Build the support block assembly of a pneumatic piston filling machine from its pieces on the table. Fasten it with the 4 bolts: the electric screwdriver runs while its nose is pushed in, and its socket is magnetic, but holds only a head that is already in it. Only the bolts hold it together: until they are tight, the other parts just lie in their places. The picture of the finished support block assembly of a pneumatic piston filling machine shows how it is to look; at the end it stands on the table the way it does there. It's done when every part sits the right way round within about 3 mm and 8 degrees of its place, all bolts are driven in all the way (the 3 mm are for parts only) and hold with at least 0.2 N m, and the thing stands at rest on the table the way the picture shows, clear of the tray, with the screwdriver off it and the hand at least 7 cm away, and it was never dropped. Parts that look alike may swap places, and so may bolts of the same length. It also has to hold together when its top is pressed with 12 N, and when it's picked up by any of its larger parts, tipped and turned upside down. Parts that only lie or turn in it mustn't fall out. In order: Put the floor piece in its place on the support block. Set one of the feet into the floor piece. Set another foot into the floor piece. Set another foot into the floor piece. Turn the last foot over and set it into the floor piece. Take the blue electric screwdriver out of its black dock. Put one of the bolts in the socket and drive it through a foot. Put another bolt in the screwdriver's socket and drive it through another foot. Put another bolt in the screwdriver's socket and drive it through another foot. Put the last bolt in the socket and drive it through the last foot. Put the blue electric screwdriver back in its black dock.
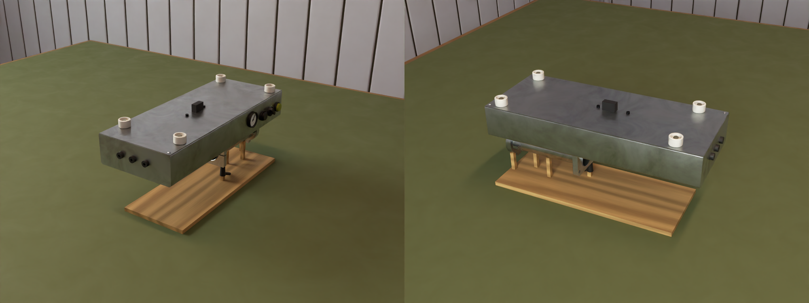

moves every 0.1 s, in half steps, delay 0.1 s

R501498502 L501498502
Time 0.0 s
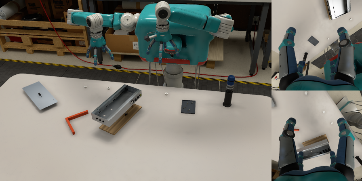C537 R442705613500600501597500476126t500427623i572500623m500572623r428500623e404669673 L525677567500600500403500523126t500573623i573500623m500427623r427500623e594649571

hold
L501496502
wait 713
B494500500
B481500500
B467500500
B455500500
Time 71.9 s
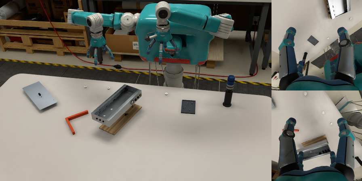C537 R443705616500600501597500476126t500427623i572500623m500572623r428500623e405669676 L526678569500600500403500523126t500573623i573500623m500427623r427500623e595649575

B449500500
B450500500
B456500500
B467500500
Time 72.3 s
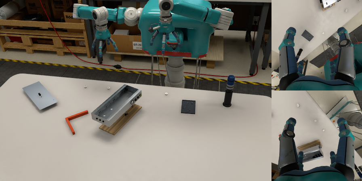C537 R448705637500600500597500476126t500427623i572500623m500572623r428500623e410669696 L531677591500600500403500524126t500573623i573500623m500427623r427500623e599648594

B483500499
R498498499 L497498497 B495500495
R493498504500502500500 L488500495500502500500 B499500484
R488496526500506500500 L477498506500506500500 B499500470
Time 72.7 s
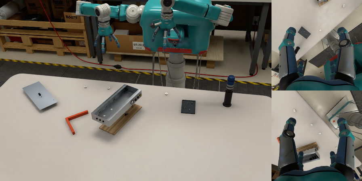C537 R449705645500600500597500476126t500427623i572500623m500572623r428500623e412668705 L533677599500600500403500524126t500573623i573500623m500427623r427500623e601648603

R485494547500510500500 L467492523500510500500 B500499459
R483496546500510500500 L464494520500512500500 B501497449
R481500538500510500500e561394575 L461500510500510500500 B501496438
R485498539500510500500e562418562 L465500515500510500500 B502496429
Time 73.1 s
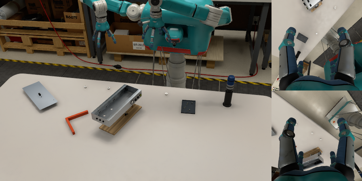C537 R443705665500600501592500460126t500427623i572500623m500572623r428500623e420655734 L517677606500600500408500540126t500573623i573500623m500427623r427500623e585648602

R492494539498508501500e546456544 L473496522498508501500 B501494428
R494498524499504498500 L479496514 B500491429
R496502507499500496500e503502510 L484498508500502500500 B500489426
R499504504499498496500 L488498511 B501487426
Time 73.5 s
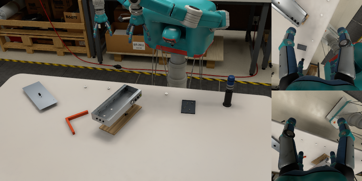C537 R439705697501600500578500437126t500427623i572500623m500572623r428500623e444643769 L494677620500600499422501563126t500573623i573500623m500427623r427500623e561648603

R495498505500500500500e497508505 B502485433
R487490505503502503500 L501498498501498502500 B502483441
R486490493503498503500 L506496490501496502500 B503481450
R486496479501494502500 L511498485500492500500 B504479461
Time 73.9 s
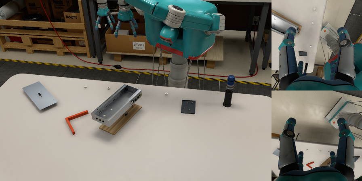C537 R441705722501600500563499422126t500427623i572500623m500572623r428500623e462645791 L479677635500600500437500578126t500573623i573500623m500427623r427500623e542648605

R486498469500490500500 L513498480500490500500 B504478474
R485498458500488500500 L518498473500490500500 B503477490
R487496452500488500500 L522496467500488500500 B506476499
R490496463500492500500e440558468 L523496476500490500500 B516476500
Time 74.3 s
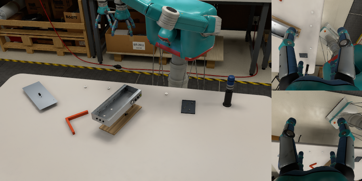C537 R440705725501600500562500421126t500427623i572500623m500572623r428500623e461652795 L476677637500600500439500579126t500573623i573500623m500427623r427500623e536648602

R489498474500494500500 L512498484500494500500 B531476511
R485502467502494499500e458552472 L506500476501494498500 B544477518
R488500462500492500500 L507502471501492498500 B553479521
R495498474500494500500e471538475 L510498481 B556480522
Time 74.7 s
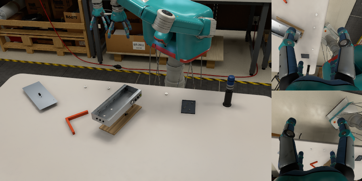C537 R430705715500600500563500422126t500427623i572500623m500572623r428500623e444663785 L469677628500600499437500577126t500573623i573500623m500427623r427500623e526648589

R502494491 L511492495500498500500 B555481522
R507496496 L510494499 B550481523
R505498495 L507498494500498500500 B539482523
R505498497500498500500 L507498496 B524482523
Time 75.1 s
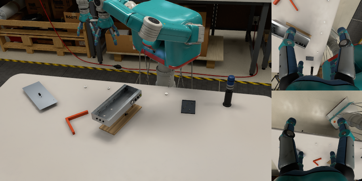C537 R412705698500600500565500424126t500427623i572500623m500572623r428500623e422669767 L453677612500600500435500576126t500573623i573500623m500427623r427500623e510648573

R509494502 L511494503 B511482526
R509494496e486516485 L515492500 B504482531
R503498487500498500500 L510496491500498500500 B502484528
R499500490 L504500491500498500500 B502484533
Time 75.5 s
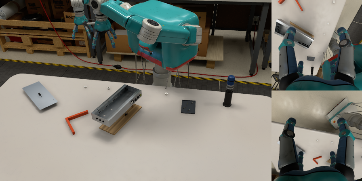C537 R408704688500600500569500428126t500427623i572500623m500572623r428500623e412671757 L453677604500600500431500572126t500573623i573500623m500427623r427500623e511648568

R501498487500498500500 L508500492500498500500 B501485543
R506496476500494500500 L519496487500494500500 B501486550
R507496469500494500500 L524496481500494500500 B501488554
R507498469500494500500 L522498482500494500500 B502490563
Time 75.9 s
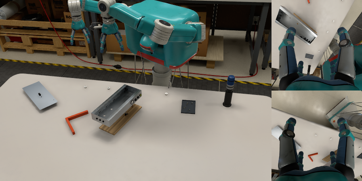C537 R406705670501600500579500439126t500427623i572500623m500572623r428500623e399673738 L464677594500600500421500561126t500573623i573500623m500427623r427500623e526648564

R509498471500494500500 L525496483500494500500 B502491570
R511496470500494500500 L525496485500494500500 B502493574
R514496474500494500500 L526498487500494500500 B502496576
R514498484 L521498493 B503498576
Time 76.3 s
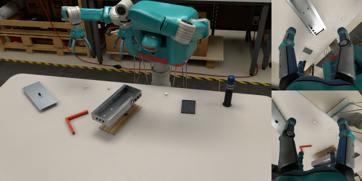C537 R411705639501600501592500460126t500427623i572500623m500572623r428500623e386677703 L485677580500600500408500539126t500573623i573500623m500427623r427500623e552649564

R512498491 L515496496 B504501577
R511496493 L511496495 B503503576
R510496497 L510498497 B502505571
R506496509498502501500 L502496501500502500500 B502508563
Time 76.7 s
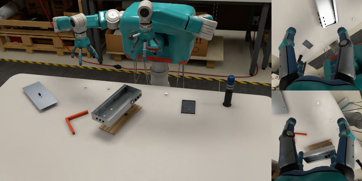C537 R422705612500600501599500483126t500427623i572500623m500572623r428500623e382678666 L509677572500600500401500516126t500573623i573500623m500427623r427500623e578649572

R498498517498504501500 L494496502500504500500 B502510555
R493498522500506500500 L486498502500506500500 B501512545
R491498527500508500500 L480498501500508500500 B501514535
R487496530500510500500 L476496504499510498500 B501516526
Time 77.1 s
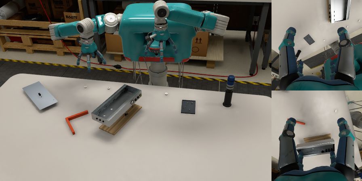C537 R432705597500600501600500498126t500427623i572500623m500572623r428500623e382677643 L524677570500600500400500502126t500573623i573500623m500427623r427500623e592649581

R483496531500510500500 L476494504498508499500 B500517515
R482496534500508500500 L474496503500510500500
R483496531500508500500 L477496506500508500500
R490498519 L484498502500506500500
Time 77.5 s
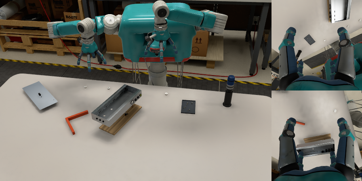C537 R432705599500600500600500495126t500427623i572500623m500572623r428500623e380673645 L523677570501600500400501504126t500573623i573500623m500427623r427500623e590649585

R496498509500502500500 L492498500
R498498507500502500500
R498496507 L497496503
hold
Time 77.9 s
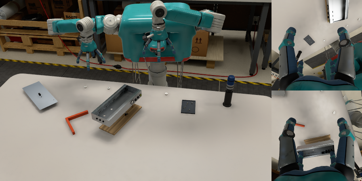C537 R431705602500600501600500493126t500427623i572500623m500572623r428500623e379671649 L521677570501600500400501506126t500573623i573500623m500427623r427500623e588649585

R499498502 L498498501500502500500
hold
hold
B500500500
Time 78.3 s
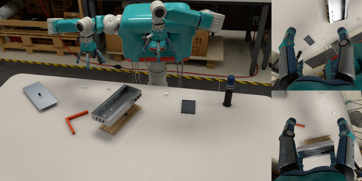C537 R430705602500600501600500493126t500427623i572500623m500572623r428500623e379671650 L520677570501600500400501507126t500573623i573500623m500427623r427500623e587649586

R501498502 L501498502
hold
R499498502 L496498501
hold
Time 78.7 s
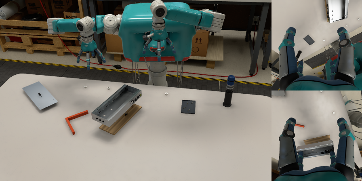C537 R431705603500600500600500493126t500427623i572500623m500572623r428500623e379671649 L521677571500600500400500507126t500573623i573500623m500427623r427500623e588649586

R499496504
hold
L501496504500502500500
hold
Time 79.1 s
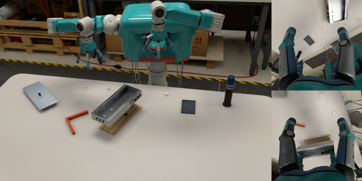C537 R431705602500600501600500493126t500427623i572500623m500572623r428500623e379671650 L520678571501600500400501507126t500573623i573500623m500427623r427500623e587649586

L501496502500500500500
hold
R502498499 L502498501
L502498501
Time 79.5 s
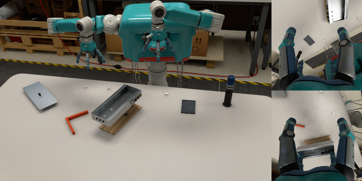C537 R430705603500600501600500493126t500427623i572500623m500572623r428500623e379671650 L520677571501600500400501508126t500573623i573500623m500427623r427500623e587649586

hold
hold
R501496502
hold
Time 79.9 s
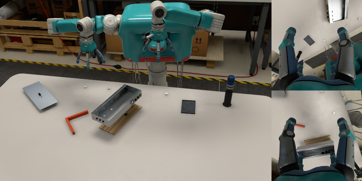C537 R430705602500600501600500493126t500427623i572500623m500572623r428500623e379671650 L520677570501600500400501508126t500573623i573500623m500427623r427500623e587649585

R500496500
hold
hold
hold
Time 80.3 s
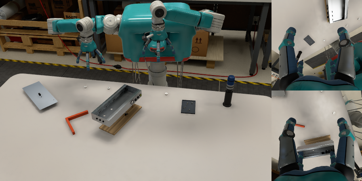C537 R430705602500600501600500493126t500427623i572500623m500572623r428500623e379671650 L520677570501600500400501508126t500573623i573500623m500427623r427500623e587649585

hold
hold
hold
hold
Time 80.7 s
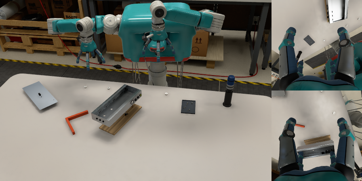C537 R430705602500600501600500493126t500427623i572500623m500572623r428500623e379671650 L520677570501600500400501508126t500573623i573500623m500427623r427500623e587649585

hold
hold
hold
hold
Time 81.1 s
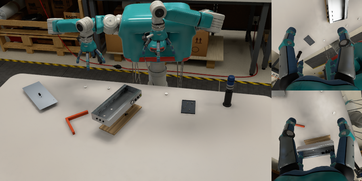C537 R430705602500600501600500493126t500427623i572500623m500572623r428500623e379671650 L520677570501600500400501508126t500573623i573500623m500427623r427500623e587649586

hold
hold
hold
hold
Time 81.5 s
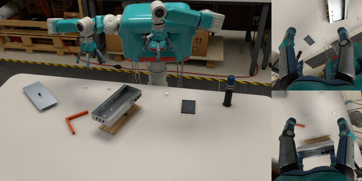C537 R430705602500600501600500493126t500427623i572500623m500572623r428500623e379671650 L520677570501600500400501508126t500573623i573500623m500427623r427500623e587649586

hold
hold
hold
Ri501500499r499500499
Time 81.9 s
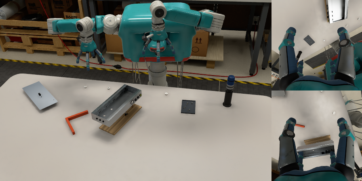C537 R430705602500600501600500493126t500427623i572500623m500572623r428500623e379671650 L520677570501600500400501508126t500573623i573500623m500427623r427500623e587649586

Ri507500497r493500497
Ri512500494r488500494
Ri519500489r481500489
hold
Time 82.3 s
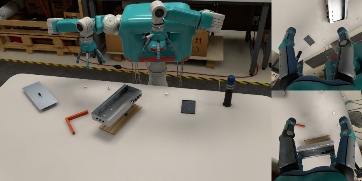C537 R430705602500600501600500493126t500427623i578500621m500572623r422500621e379671650 L520677570501600500400501508126t500573623i573500623m500427623r427500623e587649586

Ri511500492r489500492
Ri506500495r494500495
hold
Ri502500498r498500498
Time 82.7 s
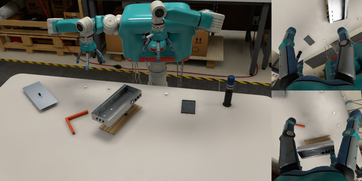C537 R430705602500600501600500493126t500427623i594500611m500572623r406500610e379671650 L520677570501600500400501508126t500573623i573500623m500427623r427500623e587649586

hold
Ri501500499
Ri502500498r498500498
hold
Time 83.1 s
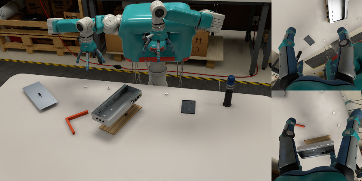C537 R430705602500600501600500493126t500427623i594500610m500572623r406500610e379671650 L520677570501600500400501508126t500573623i573500623m500427623r427500623e587649586

hold
hold
hold
hold
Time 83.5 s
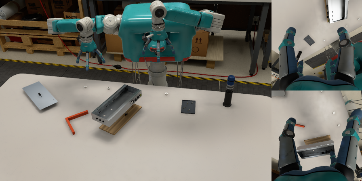C537 R430705602500600501600500493126t500427623i595500610m500572623r406500610e379671650 L520677570501600500400501508126t500573623i573500623m500427623r427500623e587649585

hold
R495492503500494500500t500503501i502500498m500497501r498500498
R483484505500482500500t500508503i500500499m500489504r499500499e498474525
R465472507500468500500t500517504i498500501m500475505r501500501
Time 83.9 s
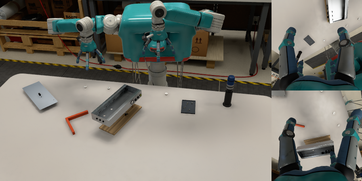C537 R430705602500600501600500495126t500428623i594500610m500572623r406500610e379671650 L520677570501600500400501508126t500573623i573500623m500427623r427500623e587649585

R449460509500452500500t500529503i497500502m500456502r503500502
R437454512500440500500t500527501i496500503m500458498r505500504
R429452512500432500500t500529496i497500502m500458488r506500504
R427450513500430500500t500487496i507500494m500512495r494500495
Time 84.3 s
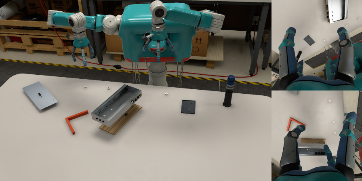C537 R420698604500600501596500527064t500456628i588500615m500533628r409500613e379662661 L520677570501600500400501508126t500573623i573500623m500427623r427500623e587649586

R427450513500428500500t500482496i508500493m500532498r493500494
R423456514498426501500t500489497m500528501
R419464515498428501500t500494498m500521499
R415474516500428500500t500499500m500507500
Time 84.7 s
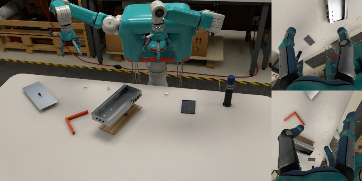C537 R404688607500600501569499572082t500449623i590500614m500545624r405500610e384648675 L520677570501600500400501508126t500573623i573500623m500427623r427500623e587649586

R413486514500428500500t500497500m500506500
R411496515501426502500t500502500i504500497m500498500
R413500516501426502500m500498500
R421510514501428502500t500506500i506500495m500495500
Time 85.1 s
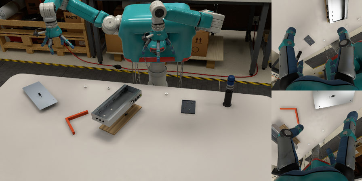C537 R385685610500600501523499597091t500448623i591500613m500552623r404500609e387643681 L520677570501600500400501508126t500573623i573500623m500427623r427500623e587649586

R433528511500428500500t500501500m500499500
R445546510500428500500t500508500i502500498m500487499r502500501
R453560510498428501500t500521497i498500502m500469494r505500504
R459568509498428501500t500525495i495500504m500465491r505500504
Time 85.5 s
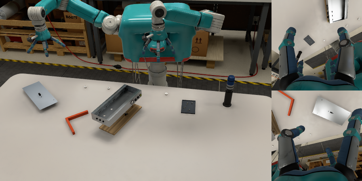C537 R370692612500600501470499595081t500452623i596500609m500547623r405500609e387644682 L520677570501600500400501508126t500573623i573500623m500427623r427500623e587649586

R463576508501428502500t500533487i495500504m500459479r505500504
R467580507501428502500t500495502i503500498m500511504r496500497
R467578507500428500500
R465578507500428500500t500486507m500523511
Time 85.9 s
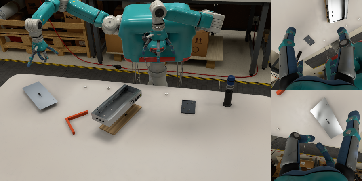C537 R361708614499600501425499567014t500482616i592500612m500509613r409500612e386646681 L520677570501600500400501508126t500573623i573500623m500427623r427500623e587649586

R465580507498428501500
R467580507498428501500t500483500m500498500
R467578507500428500500m500497500
R465578507500428500500t500495499m500495500
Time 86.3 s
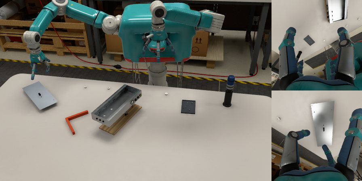C537 R353726615499600500402500519054t500464624i596500609m500532623r404500609e383651677 L520677571501600500400501508126t500573623i573500623m500427623r427500623e587649586

R464580505500430500500t500511499m500495500
R466576505500432500500t500512500m500495500
R469568506500436500500t500512500m500495500
R475556507498446501500t500512500m500495500
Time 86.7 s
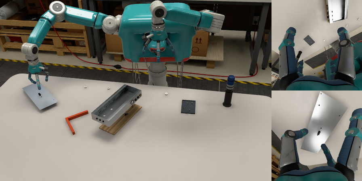C537 R345744616500600500405500468049t500463623i596500609m500526623r404500609e379659672 L520677571501600500400501508126t500573623i573500623m500427623r427500623e587649586

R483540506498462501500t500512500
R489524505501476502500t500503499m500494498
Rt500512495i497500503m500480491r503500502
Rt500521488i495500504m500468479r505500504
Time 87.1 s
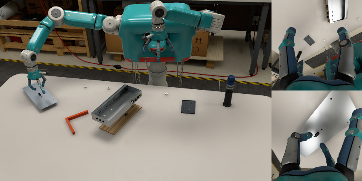C537 R341754617500600500420500440031t500476623i596500609m500521623r404500609e378665668 L520677571501600500400501508126t500573623i573500623m500427623r427500623e587649586

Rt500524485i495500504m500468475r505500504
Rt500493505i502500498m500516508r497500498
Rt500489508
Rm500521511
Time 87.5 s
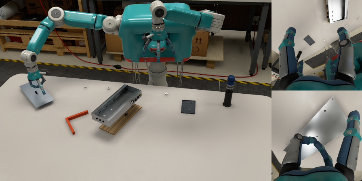C537 R341754617500600500420500440000t500489616i592500612m500500612r407500612e378665668 L520677571501600500400501508126t500573623i573500623m500427623r427500623e587649586

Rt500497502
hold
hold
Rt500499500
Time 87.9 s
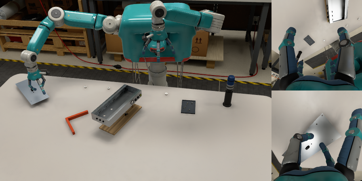C537 R341754617500600500420500440026t500480623i596500609m500520623r404500609e378665668 L520677571501600500400501508126t500573623i573500623m500427623r427500623e587649586

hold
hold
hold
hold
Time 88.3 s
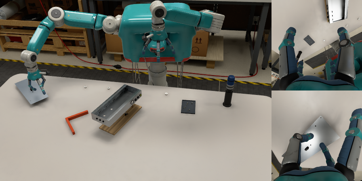C537 R341754617500600500420500440027t500480623i596500609m500520623r404500609e378665668 L520677571501600500400501508126t500573623i573500623m500427623r427500623e587649586

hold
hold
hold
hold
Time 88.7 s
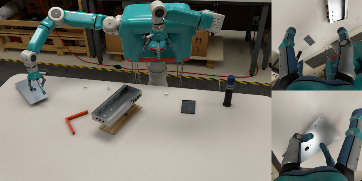C537 R341754617500600500420500440027t500479623i596500609m500520623r404500609e378665668 L520677571501600500400501508126t500573623i573500623m500427623r427500623e587649586

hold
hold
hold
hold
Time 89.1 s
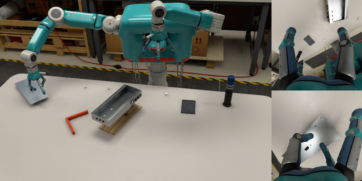C537 R341754617500600500420500440027t500479623i596500609m500520623r404500609e378665668 L520677571501600500400501508126t500573623i573500623m500427623r427500623e587649586

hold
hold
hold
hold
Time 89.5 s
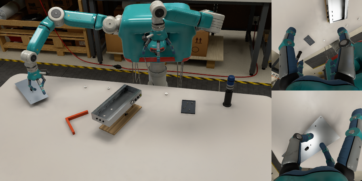C537 R341754617500600500420500440027t500479623i596500609m500520623r404500609e378665668 L520677571501600500400501508126t500573623i573500623m500427623r427500623e587649586

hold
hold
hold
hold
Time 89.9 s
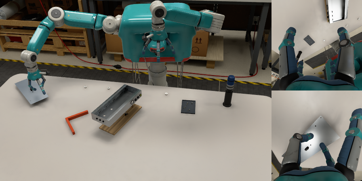C537 R341754617500600500420500440027t500479623i596500609m500520623r404500609e378665668 L520677571501600500400501508126t500573623i573500623m500427623r427500623e587649586

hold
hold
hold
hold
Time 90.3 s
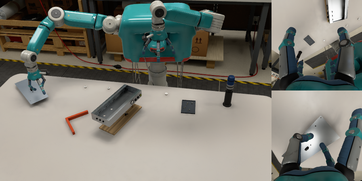C537 R341754617500600500420500440027t500479623i596500609m500520623r404500609e378665668 L520677571501600500400501508126t500573623i573500623m500427623r427500623e587649586

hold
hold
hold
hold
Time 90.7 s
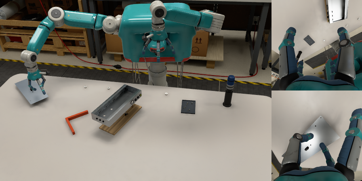C537 R341754617500600500420500440027t500479623i596500609m500520623r404500609e378665668 L520677571501600500400501508126t500573623i573500623m500427623r427500623e587649586

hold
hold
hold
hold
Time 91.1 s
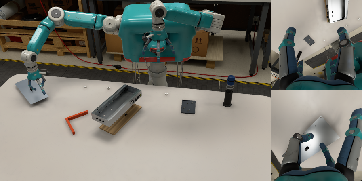C537 R341754617500600500420500440027t500479623i596500609m500520623r404500609e378665668 L520677571501600500400501508126t500573623i573500623m500427623r427500623e587649586

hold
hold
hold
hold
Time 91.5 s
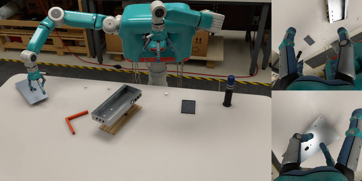C537 R341754617500600500420500440027t500479623i596500609m500520623r404500609e378665668 L520677571501600500400501508126t500573623i573500623m500427623r427500623e587649586

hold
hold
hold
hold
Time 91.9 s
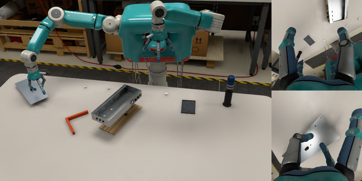C537 R341754617500600500420500440027t500479623i596500609m500520623r404500609e378665668 L520677571501600500400501508126t500573623i573500623m500427623r427500623e587649586

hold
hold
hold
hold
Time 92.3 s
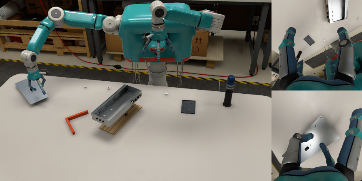C537 R341754617500600500420500440027t500479623i596500609m500520623r404500609e378665668 L520677571501600500400501508126t500573623i573500623m500427623r427500623e587649586

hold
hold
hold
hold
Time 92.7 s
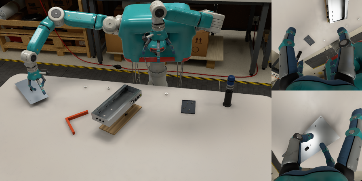C537 R341754617500600500420500440027t500479623i596500609m500520623r404500609e378665668 L520677571501600500400501508126t500573623i573500623m500427623r427500623e587649586

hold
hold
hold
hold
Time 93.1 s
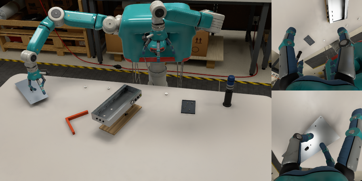C537 R341754617500600500420500440027t500479623i596500609m500520623r404500609e378665668 L520677571501600500400501508126t500573623i573500623m500427623r427500623e587649586

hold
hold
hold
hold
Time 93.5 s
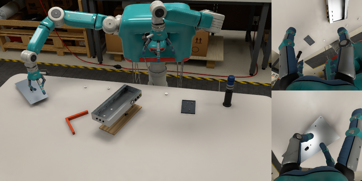C537 R341754617500600500420500440027t500479623i596500609m500520623r404500609e378665668 L520677571501600500400501508126t500573623i573500623m500427623r427500623e587649586

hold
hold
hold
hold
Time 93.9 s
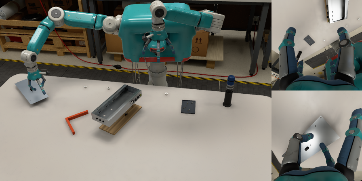C537 R341754617500600500420500440027t500479623i596500609m500520623r404500609e378665668 L520677571501600500400501508126t500573623i573500623m500427623r427500623e587649586

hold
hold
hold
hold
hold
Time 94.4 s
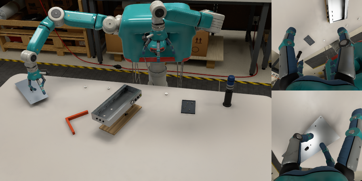C537 R341754617500600500420500440027t500479623i596500609m500520623r404500609e378665668 L520677571501600500400501508126t500573623i573500623m500427623r427500623e587649586

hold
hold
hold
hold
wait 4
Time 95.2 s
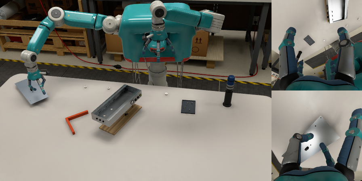C537 R341754617500600500420500440027t500479623i596500609m500520623r404500609e378665668 L520677571501600500400501508126t500573623i573500623m500427623r427500623e587649586

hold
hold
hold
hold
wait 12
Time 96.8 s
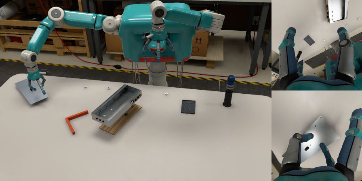C537 R341754617500600500420500440027t500479623i596500609m500520623r404500609e378665668 L520677571501600500400501508126t500573623i573500623m500427623r427500623e587649586

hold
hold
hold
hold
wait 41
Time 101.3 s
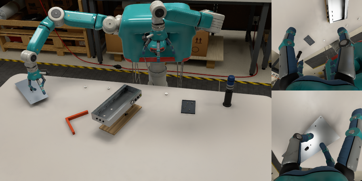C537 R341754617500600500420500440027t500479623i596500609m500520623r404500609e378665668 L520677571501600500400501508126t500573623i573500623m500427623r427500623e587649586

hold
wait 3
R490498509
R478496518
R462496530
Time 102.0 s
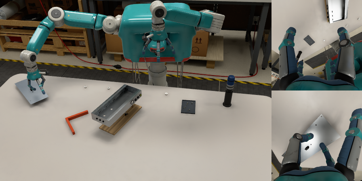C537 R340754618500600500420500440027t500479623i596500609m500520623r404500609e378665668 L520677570501600500400501508126t500573623i573500623m500427623r427500623e587649586

R450496540
R457498534
R471498524
R480496518
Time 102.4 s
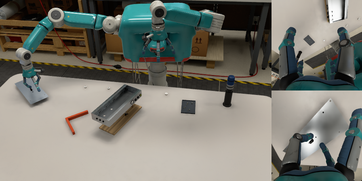C537 R331754625500600500420500440027t500479623i596500609m500520623r404500609e378666669 L520677571501600500400501508126t500573623i573500623m500427623r427500623e587649586

R480496518
R480496518
R482498511e497520511
R487498507e494532518
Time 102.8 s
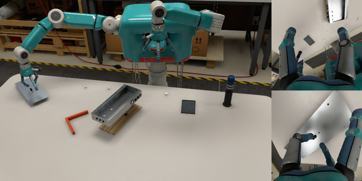C537 R327754628500600500420500440027t500479623i596500609m500520623r404500609e377668669 L520677571501600500400501508126t500573623i573500623m500427623r427500623e587649586

R484500519e494536526
R486496518498502501500
R492490508498502501500
R500494500
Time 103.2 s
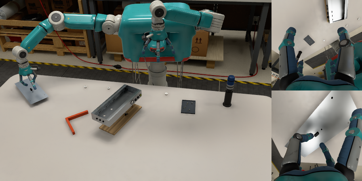C537 R324754630500600500420500440027t500479623i596500609m500520623r404500609e376673672 L520677571501600500400501508126t500573623i573500623m500427623r427500623e587649586

hold
hold
hold
hold
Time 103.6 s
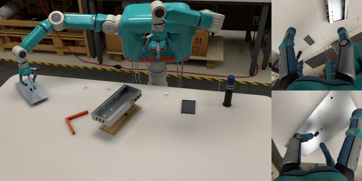C537 R324754630500600500420500440027t500479623i596500609m500520623r404500609e376673672 L520677571501600500400501508126t500573623i573500623m500427623r427500623e587649586

hold
hold
hold
hold
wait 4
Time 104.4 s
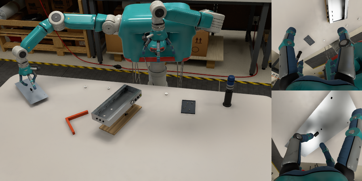C537 R324754630500600500420500440027t500479623i596500609m500520623r404500609e376673672 L520677571501600500400501508126t500573623i573500623m500427623r427500623e587649586

hold
hold
hold
hold
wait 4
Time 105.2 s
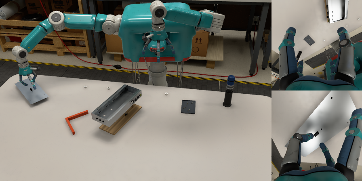C537 R324754630500600500420500440027t500479623i596500609m500520623r404500609e376673672 L520677571501600500400501508126t500573623i573500623m500427623r427500623e587649586

hold
hold
hold
hold
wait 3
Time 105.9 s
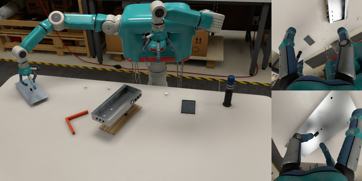C537 R324754630500600500420500440027t500479623i596500609m500520623r404500609e376673672 L520677571501600500400501508126t500573623i573500623m500427623r427500623e587649586

hold
hold
hold
hold
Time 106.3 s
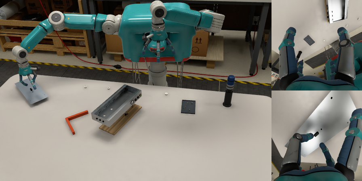C537 R324754630500600500420500440027t500479623i596500609m500520623r404500609e376673672 L520677571501600500400501508126t500573623i573500623m500427623r427500623e587649586

hold
hold
hold
hold
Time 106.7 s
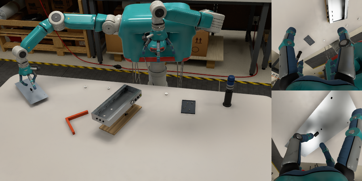C537 R324754630500600500420500440027t500479623i596500609m500520623r404500609e376673672 L520677571501600500400501508126t500573623i573500623m500427623r427500623e587649586

R498506501
R496520501
R494530502e497538503
R496532501
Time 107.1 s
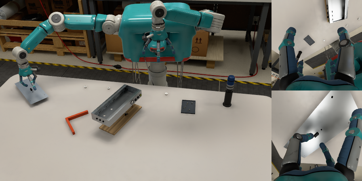C537 R324756630500600500420500440027t500479623i596500609m500520623r404500609e376675672 L520677571501600500400501508126t500573623i573500623m500427623r427500623e587649586

R497528505
R501524502e501530502
R499516498
R500516500
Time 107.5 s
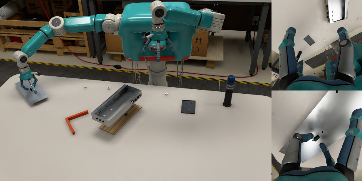C537 R323763630500600500420500440027t500479623i596500609m500520623r404500609e376682672 L520678570500600500400500508126t500573623i573500623m500427623r427500623e587649585

R498504501
hold
R501498502
hold
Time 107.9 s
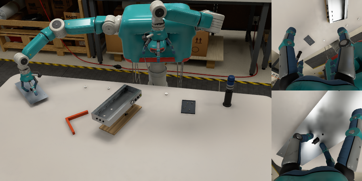C537 R323766630500600500420500440027t500479623i596500609m500520623r404500609e376685672 L520677571501600500400501508126t500573623i573500623m500427623r427500623e587649586

hold
hold
hold
Rt500499500
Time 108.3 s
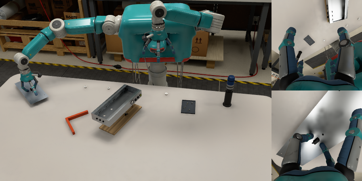C537 R323766630500600500420500440027t500480623i596500609m500520623r404500609e376685672 L520677571501600500400501508126t500573623i573500623m500427623r427500623e587649586

hold
hold
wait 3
Rt500504500m500496500
hold
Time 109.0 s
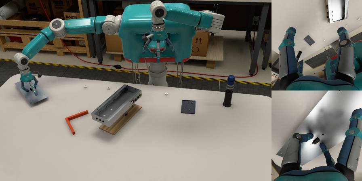C537 R323766630500600500420500440028t500479623i596500609m500520623r404500609e376685672 L520677571501600500400501508126t500573623i573500623m500427623r427500623e587649586

Rt500505500m500495500
Rt500505500m500495500
Rt500505500m500495500
Rt500505500m500495500
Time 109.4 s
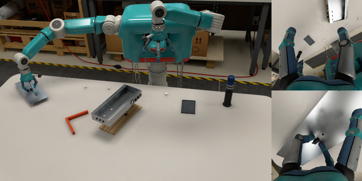C537 R323766630500600500420500440018t500485623i596500609m500516623r404500609e376685672 L520677571501600500400501508126t500573623i573500623m500427623r427500623e587649586

Rt500505500m500495500
Rt500505500m500495500
Rt500505500m500495500
Rt500499500m500495500
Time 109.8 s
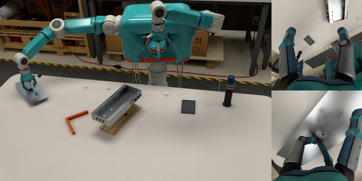C537 R323766630500600500420500440006t500490623i596500609m500510623r404500609e376685672 L520677571501600500400501508126t500573623i573500623m500427623r427500623e587649586

Rt500510494i499500501m500485491r501500501
Rt500522484i496500504m500471476r503500503
Rt500531473i495500504m500462458r506500505
Ri495500504m500463460r507500505
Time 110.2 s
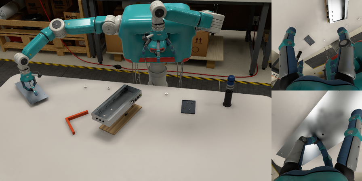C537 R323766630500600500420500440001t500492623i594500611m500507623r405500610e376685672 L520677570501600500400501508126t500573623i573500623m500427623r427500623e587649586

Ri495500504m500463460r506500504
Rt500529475i495500504r505500504
Ri494500504r506500504
hold
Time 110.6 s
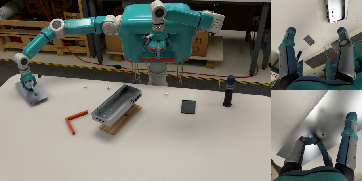C537 R323766630500600500420500440001t500493622i588500615m500507622r412500615e376685672 L520677571501600500400501508126t500573623i573500623m500427623r427500623e587649586

Ri496500502
Ri495500503r504500502
Ri495500503r505500502
Ri495500503r505500502
Rr505500502
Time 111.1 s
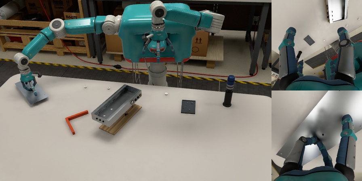C537 R323766630500600500420500440001t500493622i581500620m500507622r420500620e376685672 L520677571501600500400501508126t500573623i573500623m500427623r427500623e587649586

hold
hold
hold
hold
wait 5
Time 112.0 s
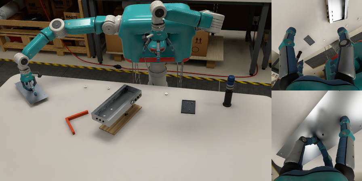C537 R323766630500600500420500440001t500493622i578500621m500507622r424500621e376685672 L520677571501600500400501508126t500573623i573500623m500427623r427500623e587649586

hold
hold
hold
hold
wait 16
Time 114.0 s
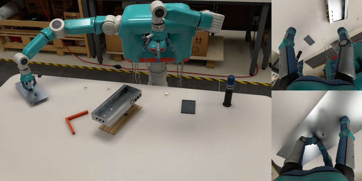C537 R323766630500600500420500440001t500493622i578500621m500507622r424500621e376685672 L520677571501600500400501508126t500573623i573500623m500427623r427500623e587649586

hold
Rm500462459
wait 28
Rt500529476
hold
hold
hold
hold
hold
hold
hold
hold
hold
hold
hold
hold
hold
hold
hold
hold
hold
hold
hold
hold
hold
hold
hold
hold
hold
hold
hold
Re501512504
R500496500e501522510
R501498502500500500500e501526512
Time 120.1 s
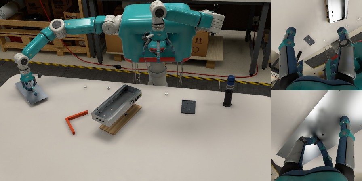C537 R323766630500600500420500440001t500493622i578500621m500507622r424500621e376686673 L520677570501600500400501508126t500573623i573500623m500427623r427500623e587649585

R502498501e503528512
Re503528510
Re504530507
Re504530507
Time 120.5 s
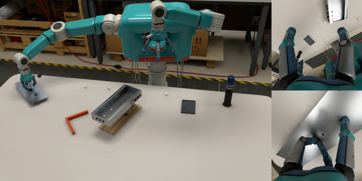C537 R323766630500600500420500440001t500493622i578500621m500507622r424500621e376692675 L520677571501600500400501508126t500573623i573500623m500427623r427500623e587649586

Re505530505
Re505534505
Re506534500
Re508534498
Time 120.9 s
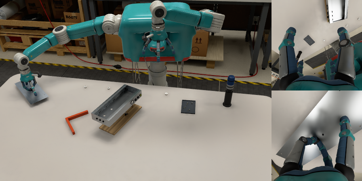C537 R323766630500600500420500440001t500493622i578500621m500507622r424500621e377699676 L520677571501600500400501508126t500573623i573500623m500427623r427500623e587649585

R500488500 L501496502
R500474500
R500454500e496484509
R504442501
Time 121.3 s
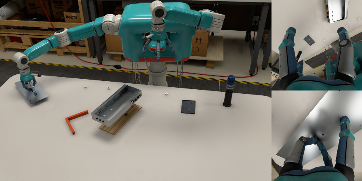C537 R323764630500600500420500440001t500493622i578500621m500507622r424500621e378702677 L520678571501600500400501508126t500573623i573500623m500427623r427500623e587649585

R512438497500502500500
R520436491500506500500
R537442482500510500500
R551444474500514500500e501486518
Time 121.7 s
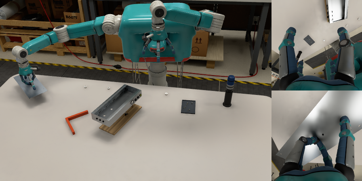C537 R325752629500600500419500442001t500493622i578500621m500507622r424500621e377696680 L520677571501600500400501508126t500573623i573500623m500427623r427500623e587649586

R561448472499518498500
R563450471499518498500
R564450469500518500500
R564450467500518500500
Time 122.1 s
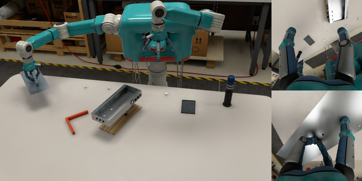C537 R337742623500600500412500452001t500493622i578500621m500507622r424500621e377693683 L520678571501600500400501508126t500573623i573500623m500427623r427500623e587649585

R564450467500518500500
R564450469499518498500e496476493
R564450469499518498500
R564450469499518498500
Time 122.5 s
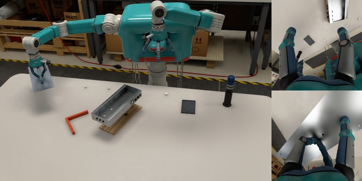C537 R351732616499600500407499464001t500493622i578500621m500507622r424500621e377689683 L520678571501600500400501508126t500573623i573500623m500427623r427500623e587649586

R566450466498518501500
R568460468500518500500
R570466465500518500500
R571470465499518498500e498476469
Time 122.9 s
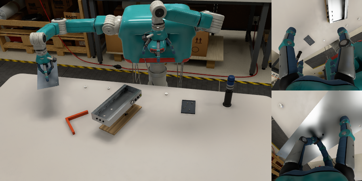C537 R365723609499600500403499477001t500493622i578500621m500507622r424500621e376684679 L520677571501600500400501508126t500573623i573500623m500427623r427500623e587650586

R573476464499518498500
R575484462498518499500
R575494464500518500500
R575492462500518500500
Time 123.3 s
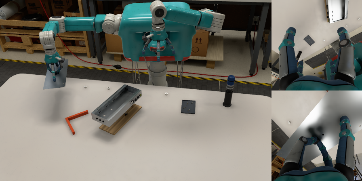C537 R381719601500600500400500491001t500493622i578500621m500507622r424500621e376678671 L520678571501600500400501508126t500573623i573500623m500427623r427500623e587649585

R575492462499518498500
R575494464498518499500
R575496464498518501500
R575496464500518500500
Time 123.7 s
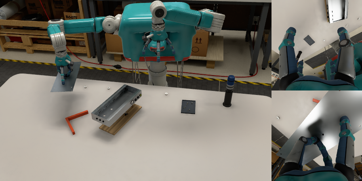C537 R397719592500600500400500504001t500493622i578500621m500507622r424500621e377680660 L520678571501600500400501508126t500573623i573500623m500427623r427500623e587649585

R575496464499518498500
R575498462498518499500
R575502462498518499500
R575506464500518500500m500462458
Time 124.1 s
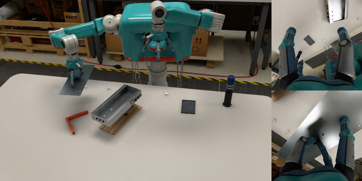C537 R413719584500600500402500518001t500493622i578500621m500507622r424500621e380687644 L520678570501600500400501508126t500573623i573500623m500427623r427500623e587648585

R574508466500518500500
R574510466500518500500e541532434
R574512466499518498500
R574514466499518498500e541508442
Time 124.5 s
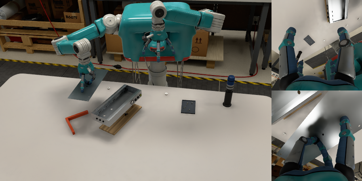C537 R429722576499600500405500531001t500493622i578500621m500507622r424500621e388694629 L520678570501600500400501508126t500573623i573500623m500427623r427500623e587649585

R573514464498518501500e536486447
R573514464498518501500e536476449
R573512464500516500500e541474450
R571514465499516498500e543474452
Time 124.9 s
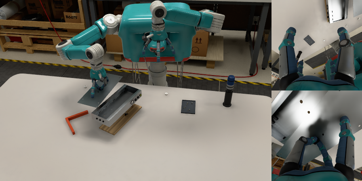C537 R445726568500600500410500544001t500493622i578500621m500507622r424500621e397693617 L520677570501600500400501508126t500573623i573500623m500427623r427500623e587649586

R566514468498516499500e540474456
R559512474498514501500
R544506480500512500500
R531502486499508498500t500528476
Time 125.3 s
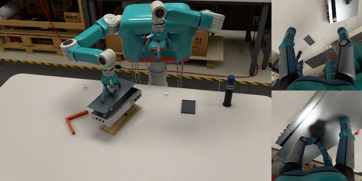C537 R460730560499600500416500554001t500493622i578500621m500507622r424500621e406688607 L520678570501600500400501508126t500573623i573500623m500427623r427500623e587649586

R519500493
R508498500498502501500
R501496502
R499494502500500500500
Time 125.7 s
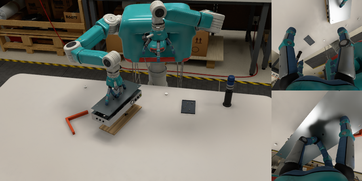C537 R464731558500600499418500557001t500493622i578500621m500507622r424500621e410689605 L520677570501600500400501508126t500573623i573500623m500427623r427500623e587649586

hold
hold
hold
hold
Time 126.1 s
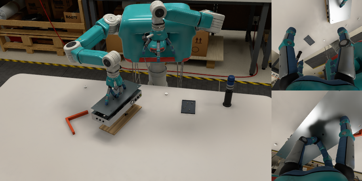C537 R464731558500600500418500557001t500493622i578500621m500507622r424500621e410689605 L520677570501600500400501508126t500573623i573500623m500427623r427500623e587649586

hold
hold
hold
hold
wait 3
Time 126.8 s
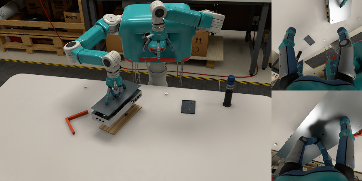C537 R464731558500600500418500557001t500493622i578500621m500507622r424500621e410689605 L520677570501600500400501508126t500573623i573500623m500427623r427500623e587649586

hold
hold
hold
hold
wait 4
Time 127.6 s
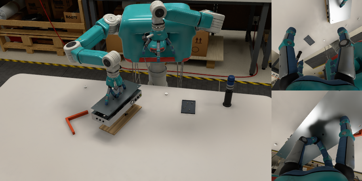C537 R464731558500600500418500557001t500493622i578500621m500507622r424500621e410689605 L520677570501600500400501508126t500573623i573500623m500427623r427500623e587649586

hold
hold
hold
hold
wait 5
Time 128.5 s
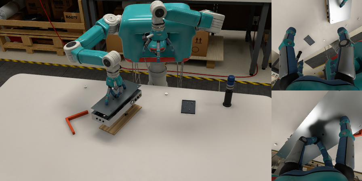C537 R464731558500600500418500557001t500493622i578500621m500507622r424500621e410689605 L520677570501600500400501508126t500573623i573500623m500427623r427500623e587649586

hold
hold
hold
hold
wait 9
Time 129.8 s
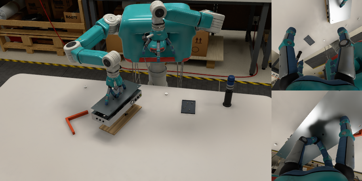C537 R464731558500600500418500557001t500493622i578500621m500507622r424500621e410689605 L520677570501600500400501508126t500573623i573500623m500427623r427500623e587649586

hold
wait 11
R501496502
R501504502
R498514501
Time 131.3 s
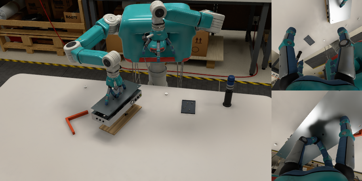C537 R464731558500600499418500557001t500493622i578500621m500507622r424500621e410689605 L520677570501600500400501508126t500573623i573500623m500427623r427500623e587649586

R496518501
R499516502498500501500
R501516504
R501514502
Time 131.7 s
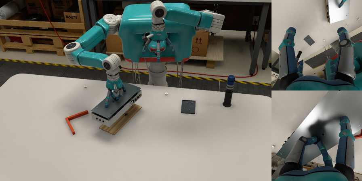C537 R464736558500600499418500557001t500493622i578500621m500507622r424500621e410691605 L520677570501600500400501508126t500573623i573500623m500427623r427500623e587649586

R501508502
hold
hold
hold
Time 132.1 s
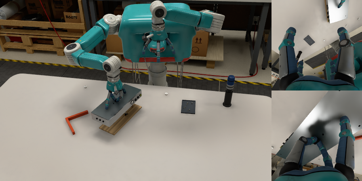C537 R464738558500600499418500557001t500493622i578500621m500507622r424500621e410692605 L520677570501600500400501508126t500573623i573500623m500427623r427500623e587649586

hold
hold
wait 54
R501498502
R501500504
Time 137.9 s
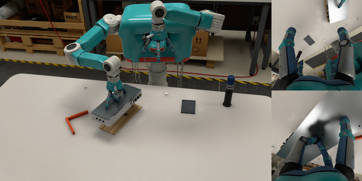C537 R464738558500600499418500557001t500493622i578500621m500507622r424500621e410692605 L520677570501600500400501508126t500573623i573500623m500427623r427500623e587649586

R501502504
hold
R501500502
R501500502
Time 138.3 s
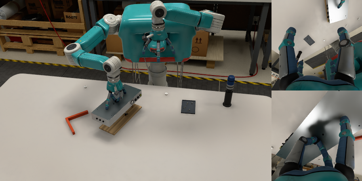C537 R464739558500600499418500557001t500493622i578500621m500507622r424500621e410693606 L520677570501600500400501508126t500573623i573500623m500427623r427500623e587649586

R501500502
R501496502
hold
hold
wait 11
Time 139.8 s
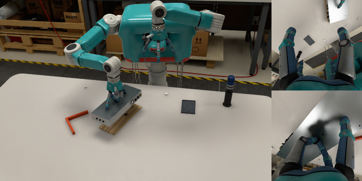C537 R464739558500600499418500557001t500493622i578500621m500507622r424500621e409693606 L520677570501600500400501508126t500573623i573500623m500427623r427500623e587649586

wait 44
Rt500520486m500471475
Rt500505498m500492496
Rt500499500m500501500
Rt500498500m500502500
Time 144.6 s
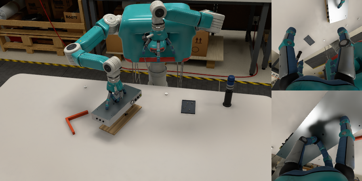C537 R464739558500600499418500557003t500492623i578500621m500508623r424500621e409693606 L520677571501600500400501508126t500573623i573500623m500427623r427500623e587649586

Rt500497499m500502499
Rt500495499i502500499m500505499r497500499
Rt500490500i510500494m500512500r489500494
Ri513500491m500510501r486500492
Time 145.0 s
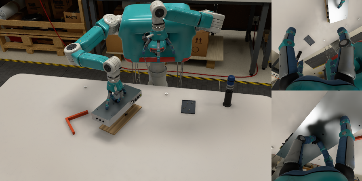C537 R464739558500600499418500557012t500487622i579500621m500512622r423500621e409693606 L520677570501600500400501508126t500573623i573500623m500427623r427500623e587649586

Ri512500491r486500491
Ri509500493r489500493
Ri507500495r493500495
R501494502
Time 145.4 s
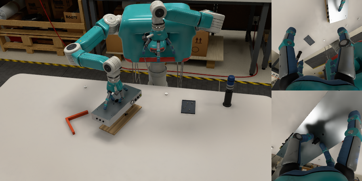C537 R464739558500600499418500557027t500480623i593500611m500520623r406500611e409693606 L520677570501600500400501508126t500573623i573500623m500427623r427500623e587649586

R501488502r499500499
R499478502r499500499
R499472502
R501466502
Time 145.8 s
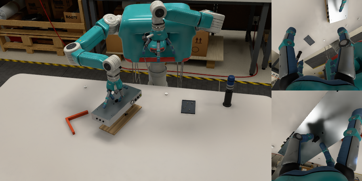C537 R464736559500600499418500557027t500480623i596500609m500521623r404500609e409692605 L520677570501600500400501508126t500573623i573500623m500427623r427500623e587649586

R501466502
R501468502
R500474500
hold
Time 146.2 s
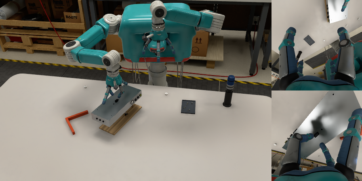C537 R464730558500600499418500557027t500480623i596500609m500521623r404500609e409689605 L520677571501600500400501508126t500573623i573500623m500427623r427500623e587649586

hold
hold
hold
hold
hold
hold
hold
hold
hold
R501496502
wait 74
R497498505 L497498503 B500500494
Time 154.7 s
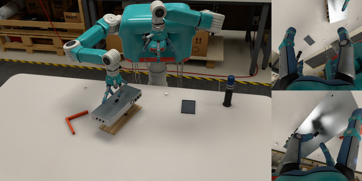C537 R464729558500600499418500557027t500480623i596500609m500521623r404500609e410688605 L520677570501600500400501508126t500573623i573500623m500427623r427500623e587649586

R488498509500502500500 L488498503500504500500 B500500483
R473496517500506500500 L476496504500508500500 B499500470
R459496525500510500500 L463496508500510500500 B499499458
R456496528500510500500 L459496509500510500500 B499497449
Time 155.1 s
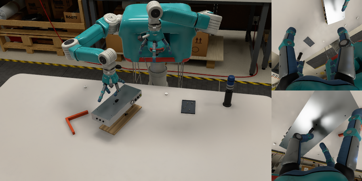C537 R457729563499600499422500562027t500480623i596500609m500521623r404500609e405688612 L514677571500600501401500515126t500573623i573500623m500427623r427500623e581649583

R459498525500510500500 L461498508500508500500 B499496441
R465498526500508500500 L465498509498508501500 B498494433
R468496527500508500500 L468498512498508501500 B498492428
R474496525500506500500 L472496513500506500500 B498489425
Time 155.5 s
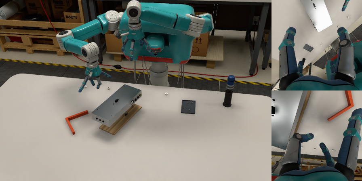C537 R433729583499600499439500579027t500480623i596500609m500521623r404500609e392687641 L491678577501600500407501538126t500573623i573500623m500427623r427500623e559648579

R478498520500504500500 L474496511500504500500 B499486424
R483498515 L482496509 B499484425
R490496509 L490496509 B499481429
R496496499 L497498503500498500500 B499478434
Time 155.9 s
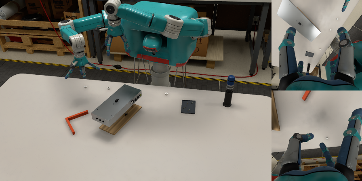C537 R413729611499600499462500592027t500480623i596500609m500521623r404500609e388686678 L467677591501600500420501560126t500573623i573500623m500427623r427500623e534648577

R497496495500498500500 B501476437
R496498493500496500500 L502498499500496500500 B502474444
R500498484500494500500 L505498495500494500500 B503471458
R510496466500490500500 L518496481501492502500 B503470470
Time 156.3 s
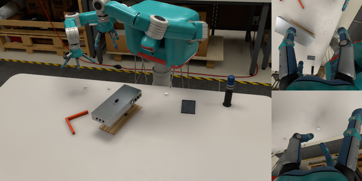C537 R404729632499600499478501598027t500480623i596500609m500521623r404500609e393686703 L454678603501600500432501573126t500573623i573500623m500427623r427500623e518648578

R511496462501490502500 L523496477500490500500 B504468483
R513498455500490500500 L525496475500488500500 B504467495
R512496460500490500500 L524496479500490500500
R512496468500490500500 L521496484500492500500
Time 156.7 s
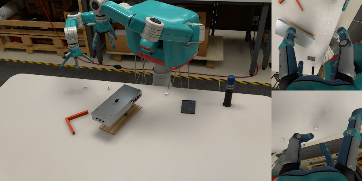C537 R403729632499600499478500598027t500480623i596500609m500521623r404500609e397687704 L453678603501600500431501573126t500573623i573500623m500427623r427500623e515648573

R510496481 L514498490500494500500
R503496495
R499496504 L499496504
R499498504 L499496504500502500500
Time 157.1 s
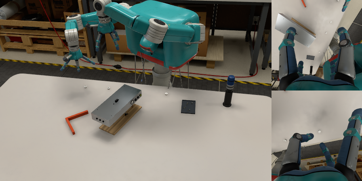C537 R405729626499600500472500596027t500480623i596500609m500521623r404500609e397687697 L456677600501600500427500569126t500573623i573500623m500427623r427500623e518648569

R499498504
L501498502
hold
B500500500
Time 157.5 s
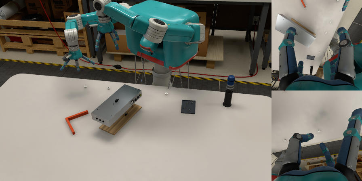C537 R405729627499600499473500596027t500480623i596500609m500521623r404500609e397687698 L456677600501600500428501570126t500573623i573500623m500427623r427500623e518648570

L502496501
hold
R503496497 L504496499
hold
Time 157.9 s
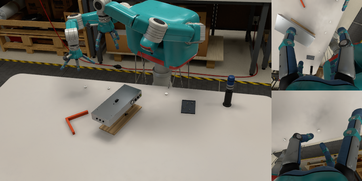C537 R405729628499600499473500596027t500480623i596500609m500521623r404500609e397687699 L456677601500600500428501570126t500573623i573500623m500427623r427500623e518648570

hold
hold
R501496504
R501498502
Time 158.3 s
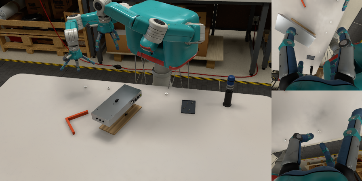C537 R405729627499600499473500596027t500480623i596500609m500521623r404500609e397687697 L456677600501600500428501570126t500573623i573500623m500427623r427500623e518648570

L498498501
R501498504 Li501500500r499500500
Li506500497r494500497
Li512500494r488500494
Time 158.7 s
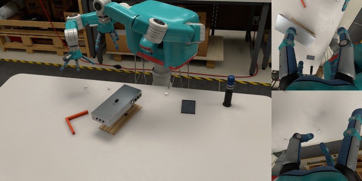C537 R405729627499600500473500596027t500480623i596500609m500521623r404500609e397687698 L456677600501600500428501569126t500573623i573500623m500427623r427500623e518648570

Li515500491r485500491
Li514500491r486500491
Li511500492r489500492
Li508500494r492500494
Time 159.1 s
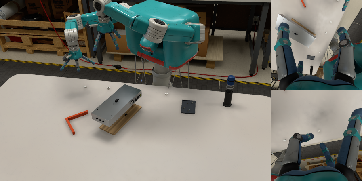C537 R405729627499600499473500596027t500480623i596500609m500521623r404500609e397687698 L456677600501600500428501569126t500573623i587500615m500427623r413500615e518648570

Li506500496r494500496
hold
hold
hold
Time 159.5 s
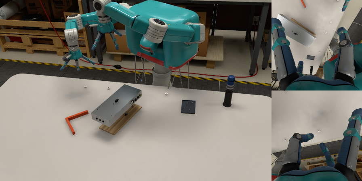C537 R405729627499600499473500596027t500480623i596500609m500521623r404500609e397687698 L456677600501600500428501569126t500573623i596500609m500427623r404500609e518648570

hold
Li502500498r498500498
hold
hold
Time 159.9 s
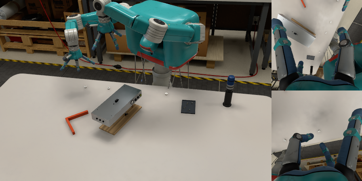C537 R405729627499600499473500596027t500480623i596500609m500521623r404500609e397687698 L456677600501600500428501569126t500573623i595500610m500427623r405500610e518648570

hold
hold
hold
L503500503t500498500i501500499m500502500r499500499
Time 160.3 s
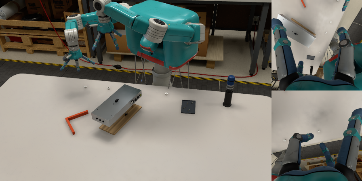C537 R405729627499600499473500596027t500480623i596500609m500521623r404500609e397687698 L456677600501600500428501569126t500573623i595500610m500427623r405500610e518648570

L504514507t500492503m500512504e505498495
L507530511t500482504i498500502m500526505r502500502e510496491
L511550518t500471503i496500503m500544502r504500503e513496488
L514568523t500470501i494500505m500545497r506500505
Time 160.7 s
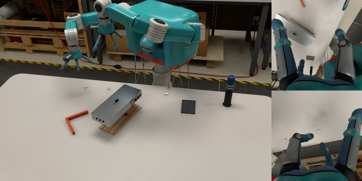C537 R405729627499600499473500596027t500480623i596500609m500521623r404500609e397687698 L457681601501600500428501569112t500564626i594500611m500438626r406500611e519648569

L517580527t500473496i494500504m500539490r506500504
L518588528t500479493i495500503m500529484r505500503e499536482
L518588528t500494496i499500500m500507493r501500500
L518588528t500496499i506500495m500495501r494500495
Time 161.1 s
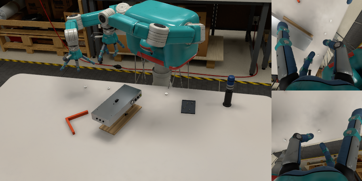C537 R405729627499600499473500596027t500480623i596500609m500521623r404500609e397687698 L460698606501600500428501569026t500528624i587500616m500488619r413500616e520653565

L518588528t500507501i509500493m500476508r491500493
L516588529t500503501m500482506
L516588529t500511500m500479503
L518586528t500502500i503500498m500493501r497500498
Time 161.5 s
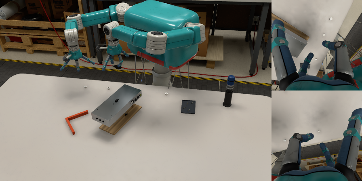C537 R405729627499600499473500596027t500480623i596500609m500521623r404500609e397687698 L463718612501600500428501569041t500530623i594500610m500475622r406500610e518662564

L518586528t500501500m500497500
L518586528t500496500m500504500
L518588528t500495500m500505500
L517586527t500491500m500508500
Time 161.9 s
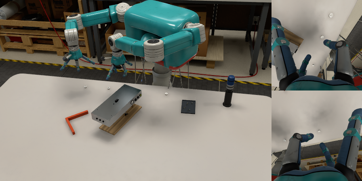C537 R405729627499600499473500596027t500480623i596500609m500521623r404500609e397687698 L467738618501600500428501569051t500532623i597500608m500468623r403500608e515672565

L517580525501500502500t500497499m500505499
L514570523t500488495i497500502m500518493r503500502
L511550518t500479490i495500504m500530484r505500504
L507532511t500471483i495500504m500538473r505500504
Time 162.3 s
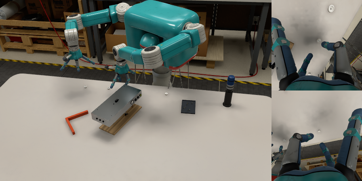C537 R405729627499600499473500596027t500480623i596500609m500521623r404500609e397687698 L470756623500600500428500569033t500524622i596500609m500477621r404500609e513683567

L503514505t500478486i495500504m500529478r505500504
Lt500487492i495500504m500516490r505500504
Lt500488494i495500504m500514492r505500504
Lt500512508i507500494m500482511r493500494
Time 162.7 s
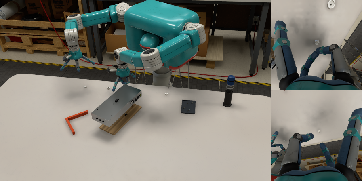C537 R405729627499600499473500596027t500480623i596500609m500521623r404500609e397687698 L471761625500600500428500569000t500507615i589500614m500499612r411500614e512686568

hold
Li507500494
Lm500491504
Lt500501500r499500499
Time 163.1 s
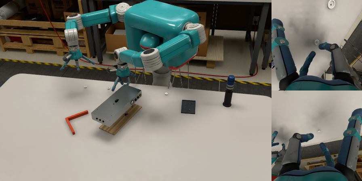C537 R405729627499600499473500596027t500480623i596500609m500521623r404500609e397687698 L471761625500600500428500569019t500517623i595500609m500484622r405500609e512686568

hold
Lt500501500
hold
hold
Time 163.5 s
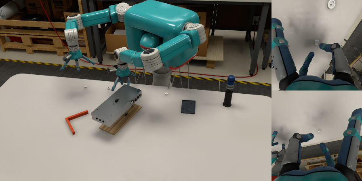C537 R405729627499600499473500596027t500480623i596500609m500521623r404500609e397687698 L471761625500600500428500569024t500519623i596500609m500481623r404500608e512686568

hold
hold
hold
hold
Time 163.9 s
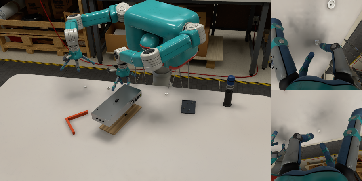C537 R405729627499600499473500596027t500480623i596500609m500521623r404500609e397687698 L471761625500600500428500569025t500519623i596500609m500481623r404500608e512686568

hold
hold
hold
hold
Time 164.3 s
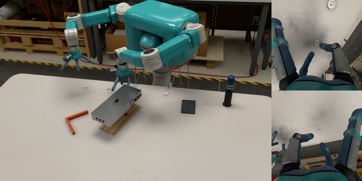C537 R405729627499600499473500596027t500480623i596500609m500521623r404500609e397687698 L471761625500600500428500569025t500519623i596500609m500481623r404500608e512686568

hold
hold
hold
hold
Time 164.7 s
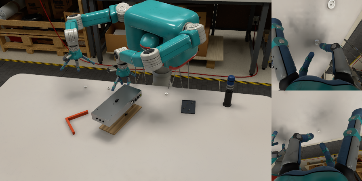C537 R405729627499600499473500596027t500480623i596500609m500521623r404500609e397687698 L471761625500600500428500569025t500519623i596500609m500481623r404500608e512686568

hold
hold
hold
hold
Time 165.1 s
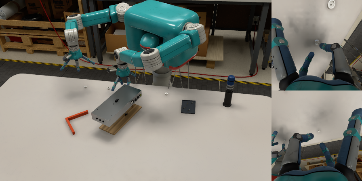C537 R405729627499600499473500596027t500480623i596500609m500521623r404500609e397687698 L471761625500600500428500569025t500519623i596500609m500481623r404500608e512686568

hold
hold
hold
hold
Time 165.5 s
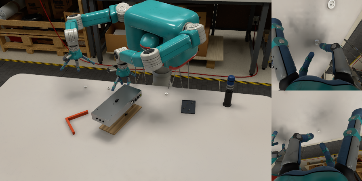C537 R405729627499600499473500596027t500480623i596500609m500521623r404500609e397687698 L471761625500600500428500569025t500519623i596500609m500481623r404500608e512686568

hold
hold
L501506502
L499520502
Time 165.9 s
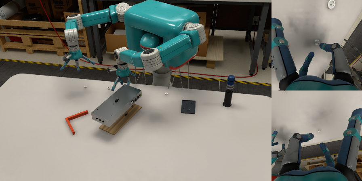C537 R405729627499600499473500596027t500480623i596500609m500521623r404500609e397687698 L471761625500600500428500569025t500519623i596500609m500481623r404500608e512686568

L499526502
L499526502
L499524502
L501518502
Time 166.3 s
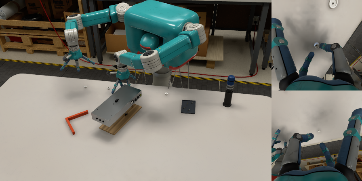C537 R405729627499600499473500596027t500480623i596500609m500521623r404500609e397687698 L470766625500600500428500569025t500519623i596500609m500481623r404500608e512689569

L501514502
L502514501
L502508501
hold
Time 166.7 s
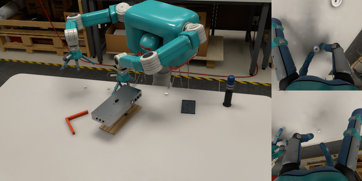C537 R405729627499600499473500596027t500480623i596500609m500521623r404500609e397687698 L470770625500600500428500569025t500519623i596500609m500481623r404500608e512692570

hold
hold
hold
hold
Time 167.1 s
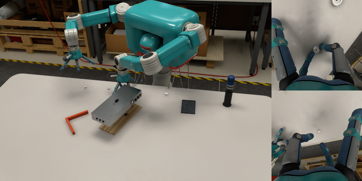C537 R405729627499600499473500596027t500480623i596500609m500521623r404500609e397687698 L470771625500600500428500569025t500519623i596500609m500481623r404500608e512692570

hold
hold
hold
hold
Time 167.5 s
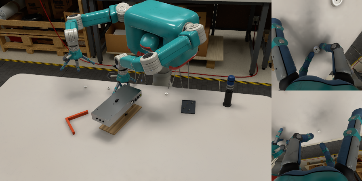C537 R405729627499600499473500596027t500480623i596500609m500521623r404500609e397687698 L470771625500600500428500569025t500519623i596500609m500481623r404500608e512692570

hold
hold
Lt500498500m500503500
Lt500495500m500505500
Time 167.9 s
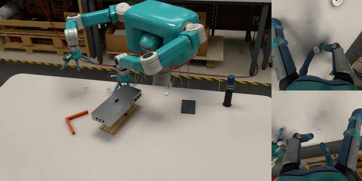C537 R405729627499600499473500596027t500480623i596500609m500521623r404500609e397687698 L470771625500600500428500569025t500519623i596500609m500481623r404500608e512692570

Lm500505500
Lt500499500m500502499
Lt500497499i498500502m500505498r502500502
Li496500503m500505498r503500503
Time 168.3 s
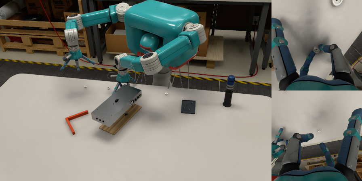C537 R405729627499600499473500596027t500480623i596500609m500521623r404500609e397687698 L470771625500600500428500569016t500515623i596500609m500485623r404500608e512692570

Li495500504r504500503
Li495500504r505500504
Lr505500503
Li497500502r503500503
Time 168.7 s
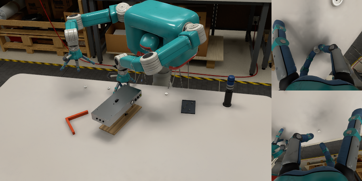C537 R405729627499600499473500596027t500480623i596500609m500521623r404500609e397687698 L470771625500600500428500569014t500514623i591500612m500487622r408500612e512692570

Lr502500502
hold
Lr500500499
Lr499500499
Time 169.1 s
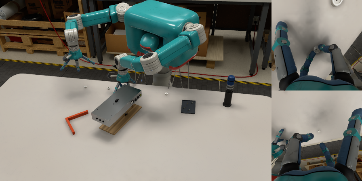C537 R405729627499600499473500596027t500480623i596500609m500521623r404500609e397687698 L470771625500600500428500569014t500514623i588500615m500487623r411500614e512692570

Lr501500500
hold
Lr501500501
hold
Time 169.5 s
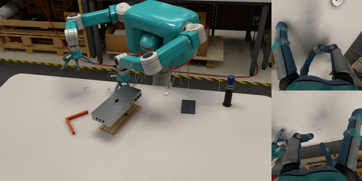C537 R405729627499600499473500596027t500480623i596500609m500521623r404500609e397687698 L470771625500600500428500569014t500514623i588500615m500487623r412500615e512692570

hold
hold
hold
hold
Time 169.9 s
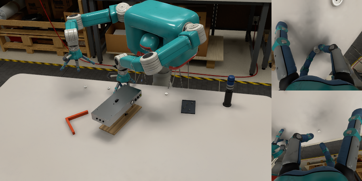C537 R405729627499600499473500596027t500480623i596500609m500521623r404500609e397687698 L470771625500600500428500569014t500514623i588500615m500487623r412500615e512692570

hold
hold
hold
hold
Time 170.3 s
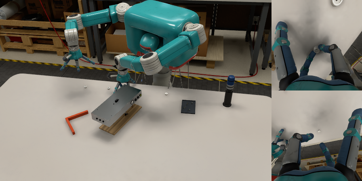C537 R405729627499600499473500596027t500480623i596500609m500521623r404500609e397687698 L470771625500600500428500569014t500514623i588500615m500487623r412500615e512692570

hold
hold
hold
hold
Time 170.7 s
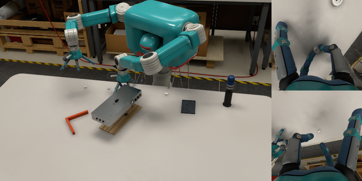C537 R405729627499600499473500596027t500480623i596500609m500521623r404500609e397687698 L470771625500600500428500569014t500514623i588500615m500487623r412500615e512692570

hold
hold
hold
hold
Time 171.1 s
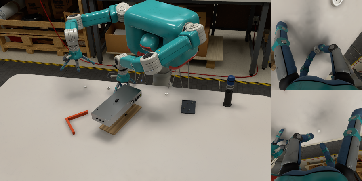C537 R405729627499600499473500596027t500480623i596500609m500521623r404500609e397687698 L470771625500600500428500569014t500514623i588500615m500487623r412500615e512692570

hold
hold
hold
hold
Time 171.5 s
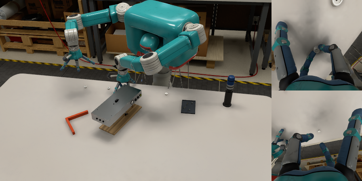C537 R405729627499600499473500596027t500480623i596500609m500521623r404500609e397687698 L470771625500600500428500569014t500514623i588500615m500487623r412500615e512692570

hold
hold
hold
hold
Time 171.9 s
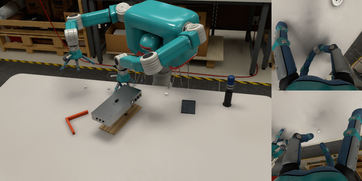C537 R405729627499600499473500596027t500480623i596500609m500521623r404500609e397687698 L470771625500600500428500569014t500514623i588500615m500487623r412500615e512692570

hold
L501492502
L501478502
L501458498
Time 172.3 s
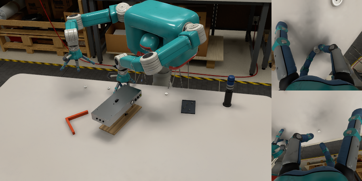C537 R405729627499600499473500596027t500480623i596500609m500521623r404500609e397687698 L470771625500600500428500569014t500514623i588500615m500487623r412500615e512692570

L506442492t500497499
L510430483
L514420474
L518414464
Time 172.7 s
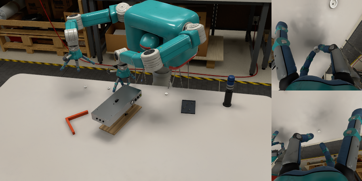C537 R405729627499600499473500596027t500480623i596500609m500521623r404500609e397687698 L471760623500600500428500569013t500514623i588500615m500487623r412500615e513685567

L522412459
L524416457
L525420454
L528430447
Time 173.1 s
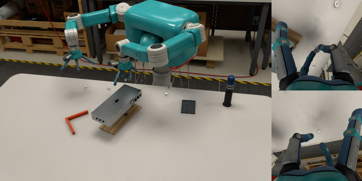C537 R405729627499600499473500596027t500480623i596500609m500521623r404500609e397687698 L475742614499600500428500569013t500514623i588500615m500487623r412500615e521674558

L534454433
L540478423e571480457
L544492416
L543494419
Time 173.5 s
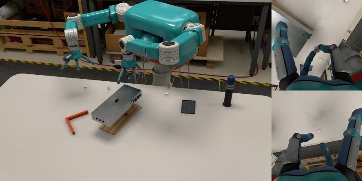C537 R405729627499600499473500596027t500480623i596500609m500521623r404500609e397688698 L482732600499600500428500569013t500514623i588500615m500487623r412500615e534667549

L538494424
L535498435
L525498452498500499500
L515498471
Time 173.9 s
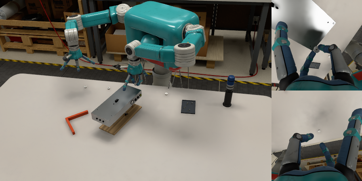C537 R405729627499600499473500596027t500480623i596500609m500521623r404500609e397688698 L491732584500600500428500569013t500514623i588500615m500487623r412500615e550667542

L507496488
L503496497
hold
hold
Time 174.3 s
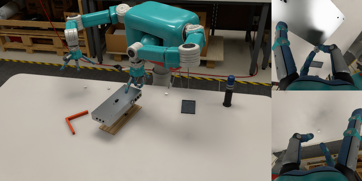C537 R405729627499600499473500596027t500480623i596500609m500521623r404500609e397688698 L493732580500600499428501570013t500514623i588500615m500487623r412500615e553667541

hold
hold
hold
hold
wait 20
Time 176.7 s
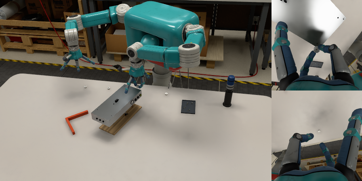C537 R405729627499600499473500596027t500480623i596500609m500521623r404500609e397688698 L493732580500600499428501569013t500514623i588500615m500487623r412500615e553667541

hold
hold
hold
hold
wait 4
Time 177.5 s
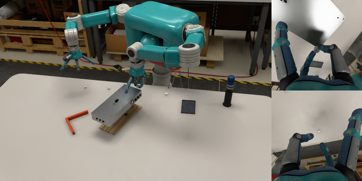C537 R405729627499600499473500596027t500480623i596500609m500521623r404500609e397688698 L493732580500600499428501569013t500514623i588500615m500487623r412500615e553667541

hold
hold
hold
hold
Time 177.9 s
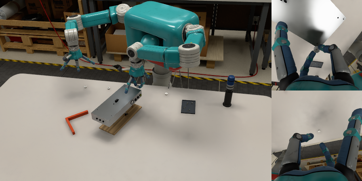C537 R405729627499600499473500596027t500480623i596500609m500521623r404500609e397688698 L493732580500600499428501569013t500514623i588500615m500487623r412500615e553667541

hold
hold
L501498502
L501508502
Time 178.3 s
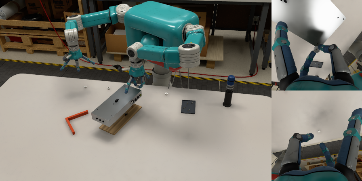C537 R405729627499600499473500596027t500480623i596500609m500521623r404500609e397688698 L492732580500600499428501569013t500514623i588500615m500487623r412500615e553667541

L501520502
L501520502
L501516502
L501512502
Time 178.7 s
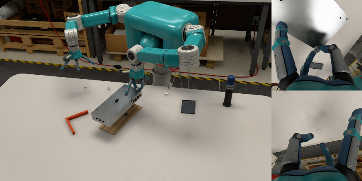C537 R405729627499600499473500596027t500480623i596500609m500521623r404500609e397688698 L492736580500600499428501569013t500514623i588500615m500487623r412500615e553669541

L502508501
L502504501
hold
hold
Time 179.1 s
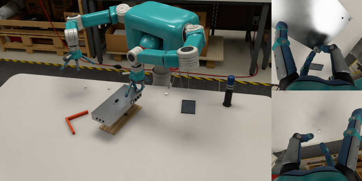C537 R405729627499600499473500596027t500480623i596500609m500521623r404500609e397688698 L492738580500600499428501569013t500514623i588500615m500487623r412500615e552671541

hold
hold
hold
hold
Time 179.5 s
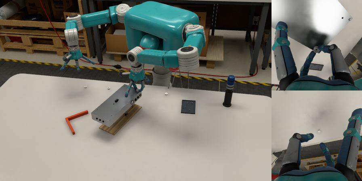C537 R405729627499600499473500596027t500480623i596500609m500521623r404500609e397688698 L492738580500600499428501569013t500514623i588500615m500487623r412500615e552671541

hold
hold
hold
hold
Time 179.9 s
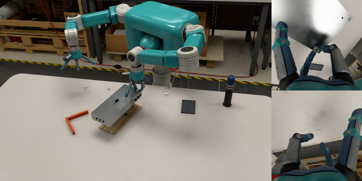C537 R405729627499600499473500596027t500480623i596500609m500521623r404500609e397688698 L492738580500600499428501569013t500514623i588500615m500487623r412500615e552671541

hold
hold
Lt500499499m500502499
Lt500499500m500501500
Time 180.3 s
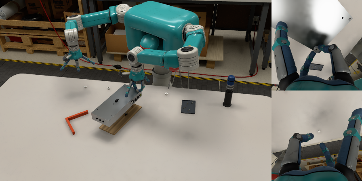C537 R405729627499600499473500596027t500480623i596500609m500521623r404500609e397688698 L492738580500600499428501569013t500514623i588500615m500487623r412500615e552671541

Lt500501500m500499500
Lt500503500m500497500
Lt500504500m500496500
Lm500496500
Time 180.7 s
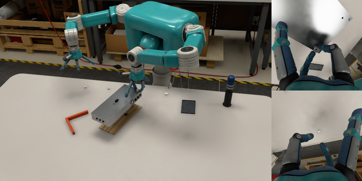C537 R405729627499600499473500596027t500480623i596500609m500521623r404500609e397688698 L492738580500600499428501569017t500516623i588500615m500485623r412500615e552671541

Lt500502500i504500497m500497500r496500497
Li506500496m500498500r494500495
L500496500t500501500i506500496r494500495
L500492500i504500497r495500496
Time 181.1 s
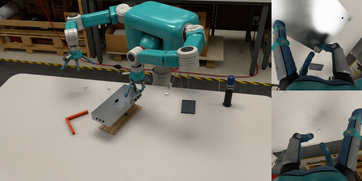C537 R405729627499600499473500596027t500480623i596500609m500521623r404500609e397688698 L492738580500600499428501569023t500519623i593500611m500482623r408500612e552671541

L501488502i502500498
L502482501
L502476501i501500499
L501470502i503500497
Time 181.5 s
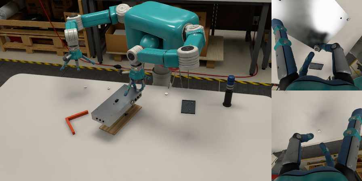C537 R405729627499600499473500596027t500480623i596500609m500521623r404500609e397688698 L492736580500600499428501569024t500519623i594500610m500481623r404500609e553670541

L501466502i503500497
L501468502
L502476501
L502484501i503500497
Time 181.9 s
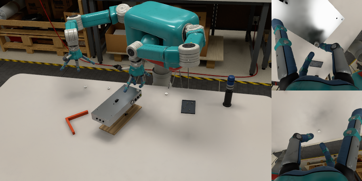C537 R405729627499600499473500596027t500480623i596500609m500521623r404500609e397688698 L492730580500600499428501569024t500519623i594500610m500481623r404500609e553667541

L501490502
hold
hold
hold
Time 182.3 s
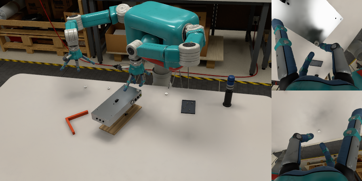C537 R405729627499600499473500596027t500480623i596500609m500521623r404500609e397688698 L492729580500600499428501569024t500519623i594500610m500481623r404500609e553666541

hold
hold
hold
hold
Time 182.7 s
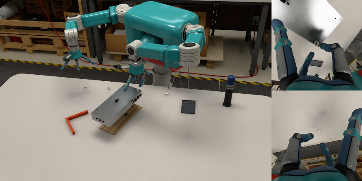C537 R405729627499600499473500596027t500480623i596500609m500521623r404500609e397688698 L492729580500600499428501569024t500519623i594500610m500481623r404500609e553666541

hold
hold
hold
hold
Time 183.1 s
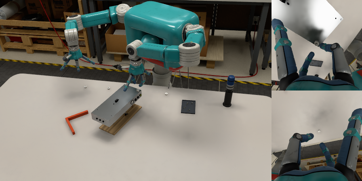C537 R405729627499600499473500596027t500480623i596500609m500521623r404500609e397688698 L492729580500600499428501569024t500519623i594500610m500481623r404500609e553666541

hold
hold
hold
hold
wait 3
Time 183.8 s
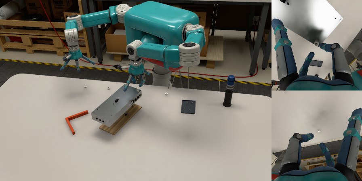C537 R405729627499600499473500596027t500480623i596500609m500521623r404500609e397688698 L492729580500600499428501569024t500519623i594500610m500481623r404500609e553666541

hold
hold
hold
hold
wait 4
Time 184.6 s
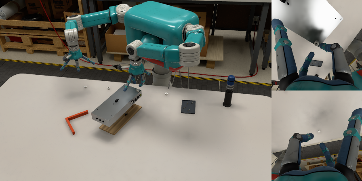C537 R405729627499600499473500596027t500480623i596500609m500521623r404500609e397688698 L492729580500600499428501569024t500519623i594500610m500481623r404500609e553666541

hold
hold
hold
hold
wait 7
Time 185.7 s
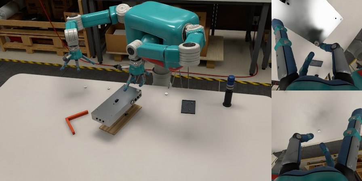C537 R405729627499600499473500596027t500480623i596500609m500521623r404500609e397688698 L492729580500600499428501569024t500519623i594500610m500481623r404500609e553666541

hold
hold
hold
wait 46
R501500504
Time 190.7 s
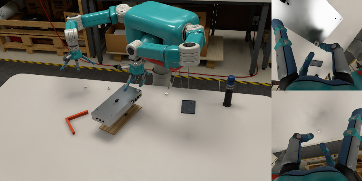C537 R405729627499600499473500596027t500480623i596500609m500521623r404500609e397688698 L492729580500600499428501569024t500519623i594500610m500481623r404500609e553666541

R502514508
R504532515
R508552523
R509566529m500498499
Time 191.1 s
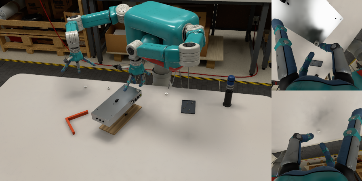C537 R405735629499600499473500596027t500480623i596500609m500521623r404500609e397690699 L492729580500600499428501569024t500519623i594500610m500481623r404500609e553666541

R509574533t500504498m500492497r502500501
R507576535t500508496i497500503m500487494r505500504
R509574533t500512494i494500505m500482491r505500504
R509564527t500510496i494500505r505500504
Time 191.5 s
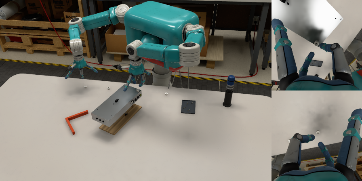C537 R407751636499600500473500596013t500485620i594500610m500511619r407500611e397697707 L492729580500600499428501569024t500519623i594500610m500481623r404500609e553666541

R506544521t500493504i503500497m500511505r496500497
R504526514
R504510507
hold
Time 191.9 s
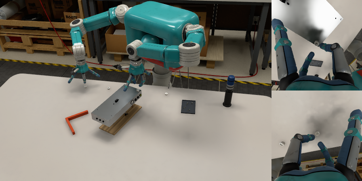C537 R408761639499600499473500596020t500482622i595500610m500516621r405500609e398702711 L492729580500600499428501569024t500519623i594500610m500481623r404500609e553666541

hold
hold
hold
R500496500
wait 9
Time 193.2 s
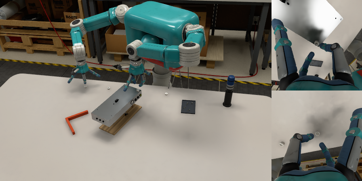C537 R408761639499600499473500596025t500481623i596500608m500519623r404500609e398703711 L492729580500600499428501569024t500519623i594500610m500481623r404500609e553666541

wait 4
R501504502
R499518502
R499526502
R498526501
R500524500
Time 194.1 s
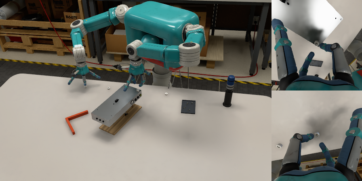C537 R407765640499600500473500596025t500481623i596500608m500519623r404500609e398704711 L492729580500600499428501569024t500519623i594500610m500481623r404500609e553666541

R500520500
R501516502
R501514502
R501508502
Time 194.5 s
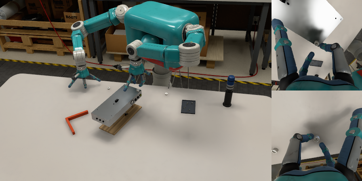C537 R407770639499600500473500596025t500481623i596500608m500519623r404500609e399707711 L492729580500600499428501569024t500519623i594500610m500481623r404500609e553666541

hold
R502498499
hold
hold
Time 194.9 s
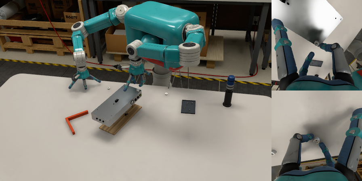C537 R407772639499600500472500596025t500481623i596500608m500519623r404500609e399708711 L492729580500600499428501569024t500519623i594500610m500481623r404500609e553666541

R501496502
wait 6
Rt500501500m500499500
Rt500505500m500496500
hold
Rt500505500m500496500
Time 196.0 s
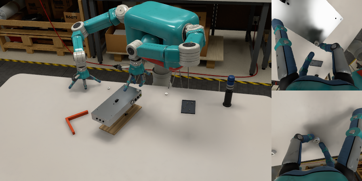C537 R407772639499600499473500596021t500483623i596500608m500518623r404500609e399708711 L492729580500600499428501569024t500519623i594500610m500481623r404500609e553666541

Rt500501500m500499500
Rt500503499i497500502m500496499r502500501
Ri496500503r503500502
Ri497500503r503500503
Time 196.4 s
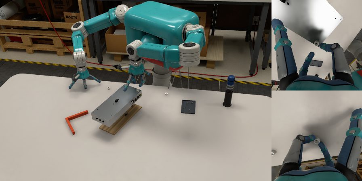C537 R407772639499600499473500596015t500487623i595500610m500515623r405500610e399708711 L492729580500600499428501569024t500519623i594500610m500481623r404500609e553666541

Rt500502499m500497499r504500503
Ri497500503r504500503
Ri496500503r504500503
Ri498500502
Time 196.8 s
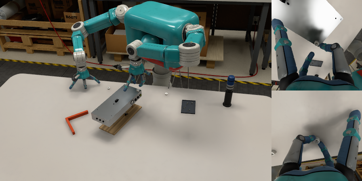C537 R407772639499600499473500596014t500487623i592500612m500514623r410500613e399708711 L492729580500600499428501569024t500519623i594500610m500481623r404500609e553666541

Ri499500501
Ri499500501r501500501
Ri501500499
hold
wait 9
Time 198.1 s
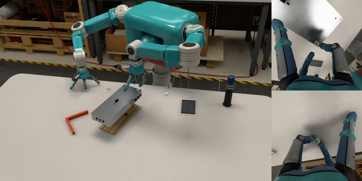C537 R407772639499600499473500596014t500487623i589500615m500514623r412500615e399708711 L492729580500600499428501569024t500519623i594500610m500481623r404500609e553666541

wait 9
Rm500496498
hold
hold
Rm500497499
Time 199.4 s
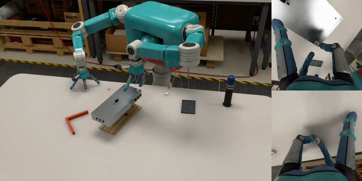C537 R407772639499600499473500596013t500487623i589500615m500514622r412500615e399708711 L492729580500600499428501569024t500519623i594500610m500481623r404500609e553666541

hold
hold
hold
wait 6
R500492500 L504496499
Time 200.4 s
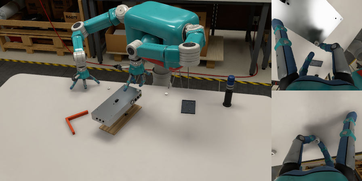C537 R407772639499600499473500596014t500487623i589500615m500514623r412500615e399708711 L492729580500600499428501569024t500519623i594500610m500481623r404500609e553666541

R502478499 L511494495
R504460499 L520490491
R511442495 L531486484
R522430488 L540484477
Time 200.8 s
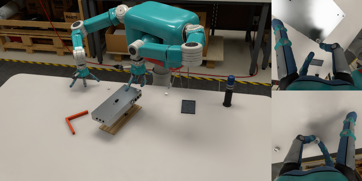C537 R408766639499600499473500596014t500487623i589500615m500514623r412500615e399706711 L495728578500600499428501569024t500519623i594500610m500481623r404500609e556665541

R537422476502500499500 L550484470
R549420467 L555482467
R556420463 L557480465
R558422462 L556478463e577482503
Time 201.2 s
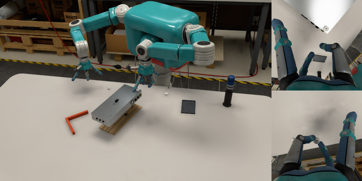C537 R416750633499600500473500596014t500487623i589500615m500514623r412500615e398700704 L506725571500600499428500569024t500519623i594500610m500481623r404500609e569664539

R560424460 L556478461500500500500
R563430457e509462432 L555478459
R570446453e514456426 L555478457
R576464449 L555478457
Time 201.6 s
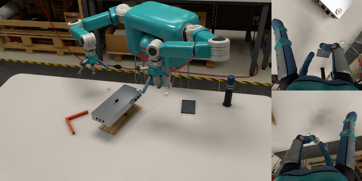C537 R429735624499600500473500596013t500487623i589500615m500514623r412500615e399694691 L517721562500600499428500569024t500519623i594500610m500481623r404500609e585661540

R581480446 L555478459
R582492442 L556480463
R584496441 L557480466
R584496443 L560478468
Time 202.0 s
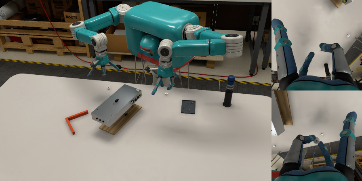C537 R446732612499600501473499596013t500487623i589500615m500514623r412500615e405690673 L529717553500600499428500569024t500519623i594500610m500481623r404500609e600659545

R583496445 L560478470
R581496446 L557480473
R578496449 L550484477500500500500
R569496455 L543486481
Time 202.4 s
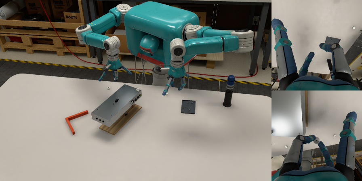C537 R464732599499600500473499596013t500487623i589500615m500514623r412500615e418689656 L542713547500600499428500569024t500519623i594500610m500481623r404500609e613658552

R551496466 L529488486
R535496476 L518490491
R518496489 L509494496
hold
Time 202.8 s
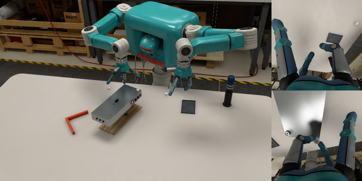C537 R474732592499600500473499596013t500487623i589500615m500514623r412500615e428688648 L547712544500600499428500569024t500519623i594500610m500481623r404500609e619657556

hold
hold
hold
hold
hold
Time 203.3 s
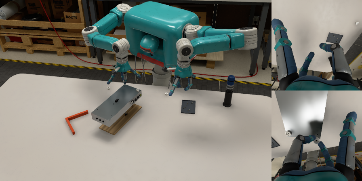C537 R474732592499600500473500596013t500487623i589500615m500514623r412500615e428688647 L547712544500600499428500569024t500519623i594500610m500481623r404500609e619657556

hold
hold
hold
hold
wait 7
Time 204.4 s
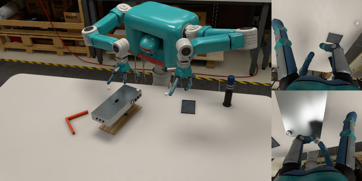C537 R474732592499600500473500596013t500487623i589500615m500514623r412500615e428688647 L547712544500600499428500569024t500519623i594500610m500481623r404500609e619657556

hold
hold
hold
hold
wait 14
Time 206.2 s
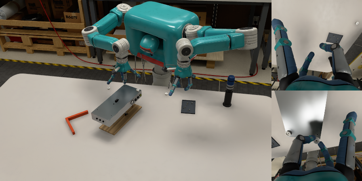C537 R474732592499600500473500596013t500487623i589500615m500514623r412500615e428688647 L547712544500600499428500569024t500519623i594500610m500481623r404500609e619657556

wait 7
R501506502
R499520502
R499524502
R499518502
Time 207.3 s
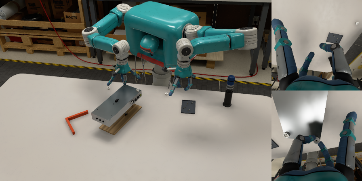C537 R474735592499600500473500596013t500487623i589500615m500514623r412500615e428689647 L547712544500600499428500569024t500519623i594500610m500481623r404500609e619657556

R501512502
R500510500
R502506499
hold
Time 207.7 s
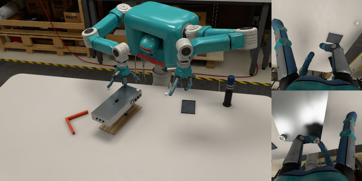C537 R474739592499600500473500596013t500487623i589500615m500514623r412500615e428691648 L547712544500600499428500569024t500519623i594500610m500481623r404500609e619657556

hold
R501496502
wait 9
Rt500501500i501500499m500498499
Rt500501500i501500500m500499500
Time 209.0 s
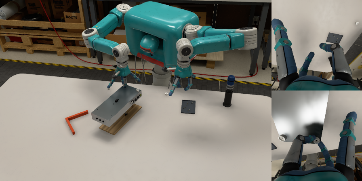C537 R474739592499600500473500596013t500487623i589500615m500514623r412500615e428691648 L547712544500600499428500569024t500519623i594500610m500481623r404500609e619657556

Rt500498500m500502500
Rt500497500i501500499m500503500
Rt500496500m500504500
Ri502500499r498500498
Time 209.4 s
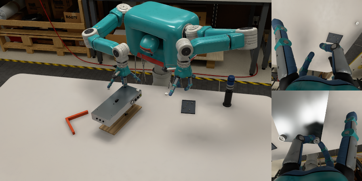C537 R474739592499600500473500596017t500485623i589500615m500515623r412500615e428691648 L547712544500600499428500569024t500519623i594500610m500481623r404500609e619657556

Rt500498500i505500496r495500496
Rt500498500i505500496r494500495
Ri505500496m500501500r495500496
R501492502r496500497
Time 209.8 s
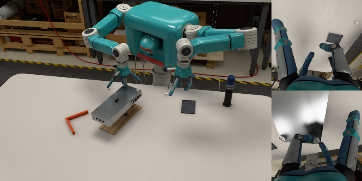C537 R474739592499600500473500596023t500482623i593500612m500518623r408500612e428691648 L547712544500600499428500569024t500519623i594500610m500481623r404500609e619657556

R501486502i502500498
R501480502
R502474499
R502468499i502500498
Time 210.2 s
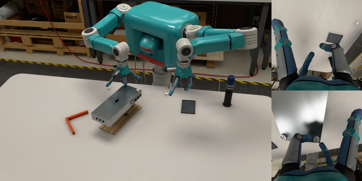C537 R474737593499600500473500596025t500481623i595500610m500519623r404500609e428690648 L547712544500600499428500569024t500519623i594500610m500481623r404500609e619657556

R501468502i503500497
R499470502
R500476500
R502484499i502500498
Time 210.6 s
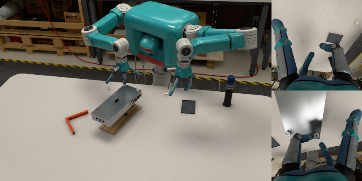C537 R474731593499600500473500596025t500481623i594500611m500519623r404500609e428687647 L547712544500600499428500569024t500519623i594500610m500481623r404500609e619657556

R502492501
hold
hold
Ri502500498
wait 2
Ri502500498
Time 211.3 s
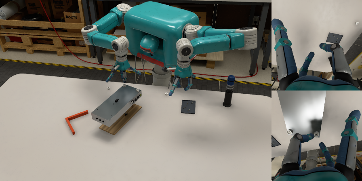C537 R474729592499600500473500596025t500481623i592500612m500519623r404500609e428686647 L547712544500600499428500569024t500519623i594500610m500481623r404500609e619657556

hold
Ri502500498
Ri504500496
hold
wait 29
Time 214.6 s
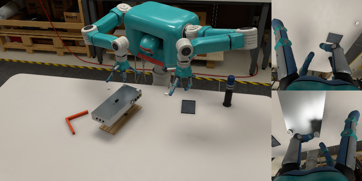C537 R474729592499600500473500596025t500481623i592500612m500519623r404500609e428686647 L547712544500600499428500569024t500519623i594500610m500481623r404500609e619657556

hold
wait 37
R499496504
R490496517e485492512
R478496533e467484525
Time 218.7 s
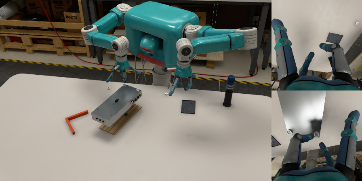C537 R474729593499600500473500596025t500481623i592500612m500519623r404500609e428686647 L547712544500600499428500569024t500519623i594500610m500481623r404500609e619657556

R464496551 L501496502
R455498565
R449496573
R447498576
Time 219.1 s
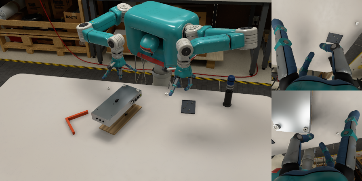C537 R466729603499600500473500596025t500481623i592500612m500519623r404500609e418685656 L547712544500600500428500569024t500519623i594500610m500481623r404500609e619657556

R451510575
R454528570
R461552558
R468570545
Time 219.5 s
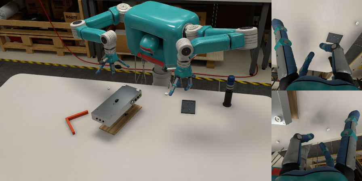C537 R456733618499600500473500596025t500481623i592500612m500519623r404500609e406687671 L547712544500600499428500569024t500519623i594500610m500481623r404500609e619657556

R475580540
R477580537
R478574533
R480562528
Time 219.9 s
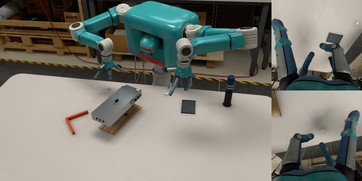C537 R449750627499600500473500596025t500481623i592500612m500519623r404500609e402697682 L547712544500600499428500569024t500519623i594500610m500481623r404500609e619657556

R487546522
R491528515
R496510507
R499500502
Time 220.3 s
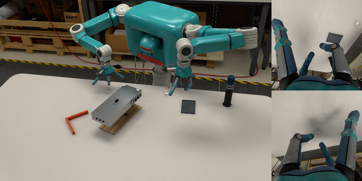C537 R446761632500600500473500596025t500481623i592500612m500519623r404500609e401702689 L547712544500600499428500569024t500519623i594500610m500481623r404500609e619657556

hold
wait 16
R501500502
R501510502
R501522502
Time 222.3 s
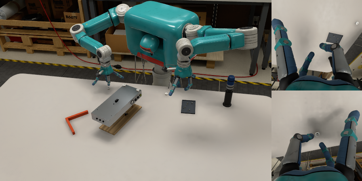C537 R446761632499600500473500596025t500481623i592500612m500519623r404500609e401702689 L547712544500600499428500569024t500519623i594500610m500481623r404500609e619657556

R501526502
R501524502
R501520504
R499516502
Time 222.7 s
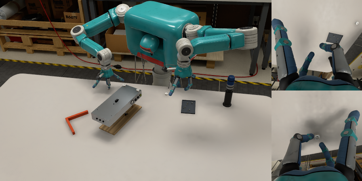C537 R446767632499600500473500596025t500481623i592500612m500519623r404500609e402705689 L547712544500600499428500569024t500519623i594500610m500481623r404500609e619657556

R498514501
R501512502
R502506501
hold
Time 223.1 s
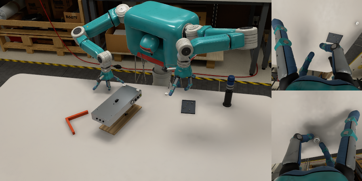C537 R445771633499600500473500596025t500481623i592500612m500519623r404500609e402707690 L547712544500600499428500569024t500519623i594500610m500481623r404500609e619657556

hold
hold
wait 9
Rt500504500m500497500
Rt500505500m500496500
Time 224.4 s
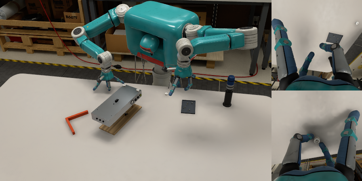C537 R445771633499600500473500596025t500481623i592500612m500519623r404500609e403708690 L547712544500600499428500569024t500519623i594500610m500481623r404500609e619657556

Rt500505500m500496500
Rt500501500m500499500
Rt500503499i503500498m500496499r501500501
Ri502500499r503500502
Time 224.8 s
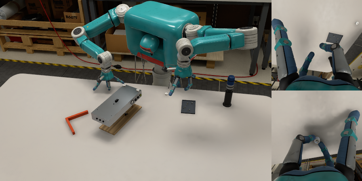C537 R445771633499600500473500596016t500486623i592500612m500515623r404500609e403708690 L547712544500600499428500569024t500519623i594500610m500481623r404500609e619657556

Ri500500499r503500503
Rt500502499i499500501m500497499r503500502
Rr504500503
Ri501500499
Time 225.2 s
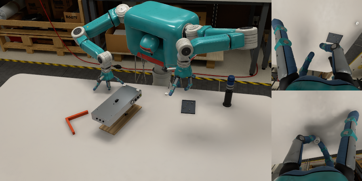C537 R445771633499600500473500596014t500487623i591500613m500514623r408500612e403708690 L547712544500600499428500569024t500519623i594500610m500481623r404500609e619657556

Rr503500502
Rm500496498
Ri498500501
Ri497500502r501500501
Ri497500502m500497499
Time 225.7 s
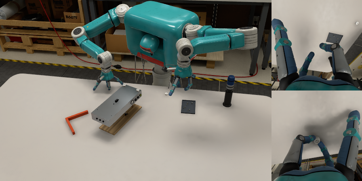C537 R445771633499600500473500596013t500487623i591500613m500514622r411500614e403708690 L547712544500600499428500569024t500519623i594500610m500481623r404500609e619657556

hold
hold
hold
hold
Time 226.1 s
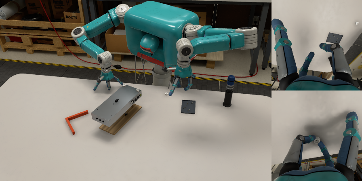C537 R445771633499600500473500596014t500487623i589500614m500514623r412500615e403708690 L547712544500600499428500569024t500519623i594500610m500481623r404500609e619657556

hold
hold
hold
hold
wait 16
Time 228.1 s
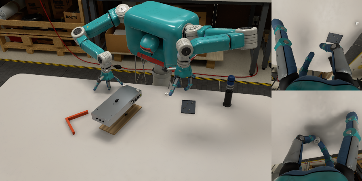C537 R445771633499600500473500596014t500487623i589500614m500514623r412500615e403708690 L547712544500600499428500569024t500519623i594500610m500481623r404500609e619657556

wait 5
R501488502
R501470502
R500448500
R500430500
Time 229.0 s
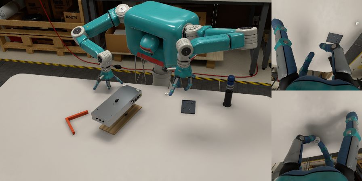C537 R445769633499600500472500596014t500487623i589500614m500514623r412500615e402706690 L547712544500600499428500569024t500519623i594500610m500481623r404500609e619657556

R501420502
R501416502
R501416502
R500416500
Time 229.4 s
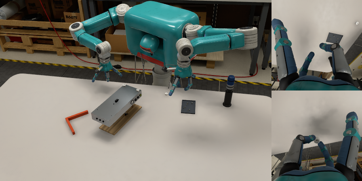C537 R445753633499600500473500596014t500487623i589500614m500514623r412500615e400698689 L547712544500600499428500569024t500519623i594500610m500481623r404500609e619657556

R502418499
R502420499
R500432500
R500450500
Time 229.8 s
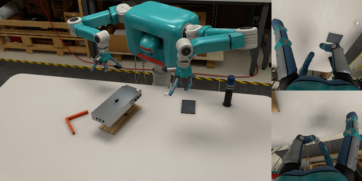C537 R445736633499600500473500596014t500487623i589500614m500514623r412500615e399688688 L547712544500600499428500569024t500519623i594500610m500481623r404500609e619657556

R500470500
R501484502
hold
hold
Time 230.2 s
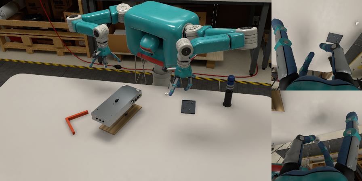C537 R445729633499600500473500596014t500487623i589500614m500514623r412500615e399684687 L547712544500600499428500569024t500519623i594500610m500481623r404500609e619657556

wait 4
B500500501
R503496497 L506496500 B500500507
R506496490500496500500 L515496502500496500500 B500500517
R510496483500492500500 L531498507500494500500 B499500528
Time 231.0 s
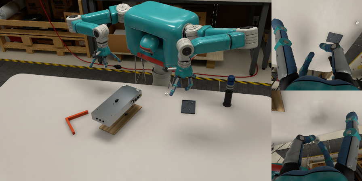C537 R446729631500600500471500596014t500487623i589500614m500514623r412500615e399684686 L549712544500600499427500569024t500519623i594500610m500481623r404500609e620657557

R517498477501492502500 L542498510500492500500 B499501538
R520498474501492502500 L544498509500490500500 B499502547
R520498472500492500500 L541498506500490500500 B498504555
R520496474500492500500 L539496508500492500500 B498505563
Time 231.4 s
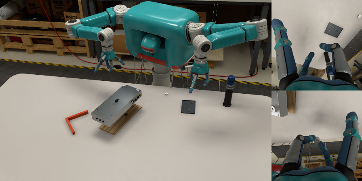C537 R454729618499600501455499589014t500487623i589500614m500514623r412500615e400684668 L571712550500600499416500554024t500519623i594500610m500481623r404500609e636656574

R522496480498492501500 L538496513500494500500 B498507570
R522496480498492501500 L534498510500494500500 B498509574
R521498484500494500500 L529498507500494500500 B498511578
R518498489500496500500 L525496508500496500500e510506524 B498513579
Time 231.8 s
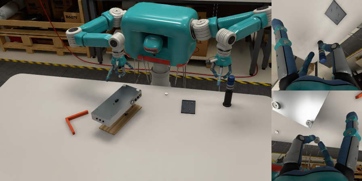C537 R471729600499600500433499574014t500487623i589500614m500514623r412500615e407684639 L601712566500600499405500531024t500519623i594500610m500481623r404500609e656655607

R515498494 L517496504 B496515577
R512496497 L512496497 B495518574
R508496500 L509498496 B496521575
R510498499 L510498497 B496523574
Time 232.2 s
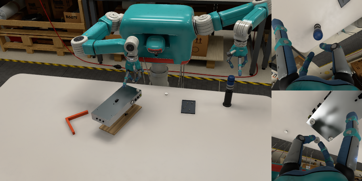C537 R490729588499600499417499556014t500487623i589500614m500514623r412500615e419684610 L625712586500600499400500507024t500519623i594500610m500481623r404500609e667656642

R508498500500502500500 L507498494 B496525567
R499496504500504500500 L501496487500504500500 B497528561
R497496505499504498500 L500496484 B498530558
R495498505500504500500 L498498484500504500500 B499532550
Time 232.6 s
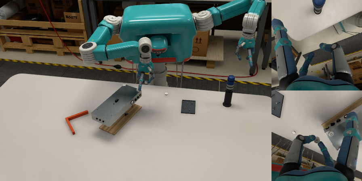C537 R506729584499600499409499540014t500487623i589500614m500514623r412500615e434684589 L640712605500600499401500489024t500519623i594500610m500481623r404500609e668656670

R489498505500506500500 L493498481500506500500 B500533542
R485498506500506500500 L492496475500508500500 B502534536
R485496506500506500500 L492496475500506500500 B504535526
R481496505500508500500 L487498466500508500500 B505536509
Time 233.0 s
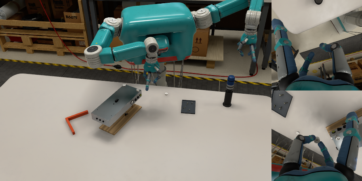C537 R513729584499600499406500534014t500487623i589500614m500514623r412500615e441685580 L645712614500600500402500482024t500519623i594500610m500481623r404500609e668656682

R469498506500512500500 L478498454500512500500
R467498509500512500500 L477496459500512500500
R479496507500508500500 L487496474
L496496491
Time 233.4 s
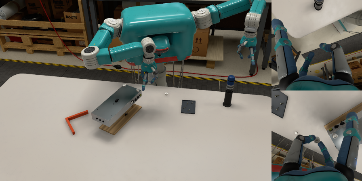C537 R508729584499600499409500540014t500487623i589500614m500514623r412500615e437685579 L641712606500600500401500489024t500519623i594500610m500481623r404500609e669656675

L501496502
R502496501 L502498506
R502498499500498500500 L502498506
R502498499
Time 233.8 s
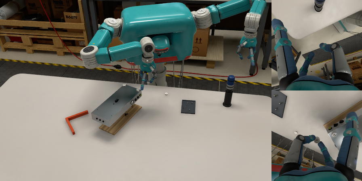C537 R508729584499600499409500541014t500487623i589500614m500514623r412500615e436685580 L641712605500600500401500490024t500519623i594500610m500481623r404500609e669657672

hold
R499498502 B500500500
L501498502
hold
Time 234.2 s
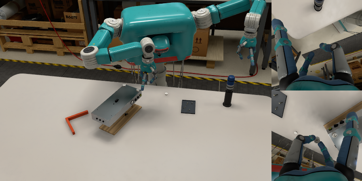C537 R508729585499600500408500540014t500487623i589500614m500514623r412500615e436685580 L642712607500600500401500488024t500519623i594500610m500481623r404500609e669657674

R496496501500502500500 L497498495500502500500
hold
hold
R501496504 L502496508
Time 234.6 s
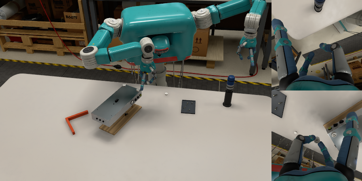C537 R507729584499600500409500541014t500487623i589500614m500514623r412500615e436685580 L641712605500600500400500490024t500519623i594500610m500481623r404500609e669657672

R504498499500498500500 L502498506500498500500
L501500504
hold
hold
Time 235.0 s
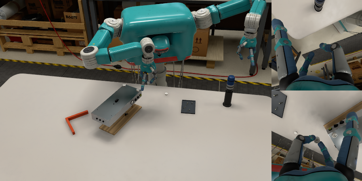C537 R508729584499600500409500541014t500487623i589500614m500514623r412500615e436685580 L641712605500600500401500490024t500519623i594500610m500481623r404500609e669657673

R488496495
R471496485 L500496500
R452496473
R435496465
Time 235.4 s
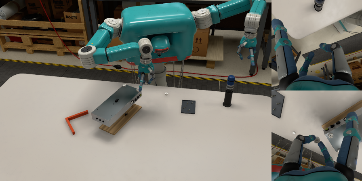C537 R504729582499600499409500541014t500487623i589500614m500514623r412500615e433685580 L641712605500600500401500489024t500519623i594500610m500481623r404500609e669657673

R425496458
R420498453
R417498449
R417498451
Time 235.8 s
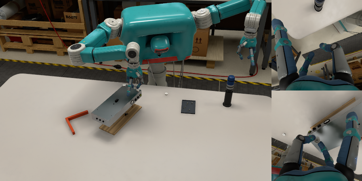C537 R487729572500600500409500541014t500487623i589500614m500514623r412500615e419684587 L641712605500600500401500490024t500519623i594500610m500481623r404500609e669657673

R419498451
R420500453
R417502451
R417502449
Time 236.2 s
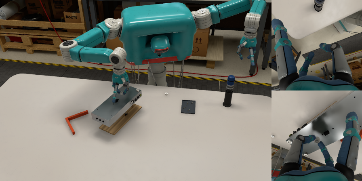C537 R469730561500600500409500540013t500487623i589500614m500514623r412500615e407682594 L641712605500600500401500490024t500519623i594500610m500481623r404500609e669657673

R417504449
R417504451
R424504454
R431502458
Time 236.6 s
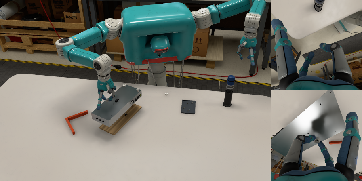C537 R451731550500600500409500541013t500487623i589500614m500514623r412500615e401682600 L641712605500600500401500490024t500519623i594500610m500481623r404500609e669657673

R446500468
R463500479
R480498489
hold
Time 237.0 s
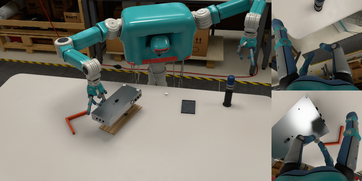C537 R441732544500600500409500540013t500487623i589500614m500514623r412500615e399682602 L641712605500600500401500490024t500519623i594500610m500481623r404500609e669657673

hold
hold
hold
hold
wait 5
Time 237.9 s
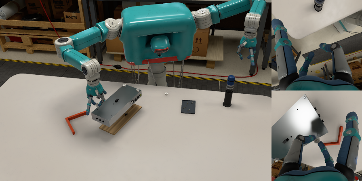C537 R441732544499600500409500541013t500487623i589500614m500514623r412500615e399682602 L641712605500600500401500490024t500519623i594500610m500481623r404500609e669657673

hold
hold
hold
hold
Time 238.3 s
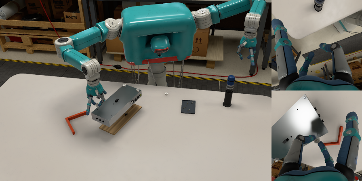C537 R441732544499600500409500541013t500487623i589500614m500514623r412500615e399682602 L641712605500600500401500490024t500519623i594500610m500481623r404500609e669657673

Rm500496498
hold
hold
Rm500497499
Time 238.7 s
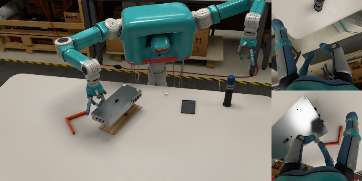C537 R441732544499600500409500541013t500487623i589500614m500513622r412500615e399682602 L641712605500600500401500490024t500519623i594500610m500481623r404500609e669657673

hold
hold
hold
hold
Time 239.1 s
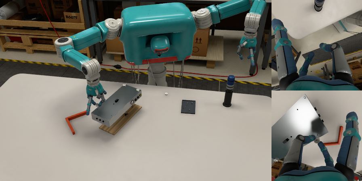C537 R441732544499600500409500541013t500487623i589500614m500513623r412500615e399682602 L641712605500600500401500490024t500519623i594500610m500481623r404500609e669657673

hold
hold
hold
hold
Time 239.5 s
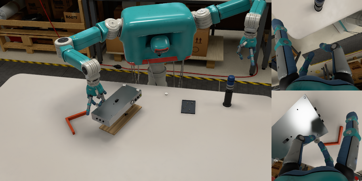C537 R441732544499600500409500541013t500487623i589500614m500513623r412500615e399682602 L641712605500600500401500490024t500519623i594500610m500481623r404500609e669657673

hold
hold
hold
hold
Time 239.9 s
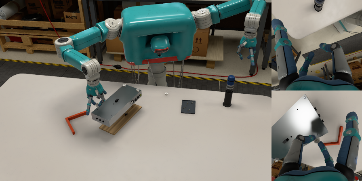C537 R441732544499600500409500541013t500487623i589500614m500513623r412500615e399682602 L641712605500600500401500490024t500519623i594500610m500481623r404500609e669657673

hold
hold
hold
hold
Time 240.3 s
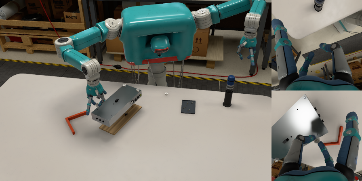C537 R441732544499600500409500541013t500487623i589500614m500513623r412500615e399682602 L641712605500600500401500490024t500519623i594500610m500481623r404500609e669657673

hold
hold
hold
hold
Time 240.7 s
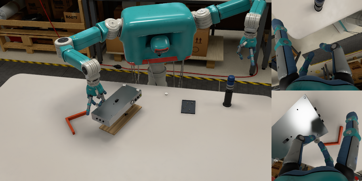C537 R441732544499600500409500541013t500487623i589500614m500513623r412500615e399682602 L641712605500600500401500490024t500519623i594500610m500481623r404500609e669657673

hold
hold
hold
R499506502
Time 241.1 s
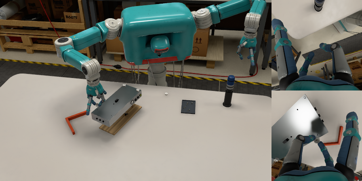C537 R441732544499600500409500540013t500487623i589500614m500513623r412500615e399682602 L641712605500600500401500490024t500519623i594500610m500481623r404500609e669657673

R497520503
R495522503
R497516503
R499512502
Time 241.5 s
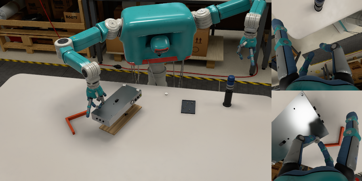C537 R440736544499600500409499540013t500487623i589500614m500513623r412500615e398683603 L641712605500600500401500490024t500519623i594500610m500481623r404500609e669657673

R501510502
hold
hold
hold
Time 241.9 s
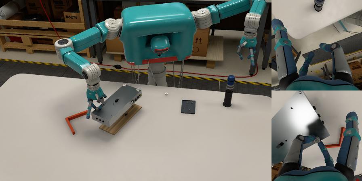C537 R440739544499600500409500540013t500487623i589500614m500513623r412500615e398684603 L641712605500600500401500489024t500519623i594500610m500481623r404500609e669657673

hold
hold
hold
hold
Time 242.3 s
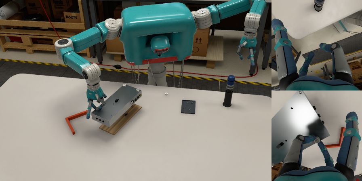C537 R440739544499600500409500540013t500487623i589500614m500513623r412500615e398684603 L641712605500600500401500489024t500519623i594500610m500481623r404500609e669657673

hold
hold
hold
hold
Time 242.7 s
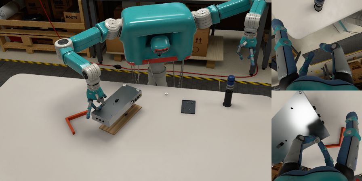C537 R440739544499600500409500540013t500487623i589500614m500513623r412500615e398684603 L641712605500600500401500489024t500519623i594500610m500481623r404500609e669657673

hold
hold
Rt500501500m500498499
Rm500499500
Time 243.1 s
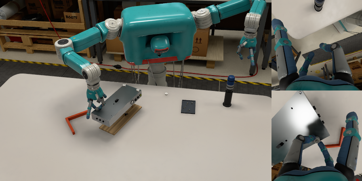C537 R440739544499600500409500540013t500487623i589500614m500513623r412500615e398684603 L641712605500600500401500489024t500519623i594500610m500481623r404500609e669657673

Rt500499500m500501500
Rt500498500m500503500
Rt500496500m500504500
Ri501500500
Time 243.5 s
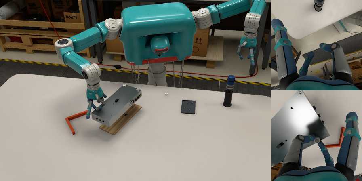C537 R440739544499600500409500540017t500485623i589500614m500515623r412500615e398684603 L641712605500600500401500489024t500519623i594500610m500481623r404500609e669657673

Rt500497500i504500497m500503500r496500497
Ri505500496r494500495
Rr494500495
R500494500r495500496
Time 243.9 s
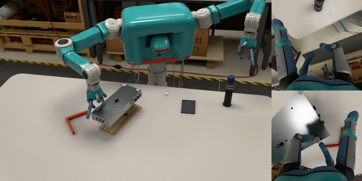C537 R440738544499600500409500540023t500481623i591500613m500518623r408500612e398684603 L641712605500600500401500489024t500519623i594500610m500481623r404500609e669657673

R500490500
R501482502
R499476502
R500470500
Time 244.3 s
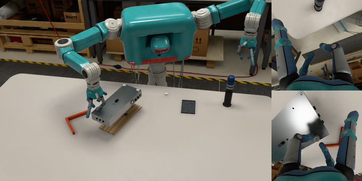C537 R440736544499600500409499540024t500481623i591500613m500519623r404500609e398683603 L641712605500600500401500489024t500519623i594500610m500481623r404500609e669657673

R500466500
R501468502
R499474502
R499484502
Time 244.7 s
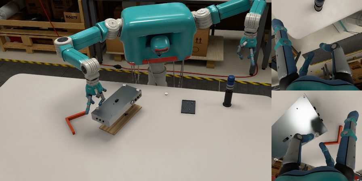C537 R440730544499600500409500540024t500481623i591500613m500519623r404500609e398681603 L641712605500600500401500489024t500519623i594500610m500481623r404500609e669657673

R500490500
hold
R501496502
hold
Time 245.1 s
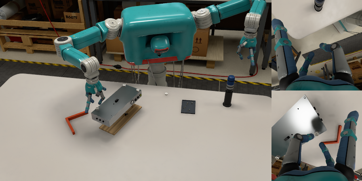C537 R440729544499600500409499540024t500481623i591500613m500519623r404500609e399680603 L641712605500600500401500489024t500519623i594500610m500481623r404500609e669657673

hold
hold
hold
hold
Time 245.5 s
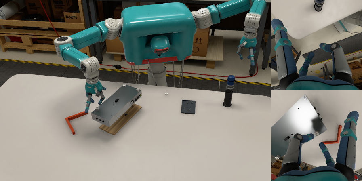C537 R440729544499600500409500540024t500481623i591500613m500519623r404500609e398680603 L641712605500600500401500489024t500519623i594500610m500481623r404500609e669657673

hold
hold
hold
hold
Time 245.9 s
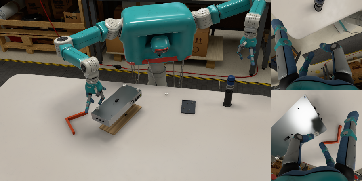C537 R440729544499600500409500540024t500481623i591500613m500519623r404500609e398680603 L641712605500600500401500489024t500519623i594500610m500481623r404500609e669657673

hold
hold
hold
hold
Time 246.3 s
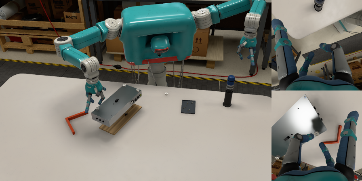C537 R440729544499600500409500540024t500481623i591500613m500519623r404500609e398680603 L641712605500600500401500489024t500519623i594500610m500481623r404500609e669657673

hold
hold
hold
hold
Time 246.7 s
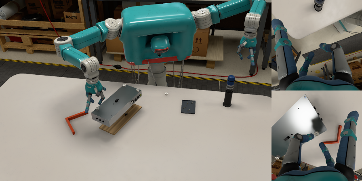C537 R440729544499600500409500540024t500481623i591500613m500519623r404500609e398680603 L641712605500600500401500489024t500519623i594500610m500481623r404500609e669657673

hold
hold
hold
hold
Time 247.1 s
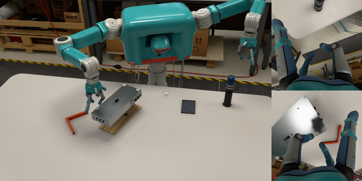C537 R440729544499600500409500540024t500481623i591500613m500519623r404500609e398680603 L641712605500600500401500489024t500519623i594500610m500481623r404500609e669657673

hold
hold
hold
hold
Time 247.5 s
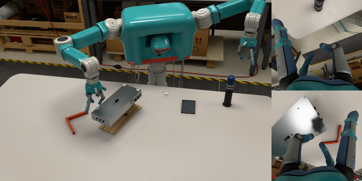C537 R440729544499600500409500540024t500481623i591500613m500519623r404500609e398680603 L641712605500600500401500489024t500519623i594500610m500481623r404500609e669657673

hold
hold
hold
hold
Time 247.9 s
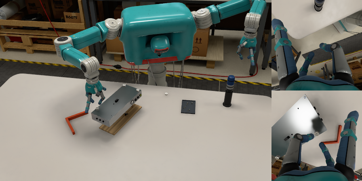C537 R440729544499600500409500540024t500481623i591500613m500519623r404500609e398680603 L641712605500600500401500489024t500519623i594500610m500481623r404500609e669657673

hold
hold
hold
hold
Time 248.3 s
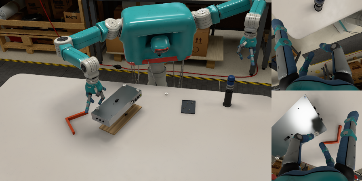C537 R440729544499600500409500540024t500481623i591500613m500519623r404500609e398680603 L641712605500600500401500489024t500519623i594500610m500481623r404500609e669657673

hold
hold
hold
hold
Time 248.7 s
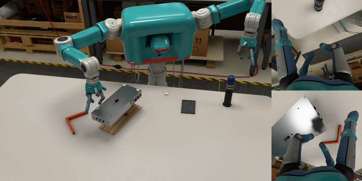C537 R440729544499600500409500540024t500481623i591500613m500519623r404500609e398680603 L641712605500600500401500489024t500519623i594500610m500481623r404500609e669657673

hold
hold
hold
hold
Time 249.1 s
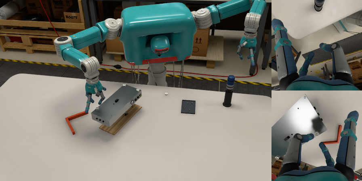C537 R440729544499600500409500540024t500481623i591500613m500519623r404500609e398680603 L641712605500600500401500489024t500519623i594500610m500481623r404500609e669657673

hold
hold
hold
hold
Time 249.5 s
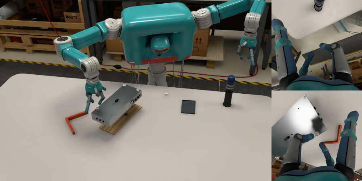C537 R440729544499600500409500540024t500481623i591500613m500519623r404500609e398680603 L641712605500600500401500489024t500519623i594500610m500481623r404500609e669657673

hold
hold
hold
hold
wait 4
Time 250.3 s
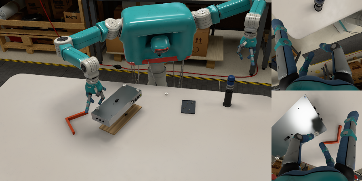C537 R440729544499600500409500540024t500481623i591500613m500519623r404500609e398680603 L641712605500600500401500489024t500519623i594500610m500481623r404500609e669657673

hold
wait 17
L489496499
L473496492
L450496484
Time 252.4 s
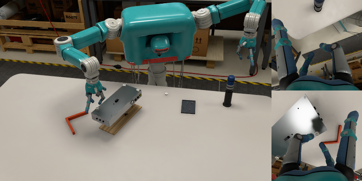C537 R440729544499600500409500540024t500481623i591500613m500519623r404500609e398680603 L640712605500600500401500489024t500519623i594500610m500481623r404500609e669657672

L428498479
L415498475
L410496472
L406496473
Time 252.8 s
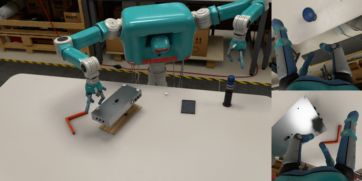C537 R440729544499600500409500540024t500481623i591500613m500519623r404500609e398680603 L624712600500600500401500489024t500519623i594500610m500481623r404500609e668657660

L405494475e473496412
L402496482
L401496486
L400496495
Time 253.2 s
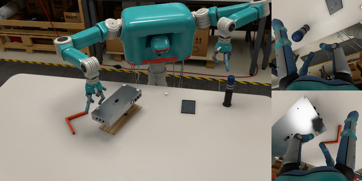C537 R440729544499600500409499540024t500481623i591500613m500519623r404500609e398680603 L603712595500600500401500489024t500519623i594500610m500481623r404500609e663657641

L399496501
L399498508e441488424
L402498511
L406506518
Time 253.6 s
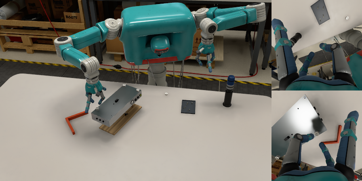C537 R440729544499600500409500540024t500481623i591500613m500519623r404500609e398680603 L581712595500600500401500489024t500519623i594500610m500481623r404500609e651656623

L409522524
L416540526
L426556525
L436568525500500500500e436528453
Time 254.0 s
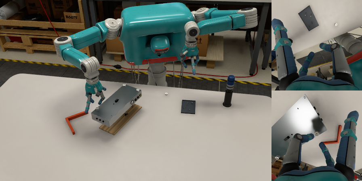C537 R440729544499600500409499540024t500481623i591500613m500519623r404500609e398680603 L562719600500600500401500489024t500519623i594500610m500481623r404500609e636656609

L444574523
L445578520
L447578520
L448578522
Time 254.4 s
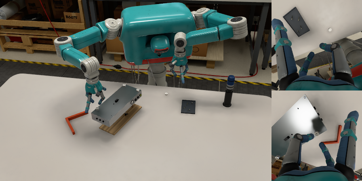C537 R440729544499600500409500540024t500481623i591500613m500519623r404500609e398680603 L550736604501600500401501489024t500519623i594500610m500481623r404500609e622664599

L448578522
L450574521
L453568518
L463554516
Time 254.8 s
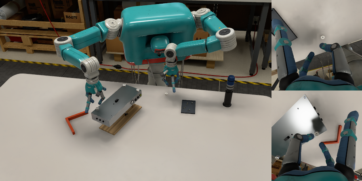C537 R440729544499600500409499540024t500481623i591500613m500519623r404500609e398680603 L539753609501600500401501489024t500519623i594500610m500481623r404500609e608677594

L474536513
L486518508
hold
hold
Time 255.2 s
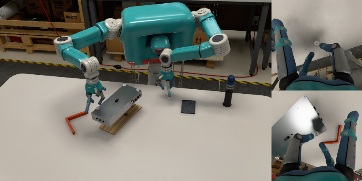C537 R440729544499600500409500540024t500481623i591500613m500519623r404500609e398680603 L534761611500600500401500489024t500519623i594500610m500481623r404500609e601684593

hold
hold
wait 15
L501498502
L501508502
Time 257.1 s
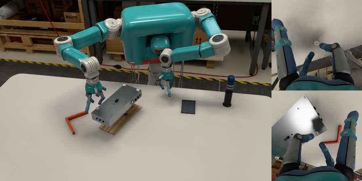C537 R440729544499600500409500540024t500481623i591500613m500519623r404500609e398680603 L534760610500600500401500489024t500519623i594500610m500481623r404500609e601684593

L501520502
L499526502
L499528502
L501524502e492510500
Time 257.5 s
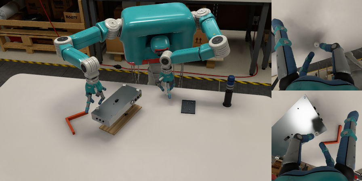C537 R440729544499600500409500540024t500481623i591500613m500519623r404500609e398680603 L534765611500600500401500489024t500519623i594500610m500481623r404500609e601687593

L501518502
L500514500
L501514502
L501508502
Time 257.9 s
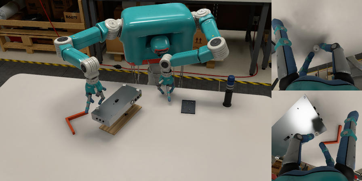C537 R440729544499600500409499540024t500481623i591500613m500519623r404500609e398681603 L534770611500600500401500489024t500519623i594500610m500481623r404500609e599689593

hold
hold
hold
hold
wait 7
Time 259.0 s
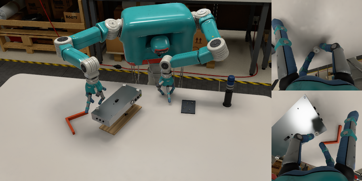C537 R440729544499600500409500540024t500481623i591500613m500519623r404500609e398681603 L534771611500600500401500489024t500519623i594500610m500481623r404500609e599690593

Lt500497500i502500498m500503500
Lt500495500m500504500
Lt500495500m500504500
Lt500498499m500502499
Lt500497498i501500499m500505498r502500501
Lt500498499i499500500r503500502
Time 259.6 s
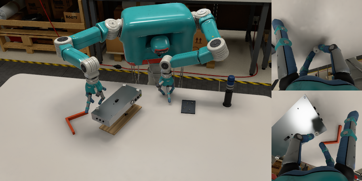C537 R440729544499600500409500540024t500481623i591500613m500519623r404500609e398681603 L534771611500600500401500489016t500514623i594500611m500485623r404500609e599690593

Lr503500503
Lr504500503
Lt500498499i501500499r504500503
Lm500502500
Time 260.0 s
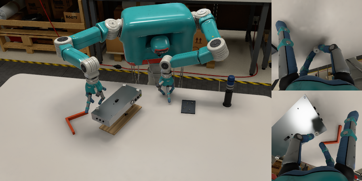C537 R440729544499600500409500540024t500481623i591500613m500519623r404500609e398681603 L534771611500600500401500489014t500514623i590500614m500487622r408500612e599690593

Lr502500502
hold
Lm500503498
Lr499500499
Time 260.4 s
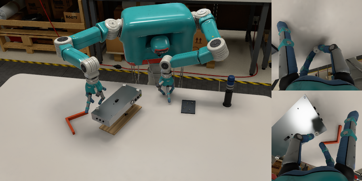C537 R440729544499600500409500540024t500481623i591500613m500519623r404500609e398681603 L534771611500600500401500489014t500514622i589500615m500486623r410500614e599690593

Lr498500498
Lm500503499
Lr501500500
Lr502500502
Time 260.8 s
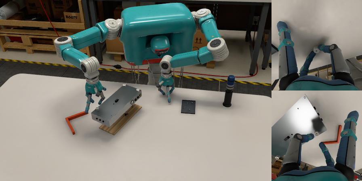C537 R440729544499600500409500540024t500481623i591500613m500519623r404500609e398681603 L534771611500600500401500489013t500514622i589500615m500487622r410500613e599690593

hold
hold
Lr499500499
Lr497500498
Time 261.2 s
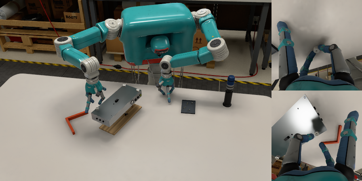C537 R440729544499600500409500540024t500481623i591500613m500519623r404500609e398681603 L534771611500600500401500489014t500514622i589500615m500487622r411500615e599690593

hold
hold
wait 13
R507494504501498496500 L501488502
R520490511501496489500 L501474502
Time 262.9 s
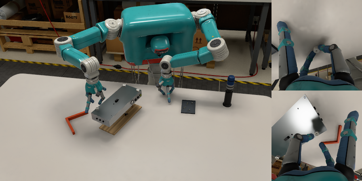C537 R440729544500600500408500540024t500481623i591500613m500519623r404500609e398681603 L534771611500600500401500489014t500514622i589500615m500487622r409500613e599690593

R537486521503494479500 L500458500498498501500
R552482532502490468500e488496516 L499444498499496502500
R564478539503488462500 L501434496499488513500e538468503
R569476542502486458500e483506521 L503432487499474527500
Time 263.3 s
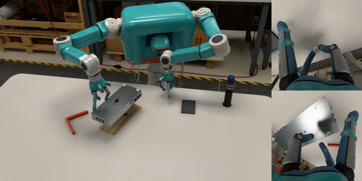C537 R450726549518598502408516535024t500481623i591500613m500519623r404500609e397681604 L534761610498600499401498487014t500514622i589500615m500487622r409500613e601685593

R574480545501486454500 L508436481502460539500
R577474542498486453500 L506434476504452548500
R576478544499486455500 L505440480510450553500
R575476542499488455500 L506438476514452554500
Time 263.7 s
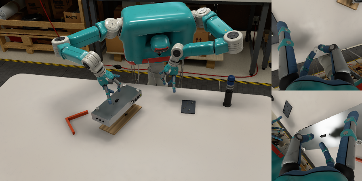C537 R467722558548587505415546525024t500481623i591500613m500519623r404500609e394683609 L534748606468595496414470458013t500514622i589500615m500487622r409500613e619683597

R576476544496488453500 L508438473518454555500
R576478544494490454500 L506440476523456556500
R578478544494490454500 L505442478527460557500e575530557
R578480544494490454500e503550503 L504442476531464556500
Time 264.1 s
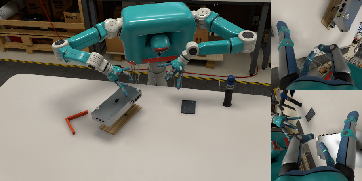C537 R484718567574567508433572517024t500481623i591500613m500519623r404500609e392690612 L535734600434575493452451428013t500514622i589500615m500487622r409500613e640689608

R577480542494492454500 L504440476535468557500
R578476544492492453500 L504438474537470556500
R578478546492494453500 L504442476540476558500
R576480544492496453500 L502442477542480559500
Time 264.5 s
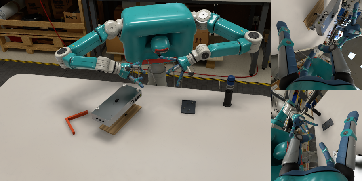C537 R502713577592538510461592508024t500481623i591500613m500519623r404500609e394702612 L536721594411544491490461408013t500514622i589500614m500487622r409500613e652696619

R572482539491496457500 L502446477541484555500
R566482539492498461500 L503450479538490550500
R554484532494498469500 L502458483531496539500
R537488523496500476500 L501468489522498527500
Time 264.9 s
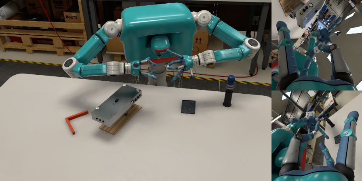C537 R517709585599509511491600502024t500481623i591500613m500519623r404500609e401719612 L537710589401510489510491401013t500514622i589500614m500487622r409500613e654711627

R522492515496500486500 L500480494513500517500
R510494506498500494500 L498490501
R502496501
L499496502500500500500
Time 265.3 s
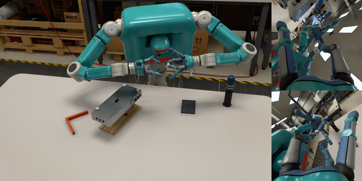C537 R521707587599500511500600500024t500481623i591500613m500519623r404500609e406727613 L537707587401501489511500401013t500514622i590500614m500487622r409500613e651719630

hold
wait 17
R507496502
R523498502499498498500
R534498504
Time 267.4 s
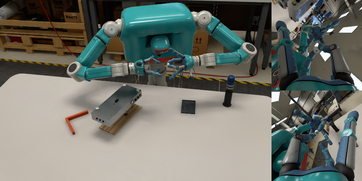C537 R522708587599500511500600500024t500481623i591500613m500519623r404500609e407727613 L537707587401501489511500401013t500514622i590500614m500487622r409500613e651719630

R536498503
R530496503
R523498502500500500500
R519498503
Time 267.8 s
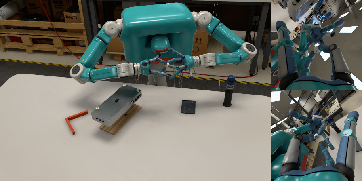C537 R529708587599499512501600500024t500481623i591500613m500519623r404500609e412727608 L537707587401501489511500401013t500514622i590500614m500487622r409500613e651719630

R517496504
R516496504
hold
hold
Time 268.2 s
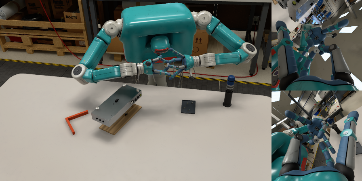C537 R533708588599499512501600500024t500481623i591500613m500519623r404500609e414727605 L537707587401501489511500401013t500514622i590500614m500487622r409500613e651719630

hold
hold
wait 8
Lt500498500
hold
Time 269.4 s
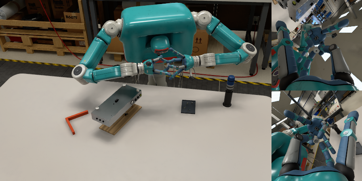C537 R533708588599499512501600500024t500481623i591500613m500519623r404500609e415727605 L537707587401501489511500401013t500514622i590500614m500487622r409500613e651719630

R500494500
hold
Lm500504499
R499496502
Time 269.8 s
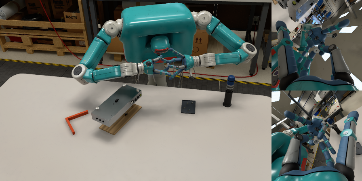C537 R533708588599499512501600500024t500481623i591500613m500519623r404500609e415727605 L537707587401501489511500401013t500514623i590500614m500487622r409500613e651719630

Lt500497499
hold
hold
Lm500504498
hold
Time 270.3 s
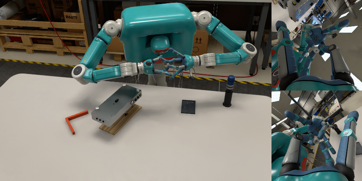C537 R533708588599499512501600500024t500481623i591500613m500519623r404500609e414727605 L537707587401501489511500401013t500513623i590500614m500487623r409500613e651719630

hold
hold
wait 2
Rt500505500i505500495m500496500
hold
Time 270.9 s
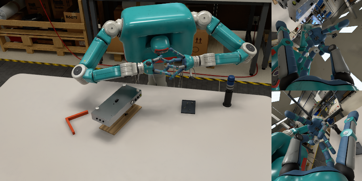C537 R533708588599499512501600500024t500481623i591500613m500519623r404500609e414727605 L537707587401501489511500401013t500513623i590500614m500487623r409500613e651719630

Rt500505500m500496500
Rt500502499m500498499
Rt500503499i502500498m500496499r502500502
Ri501500499r503500503
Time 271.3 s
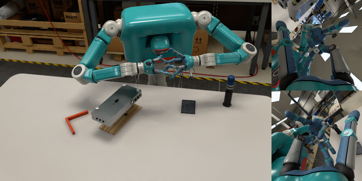C537 R533708588599499512501600500015t500486623i592500612m500515623r404500609e414727605 L537707587401501489511500401013t500513623i590500614m500487623r409500613e651719630

hold
Ri501500499
Rt500503499m500496499r502500501
hold
Rm500496498r501500501
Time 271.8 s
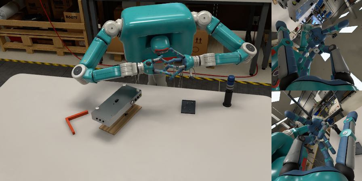C537 R533708588599499512501600500014t500487623i590500614m500514623r408500612e414727605 L537707587401501489511500401013t500513623i590500614m500487623r409500613e651719630

Rr503500502
hold
Rr502500501
Rr501500501 Lm500503499
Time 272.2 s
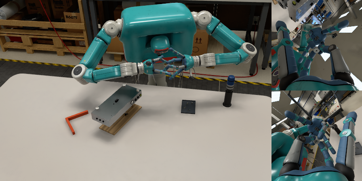C537 R533708588599499512501600500013t500487623i589500614m500514623r411500614e414727605 L537707587401501489511500401013t500513623i590500614m500487623r409500613e651719630

Lt500498499i501500499m500501499
Lt500501500i501500500m500499500r499500500
Lt500502500m500499500
Lt500503500m500498500
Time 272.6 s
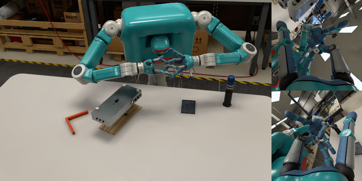C537 R533708588599499512501600500013t500487623i589500614m500514623r412500615e414727605 L537707587401501489511500401014t500514623i590500614m500486623r409500613e651719630

Lt500504500i501500500m500496500r500500501
Rr499500499 Lt500504500i499500501r499500500
Li503500498m500497500r498500498
Li504500497m500498500r496500497
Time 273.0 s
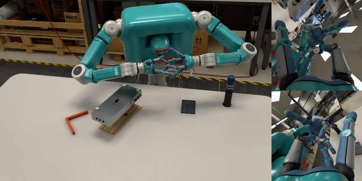C537 R533708588599499512501600500013t500487623i589500614m500514623r412500615e414727605 L537707587401501489511500401021t500518623i591500613m500483623r409500613e651719630

Rr501500500 L502496501i504500497r496500496
L505496503i504500497r496500497
L509496504i503500497
L516496504
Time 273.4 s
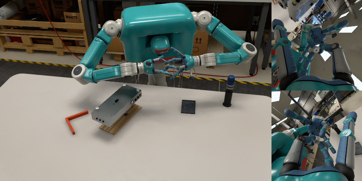C537 R533708588599499512501600500013t500487623i589500614m500514623r412500615e414727605 L537707587401501489511500401024t500519623i594500611m500481623r405500610e651719630

Rr499500500 L524496504
L532498504
L536496505
L537498507
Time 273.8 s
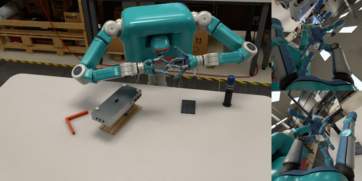C537 R533708588599499512501600500013t500487623i589500614m500514623r411500614e414727605 L542707588401501489511500401024t500519623i596500609m500481623r404500609e654720635

L533498508
L526496506
L517496504
hold
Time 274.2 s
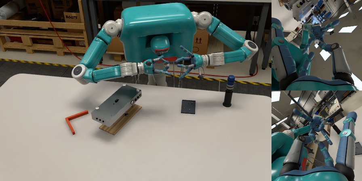C537 R533708588599499512501600500013t500487623i589500614m500514623r412500615e414727605 L549707589401501489511500401024t500519623i596500608m500481623r404500609e657721641

hold
hold
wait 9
Rm500497499
hold
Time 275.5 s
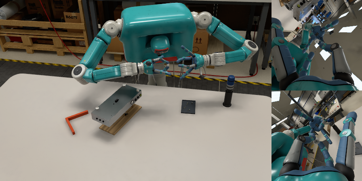C537 R533708588599499512501600500013t500487623i589500614m500514623r412500615e414727605 L550707589401501489511500401024t500519623i596500608m500481623r404500609e657721642

hold
hold
Rm500496498
hold
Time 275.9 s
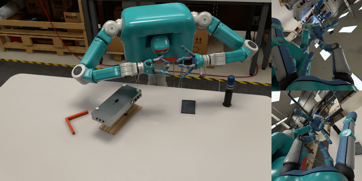C537 R533708588599499512501600500013t500487623i589500614m500514623r412500615e414727605 L550707589401501489511500401024t500519623i596500608m500481623r404500609e657721642

hold
hold
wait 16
R495498497499500502500 L504496501501500498500
R485502489498500509500 L517494502502500491500
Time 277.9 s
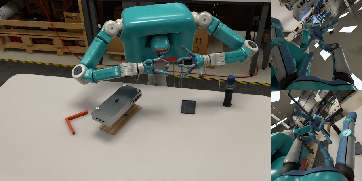C537 R533708588599499512501600500013t500487623i589500614m500514623r412500615e414727605 L550707589401501489511500401024t500519623i596500608m500481623r404500609e657721642

R469506477499500519500 L534494505501500481500
R453510463497500530500 L553492507501500473500
R440512454495500536500 L567492505504500466500
R433514449494500541500 L576494507506500459500
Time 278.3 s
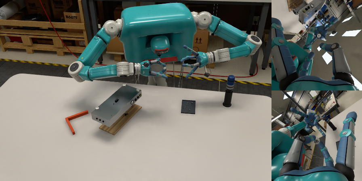C537 R527710583598513512487599499013t500487623i589500614m500514623r412500615e409719604 L557707590401513489511500401025t500519623i596500608m500481623r404500609e663711644

R431516448493500545500 L581494508505500455500
R431518448493500545500 L581492510505500455500
R430518446495500545500 L581494510505500455500
R430518446495500545500 L582496512504500453500
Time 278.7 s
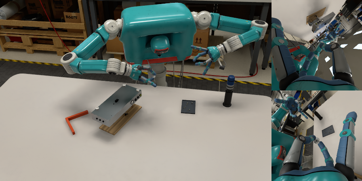C537 R512715571589544511457590494013t500487623i589500614m500514623r412500615e403704602 L575707591411544490511500401025t500519623i596500608m500481623r404500609e670691651

R430518446493500545500e500442485 L582498514504500453500
R430518444493500545500 L580498514507502455500
R432518443495500545500 L581500516507502455500
R432520443495500545500 L579502519505500455500
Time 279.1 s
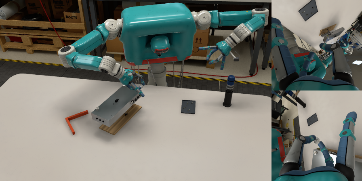C537 R496720559570571508430571491013t500487623i589500614m500514623r412500615e403692599 L593707594431572492511500401025t500519623i596500608m500481623r404500609e672676657

R434520447493500545500 L578502521505500455500
R434518447493500545500 L576502524505500455500
R434518445493500545500 L578504521504500453500
R432520445493500545500 L578506521506500453500
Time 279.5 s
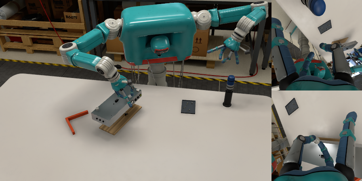C537 R480726547543590505411544489013t500487623i589500614m500514623r412500615e407686595 L611709598458591495511500401025t500519623i596500608m500481623r404500609e671668662

R435518449493500545500 L574504522505500457500
R440516454494500541500 L565504520504500462500
R451512461494500533500m500497499 L552504517504502468500
R463508470496500524500 L536502511502502477500
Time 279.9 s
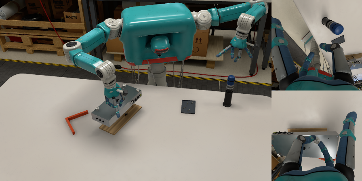C537 R465731535512599502402512488013t500487623i589500614m500514623r412500615e413682590 L627711602488599499512500401025t500519623i596500608m500481623r404500609e671665665

R478504481498500515500 L523498509501500487500
R492500494 L512496505500500494500
R498496501499500502500
Rm500496498
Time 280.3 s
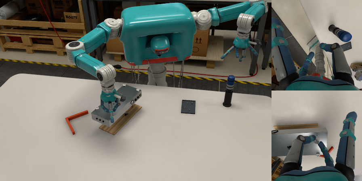C537 R459732530500600500401500488013t500487623i589500615m500514623r412500615e416681588 L633712604500600500511500401025t500519623i596500608m500481623r404500609e671664667

hold
hold
hold
hold
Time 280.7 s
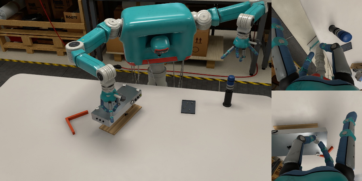C537 R459732530500600500401500488013t500487623i589500615m500514623r412500615e416681588 L633712604500600500511500401025t500519623i596500608m500481623r404500609e671664666

hold
hold
L499498502
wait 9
Rm500497499
hold
hold
hold
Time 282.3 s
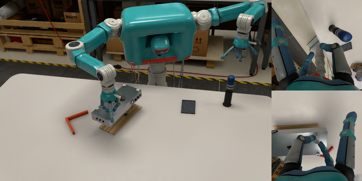C537 R459732530500600500401500488013t500487623i589500615m500514623r412500615e416681588 L633712604500600500511500401025t500519623i596500608m500481623r404500609e671664666

hold
hold
Rm500496498
hold
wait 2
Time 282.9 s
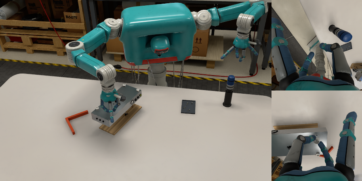C537 R459732530500600500401500488013t500487623i589500615m500514623r412500615e416681588 L633712604500600500511500401025t500519623i596500608m500481623r404500609e671664666

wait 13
R499506502m500497499
R497520503
R497522503
R499516502
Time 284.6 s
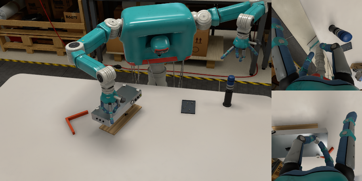C537 R459735531500600500401500488013t500487623i589500615m500514623r412500615e416682588 L633712604500600500511500401025t500519623i596500608m500481623r404500609e671664666

R501512502
R501510502
Rm500496498
hold
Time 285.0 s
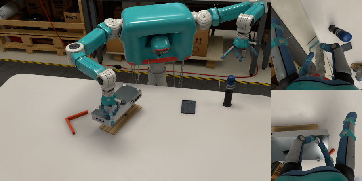C537 R459739531500600500401500488013t500487623i589500615m500514623r412500615e416684588 L633712604500600500511500401025t500519623i596500608m500481623r404500609e671664666

R501496502
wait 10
R498496501
hold
hold
hold
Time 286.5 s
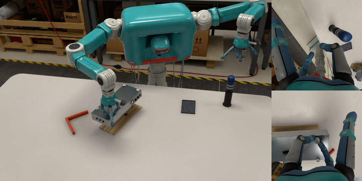C537 R459739531500600500401500488013t500487623i589500615m500514623r412500615e416684588 L633712604500600500511500401025t500519623i596500608m500481623r404500609e671664666

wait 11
Rt500502499i502500499m500498499
Rt500501500i501500500m500499500
Rt500499500m500501500
Rt500497500m500502500
Rt500496500m500503500
Rt500496500m500504500
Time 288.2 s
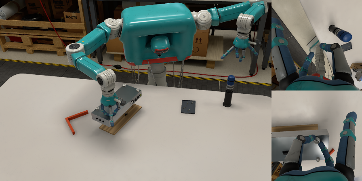C537 R459739531500600500401500488016t500486623i589500615m500515623r412500615e416684588 L633712604500600500511500401025t500519623i596500608m500481623r404500609e671664666

Rt500496500i504500497m500503500r496500497
Rr494500496
Ri506500495r494500495
R500494500
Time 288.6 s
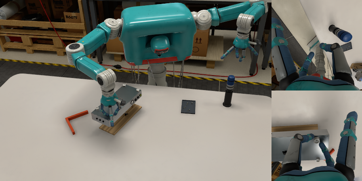C537 R459739531500600500401500488024t500481623i590500614m500519623r408500612e416684588 L633712604500600500511500401025t500519623i596500608m500481623r404500609e671664666

R500488500r497500497
R501482502i503500497
R499476502i503500497r497500497
R499470502i503500497r497500497
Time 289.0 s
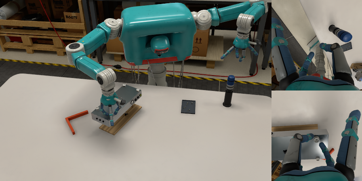C537 R459737531500600500401500488025t500481623i593500611m500519623r407500612e416683588 L633712604500600500511500401025t500519623i596500608m500481623r404500609e671664666

R501466502
R501468502
R501474502
R501484502
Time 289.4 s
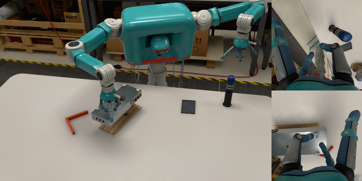C537 R459731531500600499401500488025t500481623i593500612m500519623r408500612e416680588 L633712604500600500511500401025t500519623i596500608m500481623r404500609e671664666

R500490500
hold
hold
hold
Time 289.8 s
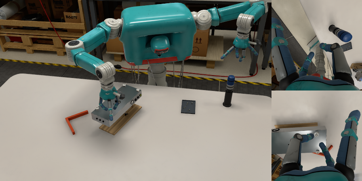C537 R459729531500600500401500488025t500481623i593500612m500519623r408500612e416680588 L633712604500600500511500401025t500519623i596500608m500481623r404500609e671664666

hold
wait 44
R502496501 L501496504500498500500 B500500505
R514496496500498500500 L507496511 B500500514
R530496490500494500500 L515496525500494500500 B499500526
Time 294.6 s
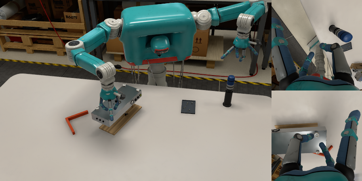C537 R460729530500600500401500487025t500481623i593500612m500519623r408500612e416680588 L634712605500600500512500401025t500519623i596500608m500481623r404500609e671664667

R544494486500490500500 L520498538500492500500 B499501537
R550496487500490500500 L521498540500490500500 B499502546
R550500487500492500500 L522498536500490500500 B498503554
R549498489500492500500 L519496534500492500500 B498505562
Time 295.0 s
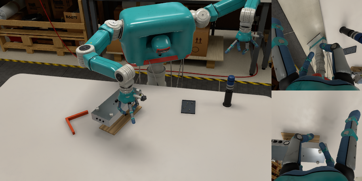C537 R485729522500600500405500470025t500481623i593500612m500519623r408500612e432680575 L643712625501600500529500404025t500519623i596500608m500481623r404500609e666656690

R547494496498492501500 L518496537500494500500 B498506568
R541496500498494501500 L514498531500494500500e474472534 B498509572
R538498503500494500500 L513498528500494500500 B498511578
R534496505500494500500 L509496529500494500500 B499513582
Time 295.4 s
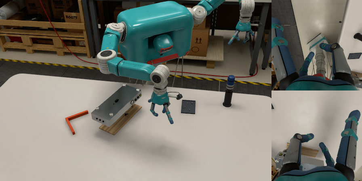C537 R524729518500600500415500447025t500481623i593500612m500519623r408500612e459680559 L651712657500600501552500415025t500519623i596500608m500481623r404500609e651648725

R531498507 L510496524e480490520 B500516582
R520498507 L510496516500498500500 B500518580
R508498506 L510496506500500500500 B499520576
R493496504 L507496496500502500500 B499523570
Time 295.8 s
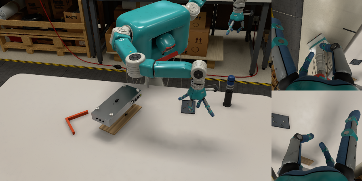C537 R565729524500600500432499427025t500481623i593500612m500519623r408500612e493680547 L651712693500600500573500432025t500519623i596500608m500481623r404500609e628646757

R488496501500504500500 L510498491500504500500 B500526565
R487498499 L513500488500504500500 B499528559
R481498497500506500500 L512498484500506500500 B499530548
R466496490499508498500r495500495 L513496478500508500500 B498532543
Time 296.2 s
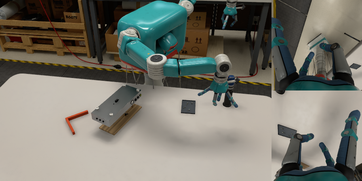C537 R590729534499600499446499416025t500481623i593500612m500519623r408500612e517680542 L646712714500600500583500445025t500519623i596500608m500481623r404500609e610647775

R472496495500506500500 L513496480500506500500 B498533535
R470498487500508500500r497500497 L516498475500506500500 B498535527
R470496489500506500500r497500497 L514496476500508500500 B498536518
R464496482500508500500 L515498469500508500500 B497537505
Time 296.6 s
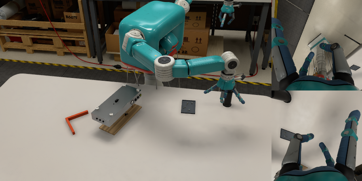C537 R598729538500600499450499414025t500481623i593500612m500519623r407500612e526680537 L645712721500600500586500449025t500519623i596500608m500481623r404500609e605652782

R460496481502510499500 L514496467499508498500
R468496488 L509496477499506498500
R484496496500502500500 L504496491500504500500
R496498499 L501498498
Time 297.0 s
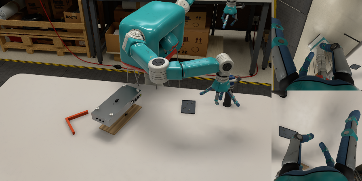C537 R591729535500600500445500416025t500481623i593500612m500519623r408500612e519680534 L648712715500600500583500444025t500519623i596500608m500481623r404500609e612658780

hold
L498496501
R496496501 L498496501
R496496501 L499498498
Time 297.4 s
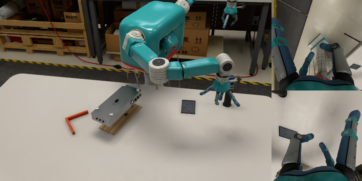C537 R591729535500600500446500416025t500481623i593500612m500519623r408500612e519680533 L648712715500600500583500444025t500519623i596500608m500481623r404500609e613658780

R496498499500502500500
R498498501500500500500 B500500500
R501496502 L499496502
L500498500
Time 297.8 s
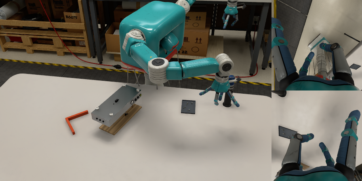C537 R590729533500600499445500417025t500481623i593500612m500519623r408500612e519680533 L649712713500600500582500443025t500519623i596500608m500481623r404500609e614659779

R501494504 L494496508
Rt500498501i501500499m500502501r499500499 L494496508
R498498501t500487504i497500502m500514504r503500502 L500498500
R497500497t500468505i489500507m500533505r511500507 L503500495
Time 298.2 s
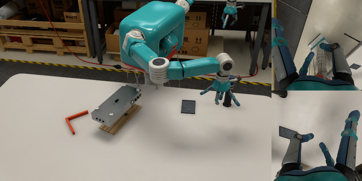C537 R592729535500600500446500416027t500479624i592500612m500520624r408500613e520680533 L648712715500600500583500444025t500519623i596500608m500481623r404500609e613658779

Rt500458501i484500509m500545501r515500509
Rt500463496i486500507m500540496r513500507
Rt500476495i493500503r507500503
Rt500489496i499500499r502500499
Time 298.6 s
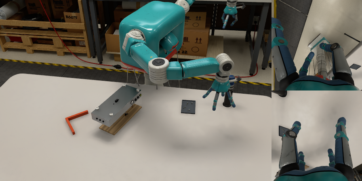C537 R591729534500600500446500416117t500434626i572500625m500565626r428500625e519680533 L648712715500600500583500444025t500519623i596500608m500481623r404500609e613659779

Ri502500498m500505498r498500498
hold
hold
hold
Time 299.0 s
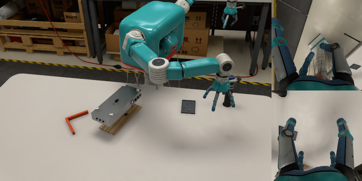C537 R591729534500600500446500416126t500428623i572500624m500572623r428500624e519680533 L648712715500600500583500444025t500519623i596500608m500481623r404500609e613659779

hold
hold
hold
hold
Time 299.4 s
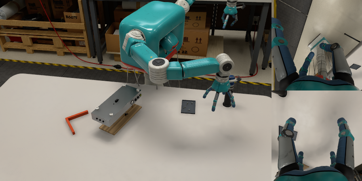C537 R591729534500600500446500416126t500427623i573500623m500573623r427500623e519680533 L648712715500600500583500444025t500519623i596500608m500481623r404500609e613659779

hold
hold
hold
R501494504500502500500t500502501i498500501m500498501r502500501
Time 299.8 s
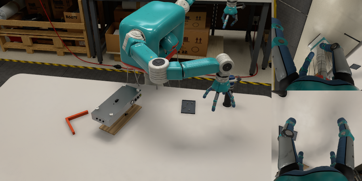C537 R591729534500600500446500416126t500427623i573500623m500573623r427500623e519680533 L648712715500600500583500444025t500519623i596500608m500481623r404500609e613659779

R505484513500508500500t500507502i491500503m500491503r509500503
R512472524500518500500t500515504i480500505m500479505r521500505
R519456534500528500500t500527504i461500504m500461504r540500504
R524446545500534500500t500526502i461500500m500461500r539500500
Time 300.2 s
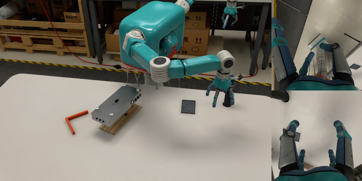C537 R593726538500600500438500422107t500438626i559500627m500559627r441500627e521679534 L648712715500600500583500444025t500519623i596500608m500481623r404500609e613659779

R531442554500540500500t500530497i455500490m500455490r544500490
R534444559500544500500t500484496i520500495m500520495r479500495
R537452565500544500500t500486496i526500497m500526497r474500497
R541466570500546500500t500494497i521500499m500521499r479500499
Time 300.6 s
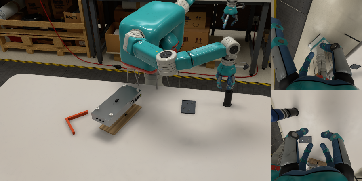C537 R600714550500600500417500444067t500453626i534500626m500534626r466500626e529674538 L648712715500600500583500444025t500519623i596500608m500481623r404500609e613659779

R542484576500546500500t500500498i510500498m500510498r490500498
R542498576500544500500t500503499i500500499m500500499r500500499
R542512576500544500500t500502500i494500499m500494499r506500499
R541518572500542500500t500511499i481500497m500481497r519500497
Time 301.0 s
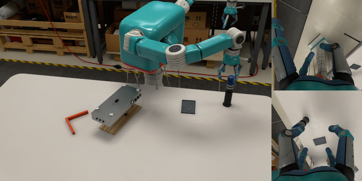C537 R610712566500600500403500474083t500451623i548500624m500548623r452500624e540671546 L648712715500600500583500444025t500519623i596500608m500481623r404500609e613659779

R537520563499538498500t500524495i465500490m500465490r535500490
R530516552499532498500t500525494i467500489m500467489r533500489
R520512538500524500500t500495501i512500502m500512502r489500502
R514506523500514500500i524500507m500524507
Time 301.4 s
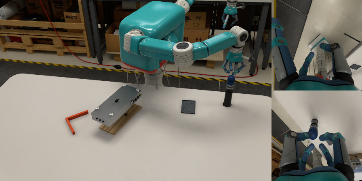C537 R617717578500600500400500500027t500475619i515500615m500515615r485500615e549673555 L648712715500600500583500444025t500519623i596500608m500481623r404500609e613659779

R507502511r476500506
R501498504500502500500
hold
hold
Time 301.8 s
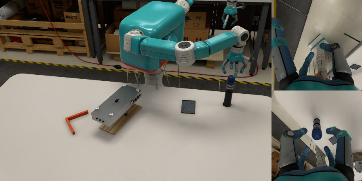C537 R619718581499600500400499505069t500459623i541500623m500541623r459500623e551674558 L648712715500600500583500444025t500519623i596500608m500481623r404500609e613659779

hold
hold
hold
hold
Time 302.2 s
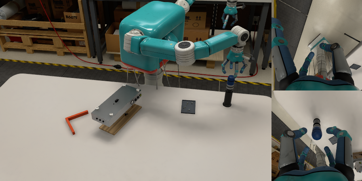C537 R619718581499600500400499505070t500458623i542500623m500541623r458500623e551674558 L648712715500600500583500444025t500519623i596500608m500481623r404500609e613659779

hold
hold
hold
hold
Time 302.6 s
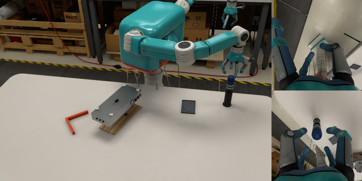C537 R619718581499600500400499505070t500458623i542500623m500541623r458500623e551674558 L648712715500600500583500444025t500519623i596500608m500481623r404500609e613659779

hold
hold
R496504501
R495516503
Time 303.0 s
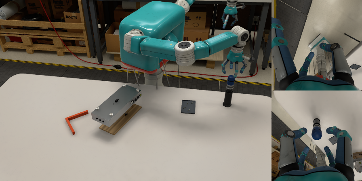C537 R619718581499600500400499505070t500458623i542500623m500541623r458500623e551674558 L648712715500600500583500444025t500519623i596500608m500481623r404500609e613659779

R495532503
R497544503
R497552503
R496554501
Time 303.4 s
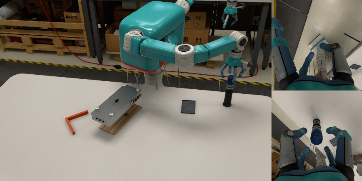C537 R618727581499600500400499505070t500458623i542500623m500541623r458500623e551677557 L648712715500600500583500444025t500519623i596500608m500481623r404500609e613659779

R498554501
R498552501
R498544501
R501532502
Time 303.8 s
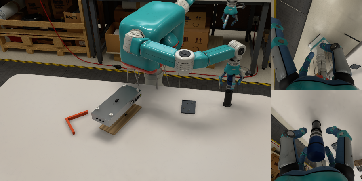C537 R618739581499600500400499505070t500458623i542500623m500541623r458500623e550684556 L648712715500600500583500444025t500519623i596500608m500481623r404500609e613659779

R500518500
hold
R498496501499500498500
hold
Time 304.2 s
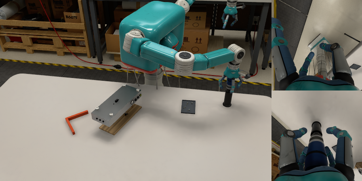C537 R618743581499600500400499505070t500458623i542500623m500541623r458500623e550687557 L648712715500600500583500444025t500519623i596500608m500481623r404500609e613659779

hold
hold
hold
hold
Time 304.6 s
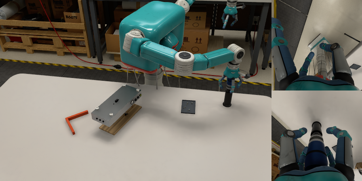C537 R618743581500600499400500505070t500458623i542500623m500541623r458500623e550687556 L648712715500600500583500444025t500519623i596500608m500481623r404500609e613659779

R498498501
R499500502
R501502502
R501504502
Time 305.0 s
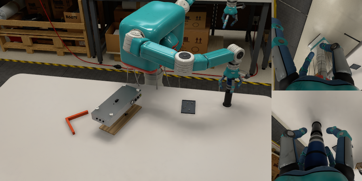C537 R618743581500600500400500505070t500458623i542500623m500541623r458500623e550687556 L648712715500600500583500444025t500519623i596500608m500481623r404500609e613659779

R498504501
R498504501
R498504501
R498496501
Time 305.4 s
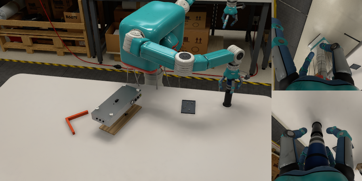C537 R618744581500600500400500505070t500458623i542500623m500541623r458500623e550687557 L648712715500600500583500444025t500519623i596500608m500481623r404500609e613659779

hold
hold
hold
hold
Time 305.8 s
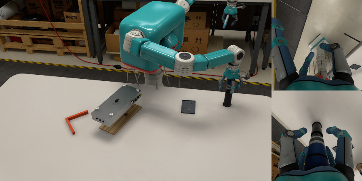C537 R618744581500600500400500505070t500458623i542500623m500541623r458500623e550687556 L648712715500600500583500444025t500519623i596500608m500481623r404500609e613659779

hold
hold
hold
hold
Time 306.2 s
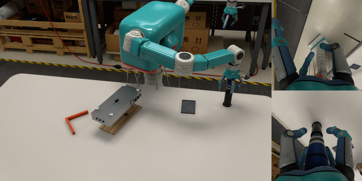C537 R618744581500600500400500505070t500458623i542500623m500541623r458500623e550687556 L648712715500600500583500444025t500519623i596500608m500481623r404500609e613659779

hold
Rt500508500i491500500m500492500r508500500
Rt500512500i488500500m500488500r512500500
Rt500512500i488500500m500488500r512500500
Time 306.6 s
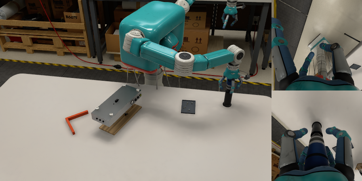C537 R618744581500600499400500505062t500462623i538500624m500538623r462500623e550687556 L648712715500600500583500444025t500519623i596500608m500481623r404500609e613659779

Rt500512500i487500500m500488500r512500500
Rt500512500i487500500m500488500r511500500
Rt500511500i488500500m500488500r512500500
Rt500499500i493500499m500494500r505500500
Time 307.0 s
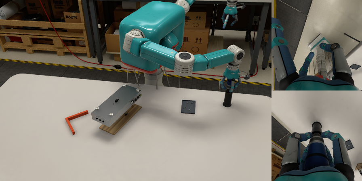C537 R618744581500600499400500505034t500476624i524500624m500524624r476500623e550687556 L648712715500600500583500444025t500519623i596500608m500481623r404500609e613659779

Rt500507497i489500495m500491496r508500497
Rt500521489i471500483m500473484r525500485
Rt500531480i459500469m500461470r538500471
Rt500533477i457500463m500458465r541500466
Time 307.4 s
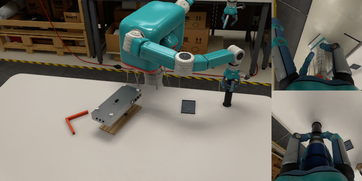C537 R618745581500600499400500505030t500478623i521500623m500521623r478500623e550687556 L648712715500600500583500444025t500519623i596500608m500481623r404500609e613659779

hold
Ri458500464
hold
hold
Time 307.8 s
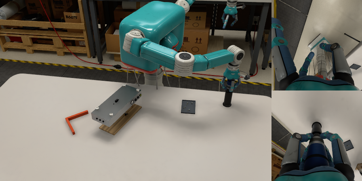C537 R618745581500600499400500505028t500479623i521500623m500521623r479500622e550688557 L648712715500600500583500444025t500519623i596500608m500481623r404500609e613659779

hold
hold
hold
hold
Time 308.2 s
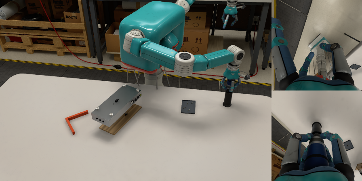C537 R618745581500600499400500505028t500479623i521500623m500521623r479500622e550688557 L648712715500600500583500444025t500519623i596500608m500481623r404500609e613659779

R499484502
R499470502
R500454500
R500438500
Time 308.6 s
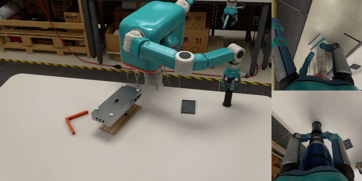C537 R618741581500600499400500505028t500479623i521500623m500521623r479500622e550686556 L648712715500600500583500444025t500519623i596500608m500481623r404500609e613659779

R500422500
R500412500
R498410501
R499414502
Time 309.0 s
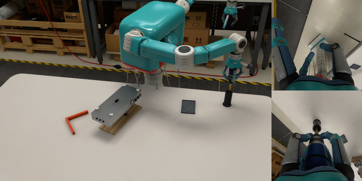C537 R619726581500600500400500505028t500479623i521500623m500521623r479500622e550679557 L648712715500600500583500444025t500519623i596500608m500481623r404500609e613659779

R499432502
R499452502i458499465r540499467
R498474501i458499465r540499467
Ri458499465r540499467
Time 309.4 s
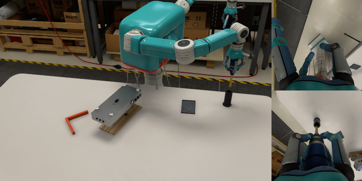C537 R618714581500600500400500505028t500479623i521500623m500521623r479500622e551671558 L648712715500600500583500444025t500519623i596500608m500481623r404500609e613659779

hold
hold
hold
Rr540499466
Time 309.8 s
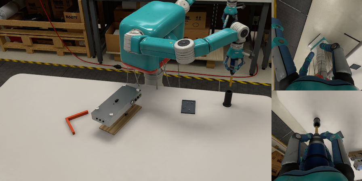C537 R618713581500600500400500505028t500479623i521500623m500521623r479500622e551671558 L648712715500600500583500444025t500519623i596500608m500481623r404500609e613659779

Rr540499466
Rt500532478r540499466
Rr540499466
Rr540499466
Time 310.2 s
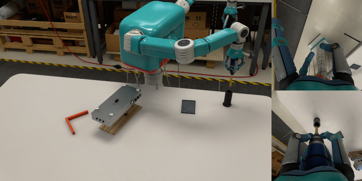C537 R618714581500600500400500505028t500479623i521500623m500521623r479500622e551671558 L648712715500600500583500444025t500519623i596500608m500481623r404500609e613659779

Ri458499464r540499466
Ri458499464r540499466
Ri458499464r540499466
Ri458499464r540499466
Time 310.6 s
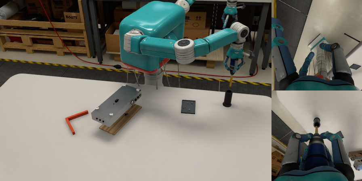C537 R618714581500600500400500505028t500479623i521500623m500521623r479500622e551671558 L648712715500600500583500444025t500519623i596500608m500481623r404500609e613659779

Ri458499464r540499466
Ri458499464r540499466
Ri458499465r540499466
Ri458499465r540499466
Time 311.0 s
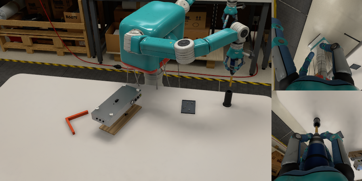C537 R618714581500600500400500505028t500479623i521500623m500521623r479500622e551671558 L648712715500600500583500444025t500519623i596500608m500481623r404500609e613659779

Ri458499464r540499466
Ri458499464r540499466
Ri458499465r540499466
Ri458499465r540499466
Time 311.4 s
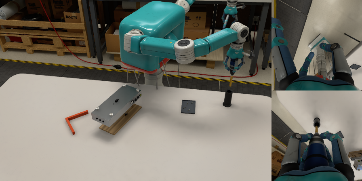C537 R618714581500600500400500505028t500479623i521500623m500521623r479500622e551671558 L648712715500600500583500444025t500519623i596500608m500481623r404500609e613659779

Ri458499465r540499466
Ri458499465r540499466
Ri458499465r540499466
Ri458499465r540499466
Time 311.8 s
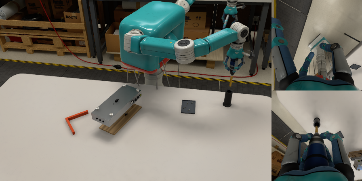C537 R618714581500600500400500505028t500479623i521500623m500521623r479500622e551671558 L648712715500600500583500444025t500519623i596500608m500481623r404500609e613659779

Ri458499465r540499466
Ri458499465r540499466
Ri458499465r540499466
Ri458499465r540499466
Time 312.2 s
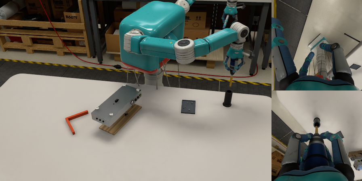C537 R618714581500600500400500505028t500479623i521500623m500521623r479500622e551671558 L648712715500600500583500444025t500519623i596500608m500481623r404500609e613659779

Ri458499465r541499466
Ri458499465r541499466
Ri458499465r540499466
Ri458499465r540499466
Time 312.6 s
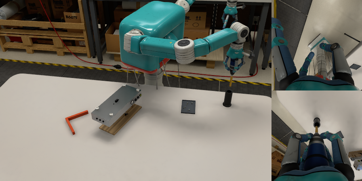C537 R618714581500600500400500505028t500479623i521500623m500521623r479500622e551671558 L648712715500600500583500444025t500519623i596500608m500481623r404500609e613659779

Ri458498465r540498466
Ri458498465r541498466
Ri458498465r541498466
Ri458498465r541498466
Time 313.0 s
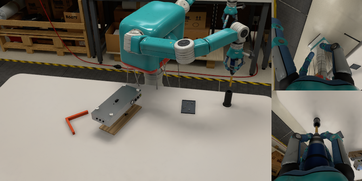C537 R618714581500600500400500505028t500479623i521500623m500521623r479500622e551671558 L648712715500600500583500444025t500519623i596500608m500481623r404500609e613659779

Ri458498465r541498466
Ri458498465r541498466
Ri458498465r541498466
Ri458498465r541498466
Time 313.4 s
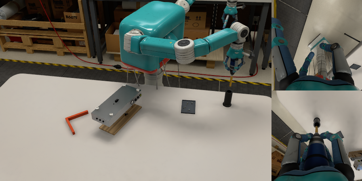C537 R618714581500600500400500505028t500479623i521500623m500521623r479500622e551671558 L648712715500600500583500444025t500519623i596500608m500481623r404500609e613659779

Ri458498465r541498466
Ri458498465r541498466
Ri458498465r541498466
Ri458498465r541498466
Ri458498465r541498466
Ri458498465r541498466
Ri458498465r541498466
Ri458498465r541498466
Ri458498465r541498466
Ri458498465r541498466
Ri458498465r541498466
Ri458498465m500459465r541498466
Ri458498465r541498465
Ri458498465r541498465
Ri458498465r541498465
Ri458498465r541498465
Ri458498465r541498465
Ri458498465r541498465
Ri458498465r541498465
Ri458498465r541498465
Ri458498465r541498465
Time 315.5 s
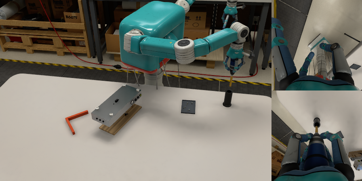C537 R618714581500600500400500505028t500479623i521500623m500521623r479500622e551671558 L648712715500600500583500444025t500519623i596500608m500481623r404500609e613659779

Ri458498465r541498465
Ri458498465r541498465
Ri458498465r541498465
Ri458498465r541498465
Ri458498465r541498465
Ri458498465r541498465
Ri458498465r541498465
Ri458498465r541498465
Ri458498465r541498465
Ri458498465r541498465
Ri458498465r541498465
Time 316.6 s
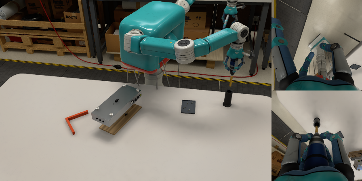C537 R618714581500600500400500505028t500479623i521500623m500521623r479500622e551671558 L648712715500600500583500444025t500519623i596500608m500481623r404500609e613659779

Ri458498465r541498465
Ri458498465r541498465
Ri458497465r541498465
Ri458497465r541498465
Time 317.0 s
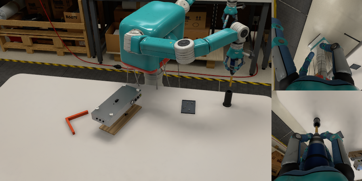C537 R618714581500600500400500505028t500479623i521500623m500521623r479500622e551671558 L648712715500600500583500444025t500519623i596500608m500481623r404500609e613659779

Ri458497465r541498465
Ri458497465r541498465
Ri458497465r541498465
Ri458497465r541497465
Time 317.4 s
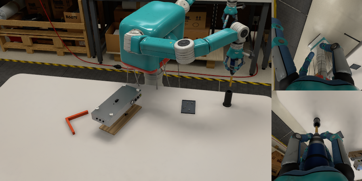C537 R618714581500600500400500505028t500479623i521500623m500521623r479500622e551671558 L648712715500600500583500444025t500519623i596500608m500481623r404500609e613659779

Ri458497465r541497465
Ri458497465r541497465
R498492501i458497465r541497465
R498484501i458497465r541497465
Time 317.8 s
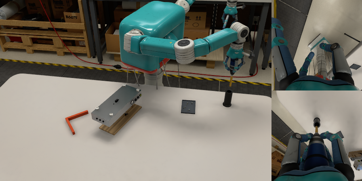C537 R618714581500600500400500505028t500479623i521500623m500521623r479500622e551671558 L648712715500600500583500444025t500519623i596500608m500481623r404500609e613659779

R498476501i458497465r541497465
R497480503i458497465r541497465
Ri458497465r541497465
Ri458497465r541497465
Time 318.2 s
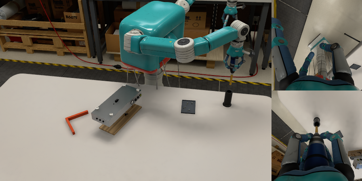C537 R618711581500600500400500505028t500479623i521500623m500521623r479500622e551669558 L648712715500600500583500444025t500519623i596500608m500481623r404500609e613659779

Ri458497465r541497465
Ri458497465r541497465
Ri458497466m500459466r541497465
Ri458497466r541497465
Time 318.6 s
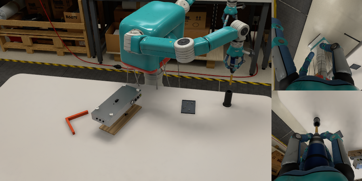C537 R618711581500600500400500505028t500479623i521500623m500521623r479500622e551669558 L648712715500600500583500444025t500519623i596500608m500481623r404500609e613659779

Ri458497466r541497465
R498494499i458497466r541497465 L499498498 B500500496
R492494492500502500500i458497466r541497465 L502498491500502500500 B500500486
R480494480500506500500i458497466r541497465 L506496476500506500500 B499500472
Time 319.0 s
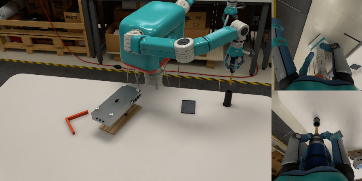C537 R618711580500600500400500506028t500479623i521500623m500521623r479500622e551669558 L648712714500600500583500444025t500519623i596500608m500481623r404500609e613659779

R467494467500510500500i458497466r541497465 L510496458500510500500 B499499460
R460494465500510500500i458497466r541497465 L510496450500510500500 B499498451
R462496466500510500500i458497466r541497465 L508498450500510500500 B499497442
R463494470500510500500i458497466r541497465 L502496454499508498500 B499495434
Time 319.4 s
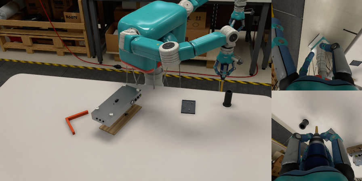C537 R599711564500600499403500524028t500479623i521500623m500521623r479500622e533670551 L655712690499600500571501429025t500519623i596500608m500481623r404500609e633666764

R465494476500508500500i458497466r541497465 L496496460499508498500 B499493429
R468496481500506500500i458497466r541497465 L493498467500506500500e518510466 B499490426
R474496486i458497466r541497465 L491498473500504500500 B499488423
R477494490501502502500i458497466r541497465 L489496480500504500500 B499485423
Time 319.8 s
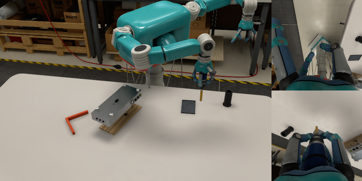C537 R568711548500600499413500549028t500479623i521500623m500520623r479500622e501670548 L655712654500600500550501413025t500519623i596500608m500481623r404500609e656670731

R482494494i458497466r541497465 L487496491 B499482425
Ri458497466r541497465 L489498499500500500500 B500479431
R502496499500498500500i458497466r541497465 L492498508500496500500 B500477438
R513494501500496500500i458497466r541497465 L497496519500494500500 B500474448
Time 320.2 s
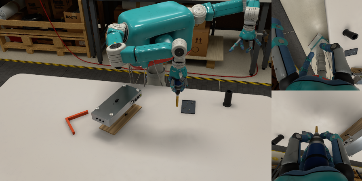C537 R538711540499600500427499568028t500479623i521500623m500520623r479500622e473670557 L647712623500600501528501404025t500519623i596500608m500481623r404500609e668671696

R525494502500492500500i458497466r541497465 L502496531500492500500 B499472460
R532494502500490500500i458497466r541497465 L505498536498492501500 B499470468
R530494505500492500500i458497465r541497464 L506496538498492501500 B499469474
R526492504498492501500i458497465r541497464 L505496536500492500500 B499467487
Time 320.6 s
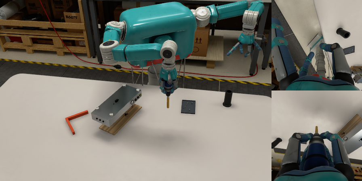C537 R529711539499600500431499573028t500479623i521500623m500520623r479500622e464670564 L643712615500600500521500402025t500519623i596500608m500481623r404500609e671668682

R536494503498490501500i458497466m500460466r541497465 L512496538500490500500
R535492507498492499500i458497466r541497465 L512498538500492500500
R522494505499496498500i458497465r541497464 L507496525500494500500
R508496500500498500500i458497465r541497464 L501498510
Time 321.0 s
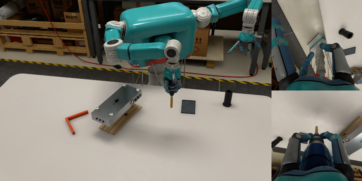C537 R535711539499600499428500569028t500479623i521500623m500520623r479500622e468670565 L645712621500600500527500404025t500519623i596500608m500481623r404500609e671663688

R504494501500498500500i458497465r541497464 L502498506
R503492503i458497465r541497464
Ri458497465r541497464
Ri458497465r541497464
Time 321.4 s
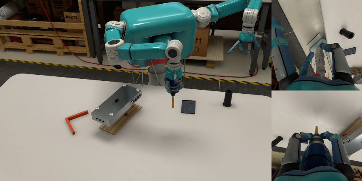C537 R536711539499600500427500568028t500479623i521500623m500520623r479500622e470670566 L645712621500600500527500404025t500519623i596500608m500481623r404500609e670662690

Ri458497466r541497465
Ri458497466r541497465
Ri458497466r541497465 B500500500
Ri458497465r541497464
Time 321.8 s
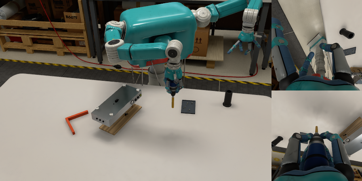C537 R536711539500600500427500568028t500479623i521500623m500520623r479500622e470670566 L645712621500600500527500404025t500519623i596500608m500481623r404500609e670662690

Ri458497465r541497464 L501498502
R497494505i458497466m500460467r541497465 L498498501
Ri458497466r541497465 L497496503
Ri458497466r541497465
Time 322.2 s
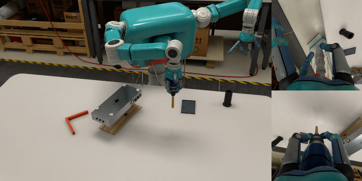C537 R536711538500600500427500568028t500479623i521500623m500520623r479500622e470670565 L645712621500600500527500404025t500519623i596500608m500481623r404500609e670662690

Ri458497466r541497464 L501498502
Ri458497466r541497464
R501492504i458497466r541497464
Ri458497466r541497464
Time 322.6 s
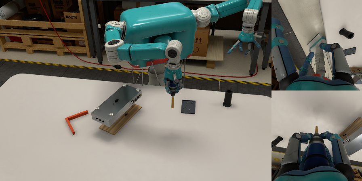C537 R535711538500600500427500568028t500479623i521500623m500520623r479500622e470670566 L645712621500600500527500404025t500519623i596500608m500481623r404500609e670662690

Ri458497466r541497464 L501498502
Ri458497466r541497464
Ri458497466r541497464
Ri458497466r541497464
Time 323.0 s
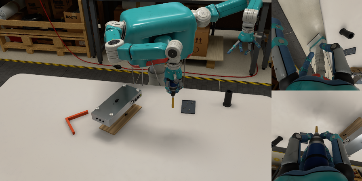C537 R536711538500600500427500568028t500479623i521500623m500520623r479500622e470670566 L645712621500600500527500404025t500519623i596500608m500481623r404500609e670662690

Ri458497466r541497464
Ri458497466r541497464
Ri458496466r541497464
Ri458496466r541497464
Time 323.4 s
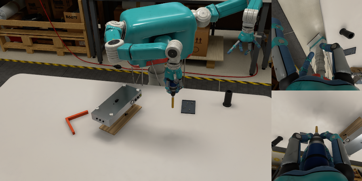C537 R536711538500600500427500568028t500479623i521500623m500520623r479500622e470670566 L645712621500600500527500404025t500519623i596500608m500481623r404500609e670662690

Ri458496466r541497464
Ri458496466r541497464
Ri458496466r541497464
Ri458496466r541497464
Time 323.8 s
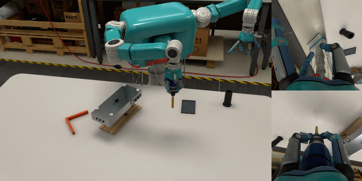C537 R536711538500600500427500568028t500479623i521500623m500520623r479500622e470670566 L645712621500600500527500404025t500519623i596500608m500481623r404500609e670662690

Ri458496466r541497464
Ri458496466r541497464
Ri458496466r541497464
Ri458496466r541497464
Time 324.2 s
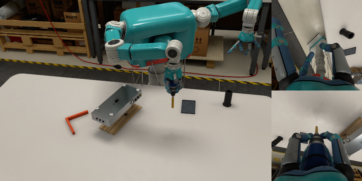C537 R536711538500600500427500568028t500479623i521500623m500520623r479500622e470670566 L645712621500600500527500404025t500519623i596500608m500481623r404500609e670662690

Ri458496466r541497464
Ri458496466r541497464
Ri458496466r541497464
Ri458496466r541497464
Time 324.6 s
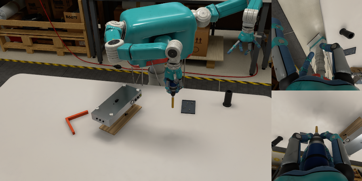C537 R536711538500600500427500568028t500479623i521500623m500520623r479500622e470670566 L645712621500600500527500404025t500519623i596500608m500481623r404500609e670662690

Ri458496466r541497464
Ri458496466r541496464
Ri458496466r541496464
Ri458496466r541496464
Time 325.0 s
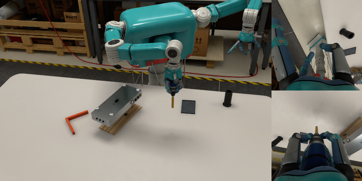C537 R536711538500600500427500568028t500479623i521500623m500520623r479500622e470670566 L645712621500600500527500404025t500519623i596500608m500481623r404500609e670662690

Ri458496466r541496464
Ri458496466r541496464
Ri458496466r541496464
Ri458496466r541496464
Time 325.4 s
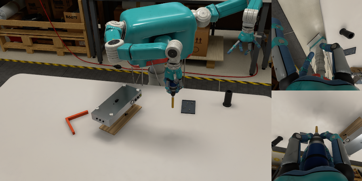C537 R536711538500600500427500568028t500479623i521500623m500520623r479500622e470670566 L645712621500600500527500404025t500519623i596500608m500481623r404500609e670662690

Ri458496466r541496464 Lt500503501m500496501
Ri458496466r541496464 Lt500517505m500482505
Ri458496466r541496464 Lt500533504m500464504
Ri458496466m500461468r541496464 Lt500545499m500455499
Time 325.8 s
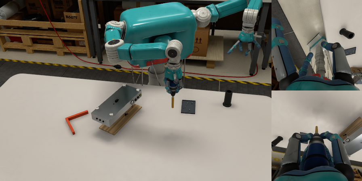C537 R536711538500600500427500568028t500479623i521500623m500520623r479500622e470670566 L645712621500600500527500404045t500530627i596500608m500471626r404500609e670662690

Ri458496466r541496464 Lt500534496m500463496
Ri458496466r541496464 Lt500521495
Ri458496466r541496464 Lt500509497m500490497
Ri458496466r541496464
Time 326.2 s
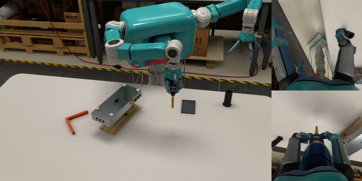C537 R536711538500600500427500568028t500479623i521500623m500520623r479500622e470670566 L645712621500600500527500404126t500571624i596500608m500429624r404500609e670662690

Ri458496466r541496464
Ri458496466r541496464
Ri458496466r541496464
Ri458496466r541496464
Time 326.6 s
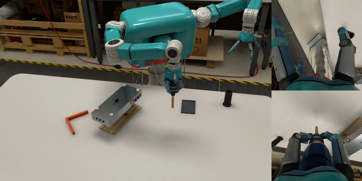C537 R536711538500600500427500568028t500479623i521500623m500520623r479500622e470670566 L645712621500600500527500404126t500573623i596500608m500427623r404500609e670662690

Ri458496466r541496464
Ri458496466r541496464
Ri458496466r541496464
Ri458496466r541496464
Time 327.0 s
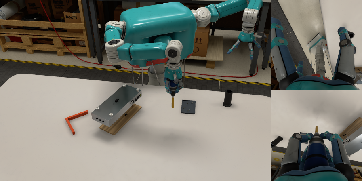C537 R536711538500600500427500568028t500479623i521500623m500520623r479500622e470670566 L645712621500600500527500404126t500573623i596500608m500427623r404500609e670662690

Ri458496466r541496464
Ri458496466r541496463 Lt500497500m500503500
Ri458496466r541496463 L486502495500510500500t500492502i499500501m500510503
Ri458496466r541496464 L472512487500522500500t500483504i496500503m500525505r503500503
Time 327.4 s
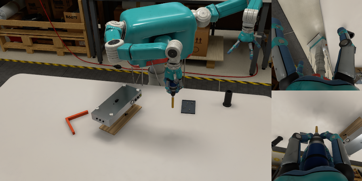C537 R536711539500600500427500568028t500479623i521500623m500520623r479500622e470670566 L645712621500600500527500404126t500571623i596500608m500429624r404500609e670662690

Ri458496466r541496464 L454524475500538500500t500471503i495500504m500542502r505500504
Ri458496466r541496464 L438532467500550500500t500468500i495500504m500548495r506500505
Ri458496466r541496463 L428536461500556500500t500473496i495500504m500539490r505500504
Ri458496466r541496463 L423540460498560501500t500477491i495500504m500530481r505500504
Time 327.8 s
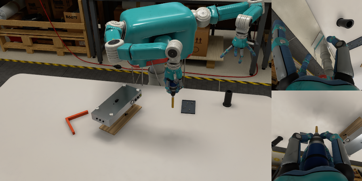C537 R536711538500600500427500568028t500479623i521500623m500520623r479500622e470670566 L633719615500600501496501400050t500538626i591500612m500475625r409500613e672670679

Ri458496466r541496463 L422540460498562501500t500513497i506500496m500476497r494500495
Ri458496466r541496463 L420542463500562500500t500509495m500479495r494500495
Ri458496466r541496463 L417542468500562500500t500510498m500472506r495500496
Ri458496466r541496464 L416540472498562501500t500502499m500488502r497500497
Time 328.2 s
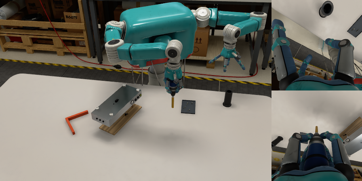C537 R536711538500600500427500568028t500479623i521500623m500520623r479500622e470670566 L616729606500600501452501413054t500538620i594500610m500470616r406500610e670683658

Ri458496466r541496464 L417540474498562501500t500501500
Ri458496466r541496464 L417542474498562501500t500499498m500502496
Ri458496466r541496464 L418542470498562501500t500494494m500504495
R501496502i458496466r541496464 L419540465500562500500t500491492m500507492
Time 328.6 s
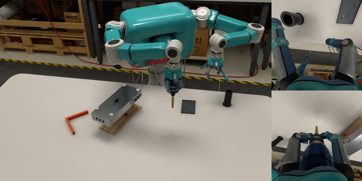C537 R536711538500600500427500568028t500479623i521500623m500520623r479500622e470670566 L598738600500600500417500444061t500538618i596500609m500464618r406500611e661693640

Ri458496466r541496464 L419540465500562500500t500490496m500502500
Ri458496466r541496464 L419542467499562502500t500493499i497500502m500512497r499500499
Ri458496466r541496464 L419542467499562502500t500489496i495500504m500521491r501500501
Ri458496466r541496464 L421542467500562500500t500487493i495500504m500526485r504500503
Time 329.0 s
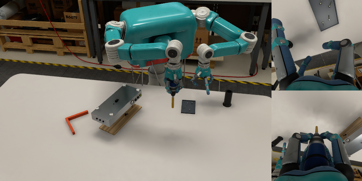C537 R536711538500600500427500568028t500479623i521500623m500520623r479500622e470670566 L580748593500600500401500488040t500527613i594500610m500473613r407500612e648700626

Ri458496466r541496464 L425538466498558501500t500485489i495500504m500523481r505500504
Ri458496466r541496464 L432536470498552501500t500488491i495500504m500514489r506500504
Ri458496466r541496464 L449526478498540501500t500487494i494500504m500512496r506500504
Ri458496466m500461469r541496464 L465516486498526501500t500490498i494500504m500508502
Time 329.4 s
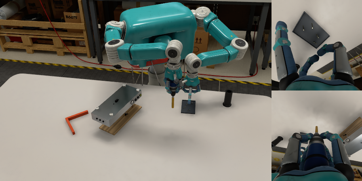C537 R536711538500600500427500568028t500479623i521500623m500520623r479500622e470670566 L565757586500600500404500529000t500510602i588500615m500498596r413500616e633704616

Ri458496466r541496464 L482506494500514500500t500490498i494500504m500509501r505500503
Ri458495466r541496464 Lt500489494i494500503m500510496
Ri458495466r541496464 Lt500504504i511500492m500489509r487500490
Ri458495466r541496464 Li511500492
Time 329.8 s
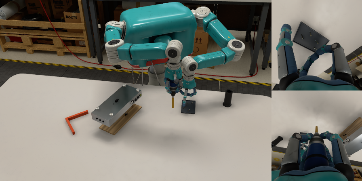C537 R536711538500600500427500568028t500479623i521500623m500520623r479500622e470670566 L561758584500600500407500537000t500508608i581500619m500498604r418500619e628705614

Ri458495466r541496464 Li511500492
Ri458495466r541496464 Li506500495
Ri458495466r541496464 Lt500501501
Ri458495466r541496464
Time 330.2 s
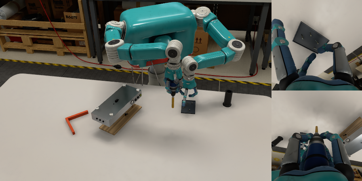C537 R536711538500600500427500568028t500479623i521500623m500520623r479500622e470670566 L561758584500600500407500537011t500512611i594500610m500488611r404500609e628705614

Ri458495466r541496464
Ri458495466r541496464 Li501500499
Ri458495466r541496463
Ri458495466r541496463
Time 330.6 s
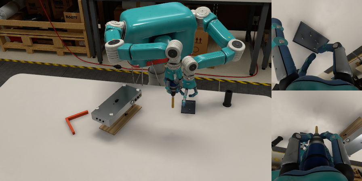C537 R536711538500600500427500568028t500479623i521500623m500520623r479500622e470670566 L561758584500600500407500537012t500513611i596500609m500488611r404500608e628705614

Ri458495466r541496463
Ri458495466r541496463
Ri458495466r541496463
Ri458495466r541496463
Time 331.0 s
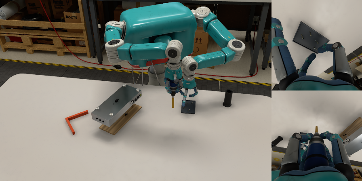C537 R536711538500600500427500568028t500479623i521500623m500520623r479500622e470670566 L562758584500600500407500537012t500513611i596500608m500487611r404500608e628705614

Ri458495466r541496463
Ri458495466r541496463
Ri458495466r541496463
Ri458495466r541496463
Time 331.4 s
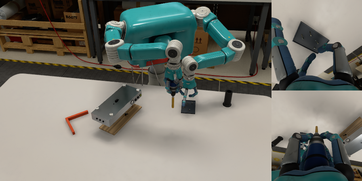C537 R536711538500600500427500568028t500479623i521500623m500520623r479500622e470670566 L562758584500600500407500537012t500513611i596500608m500487611r404500608e628705614

Ri458495466r541496463
Ri458495466r541496463
Ri458495466r541496463
Ri458495466r541496463
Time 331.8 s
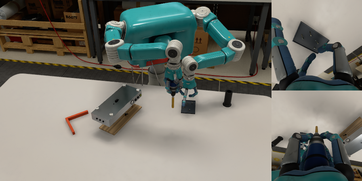C537 R536711538500600500427500568028t500479623i521500623m500520623r479500622e470670566 L562758584500600500407500537012t500513611i596500608m500487611r404500608e628705614

Ri458495466r541496463
Rt500532479i458495466r541496463
Ri458495466r541496463
Ri458495466r541496463
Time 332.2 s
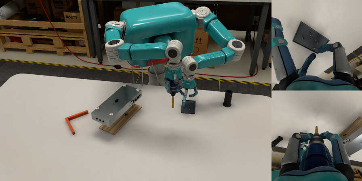C537 R536711538500600500427500568028t500479623i521500623m500520623r479500622e470670566 L562758584500600500407500537012t500513611i596500608m500487611r404500608e628705614

Ri458495466r541496463
Ri458495466r541496463
Ri458495466r541496463
Ri458495466r541495463
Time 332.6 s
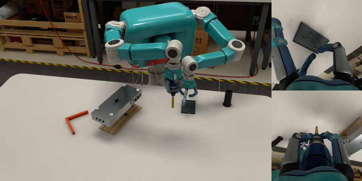C537 R536711538500600500427500568028t500479623i521500623m500520623r479500622e470670566 L562758584500600500407500537012t500513611i596500608m500487611r404500608e628705614

Ri458495466r541495463
Ri458495466r541495463
Ri458495466r541495463
Ri458495466r541495463
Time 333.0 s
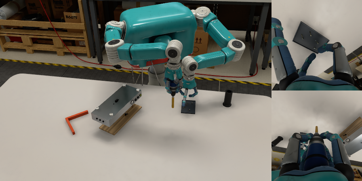C537 R536711538500600500427500568028t500479623i521500623m500520623r479500622e470670566 L562758584500600500407500537012t500513611i596500608m500487611r404500608e628705614

Ri458495466r541495463
Ri458495466r541495463
Ri458495466r541495463
Ri458495466r541495463
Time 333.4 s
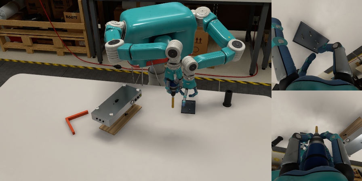C537 R536711538500600500427500568028t500479623i521500623m500520623r479500622e470670566 L562758584500600500407500537012t500513611i596500608m500487611r404500608e628705614

Ri458495466r541495463
Ri458495466r541495463
Ri458495466m500462470r541495463
Ri458495466r541495463
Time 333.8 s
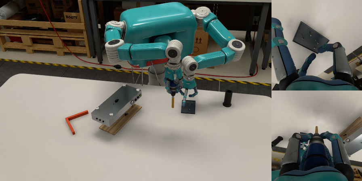C537 R536711538500600500427500568028t500479623i521500623m500520623r479500622e470670566 L562758584500600500407500537012t500513611i596500608m500487611r404500608e628705614

Ri458495466r541495463
Ri458495466r541495463
Ri458495466r541495463
Ri458495466r541495463
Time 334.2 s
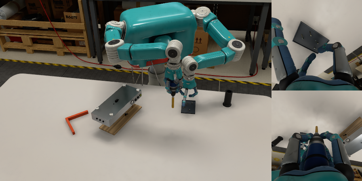C537 R536711538500600500427500568028t500479623i521500623m500520623r479500622e470670566 L562758584500600500407500537012t500513611i596500608m500487611r404500608e628705614

Ri458495466r541495463
Ri458495466r541495463
Ri458495466r541495463
Rt500531479i458495466r541495463
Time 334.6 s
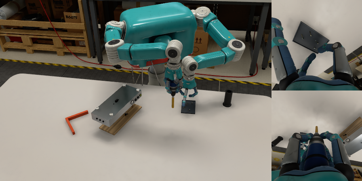C537 R536711538500600500427500568028t500479623i521500623m500520623r479500622e470670566 L562758584500600500407500537012t500513611i596500608m500488611r404500608e628705614

Ri458495466r541495463
Ri458495466r541495463
Rt500532479i458495466r541495463
Ri458495466r541495463
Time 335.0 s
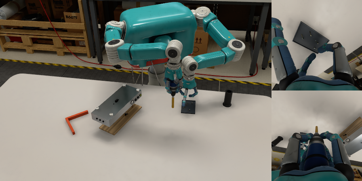C537 R536711538500600500427500568028t500479623i521500623m500520623r479500622e470670566 L562758584500600500407500537012t500513611i596500608m500487611r404500608e628705614

Ri458495466r541495463
Rt500531479i458495466r541495463
Ri458495466r541495463
Ri458495466r541495463
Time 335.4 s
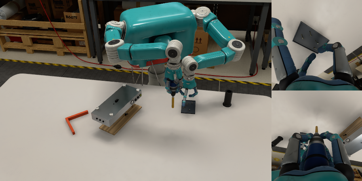C537 R536711538500600500427500568028t500479623i521500623m500520623r479500622e470670566 L562758584500600500407500537012t500513611i596500608m500487611r404500608e628705614

Rt500532479i458495466r541495463
Ri458495466r541495463
Ri458495466r541495463
Rt500531479i458495466r541495463
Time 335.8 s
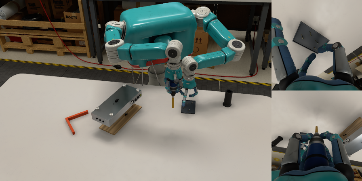C537 R536711538500600500427500568028t500479623i521500623m500520623r479500622e470670566 L562758584500600500407500537012t500513611i596500608m500488611r404500608e628705614

Ri458495466r541495463
Ri458495466r541495463
Rt500532479i458495466r541495463
Ri458495466r541495463
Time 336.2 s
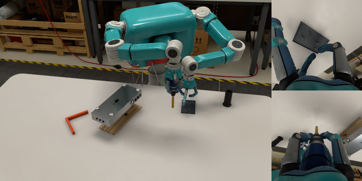C537 R536711538500600500427500568028t500479623i521500623m500520623r479500622e470670566 L562758584500600500407500537012t500513611i596500608m500487611r404500608e628705614

Ri458495466r541495463 L498510501498502501500
Rt500531479i458495466r541495463 L498524501498504501500
Ri458495466r541495463 L501536502500506500500
Ri458494466r541495463 L501544504500508500500
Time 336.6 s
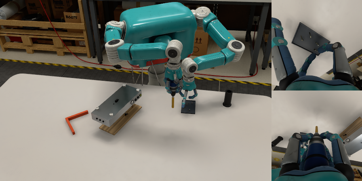C537 R536711538500600500427500568028t500479623i521500623m500520623r479500622e470670566 L561762584500600499408500539012t500513611i596500608m500487611r404500608e628706614

Rt500532479i458494466r541495463 L501540502500508500500
Ri458494466r541495463 L500528500
Ri458494466r541495463 L501522502
Rt500531479i458494466r541495463 L499518502
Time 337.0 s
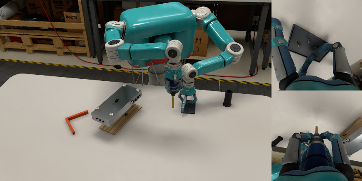C537 R536711538500600500427500568028t500479623i521500623m500520623r479500622e470670566 L562770584500600500410500543012t500513611i596500608m500487611r404500608e627710615

Ri458494466r541495463 L499514502
Ri458494466r541495463 L499514502
Rt500532479i458494466r541495463
Ri458494466r541495463 L501502502
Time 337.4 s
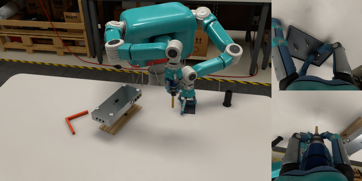C537 R536711538500600500427500568028t500479623i521500623m500520623r479500622e470670566 L561774584500600500410500543011t500512611i596500608m500488610r404500608e627712616

Rt500531479i458494466r541495463
Ri458494466r541495463
Ri458494466r541495463 Lt500501501m500499501
Rt500532479i458494466r541495463 L501502502
Ri458494466r541495463
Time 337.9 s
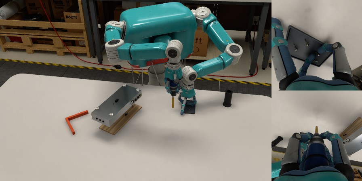C537 R536711538500600500427500568028t500479623i521500623m500520623r479500622e470670566 L561774584500600500410500543011t500512611i596500608m500488610r404500608e627712616

Rt500531479i458494466r541495463
Ri458494466r541495463 Lm500499502
Ri458494466r541495463
Ri458494466r541495463 Lt500502502
Ri458494466r541495463
Ri458494466r541495463 Lm500498502
Ri458494466r541495463 L501502502500502500500
Ri458494466r541495463
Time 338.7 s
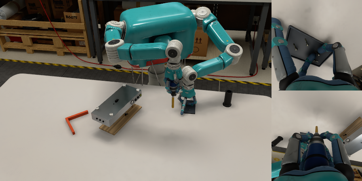C537 R536711539500600500427500568028t500479623i521500623m500520623r479500622e470670566 L561774584500600500410500543011t500512611i596500608m500488611r404500608e627712616

Ri458494466r541495463
Ri458494466m500462471r541495463
Ri458494466r541495463 Lt500499502m500501502
Ri458494466r541495463 Lt500496501m500504501
Ri458494466r541495463 Lt500495500m500505500
Ri458494466r541495463 Lt500495500m500505500
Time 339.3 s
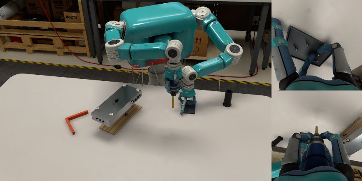C537 R536711539500600500427500568028t500479623i521500623m500520623r479500622e470670566 L561774584499600500410500544006t500510611i596500608m500490611r404500608e627712616

Ri458494466r541495463 Lt500495500m500505500
Ri458494466r541495463 Lt500496501m500504501
Ri458494466r541495463 Lt500500499i500500501m500501499r501500501
Ri458494466r541495463 Lt500498498i497500502m500505496r503500503
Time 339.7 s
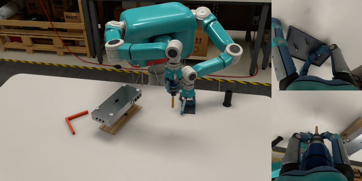C537 R536711539500600500427500568028t500479623i521500623m500520623r479500622e470670566 L561774584499600499410500544000t500505611i596500608m500494611r404500608e627712616

Ri458494466r541495463 Lt500498497i495500504r505500504
Ri458494466r541495463 Lt500497498i495500505r505500504
Ri458494466r541495463 Li498500502r504500503
Ri458494466r541495463 Lt500497499i499500501r505500504
Ri458494466r541495463 Lr505500504
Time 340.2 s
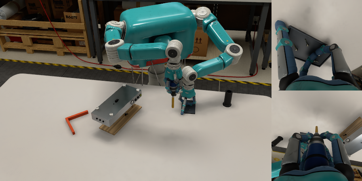C537 R536711538500600500427500568028t500479623i521500623m500520623r479500622e470670566 L561774584500600500410500544000t500506610i591500613m500494610r409500613e627712616

Ri458494466r541495463
Ri458494466r541495463 Lr502500501
Ri458494466r541495463 Lr501500501
Ri458494466r541495463 Lm500505497r502500501
Ri458494466r541495463 Lr503500502
Ri458494466r541495463 Lr502500501
Ri458494466r541495463 Lr504500503
Ri458494466r541495463
R502492508i458494466m500463471r541495463 L499486504r505500503
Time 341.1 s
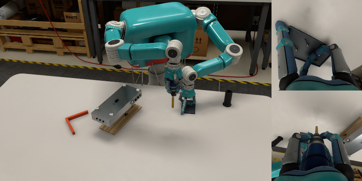C537 R536711538500600500427500568028t500479623i521500623m500520623r479500622e470670566 L561774584500600500410500544000t500505610i590500614m500494610r411500614e627712616

R504488514i458494466r541495463 L499466504r503500502
R505484519i458494466r541494463 L501446502499496502500t500497498i499500501m500506496r502500501
R508484525t500532479i458494466r541494463 L503434503498490507500t500496497i498500501m500507495r504500502
R510482530i458494466r541494463 L506436507495474520500i497500502r505500503
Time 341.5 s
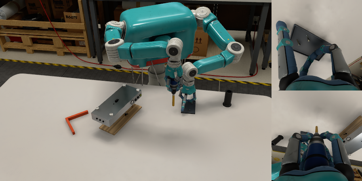C537 R537709541500600500427500568028t500479623i521500623m500520623r479500622e470669566 L562766584498600499409499542000t500505611i589500614m500494611r415500617e628709615

R513480536t500531479i458494466r541494462 L509444510494458533500i497500502r506500503
R514476540i458494466r541494462 L511454512498450542500i495500503r506500503
R517474543i458494466r541494462 L512462513502448547500i495500503
R518472545i458494466r541494463e510478506 L512466513504448548500i495500503r504500502
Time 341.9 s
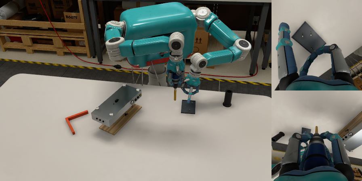C537 R540706549500600500427500568028t500479623i521500623m500520623r479500622e471667566 L563755586474596493404475512000t500505611i584500618m500494611r422500620e639709622

R518474547i458494466r541494463e508468508 L512466513508450547500i496500502
R516474545i458494466r541494463 L511466512513452550500i496500502
R515474544500502500500i458494466r541494463 L511466512516454552500
R518474545i458494466r541494463 L511468512520456553500i497500501
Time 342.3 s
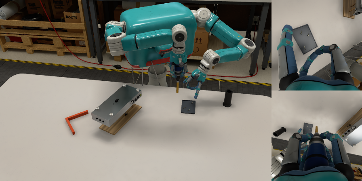C537 R544701558500600500427500568028t500479623i521500623m500520623r479500622e473662568 L565747588445582484422443475000t500505611i580500620m500494611r424500622e651716637

R518474545i458494466r541494462 L510468514524458554500i497500501
R516472545i458494466r541494462 L510468514527464555500i497500501
R516474545i458494466r541494462 L509468512529468555500
R518474545i458494466r541494463 L511468512533470555500
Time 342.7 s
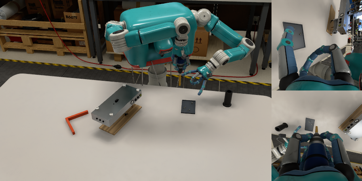C537 R548697567500600499428500569028t500479623i521500623m500520623r479500622e477659569 L567740590422558478461427445000t500505611i576500621m500494611r424500622e656723653

R517472543i458494466r541494463e518470514 L511466512535474557500
R518472545i458494466r541494462e517458518 L509466512535478557500
R518474545498500501500i458494466r541494462 L507468513537484556500
R517474543i458494466r541494463 L507468513538488558500
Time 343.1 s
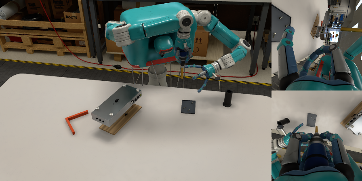C537 R552692576499600499428500569028t500479623i521500623m500520623r479500622e480653572 L570733592408529474503437422000t500505611i576500622m500494611r424500622e656731666

R517474543i458494466r541494463 L507468511540492560500
R517474543i458494466r541494463 L507468511540496560500
R515474544500502500500i458494466r541494463 L505468511540502558500
R514476540i458494466r541494463 L492470508536506553500
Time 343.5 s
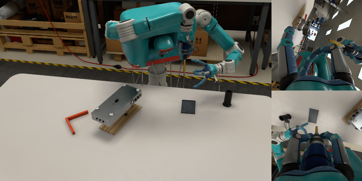C537 R556688585499600499428500569028t500479623i521500623m500520623r479500622e485649575 L572726594404495472528471408000t500505611i576500622m500494611r424500622e650741675

R513478534i458494466r541494463 L475474500533508547500
R511480528i458494466r541494463 L457480493521506532500
R508484525i458494466r541494463 L446488489510504516500
R505488517i458493466r541494463 L450492490e469516477
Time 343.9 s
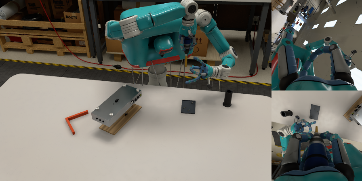C537 R559684592499600499428500570028t500479623i521500623m500520623r479500622e489646578 L565722593408472474528499404000t500505611i576500622m500494611r424500622e641748675

R503488512i458493466r541494463 L461496492501500502500
R502490508i458493466r541494463 L478496495
Ri458493466r541494463 L492496500
Ri458493466r541494463
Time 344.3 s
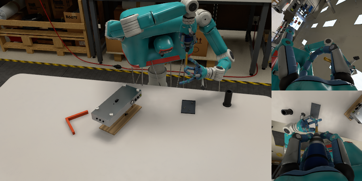C537 R559683594499600499428500570028t500479623i521500623m500520623r479500622e490645579 L559722591408471474527500404000t500505611i576500622m500494611r424500622e636751671

Ri458493466r541494463
Ri458493466r541494463
Ri458493466m501463472r541494463
Ri458493466r541494463
Ri458493466r541494463
Ri458493466r541494463
Ri458493466r541494463
Ri458493466r541494463
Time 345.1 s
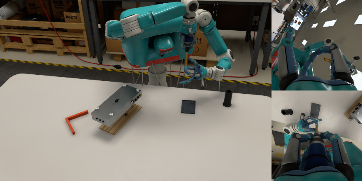C537 R559683594499600499428500570028t500479623i521500623m500520623r479500622e491645579 L558721591408471474528500404000t500505611i576500622m500494611r424500622e636751671

Ri458493466r541494463
Ri458493466r541494463
Ri458493466r541494463
Ri458493466r541494463
Ri458493466r541494463
Ri458493466r541494463
Ri458493466r541494463
Ri458493466r541494463
Ri458493466r541494463
Ri458493466m501463472r541494463
Ri458493466m501463472r541494463 Lm500508495
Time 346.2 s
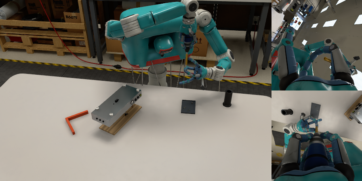C537 R559683594499600499428500570028t500479623i521500623m500520623r479500622e490645579 L558722591408471474528500404000t500505611i576500622m500494611r424500622e636751671

Ri458493466m501463472r541494463
Ri458493466m501463472r541494463
Ri458493466m501463472r541494463 Lm500507494
Ri458493466m501463472r541494463
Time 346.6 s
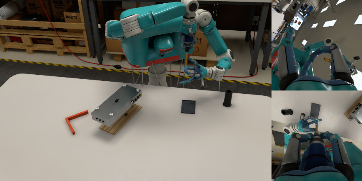C537 R559683594499600499428500570028t500479623i521500623m500520623r479500622e490645579 L558722591408471474528500404000t500505611i576500622m500495611r424500622e636751671

Ri458493466m501463472r541494463
Ri458493466m501463472r541494462
Ri458493466m501463472r541494462
Ri458493466m501463472r541494463
Ri458493466m501463472r541494463
Ri458493466m501463472r541494462
Ri458493466r541494462
Ri458493466r541494462
Ri458493466r541494462
Ri458493466r541494462
Ri458493466r541494462
Ri458493466r541494462
Ri458493466m501464472r541494462
Ri458493466m501464472r541494462
Ri458493466m501464472r541494462
Ri458493466m501464472r541494462
R498502501500502500500i458493466m501464472r541494462
R495514497500506500500i458493466m501464472r541494462
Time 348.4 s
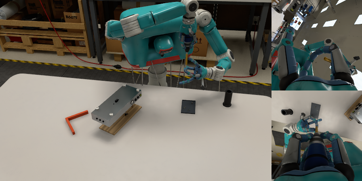C537 R559683594499600499428500570028t500479623i521500623m500520623r479500622e491645579 L558721591408471474528500404000t500505611i576500622m500495611r424500622e636751671

R495520495500506500500i458493466r541494463
R495518497500506500500i458493466r541494463
R498512499i458493466r541494463
R498508501i458493466m501464473r541494463
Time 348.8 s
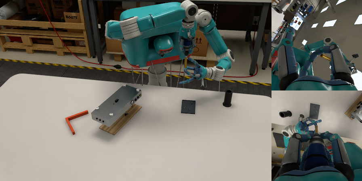C537 R558688593499600499432500573028t500479623i521500623m500520623r479500622e489647577 L558722591408471474528500404000t500505611i576500622m500495611r424500622e636751671

R498504501i458493466m501464473r541494463
Ri458493466m501464473r541494463
Ri458493466m501464473r541494463
Ri458493466m501464473r541494463
Ri458493466m501464473r541494463
Ri458493466m501464473r541494463
Ri458493466m501464473r541494463
Ri458493466m501464473r541494463
Ri458493466m501464473r541494463
Ri458493466m501464473r541494463
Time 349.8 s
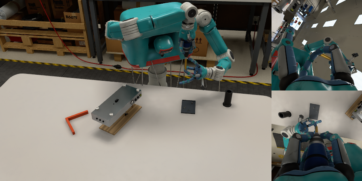C537 R558690593499600499431500573028t500479623i521500623m500520623r479500622e489648577 L558722591408471474528500404000t500505611i576500622m500495611r424500622e636751671

Ri458493466m501464473r541494463
Ri458493466m501464473r541493463
Ri458493466m501464473r541493463
Ri458493466m501464473r541493463
R501496502i458493466m501464473r541493463
R501498502i458493466m501464473r541493463
R501500502i458493466m501464473r541493463
Ri458493466m501464473r541493462
R502498501i458493466m501464473r541493462
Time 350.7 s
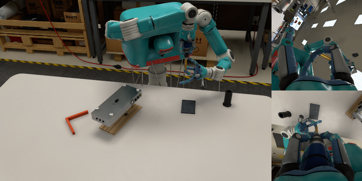C537 R559691593499600499431500573028t500479623i521500623m500520623r479500622e489648577 L558722591408471474528500404000t500505611i576500622m500495611r424500622e636751671

Ri458493466m501464473r541493463
R502498501t500532479i458493466m501464473r541493463
R503498503i458493466m501464473r541493463
R503498503t500531479i458493466m501464473r541493462
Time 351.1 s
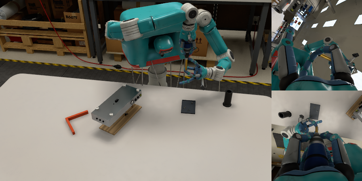C537 R559691593499600499431500573028t500479623i521500623m500521623r479500622e490648577 L558722591408471474528500404000t500505611i576500622m500495611r424500622e636751671

R503496505t500531480i458493466m501464473r541493463
R502498506i458493466m501464473r541493463
R499498504i458493466m501464473r541493463
R497498503i458493466m501464473r541493463
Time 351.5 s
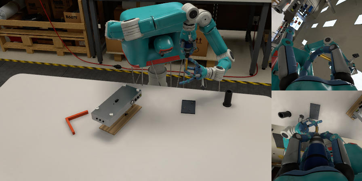C537 R560692593499600499432500573028t500479623i521500623m500520623r479500622e491648577 L559722591408471474528500404000t500505610i576500622m500494611r424500622e636751671

R496498501i458493466m501464473r541493463 Lm500508494
Ri458493466m501464473r541493463
R498500501i458493466m501464473r541493463
R496500501i458493466m501464473r541493463
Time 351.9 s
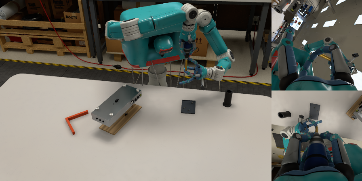C537 R559692593499600499431500573028t500479623i521500623m500520623r479500622e490649577 L559722591408471474528500404000t500505611i576500622m500494611r424500622e636751671

R494498500i458493466m501464473r541493463
Ri458493466m501464473r541493463
R494498500i458492466m501464473r541493463
Rt500531479i458492465m501464473r541493462
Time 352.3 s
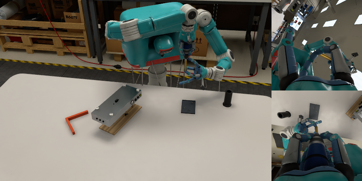C537 R558692593499600499431500573028t500479623i521500623m500520623r479500622e489649576 L558722591408471474528500404000t500505611i576500622m500494611r424500622e636751671

Ri458492466m501464473r541493463
Rt500531480i458492466m501464473r541493463
Ri458492466m501464473r541493463
Ri458492466m501464473r541493463
Ri458492466m501464473r541493463
Ri458492465m501464473r541493462
Ri458492465m501464473r541493462
Ri458492466r541493463
Ri458492466r541493463
Ri458492466r541493463
Ri458492466r541493463
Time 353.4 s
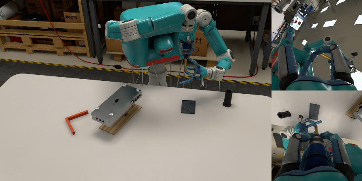C537 R558692592499600499431500573028t500479623i521500623m500520623r479500622e488649576 L558722591408471474528500404000t500505611i576500622m500494611r424500622e636751671

Ri458492466r541493463
Ri458492466m501464474r541493463
Ri458492466m501464474r541493463
Ri458492466m501464474r541493463
Ri458492465m501464473r541493462
Ri458492465m501464473r541493462
Ri458492466m501464474r541493463
Ri458492466m501464474r541493463
Ri458492466m501464474r541493463 Lt500498499m500505497
Ri458492466m501464474r541493463 Lt500499500m500501500
Ri458492466m501464474r541493463 Lt500501500m500499500
Ri458492466m501464474r541493463 Lt500503500m500497500
Ri458492466m501464474r541493463 Lt500505500m500495500
Ri458492466m501464474r541493463 Lt500507500i505500498m500493500r495500498
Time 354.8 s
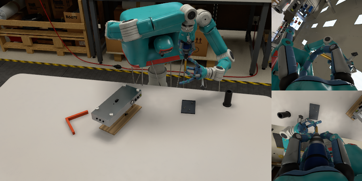C537 R558692592499600499432500573028t500479623i521500623m500520623r479500622e489649576 L558722591408471474528500404000t500507611i576500622m500493611r424500622e636751671

Rt500531479i458492465m501464473r541493462 Lt500506500i511500494r488500494
Ri458492465m501464473r541493462 Li512500493r485500491
Ri458492466m501464474r541493463 Lt500501500i511500493r488500491
Rt500531480i458492466m501464474r541493463 Li509500493r493500494
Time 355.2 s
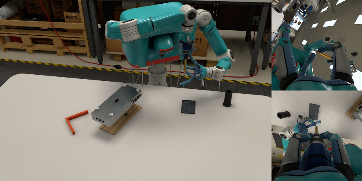C537 R558693592499600499431500573028t500479623i521500623m500520623r479500622e489649576 L558721591408471474528500404013t500513611i586500616m500487611r412500615e636751671

Ri458492466m501464474r541493463 L501498502i508500494r495500495
Ri458492466m501464474r541493463 L505498503
Rt500531479i458492465m501464473r541493462 L509498504r495500496
Ri458492465m501464473r541493462 L514496505i502500499r495500496
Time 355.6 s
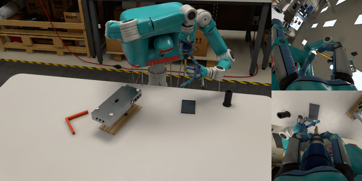C537 R558693592499600499431500573028t500479623i521500623m500520623r479500622e489649576 L559722591408471474528500404013t500513611i595500609m500487611r410500614e636751671

Ri458492466m501464474r541493463 L512496505r495500495
Rt500531480i458492466m501464474r541493463 L510496506
Ri458492466m501464474r541493463 Lr497500497
Ri458492466m501464474r541493463 L503498503i501500499r498500498
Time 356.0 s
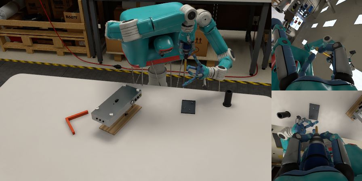C537 R558693592499600499431500573028t500479623i521500623m500521623r479500622e489649576 L562721592408471474528500404013t500513611i595500609m500487611r407500611e637750673

Ri458492466m501464474r541493463 Lr498500498
Rt500531479i458492465m501464473r541493462
Ri458492465m501464473r541493462 Lr498500498
Ri458492466m501464474r540493463 Lr496500496
Rt500531480i458492466m501464474r540493463
Ri458492466m501464474r540493463
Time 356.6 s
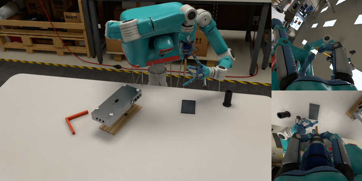C537 R558693592499600499431500573028t500479623i521500623m500520623r479500622e489649576 L562722592408471474528500404013t500513611i595500610m500487611r408500612e637750673

Ri458492465m501464473r540493463
Rt500531479i458492465m501464473r540493463
Ri458492465m501464473r540493463
Ri458492465m501464473r540493463
Ri458492465m501464473r540493463
Ri458492465m501464473r540493463
Ri458492465m501464473r540493463
Ri458492465m501464473r540493463
Ri458492465m501464473r540493463
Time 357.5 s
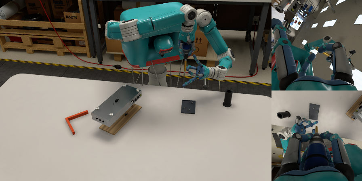C537 R558693592499600499431500573028t500479623i521500623m500520623r479500622e489649576 L562722592408471474528500404013t500513611i595500610m500487611r408500612e637750673

Ri458492465m501464473r540493463
Ri458492465m501464473r540493463
Ri458492465m501464473r540493463
Ri458492465m501464473r540493463
Ri458492465m501464473r540493463
Ri458492465m501464473r540493463
Ri458492465m501464473r540493463
Ri458492465m501464473r540493463
Ri458492465m501464473r540493463
Ri458492465m501464473r540493463
Ri458492465m501464473r540493463
Ri458492465m501464473r540493463
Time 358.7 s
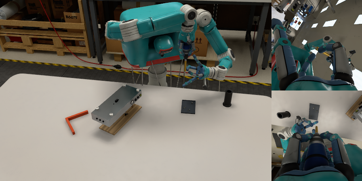C537 R558693592499600499431500573028t500479623i521500623m500520623r479500622e489649576 L562722592408471474528500404013t500513611i595500610m500487611r408500612e637750673

Ri458492465m501464473r540493463
Ri458492465m501464473r540493463
Ri458492465m501464473r540493463
Ri458492465m501464473r540493463
Ri458492465m501464473r540493463
Ri458492465m501464473r540493463
Ri458492465m501464473r540493463
Ri458492465m501464473r540493463
Ri458492465m501464473r540493463
Ri458492465m501464473r540493463
Ri458492465m501464473r540493463
Ri458492465m501464473r540493463
Ri458492465m501464473r540493463
Ri458492465m501464473r540493463
Ri458492465m501464473r540493463
Ri458492465m501464473r540493463
Ri458492465m501464473r540493463
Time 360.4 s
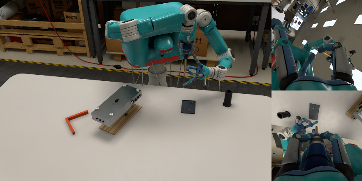C537 R558693592499600499431500573028t500479623i521500623m500520623r479500622e489649576 L562722592408471474528500404013t500513611i595500610m500487611r408500612e637750673

Ri458492465m501464473r540493463
Ri458492465m501464473r540493463
Ri458492465m501464473r540493463
Ri458492465m501464473r540493463
Ri458492465m501464473r540493463
Ri458492465m501464473r540493463
Ri458492465m501464473r540493463
Ri458492465m501464473r540493463
Ri458492465m501464473r540493463
Ri458492465m501464473r540493463
Ri458492465m501464473r540493463
Ri458492465m501464473r540493463
Ri458492465m501464473r540493463
Ri458492465m501464473r540493463
Ri458492465m501464473r540493463
Ri458492465m501464473r540493463
Rt500531480i458492465m501464473r540493464
Ri458492465m501464473r540493464
Ri458492465m501464473r540493463
Ri458492465m501464473r540493463
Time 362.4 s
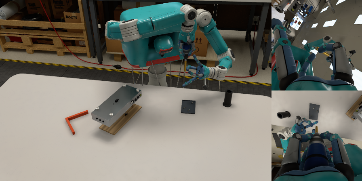C537 R558693592499600499431500573028t500479623i521500623m500520623r479500622e489649576 L562722592408471474528500404013t500513611i595500610m500487611r408500612e637750673

Ri458492465m501464473r540493463
Ri458492465m501464473r540493463
Ri458492465m501464473r540493463
Ri458492465m501464473r540493463
Ri458492465m501464473r540493463
Ri458492465m501464473r540493463
Ri458492465m501464473r540493463
Rt500531479i458492465m501464473r540493463
Ri458492465m501464473r540493464
Ri458492465m501464473r540493464
Rt500531480i458492465m501464473r540493464
R489488499i458492465m501464473r540493464 L512496505
R474480494i458492465m501464473r540493464 L530494511
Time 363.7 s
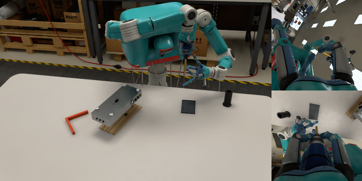C537 R558693592499600499431500573028t500479623i521500623m500520623r479500622e489649576 L562722592408471474527500404013t500513611i595500610m500487611r408500612e637750673

R460480488i458492465m501464473r540493464 L548494517498500499500
R451486480t500531479i458492465m501464473r540493464 L560496515495498495500
R440494468i458492465m501464473r540493464 L545496497481494476500
R429502457i458492465m501464473r540493464 L514494474461490452500
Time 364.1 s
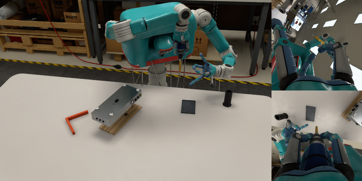C537 R549690589499600499432500573028t500479623i521500623m500520623r479500622e481648574 L573722595407474473529496404013t500513611i595500610m500487611r408500612e641748678

R420506448i458492465m501464473r540493464 L488490455447492439500
R417506449t500531480i458492465m501464473r540493464 L477492450444496434500
R417506451i458492465m501464473r540493464 L472492447441502433500
R419506451i458492465m501464473r540493464 L472492447441508433500
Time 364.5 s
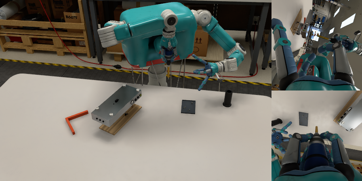C537 R532693578499600499431500573028t500479623i521500623m500520623r479500622e464652570 L570721585404507473520448417013t500513611i595500610m500487611r408500612e650738666

R419506449501500502500t500531479i458492465m501464473r540493464 L472494447444516434500
R420506448i458492465m501464473r540493464 L473496451446522434500
R420506448i458492465m501464473r540493464 L475506461446528436500
R420504448i458492465m501464473r540493464 L480518470450534434500
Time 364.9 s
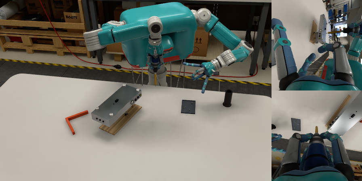C537 R514695566499600499432499573028t500479623i521500623m500520623r479500622e446656570 L564721574413542475476419447013t500513611i595500610m500487611r408500612e652724646

R419504449i458492465m501464473r540493464 L486530479454540435500
R419506449i458492465m501464473r540493464 L491538488457546437500
R420508448i458492465m501464473r540493464 L493546496462552440500
R420508448i458492465m501464473r540493464e446506524 L496550499466556441500
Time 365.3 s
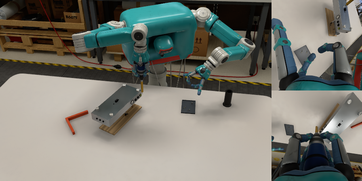C537 R497698554499600500432499573028t500479623i521500623m500520623r479500622e431660574 L561730570433572481429431491013t500513611i595500610m500487611r408500612e648712631

R419506451i458492465m501464473r540493464 L496556501472560441500
R420504453i458492465m501464473r540493464 L496556501477564442500
R419506451i458492465m501464473r540493464 L496556501483568444500
R420506448i458492465m501464473r540493464 L496554499488570447500
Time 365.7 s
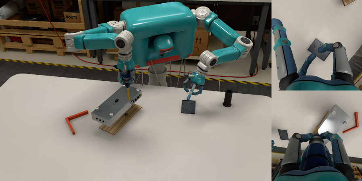C537 R479700543499600500432499573028t500479623i521500623m500520623r479500622e420661579 L561744570462592489414469540013t500513611i595500610m500487611r408500612e640704621

R425504451501500502500i458492465m501464473r540493464 L496552501496568452500
R431502458i458492465m501465473r540493464 L496546501499564457500
R446502468i458492465m501465473r540493464 L496536501502550468500
R464500480i458492465m501465473r540493464 L498524501503534479500
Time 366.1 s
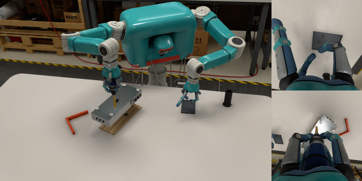C537 R463702533498600500432498573028t500479623i521500623m500520623r479500622e415663582 L561756570492600498438497578013t500513611i595500610m500487611r408500612e627699612

R483496490i458492465m501465473r540493464 L501510502503518489500
R495494497498500501500i458492465m501465473r540493464 L499502502501506496500
Ri458492465m501465473r540493464
Ri458492465m501465473r540493464
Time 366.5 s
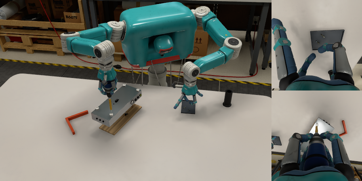C537 R460703531498600500431499573028t500479623i521500623m500520622r479500622e414664583 L561758570500600500447500585013t500513611i595500610m500487611r408500612e622699610

Ri458492465m501465473r540493464
Ri458492465m501465473r540493464
Ri458492465m501465473r540493464
Ri458492465m501465473r540493464
Ri458492465m501465473r540493464
Ri458492465m501465473r540493464
Ri458492465m501465473r540493464
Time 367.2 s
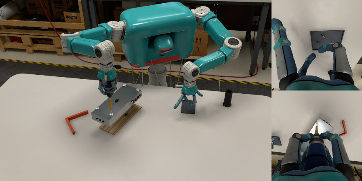C537 R460703531498600500432499573028t500479623i521500623m500520622r479500622e414664583 L561758570499600500447500585013t500513611i595500610m500487611r408500612e622699610

Ri458492465m501465473r540493464 L501496502
Ri458492465m501465473r540493464
Ri458492465m501465473r540493464
Ri458492465m501465473r540493464
Ri458492465m501465473r540493464
Ri458492465m501465473r540493464
Ri458492465m501465473r540493464
Ri458492465m501465473r540493464
Ri458492465m501465473r540493464
Ri458492465m501465473r540493464
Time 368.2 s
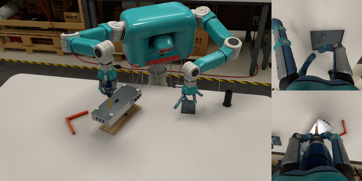C537 R460703531498600500432499573028t500479623i521500623m500520622r479500622e414664583 L561758570499600500447500585013t500513611i595500610m500487611r408500612e622699610

Ri458492465m501465473r540493464
Ri458492465m501465473r540493464
Ri458492465m501465473r540493464
Ri458492465m501465473r540493464
Ri458492465m501465473r540493464
Ri458492464m501465473r540493464
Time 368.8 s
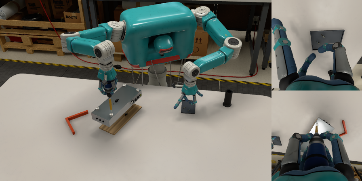C537 R460703531498600500432499573028t500479623i521500623m500520622r479500622e414664583 L561758570499600500447500585013t500513611i595500610m500487611r408500612e622699610

Ri458492464m501465473r540493464
Ri458492465m501465473r540493464
Ri458492465m501465473r540493464
Ri458492464m501465473r540493464
Ri458492464m501465473r540493464
Ri458492464m501465473r540493464
Ri458492464m501465473r540493464
Ri458492464m501465473r540493464
Ri458492464m501465473r540493464
Ri458492464m501465473r540493464
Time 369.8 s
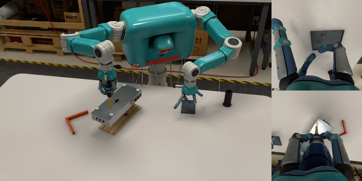C537 R460703531498600500432499573028t500479623i521500623m500520622r479500622e414664583 L561758570499600500447500585013t500513611i595500610m500487611r408500612e622699610

Ri458492464m501465473r540493464
Ri458492464m501465473r540493464
Ri458492464m501465473r540493464
Ri458492464m501465473r540493464
Ri458492464m501465473r540493464
Ri458492464m501465473r540493464
Ri458492464m501465473r540493464
Ri458492464m501465473r540493464
R499498504i458492464m501465473r540493464
R497506505i458492464m501465473r540493464
R495512505i458492464m501465473r540493464
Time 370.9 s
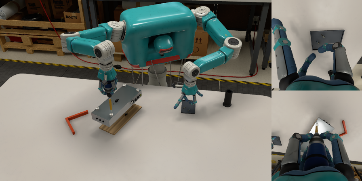C537 R460703531498600500431499573028t500479623i521500623m500520622r479500622e413664583 L561758570499600500447500585013t500513611i595500610m500487611r408500612e622699610

R495512503i458492464m501465473r540493464
R497508503i458492464m501465473r540493464
R499506502i458492464m501465473r540493464
R501504502i458492464m501465473r540493464
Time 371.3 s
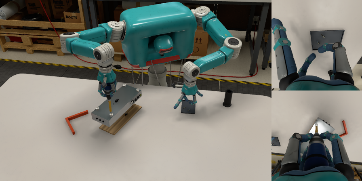C537 R459706531498600500432499573028t500479623i521500623m500520622r479500622e412665584 L561758570499600500447500585013t500513611i595500610m500487611r408500612e622699610

R501500502i458492464m501465473r540493464
Ri458492464m501465473r540493464
R499496504i458492464m502465473r540493464
Ri458492464m502465473r540493464
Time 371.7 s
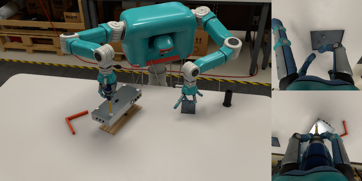C537 R459708531498600500432499573028t500479623i521500623m500520622r479500622e412665584 L561758570499600500447500585013t500513611i595500610m500487611r408500612e622699610

Ri458492464m502465473r540493464
R501494502i458492464m502465473r540493464
Ri458492464m502465473r540493464
Ri458492464m502465473r540493464
Ri458492464m502465473r540493464
Ri458492464m502465473r540493464
Ri458492464m502465473r540493464
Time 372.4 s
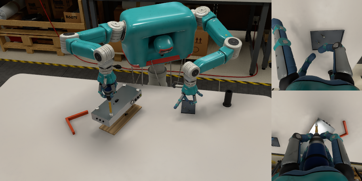C537 R459708531498600500432499573028t500479623i521500623m500520622r479500622e412665584 L561758570499600500447500585013t500513611i595500610m500487611r408500612e622699610

Ri458492464m502465473r540493464
Ri458492464m502465473r540493464
R501496502i458492464m502465473r540493464
R501498502i458492464m502465473r540493464
R499500502i458492464m502465473r540493464
R499500502i458492464m502465473r540493464
R499500502i458492464m502465473r540493464
R501500502i458492464m502465473r540493464
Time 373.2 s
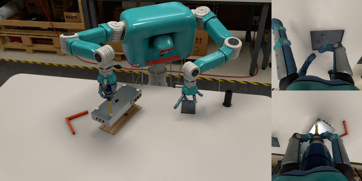C537 R459709531498600500432499573028t500479623i521500623m500520622r479500622e412666584 L561758570499600500447500585013t500513611i595500610m500487611r408500612e622699610

R501500502i458492464m502465473r540493464
R501502502i458492464m502465473r540493464
Ri458492464m502465473r540493464
R501500502i458492464m502465473r540493464
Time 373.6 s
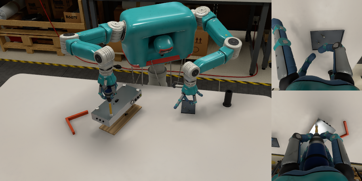C537 R459710531498600500432499573028t500479623i521500623m500520622r479500622e412666584 L561758570499600500447500585013t500513611i595500610m500487611r408500612e622699610

Ri458492464m502465473r540493464
Ri458492465m502465474r540493465
Ri458492464m502465473r540493464
Rt500532479i458492465m502465474r540493465
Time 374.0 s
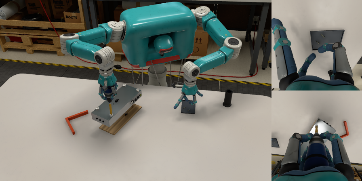C537 R459711531498600500431499573028t500479623i521500623m500520622r479500622e412666584 L561758570499600500447500585013t500513611i595500610m500487611r408500612e622699610

Ri458492464m502465473r540493464
Rt500531479i458492464m502465473r540493464
Rt500530480i458492464m502465473r540493464
Ri458492464m502465473r540493465
Rt500531479i458492464m502465473r540493464
Ri458492464m502465473r540493464
Rt500531480i458492465m502465474r540493465
Ri458492464m502465473r540493465
Ri458492465m502465474r540493465
R499500502i458492464m502465473r540493464
R499502502i458492464m502465473r540493464
R499506502i458492464m502465473r540493464
Ri458492465m502465474r540493465
R499506502i458492465m502465474r540493465
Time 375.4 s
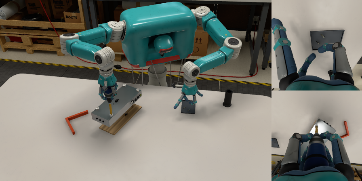C537 R459711531498600499431499573028t500479623i521500623m500520622r479500622e412667584 L561758571499600500447500585013t500513611i595500610m500487611r408500612e622699610

Ri458492465m502465474r540493465
R498506501i457492465m502465474r540493465
R498508501i457492465m502465474r540493465
Rt500531479i458492464m502465473r540493465
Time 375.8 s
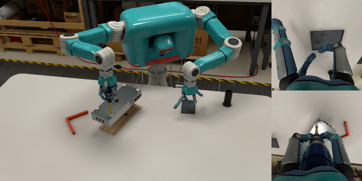C537 R459711531498600499431499573028t500479623i521500623m500520622r479500622e412667584 L561758571499600500447500585013t500513611i595500610m500487611r408500612e622699610

Ri458492464m502465473r540493465
R499508502i458492465m502465474r540493465
Ri458492465m502465474r540493465
R498508501t500531480i458492465m502465474r540493465
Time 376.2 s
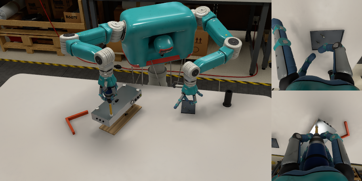C537 R459712531498600499431499573028t500479623i521500623m500520622r479500622e412667584 L561758571499600500447500585013t500513611i595500610m500487611r408500612e622699610

Ri457492464m502465474r540493465
Rt500531479i458492464m502465474r540493465
R499508502i458492464m502465474r540493465
R499510502i458492465m502465474r540493465
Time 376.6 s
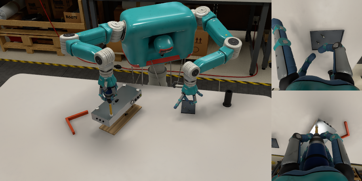C537 R459712531498600499431499573028t500479623i521500623m500520622r479500622e412667584 L561758571499600500447500585013t500513611i595500610m500487611r408500612e622699610

Rt500531480i458492464m502465474r540493465
R498508501i457492464m502465474r540493465
Ri457492464m502465474r540493465
Rt500531479i458492464m502465473r540493465
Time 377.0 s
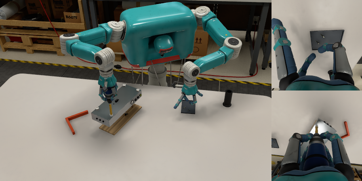C537 R459712531498600499431499573028t500479623i521500623m500520622r479500622e412667584 L561758571499600500447500585013t500513611i595500610m500487611r408500612e622699610

R499510502i458492464m502465474r540493465
Ri458492464m502465473r540492465
R498508501t500531480i458492464m502465474r540492465
Ri457492464m502465474r540492465
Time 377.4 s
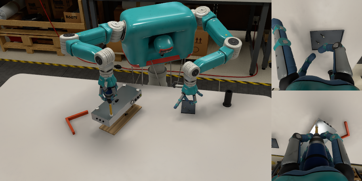C537 R459712531498600499431499573028t500479623i521500623m500520622r479500622e412667584 L561758571499600500447500585013t500513611i595500610m500487611r408500612e622699610

Ri458492465m502465474r540492465
R499508502t500531479i458492464m502465474r540492465
R499510502i458492464m502465474r540492465
Rt500531480i457492464m502465474r540492465
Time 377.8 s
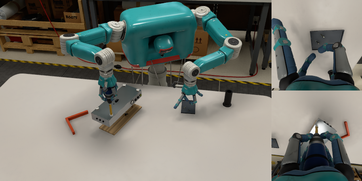C537 R459712531498600499431499573028t500479623i521500623m500520622r479500622e412667584 L561758571499600500447500585013t500513611i595500610m500487611r408500612e622699610

R498508501i458492464m502465474r540492465
Ri458492465m502465474r540492465
Rt500531479i458492464m502465474r540492465
R499510502i458492464m502465474r540492465
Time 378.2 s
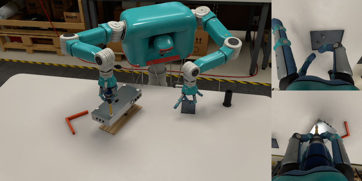C537 R459713531498600499431499573028t500479623i521500623m500520622r479500622e412667584 L561758571499600500447500585013t500513611i595500610m500487611r408500612e622699610

Ri458492464m502465474r540492465
Rt500531480i458492465m502465474r540492465
R498508501i458492464m502465474r540492465
Ri457492464m502465474r540492465
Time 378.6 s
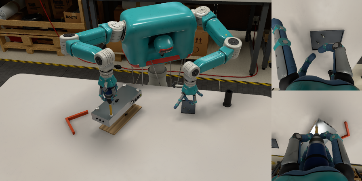C537 R459713531498600499431499573028t500479623i521500623m500520622r479500622e411667584 L561758571499600500447500585013t500513611i595500610m500487611r408500612e622699610

Rt500531479i458492464m502465474r540492465
R498510501i458492464m502465474r540492465
Ri458492464m502465474r540492465
Ri458492464m502465474r540492465
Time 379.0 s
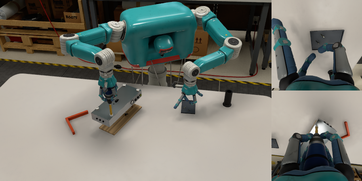C537 R459713531498600499431499573028t500479623i521500623m500520622r479500622e411667584 L561758571499600500447500585013t500513611i595500610m500487611r408500612e622699610

Ri458492464m502465474r540492465
Ri458492464m502465474r540492465
Ri458492464m502465474r540492465
Ri458492464m502465474r540492465
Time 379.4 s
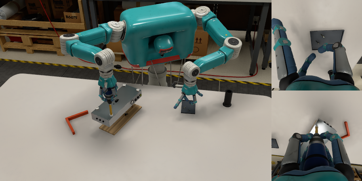C537 R459713531498600499431499573028t500479623i521500623m500520622r479500622e411668584 L561758571499600500447500585013t500513611i595500610m500487611r408500612e622699610

Ri458492464m502465474r540492465
Ri458492464m502465474r540492465
R501510502i458492464m502465474r540492465
Ri458492464m502465474r540492465
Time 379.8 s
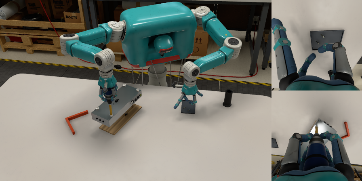C537 R459713531498600499431499572028t500479623i521500623m500520622r479500622e411668584 L561758571499600500447500585013t500513611i595500610m500487611r408500612e622699610

Ri458492465m502465474r540492465
R498508501i458492465m502465474r540492465
Ri458492464m502465474r540492465
Ri457492464m502465474r540492465
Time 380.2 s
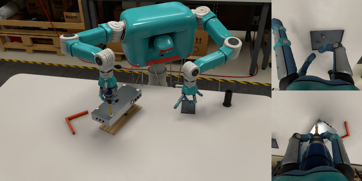C537 R459713531498600499431499573028t500479623i521500623m500520622r479500622e411668584 L561758571499600500447500585013t500513611i595500610m500487611r408500612e622699610

Ri457492464m502465474r540492465
Ri458492464m502465474r540492465
Ri458492464m502465474r540492465
Ri458492464m502465474r540492465
Ri457492464m502465474r540492465e503572487
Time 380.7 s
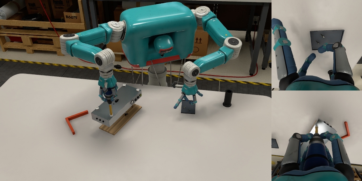C537 R459713531498600499431499573028t500479623i521500623m500520622r479500622e411668584 L561758571499600500447500585013t500513611i595500610m500487611r408500612e622699610

Ri457492464m502465474r540492465
Ri458492466m502465474r540492465
Rt500531478i458500464m500459466r540500468
R499504502
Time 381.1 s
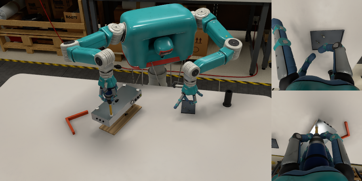C537 R459713531498600499432499573028t500479623i521500623m500520622r479500622e412676582 L561758571499600500447500585013t500513611i595500610m500487611r408500612e623700609

R498500501
R498496501
R499492502
R499490502
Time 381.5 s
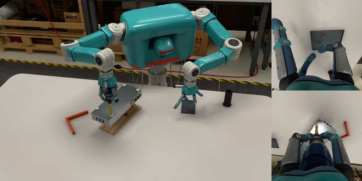C537 R459712531498600499432499573027t500479622i521500623m500520622r479500622e412676582 L561758571499600500447500585013t500513611i595500610m500487611r408500612e623700609

R499488502
R499484502r540500467
R501476502
R501468504e504480501
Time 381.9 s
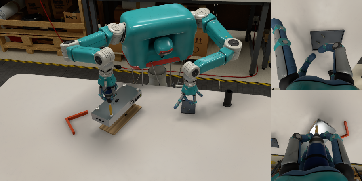C537 R459711531498600500432499573028t500479623i521500623m500520622r479500622e412675582 L561758570499600500447500585013t500513611i595500610m500487611r408500612e623700609

R501464502e504472501
R501464502
R501470504e504478501
R501484504
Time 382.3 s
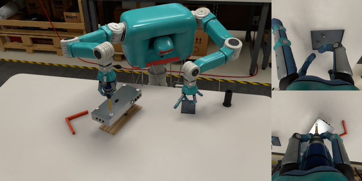C537 R459704531498600500431499573028t500479623i521500623m500520622r479500622e413671582 L561758570499600500447500585013t500513611i595500610m500487611r408500612e623699609

R500490500
hold
hold
hold
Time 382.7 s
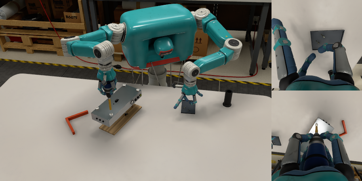C537 R459703531498600500432499573028t500479623i521500623m500520622r479500622e413669582 L561758570499600500447500585013t500513611i595500610m500487611r408500612e623700609

hold
hold
hold
hold
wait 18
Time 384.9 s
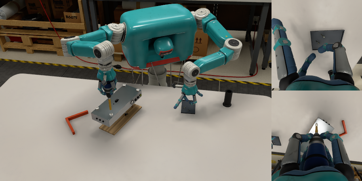C537 R459704531498600500432499573028t500479623i521500623m500520622r479500622e413669582 L561758570499600500447500585013t500513611i595500610m500487611r408500612e623700609

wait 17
Ri458499464
Ri458499464
Ri458499464r540499466
Ri458499464r540499466
Ri458499464r540499466
Ri458499464r540499466
Ri458499464r540499466
Ri458499464r540499466
Ri458499464r540499466
Ri458499464r540499466
Ri458499464r540499466
Ri458499464r540499466
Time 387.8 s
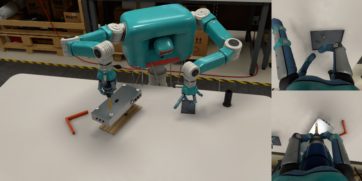C537 R459704531498600500432499573028t500479623i521500623m500520622r479500622e413669582 L561758570499600500447500585013t500513611i595500610m500487611r408500612e623700609

Ri458499464r540499466
Ri458499464r540499466
Ri458499464r540499466
Ri458499464r540499466
Ri458499464r540499466
Ri458499464r540499466
Ri458499464r540499466
Ri458499464r540499466
Ri458499464r540499466
Ri458499464r540499466
Ri458499464r540499466
Ri458499464r540499466
Ri458499464r540499466
Ri458499464r540499466
Ri458499464r540499466
Ri458499464r540499466
Ri458499464r540499466
Ri458499464r540499466
Ri458499464r540499466
Ri458499464r540499466
Ri458499464r540499466 L501506504
Ri458499464r540499466 L501522504
Ri458499464r540499466 L501536504
Ri458499464r540499466 L503542505
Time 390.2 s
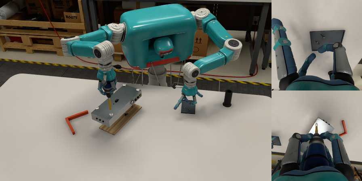C537 R459703531498600500432499573028t500479623i521500623m500520622r479500622e413669582 L561761571499600500447500585013t500513611i595500610m500487611r408500612e623701609

Ri458499465r540499466 L503540505
Ri458499465r540499466 L501532504
Ri458499465r540499466 L499522502
Ri458499465r540499466 L499518502
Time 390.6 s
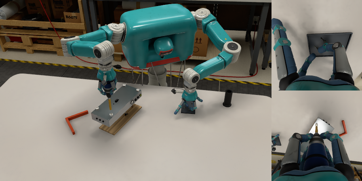C537 R459704531498600500432499573028t500479623i521500623m500520622r479500622e413669582 L562769571500600500447500585013t500513611i595500610m500487611r408500612e622706610

Ri458499465r540499466 L501516502
Ri458499465m499460467r540499466 L501514502
Ri458499465r540499466 L501508502
Ri458499465r540499466 L501506502t500500501
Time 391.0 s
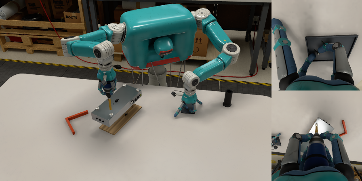C537 R459703531498600500432499573028t500479623i521500623m500520622r479500622e413669582 L562773571499600500447500585012t500513610i595500610m500487611r408500612e622708611

Ri458499465r540499466
Ri458499465r540499466 Lt500500502
Ri458499465r540499466
Ri458499465r540499466 Lt500501502
Ri458499465r540499466 Lt500501502
Ri458499465r540499466
Ri458499465r540499466
Ri458499465r540499466 Lt500502502
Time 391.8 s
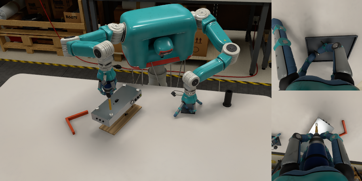C537 R459704531498600500432499573028t500479623i521500623m500520622r479500622e413669582 L562773571499600500447499585012t500512611i595500610m500487611r408500612e621708611

Ri458499465r540499466
Ri458499465r540499466
Ri458499465r540499466
Ri458499465m499460467r540499466
Ri458499465m499460467r540499466
Ri458499465m499460467r540499466
Ri458499465m499460467r540499466 Lt500502502
Ri458499465m499460467r540499466 Lt500499501m500502500
Ri458499465m499460467r540499466 Lt500495500m500504500
Ri458499465m499460467r540499466 Lm500504500
Ri458499465m499460467r540499466 Lt500495500m500505500
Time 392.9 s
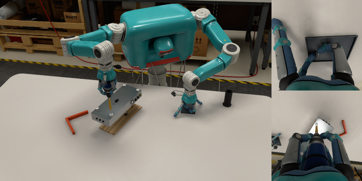C537 R459704531498600500432499573028t500479623i521500623m500520622r479500622e413669582 L562773571499600500447499585006t500509610i595500610m500489611r408500612e622708611

Ri458499465m499460467r540499466 Lt500496501m500504501
Ri458499465m499460467r540499466 Lt500495500m500504501
Ri458499465m499460467r540499466 Lt500497500m500505500
Ri458499465m499460467r540499466 L499502504t500499499i501500499m500502499
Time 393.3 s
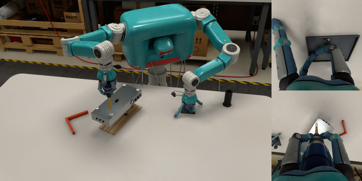C537 R459704531498600500432499573028t500479623i521500623m500520622r479500622e413669582 L562774571500600499447500585000t500504611i595500610m500493611r408500612e621708611

Ri458499465m499460467r540499466 Lt500498497i499500500m500505496r498500498
Ri458499465m499460467r540499466 Lt500497497i497500502r500500499
Ri458499465m499460467r540499466 Li497500503r501500501
Ri458499465m499460467r540499466 Li498500501r501500501
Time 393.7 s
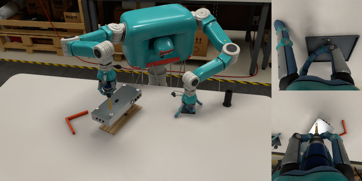C537 R459704531498600500432499573028t500479623i521500623m500520622r479500622e413669582 L562774571500600499447500585000t500504610i591500613m500493610r409500613e621708611

Ri458499465m499460467r540499466 Li499500501m500505497r501500501
Ri458499465m499460467r540499466 Li497500502m500505496r503500502
Ri458499465m499460467r540499466 Lt500496497i494500504r504500503
Ri458499465m499460467r541499466 Li495500503m500506496
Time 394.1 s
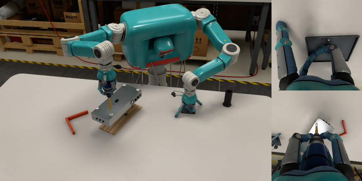C537 R459704531498600500432499573028t500479623i521500623m500520622r479500622e413669582 L562774571500600499447500585000t500504610i589500615m500493610r410500614e621708611

Ri458499465m499460467r541499466 Li494500504r505500503
Ri458499465m499460467r540499466
Ri458499465m499460467r540499466
Ri458499465m499460467r541499466 Lr506500504
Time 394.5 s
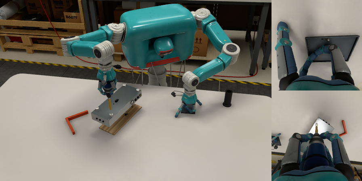C537 R459704531498600500432499573028t500479623i521500623m500520622r479500622e413669582 L562774571499600499447500585000t500504610i588500616m500493610r411500615e621708611

Ri458499465m499460467r541499466
Ri458499465m499460467r541499466
Rt500531479i458499465m499460467r541499466
Ri458499465m499460467r541499466
Ri458499465m499460467r541499466
Ri458499465m499460467r541499466
R506492507i458499465m499460467r541499466 L501490502
R516490512i458499465m499460467r541499466 L501472502
R530488521i458498465m499460467r541499466 L501452502499496502500r506500504
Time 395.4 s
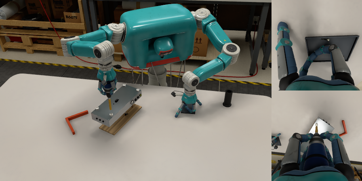C537 R460704531498600500432499573028t500479623i521500623m500520622r479500622e413669582 L562773571500600500447500585000t500504610i586500616m500493610r413500616e622708611

R542484528i458498465m499460467r541499466e511484495 L501436502499492504500i497500502
R553482536i458498465m499460467r541498466 L501430504497478513500
R560482540i458498464m499460467r541498465e520482489 L503430503496460526500r501500500
R564482541500498500500i458498464m499460467r541498465 L504438507497448536500i500500499
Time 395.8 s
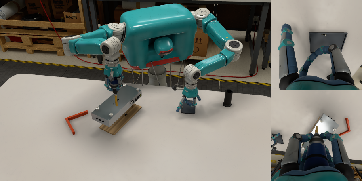C537 R468701537498600499431499573028t500479623i521500623m500520622r479500622e416667581 L562761571495600498440498580000t500504610i582500619m500493610r419500620e625702611

R567480543i458498464m499460467r541498465 L504444507500442541500i501500499
R565484545i458498464m499460467r541498465e530478488 L504452509505440544500i499500500r503500501e556528541
R563482545i458498464m499460467r541498465 L504450507510440545500i497500502r504500502
R563482545i458498464m499460467r541498465 L506452507514442546500i496500502r504500502
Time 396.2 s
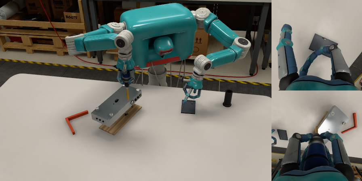C537 R483699545497600499431499572027t500479623i521500623m500520622r479500622e422663578 L562749572468594491416477549000t500504610i581500619m500493610r420500620e638705619

R565482543i458498464m499460467r541498465 L504450507516444547500r503500501
R565484543i458498464m499460467r541498465 L504452507521448548500i499500500r502500501
R565482543500498500500i458498464m499460467r541498465e545482484 L506452507526450551500i499500500
R565482543i458498465m499460467r541498465 L504454509530454552500i498500501
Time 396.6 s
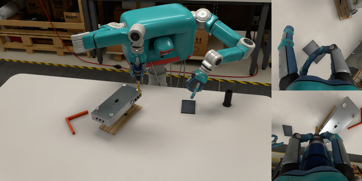C537 R497696554497600499431499572027t500479623i521500623m500520622r479500622e431661574 L562738573443580483418443508000t500504610i577500621m500493610r424500622e647710628

R565482543i458498465m499460467r541498465 L504454509532458552500
R565484543i458498464m499460467r541498465e554476492 L504456507536460553500
R565482543i458498464m499460467r541498465e552464501 L504456509539464554500
R565478545499498498500i458498465m499460467r541498465 L506460517541468553500
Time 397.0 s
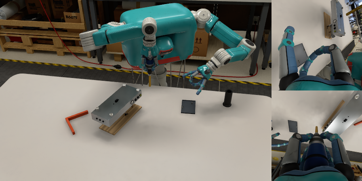C537 R511693563497600499430498572027t500479623i521500623m500520622r479500622e442656571 L563728573422558478450420467000t500504610i576500622m500493610r424500622e652717638

R565480545i458498465m499460467r541498465 L509466520543472555500
R565480543i458498465m499460467r541498465 L511476528544478557500
R566480541i458498465m499460467r541498465 L513488536546482556500
R567480543i458498465m499460467r541498465 L515496544548486556500
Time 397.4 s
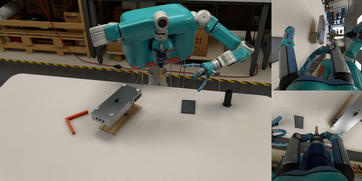C537 R525690572498600499430499571027t500479623i521500623m500520622r479500622e455651571 L565721577409531474493424435000t500504610i576500622m500493610r425500622e653727649

R565480545i458498465m499460467r541498465 L516498547548492558500
R563480544i458498465m499460467r541498465 L516500547548498558500
R564480541500498500500i458498465m499460467r541498465 L516500545548502556500
R564482541i458498465m499460467r541498465 L507500542547506554500
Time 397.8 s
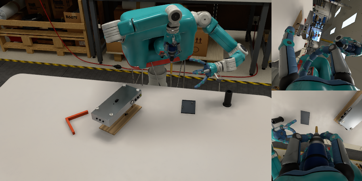C537 R540687581498600499429499571027t500479623i521500623m500520622r479500622e470647573 L569721586404500473525457413000t500504610i576500622m500493610r425500622e651739665

R564484541i458498465m499460467r541498465 L493500535542508551500e454550547
R560484538i458498465m499460467r541498465 L470500520530508538500
R550484534i458498465m499460467r541498465 L451498502518506520500
R536488528i458498465m499460467r541498465 L448498491508504508500
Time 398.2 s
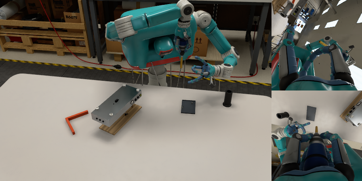C537 R554684589497600499429499570027t500479623i521500623m500520622r479500622e485645578 L568721593407474473529496404000t500504610i576500622m500493610r425500622e643749674

R523488519499498498500i458498465m499460467r541498465 L456498491
R513490511i458498465m499460467r541498465 L472496495
Ri458498465m499460467r541498465
Ri458498465m499460467r541498465
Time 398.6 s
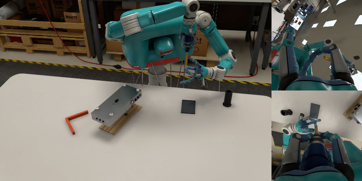C537 R560683593498600499428499570027t500479623i521500623m500520622r479500622e491644581 L559721591408471474527500404000t500504610i576500622m500493610r425500622e638751670

Ri458498465m499460467r541498465
Ri458498465m499460467r541498465
Ri458498465m499460467r541498465
Ri458498465m499460468r541498465
Ri458498465m499460468r541498465
Ri458498465m499460468r541498465
Ri458498465m499460468r541498465
Ri458498465m499460468r541498465
Ri458498465m499460468r541498465 Lm500507495
Ri458498465m499460468r541498465
Ri458498465m499460468r541498465
Ri458498465m499460468r541498465
Ri458498465m499460468r541498465
Ri458498465m499460468r541498465
Ri458498465m499460468r541498465
Ri458498465m499460468r541498465
Ri458498465m499460468r541498465
Ri458498465m499460468r541498465
Ri458498465m499460468r541498465 Lt500497498
Ri458498465m499460468r541498465
Ri458498465m499460468r541498465
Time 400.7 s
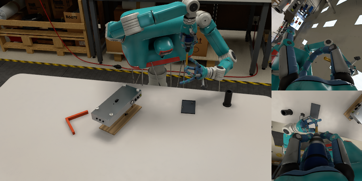C537 R560683593498600499428499570027t500479623i521500623m500520622r479500622e491644581 L559721591408472474527500404000t500504610i576500622m500494611r425500622e638751670

Ri458498465m499460468r541498465
Ri458498465m499460468r541498465
Ri458498465m499460468r541498465
Ri458498465m499460468r541498465
Ri458498465m499460468r541498465
Ri458498465m499460468r541498465
Ri458498465m499460468r541498465
Ri458498465m499460468r541498465
Ri458498465m499460468r541498465
Ri458498465m499460468r541498465
Ri458498465m499460468r541498465
Ri458498465m499460468r541498465
Ri458498465m499460468r541498465
Ri458498465m499460468r541498465
Ri458498465m499460468r541498465
Ri458498465m499460468r541498465
Ri458498465m499460468r541498465
Ri458498465m499460468r541498465
Ri458498465m499460468r541498465
Ri458498465m499460468r541498465
R498504501500490500500i458498465m499460468r541498465
R498514499500476500500i458498465m499460468r541498465
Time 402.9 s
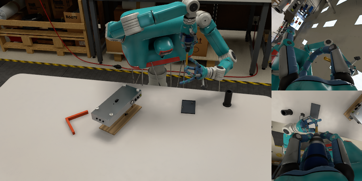C537 R560683593498600499428499569027t500479623i521500623m500520622r479500622e491644581 L559721591408472474527500404000t500504610i576500622m500494611r425500622e638751670

R497520497500472500500i458498465m499460468r541498465
R498520499500476500500i458498465m499460468r541498465
R498514501500486500500i458498465m499460468r541498465
R498510501500494500500i458498465m499460468r541498464
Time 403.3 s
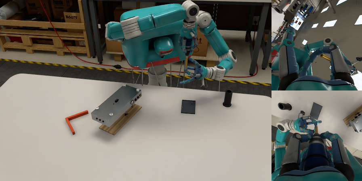C537 R559688593498600499416499555027t500479623i521500623m500520622r479500622e490647578 L559721591408472474527500404000t500504610i576500622m500494611r425500622e638751670

R498504501i458498465m499460468r541498464
Ri458498465m499460468r541498464
Ri458498465m499460468r541498464
Ri458498465m499460468r541498464
Ri458498465m499460468r541498464
Ri458498465m499460468r541498464
Ri458498465m499460468r541498464
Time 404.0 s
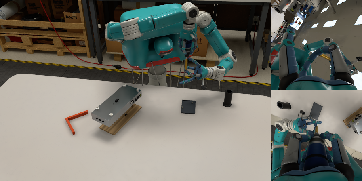C537 R559690592498600499416499554027t500479623i521500623m500520622r479500622e490648578 L559721591408472474527500404000t500504610i576500622m500494611r425500622e638751670

Ri458498465m499460468r541498464
Ri458498465m499460468r541498464
Ri458498465m499460468r541498464
Ri458498465m499460468r541498464
Ri458498465m499460468r541498464
Ri458498465m499460468r541498464
R499496502i458498465m499460468r541498464 Lm500507494
R499498502i458498465m499460468r541498464
R501498502i458498465m499460468r541498464
R501498504i458498465m499460468r541498464
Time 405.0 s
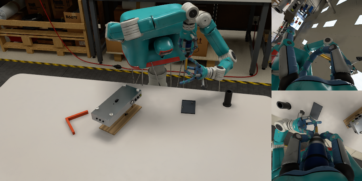C537 R559690592498600499416499554027t500479623i521500623m500520622r479500622e490648578 L559721591408472474527500404000t500504610i576500622m500494611r425500622e638751670

R501498504i458498465m499460468r541498464
R502498501i458498465m499460468r541498464
R504498501i458498465m499460468r541498464
Ri458498465m499460468r541498464
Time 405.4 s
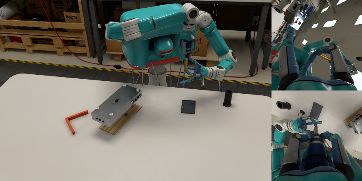C537 R560691593498600499416499554027t500479623i521500623m500520622r479500622e491649578 L559721591408472474527500404000t500504610i576500622m500494610r425500622e638751670

R503496503i458498465m499460468r541498464
Ri458498465m499460468r541498464
R502496506i458498465m499460468r541498464
R499498504i458498465m499460468r541498464
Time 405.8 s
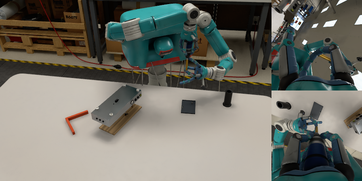C537 R560691593498600499416499554027t500479623i521500623m500520622r479500622e491649578 L559721591408472474527500404000t500504610i576500622m500494610r424500622e638751670

Ri458498465m499460468r541498464
R497498503i458498465m499460468r541498464
R496498501i458498465m499460468r541498464
R496498499i458498465m499460468r541498464
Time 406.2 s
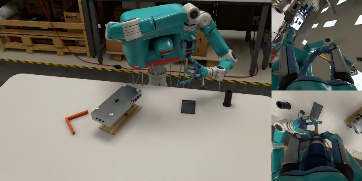C537 R560692593498600499416499554027t500479623i521500623m500520622r479500622e491649578 L559722591408472474527500404000t500504610i576500622m500493610r424500622e638751670

R496498499i458498465m499460468r541498464
R496498501i458497465m499460468r541498464
R496498501i458497465m499460468r541498464
R494498502i458497465m499460468r541498464
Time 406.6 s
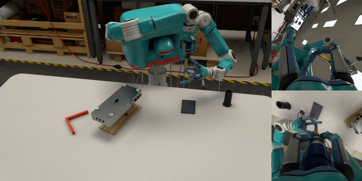C537 R559692593498600499416499554027t500479623i521500623m500520622r479500622e490649577 L559721591408472474527500404000t500504610i576500622m500493610r424500622e638751670

Ri458497465m499460469r541498464
R496496501i458497465m499460468r541498464
Ri458497465m499460469r541498464
Ri458497465m499460468r541498464
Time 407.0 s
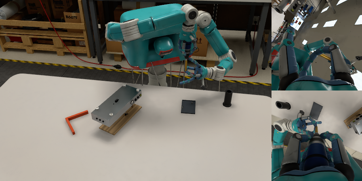C537 R559692592499600499416499554027t500479623i521500623m500520622r479500622e490649577 L559721591408472474527500404000t500504611i576500622m500493610r424500622e638751670

Ri458497465m499460468r541498464
Ri458497465m499460468r541498464
Ri458497465m499460468r541498464
Ri458497465m499460469r541498464
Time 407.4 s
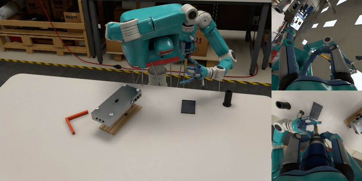C537 R559692592499600499416499554027t500479623i521500623m500520622r479500622e489649577 L559721591408472474527500404000t500504611i576500622m500493610r424500622e638751670

Ri458497465m499460469r541498464
Ri458497465m499460468r541498464
Ri458497465m499460468r541498464 Lm500507495
Ri458497465m499461469r541498464
Ri458497465m499461469r541498464
Ri458497465m499461469r541497464
Ri458497465m499461468r541497464
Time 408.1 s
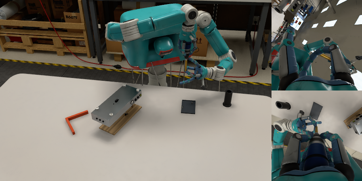C537 R559692592499600499416499554027t500479623i521500623m500520622r479500622e489649577 L559721591408472474527500404000t500504611i576500622m500493610r424500622e638751670

Ri458497465m499461468r541497464
Ri458497465m499461469r541497464
Ri458497465m499461469r541497464
Ri458497465m499461469r541497464 Lt500496497
Ri458497465m499461469r541497464
Ri458497465m499461469r541497464 Lt500497498m500506496
Ri458497465m499461469r541497464 Lt500499499m500502499
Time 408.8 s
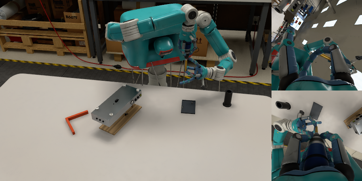C537 R559692592499600499416499554027t500479623i521500623m500520622r479500622e489649577 L559721591408472474527500404000t500504611i576500622m500493610r424500622e638751670

Ri458497465m499461469r541497464 Lt500501500m500499500
Ri458497465m499461469r541497464 Lt500502500m500498500
Ri458497465m499461469r541497464 Lt500504500m500496500
Rt500531478i458497465m499461468r541497463 Lt500505500m500495500
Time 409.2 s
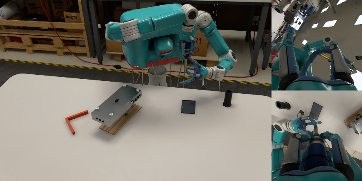C537 R559692592499600499416499554027t500479623i521500623m500520622r479500622e489649577 L559721591408472474527500404000t500505610i576500622m500493610r424500622e638751670

Ri458497465m499461468r541497463 Lt500507501i510500494m500494501r490500495
R501496502i458497465m499461469r541497464 Lt500506501i512500493r488500493
Ri458497465m499461469r541497464 Lt500503500i513500492m500498500r489500493
Ri458497465m499461469r541497464 Li512500491r490500493
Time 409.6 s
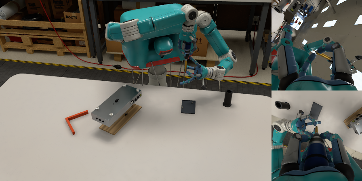C537 R559693592498600499416499554027t500479622i521500623m500520622r479500622e490649577 L559721591408472474527500404011t500512611i582500618m500487611r417500619e638751670

Ri458497465m499461468r541497463 Lm500501500r490500493
Ri458497465m499461468r541497463 L503498503i506500495
Ri458497465m499461469r541497464 L507498504i503500498r496500496
Ri458497465m499461469r541497464 L512496505r498500498
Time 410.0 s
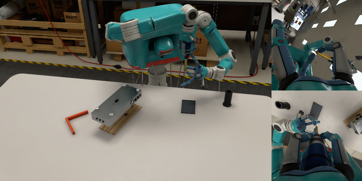C537 R559693592498600499416499554027t500479622i521500623m500520622r479500622e490649577 L559721591408472474527500404012t500513611i593500610m500487611r406500610e639751670

Ri458497465m499461469r541497464 L512496505i501500499
Ri458497465m499461468r541497463 L512496505
Ri458497465m499461468r541497463 L507496504i501500499
Ri458497465m499461469r541497464 L503498503
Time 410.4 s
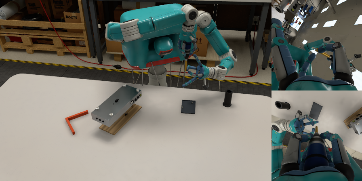C537 R559693592498600499416499554027t500479622i521500623m500520622r479500622e490649577 L562721592408472474527500404012t500513611i595500609m500487611r404500609e640751671

Ri458497465m499461469r541497464
Ri458497465m499461469r541497464
Ri458497465m499461468r541497463
Ri458497465m499461468r541497463
Ri458497465m499461469r541497464
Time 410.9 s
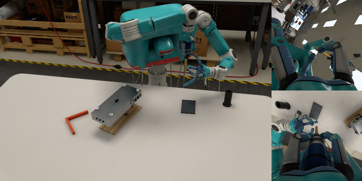C537 R559693592498600499416499554027t500479622i521500623m500520622r479500622e490649577 L562722592408472474527500404012t500513611i596500608m500487611r404500609e640751672

Ri458497465m499461469r541497464
Ri458497465m499461469r541497464
Ri458497465m499461469r541497463
Ri458497465m499461469r541497463
Ri458497465m499461469r541497464
Ri458497465m499461469r541497464
Ri458497465m499461469r541497463
Ri458497465m499461469r541497463
Ri458497465m499461469r541497464
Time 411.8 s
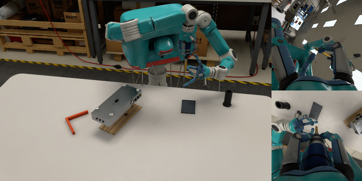C537 R559693592498600499416499554027t500479622i521500623m500520622r479500622e490649577 L562722592408472474527500404012t500513611i596500608m500487611r404500609e640751672

Ri458497465m499461469r541497464
Ri458497465m499461469r541497463
Ri458497465m499461469r541497463
Ri458497465m499461469r541497463
Ri458497465m499461469r541497463
Ri458497465m499461469r541497463
Ri458497465m499461469r541497463
Ri458497465m499461469r541497463
Ri458497465m499461469r541497463
Ri458497465m499461469r541497463
Ri458497465m499461469r541497463
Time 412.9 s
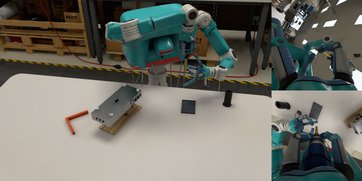C537 R559693592498600499416499554027t500479622i521500623m500520622r479500622e490649577 L562722592408472474527500404012t500513611i596500608m500487611r404500609e640751672

Ri458497465m499461469r541497463
Ri458497465m499461469r541497463
Ri458497465m499461469r541497463
Ri458497465m499461469r541497463
Ri458497465m499461469r541497463
Ri458497465m499461469r541497463
Ri458497465m499461469r541497463
Ri458497465m499461469r541497463
Ri458497465m499461469r541497463
Ri458497465m499461469r541497463
Ri458497465m499461469r541497463
Ri458497465m499461469r541497463
Ri458497465m499461469r541497463
Rt500531479i458497465m499461469r541497463
Ri458497465m499461469r541497463
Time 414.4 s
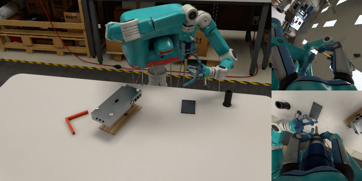C537 R559693592498600499416499554027t500479623i521500623m500520622r479500622e490649577 L562722592408472474527500404012t500513611i596500608m500487611r404500609e640751672

Ri458497465m499461469r541497463
Ri458497465m499461469r541497463
Ri458497465m499461469r541497463
Ri458497465m499461469r541497463
Ri458497465m499461469r541497463 L502496501
Ri458497465m499461469r541497463 L516496506
Ri458497465m499461469r541497463 L532496512
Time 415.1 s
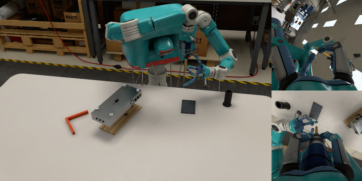C537 R559693592498600499416499554027t500479623i521500623m500520622r479500622e490649577 L562721592408472474527500404012t500513611i596500608m500487611r404500609e640751672

Ri458497465m499461469r541497463 L550494518
Ri458497465m499461469r541497463 L563494521501500496500
Ri458497465m499461469r541497463 L572492523504500483500
Ri458497465m499461469r541497463 L578488523508500469500
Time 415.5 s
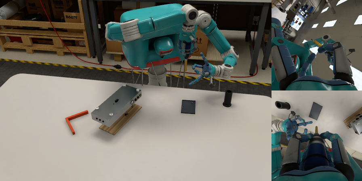C537 R559693592498600499416499554027t500479623i521500623m500520622r479500622e490649577 L573721595407473474527500404012t500513611i596500608m500487611r404500609e645748678

Ri458497465m499461469r541497463 L585482525514500451500
Ri458497465m499461469r541497463 L590478526519500437500
Ri458497465m499461469r541497463 L591476526519500431500
Ri458497465m499461469r541497463 L593476523521502428500e557344514
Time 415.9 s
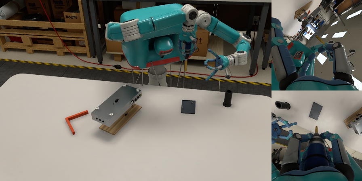C537 R559693592498600499416499554027t500479623i521500623m500520622r479500622e490649577 L591719600404508473528500404012t500513611i596500608m500487611r404500609e664725684

Ri458497465m499461469r541497463 L592478521521502428500
Ri458497465m499461469r541497463 L594478519519500431500
Ri458497465m499461469r541497463 L591480524519500431500
Ri458497465m499461469r541497463 L589480531521500428500
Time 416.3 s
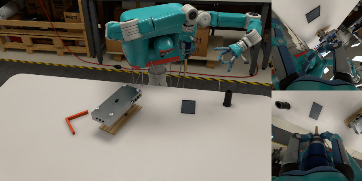C537 R559693592498600499416499554027t500479623i521500623m500520622r479500622e490649577 L611716605422559478527500404012t500513611i596500608m500487611r404500609e673693686

Ri458497465m499461469r541497463 L585480540521500428500
Ri458497465m499461469r541497463 L580478547521500428500
Ri458497465m499461469r541497463 L574480547520500433500
Ri458497465m499461469r541497463 L563484544518500442500
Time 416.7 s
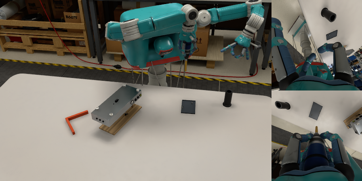C537 R559693592498600499416499554027t500479623i521500623m500520622r479500622e490649577 L631714613464593490528500404012t500513611i596500608m500488611r404500609e672674687

Ri458497465m499461469r541497463 L548488535513502455500
Ri458497465m499461469r541497463 L531492523508502469500
Ri458497465m499461469r541497463 L516494512504500484500
Ri458497465m499461469r541497463 L505496505
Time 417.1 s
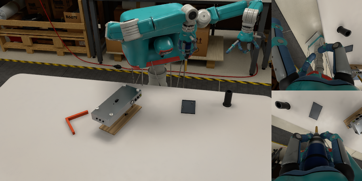C537 R559692592498600499416499554027t500479623i521500623m500520622r479500622e490649577 L643712620498600500528500404012t500513611i596500608m500488611r404500609e672670687

Ri458497465m499461469r541497463
Ri458497465m499461469r541497463
Ri458497465m499461469r541497463
Ri458497465m499461469r541497463
Ri458497465m499461469r541497463
Ri458497465m499461469r541497463
R499494502i458497465m499461469r541497463 L498496501 B500500497
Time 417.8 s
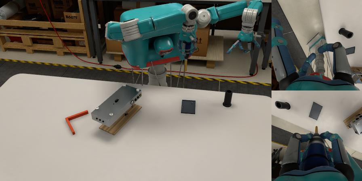C537 R559693592498600499416499554027t500479623i521500623m500520622r479500622e490649577 L644712621500600500528500404012t500513611i596500608m500488611r404500609e672670687

R492494500500502500500i458497465m499461469r541497463 L494496493499502498500 B500500486
R480494495500506500500i458497466m499461470r541497463 L487496474499506498500 B500500468
R466494488500512500500i458497466m499461470r541497463 L476498455500512500500 B499499452
R459496486500514500500i458497466m499461470r541497463 L467498446502514499500 B499498441
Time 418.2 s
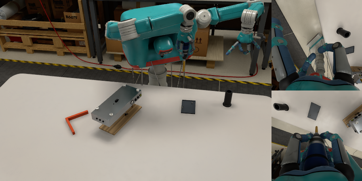C537 R554692591498600499419499559027t500479623i521500623m500520622r479500622e484649578 L641711614500600500522500402012t500513611i596500608m500488611r404500609e673673677

R460496490500512500500i458497465m499461469r541497463 L468498455500512500500 B499497434
R468494496500508500500t500532478i458497465m499461469r541497463 L472496470500508500500 B499495433
R480494501i458497466m499461470r541497463 L480496489 B499493439
R495494503500498500500t500531479i458497466m499461470r541497463 L495496505 B499490449
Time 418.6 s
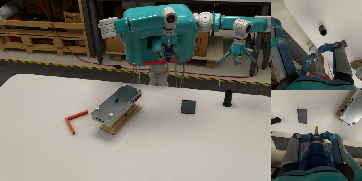C537 R532692586498600500438499578027t500479623i521500623m500520622r479500622e461649587 L622712585500600501495501400012t500513611i596500608m500488611r404500609e670680636

R509496502500494500500i458497466m499461470r541497463 L509498518500496500500 B499488464
R523494502500490500500i458497466m499461470r541497463 L523498533498490501500 B499486481
R532494502500488500500i458497466m499461470r541497463 L534496543498486501500
R533494506498488501500i458497466m499461470r541497463 L534496545500486500500
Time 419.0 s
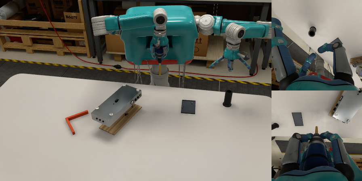C537 R524693585498600500444499583027t500479623i521500623m500520622r479500622e454649594 L613712577500600500486500401012t500513611i596500608m500488611r404500609e667679622

R524494506498492501500i458497466m499461470r541497463 L523496533
R511496501500494500500i458497466m499461470r541497463 L512498515500496500500
R504496499i458497466m499461470r541497463 L505498505
Ri458497466m499461470r541497463 L501496504
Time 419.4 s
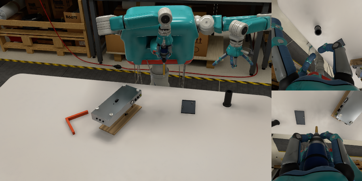C537 R529693586498600499439499579027t500479623i521500623m500520622r479500622e459649594 L619712583500600500493500400012t500513611i596500608m500488611r404500609e671673632

Ri458497466m499461470r541497463
Ri458497466m499461470r541497463
Ri458497466m499461470r541497463
Ri458497466m499461470r541497463
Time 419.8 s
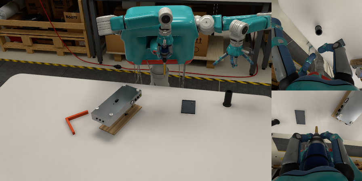C537 R529692586498600499438499579027t500479623i521500623m500520622r479500622e459649594 L619712584500600500494500400012t500513611i596500608m500488611r404500609e671672633

Ri458497466m499461470r541497463 B500500500
Ri458496466m499461470r541497463
Ri458496466m499461470r541497463
Ri458496466m499461470r541497463 L499496502
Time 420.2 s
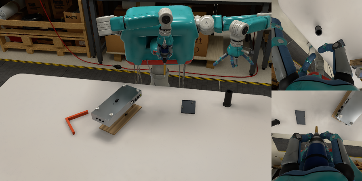C537 R530693585498600500438499579027t500479623i521500623m500520622r479500622e459649593 L619712583500600500494500400012t500513611i596500608m500488611r404500609e671673633

R500494506i458496466m499461470r541497463
Ri458496466m499461470r541497463
Ri458496466m499461470r541497463
Ri458496466m499461470r541497463
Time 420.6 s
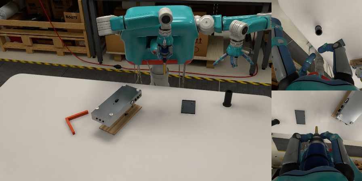C537 R530693586498600500438499578027t500479623i521500623m500520622r479500622e459649593 L619712584500600500494500400012t500513611i596500608m500488611r404500609e671673633

R499494502i458496466m499461470r541497463
R485498500i458496466m499461470r541497463
R468504496i458496466m499461470r541497463
R446510491i458496466m499461470r541497463
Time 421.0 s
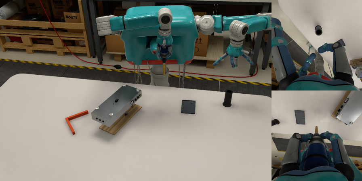C537 R528693586498600500438499579027t500479623i521500623m500520622r479500622e458649593 L619712584500600500494500400012t500513611i596500608m500488611r404500609e671673633

R427516488i458496466m499461470r541497463
R414520485i458496465m499461470r541497462 L501496504
R409520482t500532478i458496465m499461470r541497462
R412520486i458496466m499461470r541497463
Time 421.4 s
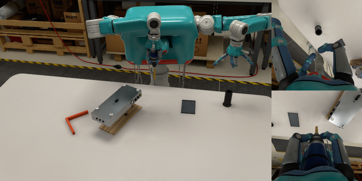C537 R513697583498600499438499579027t500479623i521500623m500520622r479500622e443653594 L619712584500600500494500400012t500513611i596500608m500488611r404500609e671673633

R418518488t500531479i458496466m499461470r541497463
R438510491i458496466m499461470r541497463
R457504495i458496466m499461470r541497463
R479500499t500532478i458496465m499461470r541497463
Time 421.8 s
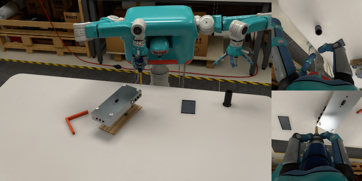C537 R496702580498600500438499579027t500479623i521500623m500520622r479500622e427657598 L619712584500600500494500400012t500513611i596500608m500488611r404500609e671673633

Ri458496465m499461470r541497463
Rt500531479i458496466m499461470r541497463
R501494502i458496466m499461470r541497463
Ri458496466m499461470r541497463
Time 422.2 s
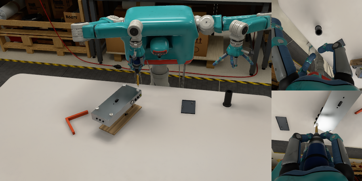C537 R494703579498600500438499579027t500479623i521500623m500520622r479500622e425658598 L619712584500600500494500400012t500513611i596500608m500488611r404500609e671673633

Rt500532478i458496465m499462470r541497463
Ri458496465m499462470r541497463
Rt500531479i458496466m499461470r541497463
Ri458496466m499461470r541497463
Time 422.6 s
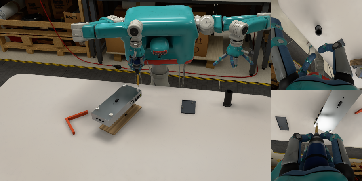C537 R493703579498600500438499579027t500479623i521500623m500520622r479500622e425658598 L619712584500600500494500400012t500513611i596500608m500488611r404500609e671673633

Ri458496466m499462470r541497463
Ri458496465m499462470r541497462
Rt500532478i458496465m499462470r541497462
Ri458496465m499462470r541497462
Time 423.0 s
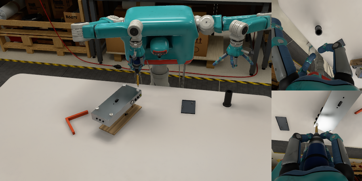C537 R493703579498600500438499579027t500479623i521500623m500520622r479500622e425658598 L619712584500600500494500400012t500513611i596500608m500488611r404500609e671673633

Rt500531479i458496466m499462471r541497463
Ri458496466m499462470r541497463
Ri458496465m499462470r541497462
Rt500532478i458496465m499462470r541497462
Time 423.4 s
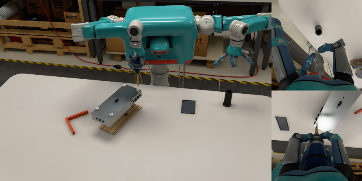C537 R493703579498600500438499579027t500479623i521500623m500520622r479500622e425658598 L619712584500600500494500400012t500513611i596500608m500488611r404500609e671673633

Ri458496465m499462470r541497462
Rt500531479i458496466m499462471r541497463
Ri458496466m499462470r541497463
Ri458496465m499462470r541497462
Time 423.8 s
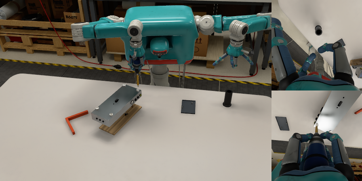C537 R493703579498600500438499579027t500479623i521500623m500520622r479500622e425658598 L619712584500600500494500400012t500513611i596500608m500488611r404500609e671673633

Rt500532478i458496465m499462470r541497462
Ri458496465m499462470r541497462
Rt500531479i458496466m499462471r541497463
Ri458496465m499462470r541497462
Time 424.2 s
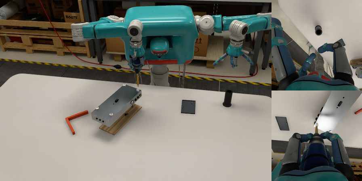C537 R493703579498600500438499579027t500479623i521500623m500520622r479500622e425658598 L619712584500600500494500400012t500513611i596500608m500488611r404500609e671673633

Ri458496465m499462470r541497462
Rt500532478i458496465m499462470r541497462
Ri458496465m499462470r541497462
Rt500531479i458496466m499462471r541497463
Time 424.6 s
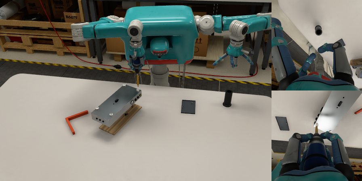C537 R493703579498600500438499579027t500479623i521500623m500520622r479500622e425658598 L619712584500600500494500400012t500513611i596500608m500488611r404500609e671673633

Ri458496465m499462470r541497462
Ri458496465m499462470r541497462
Rt500532478i458496465m499462470r541497462
Ri458496465m499462470r541497462
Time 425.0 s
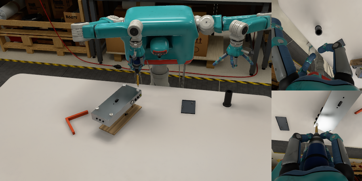C537 R493703579498600500438499579027t500479623i521500623m500520622r479500622e425658598 L619712584500600500494500400012t500513611i596500608m500488611r404500609e671673633

Rt500531479i458496466m499462471r541497463
Ri458496465m499462470r541497462
Ri458496465m499462470r541497462
Rt500532478i458496465m499462470r541497462
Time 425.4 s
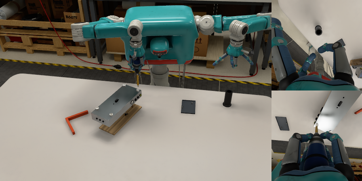C537 R493703579498600500438499579027t500479623i521500623m500520622r479500622e425658598 L619712584500600500494500400012t500513611i596500608m500488611r404500609e671673633

Ri458496465m499462470r541497462
Rt500531479i458496466m499462471r541497463
Ri458496465m499462470r541497462
Ri458496466m499462471r541497463
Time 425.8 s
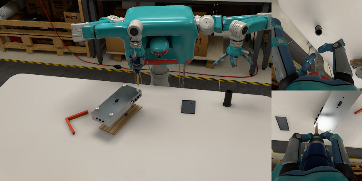C537 R493703579498600500438499579027t500479623i521500623m500520622r479500622e425658598 L619712584500600500494500400012t500513611i596500608m500488611r404500609e671673633

Rt500532478i458496465m499462470r541497462
Ri458496465m499462470r541497462
Rt500531479i458496466m499462471r541497463
R499498502i458496465m499462470r541497462
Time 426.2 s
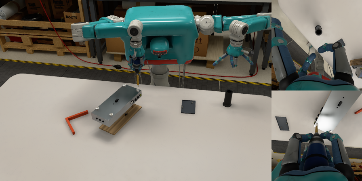C537 R493703579498600500438499579027t500479623i521500623m500520622r479500622e425658598 L619712584500600500494500400012t500513611i596500608m500488611r404500609e671673633

R497508503i458496466m499462471r541497463
R497514503i458496465m499462470r541496462
R499512502i458496465m499462470r541496462
R501508502i458496465m499462470r541496462
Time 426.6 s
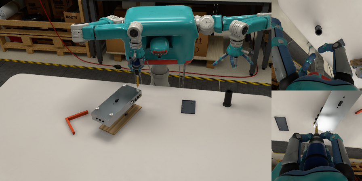C537 R493705579498600500438499579027t500479623i521500623m500520622r479500622e424659598 L619712584500600500494500400012t500513611i596500608m500488611r404500609e671673633

R501506502i458496465m499462470r541496462
R499504502i458496465m499462470r541496462
Ri458496465m499462470r541496462
Ri458496465m499462470r541496462
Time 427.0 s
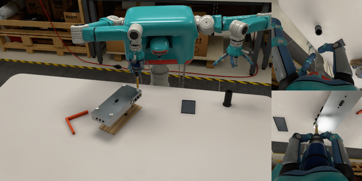C537 R493708579498600500438499579027t500479623i521500623m500520622r479500622e424661598 L619712584500600500494500400012t500513611i596500608m500488611r404500609e671673633

Ri458496465m499462470r541496462
Ri458496465m499462470r541496462
R501494502i458496465m499462470r541496462
Ri458496465m499462470r541496462
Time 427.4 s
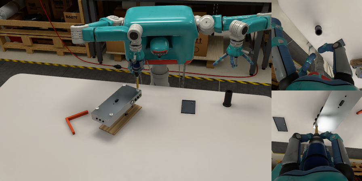C537 R493708579498600500438499579027t500479623i521500623m500520622r479500622e424661598 L619712584500600500494500400012t500513611i596500608m500488611r404500609e671673633

Ri458496465m499462470r541496462
Ri458496465m499462470r541496462
Ri458496465m499462470r541496462
Ri458496465m499462470r541496462
Ri458496466m499462471r541496463
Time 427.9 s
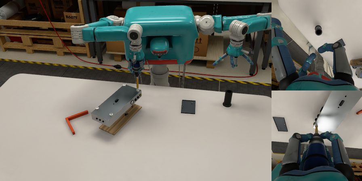C537 R493708579498600500438499579027t500479623i521500623m500520622r479500622e424661598 L619712584500600500494500400012t500513611i596500608m500488611r404500609e671673633

Ri458496466m499462471r541496463
Ri458496465m499462470r541496462
R501496502t500532478i458496465m499462470r541496462
R501498502i458496465m499462470r541496462
R499500502t500531479i458496466m499462471r541496463
R499500502i458496465m499462470r541496462
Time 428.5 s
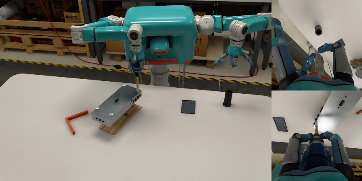C537 R493708579498600500438499579027t500479623i521500623m500520622r479500622e424661598 L619712584500600500494500400012t500513611i596500608m500488611r404500609e671673633

R499502502i458496466m499462471r541496463
R501502502i458496466m499462471r541496463
R501500502i458496465m499462470r541496462
R501498502i458496465m499462470r541496462
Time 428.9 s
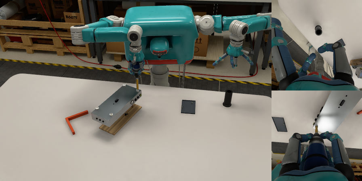C537 R493710579498600500438499579027t500479623i521500623m500520622r479500622e424662598 L619712584500600500494500400012t500513611i596500608m500488611r404500609e671673633

R499498502i458496466m499462471r541496463
R501498502i458496466m499462471r541496463
R501498502i458496466m499462471r541496463
Rt500532478i458496466m499462471r541496463
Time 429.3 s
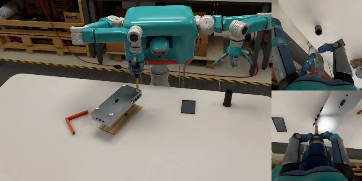C537 R493711580498600500438499579027t500479622i521500623m500520622r479500622e424662598 L619712584500600500494500400012t500513611i596500608m500488611r404500609e671673633

Ri458496465m499462470r541496462
Rt500531479i458496466m499462471r541496463
Ri458496465m499462470r541496462
Ri458496466m499462471r541496463
Ri458496466m499462471r541496463
Ri458496466m499462471r541496463
Ri458496466m499462471r541496463
Ri458496466m499462471r541496463
Ri458496466m499462471r541496463
Ri458496466m499462471r541496463
Ri458496466m499462471r541496463
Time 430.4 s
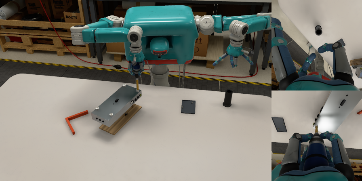C537 R493711580498600500438499579027t500479622i521500623m500520622r479500622e424662598 L619712584500600500494500400012t500513611i596500608m500488611r404500609e671673633

R500500500i458496466m499462471r541496463
R500504500i458496466m499462471r541496463
Rt500532478i458496465m499462471r541496462
R501504502i458496465m499462471r541496462
R501504502t500531479i458496466m499462471r541496463
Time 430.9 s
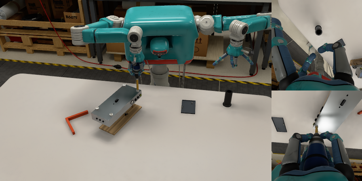C537 R493711580498600500438499579027t500479622i521500623m500520622r479500622e424662598 L619712584500600500494500400012t500513611i596500608m500488611r404500609e671673633

R498506501i458496466m499462471r541496463
Ri458496466m499462471r541496463
Ri458496466m499462471r541496463
R501506502i458496466m499462471r541496463
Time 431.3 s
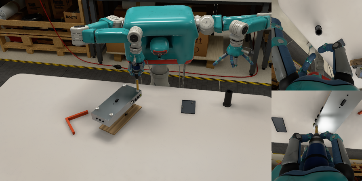C537 R493712580498600499438499579027t500479622i521500623m500520622r479500622e424663598 L619712584500600500494500400012t500513611i596500608m500488611r404500609e671673633

Ri458496466m499462471r541496463
Ri458496466m499462471r541496463
R498506501i458496466m499462471r541496463
Ri458496466m499462471r541496463
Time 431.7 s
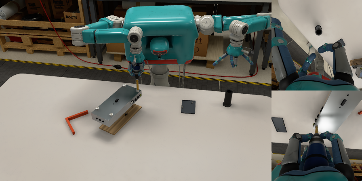C537 R493712580498600499438499579027t500479622i521500623m500520622r479500622e424663598 L619712584500600500494500400012t500513611i596500608m500488611r404500609e671673633

R500506500i458496466m499462471r541496463
R500506500i458496466m499462471r541496463
Ri458496466m499462471r541496463
R498508501i458496466m499462471r541496463
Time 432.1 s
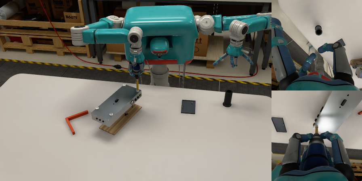C537 R493712580498600499438499579027t500479622i521500623m500520622r479500622e424663598 L619712584500600500494500400012t500513611i596500608m500488611r404500609e671673633

Ri458496466m499462471r541496463
Ri458496466m499462471r541496463
Ri458496466m499462471r541496463
Ri458496466m499462471r541496463
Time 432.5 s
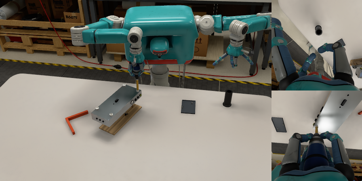C537 R493712580498600499438499579027t500479622i521500623m500520622r479500622e424663598 L619712584500600500494500400012t500513611i596500608m500488611r404500609e671673633

Ri458496466m499462471r541496463
Ri458496466m499462471r541496463
Ri458496466m499462471r541496463
Ri458496466m499462471r541496463
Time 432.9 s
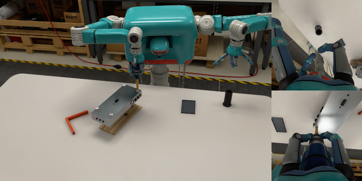C537 R493712580498600499438499579027t500479622i521500623m500520622r479500622e424663598 L619712584500600500494500400012t500513611i596500608m500488611r404500609e671673633

R501506502i458496466m499462471r541496463
R501508502i458496466m499462471r541496463
Ri458496466m499462471r541496463
Ri458496466m499462471r541496463
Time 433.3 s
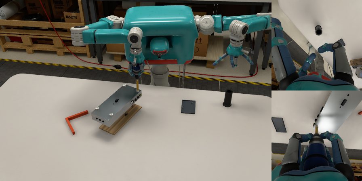C537 R493712580498600499438499579027t500479622i521500623m500520622r479500622e424663598 L619712584500600500494500400012t500513611i596500608m500488611r404500609e671673633

R498506501500500500500i458496466m499462471r541496463
Ri458496466m499462471r541496463
Ri458496466m499462471r541496463
R500508500i458496466m499462471r541496463
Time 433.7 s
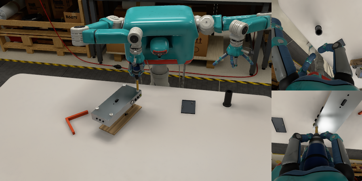C537 R493713580498600499438499579027t500479622i521500623m500520622r479500622e424663598 L619712584500600500494500400012t500513611i596500608m500488611r404500609e671673633

Ri458496466m499462471r541496463
Rt500532478i458496465m499462471r541496463
Ri458496466m499462471r541496463
Rt500531479i458496466m499462471r541496463
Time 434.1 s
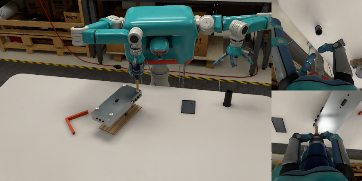C537 R493713580498600499438499579027t500480622i521500623m500520622r479500622e424663598 L619712584500600500494500400012t500513611i596500608m500488611r404500609e671673633

Ri458496466m499462471r541496463
Ri458496465m499462471r541496463
Ri458496466m499462471r541496463
R498508501i458496466m499462471r541496463
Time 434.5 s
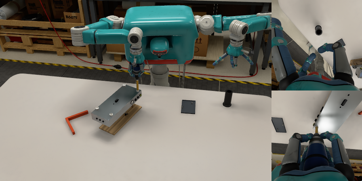C537 R493713580498600499438499579027t500480622i521500623m500520622r479500622e424663598 L619712584500600500494500400012t500513611i596500608m500488611r404500609e671673633

Ri458496466m499462471r541496463
Ri458496466m499462471r541496463
Ri458496466m499462471r541496463
Ri458496466m499462471r541496463
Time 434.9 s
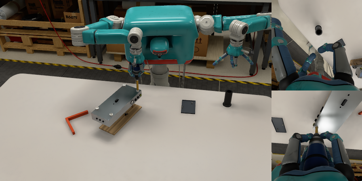C537 R493713580498600499438499579027t500480622i521500623m500520622r479500622e424664598 L619712584500600500494500400012t500513611i596500608m500488611r404500609e671673633

Ri458496466m499462471r541496463
Ri458496466m499462471r541496463
Ri458496466m499462471r541496463
Ri458496466m499462471r541496463
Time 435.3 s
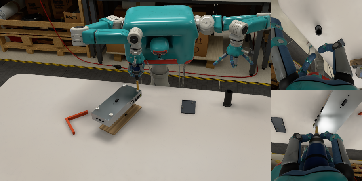C537 R493713580498600499437499578027t500480622i521500623m500520622r479500622e423664598 L619712584500600500494500400012t500513611i596500608m500488611r404500609e671673633

R500508500i458496466m499462471r541496463
Ri458496465m499462471r541496463
Ri458496466m499462471r541496463
Ri458496466m499462471r541496463
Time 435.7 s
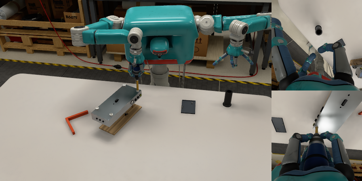C537 R493713580498600499438499578027t500480622i521500623m500520622r479500622e424664598 L619712584500600500494500400012t500513611i596500608m500488611r404500609e671673633

Ri458496466m499462471r541496463
Ri458496466m499462471r541496463
Ri458496465m499462471r541496463
Ri458496465m499462471r541496463e504574483
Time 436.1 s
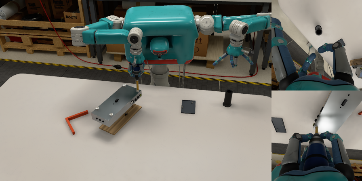C537 R493713580498600499438499579027t500480622i521500623m500520622r479500622e424664598 L619712584500600500494500400012t500513611i596500608m500488611r404500609e671673633

Ri458496466m499462471r541496463 Le500500500
Ri458496465m499462471r541496462
Ri458496466m499462471r541496463
R500506500t500531478i458500464m500459466r540500468
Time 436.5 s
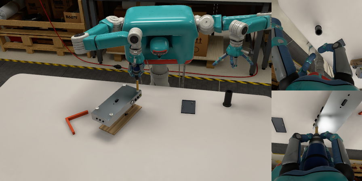C537 R493713580498600499438499579027t500480622i521500623m500520622r479500622e424673595 L619712584500600500494500400012t500513611i596500608m500488611r404500609e671673633

R498500501
R498496501
R500494500
R500492500
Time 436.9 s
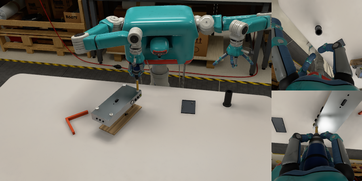C537 R493713580498600499438499579027t500479622i521500623m500520622r479500622e424673595 L619712584500600500494500400012t500513611i596500608m500488611r404500609e671673633

R501490502
R501486502e501484502
R501482502
R501474502498500501500r540500467e500468506
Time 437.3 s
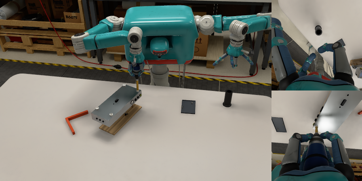C537 R493712579498600500438499579027t500479622i521500623m500520622r479500622e424671596 L619712584500600500494500400012t500513611i596500608m500488611r404500609e671672633

R499468502e500464508
R500462500
R501464502
R501474504
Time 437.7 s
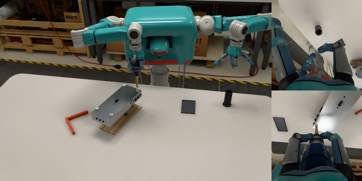C537 R492706579498600499438499579027t500479622i521500623m500520622r479500622e424665597 L619712584500600500494500400012t500513611i596500608m500488611r404500609e671673633

R501484502
hold
hold
hold
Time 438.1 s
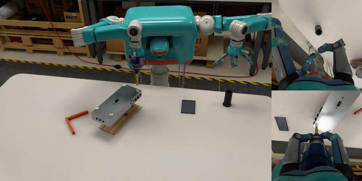C537 R493703579498600499438499579027t500479622i521500623m500520622r479500622e425664597 L619712584500600500494500400012t500513611i596500608m500488611r404500609e671673633

hold
Rm500460466
hold
hold
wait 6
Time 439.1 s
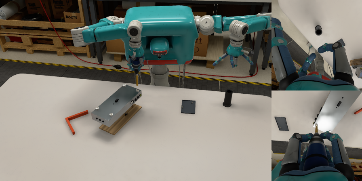C537 R493703579498600499438499579027t500479622i521500623m500520622r479500622e425664597 L619712584500600500494500400012t500513611i596500608m500488611r404500609e671673633

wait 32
Ri458499464
Ri458499464
Ri458499464
Ri458499464
Ri458499464r540499466
Ri458499464r540499466
Ri458499464r540499466
Ri458499464r540499466
Ri458499464r540499466
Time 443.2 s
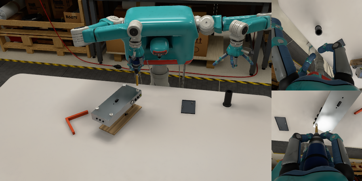C537 R493703579498600499438499579027t500479622i521500623m500520622r479500622e425664597 L619712584500600500494500400012t500513611i596500608m500488611r404500609e671673633

Ri458499464r540499466
Ri458499464r540499466
Ri458499464r540499466
Ri458499464r540499466
Ri458499464r540499466
Ri458499464r540499466
Ri458499464r540499466
Ri458499464r540499466
Ri458499464r540499466
Ri458499464r540499466
Ri458499464r540499466
Ri458499464r540499466
Ri458499464r540499466
Ri458499464r540499466
Ri458499464r540499466
Ri458499464r540499466
Ri458499464r540499466
Ri458499464r540499466
Ri458499464r540499466
Ri458499464r540499466
Ri458499464r540499466
Ri458499464r540499466
Ri458499464r540499466
Ri458499464r540499466
Ri458499464r540499466
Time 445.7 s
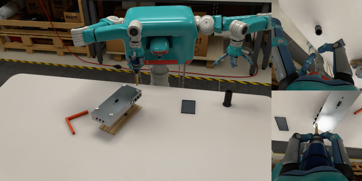C537 R493703579498600499438499579027t500479622i521500623m500520622r479500622e425664597 L619712584500600500494500400012t500513611i596500608m500488611r404500609e671673633

Ri458499464r540499466
Ri458499465m499460467r540499466
Ri458499465r540499466
Ri458499465r540499466
Ri458499465r540499466
Ri458499465r540499466
Ri458499465r540499466
Ri458499465r540499466
Ri458499465r540499466
Ri458499465r540499466
Ri458499465r540499466
Ri458499465r540499466
Ri458499465r540499466
Ri458499465r540499466
Ri458499465r540499466
Ri458499465r540499466
Ri458499465r540499466
Ri458499465r540499466
Ri458499465m499460467r540499466
Ri458499465m499460467r540499466
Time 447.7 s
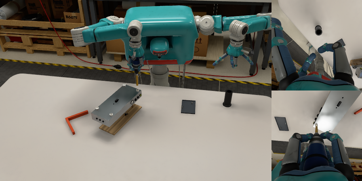C537 R493703579498600499438499579027t500479622i521500623m500520622r479500622e425664597 L619712584500600500494500400012t500513611i596500608m500488611r404500609e671673633

Ri458499465m499460467r540499466
Ri458499465m499460467r540499466
Ri458499465m499460467r540499466
Ri458499465m499460467r540499466
Ri458499465m499460467r540499466
Ri458499465m499460467r540499466
Ri458499465m499460467r540499466
Ri458499465m499460467r540499466
Ri458499465m499460467r540499466
Ri458499465m499460467r540499466
Ri458499465m499460467r540499466
Ri458499465m499460467r540499466
Ri458499465m499460467r540499466
Ri458499465m499460467r540499466
Ri458499465m499460467r540499466
Ri458499465m499460467r540499466
Ri458499465m499460467r540499466
Ri458499465m499460467r540499466
Ri458499465m499460467r540499466
Ri458499465m499460467r540499466
Ri458499465m499460467r540499466
Ri458499465m499460467r540499466
Ri458499465m499460467r540499466
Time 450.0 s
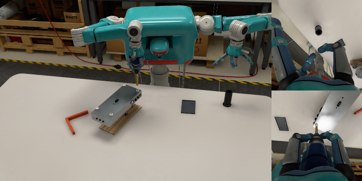C537 R493703579498600499438499579027t500479622i521500623m500520622r479500622e425664597 L619712584500600500494500400012t500513611i596500608m500488611r404500609e671673633

Ri458499465m499460467r540499466
Ri458499465m499460467r540499466
Ri458499465m499460467r540499466
Ri458499465m499460467r540499466
Ri458499465m499460467r540499466
Ri458499465m499460467r540499466
Ri458499465m499460467r540499466
Ri458499465m499460467r540499466
Ri458499465m499460467r540499466
Ri458498465m499460467r540499466
Ri458498464m499460467r540499465
Ri458498464m499460467r540499465
Ri458498465m499460467r540498466
Ri458498465m499460467r540498466
Ri458498464m499460467r540498465
Ri458498464m499460467r540498465
Ri458498464m499460467r540498465
Ri458498464m499460467r540498465
Ri458498464m499460467r540498465
Ri458498464m499460467r540498465
Ri458498464m499460467r540498465
Ri458498464m499460467r540498465
Ri458498464m499460467r540498465
Ri458498464m499460467r540498465
Ri458498465m499460467r540498465
Ri458498465m499460467r540498465
Ri458498465m499460467r540498465
Ri458498464m499460467r540498465
Ri458498464m499460467r540498465
Ri458498465m499460467r540498465
Ri458498465m499460467r540498465
Ri458498465m499460467r540498465
Ri458498465m499460467r540498465
Ri458498465m499460467r540498465
Ri458498465m499460467r540498465
Ri458498465m499460467r540498465
Ri458498465m499460467r540498465
Ri458498465m499460467r540498465
Ri458498465m499460467r540498465
Ri458498465m499460467r540498465
Ri458498465m499460467r540498465
Ri458498465m499460467r540498465
Ri458498465m499460467r540498465
Ri458498465m499460467r540498465
Rt500531479i458498465m499460467r540498465
Ri458498465m499460467r540498465
Ri458498465m499460467r540498465
Ri458498465m499460467r541498465
Ri458498465m499460467r541498465
Ri458498465m499460467r540498465
Ri458498465m499460467r540498465
Ri458498465m499460467r541498465
Ri458498465m499460467r541498465
Ri458498465m499460467r541498465
Ri458498465m499460467r541498465
Ri458498465m499460468r541498465
Ri458498465m499460468r541498465
Ri458498465m499460467r541498465
Ri458498465m499460467r541498465
Ri458498465m499460468r541498465
Ri458498465m499460468r541498465
Ri458498465m499460468r541498465
Ri458498465m499460468r541498465
Ri458498465m499460468r541498465
Ri458498465m499460468r541498465
Ri458498465m499460468r541498465
Ri458498465m499460468r541498465
Ri458498465m499460468r541498465
Ri458498465m499460468r541498465
Ri458498465m499460468r541498465
Ri458498465m499460468r541498465
Ri458498465m499460468r541498465
Ri458498465m499460468r541498465
Ri458498465m499460468r541498465
Ri458498465m499460468r541498465
Ri458498465m499460468r541498465
Ri458498465m499460468r541498465
Ri458498465m499460468r541498465
Ri458498465m499460468r541498465
Ri458498465m499460468r541498465
Ri458498465m499460468r541498465
Ri458498465m499460468r541498465
Ri458498465m499460468r541498465
Ri458498465m499460468r541498465
Ri458498465m499460468r541498465
Ri458498465m499460468r541498465
Ri458498465m499460468r541498465
Ri458498465m499460468r541498465
Ri458498465m499460467r541498464
Ri458498465m499460467r541498464
Ri458498465m499460468r541498465
Ri458498465m499460468r541498465
Ri458498465m499460467r541498464
Ri458498465m499460467r541498464
Ri458498465m499460467r541498464
Ri458498465m499460468r541498465
Ri458498465m499460468r541498465
Ri458498465m499460467r541498464
Ri458498465m499460467r541498464
Ri458498465m499460468r541498464
Ri458498465m499460468r541498464
Ri458498465m499460468r541498464
Ri458498465m499460468r541498464
Ri458498465m499460468r541498464
Ri458498465m499460468r541498464
Ri458498465m499460468r541498464
Ri458498465m499460468r541498464
Ri458498465m499460468r541498464
Ri458498465m499460468r541498464
Ri458498465m499460468r541498464
Ri458498465m499460468r541498464
Ri458498465m499460468r541498464
Ri458498465m499460468r541498464
Ri458498465m499460468r541498464
Rt500531478i458498465m499460468r541498464
Ri458498465m499460468r541498464
Ri458498465m499460468r541498464
Ri458498465m499460468r541498464
Ri458498465m499460468r541498464
Ri458498465m499460468r541498464
Ri458498465m499460468r541498464
Ri458498465m499460468r541498464
Ri458498465m499460468r541498464
Ri458498465m499460468r541498464
Ri458498465m499460468r541498464
Ri458498465m499460468r541498464
Ri458498465m499460468r541498464
Ri458498465m499460468r541498464
Ri458498465m499460468r541498464
Ri458498465m499460468r541498464
Ri458498465m499460468r541498464
Ri458498465m499460468r541498464
Ri458498465m499460468r541498464
Ri458498465m499460468r541498464
Ri458497465m499460468r541498464
Ri458497465m499460468r541498464
Ri458497465m499460468r541498464 L492506500500496500500
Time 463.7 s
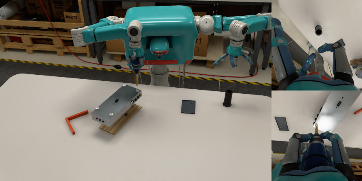C537 R493703579498600499438499579027t500479622i521500623m500520622r479500622e425664597 L619712584500600500494500400012t500513611i596500608m500488611r404500609e671673633

Ri458497465m499460468r541498464 L478518495500490500500
Ri458497465m499460468r541498464 L462532489500482500500
Ri458497465m499460468r541498464 L448546483500474500500
Ri458497465m499460468r541498463 L435556482500468500500
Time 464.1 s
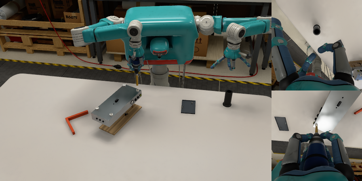C537 R493703579498600499438499579027t500479622i521500623m500520622r479500622e425664597 L614716582500600500501500400012t500513611i596500608m500488611r404500609e670677628

Ri458497465m499460468r541498463 L430560483498466501500
Ri458497465m499460468r541498464 L427562490498466501500
Ri458497465m499460468r541498464 L427562498498466501500
Ri458497465m499460468r541498464 L427562505500466500500
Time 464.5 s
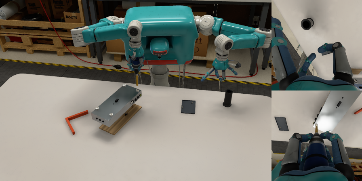C537 R493703579498600499438499579027t500479622i521500623m500520622r479500622e425664597 L600730579500600500525500403012t500513611i596500608m500488611r404500609e662690613

Ri458497465m499460468r541498463 L426562509500464500500
Ri458497465m499460468r541498463 L427562515498464501500
Ri458497465m499460468r541498464 L431564522499466502500
Ri458497465m499460468r541498464 L436560525501468502500
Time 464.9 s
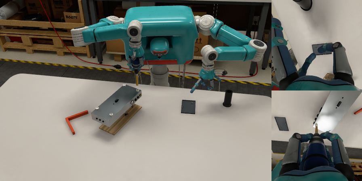C537 R493703579498600499438499579027t500479622i521500623m500520622r479500622e425664597 L584744580501600500549500413012t500513611i596500608m500488611r404500609e652703603

Ri458497465m499460468r541498464 L441552526500470500500e457532476
Ri458497465m499460468r541498463 L454540522498476501500
Ri458497465m499460468r541498463 L469526516498482501500e477514490
Ri458497465m499460468r541498464 L484514510
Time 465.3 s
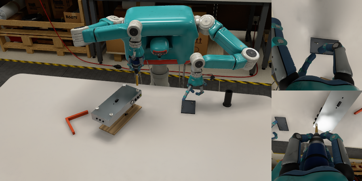C537 R492703579498600499438499579027t500479622i521500623m500520622r479500622e425663597 L572756585500600500567500426012t500513611i596500608m500488611r404500609e642711599

Ri458497465m499460468r541498464
Ri458497465m499460468r541498463 L499498502
Ri458497465m499460468r541498463
Ri458497465m499460468r541498463
Ri458497465m499460468r541498463
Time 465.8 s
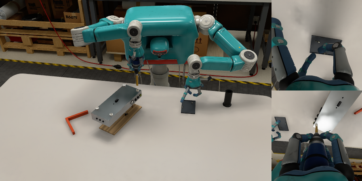C537 R493703579498600499438499579027t500479622i521500623m500520622r479500622e425664597 L570758586500600500570500428012t500513611i596500608m500488611r404500609e640712598

Ri458497465m499460468r541498463
Ri458497465m499460468r541498463
Ri458497465m499460468r541498463
Ri458497465m499460468r541498463
Ri458497465m499460468r541498463
Ri458497465m499460468r541498463
Ri458497465m499460468r541498463
Ri458497465m499460468r541498463
Ri458497465m499460468r541498463
Ri458497465m499461468r541498463
Ri458497465m499461468r541498463
Ri458497465m499461468r541498463
Ri458497466m499461469r541498464
Ri458497466m499461469r541498464
Ri458497465m499461468r541498463
Ri458497465m499460468r541498463
Ri458497465m499461468r541497463
Ri458497466m499461469r541497464
Ri458497466m499461469r541497464
Ri458497465m499461468r541497463
Ri458497465m499461468r541497463
Ri458497465m499461468r541497463
Ri458497466m499461469r541497464
Ri458497466m499461469r541497464
Ri458497465m499461468r541497463
Ri458497465m499461468r541497463
Ri458497466m499461469r541497464
Ri458497466m499461469r541497464
Ri458497465m499461468r541497463
Ri458497465m499461468r541497463
Ri458497466m499461469r541497464
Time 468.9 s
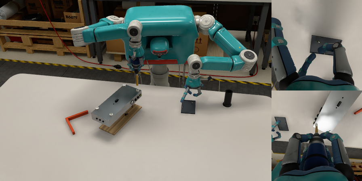C537 R493703579498600499438499579027t500479622i521500623m500520622r479500622e425663597 L570758586500600500570500428012t500513611i596500608m500488611r404500609e640712598

Ri458497466m499461469r541497464
Ri458497465m499461468r541497463
Ri458497465m499461469r541497463
Ri458497466m499461469r541497464
Ri458497466m499461469r541497464
Ri458497465m499461468r541497463
Ri458497465m499461469r541497463
Ri458497465m499461469r541497463
Ri458497466m499461469r541497464 L501498502500498500500
Ri458497466m499461469r541497464 L501510502500492500500
Ri458497465m499461469r541497463 L501526502500488500500
Ri458497465m499461469r541497463 L499538502500486500500
Ri458497465m499461469r541497463 L499542504500484500500
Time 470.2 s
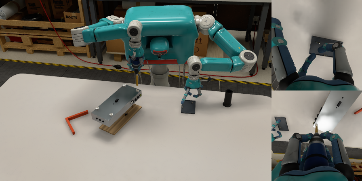C537 R493703579498600499438499579027t500479622i521500623m500520622r479500622e425663597 L570761586500600500573500432012t500513611i596500608m500488611r404500609e640714599

Ri458497465m499461469r541497463 L501534502500488500500
Ri458497465m499461469r541497463 L501522502500494500500
Ri458497465m499461469r541497463 L501516502500496500500
Ri458497465m499461469r541497463 L499516502
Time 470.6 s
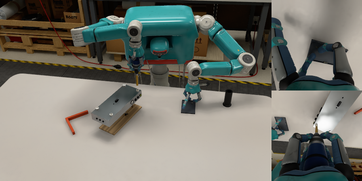C537 R493703579498600499438499579027t500479622i521500623m500520622r479500622e425663597 L570769586500600501579500438012t500513611i596500608m500488611r404500609e640719601

Ri458497465m499461469r541497463 L499514502
Ri458497465m499461469r541497463 L500510500
Ri458497465m499461469r541497463 L500504500
Ri458497465m499461469r541497463
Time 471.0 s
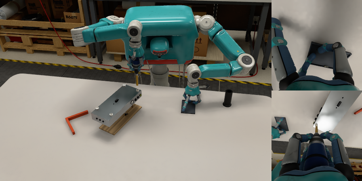C537 R493703579498600499438499579027t500479622i521500623m500520622r479500622e425663597 L570773586500600501579500439012t500513611i596500608m500488611r404500609e640721602

Ri458497465m499461469r541497463 Lt500500501
Ri458497465m499461469r541497463
Ri458497465m499461469r541497463
Ri458497465m499461469r541497463
Ri458497465m499461469r541497463 L501498502
Ri458497465m499461469r541497463
Ri458497465m499461469r541497463
Ri458497465m499461469r541497463 Lt500501501
Ri458497465m499461469r541497463
Ri458497465m499461469r541497463
Ri458497465m499461469r541497463
Ri458497465m499461469r541497463
Ri458497465m499461469r541497463
Ri458497465m499461469r541497463
Ri458497465m499461469r541497463
Ri458497465m499461469r541497463 Lt500496501m500505500
Ri458497465m499461469r541497463 L501500502
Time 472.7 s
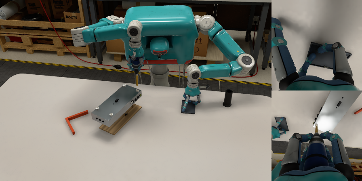C537 R493703579498600499438499579027t500479622i521500623m500520622r479500622e425663597 L569773586500600501579500439011t500512611i596500608m500488611r404500609e640721602

Ri458497465m499461469r541497463 Lt500495500m500505500
Ri458497465m499461469r541497463 Lt500495500m500505500
Ri458497465m499461469r541497463 Lt500495500m500505500
Ri458497465m499461469r541497463 Lt500499499m500502499
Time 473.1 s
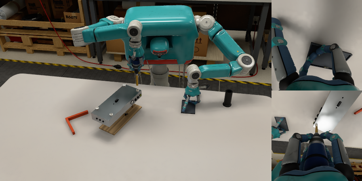C537 R493703579498600499438499579027t500479622i521500623m500520622r479500622e425663597 L570774586500600501579500439000t500506611i596500608m500493611r404500609e640721602

Ri458497465m499461469r541497463 Lt500498497i498500502m500505496r503500502
Ri458497465m499461469r541497463 Li497500503r505500504
Ri458497465m499461469r541497463 Lt500497498i495500504m500506496r505500504
Ri458497465m499461469r541497463 Lt500496498i495500504r504500503
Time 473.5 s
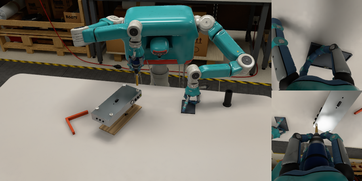C537 R493703579498600499438499579027t500479622i521500623m500520622r479500622e425663597 L570774586500600501579500439000t500506610i595500609m500494611r407500611e640721602

Ri458497466m499461469r541497463 Li495500504m500507495r505500504
Ri458497466m499461469r541497463 Lt500495497i495500504r505500504
Ri458497465m499461469r541497463 L501498502500500500500i494500504r505500504
Ri458497465m499461469r541497463 Li494500504m500508494r505500504
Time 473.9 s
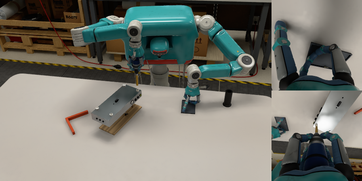C537 R493703579498600499438499579027t500479622i521500623m500520622r479500622e425663597 L569774586500600500579500439000t500505611i589500614m500494611r408500612e640721602

Ri458497466m499461469r541497463 Li494500504r505500504
Ri458497466m499461469r541497463 Lr506500504
Ri458497466m499461470r541497463
Ri458497466m499461470r541497463 Li494500504
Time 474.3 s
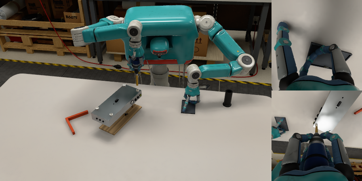C537 R493703579498600499438499579027t500479622i521500623m500520622r479500622e425663597 L569773586500600500579501439000t500505611i587500616m500494611r410500614e640721602

Ri458497466m499461470r541497463
Ri458497466m499461470r541497463 Lr506500504
Ri458497466m499461470r541497463 L501496502
R503492503i458497466m499461470r541497463 L501480502t500496497i495500503
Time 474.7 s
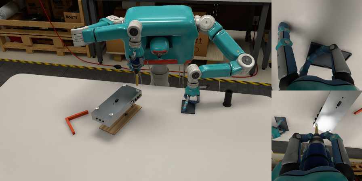C537 R493703579498600499438499579027t500479622i521500623m500520622r479500622e425663597 L569773586500600500579501439000t500505611i586500616m500494611r411500614e640721602

R507490504500502500500i458497466m499461470r541497463 L501462502
R511486503i458497466m499461470r541497463 L498444501499502504500i497500502r506500503
R514486505500502500500i458497466m499461470r541497463 L494436502499506513500i497500501r506500503
R516484506500504500500i458497466m499461470r541497463 L487436499500514525500i498500501r506500503
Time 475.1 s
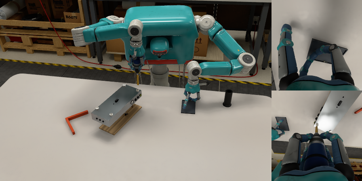C537 R494703580498600499439499579027t500479622i521500623m500520622r479500622e426663597 L569767586498600500579501439000t500505611i582500619m500494611r417500618e641718601

R519482508500504500500i458497466m499461470r541497463 L479440499499520537500r505500503
R520480507500504500500i458497466m499461470r541497463 L473450499498524546500i498500501r504500502
R522478507500504500500i458497466m499461470r541497463 L471458499497526550500
R525478508500504500500i458497466m499461470r541497463e521470501 L471460499493526553500
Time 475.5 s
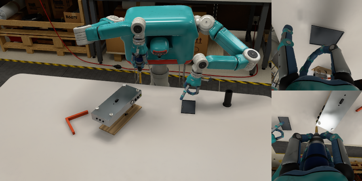C537 R498700581497600500441499581027t500479622i521500623m500520622r479500622e429661595 L564755586474596501567520429000t500505611i579500620m500494611r423500621e647714604

R527476509500506500500i458497466m499461470r541497463e522460505 L473460499491524554500
R528474511498506501500i458497466m499461470r541497463 L473462501489522552500i499500500
R528476511500506500500i458497466m499461470r541497463 L471464501487520553500
R527476509500506500500i458497466m499461470r541497463 L471464499483518554500i498500501
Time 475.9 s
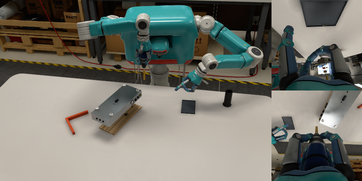C537 R503696582497600499444499583027t500479622i521500623m500520622r479500622e434655596 L557747586439579504542537417000t500505611i577500621m500494611r425500622e654717614

R529474509500506500500i458497466m499461470r541497463 L471462499481518555500
R529474509500506500500i458497466m499461470r541497463 L471462499481516553500
R529476509499506498500i458497466m499461470r541497463 L471464499479514553500
R527476509499506498500i458497466m499461470r541497463 L469464500479510553500
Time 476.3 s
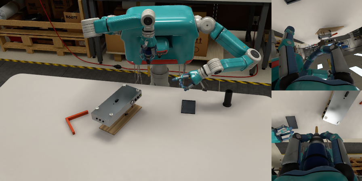C537 R510692584497600500448499586027t500479622i521500623m500520622r479500622e441652595 L550738585414550506515537408000t500505611i576500622m500494611r425500622e655726623

R527474509500506500500i458497466m499461470r541497463 L467464500477508554500
R527476509i458497466m499461470r541497463 L467464500475506554500
R525478508498504501500i458497466m499461470r541497463 L467466500475504554500
R520480507498506501500i458497466m499461470r541497463 L463464499477500554500
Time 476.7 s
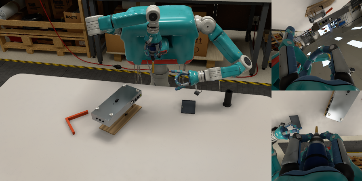C537 R516688585497600500451499587027t500479622i521500623m500520622r479500622e446649595 L543730585401513506497523403000t500505611i575500622m500494611r425500622e646742631

R519482508i458497466m499461470r541497463 L457464501478498549500
R517484508500502500500i458497466m499461470r541497463 L449472503481496540500
R516484504500504500500i458497466m499461470r541497463 L443478502485496531500
R511486503i458497466m499461470r541497463 L441484505492498517500
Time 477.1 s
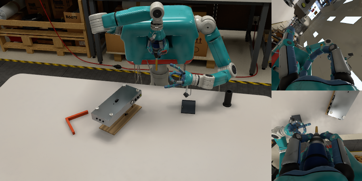C537 R520685586497600499454499589027t500479622i521500623m500520622r479500622e451646595 L534723584402479506493505400000t500505611i575500622m500494611r425500622e628755637

R509488504i458497466m499461470r541497463 L444490506496500507500
R507490504i458497466m499461470r541497463 L454496506
R505490505500502500500i458497466m499461470r541497463 L468498504
R503492503i458497466m499461470r541497463 L484498502
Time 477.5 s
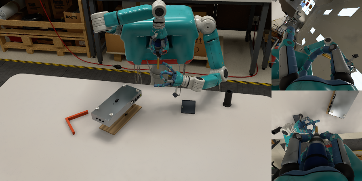C537 R522683587497600500455499590027t500479622i521500623m500520622r479500622e453645596 L522721585405470507493500400000t500505611i575500622m500494611r425500622e617759635

Ri458497466m499461470r541497463 L496496501
Ri458497466m499461470r541497463
Ri458497466m499461470r541497463
Ri458497466m499461470r541497463
Ri458497466m499461470r541497463
Ri458497466m499461470r541497463
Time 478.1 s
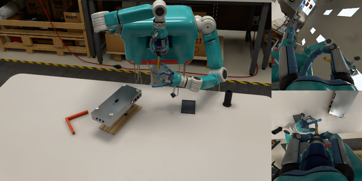C537 R522683587497600500456499590027t500479622i521500623m500520622r479500622e454645596 L520721585405471507493500400000t500505611i575500622m500494611r425500622e616759635

Ri458497466m499461470r541497463
Ri458497466m499461470r541497463
Ri458497466m499461470r541497463
Ri458497466m499461470r541497463
Ri458497466m499461470r541497463
Ri458497466m499461470r541497463
Ri458497466m499461470r541497463
Ri458497466m499461470r541497463
Ri458497466m499461470r541497463
Ri458497466m499461470r541497463
Ri458497466m499461470r541497463
Ri458497466m499461470r541497463
Ri458497466m499461470r541497463
Ri458497466m499461470r541497463
Ri458497466m499461470r541497463
Ri458497466m499461470r541497463
Ri458497466m499461470r541497463
Ri458497466m499461470r541497463 Lt500497498
Ri458497466m499461470r541497463
Ri458497466m499461470r541497463
Ri458497466m499461470r541497463
Ri458497466m499461470r541497463
Ri458497466m499461470r541497463
Ri458497466m499461470r541497463
Ri458497466m499461470r541497463
Ri458497466m499461470r541497463
Ri458497466m499461470r541497463
Ri458497466m499461470r541497463
Ri458497466m499461470r541497463
Ri458497466m499461470r541497463 Lm500508493
Rt500531479i458497466m499461470r541497463
Ri458497466m499461470r541497463
Ri458497466m499461470r541497463
Rt500531478i458497466m499461470r541497462
Ri458497466m499461470r541497462
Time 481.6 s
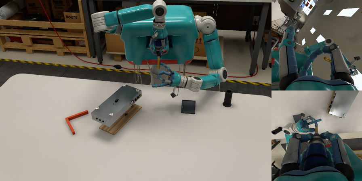C537 R522683587497600500456499590027t500479622i521500623m500520622r479500622e453645596 L520721585405471507493500400000t500505611i575500622m500494611r425500622e616759635

Ri458497466m499461470r541497463
Rt500531479i458497466m499461470r541497463
R501494502500502500500i458497466m499461470r541497462
R498500501500516500500i458497466m499461470r541497463
R498506501500536500500t500531478i458497466m499461470r541497462
R496510499498548501500i458497466m499461470r541497462
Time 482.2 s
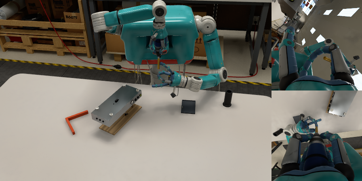C537 R522684587497600500464499593027t500479622i521500623m500520622r479500622e453645596 L520721585405471507493500400000t500505611i575500622m500494611r425500622e616759635

R496512499498552501500i458497466m499461470r541497462
R498512501500544500500t500531479i458497466m499461470r541497462
R498510501500534500500i458497466m499461470r541497462
R500510500498522501500i458497466m499461470r541497462
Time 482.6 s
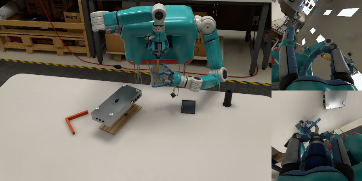C537 R522688586497600501498499600027t500479622i521500623m500520622r479500622e452644596 L520721585405471507493500400000t500505611i575500622m500494611r425500622e616759635

R499508502t500531478i458497466m499461470r541497462
Ri458497466m499461470r541497462
R501496502i458497466m499461470r541497462
Rt500531479i458497466m499461470r541497462
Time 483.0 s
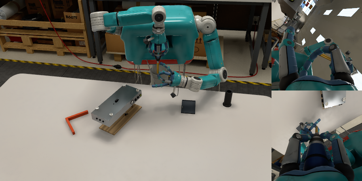C537 R521690586497600500505500600027t500479622i521500623m500520622r479500622e452645596 L520721585405471507493500400000t500505611i575500622m500494611r425500622e616759635

Ri458497466m499461470r541497462
Ri458497466m499461470r541497462
Rt500531478i458497466m499461470r541497462
Ri458497466m499461470r541497462
Ri458497466m499461470r541497462
Rt500531479i458497466m499461470r541497462
Ri458497466m499461470r541497462
Ri458497466m499461470r541497462
Ri458497466m499461470r541497462
Rt500531478i458497466m499461470r541497462
Ri458497466m499461470r541497462
R501498502i458497466m499461470r541497462
Rt500531479i458497466m499461470r541497462
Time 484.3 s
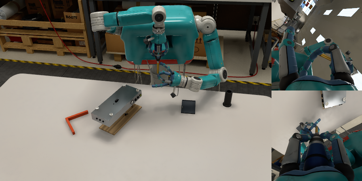C537 R522690586497600500504500600027t500479622i521500623m500520622r479500622e452645596 L520721585405471507493500400000t500505611i575500622m500494611r425500622e616759635

R501500502i458497466m499461470r541497462 L499494502
Ri458497466m499461470r541497462
R502498501i458497466m499461470r541497462 L501496502
R502498499t500531478i458497466m499461470r541497462
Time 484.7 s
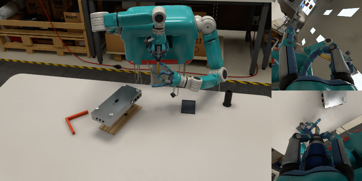C537 R522691586497600500504500600027t500479622i521500623m500520622r479500622e452645596 L520721585405471506493500400000t500505611i575500622m500495611r425500622e616758635

R504498499i458497466m499461470r541497462
R502498501500500500500i458497466m499461470r541497462 Li501500499r499500500
R503498503i458497466m499461470r541497462 Lt500497499
R503498503i458497466m499461470r541497462
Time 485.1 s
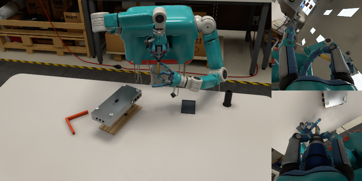C537 R522691586497600501504500600027t500480622i521500623m500520622r479500622e452646596 L520721585405471506493500400000t500505610i575500622m500495611r424500622e616758635

R503498503t500531479i458497466m499461470r541497462 Lt500498500i503500499m500507495r498500499
R501498504i458497466m499461470r541497462 Li504500498r496500498
R499498504i458497466m499461470r541497462 Li505500498r495500497
R499500502i458497466m499461470r541497462 Li504500498
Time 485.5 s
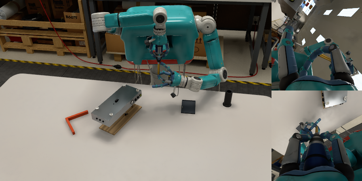C537 R523692586496600500504500600027t500479622i521500623m500520622r479500622e453646596 L521721585405471507493500400000t500505611i578500621m500494611r422500621e616759635

R498500501i458497466m499461470r541497462 Lt500498499m500508494
R496498501i458497466m499461470r541497462 Lt500497498i499500500m500508493r501500500
R496498501t500531478i458497466m499461470r541497462 Li498500501m500509492r503500501
R494498502i458497466m499461470r541497462 Li497500502r504500502
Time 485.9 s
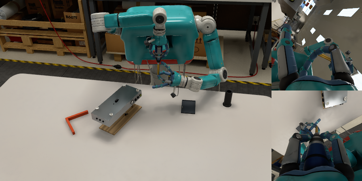C537 R522692586497600500504500600027t500479622i521500623m500520622r479500622e452646595 L521722585405471506493500400000t500505611i582500619m500494611r419500619e616759635

R495498503i458497466m499461470r541497462 Li496500502r503500502
R495498503i458496466m499461470r541497462 Lr503500502
Rt500531479i458496466m499461470r541497462 Lt500496497i498500501
Ri458496466m499461470r541497462 Li498500501
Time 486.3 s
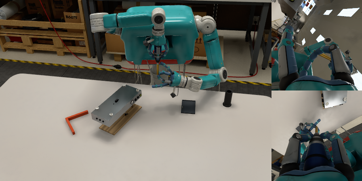C537 R521692586497600500504500600027t500479622i521500623m500520622r479500622e451646596 L520722585405471507493500400000t500505611i577500621m500494611r423500621e616759635

Ri458496466m499461470r541497462 Lm500508493
Ri458496466m499461470r541497462
Ri458496466m499461470r541497462
Ri458496466m499461470r541497462
Ri458496466m499461470r541497462
Ri458496466m499461470r541497462
Ri458496466m499461470r541497462
Ri458496466m499461470r541497462
Ri458496466m499461470r541497462 Lm500508494
Ri458496466m499461470r541497462
Ri458496466m499461470r541497462
Ri458496466m499461470r541497462
Ri458496466m499461470r541497462
Ri458496466m499461470r541497462
Ri458496466m499461470r541497462
Ri458496466m499461470r541497462
Ri458496466m499461470r541497462
Ri458496466m499461470r541497462
Ri458496466m499461470r541497462 L501496502t500497498m500505497
Ri458496466m499462470r541497462 Lt500499500m500501500
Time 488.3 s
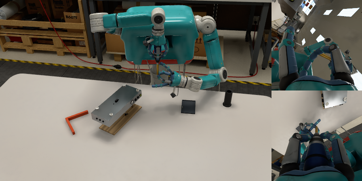C537 R521692586497600500504500600027t500479622i521500623m500520622r479500622e451646596 L520722585405471507493500400000t500505611i576500622m500494611r424500622e616759635

Ri458496466m499461470r541497462 Lt500501500m500499500
Ri458496466m499461470r541497462 Lt500503500m500497500
Ri458496466m499461470r541497462 Lt500505500m500496500
Ri458496466m499462470r541497462 Lt500508500i504500498m500493500r496500498
Rt500531478i458496466m499461470r541497462 Li512500493m500493500r489500494
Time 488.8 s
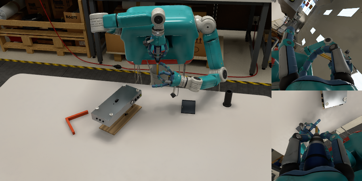C537 R521692586497600500504500600027t500479622i521500623m500520622r479500622e451646595 L520722585405471507493500400001t500508611i576500622m500493611r424500622e616759635

Ri458496466m499461470r541497462 Lt500503500m500494501r488500493
Ri458496466m499461471r541497462 Li511500493m500498501r489500493
Rt500531479i458496466m499461471r541497462 Li510500493r489500492
R501492502i458496466m499461470r541497462 Li509500493m500501500
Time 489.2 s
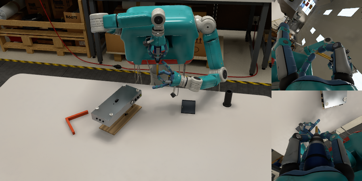C537 R521693586497600500504500600027t500479622i521500623m500520622r479500622e451646595 L520721585405471507493500400014t500513611i587500616m500486611r413500615e616759635

Ri458496466m499461470r541497462 L504496501r494500495
Rt500531478i458496466m499461470r541497462 L511496501
Ri458496466m499461470r541497462 L515496500
Ri458496466m499461470r541497462 L513498501
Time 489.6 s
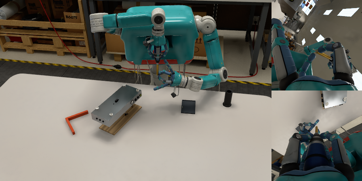C537 R521693586497600500504500600027t500479622i521500623m500520622r479500622e451646595 L521721585405471507493500400013t500513611i595500609m500487611r404500609e617758635

Ri458496466m499461470r541497462 L511498501
Rt500531479i458496466m499461470r541497462 L507496502
Ri458496466m499461470r541497462 L505496503
Ri458496466m499461470r541497462 Le495504505
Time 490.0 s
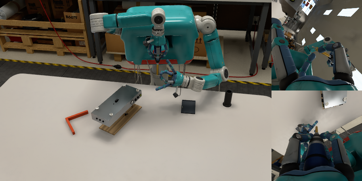C537 R521692586497600500504500600027t500479622i521500623m500520622r479500622e451646595 L524721585405471507493500400013t500513611i596500609m500487611r404500608e618758636

Rt500531478i458496466m499461470r541497462
Ri458496466m499461470r541497462
Ri458496466m499461470r541497462
Ri458496466m499461470r541497462
Rt500531479i458496466m499461470r541497462
Ri458496466m499461470r541497462
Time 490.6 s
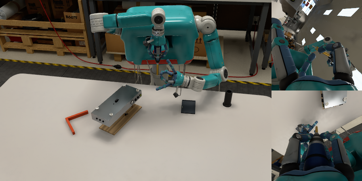C537 R521692586497600500504500600027t500479622i521500623m500520622r479500622e451646595 L524721585405471507493500400013t500513611i596500609m500487611r404500608e618759636

Ri458496466m499461470r541497462
Rt500531478i458496466m499461470r541497462
Ri458496466m499461470r541497462
Ri458496466m499461470r541497462
Rt500531479i458496466m499461470r541497462
Ri458496466m499461470r541497462
Ri458496466m499461470r541497462
Rt500531478i458496466m499461470r541497462
Ri458496466m499461470r541497462
Ri458496466m499461470r541497462
Rt500531479i458496466m499461470r541497462
Ri458496466m499461470r541497462
Ri458496466m499461470r541497462
Ri458496466m499461470r541497462
Rt500531478i458496466m499461470r541497462
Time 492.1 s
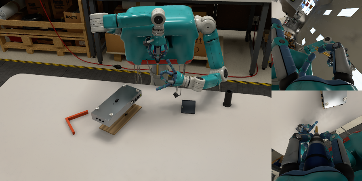C537 R521692586497600500504500600027t500479622i521500623m500520622r479500622e451646595 L524721585405471507493500400013t500513611i596500609m500487611r404500608e618759636

Ri458496466m499461470r541497462
Ri458496466m499461470r541497462
Rt500531479i458496466m499461470r541497462
Ri458496466m499461470r541497462
Ri458496466m499461470r541497462
Ri458496466m499461470r541497462
Rt500531478i458496466m499461470r541497462
Ri458496466m499461470r541497462
Ri458496466m499461470r541497462
Rt500531479i458496466m499461470r541497462
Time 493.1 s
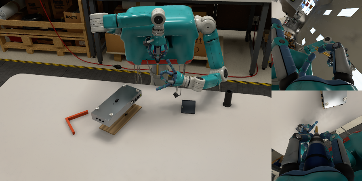C537 R521692586497600500504500600027t500479622i521500623m500520622r479500622e451646595 L524721585405471507493500400013t500513611i596500609m500487611r404500608e618759636

Ri458496466m499461470r541497462
Ri458496466m499461470r541497462
Ri458496466m499461470r541497462
Ri458496466m499461470r541497462
Ri458496466m499461470r541497462
Ri458496466m499461470r541497462
Ri458496466m499461470r541497462
Ri458496466m499461470r541497462
Ri458496466m499461470r541497462
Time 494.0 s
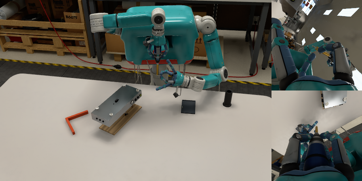C537 R521692586497600500504500600027t500479622i521500623m500520622r479500622e451646595 L524721585405471507493500400013t500513611i596500609m500487611r404500608e618759636

Ri458496466m499461470r541497462
Ri458496466m499461470r541497462
Ri458496466m499461470r541497462
Ri458496466m499461470r541497462
Ri458496466m499461470r541497462
Ri458496466m499462470r541497462
Ri458496466m499462470r541497462
Ri458496466m499461470r541497462
Rt500531478i458496466m499461470r541497462
Ri458496466m499461470r541497462
Rt500531479i458496466m499462470r541497462
Ri458496466m499462470r541497462
Ri458496466m499461471r541497462
Ri458496466m499461470r541497462
Ri458496466m499461470r541497462
Ri458496466m499462470r541497462
Ri458496466m499462470r541497462
Ri458496466m499462470r541497462
Rt500531478i458496466m499462470r541497462
Ri458496466m499462470r541497462
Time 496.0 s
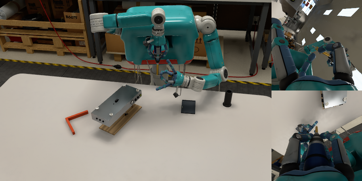C537 R521692586497600500504500600027t500480622i521500623m500520622r479500622e451646595 L524721585405471507493500400013t500513611i596500609m500487611r404500608e618759636

Ri458496466m499462471r541497462
Rt500531479i458496466m499462471r541497462
Ri458496466m499461470r541497462
Ri458496466m499461471r541497462
Ri458496466m499462470r541497462
Ri458496466m499462470r541497462
Ri458496466m499462470r541497462
Ri458496466m499462470r541497462
Ri458496466m499462470r541497462
Ri458496466m499462470r541497462
Ri458496466m499462470r541497462
Ri458496466m499462470r541497462
Ri458496466m499462470r541497462
Ri458496466m499462470r541497462
Ri458496466m499462471r541497462
R494492502i458496466m499462471r541497462 L513496501
R486488504i458496466m499462470r541497462 L531496498
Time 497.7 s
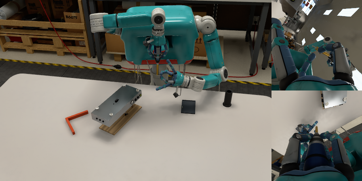C537 R521692586497600500504500600027t500480622i521500623m500520622r479500622e451646595 L524721585405471507493500400013t500513611i596500609m500487611r404500608e618759636

R480484503i458496466m499461470r541497462 L549498498
R476484504i458496466m499462470r541497462 L560498499497498497500
R472488505i458496466m499462471r541497462 L559506497483496484500
R469492506i458496466m499462471r541497462 L550516495465494468500
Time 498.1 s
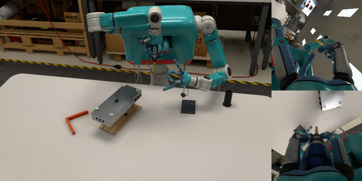C537 R516691586497600500504500600027t500480622i521500623m500520622r479500622e447646596 L535722584404473506494498400013t500513611i596500609m500487611r404500608e624758639

R463500508i458496466m499462470r541497462 L537526492449496453500
R457508509i458496466m499462470r541497462 L525532493442500445500
R451510509i458496466m499462470r541497462 L516534492437504442500
R446510508i458496466m499462471r541497462 L514534492437510442500e539444444
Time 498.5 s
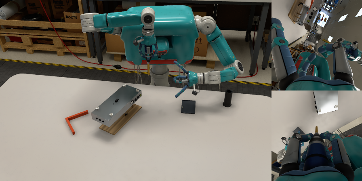C537 R508692588497600500504500600027t500480622i521500623m500520622r479500622e439647598 L542729582401512507489463408013t500513611i596500609m500487611r404500608e638748633

R444512508499500498500i458496466m499462470r541497462e443508519 L516532492439518441500
R445512510t500531478i458496466m499462470r541497462 L517532494443524440500
R445512510i458496466m499462470r541497462 L517534494447530439500
R447512510i458496466m499462471r541497462 L517536494451536440500
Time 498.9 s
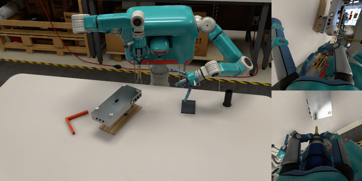C537 R496696589498600500504500600027t500480622i521500623m500520622r479500622e427649602 L546738581417556506455439435013t500513611i596500609m500487611r404500608e645735620

R447512510t500531479i458496466m499462471r541497462 L516536492456542441500
R447510510i458496466m499462471r541497462 L514536492460546440500
R449510509i458496466m499462471r541497462 L513536495465550439500
R454510508t500531478i458496466m499462470r541497462 L513536495470554440500
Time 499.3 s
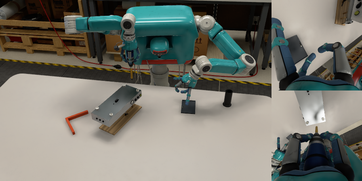C537 R484700591498600500504500600027t500480622i521500623m500520622r479500622e416652607 L550748579451587504415453475013t500513611i596500609m500487611r404500608e642723605

R460508506i458496466m499462470r541497462 L513534493479552443500
R469504506i458496466m499462471r541497462 L511530493486548448500
R477502506t500531479i458496466m499462471r541497462 L509522496491536459500
R485500504i458496466m499462471r541497462 L506514498495524472500
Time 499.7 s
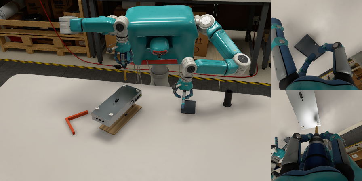C537 R476702592498600500504500600027t500480622i521500623m500520622r479500622e408654612 L553756577491600501402491515013t500513611i596500609m500487611r404500608e630714592

R493496504i458496466m499462471r541497462 L504506501498514486500
R497494503t500531478i458496466m499462470r541497462
Ri458496466m499462470r541497462
Ri458496466m499462471r541497462
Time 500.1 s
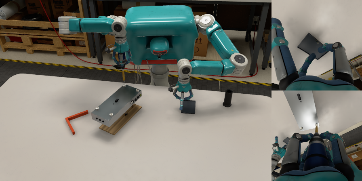C537 R474703592498600500504500600027t500480622i521500623m500520622r479500622e406655614 L554758577500600500403500524013t500513611i596500609m500487611r404500608e625712589

Rt500531479i458496466m499462471r541497462
R501494502499500498500i458496466m499462471r541497462
Ri458496466m499462471r541497462
Rt500531478i458496466m499462470r541497462
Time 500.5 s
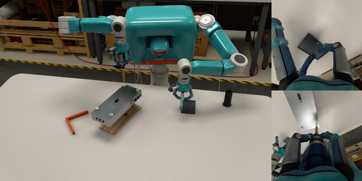C537 R474703592499600500504500600027t500480622i521500623m500520622r479500622e406655614 L554758577500600500403500523013t500513611i596500609m500487611r404500608e625712589

Ri458496466m499462470r541497462
Ri458496466m499462471r541497462
Rt500531479i458496466m499462471r541497462
Ri458496466m499462471r541497462
Ri458496466m499462471r541497462
Ri458496466m499462470r541497462
Rt500531478i458496466m499462470r541497462
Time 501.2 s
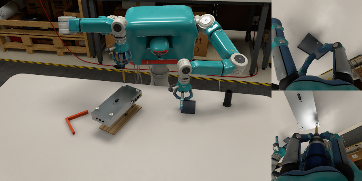C537 R474703592499600500504500600027t500480622i521500623m500520622r479500622e406655614 L554758577500600500403500523013t500513611i596500609m500487611r404500608e625712589

Ri458496466m499462471r541497462
Ri458496466m499462471r541497462
Rt500531479i458496466m499462471r541497462
Ri458496466m499462471r541497462
Ri458496466m499462471r541497462
Ri458496466m499462471r541497462
Ri458496466m499462470r541497462
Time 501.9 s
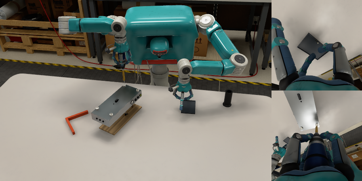C537 R474703592499600500504500600027t500480622i521500623m500520622r479500622e406655614 L554758577500600500403500523013t500513611i596500609m500487611r404500608e625712589

Rt500531478i458496466m499462470r541497462
Ri458496466m499462471r541497462
Ri458496466m499462471r541497462
Rt500531479i458496466m499462471r541497462
Ri458496466m499462470r541497462
Ri458496466m499462471r541497462
Ri458496466m499462471r541497462
Ri458496466m499462471r541497462
Ri458496466m499462471r541497462
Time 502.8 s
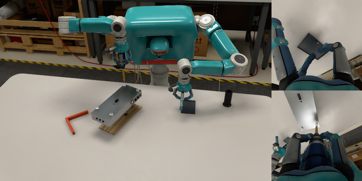C537 R474703592499600500504500600027t500480622i521500623m500520622r479500622e406655614 L554758577500600500403500523013t500513611i596500609m500487611r404500608e625712589

Ri458496466m499462471r541497462
Ri458496466m499462471r541497462
Ri458496466m499462471r541497462
Ri458496466m499462471r541497462
Ri458496466m499462471r541497462
Ri458496466m499462471r541497462
Ri458496466r541497462
Ri458496466r541497462
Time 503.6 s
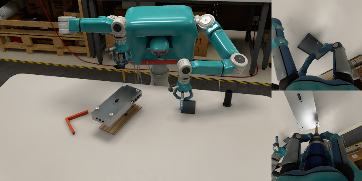C537 R474703592499600500504500600027t500480622i521500623m500520622r479500622e406655614 L554758577500600500403500523013t500513611i596500609m500487611r404500608e625712589

Ri458496466r541497462
Ri458496466r541497462
Ri458496466r541497462
R501498502i458496466r541497462
R501506502i458496466r541497462
R501512504i458496466r541497462
R501512504i458496466r541497462
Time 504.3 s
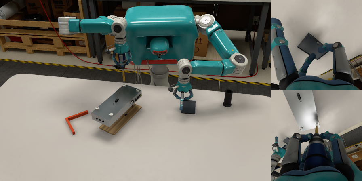C537 R474704592499600500504500600027t500480622i521500623m500520622r479500622e406656614 L554758577500600500403500523013t500513611i596500609m500487611r404500608e625712589

R499508502i458496466r541497462
R499506502i458496466r541497462
R501504502i458496466r541497462
R501500502i458496466r541497462
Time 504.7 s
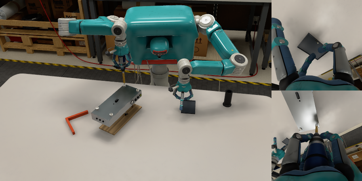C537 R474707592499600500504500600027t500480622i521500623m500520622r479500622e405657614 L554758577500600500403500523013t500513611i596500609m500487611r404500608e625712589

Ri458496466r541497462
Ri458496466r541497462
Ri458496466r541497462
Ri458496466r541497462
Ri458496466r541497462
Ri458496466r541497462
Ri458496466r541497462
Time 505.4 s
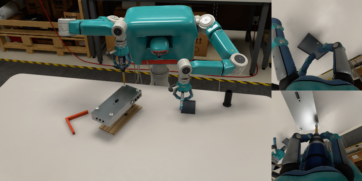C537 R474708592499600500504500600027t500480622i521500623m500520622r479500622e405657613 L554758577500600500403500523013t500513611i596500609m500487611r404500608e625712589

Ri458496466r541497462
Ri458496466r541497462
Ri458496466r541497462
Ri458496466r541497462
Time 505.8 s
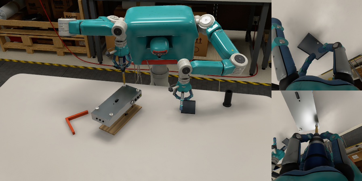C537 R474708592499600500504500600027t500480622i521500623m500520622r479500622e405657613 L554758577500600500403500523013t500513611i596500609m500487611r404500608e625712589

Ri458496466r541497462
R501496502i458496466r541497462
R501498502i458496466r541497462
R499500502i458496466r541497462
R499500502i458496466r541497462
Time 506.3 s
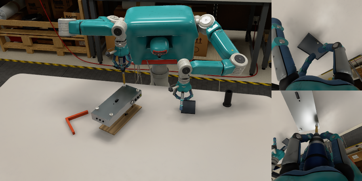C537 R474708592499600500504500600027t500480622i521500623m500520622r479500622e405658613 L554758577500600500403500523013t500513611i596500609m500487611r404500608e625712589

R499502502t500531478i458496466m499462470r541497462
R499504502i458496466r541497462
R501494502t500531479i458496466r541497462
Ri458496466m499462470r541496462
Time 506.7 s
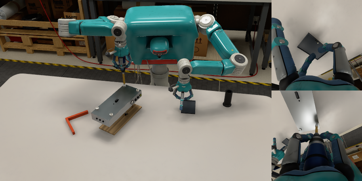C537 R474709592499600500504500600027t500480622i521500623m500520622r479500622e405658614 L554758577500600500403500523013t500513611i596500609m500487611r404500608e625712589

Ri458496466m499462470r541496462
Ri458496466r541496462
Ri458496466m499462470r541496462
Ri458496466m499462470r541496462
Ri458496466r541496462
Ri458496466r541496462
Ri458496466r541496462
Ri458496466r541496462
Ri458496466r541496462
Ri458496466r541496462
Ri458496466r541496462
Ri458496466r541496462
Ri458496466r541496462
R499492502i458496466r541496462
R499490502i458496466r541496462
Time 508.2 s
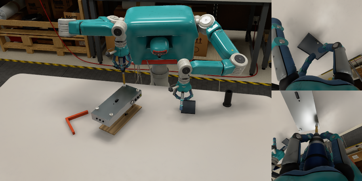C537 R474708592499600500504500600027t500480622i521500623m500520622r479500622e405658613 L554758577500600500403500523013t500513611i596500609m500487611r404500608e625712589

Ri458496466r541496462
Ri458496466r541496462
Ri458496466r541496462
Ri458496466r541496462
Ri458496466r541496462
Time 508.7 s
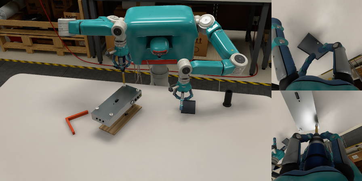C537 R474708592499600500504500600027t500480622i521500623m500520622r479500622e405658614 L554758577500600500403500523013t500513611i596500609m500487611r404500608e625712589

Ri458496466r541496462
Ri458496466r541496462
Ri458496466r541496462
Ri458496466r541496462
Ri458496466r541496462
Ri458496466r541496462
Ri458496466r541496462
Ri458496466r541496462
Ri458496466r541496462
R501498502i458496466r541496462
R501500502i458496466r541496462
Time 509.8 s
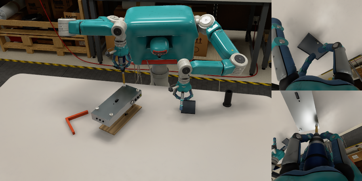C537 R474708592499600500504500600027t500480622i521500623m500520622r479500622e405658614 L554758577500600500403500523013t500513611i596500609m500487611r404500608e625712589

R501500504i458496466r541496462
R501500504i458496466r541496462
R501500502i458496466r541496462
R501500502i458496466r541496462
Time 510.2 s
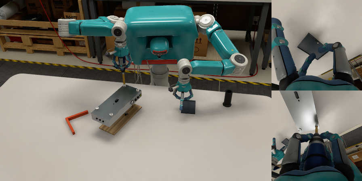C537 R474709593499600500504500600027t500480622i521500623m500520622r479500622e405658613 L554758577500600500403500523013t500513611i596500609m500487611r404500608e625712589

R501500502i458496466r541496462
R501500502i458496466r541496462
R501500502i458496466r541496462
Ri458496466r541496462
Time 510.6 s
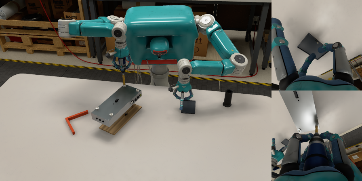C537 R474710593499600500504500600027t500480622i521500623m500520622r479500622e405659613 L554758577500600500403500523013t500513611i596500609m500487611r404500608e625712589

Ri458496466r541496462
R501496502i458496466m499462470r541496462
Ri458496466r541496462
Ri458496466m499462470r541496462
Ri458496466m499462470r541496462
Ri458496466m499462470r541496462
Ri458496466m499462470r541496462
Ri458496466m499462470r541496462
Ri458496466m499462470r541496462
Ri458496466m499462470r541496462
Ri458496466m499462470r541496462
Ri458496466m499462470r541496462
Ri458496466m499462470r541496462
Ri458496466m499462470r541496462
Ri458496466m499462470r541496462
R499498502i458496465m499462470r541496462
R499502502i458496465m499462470r541496462
R499504502i458496466m499462470r541496462
R501504502i458496466m499462470r541496462
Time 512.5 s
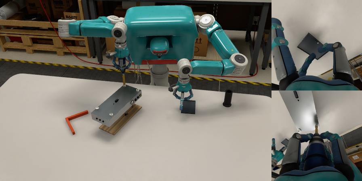C537 R474711593499600500504500600027t500480622i521500623m500520622r479500622e405659613 L554758577500600500403500523013t500513611i596500609m500487611r404500608e625712589

R501504502i458496466r541496462
Ri458496465m499462470r541496462
R499504502i458496466r541496462
R499506502i458496466r541496462
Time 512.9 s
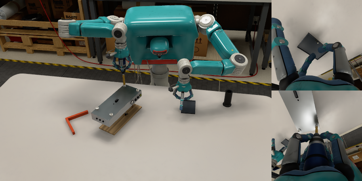C537 R474711593499600500504500600027t500480622i521500623m500520622r479500622e405659613 L554758577500600500403500523013t500513611i596500609m500487611r404500608e625712589

Ri458496465m499462470r541496462
R501504502i458496465m499462470r541496462
R501504502i458496465m499462470r541496462
R501506502i458496465m499462470r541496462
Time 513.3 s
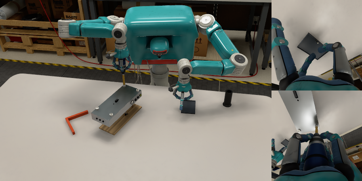C537 R474712593499600500504501600027t500480622i521500623m500520622r479500622e405659613 L554758577500600500403500523013t500513611i596500609m500487611r404500608e625712589

Ri458496465m499462470r541496462
Ri458496465m499462470r541496462
Ri458496465r541496462
R501506502i458496465r541496462
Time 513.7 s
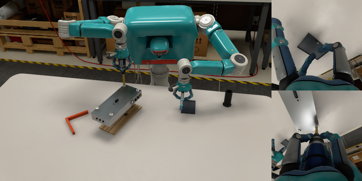C537 R474712593498600500504501600027t500480622i521500623m500520622r479500622e405659613 L554758577500600500403500523013t500513611i596500609m500487611r404500608e625712589

Ri458496465r541496462
Ri458496465r541496462
Ri458496465r541496462
R499506502i458496465r541496462
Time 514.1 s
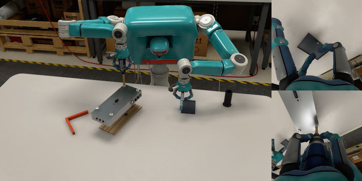C537 R474712593498600500504501600027t500480622i521500623m500520622r479500622e405659613 L554758577500600500403500523013t500513611i596500609m500487611r404500608e625712589

Ri458496465r541496462
R501506502i458496465r541496462
Ri458496465r541496462
Ri458496465r541496462
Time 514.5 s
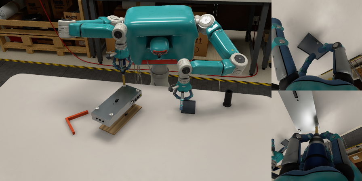C537 R474712593499600499504501600027t500480622i521500623m500520622r479500622e405660613 L554758577500600500403500523013t500513611i596500609m500487611r404500608e625712589

Ri458496465r541496462
R499506502i458496465r541496462
Ri458496465r541496462
R501506502i458496465r541496462
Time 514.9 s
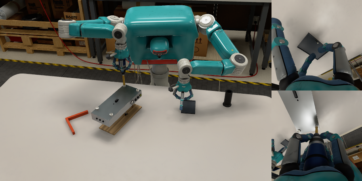C537 R474712593499600500504501600027t500480622i521500623m500520622r479500622e405660613 L554758577500600500403500523013t500513611i596500609m500487611r404500608e625712589

Ri458496465r541496462
Ri458496465r541496462
Ri458496465r541496462
R501506502i458496465r541496462
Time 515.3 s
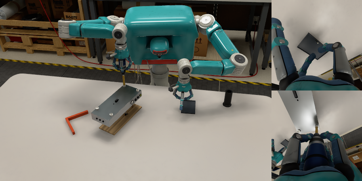C537 R474712593498600500504501600027t500480622i521500623m500520622r479500622e405660613 L554758577500600500403500523013t500513611i596500609m500487611r404500608e625712589

Ri458496465r541496462
R499506502i458496465r541496462
Ri458496465r541496462
R501506502i458496465r541496462
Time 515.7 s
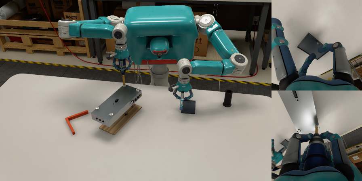C537 R474713593498600500504501600027t500480622i521500623m500520622r479500622e405660613 L554758577500600500403500523013t500513611i596500609m500487611r404500608e625712589

Ri458496465r541496462
R501506502i458496465r541496462
Ri458496465r541496462
Ri458496465r541496462
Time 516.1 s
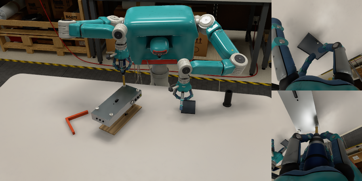C537 R474713593498600500504501600027t500480622i521500623m500520622r479500622e405660613 L554758577500600500403500523013t500513611i596500609m500487611r404500608e625712589

R499506502i458496465r541496462
Ri458496465r541496462
R501506502i458496465r541496462
Ri458496465r541496462
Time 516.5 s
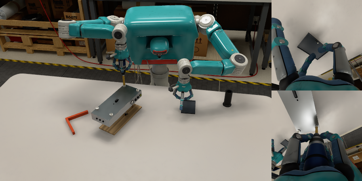C537 R474713593499600500504501600027t500480622i521500623m500520622r479500622e405660613 L554758577500600500403500523013t500513611i596500609m500487611r404500608e625712589

R501506502i458496465r541496462
Ri458496465r541496462
Ri458496465r541496462
R499506502i458496465r541496462
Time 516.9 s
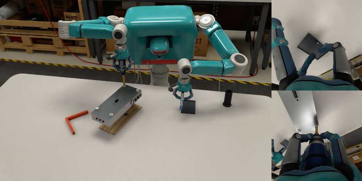C537 R474713593498600500504501600027t500480622i521500623m500520622r479500622e405660613 L554758577500600500403500523013t500513611i596500609m500487611r404500608e625712589

Ri458496465r541496462
R501508502i458496465r541496462
R501506502i458496465r541496462
Ri458496465r541496462
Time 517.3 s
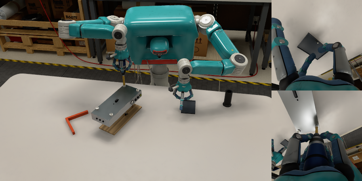C537 R474713593499600499504501600027t500480622i521500623m500520622r479500622e405660613 L554758577500600500403500523013t500513611i596500609m500487611r404500608e625712589

Ri458496465r541496462
Ri458496465r541496462
Ri458496465r541496462
Ri458496465r541496462
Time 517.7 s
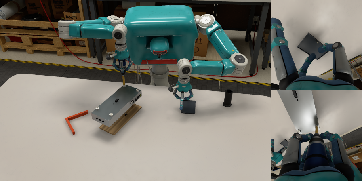C537 R474713593499600500504501600027t500480622i521500623m500520622r479500622e405660613 L554758577500600500403500523013t500513611i596500609m500487611r404500608e625712589

Ri458496465r541496462
Ri458496465r541496462e504618466
Ri458496465r541496462 Le500500500
Rt500531478i458500464m500460466r539500468
Ri458500464
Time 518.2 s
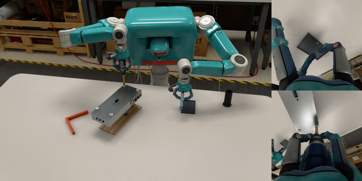C537 R474713593498600500504500600027t500480622i521500623m500520622r479500622e405673609 L554758577500600500403500523013t500513611i596500609m500487611r404500608e625713589

R501502502
R500498500
R501494502
R501492502
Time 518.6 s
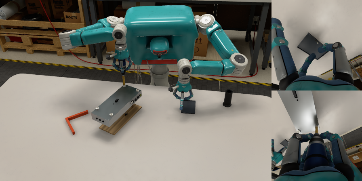C537 R474713593499600500504500600027t500480622i521500623m500520622r479500622e405673609 L554758577500600500403500523013t500513611i596500609m500487611r404500608e625713589

R501490502
R501488502r540500468
R501484502e499482504
R501478502r540500467
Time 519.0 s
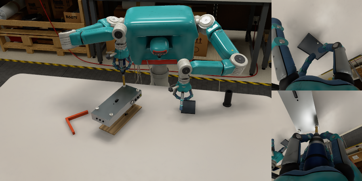C537 R474712593499600500504500600027t500479622i521500623m500520622r479500622e405673609 L554758577500600500403500523013t500513611i596500609m500487611r404500608e625713589

R499472502
R501466502e503478503
R501464502
R501468502
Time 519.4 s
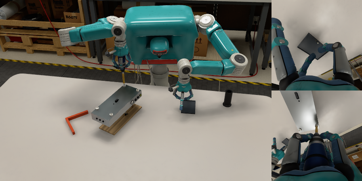C537 R474707593499600500504500600027t500480622i521500623m500520622r479500622e405668610 L554758577500600500403500523013t500513611i596500609m500487611r404500608e625713589

R501478502
R501488502
hold
L501498502
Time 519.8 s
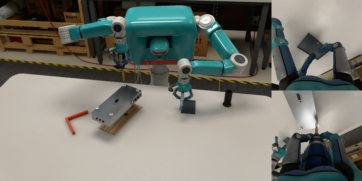C537 R474703593499600500504500600027t500480622i521500623m500520622r479500622e406666610 L554758577500600500403500523013t500513611i596500609m500487611r404500608e625713589

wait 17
Rm499460466
Rm499460466
Rm499460466
Rm499460466
Rm499460466
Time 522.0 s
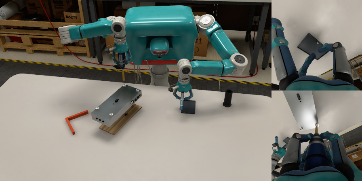C537 R474703593499600500504500600027t500480622i521500623m500520622r479500622e406666610 L554758577500600500403500523013t500513611i596500609m500487611r404500608e625713589

Rm499460466
Rm499460466
Rm499460466
Rm499460466
Rm499460466
Rm499460466r540500466
Rm499460466
Rm499460466
Rm499460466
Rm499460466
Rm499460466
Rm499460466
Rm499460466
Rm499460466
Rm499460466
Rm499460466
Rm499460466
Rm499460466
Rm499460466
Rm499460466
Rm499460466
Rm499460466
Rm499460466
Rt500531479i458500465m499460467
Rm499460467
Rm499460467
Rm499460467
Rm499460467
Rm499460467
Rm499460467
Rm499460467
Rm499460467
Rm499460467
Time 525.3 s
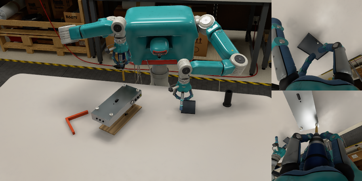C537 R474703593499600500504500600027t500480622i521500623m500520622r479500622e406666610 L554758577500600500403500523013t500513611i596500609m500487611r404500608e625713589

Rm499460467
Rm499460467
Rm499460467
Rm499460467
Rm499460467
Rm499460467
Rm499460467
Rm499460467
Rm499460467
Rm499460467
Rm498460467
Rm498460467
Rm498460467
Rm498460467
Rm498460467
Rm498460467
Rm498460467
Rm498460467
Rm498460467
Rm498460467
Rm498460467
Rm498460467
Rm498460467
Rm498460467
Rm498460467
Rm498460467
Rm498460467
Rm498460467
Rm498460466r540500465
Rm498460466
Rm498460466
Rm498460467
Rm498460467
Rm498460467
Rm498460467
Rm498460467
Rm498460466
Rm498460466
Rm498460467
Rm498460467
Rm498460467
Rm498460467
Rm498460467
Rm498460467
Rm498460467
Rm498460467
Rm498460467
Rm498460467
Rm498460467
Rm498460467
Rm498460467
Rm498460467
Rm498460467
Rm498460467
Rm498460467
Rm498460467
Rm498460467
Rm498460467
Rm498460467
Rm498460467
Rm498460467
Rm498460467
Rm498460467
Rm498460467
Rm498460467
Rm498460467
Rm498460467
Rm498460467
Rm498460467
Rm498460467
Rm497460466
Rm497460466
Rm497460466
Rm497460466
Rm497460466
Rm497460466
Rm497460466 L501506504
Rm497460466 L502524506
Rm497460466 L502538508
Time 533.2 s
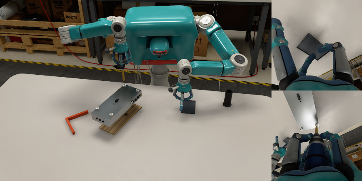C537 R474703593499600500504500600027t500480622i521500623m500520622r479500622e406666610 L554760577500600500403500523013t500513611i596500609m500487611r404500608e626713590

Rm497460466 L500544508
Rm497460466 L500538506
Rm497460466 L502526506
Rm497460466 L501518504
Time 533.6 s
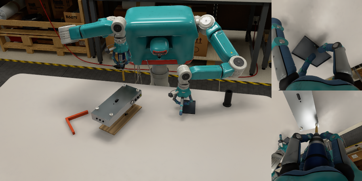C537 R474703593499600500504500600027t500480622i521500623m500520622r479500622e406666610 L554769578500600500403500523013t500513611i596500609m500487611r404500608e626717592

Rm497460466r541500464 L501516502
Rm497460466 L501510502
Rm497460466 L501502502
Rm497460466
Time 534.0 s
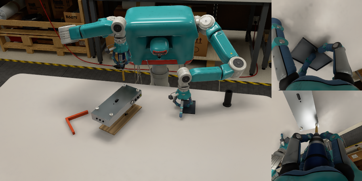C537 R474703593499600500504500600027t500480622i521500623m500520622r479500622e406666610 L554772579500600500403500523013t500513611i596500609m500487611r404500608e626719593

Rm497460466
Rt499530479m497460466
Rt499530479m497460466
Ri458500466m497460467
Rm497460467
Rm497460467
Rt499530479m497460466
Rt499530479m497460466
Rt499530479m497460467
Rt499530479m497460467
Rt499530479m497460467 Lt500495500m500505500
Rt499530479m497460467
Rt499530479m497460467 Lt500495500m500505500
Rt499530479m497460467 Lt500495500m500505500
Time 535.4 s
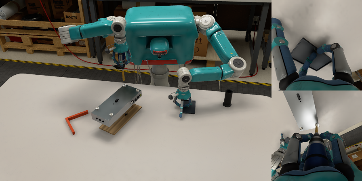C537 R474703593499600500504500600027t500479622i521500623m500520622r479500622e406666610 L554772579500600500403500523005t500509611i596500609m500491611r404500608e626719593

Rt499530479m497460467 Lt500495500m500505500
Rm497460467 Lt500499499m500502499
Rm497460467 Lt500499498i497500502m500504497r503500503
Rm497460467 Li495500504m500503497r505500504
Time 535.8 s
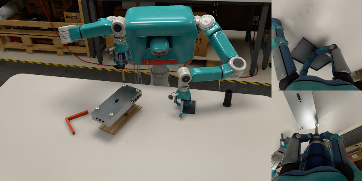C537 R474703593499600500504500600027t500479622i521500623m500520622r479500622e406666610 L554772579500600500403500523000t500506611i596500609m500494612r404500608e626719593

Rm497460467 Lt500497499i495500504m500504498r505500504
Rm497460467 Lr504500503
Rm497460467 Li496500503r505500503
Rm497460467 Li496500503r504500503
Rm497460467 Lr503500502
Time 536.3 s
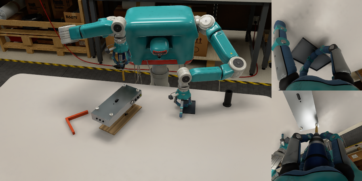C537 R474703593499600500504500600027t500479622i521500623m500520622r479500622e406666610 L554772579500600500403500523000t500505611i590500613m500495611r410500613e626719593

Rm497460467
Rm497460467 Lr501500501
Rt499530480m497460467 Li499500501
Rt499530480m497460467
Rm497460467
Rm497460467
Rm497460467
Rm497460467 L504496501
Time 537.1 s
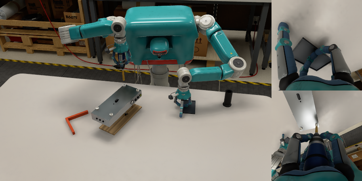C537 R474703593499600500504500600027t500479622i521500623m500520622r479500622e406666610 L554772579500600500403500523000t500505611i587500616m500495611r413500616e626719593

Rm497460467 L510496499
Rm497460467 L516496498
Rm497460467 L518496497
Rt499530480m497460467 L520496497
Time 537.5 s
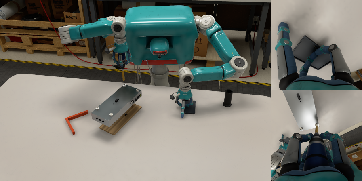C537 R474703593499600500504500600027t500479622i521500623m500520622r479500622e406666610 L557772578500600500403500523000t500505611i586500616m500495611r413500616e628719593

Rt499530480m497460467 L518496499
Rt499530480m497460467 L516498500
Rt499530480m497460467 L512498499
Rt499530480m497460467
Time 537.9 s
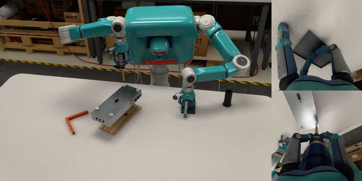C537 R474703593499600500504500600027t500479622i521500623m500520622r479500622e406666610 L560772577500600500403500523000t500505611i586500616m500495611r413500616e631718594

Rt499530480m497460467 L502496501
Rt499530480m497460467
Rt499530480m497460467
Rt499530480m497460467
Rt499530480m497460467
Rt499530480m497460467
Rt499530480m497460467
Rt499530480m497460467
Rt499530480m497460467
Rt499530480m497460467
Rt499530480m497460467
Rt499530480i459500467m497460467
Rt499530480m497460467 Lt500501499i503500498m500501498r498500498
Rt499530480m497460467 Lt500505500i507500494m500496500r493500495
Rt499530480m497460467 Lt500507500i508500493m500493500r491500493
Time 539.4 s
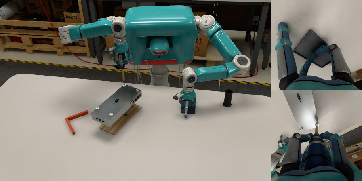C537 R474703593499600500504500600027t500479622i521500623m500520622r479500622e406666610 L561772577500600500403500523000t500506611i588500615m500494611r412500615e632718595

Rt499530480m497460467 Lt500506500i507500494
Rt499530480m497460467 Lr497500497
Rt499530480m497460467 Lr498500498
Rt499530480m497460467 Lr497500497
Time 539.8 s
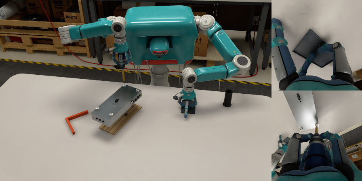C537 R474703593499600500504500600027t500479622i521500623m500520622r479500622e406666610 L561772577500600500403500523011t500512611i595500609m500488611r406500611e632718595

Rt499530480m497460467r541500463 Lr498500498
Rt499530480m497460467
Rt499530480m497460467 L501494502
Rt499530480m497460467 L501488502
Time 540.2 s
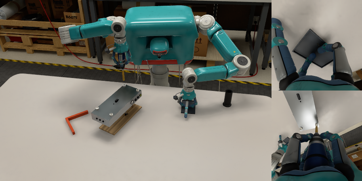C537 R474703593499600500504500600027t500479622i521500623m500520622r479500622e406666610 L561772577500600500403500523011t500512611i596500609m500488611r407500611e632718595

Rt499530480m497460467 L502478501r498500498
Rt499530480m497460467 L501464502
Rt499530480m497460467 L500454500
Rt499530480m497460467 L499450502r498500498
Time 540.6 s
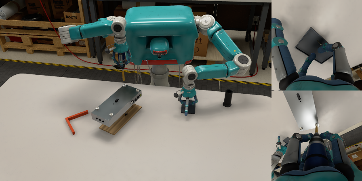C537 R474703593499600500504500600027t500479622i521500623m500520622r479500622e406666610 L561767577500600500403500523011t500512611i596500609m500488611r408500612e632716594

Rt499530480m497460467 L499450502
Rt499530480m497460467 L500460500r498500498
Rt499530480m497460467 L501476502r498500498
Rt499530480m497460467 L501486502r498500498
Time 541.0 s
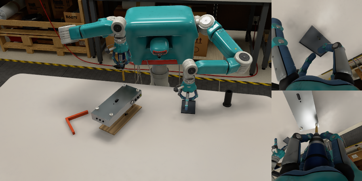C537 R474703593499600500504500600027t500479622i521500623m500520622r479500622e406666610 L561758577500600500403500523011t500512611i596500609m500488611r409500613e632711592

Rt499530480m497460467
Rt499530480m497460467
Rt499530480m497460467 Lr496500497
Rt499530480m497460467
Rt499530480m497460467
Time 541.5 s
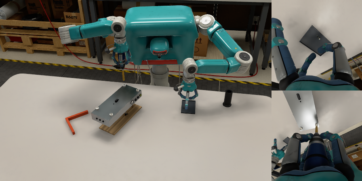C537 R474703593499600500504500600027t500479622i521500623m500520622r479500622e406666610 L561758577500600500403500523011t500512611i596500609m500488611r410500614e632711592

Rt499530480m497460467 Lr497500497
Rt499530480m497460467 Lr497500497
Rt499530480m497460467 Lr497500497
Rt499530480m497460467
Rt499530480m497460467
Rt499530480m497460467
Rt499530480m497460467
Rt499530480m497460467
Rt499530480m497460467
Rt499530480m497460467
Rt499530480m497460467
Rt499530480m497460467
Rt499530480m497460467
Rt499530480m497460467
Rt499530480m497460467
Rt499530480m497460467
Rt499530480m497460467
Rt499530480m497460467
Rt499530480m497460467
Rt499530480m497460467
Rt499530480m497460467
Rt499530480m497460467
Rt499530480m497460467
Rt499530480m497460467
Rt499530480m497460467
Rt499530480m497460467
Rt499530480m497460467
Rt499530480m497460467
Rt499530480m497460467
Rt499530480m497460467
Rt499530480m497460467
Rt499530480m497460467
Rt499530480m497460467
Rt499530480m497460467
Rt499530480m497460467
Rt499530480m497460467
Rt499530480m497460467
Rt499530480m497460467r541500462
Rt499530480m497460467
Rt499530480m497460467
Rt499530480m496460467
Rt499530480m496460467
Rt499530480m496460467
Rt499530480m496460467
Rt499530480m496460467
Rt499530480m496460467
Rt499530480m496460467
Rt499530480m496460467
Rt499530480i459500468m496460467
Rt499530480m496460467
Rt499530480m496460467
Rt499530480m496460467 L498498501500514500500
Rt499530480m496460467 L494502502500536500500
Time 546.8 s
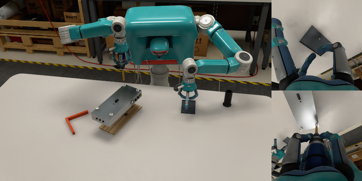C537 R474703593499600500504500600027t500479622i521500623m500520622r479500622e406666610 L561758577500600500403500523011t500512611i596500609m500488611r407500611e632711592

Rt499530480m496460467 L493504504500556500500
Rt499530480m496460467 L491504504498568501500
Rt499530480m496460467 L491504504498574501500
Rt499530480m496460467 L491504504500574500500m500501500
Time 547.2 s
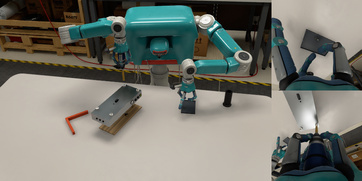C537 R474703593499600500504500600027t500479622i521500623m500520622r479500622e406666610 L559759578500600500418500557011t500512611i596500609m500488611r407500611e631709591

Rt499530480m496460467 L491506504500572500500t500499500
Rt499530480m496460467 L491506504500570500500
Rt499530480m496460467 L492510502500552500500
Rt499530480m496460467 L496518501500528500500
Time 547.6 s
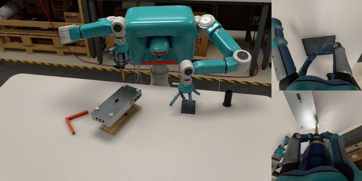C537 R474703593499600500504500600027t500479622i521500623m500520622r479500622e406666610 L558761579500600500459500591010t500512611i596500609m500488611r407500611e629707589

Rt499530480m496460467 L499524502
Rt499530480m496460467 L501524504500502500500
Rt499530480m496460467 L501524502
Rt499530480m496460467 L500524500
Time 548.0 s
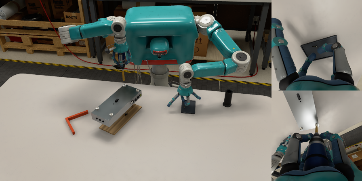C537 R474703593499600500504500600027t500479622i521500623m500520622r479500622e406666610 L557766579500600500471500596009t500511611i596500609m500489611r407500611e629709589

Rt499530480m496460467 L500522500
Rt499530480m496460467 L501520502
Rt499530480m496460467 L501514502
Rt499530480m496460467
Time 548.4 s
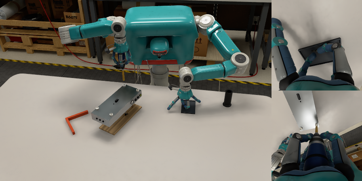C537 R474703593499600500504500600027t500479622i521500623m500520622r479500622e406666610 L557772579500600500471500596009t500511611i596500609m500489611r407500611e628712590

Rt499530480m496460467
Rt499530480m496460467 Lm500499501
Rt499530480m496460467
Rt499530480m496460467
Rt499530480m496460467 Lm500498501
Rt499530480m496460467
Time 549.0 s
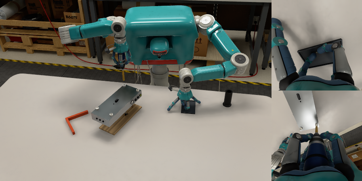C537 R474703593499600500504500600027t500479622i521500623m500520622r479500622e406666610 L557773579500600500471500596009t500512611i596500609m500489611r407500611e628713590

Rt499530480m496460467 Lt500496501m500504501
Rt499530480m496460467
Rt499530480m496460467 Lt500495500m500504500
Rt499530480m496460467 Lt500499499m500504500
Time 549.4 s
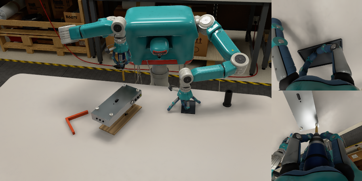C537 R474703593499600500504500600027t500479622i521500623m500520622r479500622e406666610 L557773579500600500471500596002t500508612i596500609m500492611r407500611e628713590

Rt499530480m496460467 Lm500504501
Rt499530480m496460467 Lt500497498i499500501m500502499r498500498
Rt499530480m496460467 Li497500503r500500499
Rt499530480m496460467 Li496500503r501500501
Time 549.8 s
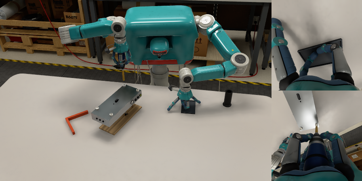C537 R474703593499600500504500600027t500479622i521500623m500520622r479500622e406666610 L557773579500600500471500596001t500509612i595500609m500494611r407500612e628712590

Rt499530480m496460467 Lt500497498i495500504m500501499
Rt499530480m496460467 Lt500498499i495500504m500502499
Rt499530480m496460467 Li496500503r501500500
Rt499530480m496460467 Li496500503r501500500
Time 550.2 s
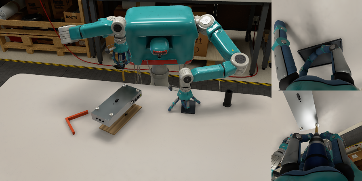C537 R474703593499600500504500600027t500479622i521500623m500520622r479500622e406666610 L557773579500600500471500596000t500506611i590500613m500494610r408500613e628712590

Rt499530480m496460467 L501498502r501500500
Rt499530480m496460467 L507498502r503500502
Rt499530480m496460467 L516498504
Rt499530480m496460467 L520498505
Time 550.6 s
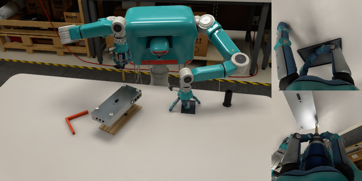C537 R474703593499600500504500600027t500479622i521500623m500520622r479500622e406666610 L558773579500600500471500596000t500506611i587500616m500494610r411500614e629712591

Rt499530480m496460467 L520498505
Rt499530480m496460467 L520498505r501500501
Rt499530480m496460467 L520498505
Rt499530480m496460467 L514498505
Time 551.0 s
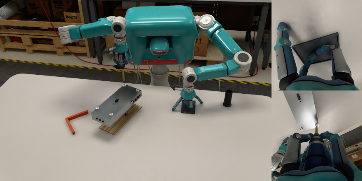C537 R474703593499600500504500600027t500479622i521500623m500520622r479500622e406666610 L562773579500600500471500596000t500506611i587500616m500494610r413500616e632712592

Rt499530480m496460467
Rt499530480m496460467
Rt499530480m496460467
Rt499530480m496460467
Rt499530480m496460467
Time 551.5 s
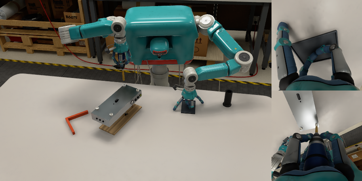C537 R474703593499600500504500600027t500479622i521500623m500520622r479500622e406666610 L563773580500600500471500596000t500506611i587500616m500494610r414500616e634711593

Rt499530480m496460467
Rt499530480m496460467
Rt499530480i460500468m496460467 Lt500499500m500501500
Rt499530480m496460467 Lt500499500m500501500
Rt499530480m496460467 Lt500502500m500499500
Rt499530480m496460467 Lt500503500m500497500
Rt499530480m496460467 Lt500505500m500495500
Rt499530480m496460467 Lt500504500m500495500
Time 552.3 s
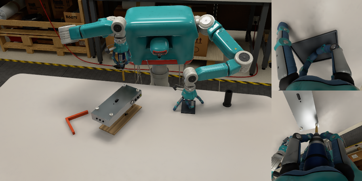C537 R474703593499600500504500600027t500479622i521500623m500520622r479500622e406666610 L563773580500600500471500596002t500508611i587500616m500493610r414500616e634711593

Rt499530480m496460467r541500461 Lt500503500i501500500r499500500
Rt499530480m496460467 Li505500497m500498501r495500497
Rt499530480m496460467 Lt500501500i506500495m500498501r493500495
Rt499530480m496460467 Lr495500496
Rt499530480m496460467 L501494502i503500497m500499501r497500497
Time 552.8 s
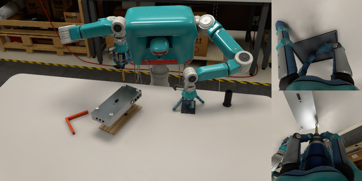C537 R474703593499600500504500600027t500479622i521500623m500520622r479500622e406666610 L563773580500600500471500596010t500512611i591500613m500489610r409500613e634711593

Rt499530480m496460467 L501486502i502500498m500499501r497500497
Rt499530480m496460467 L501474502r497500497
Rt499530480m496460467 L501462502r498500498
Rt499530480m496460467 L501452502i504500497r496500496
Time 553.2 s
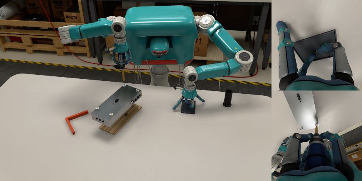C537 R474703593499600500504500600027t500479622i521500623m500520622r479500622e406666610 L563771580500600500471500596011t500512611i589500614m500488611r408500612e634710593

Rt499530480m496460467 L501446502
Rt499530480m496460467 L501450502
Rt499530480m496460467 L501462502i503500497
Rt499530480m496460467 L501476502i503500497
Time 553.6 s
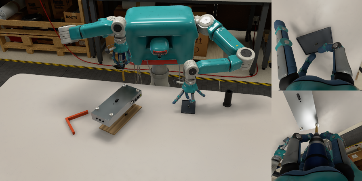C537 R474703593499600500504500600027t500479622i521500623m500520622r479500622e406666610 L563761580500600500471500596011t500512611i592500612m500487611r408500612e635705591

Rt499530480m496460467 Li503500497
Rt499530480m496460467 L500494500i504500496
Rt499530480m496460467
Rt499530480m496460467
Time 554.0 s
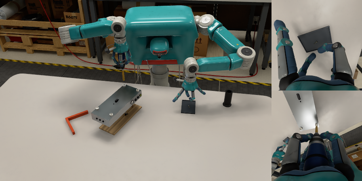C537 R474703593499600500504500600027t500479622i521500623m500520622r479500622e406666610 L564758580500600500471500596011t500512611i592500612m500487611r408500612e635703591

Rt499530480m496460467
Rt499530480m496460467
Rt499530480m496460467
Rt499530480m496460467
Rt499530480m496460467
Rt499530480m496460467
Rt499530480m496460467
Rt499530480m496460467
Rt499530480m496460467
Rt499530480m496460467
Rt499530480m496460467
Rt499530481i460500469m496460468
Rt499530481m496460468
Rt499530481m496460468
Rt499530480m496460467
Rt499530480m496460467
Rt499530480m496460467
Rt499530481m496460468
Rt499530481m496460468
Rt499530481m496460468
Rt499530480m496460468
Rt499530480m496460468
Rt499530481m496460468
Rt499530481m496460468
Rt499530481m496460468
Rt499530480m496460468
Rt499530480m496460468
Rt499530481m496460468
Rt499530481m496460468
Rt499530481m496460468
Rt499530480m496460468
Rt499530480m496460468
Rt499530481m496460468
Rt499530481m496460468
Rt499530481m496460468
Rt499530480m496460468
Rt499530480m496460468
Rt499530480m496460468
Rt499530480m496460468
Rt499530480m496460468
Rt499530480m496460468
Rt499530480m496460468
Rt499530480m496460468
Rt499530480m496460468
Rt499530480m496460468
Rt499530480m496460468
Rt499530480m496460468
Rt499530480m496460468
Rt499530480m496460468
Rt499530480m496460468
Rt499530480m496460468
Rt499530480m496460468
Rt499530480m496460468
Rt499530480m496460468
Rt499530480m496460468
Rt499530480m496460468
Rt499530480m496460468
Rt499530480m496460468
Rt499530480m496460468
Rt499530480m496460468
Rt499530481m496460468
Rt499530481m496460468
Rt499530480m496460468
Rt499530480m496460468
Rt499530481m496460468
Rt499530481m496460468
Rt499530481m496460468
Rt499530481m496460468
Rt499530481m496460468
Rt499530481m496460468
Rt499530481m496460468
Rt499530481m496460468
Rt499530481m496460468
Rt499530481m496460468
Rt499530481m496460468
Rt499530481m496460468
Rt499530481m496460468
Rt499530481m496460468
Rt499530480m496460468
Rt499530480m496460468
Rt499530481m496460468
Rt499530481m496460468
Rt499530480m496460468
Rt499530480m496460468
Rt499530480m496460468
Rt499530480m496460468
Rt499530480m496460468
Rt499530480m496460468
Rt499530480m496460468
Rt499530480m496460468
Rt499530480m496460468
Rt499530480m496460468
Rt499530480m496460468
Rt499530480m496460468
Rt499530480m495460468
Rt499530480i460500470m495460468
Rt499530480m495460468 L499494502500498500500
Rt499530480m495460468 L499488502500488500500e501506502
Rt499530480m495460468 L501482502500474500500
Rt499530480m495460468 L501472502500456500500
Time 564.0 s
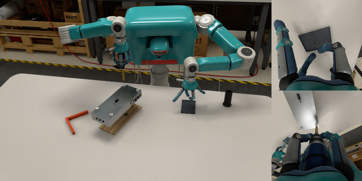C537 R474703593499600500504500600027t500479623i521500623m500520622r479500622e406666610 L563757580500600500465500594011t500512611i592500612m500487611r408500612e635704591

Rt499530480m495460468 L500462500500440500500
Rt499530480m495460468 L500456500500430500500
Rt499530480m495460468 L502456499500422500500
Rt499530480m495460468r541500460 L503470497500420500500
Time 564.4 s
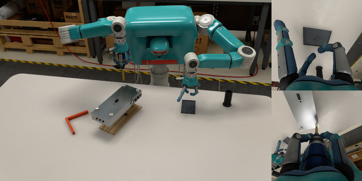C537 R474703593499600500504500600027t500479623i521500623m500520622r479500622e406666610 L563749579500600500427500569011t500512611i592500612m500487611r408500612e635703591

Rt499530480m495460468 L502492493500418500500
Rt499530480m495460468 L503516495500418500500
Rt499530480m495460468 L500532500500420500500
Rt499530480m495460468 L501538502500428500500
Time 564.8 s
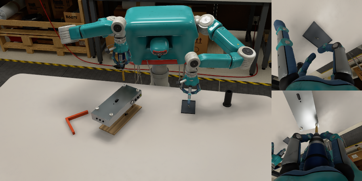C537 R474703593499600500504500600027t500479623i521500623m500520622r479500622e406666610 L563750578500600500401500515011t500512611i592500612m500487611r408500612e635704591

Rt499530480m495460468 L500534500499436498500
Rt499530480m495460468 L500524500498452499500
Rt499530480m495460468 L501514502498468501500
Rt499530480m495460468 L502504501500484500500
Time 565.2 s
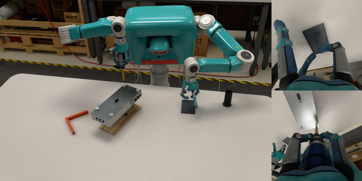C537 R474703593499600500504500600027t500479623i521500623m500520622r479500622e406666610 L563757577500600500404500473011t500512611i592500612m500487611r408500612e634710593

Rt499530480m495460468 L501498502500494500500
Rt499530480m495460468
Rt499530480m495460468
Rt499530480m495460468
Rt499530480m495460468
Rt499530480m495460468
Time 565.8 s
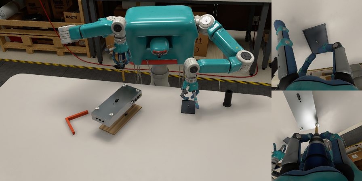C537 R474703593499600500504500600027t500479623i521500623m500520622r479500622e406666610 L563758577500600500405500468011t500512611i592500612m500487611r408500612e635711593

Rt499530480m495460468
Rt499530480m495460468
Rt499530480m495460468
Rt499530480m495460468
Rt499530480m495460468
Rt499530480m495460468
Rt499530480m495460468
Rt499530480m495460468
Rt499530480m495460468
Rt499530480m495460468
Rt499530480m495460468
Rt499530480m495460468
Rt499530480m495460468
Rt499530480m495460468
Rt499530480m495460468
Rt499530480m495460468
Rt499530480m495460468
Rt499530480m495460468
Rt499530480m495460468
Rt499530480m495460468
Rt499530480m495460468
Rt499530480m495460468
Rt499530480m495460468
Rt499530480m495460468
Rt499530480m495460468
Rt499530480m495460468
Rt499530480m495460468
Rt499530480m495460468 L501498502
Rt499530480m495460468 L501508502
Rt499530480m495460468 L502522501
Rt499530480m495460468 L502534499
Rt499530480m495460468 L500542500
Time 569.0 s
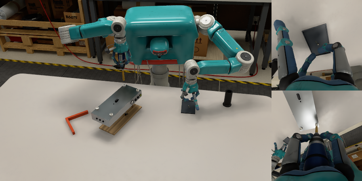C537 R474703593499600500504500600027t500479623i521500623m500520622r479500622e406666610 L564761577500600500405500468011t500512611i592500612m500487611r408500612e635712594

Rt499530480m495460468 L500540500
Rt499530480m495460468 L501532502
Rt499530480m495460468 L501522502
Rt499530480m495460468 L501516502
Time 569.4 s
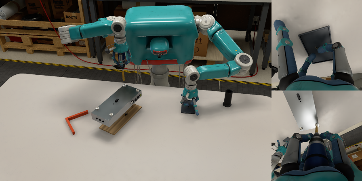C537 R474703593499600500504500600027t500479623i521500623m500520622r479500622e406666610 L564770577500600500405500468011t500512611i592500612m500487611r408500612e634716595

Rt499530480m495460468 L501514502
Rt499530480m495460468 L501514502
Rt499530480m495460468 L501508502
Rt499530480m495460468
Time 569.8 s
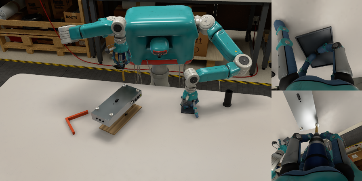C537 R474703593499600500504500600027t500479623i521500623m500520622r479500622e406666610 L564774577500600500405500468011t500512611i592500612m500488611r408500612e634718596

Rt499530480m495460468
Rt499530480m495460468
Rt499530480m495460468
Rt499530480m495460468 Lt500501501
Rt499530480m495460468
Rt499530480m495460468 Lm500499501
Rt499530480m495460468
Rt499530480m495460468
Rt499530480m495460468
Rt499530480m495460468
Rt499530480m495460468
Rt499530480m495460468
Rt499530480m495460468
Rt499530480m495460468
Rt499530480m495460468 Lm500498502
Rt499530480m495460468 Lt500496501m500504501
Rt499530480m495460468 L500500500
Rt499530480m495460468 Lt500495500m500505500
Rt499530480m495460468 Lt500495500m500505500
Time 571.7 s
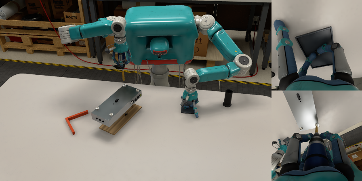C537 R474703593499600500504500600027t500479623i521500623m500520622r479500622e406666610 L564774577500600500405500468006t500509611i592500612m500490611r408500612e634718596

Rt499530480m495460468 L501500502t500495500m500505500
Rt499530480m495460468 Lt500498500m500502500
Rt499530480m495460468 Lt500499499i504500497m500503498
Rt499530480m495460468 Lt500498497i501500499m500505496r499500499
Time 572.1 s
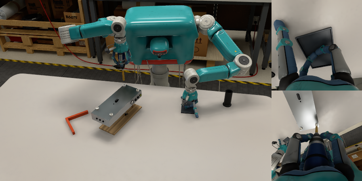C537 R474703593499600500504500600027t500479623i521500623m500520622r479500622e406666610 L564774577500600500405500468000t500505611i592500612m500494611r408500612e634718596

Rt499530480m495460468 Li499500501r501500500
Rt499530480m495460468 Lt500497498i497500502m500505497r501500501
Rt499530480m495460468 Li496500503r501500500
Rt499530480m495460468
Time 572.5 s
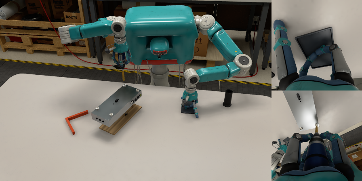C537 R474703593499600500504500600027t500479623i521500623m500520622r479500622e406666610 L564774577500600500405500468000t500506610i591500613m500494610r410500614e634718596

Rt499530480m495460468 Li495500503r501500501
Rt499530480m495460468 Lr505500504
Rt499530480m495460468 Li495500503
Rt499530480m495460468 Li495500503r501500501
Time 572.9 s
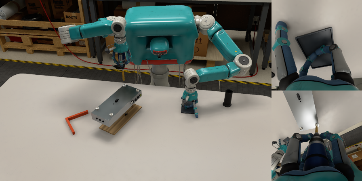C537 R474703593499600500504500600027t500479623i521500623m500520622r479500622e406666610 L564774577500600500405500468000t500505610i589500614m500494610r411500614e634718596

Rt499530480m495460468
Rt499530480m495460468
Rt499530480m495460468 Lt500496497m500506496
Rt499530480m495460468 Lt500495497i495500503m500507496r502500502
Rt499530480m495460468 Li494500503r503500502
R504492501t499530480m495460468 L501486502r504500503
R510488499500498500500t499530480m495460468 L501468502m500507495r504500503
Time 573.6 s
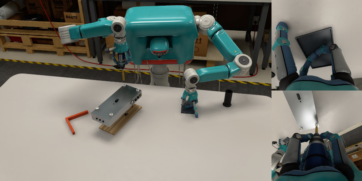C537 R474703593499600500504500600027t500479623i521500623m500520622r479500622e406666610 L564774577500600500405500468000t500505611i587500615m500494611r411500615e634718596

R516484500500496500500t499530480m495460468 L499448502501498502500i497500502r504500502
R521482501500494500500t499530480m495460468e518482489 L497436503502496508500i498500502r502500501
R525480500498492501500t499530480m495460468e520470491 L491432504503488520500i498500502r501500501
R529476499498490501500t499530480m495460468 L485432506504480532500i496500502r504500502e534494518
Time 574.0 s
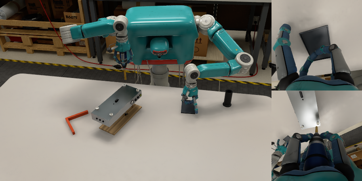C537 R477701592499600500502500600027t500479623i521500623m500520622r479500622e409664608 L563765577498600500406498467000t500505611i582500618m500494611r416500618e635714595

R535474499500490500500t499530480m495460468e532480481 L482438509507474542500i495500503r504500502
R539472498500490500500t499530480m495460468 L479448507511470549500i495500503r502500501
R541468498500488500500t499530480m495460468 L475450507514468552500r503500501
R541470498500488500500t499530480m495460468e539476484 L476454510517470551500
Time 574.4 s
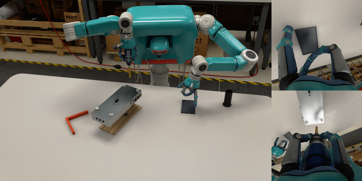C537 R484697591499600500494500600027t500479623i521500623m500520622r479500622e415659604 L559752578469595502418474449000t500505611i578500621m500494611r419500620e643714601

R541470498500488500500t499530480m495460469e537464492 L475452508519472551500r503500501
R541468498500488500500t499530480m495460469 L475452508521474550500r503500501
R543468497498488501500t499530480m495460468 L476452510525476549500
R543468497498488499500t499530480m495460468 L475452508528478551500r502500501
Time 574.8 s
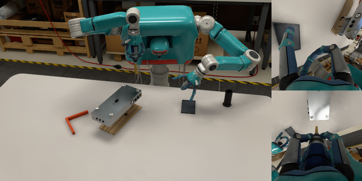C537 R493692590498600500485500599027t500479623i521500623m500520622r479500622e423653601 L553741580435576504445457429000t500505611i576500622m500494611r423500621e650720610

R541470498500488500500t499530480m495460468e540472494 L473454509530480550500
R541468498500488500500t499530480m495460468e537462501 L473454509530482550500
R541468498500488500500t499530480m495460468 L475454508532486550500
R541470498500488500500t499530480m495460468 L475454508533488549500
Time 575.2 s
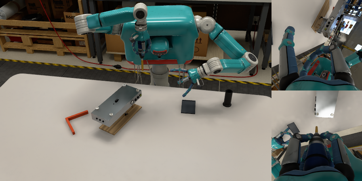C537 R502686589498600499476500597027t500479623i521500623m500520622r479500622e432648599 L547731581411546506473459413000t500505611i576500622m500494611r425500622e650730619

R541470498500488500500t499530480m495460468 L473454507533492549500
R541468498498488499500t499530480m495460468 L471454509533494549500e451566535
R541468500498488499500t499530480m495460468e538472504 L470454510536498551500
R539470498500488500500t499530480m495460468e538464513 L466454511535500549500
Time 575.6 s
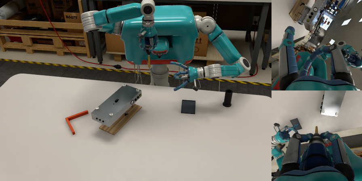C537 R511680588499600499467500595027t500479623i521500623m500520622r479500622e442644598 L541721582401509506491476403000t500505611i576500622m500494611r425500622e643742627

R534474497500490500500t499530480m495460468 L459460509530502542500
R531478498500490500500t499530480m495460468 L450468507523504533500
R525478500500492500500t499530480m495460468 L442476507516504523500
R521482501500494500500t499530480m495460468 L440486507507502513500
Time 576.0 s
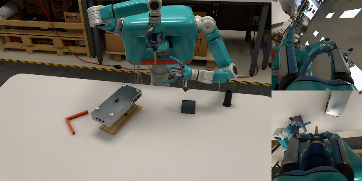C537 R518676587498600499460500592027t500479623i521500623m500520622r479500622e450639599 L532713584403476506494497400000t500505611i576500622m500494611r425500622e629753631

R515484500498496501500t499530480m495460468 L448492507
R510488499t499530480m495460468 L460496504500500500500
R506492500499498498500t499530480m495460468 L478496504
R502494501t499530480m495460468 L492498502
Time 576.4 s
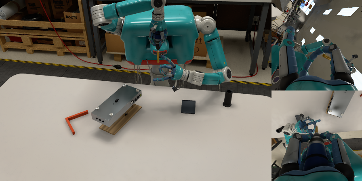C537 R522673587498600499457501590027t500479623i521500623m500520622r479500622e454638600 L521711585405471506493500400000t500505611i576500622m500494611r425500622e620755628

R501494502500500500500t499530480m495460468
Rt499530480m495460468
Rt499530480m495460468
Rt499530480m495460468 L501496502
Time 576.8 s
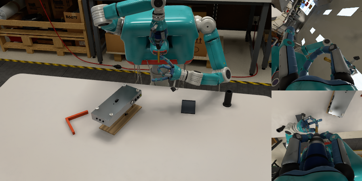C537 R522673587499600499456500590027t500479623i521500623m500520622r479500622e454638599 L520711585405471506493500400000t500505611i576500622m500494611r425500622e620755628

Rt499530480m495460468
Rt499530480m495460468
Rt499530480m495460468
Rt499530480m495460468
Rt499530480m495460468
Rt499530480m495460468
Rt499530480m495460468
Rt499530480m495460468
Rt499530480m495460468
Rt499530480m495460468
Rt499530480m495460468
Rt499530480m495460468
Rt499530480m495460468
Rt499530480m495460468
Rt499530480m495460468
Rt499530480m495460468
Rt499530480m495460468
Rt499530480m495460468
Rt499530480m495460468
Rt499530480m495460468
Rt499530480m495460468
Rt499530480m495460468
Rt499530480m495460468
Rt499530480m495460468
Rt499530480m495460468
Rt499530480m495460468
Rt499530480m495460468
Rt499530480m495460468
Rt499530480m495460468
Rt499530480m495460468
Rt499530480m495460468
Rt499530480m495460468
Rt499530480m495460468
R499500502500492500500t499530480m495460468
R496510499500476500500t499530480i461500470m495460468
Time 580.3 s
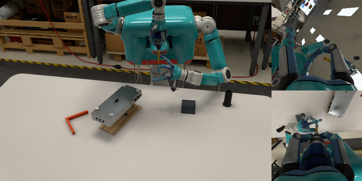C537 R522673587499600499456500590027t500479623i521500623m500520622r479500622e454638599 L520711585405471506493500400000t500505611i576500622m500494611r425500622e620755628

R493518498500468500500t499530480m495460468
R495520497500470500500t499530480m495460468
R496516501500480500500t499530480m495460468
R499510502500490500500t499530480m495460468
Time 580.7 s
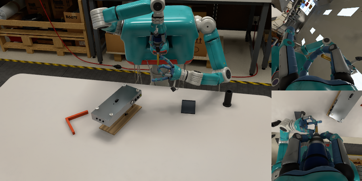C537 R521678586499600499440500580027t500479623i521500623m500520622r479500622e452642597 L520711585405471506493500400000t500505611i576500622m500494611r425500622e620755628

R499504502t499530480m495460468
R501500502t499530480m495460468
Rt499530480m495460468
Rt499530480m495460468
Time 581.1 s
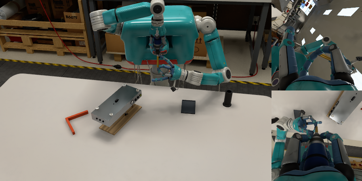C537 R521680586499600499436500577027t500479623i521500623m500520622r479500622e452644597 L520711585405471506493500400000t500505611i576500622m500494611r425500622e620755628

Rt499530480m495460468
Rt499530480m495460468
Rt499530480m495460468
Rt499530480m495460468
Rt499530480m495460468
Rt499530480m495460468
Rt499530480m495460468
Rt499530480m495460468
Rt499530480m495460468
Rt499530480m495460468
R501496502t499530480m495460468
R501498502t499530480m495460468
R501500502t499530480m495460468
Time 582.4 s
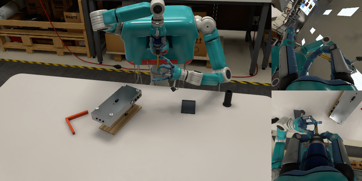C537 R521680586499600499436500577027t500479623i521500623m500520622r479500622e452644597 L520711585405471506493500400000t500505611i576500622m500494611r425500622e620755628

R502498501t499530480m495460468
R504498501t499530480m495460468 L501494502
R504498501t499530480m495460468
R504498501t499530480m495460468 L501496502
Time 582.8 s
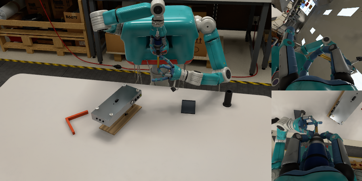C537 R521681586499600499436500577027t500479623i521500623m500520622r479500622e452644596 L520711585405471506493500400000t500505611i576500622m500494611r425500622e620755628

R505498503t499530480m495460468
Rt499530480m495460468
R502498506t499530480m495460468
R499498504t499530480m495460468
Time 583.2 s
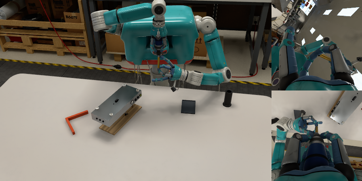C537 R522681586498600499436500577027t500480623i521500623m500520622r480500622e453644596 L521711585405471506493500400000t500505611i576500622m500494611r425500622e620755628

R497498505t499530480m495460468
R497500503t499530480m495460468
R496500501t499530480m495460468
R496498501t499530480m495460468
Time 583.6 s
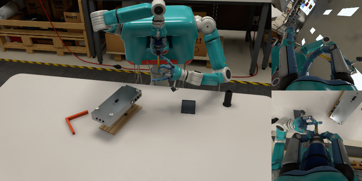C537 R522682586498600499436500577027t500479623i521500623m500520622r480500622e452644596 L521711585405471506493500400000t500505611i576500622m500494611r425500622e620755628

R496498501t499530480m495460468
R495498503t499530480m495460468
R495498503t499530480m495460468
Rt499530480m495460468
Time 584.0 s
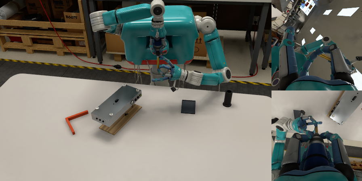C537 R521682586499600499436500577027t500479623i521500623m500520622r479500622e451644596 L520711585404471506493500400000t500505611i576500622m500494611r425500622e620755628

Rt499530480m495460468 L501494502
Rt499530480m495460468
Rt499530480m495460468
Rt499530480m495460468
Rt499530480m495460468
Rt499530480m495460468
Rt499530480m495460468
Rt499530480m495460468
Rt499530480m495460468
Rt499530480m495460468
Rt499530480m495460468 Lm500508494
Rt499530480m495460468
Rt499530480m495460468
Rt499530480m495460468
Rt499530480m495460468
Rt499530480m495460468
Rt499530480m495460468
Rt499530480m495460468
Rt499530480m495460468 Lt500496497m500507495
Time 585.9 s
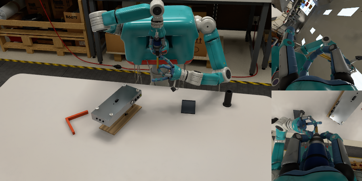C537 R520682586499600499436500577027t500479623i521500623m500520622r479500622e451645596 L520711585405471506493500400000t500505611i576500622m500494611r425500622e620755628

Rt499530480m495460468 Lt500498499m500503498
Rt499530480m495460468 Lt500501500m500499500
Rt499530480m495460468 Lt500502500m500498500
Rt499530480m495460468 Lt500504500m500497500
Rt499530480m495460468 Lt500505500m500495500
Rt499530480m495460468 Lt500507501i508500496m500493501r492500496
Rt499530480m495460468 Li512500493m500493501r488500494
Rt499530480m495460468 Lt500502500i512500493r488500493
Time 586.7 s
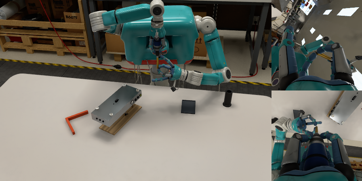C537 R520682586499600499436500577027t500479623i521500623m500520622r479500622e451645596 L520711585405471506493500400009t500512611i579500620m500489610r421500620e620755628

Rt499530480m495460468 Li510500493m500498501r489500492
Rt499530480m495460468 Li509500493m500501500r491500493
Rt499530480m495460468 L502498501i507500494r492500494
Rt499530480m495460468 L507498502i505500496
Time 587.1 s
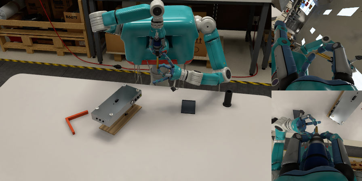C537 R520683586499600499436500577027t500479623i521500623m500520622r479500622e451645596 L520711585405471506493500400013t500513611i592500612m500486611r407500611e620755628

Rt499530480m495460468 L513498501i503500497
Rt499530480m495460468 L515498500
Rt499530480m495460468 L513498501
Rt499530480m495460468 L511496501
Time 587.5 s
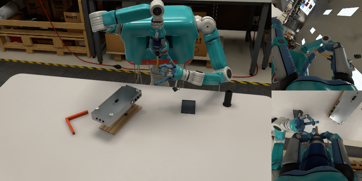C537 R520682586499600499436500577027t500479623i521500623m500520622r479500622e451645596 L523711585405471506493500400012t500512611i595500609m500487611r404500609e621755629

Rt499530480m495460468
Rt499530480m495460468
Rt499530480m495460468
Rt499530480m495460468
Rt499530480m495460468
Rt499530480m495460468
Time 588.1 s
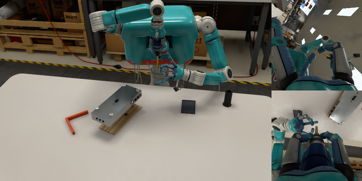C537 R520682586499600499436500577027t500479623i521500623m500520622r479500622e451645596 L524711585405471506493500400012t500512611i596500608m500487611r404500609e622755629

Rt499530480m495460468
Rt499530480m495460468
Rt499530480m495460468
Rt499530480m495460468
Rt499530480m495460468
Rt499530480m495460468
Rt499530480m495460469
Rt499530480m495460469
Rt499530480m495460468
Rt499530480m495460468
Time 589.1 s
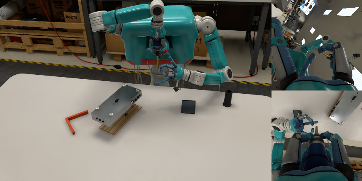C537 R520682586499600499436500577027t500479623i521500623m500520622r479500622e451645596 L524711585405471506493500400012t500512611i596500608m500487611r404500609e622755629

Rt499530480m495460468
Rt499530480m495460469
Rt499530480m495460469r541500461
Rt499530480m495460468
Rt499530480m495460468
Rt499530480m495460468
Rt499530480m495460468
Rt499530480m495460468
Rt499530480m495460468
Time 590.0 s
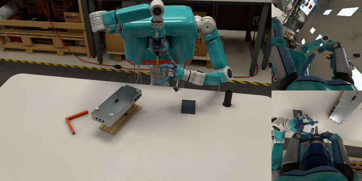C537 R520682586499600499436500577027t500479623i521500623m500520622r479500622e451645596 L524711585405471506493500400012t500512611i596500608m500487611r404500609e622755629

Rt499530480m495460468
Rt499530480m495460468
Rt499530480m495460468
Rt499530480m495460468
Rt499530480m495460469
Rt499530480m495460469
Rt499530480m495460468
Rt499530480m495460468
Rt499530480m495460468
Rt499530480m495460469
Rt499530480m495460469
Rt499530480m495460468
Rt499530480m495460468
Rt499530480m495460468
Rt499530480m495460469
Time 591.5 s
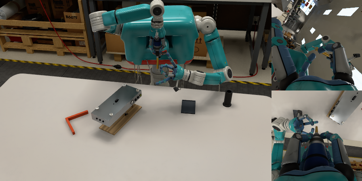C537 R520682586499600499436500577027t500479623i521500623m500520622r479500622e451645596 L524711585405471506493500400012t500512611i596500608m500487611r404500609e622755629

Rt499530480m495460469
Rt499530480m495460468
Rt499530480m495460468
R490488503t499530480m495460468 L511496501
R476482504t499530480m495460468 L529496501
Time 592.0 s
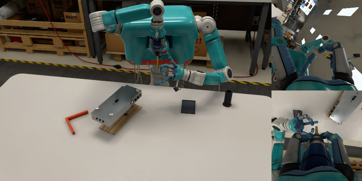C537 R520682586499600499436500577027t500479623i521500623m500520622r479500622e451645596 L524711585405471506493500400012t500512611i596500608m500487611r404500609e622755629

R465482499t499530480m495460468 L549498500
R456490491t499530480m495460468 L564498498499500498500
R444500477t499530480m495460468 L574496497499500488500
R431510464t499530480m495460468e438510510 L581494495497500474500
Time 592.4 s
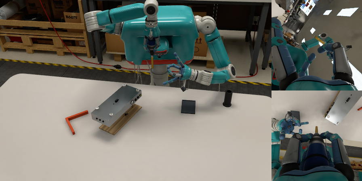C537 R512681585499600499436500577027t500479623i521500623m500520622r479500622e445645597 L536711584404473506494500400012t500512611i596500608m500487611r404500609e628754632

R423518458t499530480m495460468e433502520 L588494496498500459500e599430491
R421522457t499530480m495460468 L594492494497500447500
R420522455t499530480m495460468 L599490493497500439500
R420520455t499530480m495460468 L599490493496502437500
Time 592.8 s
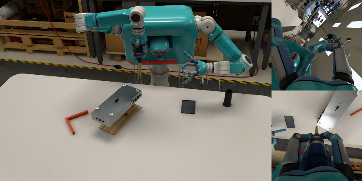C537 R495686575499600499436500577027t500479623i521500623m500520622r479500622e431647600 L555711582400506506494500400012t500512611i596500608m500487611r404500609e649739631

R420520455t499530480m495460469e449520517 L596492496496502437500
R419520457t499530480m495460469 L596492496496500437500
R419520457t499530480m495460468 L597490498496500435500
R420520455t499530480m495460468 L596492502496500435500
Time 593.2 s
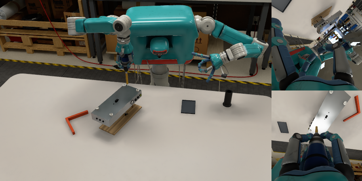C537 R478692565499600499436500577027t500479623i521500623m500520622r479500622e420652604 L577711581414551505494500400012t500512611i596500608m500487611r404500609e666712630

R420520455t499530480m495460469 L594494504496500437500
R421520459t499530480m495460469 L595496508496500437500
R423518458t499530480m495460469 L596496510496500435500
R422518456t499530480m495461469 L594494511496500435500
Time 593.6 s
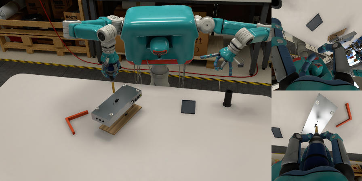C537 R460697555499600499436500577027t500479623i521500623m500520622r479500622e413658607 L598712582448585503494500400012t500512611i596500608m500487611r404500609e672689633

R425518458t499530480m495461468 L589494510497500439500
R432514462t499530480m495461469 L583496509498500445500
R447508470t499530480m495461469 L566496508499500455500
R464504480t499530480m495461469 L547496506498502468500
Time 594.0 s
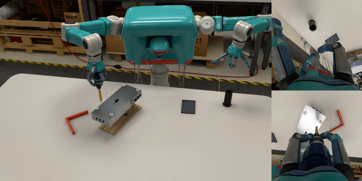C537 R445702546499600499436500577027t500479623i521500623m500520622r479500622e409661608 L617712583488599501494500400012t500512611i596500608m500487611r404500609e672676635

R479500489t499530480m495461469 L528496505499502482500
Rt499530480m495461469 L511496503500500492500
Rt499530480m495461469
Rt499530480m495461469
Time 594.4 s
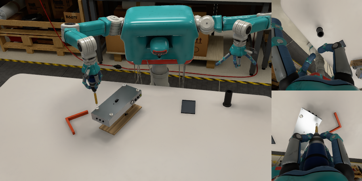C537 R441703544499600499436500577027t500479623i521500623m500520622r479500622e409663608 L623712583500600500494500400012t500512611i596500608m500487611r404500609e672674636

Rt499530480m495461469
Rt499530480m495461469
R501494502t499530480m495461469
Rt499530480m495461469 L501498502
Rt499530480m495461469
Rt499530480m495461469
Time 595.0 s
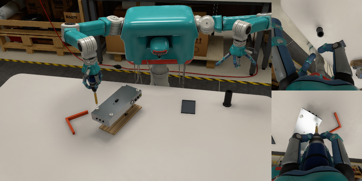C537 R441703544499600499436500577027t500479623i521500623m500520622r479500622e409662608 L623712583500600500494500400012t500512611i596500608m500487611r404500609e672674635

Rt499530480m495461469
Rt499530480m495461469
Rt499530480m495461469
Rt499530480m495461469
Rt499530480m495461469
Rt499530480m495461469
Rt499530480m495461469
Rt499530480m495461469
Rt499530480m495461469
Rt499530480m495461469
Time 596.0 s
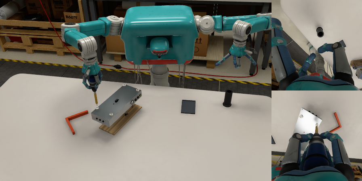C537 R441703544499600499436500577027t500479623i521500623m500520622r479500622e409663608 L623712583500600500494500400012t500512611i596500608m500487611r404500609e672674635

Rt499530480m495461469
Rt499530480m495461469
Rt499530480m495461469
Rt499530480m495461469
Rt499530480m495461469
Rt499530480m495461469
Rt499530480m495461469
Rt499530480m495461469
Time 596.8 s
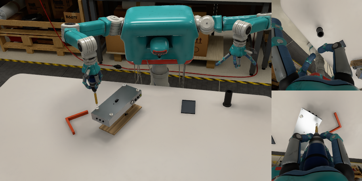C537 R441703544499600499436500577027t500479623i521500623m500520622r479500622e409663608 L623712583500600500494500400012t500512611i596500608m500487611r404500609e672674635

Rt499530480m495461469
Rt499530480m495461469
Rt499530480m495461469
Rt499530480m495461469
Rt499530480m495461469
Rt499530480m495461469
Rt499530480m495461469
Rt499530480m495461469
Rt499530480m495461469
Rt499530480m495461469
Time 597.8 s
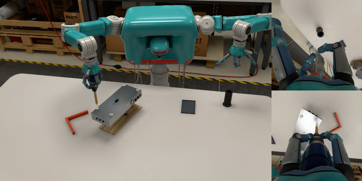C537 R441703544499600499436500577027t500479623i521500623m500520622r479500622e409663608 L623712583500600500494500400012t500512611i596500608m500487611r404500609e672674635

Rt499530480m495461469
Rt499530480m495461469
Rt499530480m495461469
Rt499530480m495461469
Rt499530480m495461469
R499498504t499530480m495461469
R497506505t499530480m495461469
R497512505t499530480m495461469
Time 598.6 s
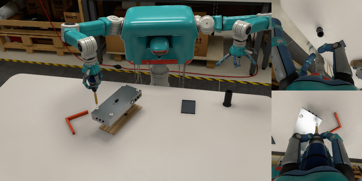C537 R441704544499600499436500577027t500479623i521500623m500520622r479500622e409663608 L623712583500600500494500400012t500512611i596500608m500487611r404500609e672674635

R499510504t499530480m495461469
R499506502t499530480m495461469
R499504502t499530480m495461469
R501502502t499530480m495461469
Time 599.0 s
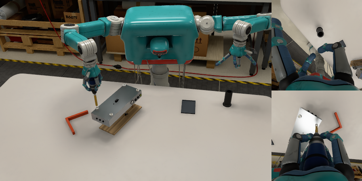C537 R440707544499600499436500577027t500479623i521500623m500520622r479500622e408664608 L623712583500600500494500400012t500512611i596500608m500487611r404500609e672674635

Rt499530480m495461469
Rt499530480m495461469
R501494504t499530480m495461469
Rt499530480m495461469
Rt499530480m495461469
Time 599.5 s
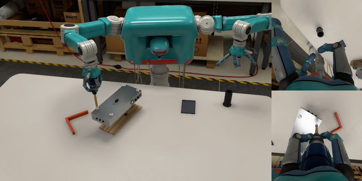C537 R440708544499600499436500577027t500479623i521500623m500520622r479500622e408665608 L623712583500600500494500400012t500512611i596500608m500487611r404500609e672674635

Rt499530480m495461469
Rt499530480m495461469
Rt499530480m495461469
Rt499530480m495461469
Rt499530480m495461469
Rt499530480m495461469
Rt499530480m495461469
Rt499530480m495461469
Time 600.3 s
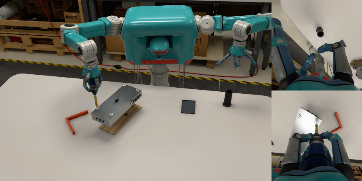C537 R440708544499600499436500577027t500479623i521500623m500520622r479500622e408665608 L623712583500600500494500400012t500512611i596500608m500487611r404500609e672674635

R501494502t499530480m495461469
R500496500t499530480m495461469
R500498500t499530480m495461469
R501500502t499530480m495461469
Rt499530480m495461469
R499498502t499530480m495461469
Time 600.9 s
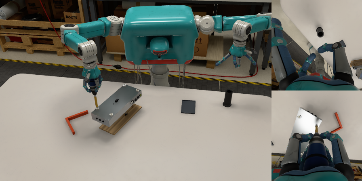C537 R440709544499600499436500577027t500479623i521500623m500520622r479500622e408665608 L623712583500600500494500400012t500512611i596500608m500487611r404500609e672674635

R499500502t499530480m495461469
R501500502t499530480m495461469
R501498502t499530480m495461469
R501498502t499530480m495461469
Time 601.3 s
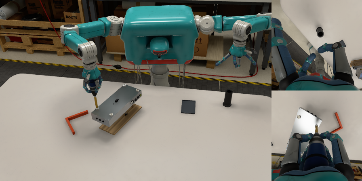C537 R440710544499600499436500577027t500479623i521500623m500520622r479500622e408665608 L623712583500600500494500400012t500512611i596500608m500487611r404500609e672674635

R501498502t499530480m495461469
R501498502t499530480m495461469
R501498502t499530480m495461469
Rt499530480m495461469
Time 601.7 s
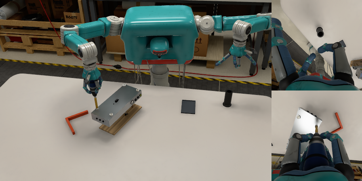C537 R440710544499600499436500577027t500480623i521500623m500520622r479500622e407666608 L623712584500600500494500400012t500512611i596500608m500487611r404500609e672674635

Rt499530480m495461469
Rt499530480m495461469
Rt499530480m495461469
Rt499530480m495461469
Rt499530480m495461469
Rt499530480m495461469
Rt499530480m495461469
Rt499530480m495461469
Rt499530480m495461469
Rt499530480m495461469
Rt499530480m495461469
Rt499530480m495461469
R501500502t499530480m495461469
R501504502t499530480m495461469
R500506500t499530480m495461469
R500506500t499530480m495461469
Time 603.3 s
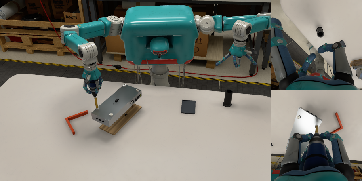C537 R440711544499600499436500577027t500480623i521500623m500520622r480500622e407666608 L623712584500600500494500400012t500512611i596500608m500487611r404500609e672674635

Rt499530480m495461469
R499504502t499530480m495461469
R499506502t499530480m495461469
Rt499530480m495461469
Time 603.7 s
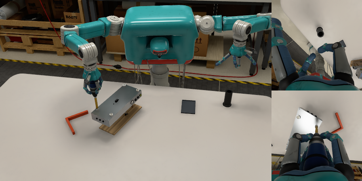C537 R440711544499600499436500577027t500480623i521500623m500520622r480500622e407666608 L623712584500600500494500400012t500512611i596500608m500487611r404500609e672674635

R500506500t499530480m495461469
R500508500t499530480m495461469
Rt499530480m495461469
Rt499530480m495461469
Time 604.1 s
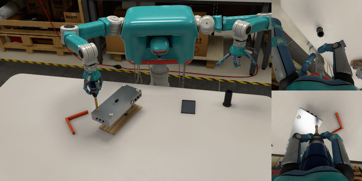C537 R440712544499600499436500577027t500480623i521500623m500520622r480500622e407666608 L623712584500600500494500400012t500512611i596500608m500487611r404500609e672674635

R498508501t499530480m495461469
Rt499530480m495461469
Rt499530480m495461469
Rt499530480m495461469
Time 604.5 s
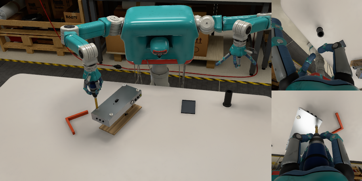C537 R440712544499600499436500577027t500480623i521500623m500520622r480500622e407667608 L623712584500600500494500400012t500512611i596500608m500487611r404500609e672674635

R498508501t499530480m495461469
Rt499530480m495461469
Rt499530480m495461469
R498508501t499530480m495461469
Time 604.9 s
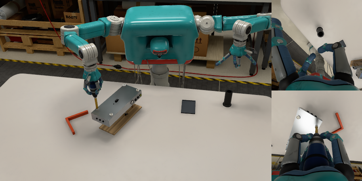C537 R440712544499600499436500577027t500480623i521500623m500520622r480500622e407667608 L623712584500600500494500400012t500512611i596500608m500487611r404500609e672674635

Rt499530480m495461469
R499510502t499530480m495461469
Rt499530480m495461469
R498508501t499530480m495461469
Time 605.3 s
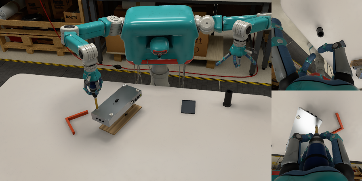C537 R440712544499600499436500577027t500480623i521500623m500520622r480500622e407667608 L623712584500600500494500400012t500512611i596500608m500487611r404500609e672674635

Rt499530480m495461469
R500508500t499530480m495461469
Rt499530480m495461469
R498510501t499530481m495461469
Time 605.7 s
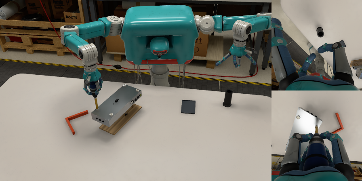C537 R440712544499600499436500577027t500480623i521500623m500520622r480500622e407667608 L623712584500600500494500400012t500512611i596500608m500487611r404500609e672674635

Rt499530480m495461468
R498508501t499530480m495461469
Rt499530480m495461469
Rt499530480m495461469
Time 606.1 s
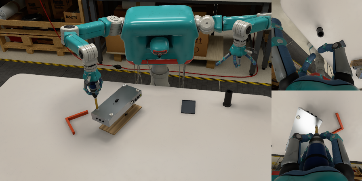C537 R440713544499600499436500577027t500480623i521500623m500520622r480500622e407667608 L623712584500600500494500400012t500512611i596500608m500487611r404500609e672674635

Rt499530480m495461468
R499510502t499530480m495461468
Rt499530480m495461469
Rt499530480m495461469
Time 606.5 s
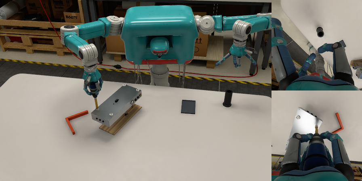C537 R440713544499600499436500577027t500480623i521500623m500520622r480500622e407667608 L623712584500600500494500400012t500512611i596500608m500487611r404500609e672674635

R498508501t499530480m495461469
Rt499530480m495461469
R500508500t499530480m495461469
R500510500t499530480m495461469
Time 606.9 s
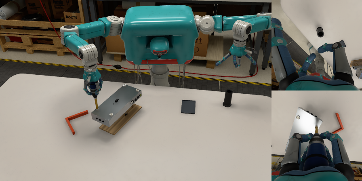C537 R440713544499600499436500577027t500480623i521500623m500520622r480500622e407667608 L623712584500600500494500400012t500512611i596500608m500487611r404500609e672674635

Rt499530480m495461469
Rt499530480m495461469
Rt499530480m495461469
Rt499530480m495461469
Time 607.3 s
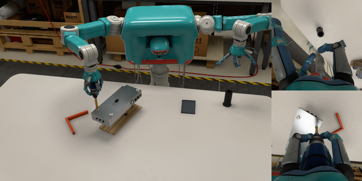C537 R440713544499600499436500577027t500480623i521500623m500520622r480500622e407667608 L623712584500600500494500400012t500512611i596500608m500487611r404500609e672674635

Rt499530480m495461469
Rt499530480m495461469
Rt499530480m495461469
Rt499530480m495461469
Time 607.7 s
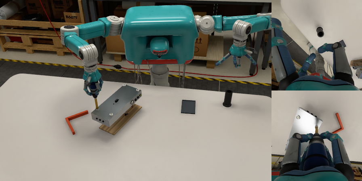C537 R440713544499600499436500577027t500480623i521500623m500520622r480500622e407667608 L623712584500600500494500400012t500512611i596500608m500487611r404500609e672674635

R498510501t499530480m495461469
Rt499530480m495461469
Rt499530480m495461469r541500462
Rt499530480m495461469
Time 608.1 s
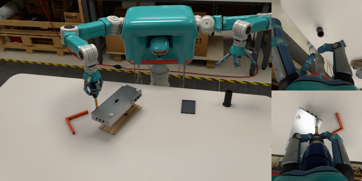C537 R440713544499600499436500577027t500480623i521500623m500520622r480500622e407667608 L623712584500600500494500400012t500512611i596500608m500487611r404500609e672674635

Rt499530480m495461469
Rt499530480m495461469
Rt499530480m495461469
Rt499530480m495461469
Rt499530480m495461469e496558493
Rt499530480m495461469
Rt500531478i457500464m500460466r539500468
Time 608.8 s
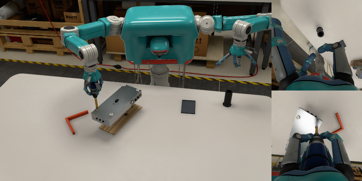C537 R440713544498600499436500577027t500480623i521500623m500520622r480500622e407671607 L623712584500600500494500400012t500512611i596500608m500487611r404500609e672674635

hold
R500508500i458500464
R500502500
R499498502
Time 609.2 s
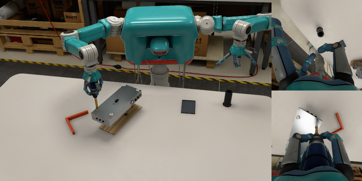C537 R440713544499600499436500577027t500480622i521500623m500520622r479500622e407674607 L623712584500600500494500400012t500512611i596500608m500487611r404500609e672674635

R499494502
R499492502
R501490502
R501488502
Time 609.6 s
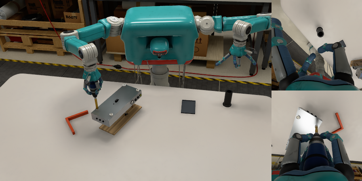C537 R440712544499600499436500577027t500480622i521500623m500520622r479500622e407673607 L623712584500600500494500400012t500512611i596500608m500487611r404500609e672674635

R501482502
R501474502
R501462502
R501462502
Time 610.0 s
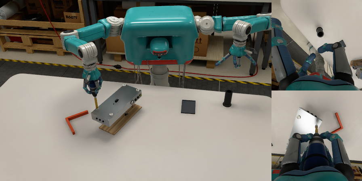C537 R440710544499600499436500577027t500480622i521500623m500520622r479500622e407672607 L623712583500600500494500400012t500512611i596500608m500487611r404500609e672674635

R501464502
R501472502e502482501
Le500502500
Re501494502
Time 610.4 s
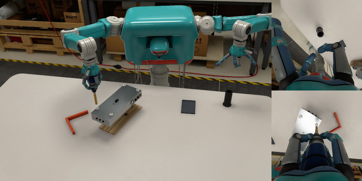C537 R440704544499600499436500577027t500480622i521500623m500520622r479500622e409669606 L623712583500600500494500400012t500512611i596500608m500487611r404500609e672674635

hold
R501488502
hold
hold
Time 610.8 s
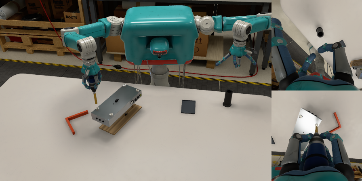C537 R440704544499600499436500577027t500480622i521500623m500520622r479500622e409668607 L623712583500600500494500400012t500512611i596500608m500487611r404500609e672674635

hold
hold
hold
hold
Rr540500467
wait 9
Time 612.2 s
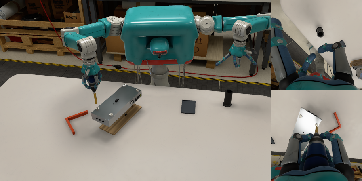C537 R440704544499600499436500577027t500480622i521500623m500520622r479500622e409668607 L623712583500600500494500400012t500512611i596500608m500487611r404500609e672674635

hold
R501494502
Rm499460466
Rm499460466
Rm499460466
Rm499460466
Rm499460466
Rm499460466
Rm499460466
Rm499460466
Rm499460466
Rm499460466
Rm499460466
Rm499460466
Rm499460466
Rm499460466
Rm499460466
Rm499460466
Rm499460466
Rm499460466
Rm499460466
Rm499460466
Rm499460466
Rm499460466
Rm499460466
Rm499460466
Rm499460466
Rm499460466
Rm499460466
Rm499460466
Rm499460466
Rm499460466
R501484502m499460466
R501474502m499460466e502482501
R501470502m499460466 Le500502500
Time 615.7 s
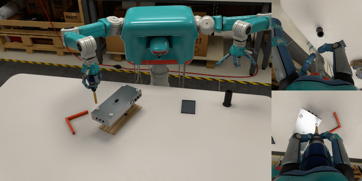C537 R440702544499600499436500577027t500480622i521500623m500520622r479500622e409668607 L623712583500600500494500400012t500512611i596500608m500487611r404500609e672674635

R501474504m499460466e503478503
R501484502m499460466 Le499506498
Rm499460466
Rm499460466
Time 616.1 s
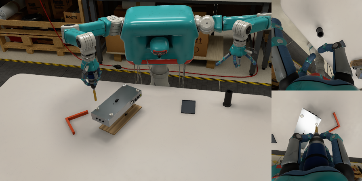C537 R440699544499600499436500577027t500480622i521500623m500520622r479500622e410664607 L623712584500600500494500400012t500512611i596500608m500487611r404500609e672674635

R501492502m499460466
Rm499460466
Rm499460466
Rm499460466
Rm499460466r540500466
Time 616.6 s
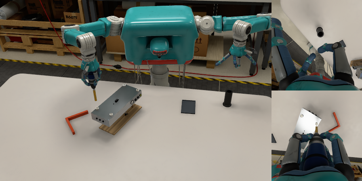C537 R440699544499600499436500577027t500480622i521500623m500520622r479500622e410664607 L623712583500600500494500400012t500512611i596500608m500487611r404500609e672674635

Rm499460466 L501496504 B500500502
R508494498500498500500m499460466 L504496507500498500500 B500500509
R518494491500496500500m499460466 L512496515500496500500 B499500519
R533492483500494500500m499460466 L521496526500494500500 B499500529
R539492484498492501500m499460466 L527496532498492501500 B499501537
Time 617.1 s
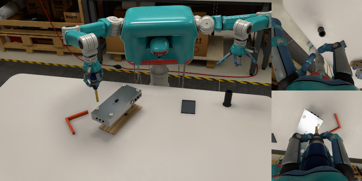C537 R444699541499600499433500575027t500480622i521500623m500520622r479500622e412664603 L625712587500600501498501400012t500512611i596500608m500487611r404500609e673672642

R541494481498492501500m499460466 L526498530498492501500e468376576 B498503545
R541496483500492500500m499460466 L524498527500494500500 B498504553
R542494487500492500500m499460466 L522494529500492500500e467434550 B498505560
R545496488500492500500m499460466 L522498529501492502500e478466541 B498507566
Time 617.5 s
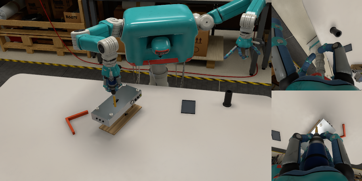C537 R469698529499600499421500561027t500480622i521500623m500520622r479500622e429664585 L639711607501600500516500401012t500512611i596500608m500487611r404500609e667651674

R541494491500494500500m499460466 L510506522500498506500e490490525 B498509572
R536492497498494501500m499460466 L498512517500502508500e500506515 B498511576
R533494500498496501500m499460466 L499512513502502506500 B498514579
R532496502500496500500m499460466 L501508510501502504500e502510508 B499516585
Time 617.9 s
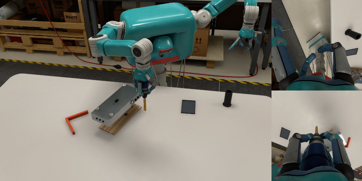C537 R505698520499600499408500540027t500480622i521500623m500520622r479500622e454663567 L649713636497600500537501407012t500512611i596500608m500487611r404500609e658647708

R533496506500496500500m498460466 L500500506499504502500 B500518587
R522494507t500531479i458500465m498460467 L501494498496504501500 B500521582
R505494505m498460467 L506492498 B500523579
R495494505499502498500m498460467 L511492501 B501526575
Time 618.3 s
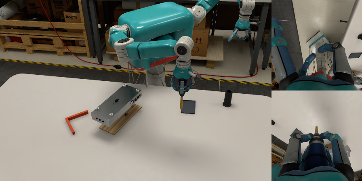C537 R548699521499600498401500513027t500480623i521500623m500520622r479500622e486663553 L652714669495600498557501418012t500512611i596500608m500487611r404500609e643648741

R493494506499504498500m498460467 L516494506501498498500 B501529568
R486496502500506500500m498460467 L521494511505496497500 B500532560
R474494496500506500500m498460467 L521488511505496495500 B499534556
R482494501500504500500m498460467 L516490506 B499536556
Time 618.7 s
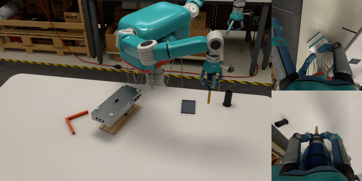C537 R579699529500600498400500493027t500480623i521500623m500520622r479500622e510664545 L652714697497600498575501434012t500512611i596500608m500487611r404500609e623648764

R493494504m498460467 L513494503501502498500 B499538553
R493496504500504500500m498460467 L516492504503502497500 B499540541
R473496491500508500500m498460467 L515490488503504497500e521510493 B498542530
R463496485500508500500m498460467 L516492473501506498500 B498543521
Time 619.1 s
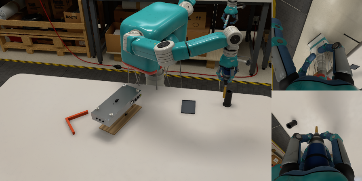C537 R599699539500600498402500479027t500480623i521500623m500520622r479500622e529664541 L649712718499600500585500448012t500512611i596500608m500487611r404500609e607649778

R465494484502508499500m498460467 L515498471500508500500 B497544519
R474492494m498460467 L512498482 B497545512
R472492489500506500500m498460467 L510496481500506500500
R475494490500506500500m498460467 L505494480
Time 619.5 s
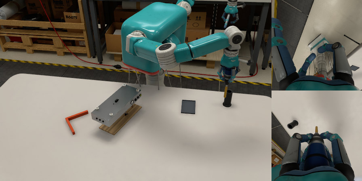C537 R599699538501600499402500480027t500480623i521500623m500520622r480500622e529664537 L650712718500600500585500448012t500512611i596500608m500487611r404500609e609654779

R480494493500504500500m498460467 L505498486500504500500
R487494497500502500500m498460467 L504498491
Rm498460467 L501498496500502500500
R496494501m498460467 L499496498
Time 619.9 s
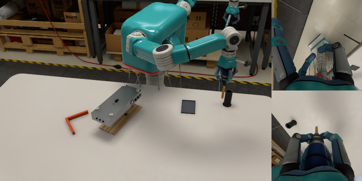C537 R595699537500600499402500483027t500480623i521500623m500520622r479500622e525664535 L651712715500600501584501446012t500512611i596500608m500487611r404500609e614660778

Rm498460467 Le502508501
Rm498460467e496492501
R498494501m498460467
Rm498460467
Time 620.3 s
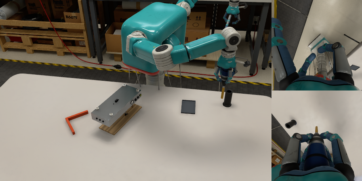C537 R595699537500600499402500483027t500480623i521500623m500520622r479500622e525664534 L651712715500600501584501445012t500512611i596500608m500487611r404500609e615661778

R498496501m498460467 B500500500
Rm498460467
Rm498460467
R504494507500498500500m498460467 L494498510500498500500
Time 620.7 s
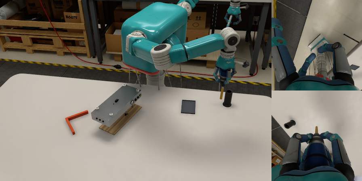C537 R595699535501600499401500483027t500480623i521500623m500520622r480500622e525663534 L653712713500600501583501445012t500512611i596500608m500487611r404500609e616661777

R498490509m498460467 L492496510
R496494501500500500500m498460467 L498496501500500500500
R497498497500502500500m498460467 L505498495
Rm498460467
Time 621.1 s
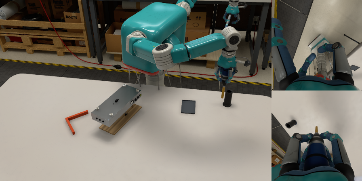C537 R595699537500600499402500482027t500480623i521500623m500520622r480500622e526663534 L651712715500600501584501446012t500512611i596500608m500487611r404500609e614660778

R497492505m498460467
R502496516m498460467 L496496501
R512504530m498460467
R522512546m498460467 L500498500500502500500
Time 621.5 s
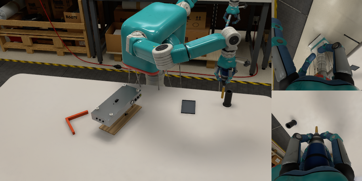C537 R595699538501600499402500483027t500480623i521500623m500520622r480500622e526663535 L651712715500600501584501446012t500512611i596500608m500487611r404500609e615661778

R530516560m498460467
R535518571m498460467
R537518577m498460467
R537520577m498460467
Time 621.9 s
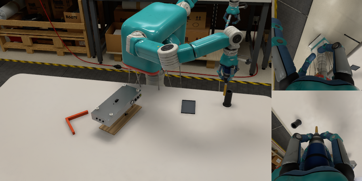C537 R602703550500600499402500483027t500480623i521500623m500520622r480500622e532665538 L651712715500600501583501445012t500512611i596500608m500487611r404500609e615661778

R537520577m498460467
R537520577m498460467
R539520577m498460467
R535518571m498460467
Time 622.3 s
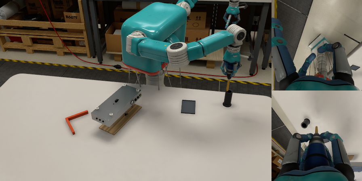C537 R610709566500600499402500483027t500480623i521500623m500520622r480500622e542667545 L651712715500600501584501445012t500512611i596500608m500487611r404500609e615661778

R529514563m498460467
R520508544m498460467
R512504530m498460467
R506498515m498460467
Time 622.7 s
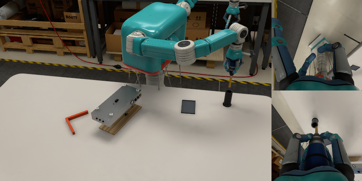C537 R617714579500600499402500483027t500480623i521500623m500520622r480500622e551669552 L652712715500600501584501445012t500512611i596500608m500487611r404500609e615661778

Rm498460467
R498494501m498460467
Ri458499465m498460467
Ri458499465m498460467
Ri458499465m498460467
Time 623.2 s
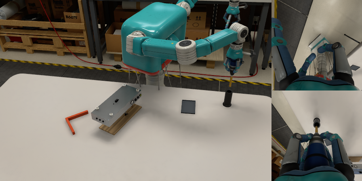C537 R618714581501600499402500483027t500480623i521500623m500520622r480500622e552669553 L651712715500600501584501445012t500512611i596500608m500487611r404500609e615661778

Ri458499465m498460467
Ri458499465m498460467r540499465
Ri458499465m498460467r540499465
Ri458499465m498460467r540499465
Ri458499465m498460467r540499465
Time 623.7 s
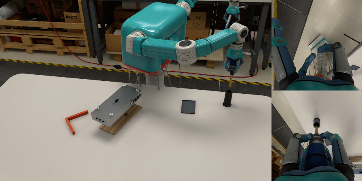C537 R618714581501600499402500483027t500480623i521500623m500520622r480500622e552670553 L651712715500600501584501445012t500512611i596500608m500487611r404500609e615661778

Ri458499465m498460467r540499465
Ri458499465m498460467r540499465
Ri458499465m498460467r540499465
R498502501i458499465m498460467r540499465
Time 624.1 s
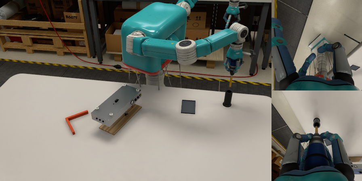C537 R618714581501600499402500483027t500480623i521500623m500520622r480500622e552670553 L651712715500600501584501445012t500512611i596500608m500487611r404500609e615661778

R498520501i458499465m498460467r540499465
R498536501i458499465m498460467r540499465
R498546501i458499465m498460467r540499465
R498550501i458499465m498460467r540499465
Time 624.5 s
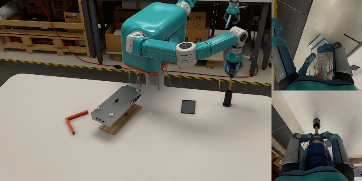C537 R618721581501600499402500482027t500480623i521500623m500520622r480500622e552672553 L651712715500600501584501445012t500512611i596500608m500487611r404500609e615661778

R498552501i458499465m498460467r540499465
R499552502i458499465m498460467r540499465
R497554503i458499465m498460467r540499465
R497548503i458499465m498460467r540499465
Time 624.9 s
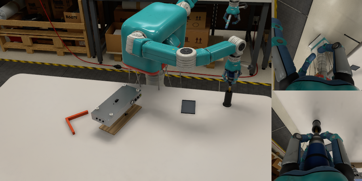C537 R618733581500600499402500483027t500480623i521500623m500520622r480500622e552679552 L651712715500600501584501445012t500512611i596500608m500487611r404500609e615661778

R496538501i458499465m498460467r540499465
R498522501i458499465m498460467r540499465
Ri458499465m498460467r540499465
Ri458499465m498460467r540499465
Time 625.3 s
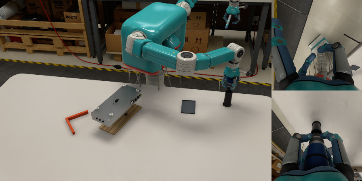C537 R618742581500600499402500482027t500480623i521500623m500520622r480500622e552684552 L651712715500600501584501445012t500512611i596500608m500487611r404500609e615661778

Ri458499465m498460467r540499465
Ri458499465m498460467r540499465
Ri458499465m498460467r540499465
Ri458499465m498460467r540499465
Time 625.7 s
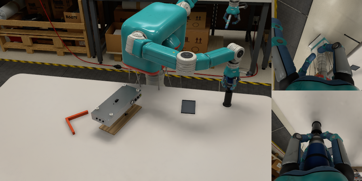C537 R618742581500600499402500482027t500480623i521500623m500520622r480500622e552684552 L651712715500600501584501445012t500512611i596500608m500487611r404500609e615661778

Ri458499465m498460467r540499465
Ri458499465m498460467r540499465
R498498501i458499465m498460467r540499465
R498502501i458499465m498460467r540499465
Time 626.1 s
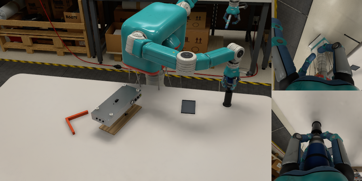C537 R618742581501600499402500482027t500480623i521500623m500520622r480500622e552684552 L651712715500600501584501445012t500512611i596500608m500487611r404500609e615661778

R498504501i458499465m498460467r540499465
R500502500i458499465m498460467r540499465
R500502500i458499465m498460467r540499465
R498502501m498460467r540499465
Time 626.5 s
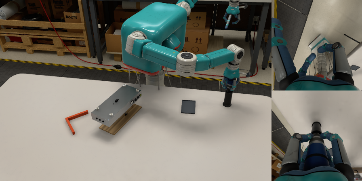C537 R618743581501600499402500483027t500480623i521500623m500520622r480500622e552685552 L651712715500600501584501445012t500512611i596500608m500487611r404500609e615661778

R498502501m498460467r540499465
R498502501m498460467r540499465
R498500501i458499466m498460467r540499465
Ri458499466m498460467r540499465
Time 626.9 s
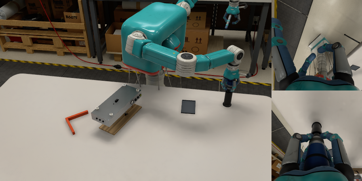C537 R618745581501600499402500482027t500480622i521500623m500520622r480500622e552686552 L651712715500600501583501445012t500512611i596500608m500487611r404500609e615661778

Ri458499466m498460467r540499465
Ri458499466m498460467r540499465
Ri458499466m498460467r540499465
Ri458499466m498460467r540499465
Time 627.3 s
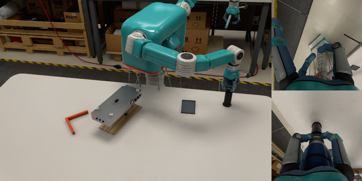C537 R618745581501600499402500482027t500480622i521500623m500520622r480500622e552686552 L651712715500600501583501445012t500512611i596500608m500487611r404500609e615661778

Ri458499466m498460467r540499465
Rt499529480i460499468m498461469r539499467
R498500501t500515492i477499488m498478488r523499487
Rt500499500i499500500m500499500r501500500
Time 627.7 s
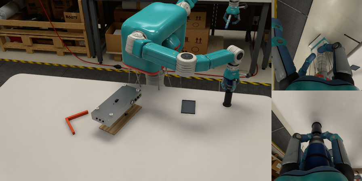C537 R618745581501600499402500483027t500480622i521500623m500520622r479500622e552686552 L651712715500600501583501445012t500512611i596500608m500487611r404500609e615661778

Rt500498500i501500500m500501500r499500500
Rt500498500i502500500m500502500r498500500
Rt500497500i503500500m500503500r497500500
Rt500492500i510500499m500509500r491500500
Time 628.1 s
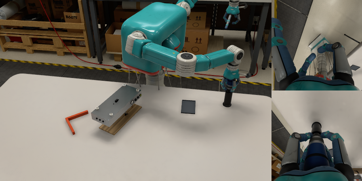C537 R618745581501600499402500483033t500476623i524500624m500522623r477500622e552686552 L651712715500600501583501445012t500512611i596500608m500487611r404500609e615661778

Rt500483500i518500499m500518500r482500500
Rm500517500
Ri510500500r490500500
hold
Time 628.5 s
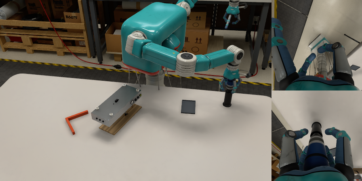C537 R618745581501600499402500483064t500460623i539500623m500538623r461500623e552686552 L651712715500600501583501445012t500512611i596500608m500487611r404500609e615661778

hold
hold
R500498500
R500496500
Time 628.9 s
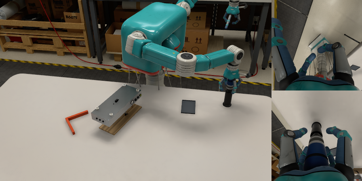C537 R618745581501600499402500483069t500459623i541500623m500542623r459500623e552686552 L651712715500600501583501445012t500512611i596500608m500487611r404500609e615661778

R499484502
R499470502
R499450502
R501436502
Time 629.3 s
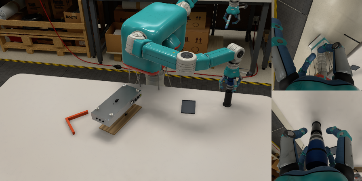C537 R618741581500600499402500483069t500459623i541500623m500542623r459500623e552684552 L651712715500600501583501445012t500512611i596500608m500487611r404500609e615661778

R500426500
R500420500
R499422502
R496432501
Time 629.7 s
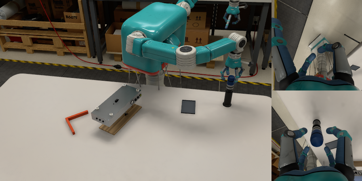C537 R618725581501600499402501483069t500459623i541500623m500542623r459500623e552676552 L651712715500600501583501445012t500512611i596500608m500487611r404500609e615661778

R498446501
R500462500
R499478502
hold
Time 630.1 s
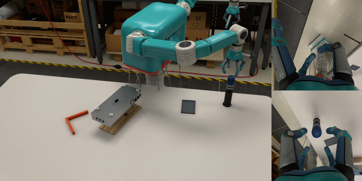C537 R618716581501600499402500483069t500459623i541500623m500542623r459500623e552670553 L651712715500600501583501445012t500512611i596500608m500487611r404500609e615661778

hold
hold
hold
hold
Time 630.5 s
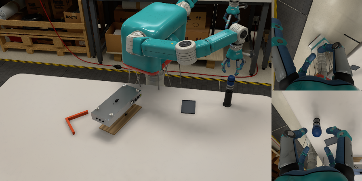C537 R618715581501600499402500483069t500459623i541500623m500542623r459500623e552670553 L651712715500600501583501445012t500512611i596500608m500487611r404500609e615661778

hold
hold
hold
hold
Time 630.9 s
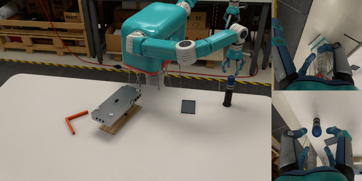C537 R618715581501600499402500483069t500459623i541500623m500542623r459500623e552670553 L651712715500600501583501445012t500512611i596500608m500487611r404500609e615661778

hold
hold
hold
hold
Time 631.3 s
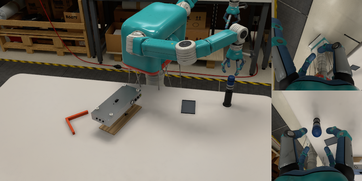C537 R618715581501600499402500483069t500459623i541500623m500542623r459500623e552670553 L651712715500600501583501445012t500512611i596500608m500487611r404500609e615661778

hold
hold
hold
hold
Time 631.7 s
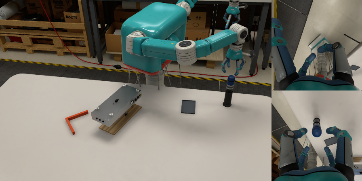C537 R618715581501600499402500483069t500459623i541500623m500542623r459500623e552670553 L651712715500600501583501445012t500512611i596500608m500487611r404500609e615661778

hold
hold
hold
hold
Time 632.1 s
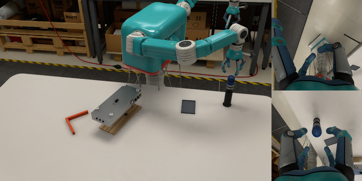C537 R618715581501600499402500483069t500459623i541500623m500542623r459500623e552670553 L651712715500600501583501445012t500512611i596500608m500487611r404500609e615661778

hold
hold
hold
hold
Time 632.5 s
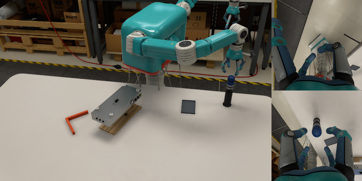C537 R618715581501600499402500483069t500459623i541500623m500542623r459500623e552670553 L651712715500600501583501445012t500512611i596500608m500487611r404500609e615661778

hold
hold
hold
hold
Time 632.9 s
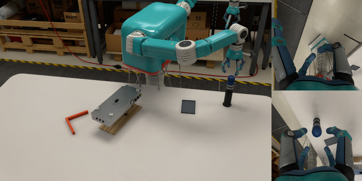C537 R618715581501600499402500483069t500459623i541500623m500542623r459500623e552670553 L651712715500600501583501445012t500512611i596500608m500487611r404500609e615661778

hold
hold
hold
hold
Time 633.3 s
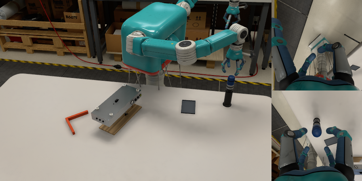C537 R618715581501600499402500483069t500459623i541500623m500542623r459500623e552670553 L651712715500600501583501445012t500512611i596500608m500487611r404500609e615661778

hold
hold
hold
hold
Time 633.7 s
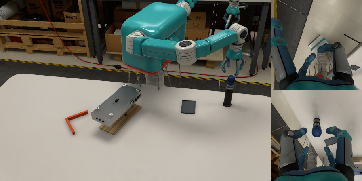C537 R618715581501600499402500483069t500459623i541500623m500542623r459500623e552670553 L651712715500600501583501445012t500512611i596500608m500487611r404500609e615661778

hold
hold
hold
hold
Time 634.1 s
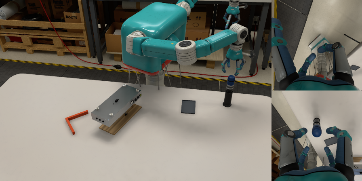C537 R618715581501600499402500483069t500459623i541500623m500542623r459500623e552670553 L651712715500600501583501445012t500512611i596500608m500487611r404500609e615661778

hold
hold
hold
hold
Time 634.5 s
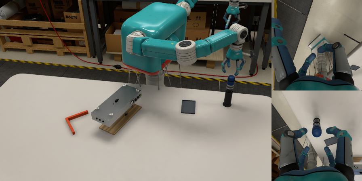C537 R618715581501600499402500483069t500459623i541500623m500542623r459500623e552670553 L651712715500600501583501445012t500512611i596500608m500487611r404500609e615661778

hold
hold
hold
hold
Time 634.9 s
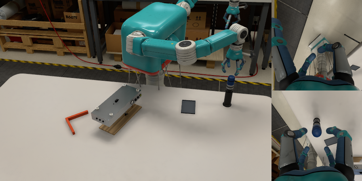C537 R618715581501600499402500483069t500459623i541500623m500542623r459500623e552670553 L651712715500600501583501445012t500512611i596500608m500487611r404500609e615661778

hold
hold
hold
hold
hold
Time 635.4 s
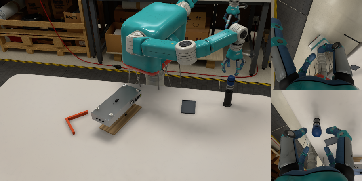C537 R618715581501600499402500483069t500459623i541500623m500542623r459500623e552670553 L651712715500600501583501445012t500512611i596500608m500487611r404500609e615661778

hold
hold
hold
hold
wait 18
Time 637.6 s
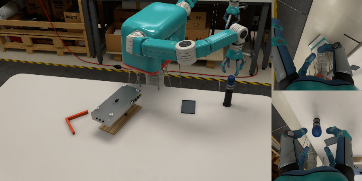C537 R618715581501600499402500483069t500459623i541500623m500542623r459500623e552670553 L651712715500600501583501445012t500512611i596500608m500487611r404500609e615661778

hold
hold
hold
hold
hold
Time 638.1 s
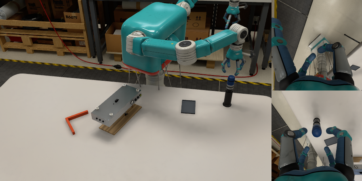C537 R618715581501600499402500483069t500459623i541500623m500542623r459500623e552670553 L651712715500600501583501445012t500512611i596500608m500487611r404500609e615661778

hold
hold
hold
hold
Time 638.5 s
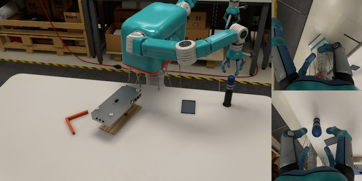C537 R618715581501600499402500483069t500459623i541500623m500542623r459500623e552670553 L651712715500600501583501445012t500512611i596500608m500487611r404500609e615661778

hold
hold
hold
hold
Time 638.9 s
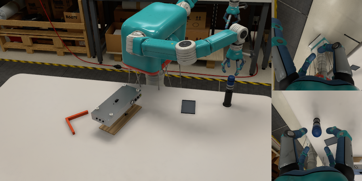C537 R618715581501600499402500483069t500459623i541500623m500542623r459500623e552670553 L651712715500600501583501445012t500512611i596500608m500487611r404500609e615661778

hold
hold
hold
hold
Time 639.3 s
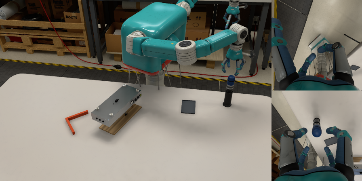C537 R618715581501600499402500483069t500459623i541500623m500542623r459500623e552670553 L651712715500600501583501445012t500512611i596500608m500487611r404500609e615661778

hold
hold
hold
hold
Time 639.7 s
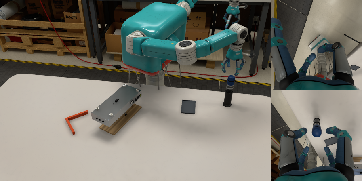C537 R618715581501600499402500483069t500459623i541500623m500542623r459500623e552670553 L651712715500600501583501445012t500512611i596500608m500487611r404500609e615661778

hold
hold
hold
hold
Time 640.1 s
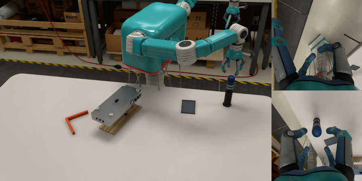C537 R618715581501600499402500483069t500459623i541500623m500542623r459500623e552670553 L651712715500600501583501445012t500512611i596500608m500487611r404500609e615661778

hold
hold
hold
hold
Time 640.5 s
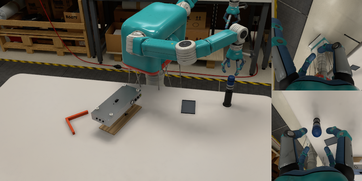C537 R618715581501600499402500483069t500459623i541500623m500542623r459500623e552670553 L651712715500600501583501445012t500512611i596500608m500487611r404500609e615661778

hold
hold
hold
hold
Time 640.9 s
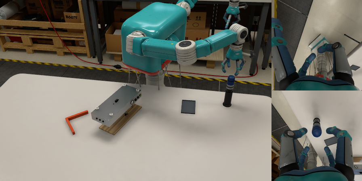C537 R618715581501600499402500483069t500459623i541500623m500542623r459500623e552670553 L651712715500600501583501445012t500512611i596500608m500487611r404500609e615661778

hold
hold
hold
hold
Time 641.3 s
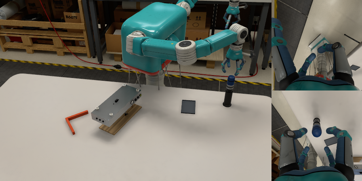C537 R618715581501600499402500483069t500459623i541500623m500542623r459500623e552670553 L651712715500600501583501445012t500512611i596500608m500487611r404500609e615661778

hold
hold
hold
hold
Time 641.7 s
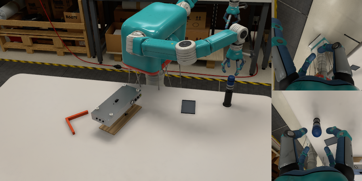C537 R618715581501600499402500483069t500459623i541500623m500542623r459500623e552670553 L651712715500600501583501445012t500512611i596500608m500487611r404500609e615661778

hold
hold
hold
hold
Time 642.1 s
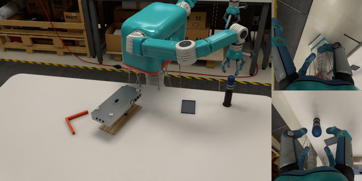C537 R618715581501600499402500483069t500459623i541500623m500542623r459500623e552670553 L651712715500600501583501445012t500512611i596500608m500487611r404500609e615661778

done
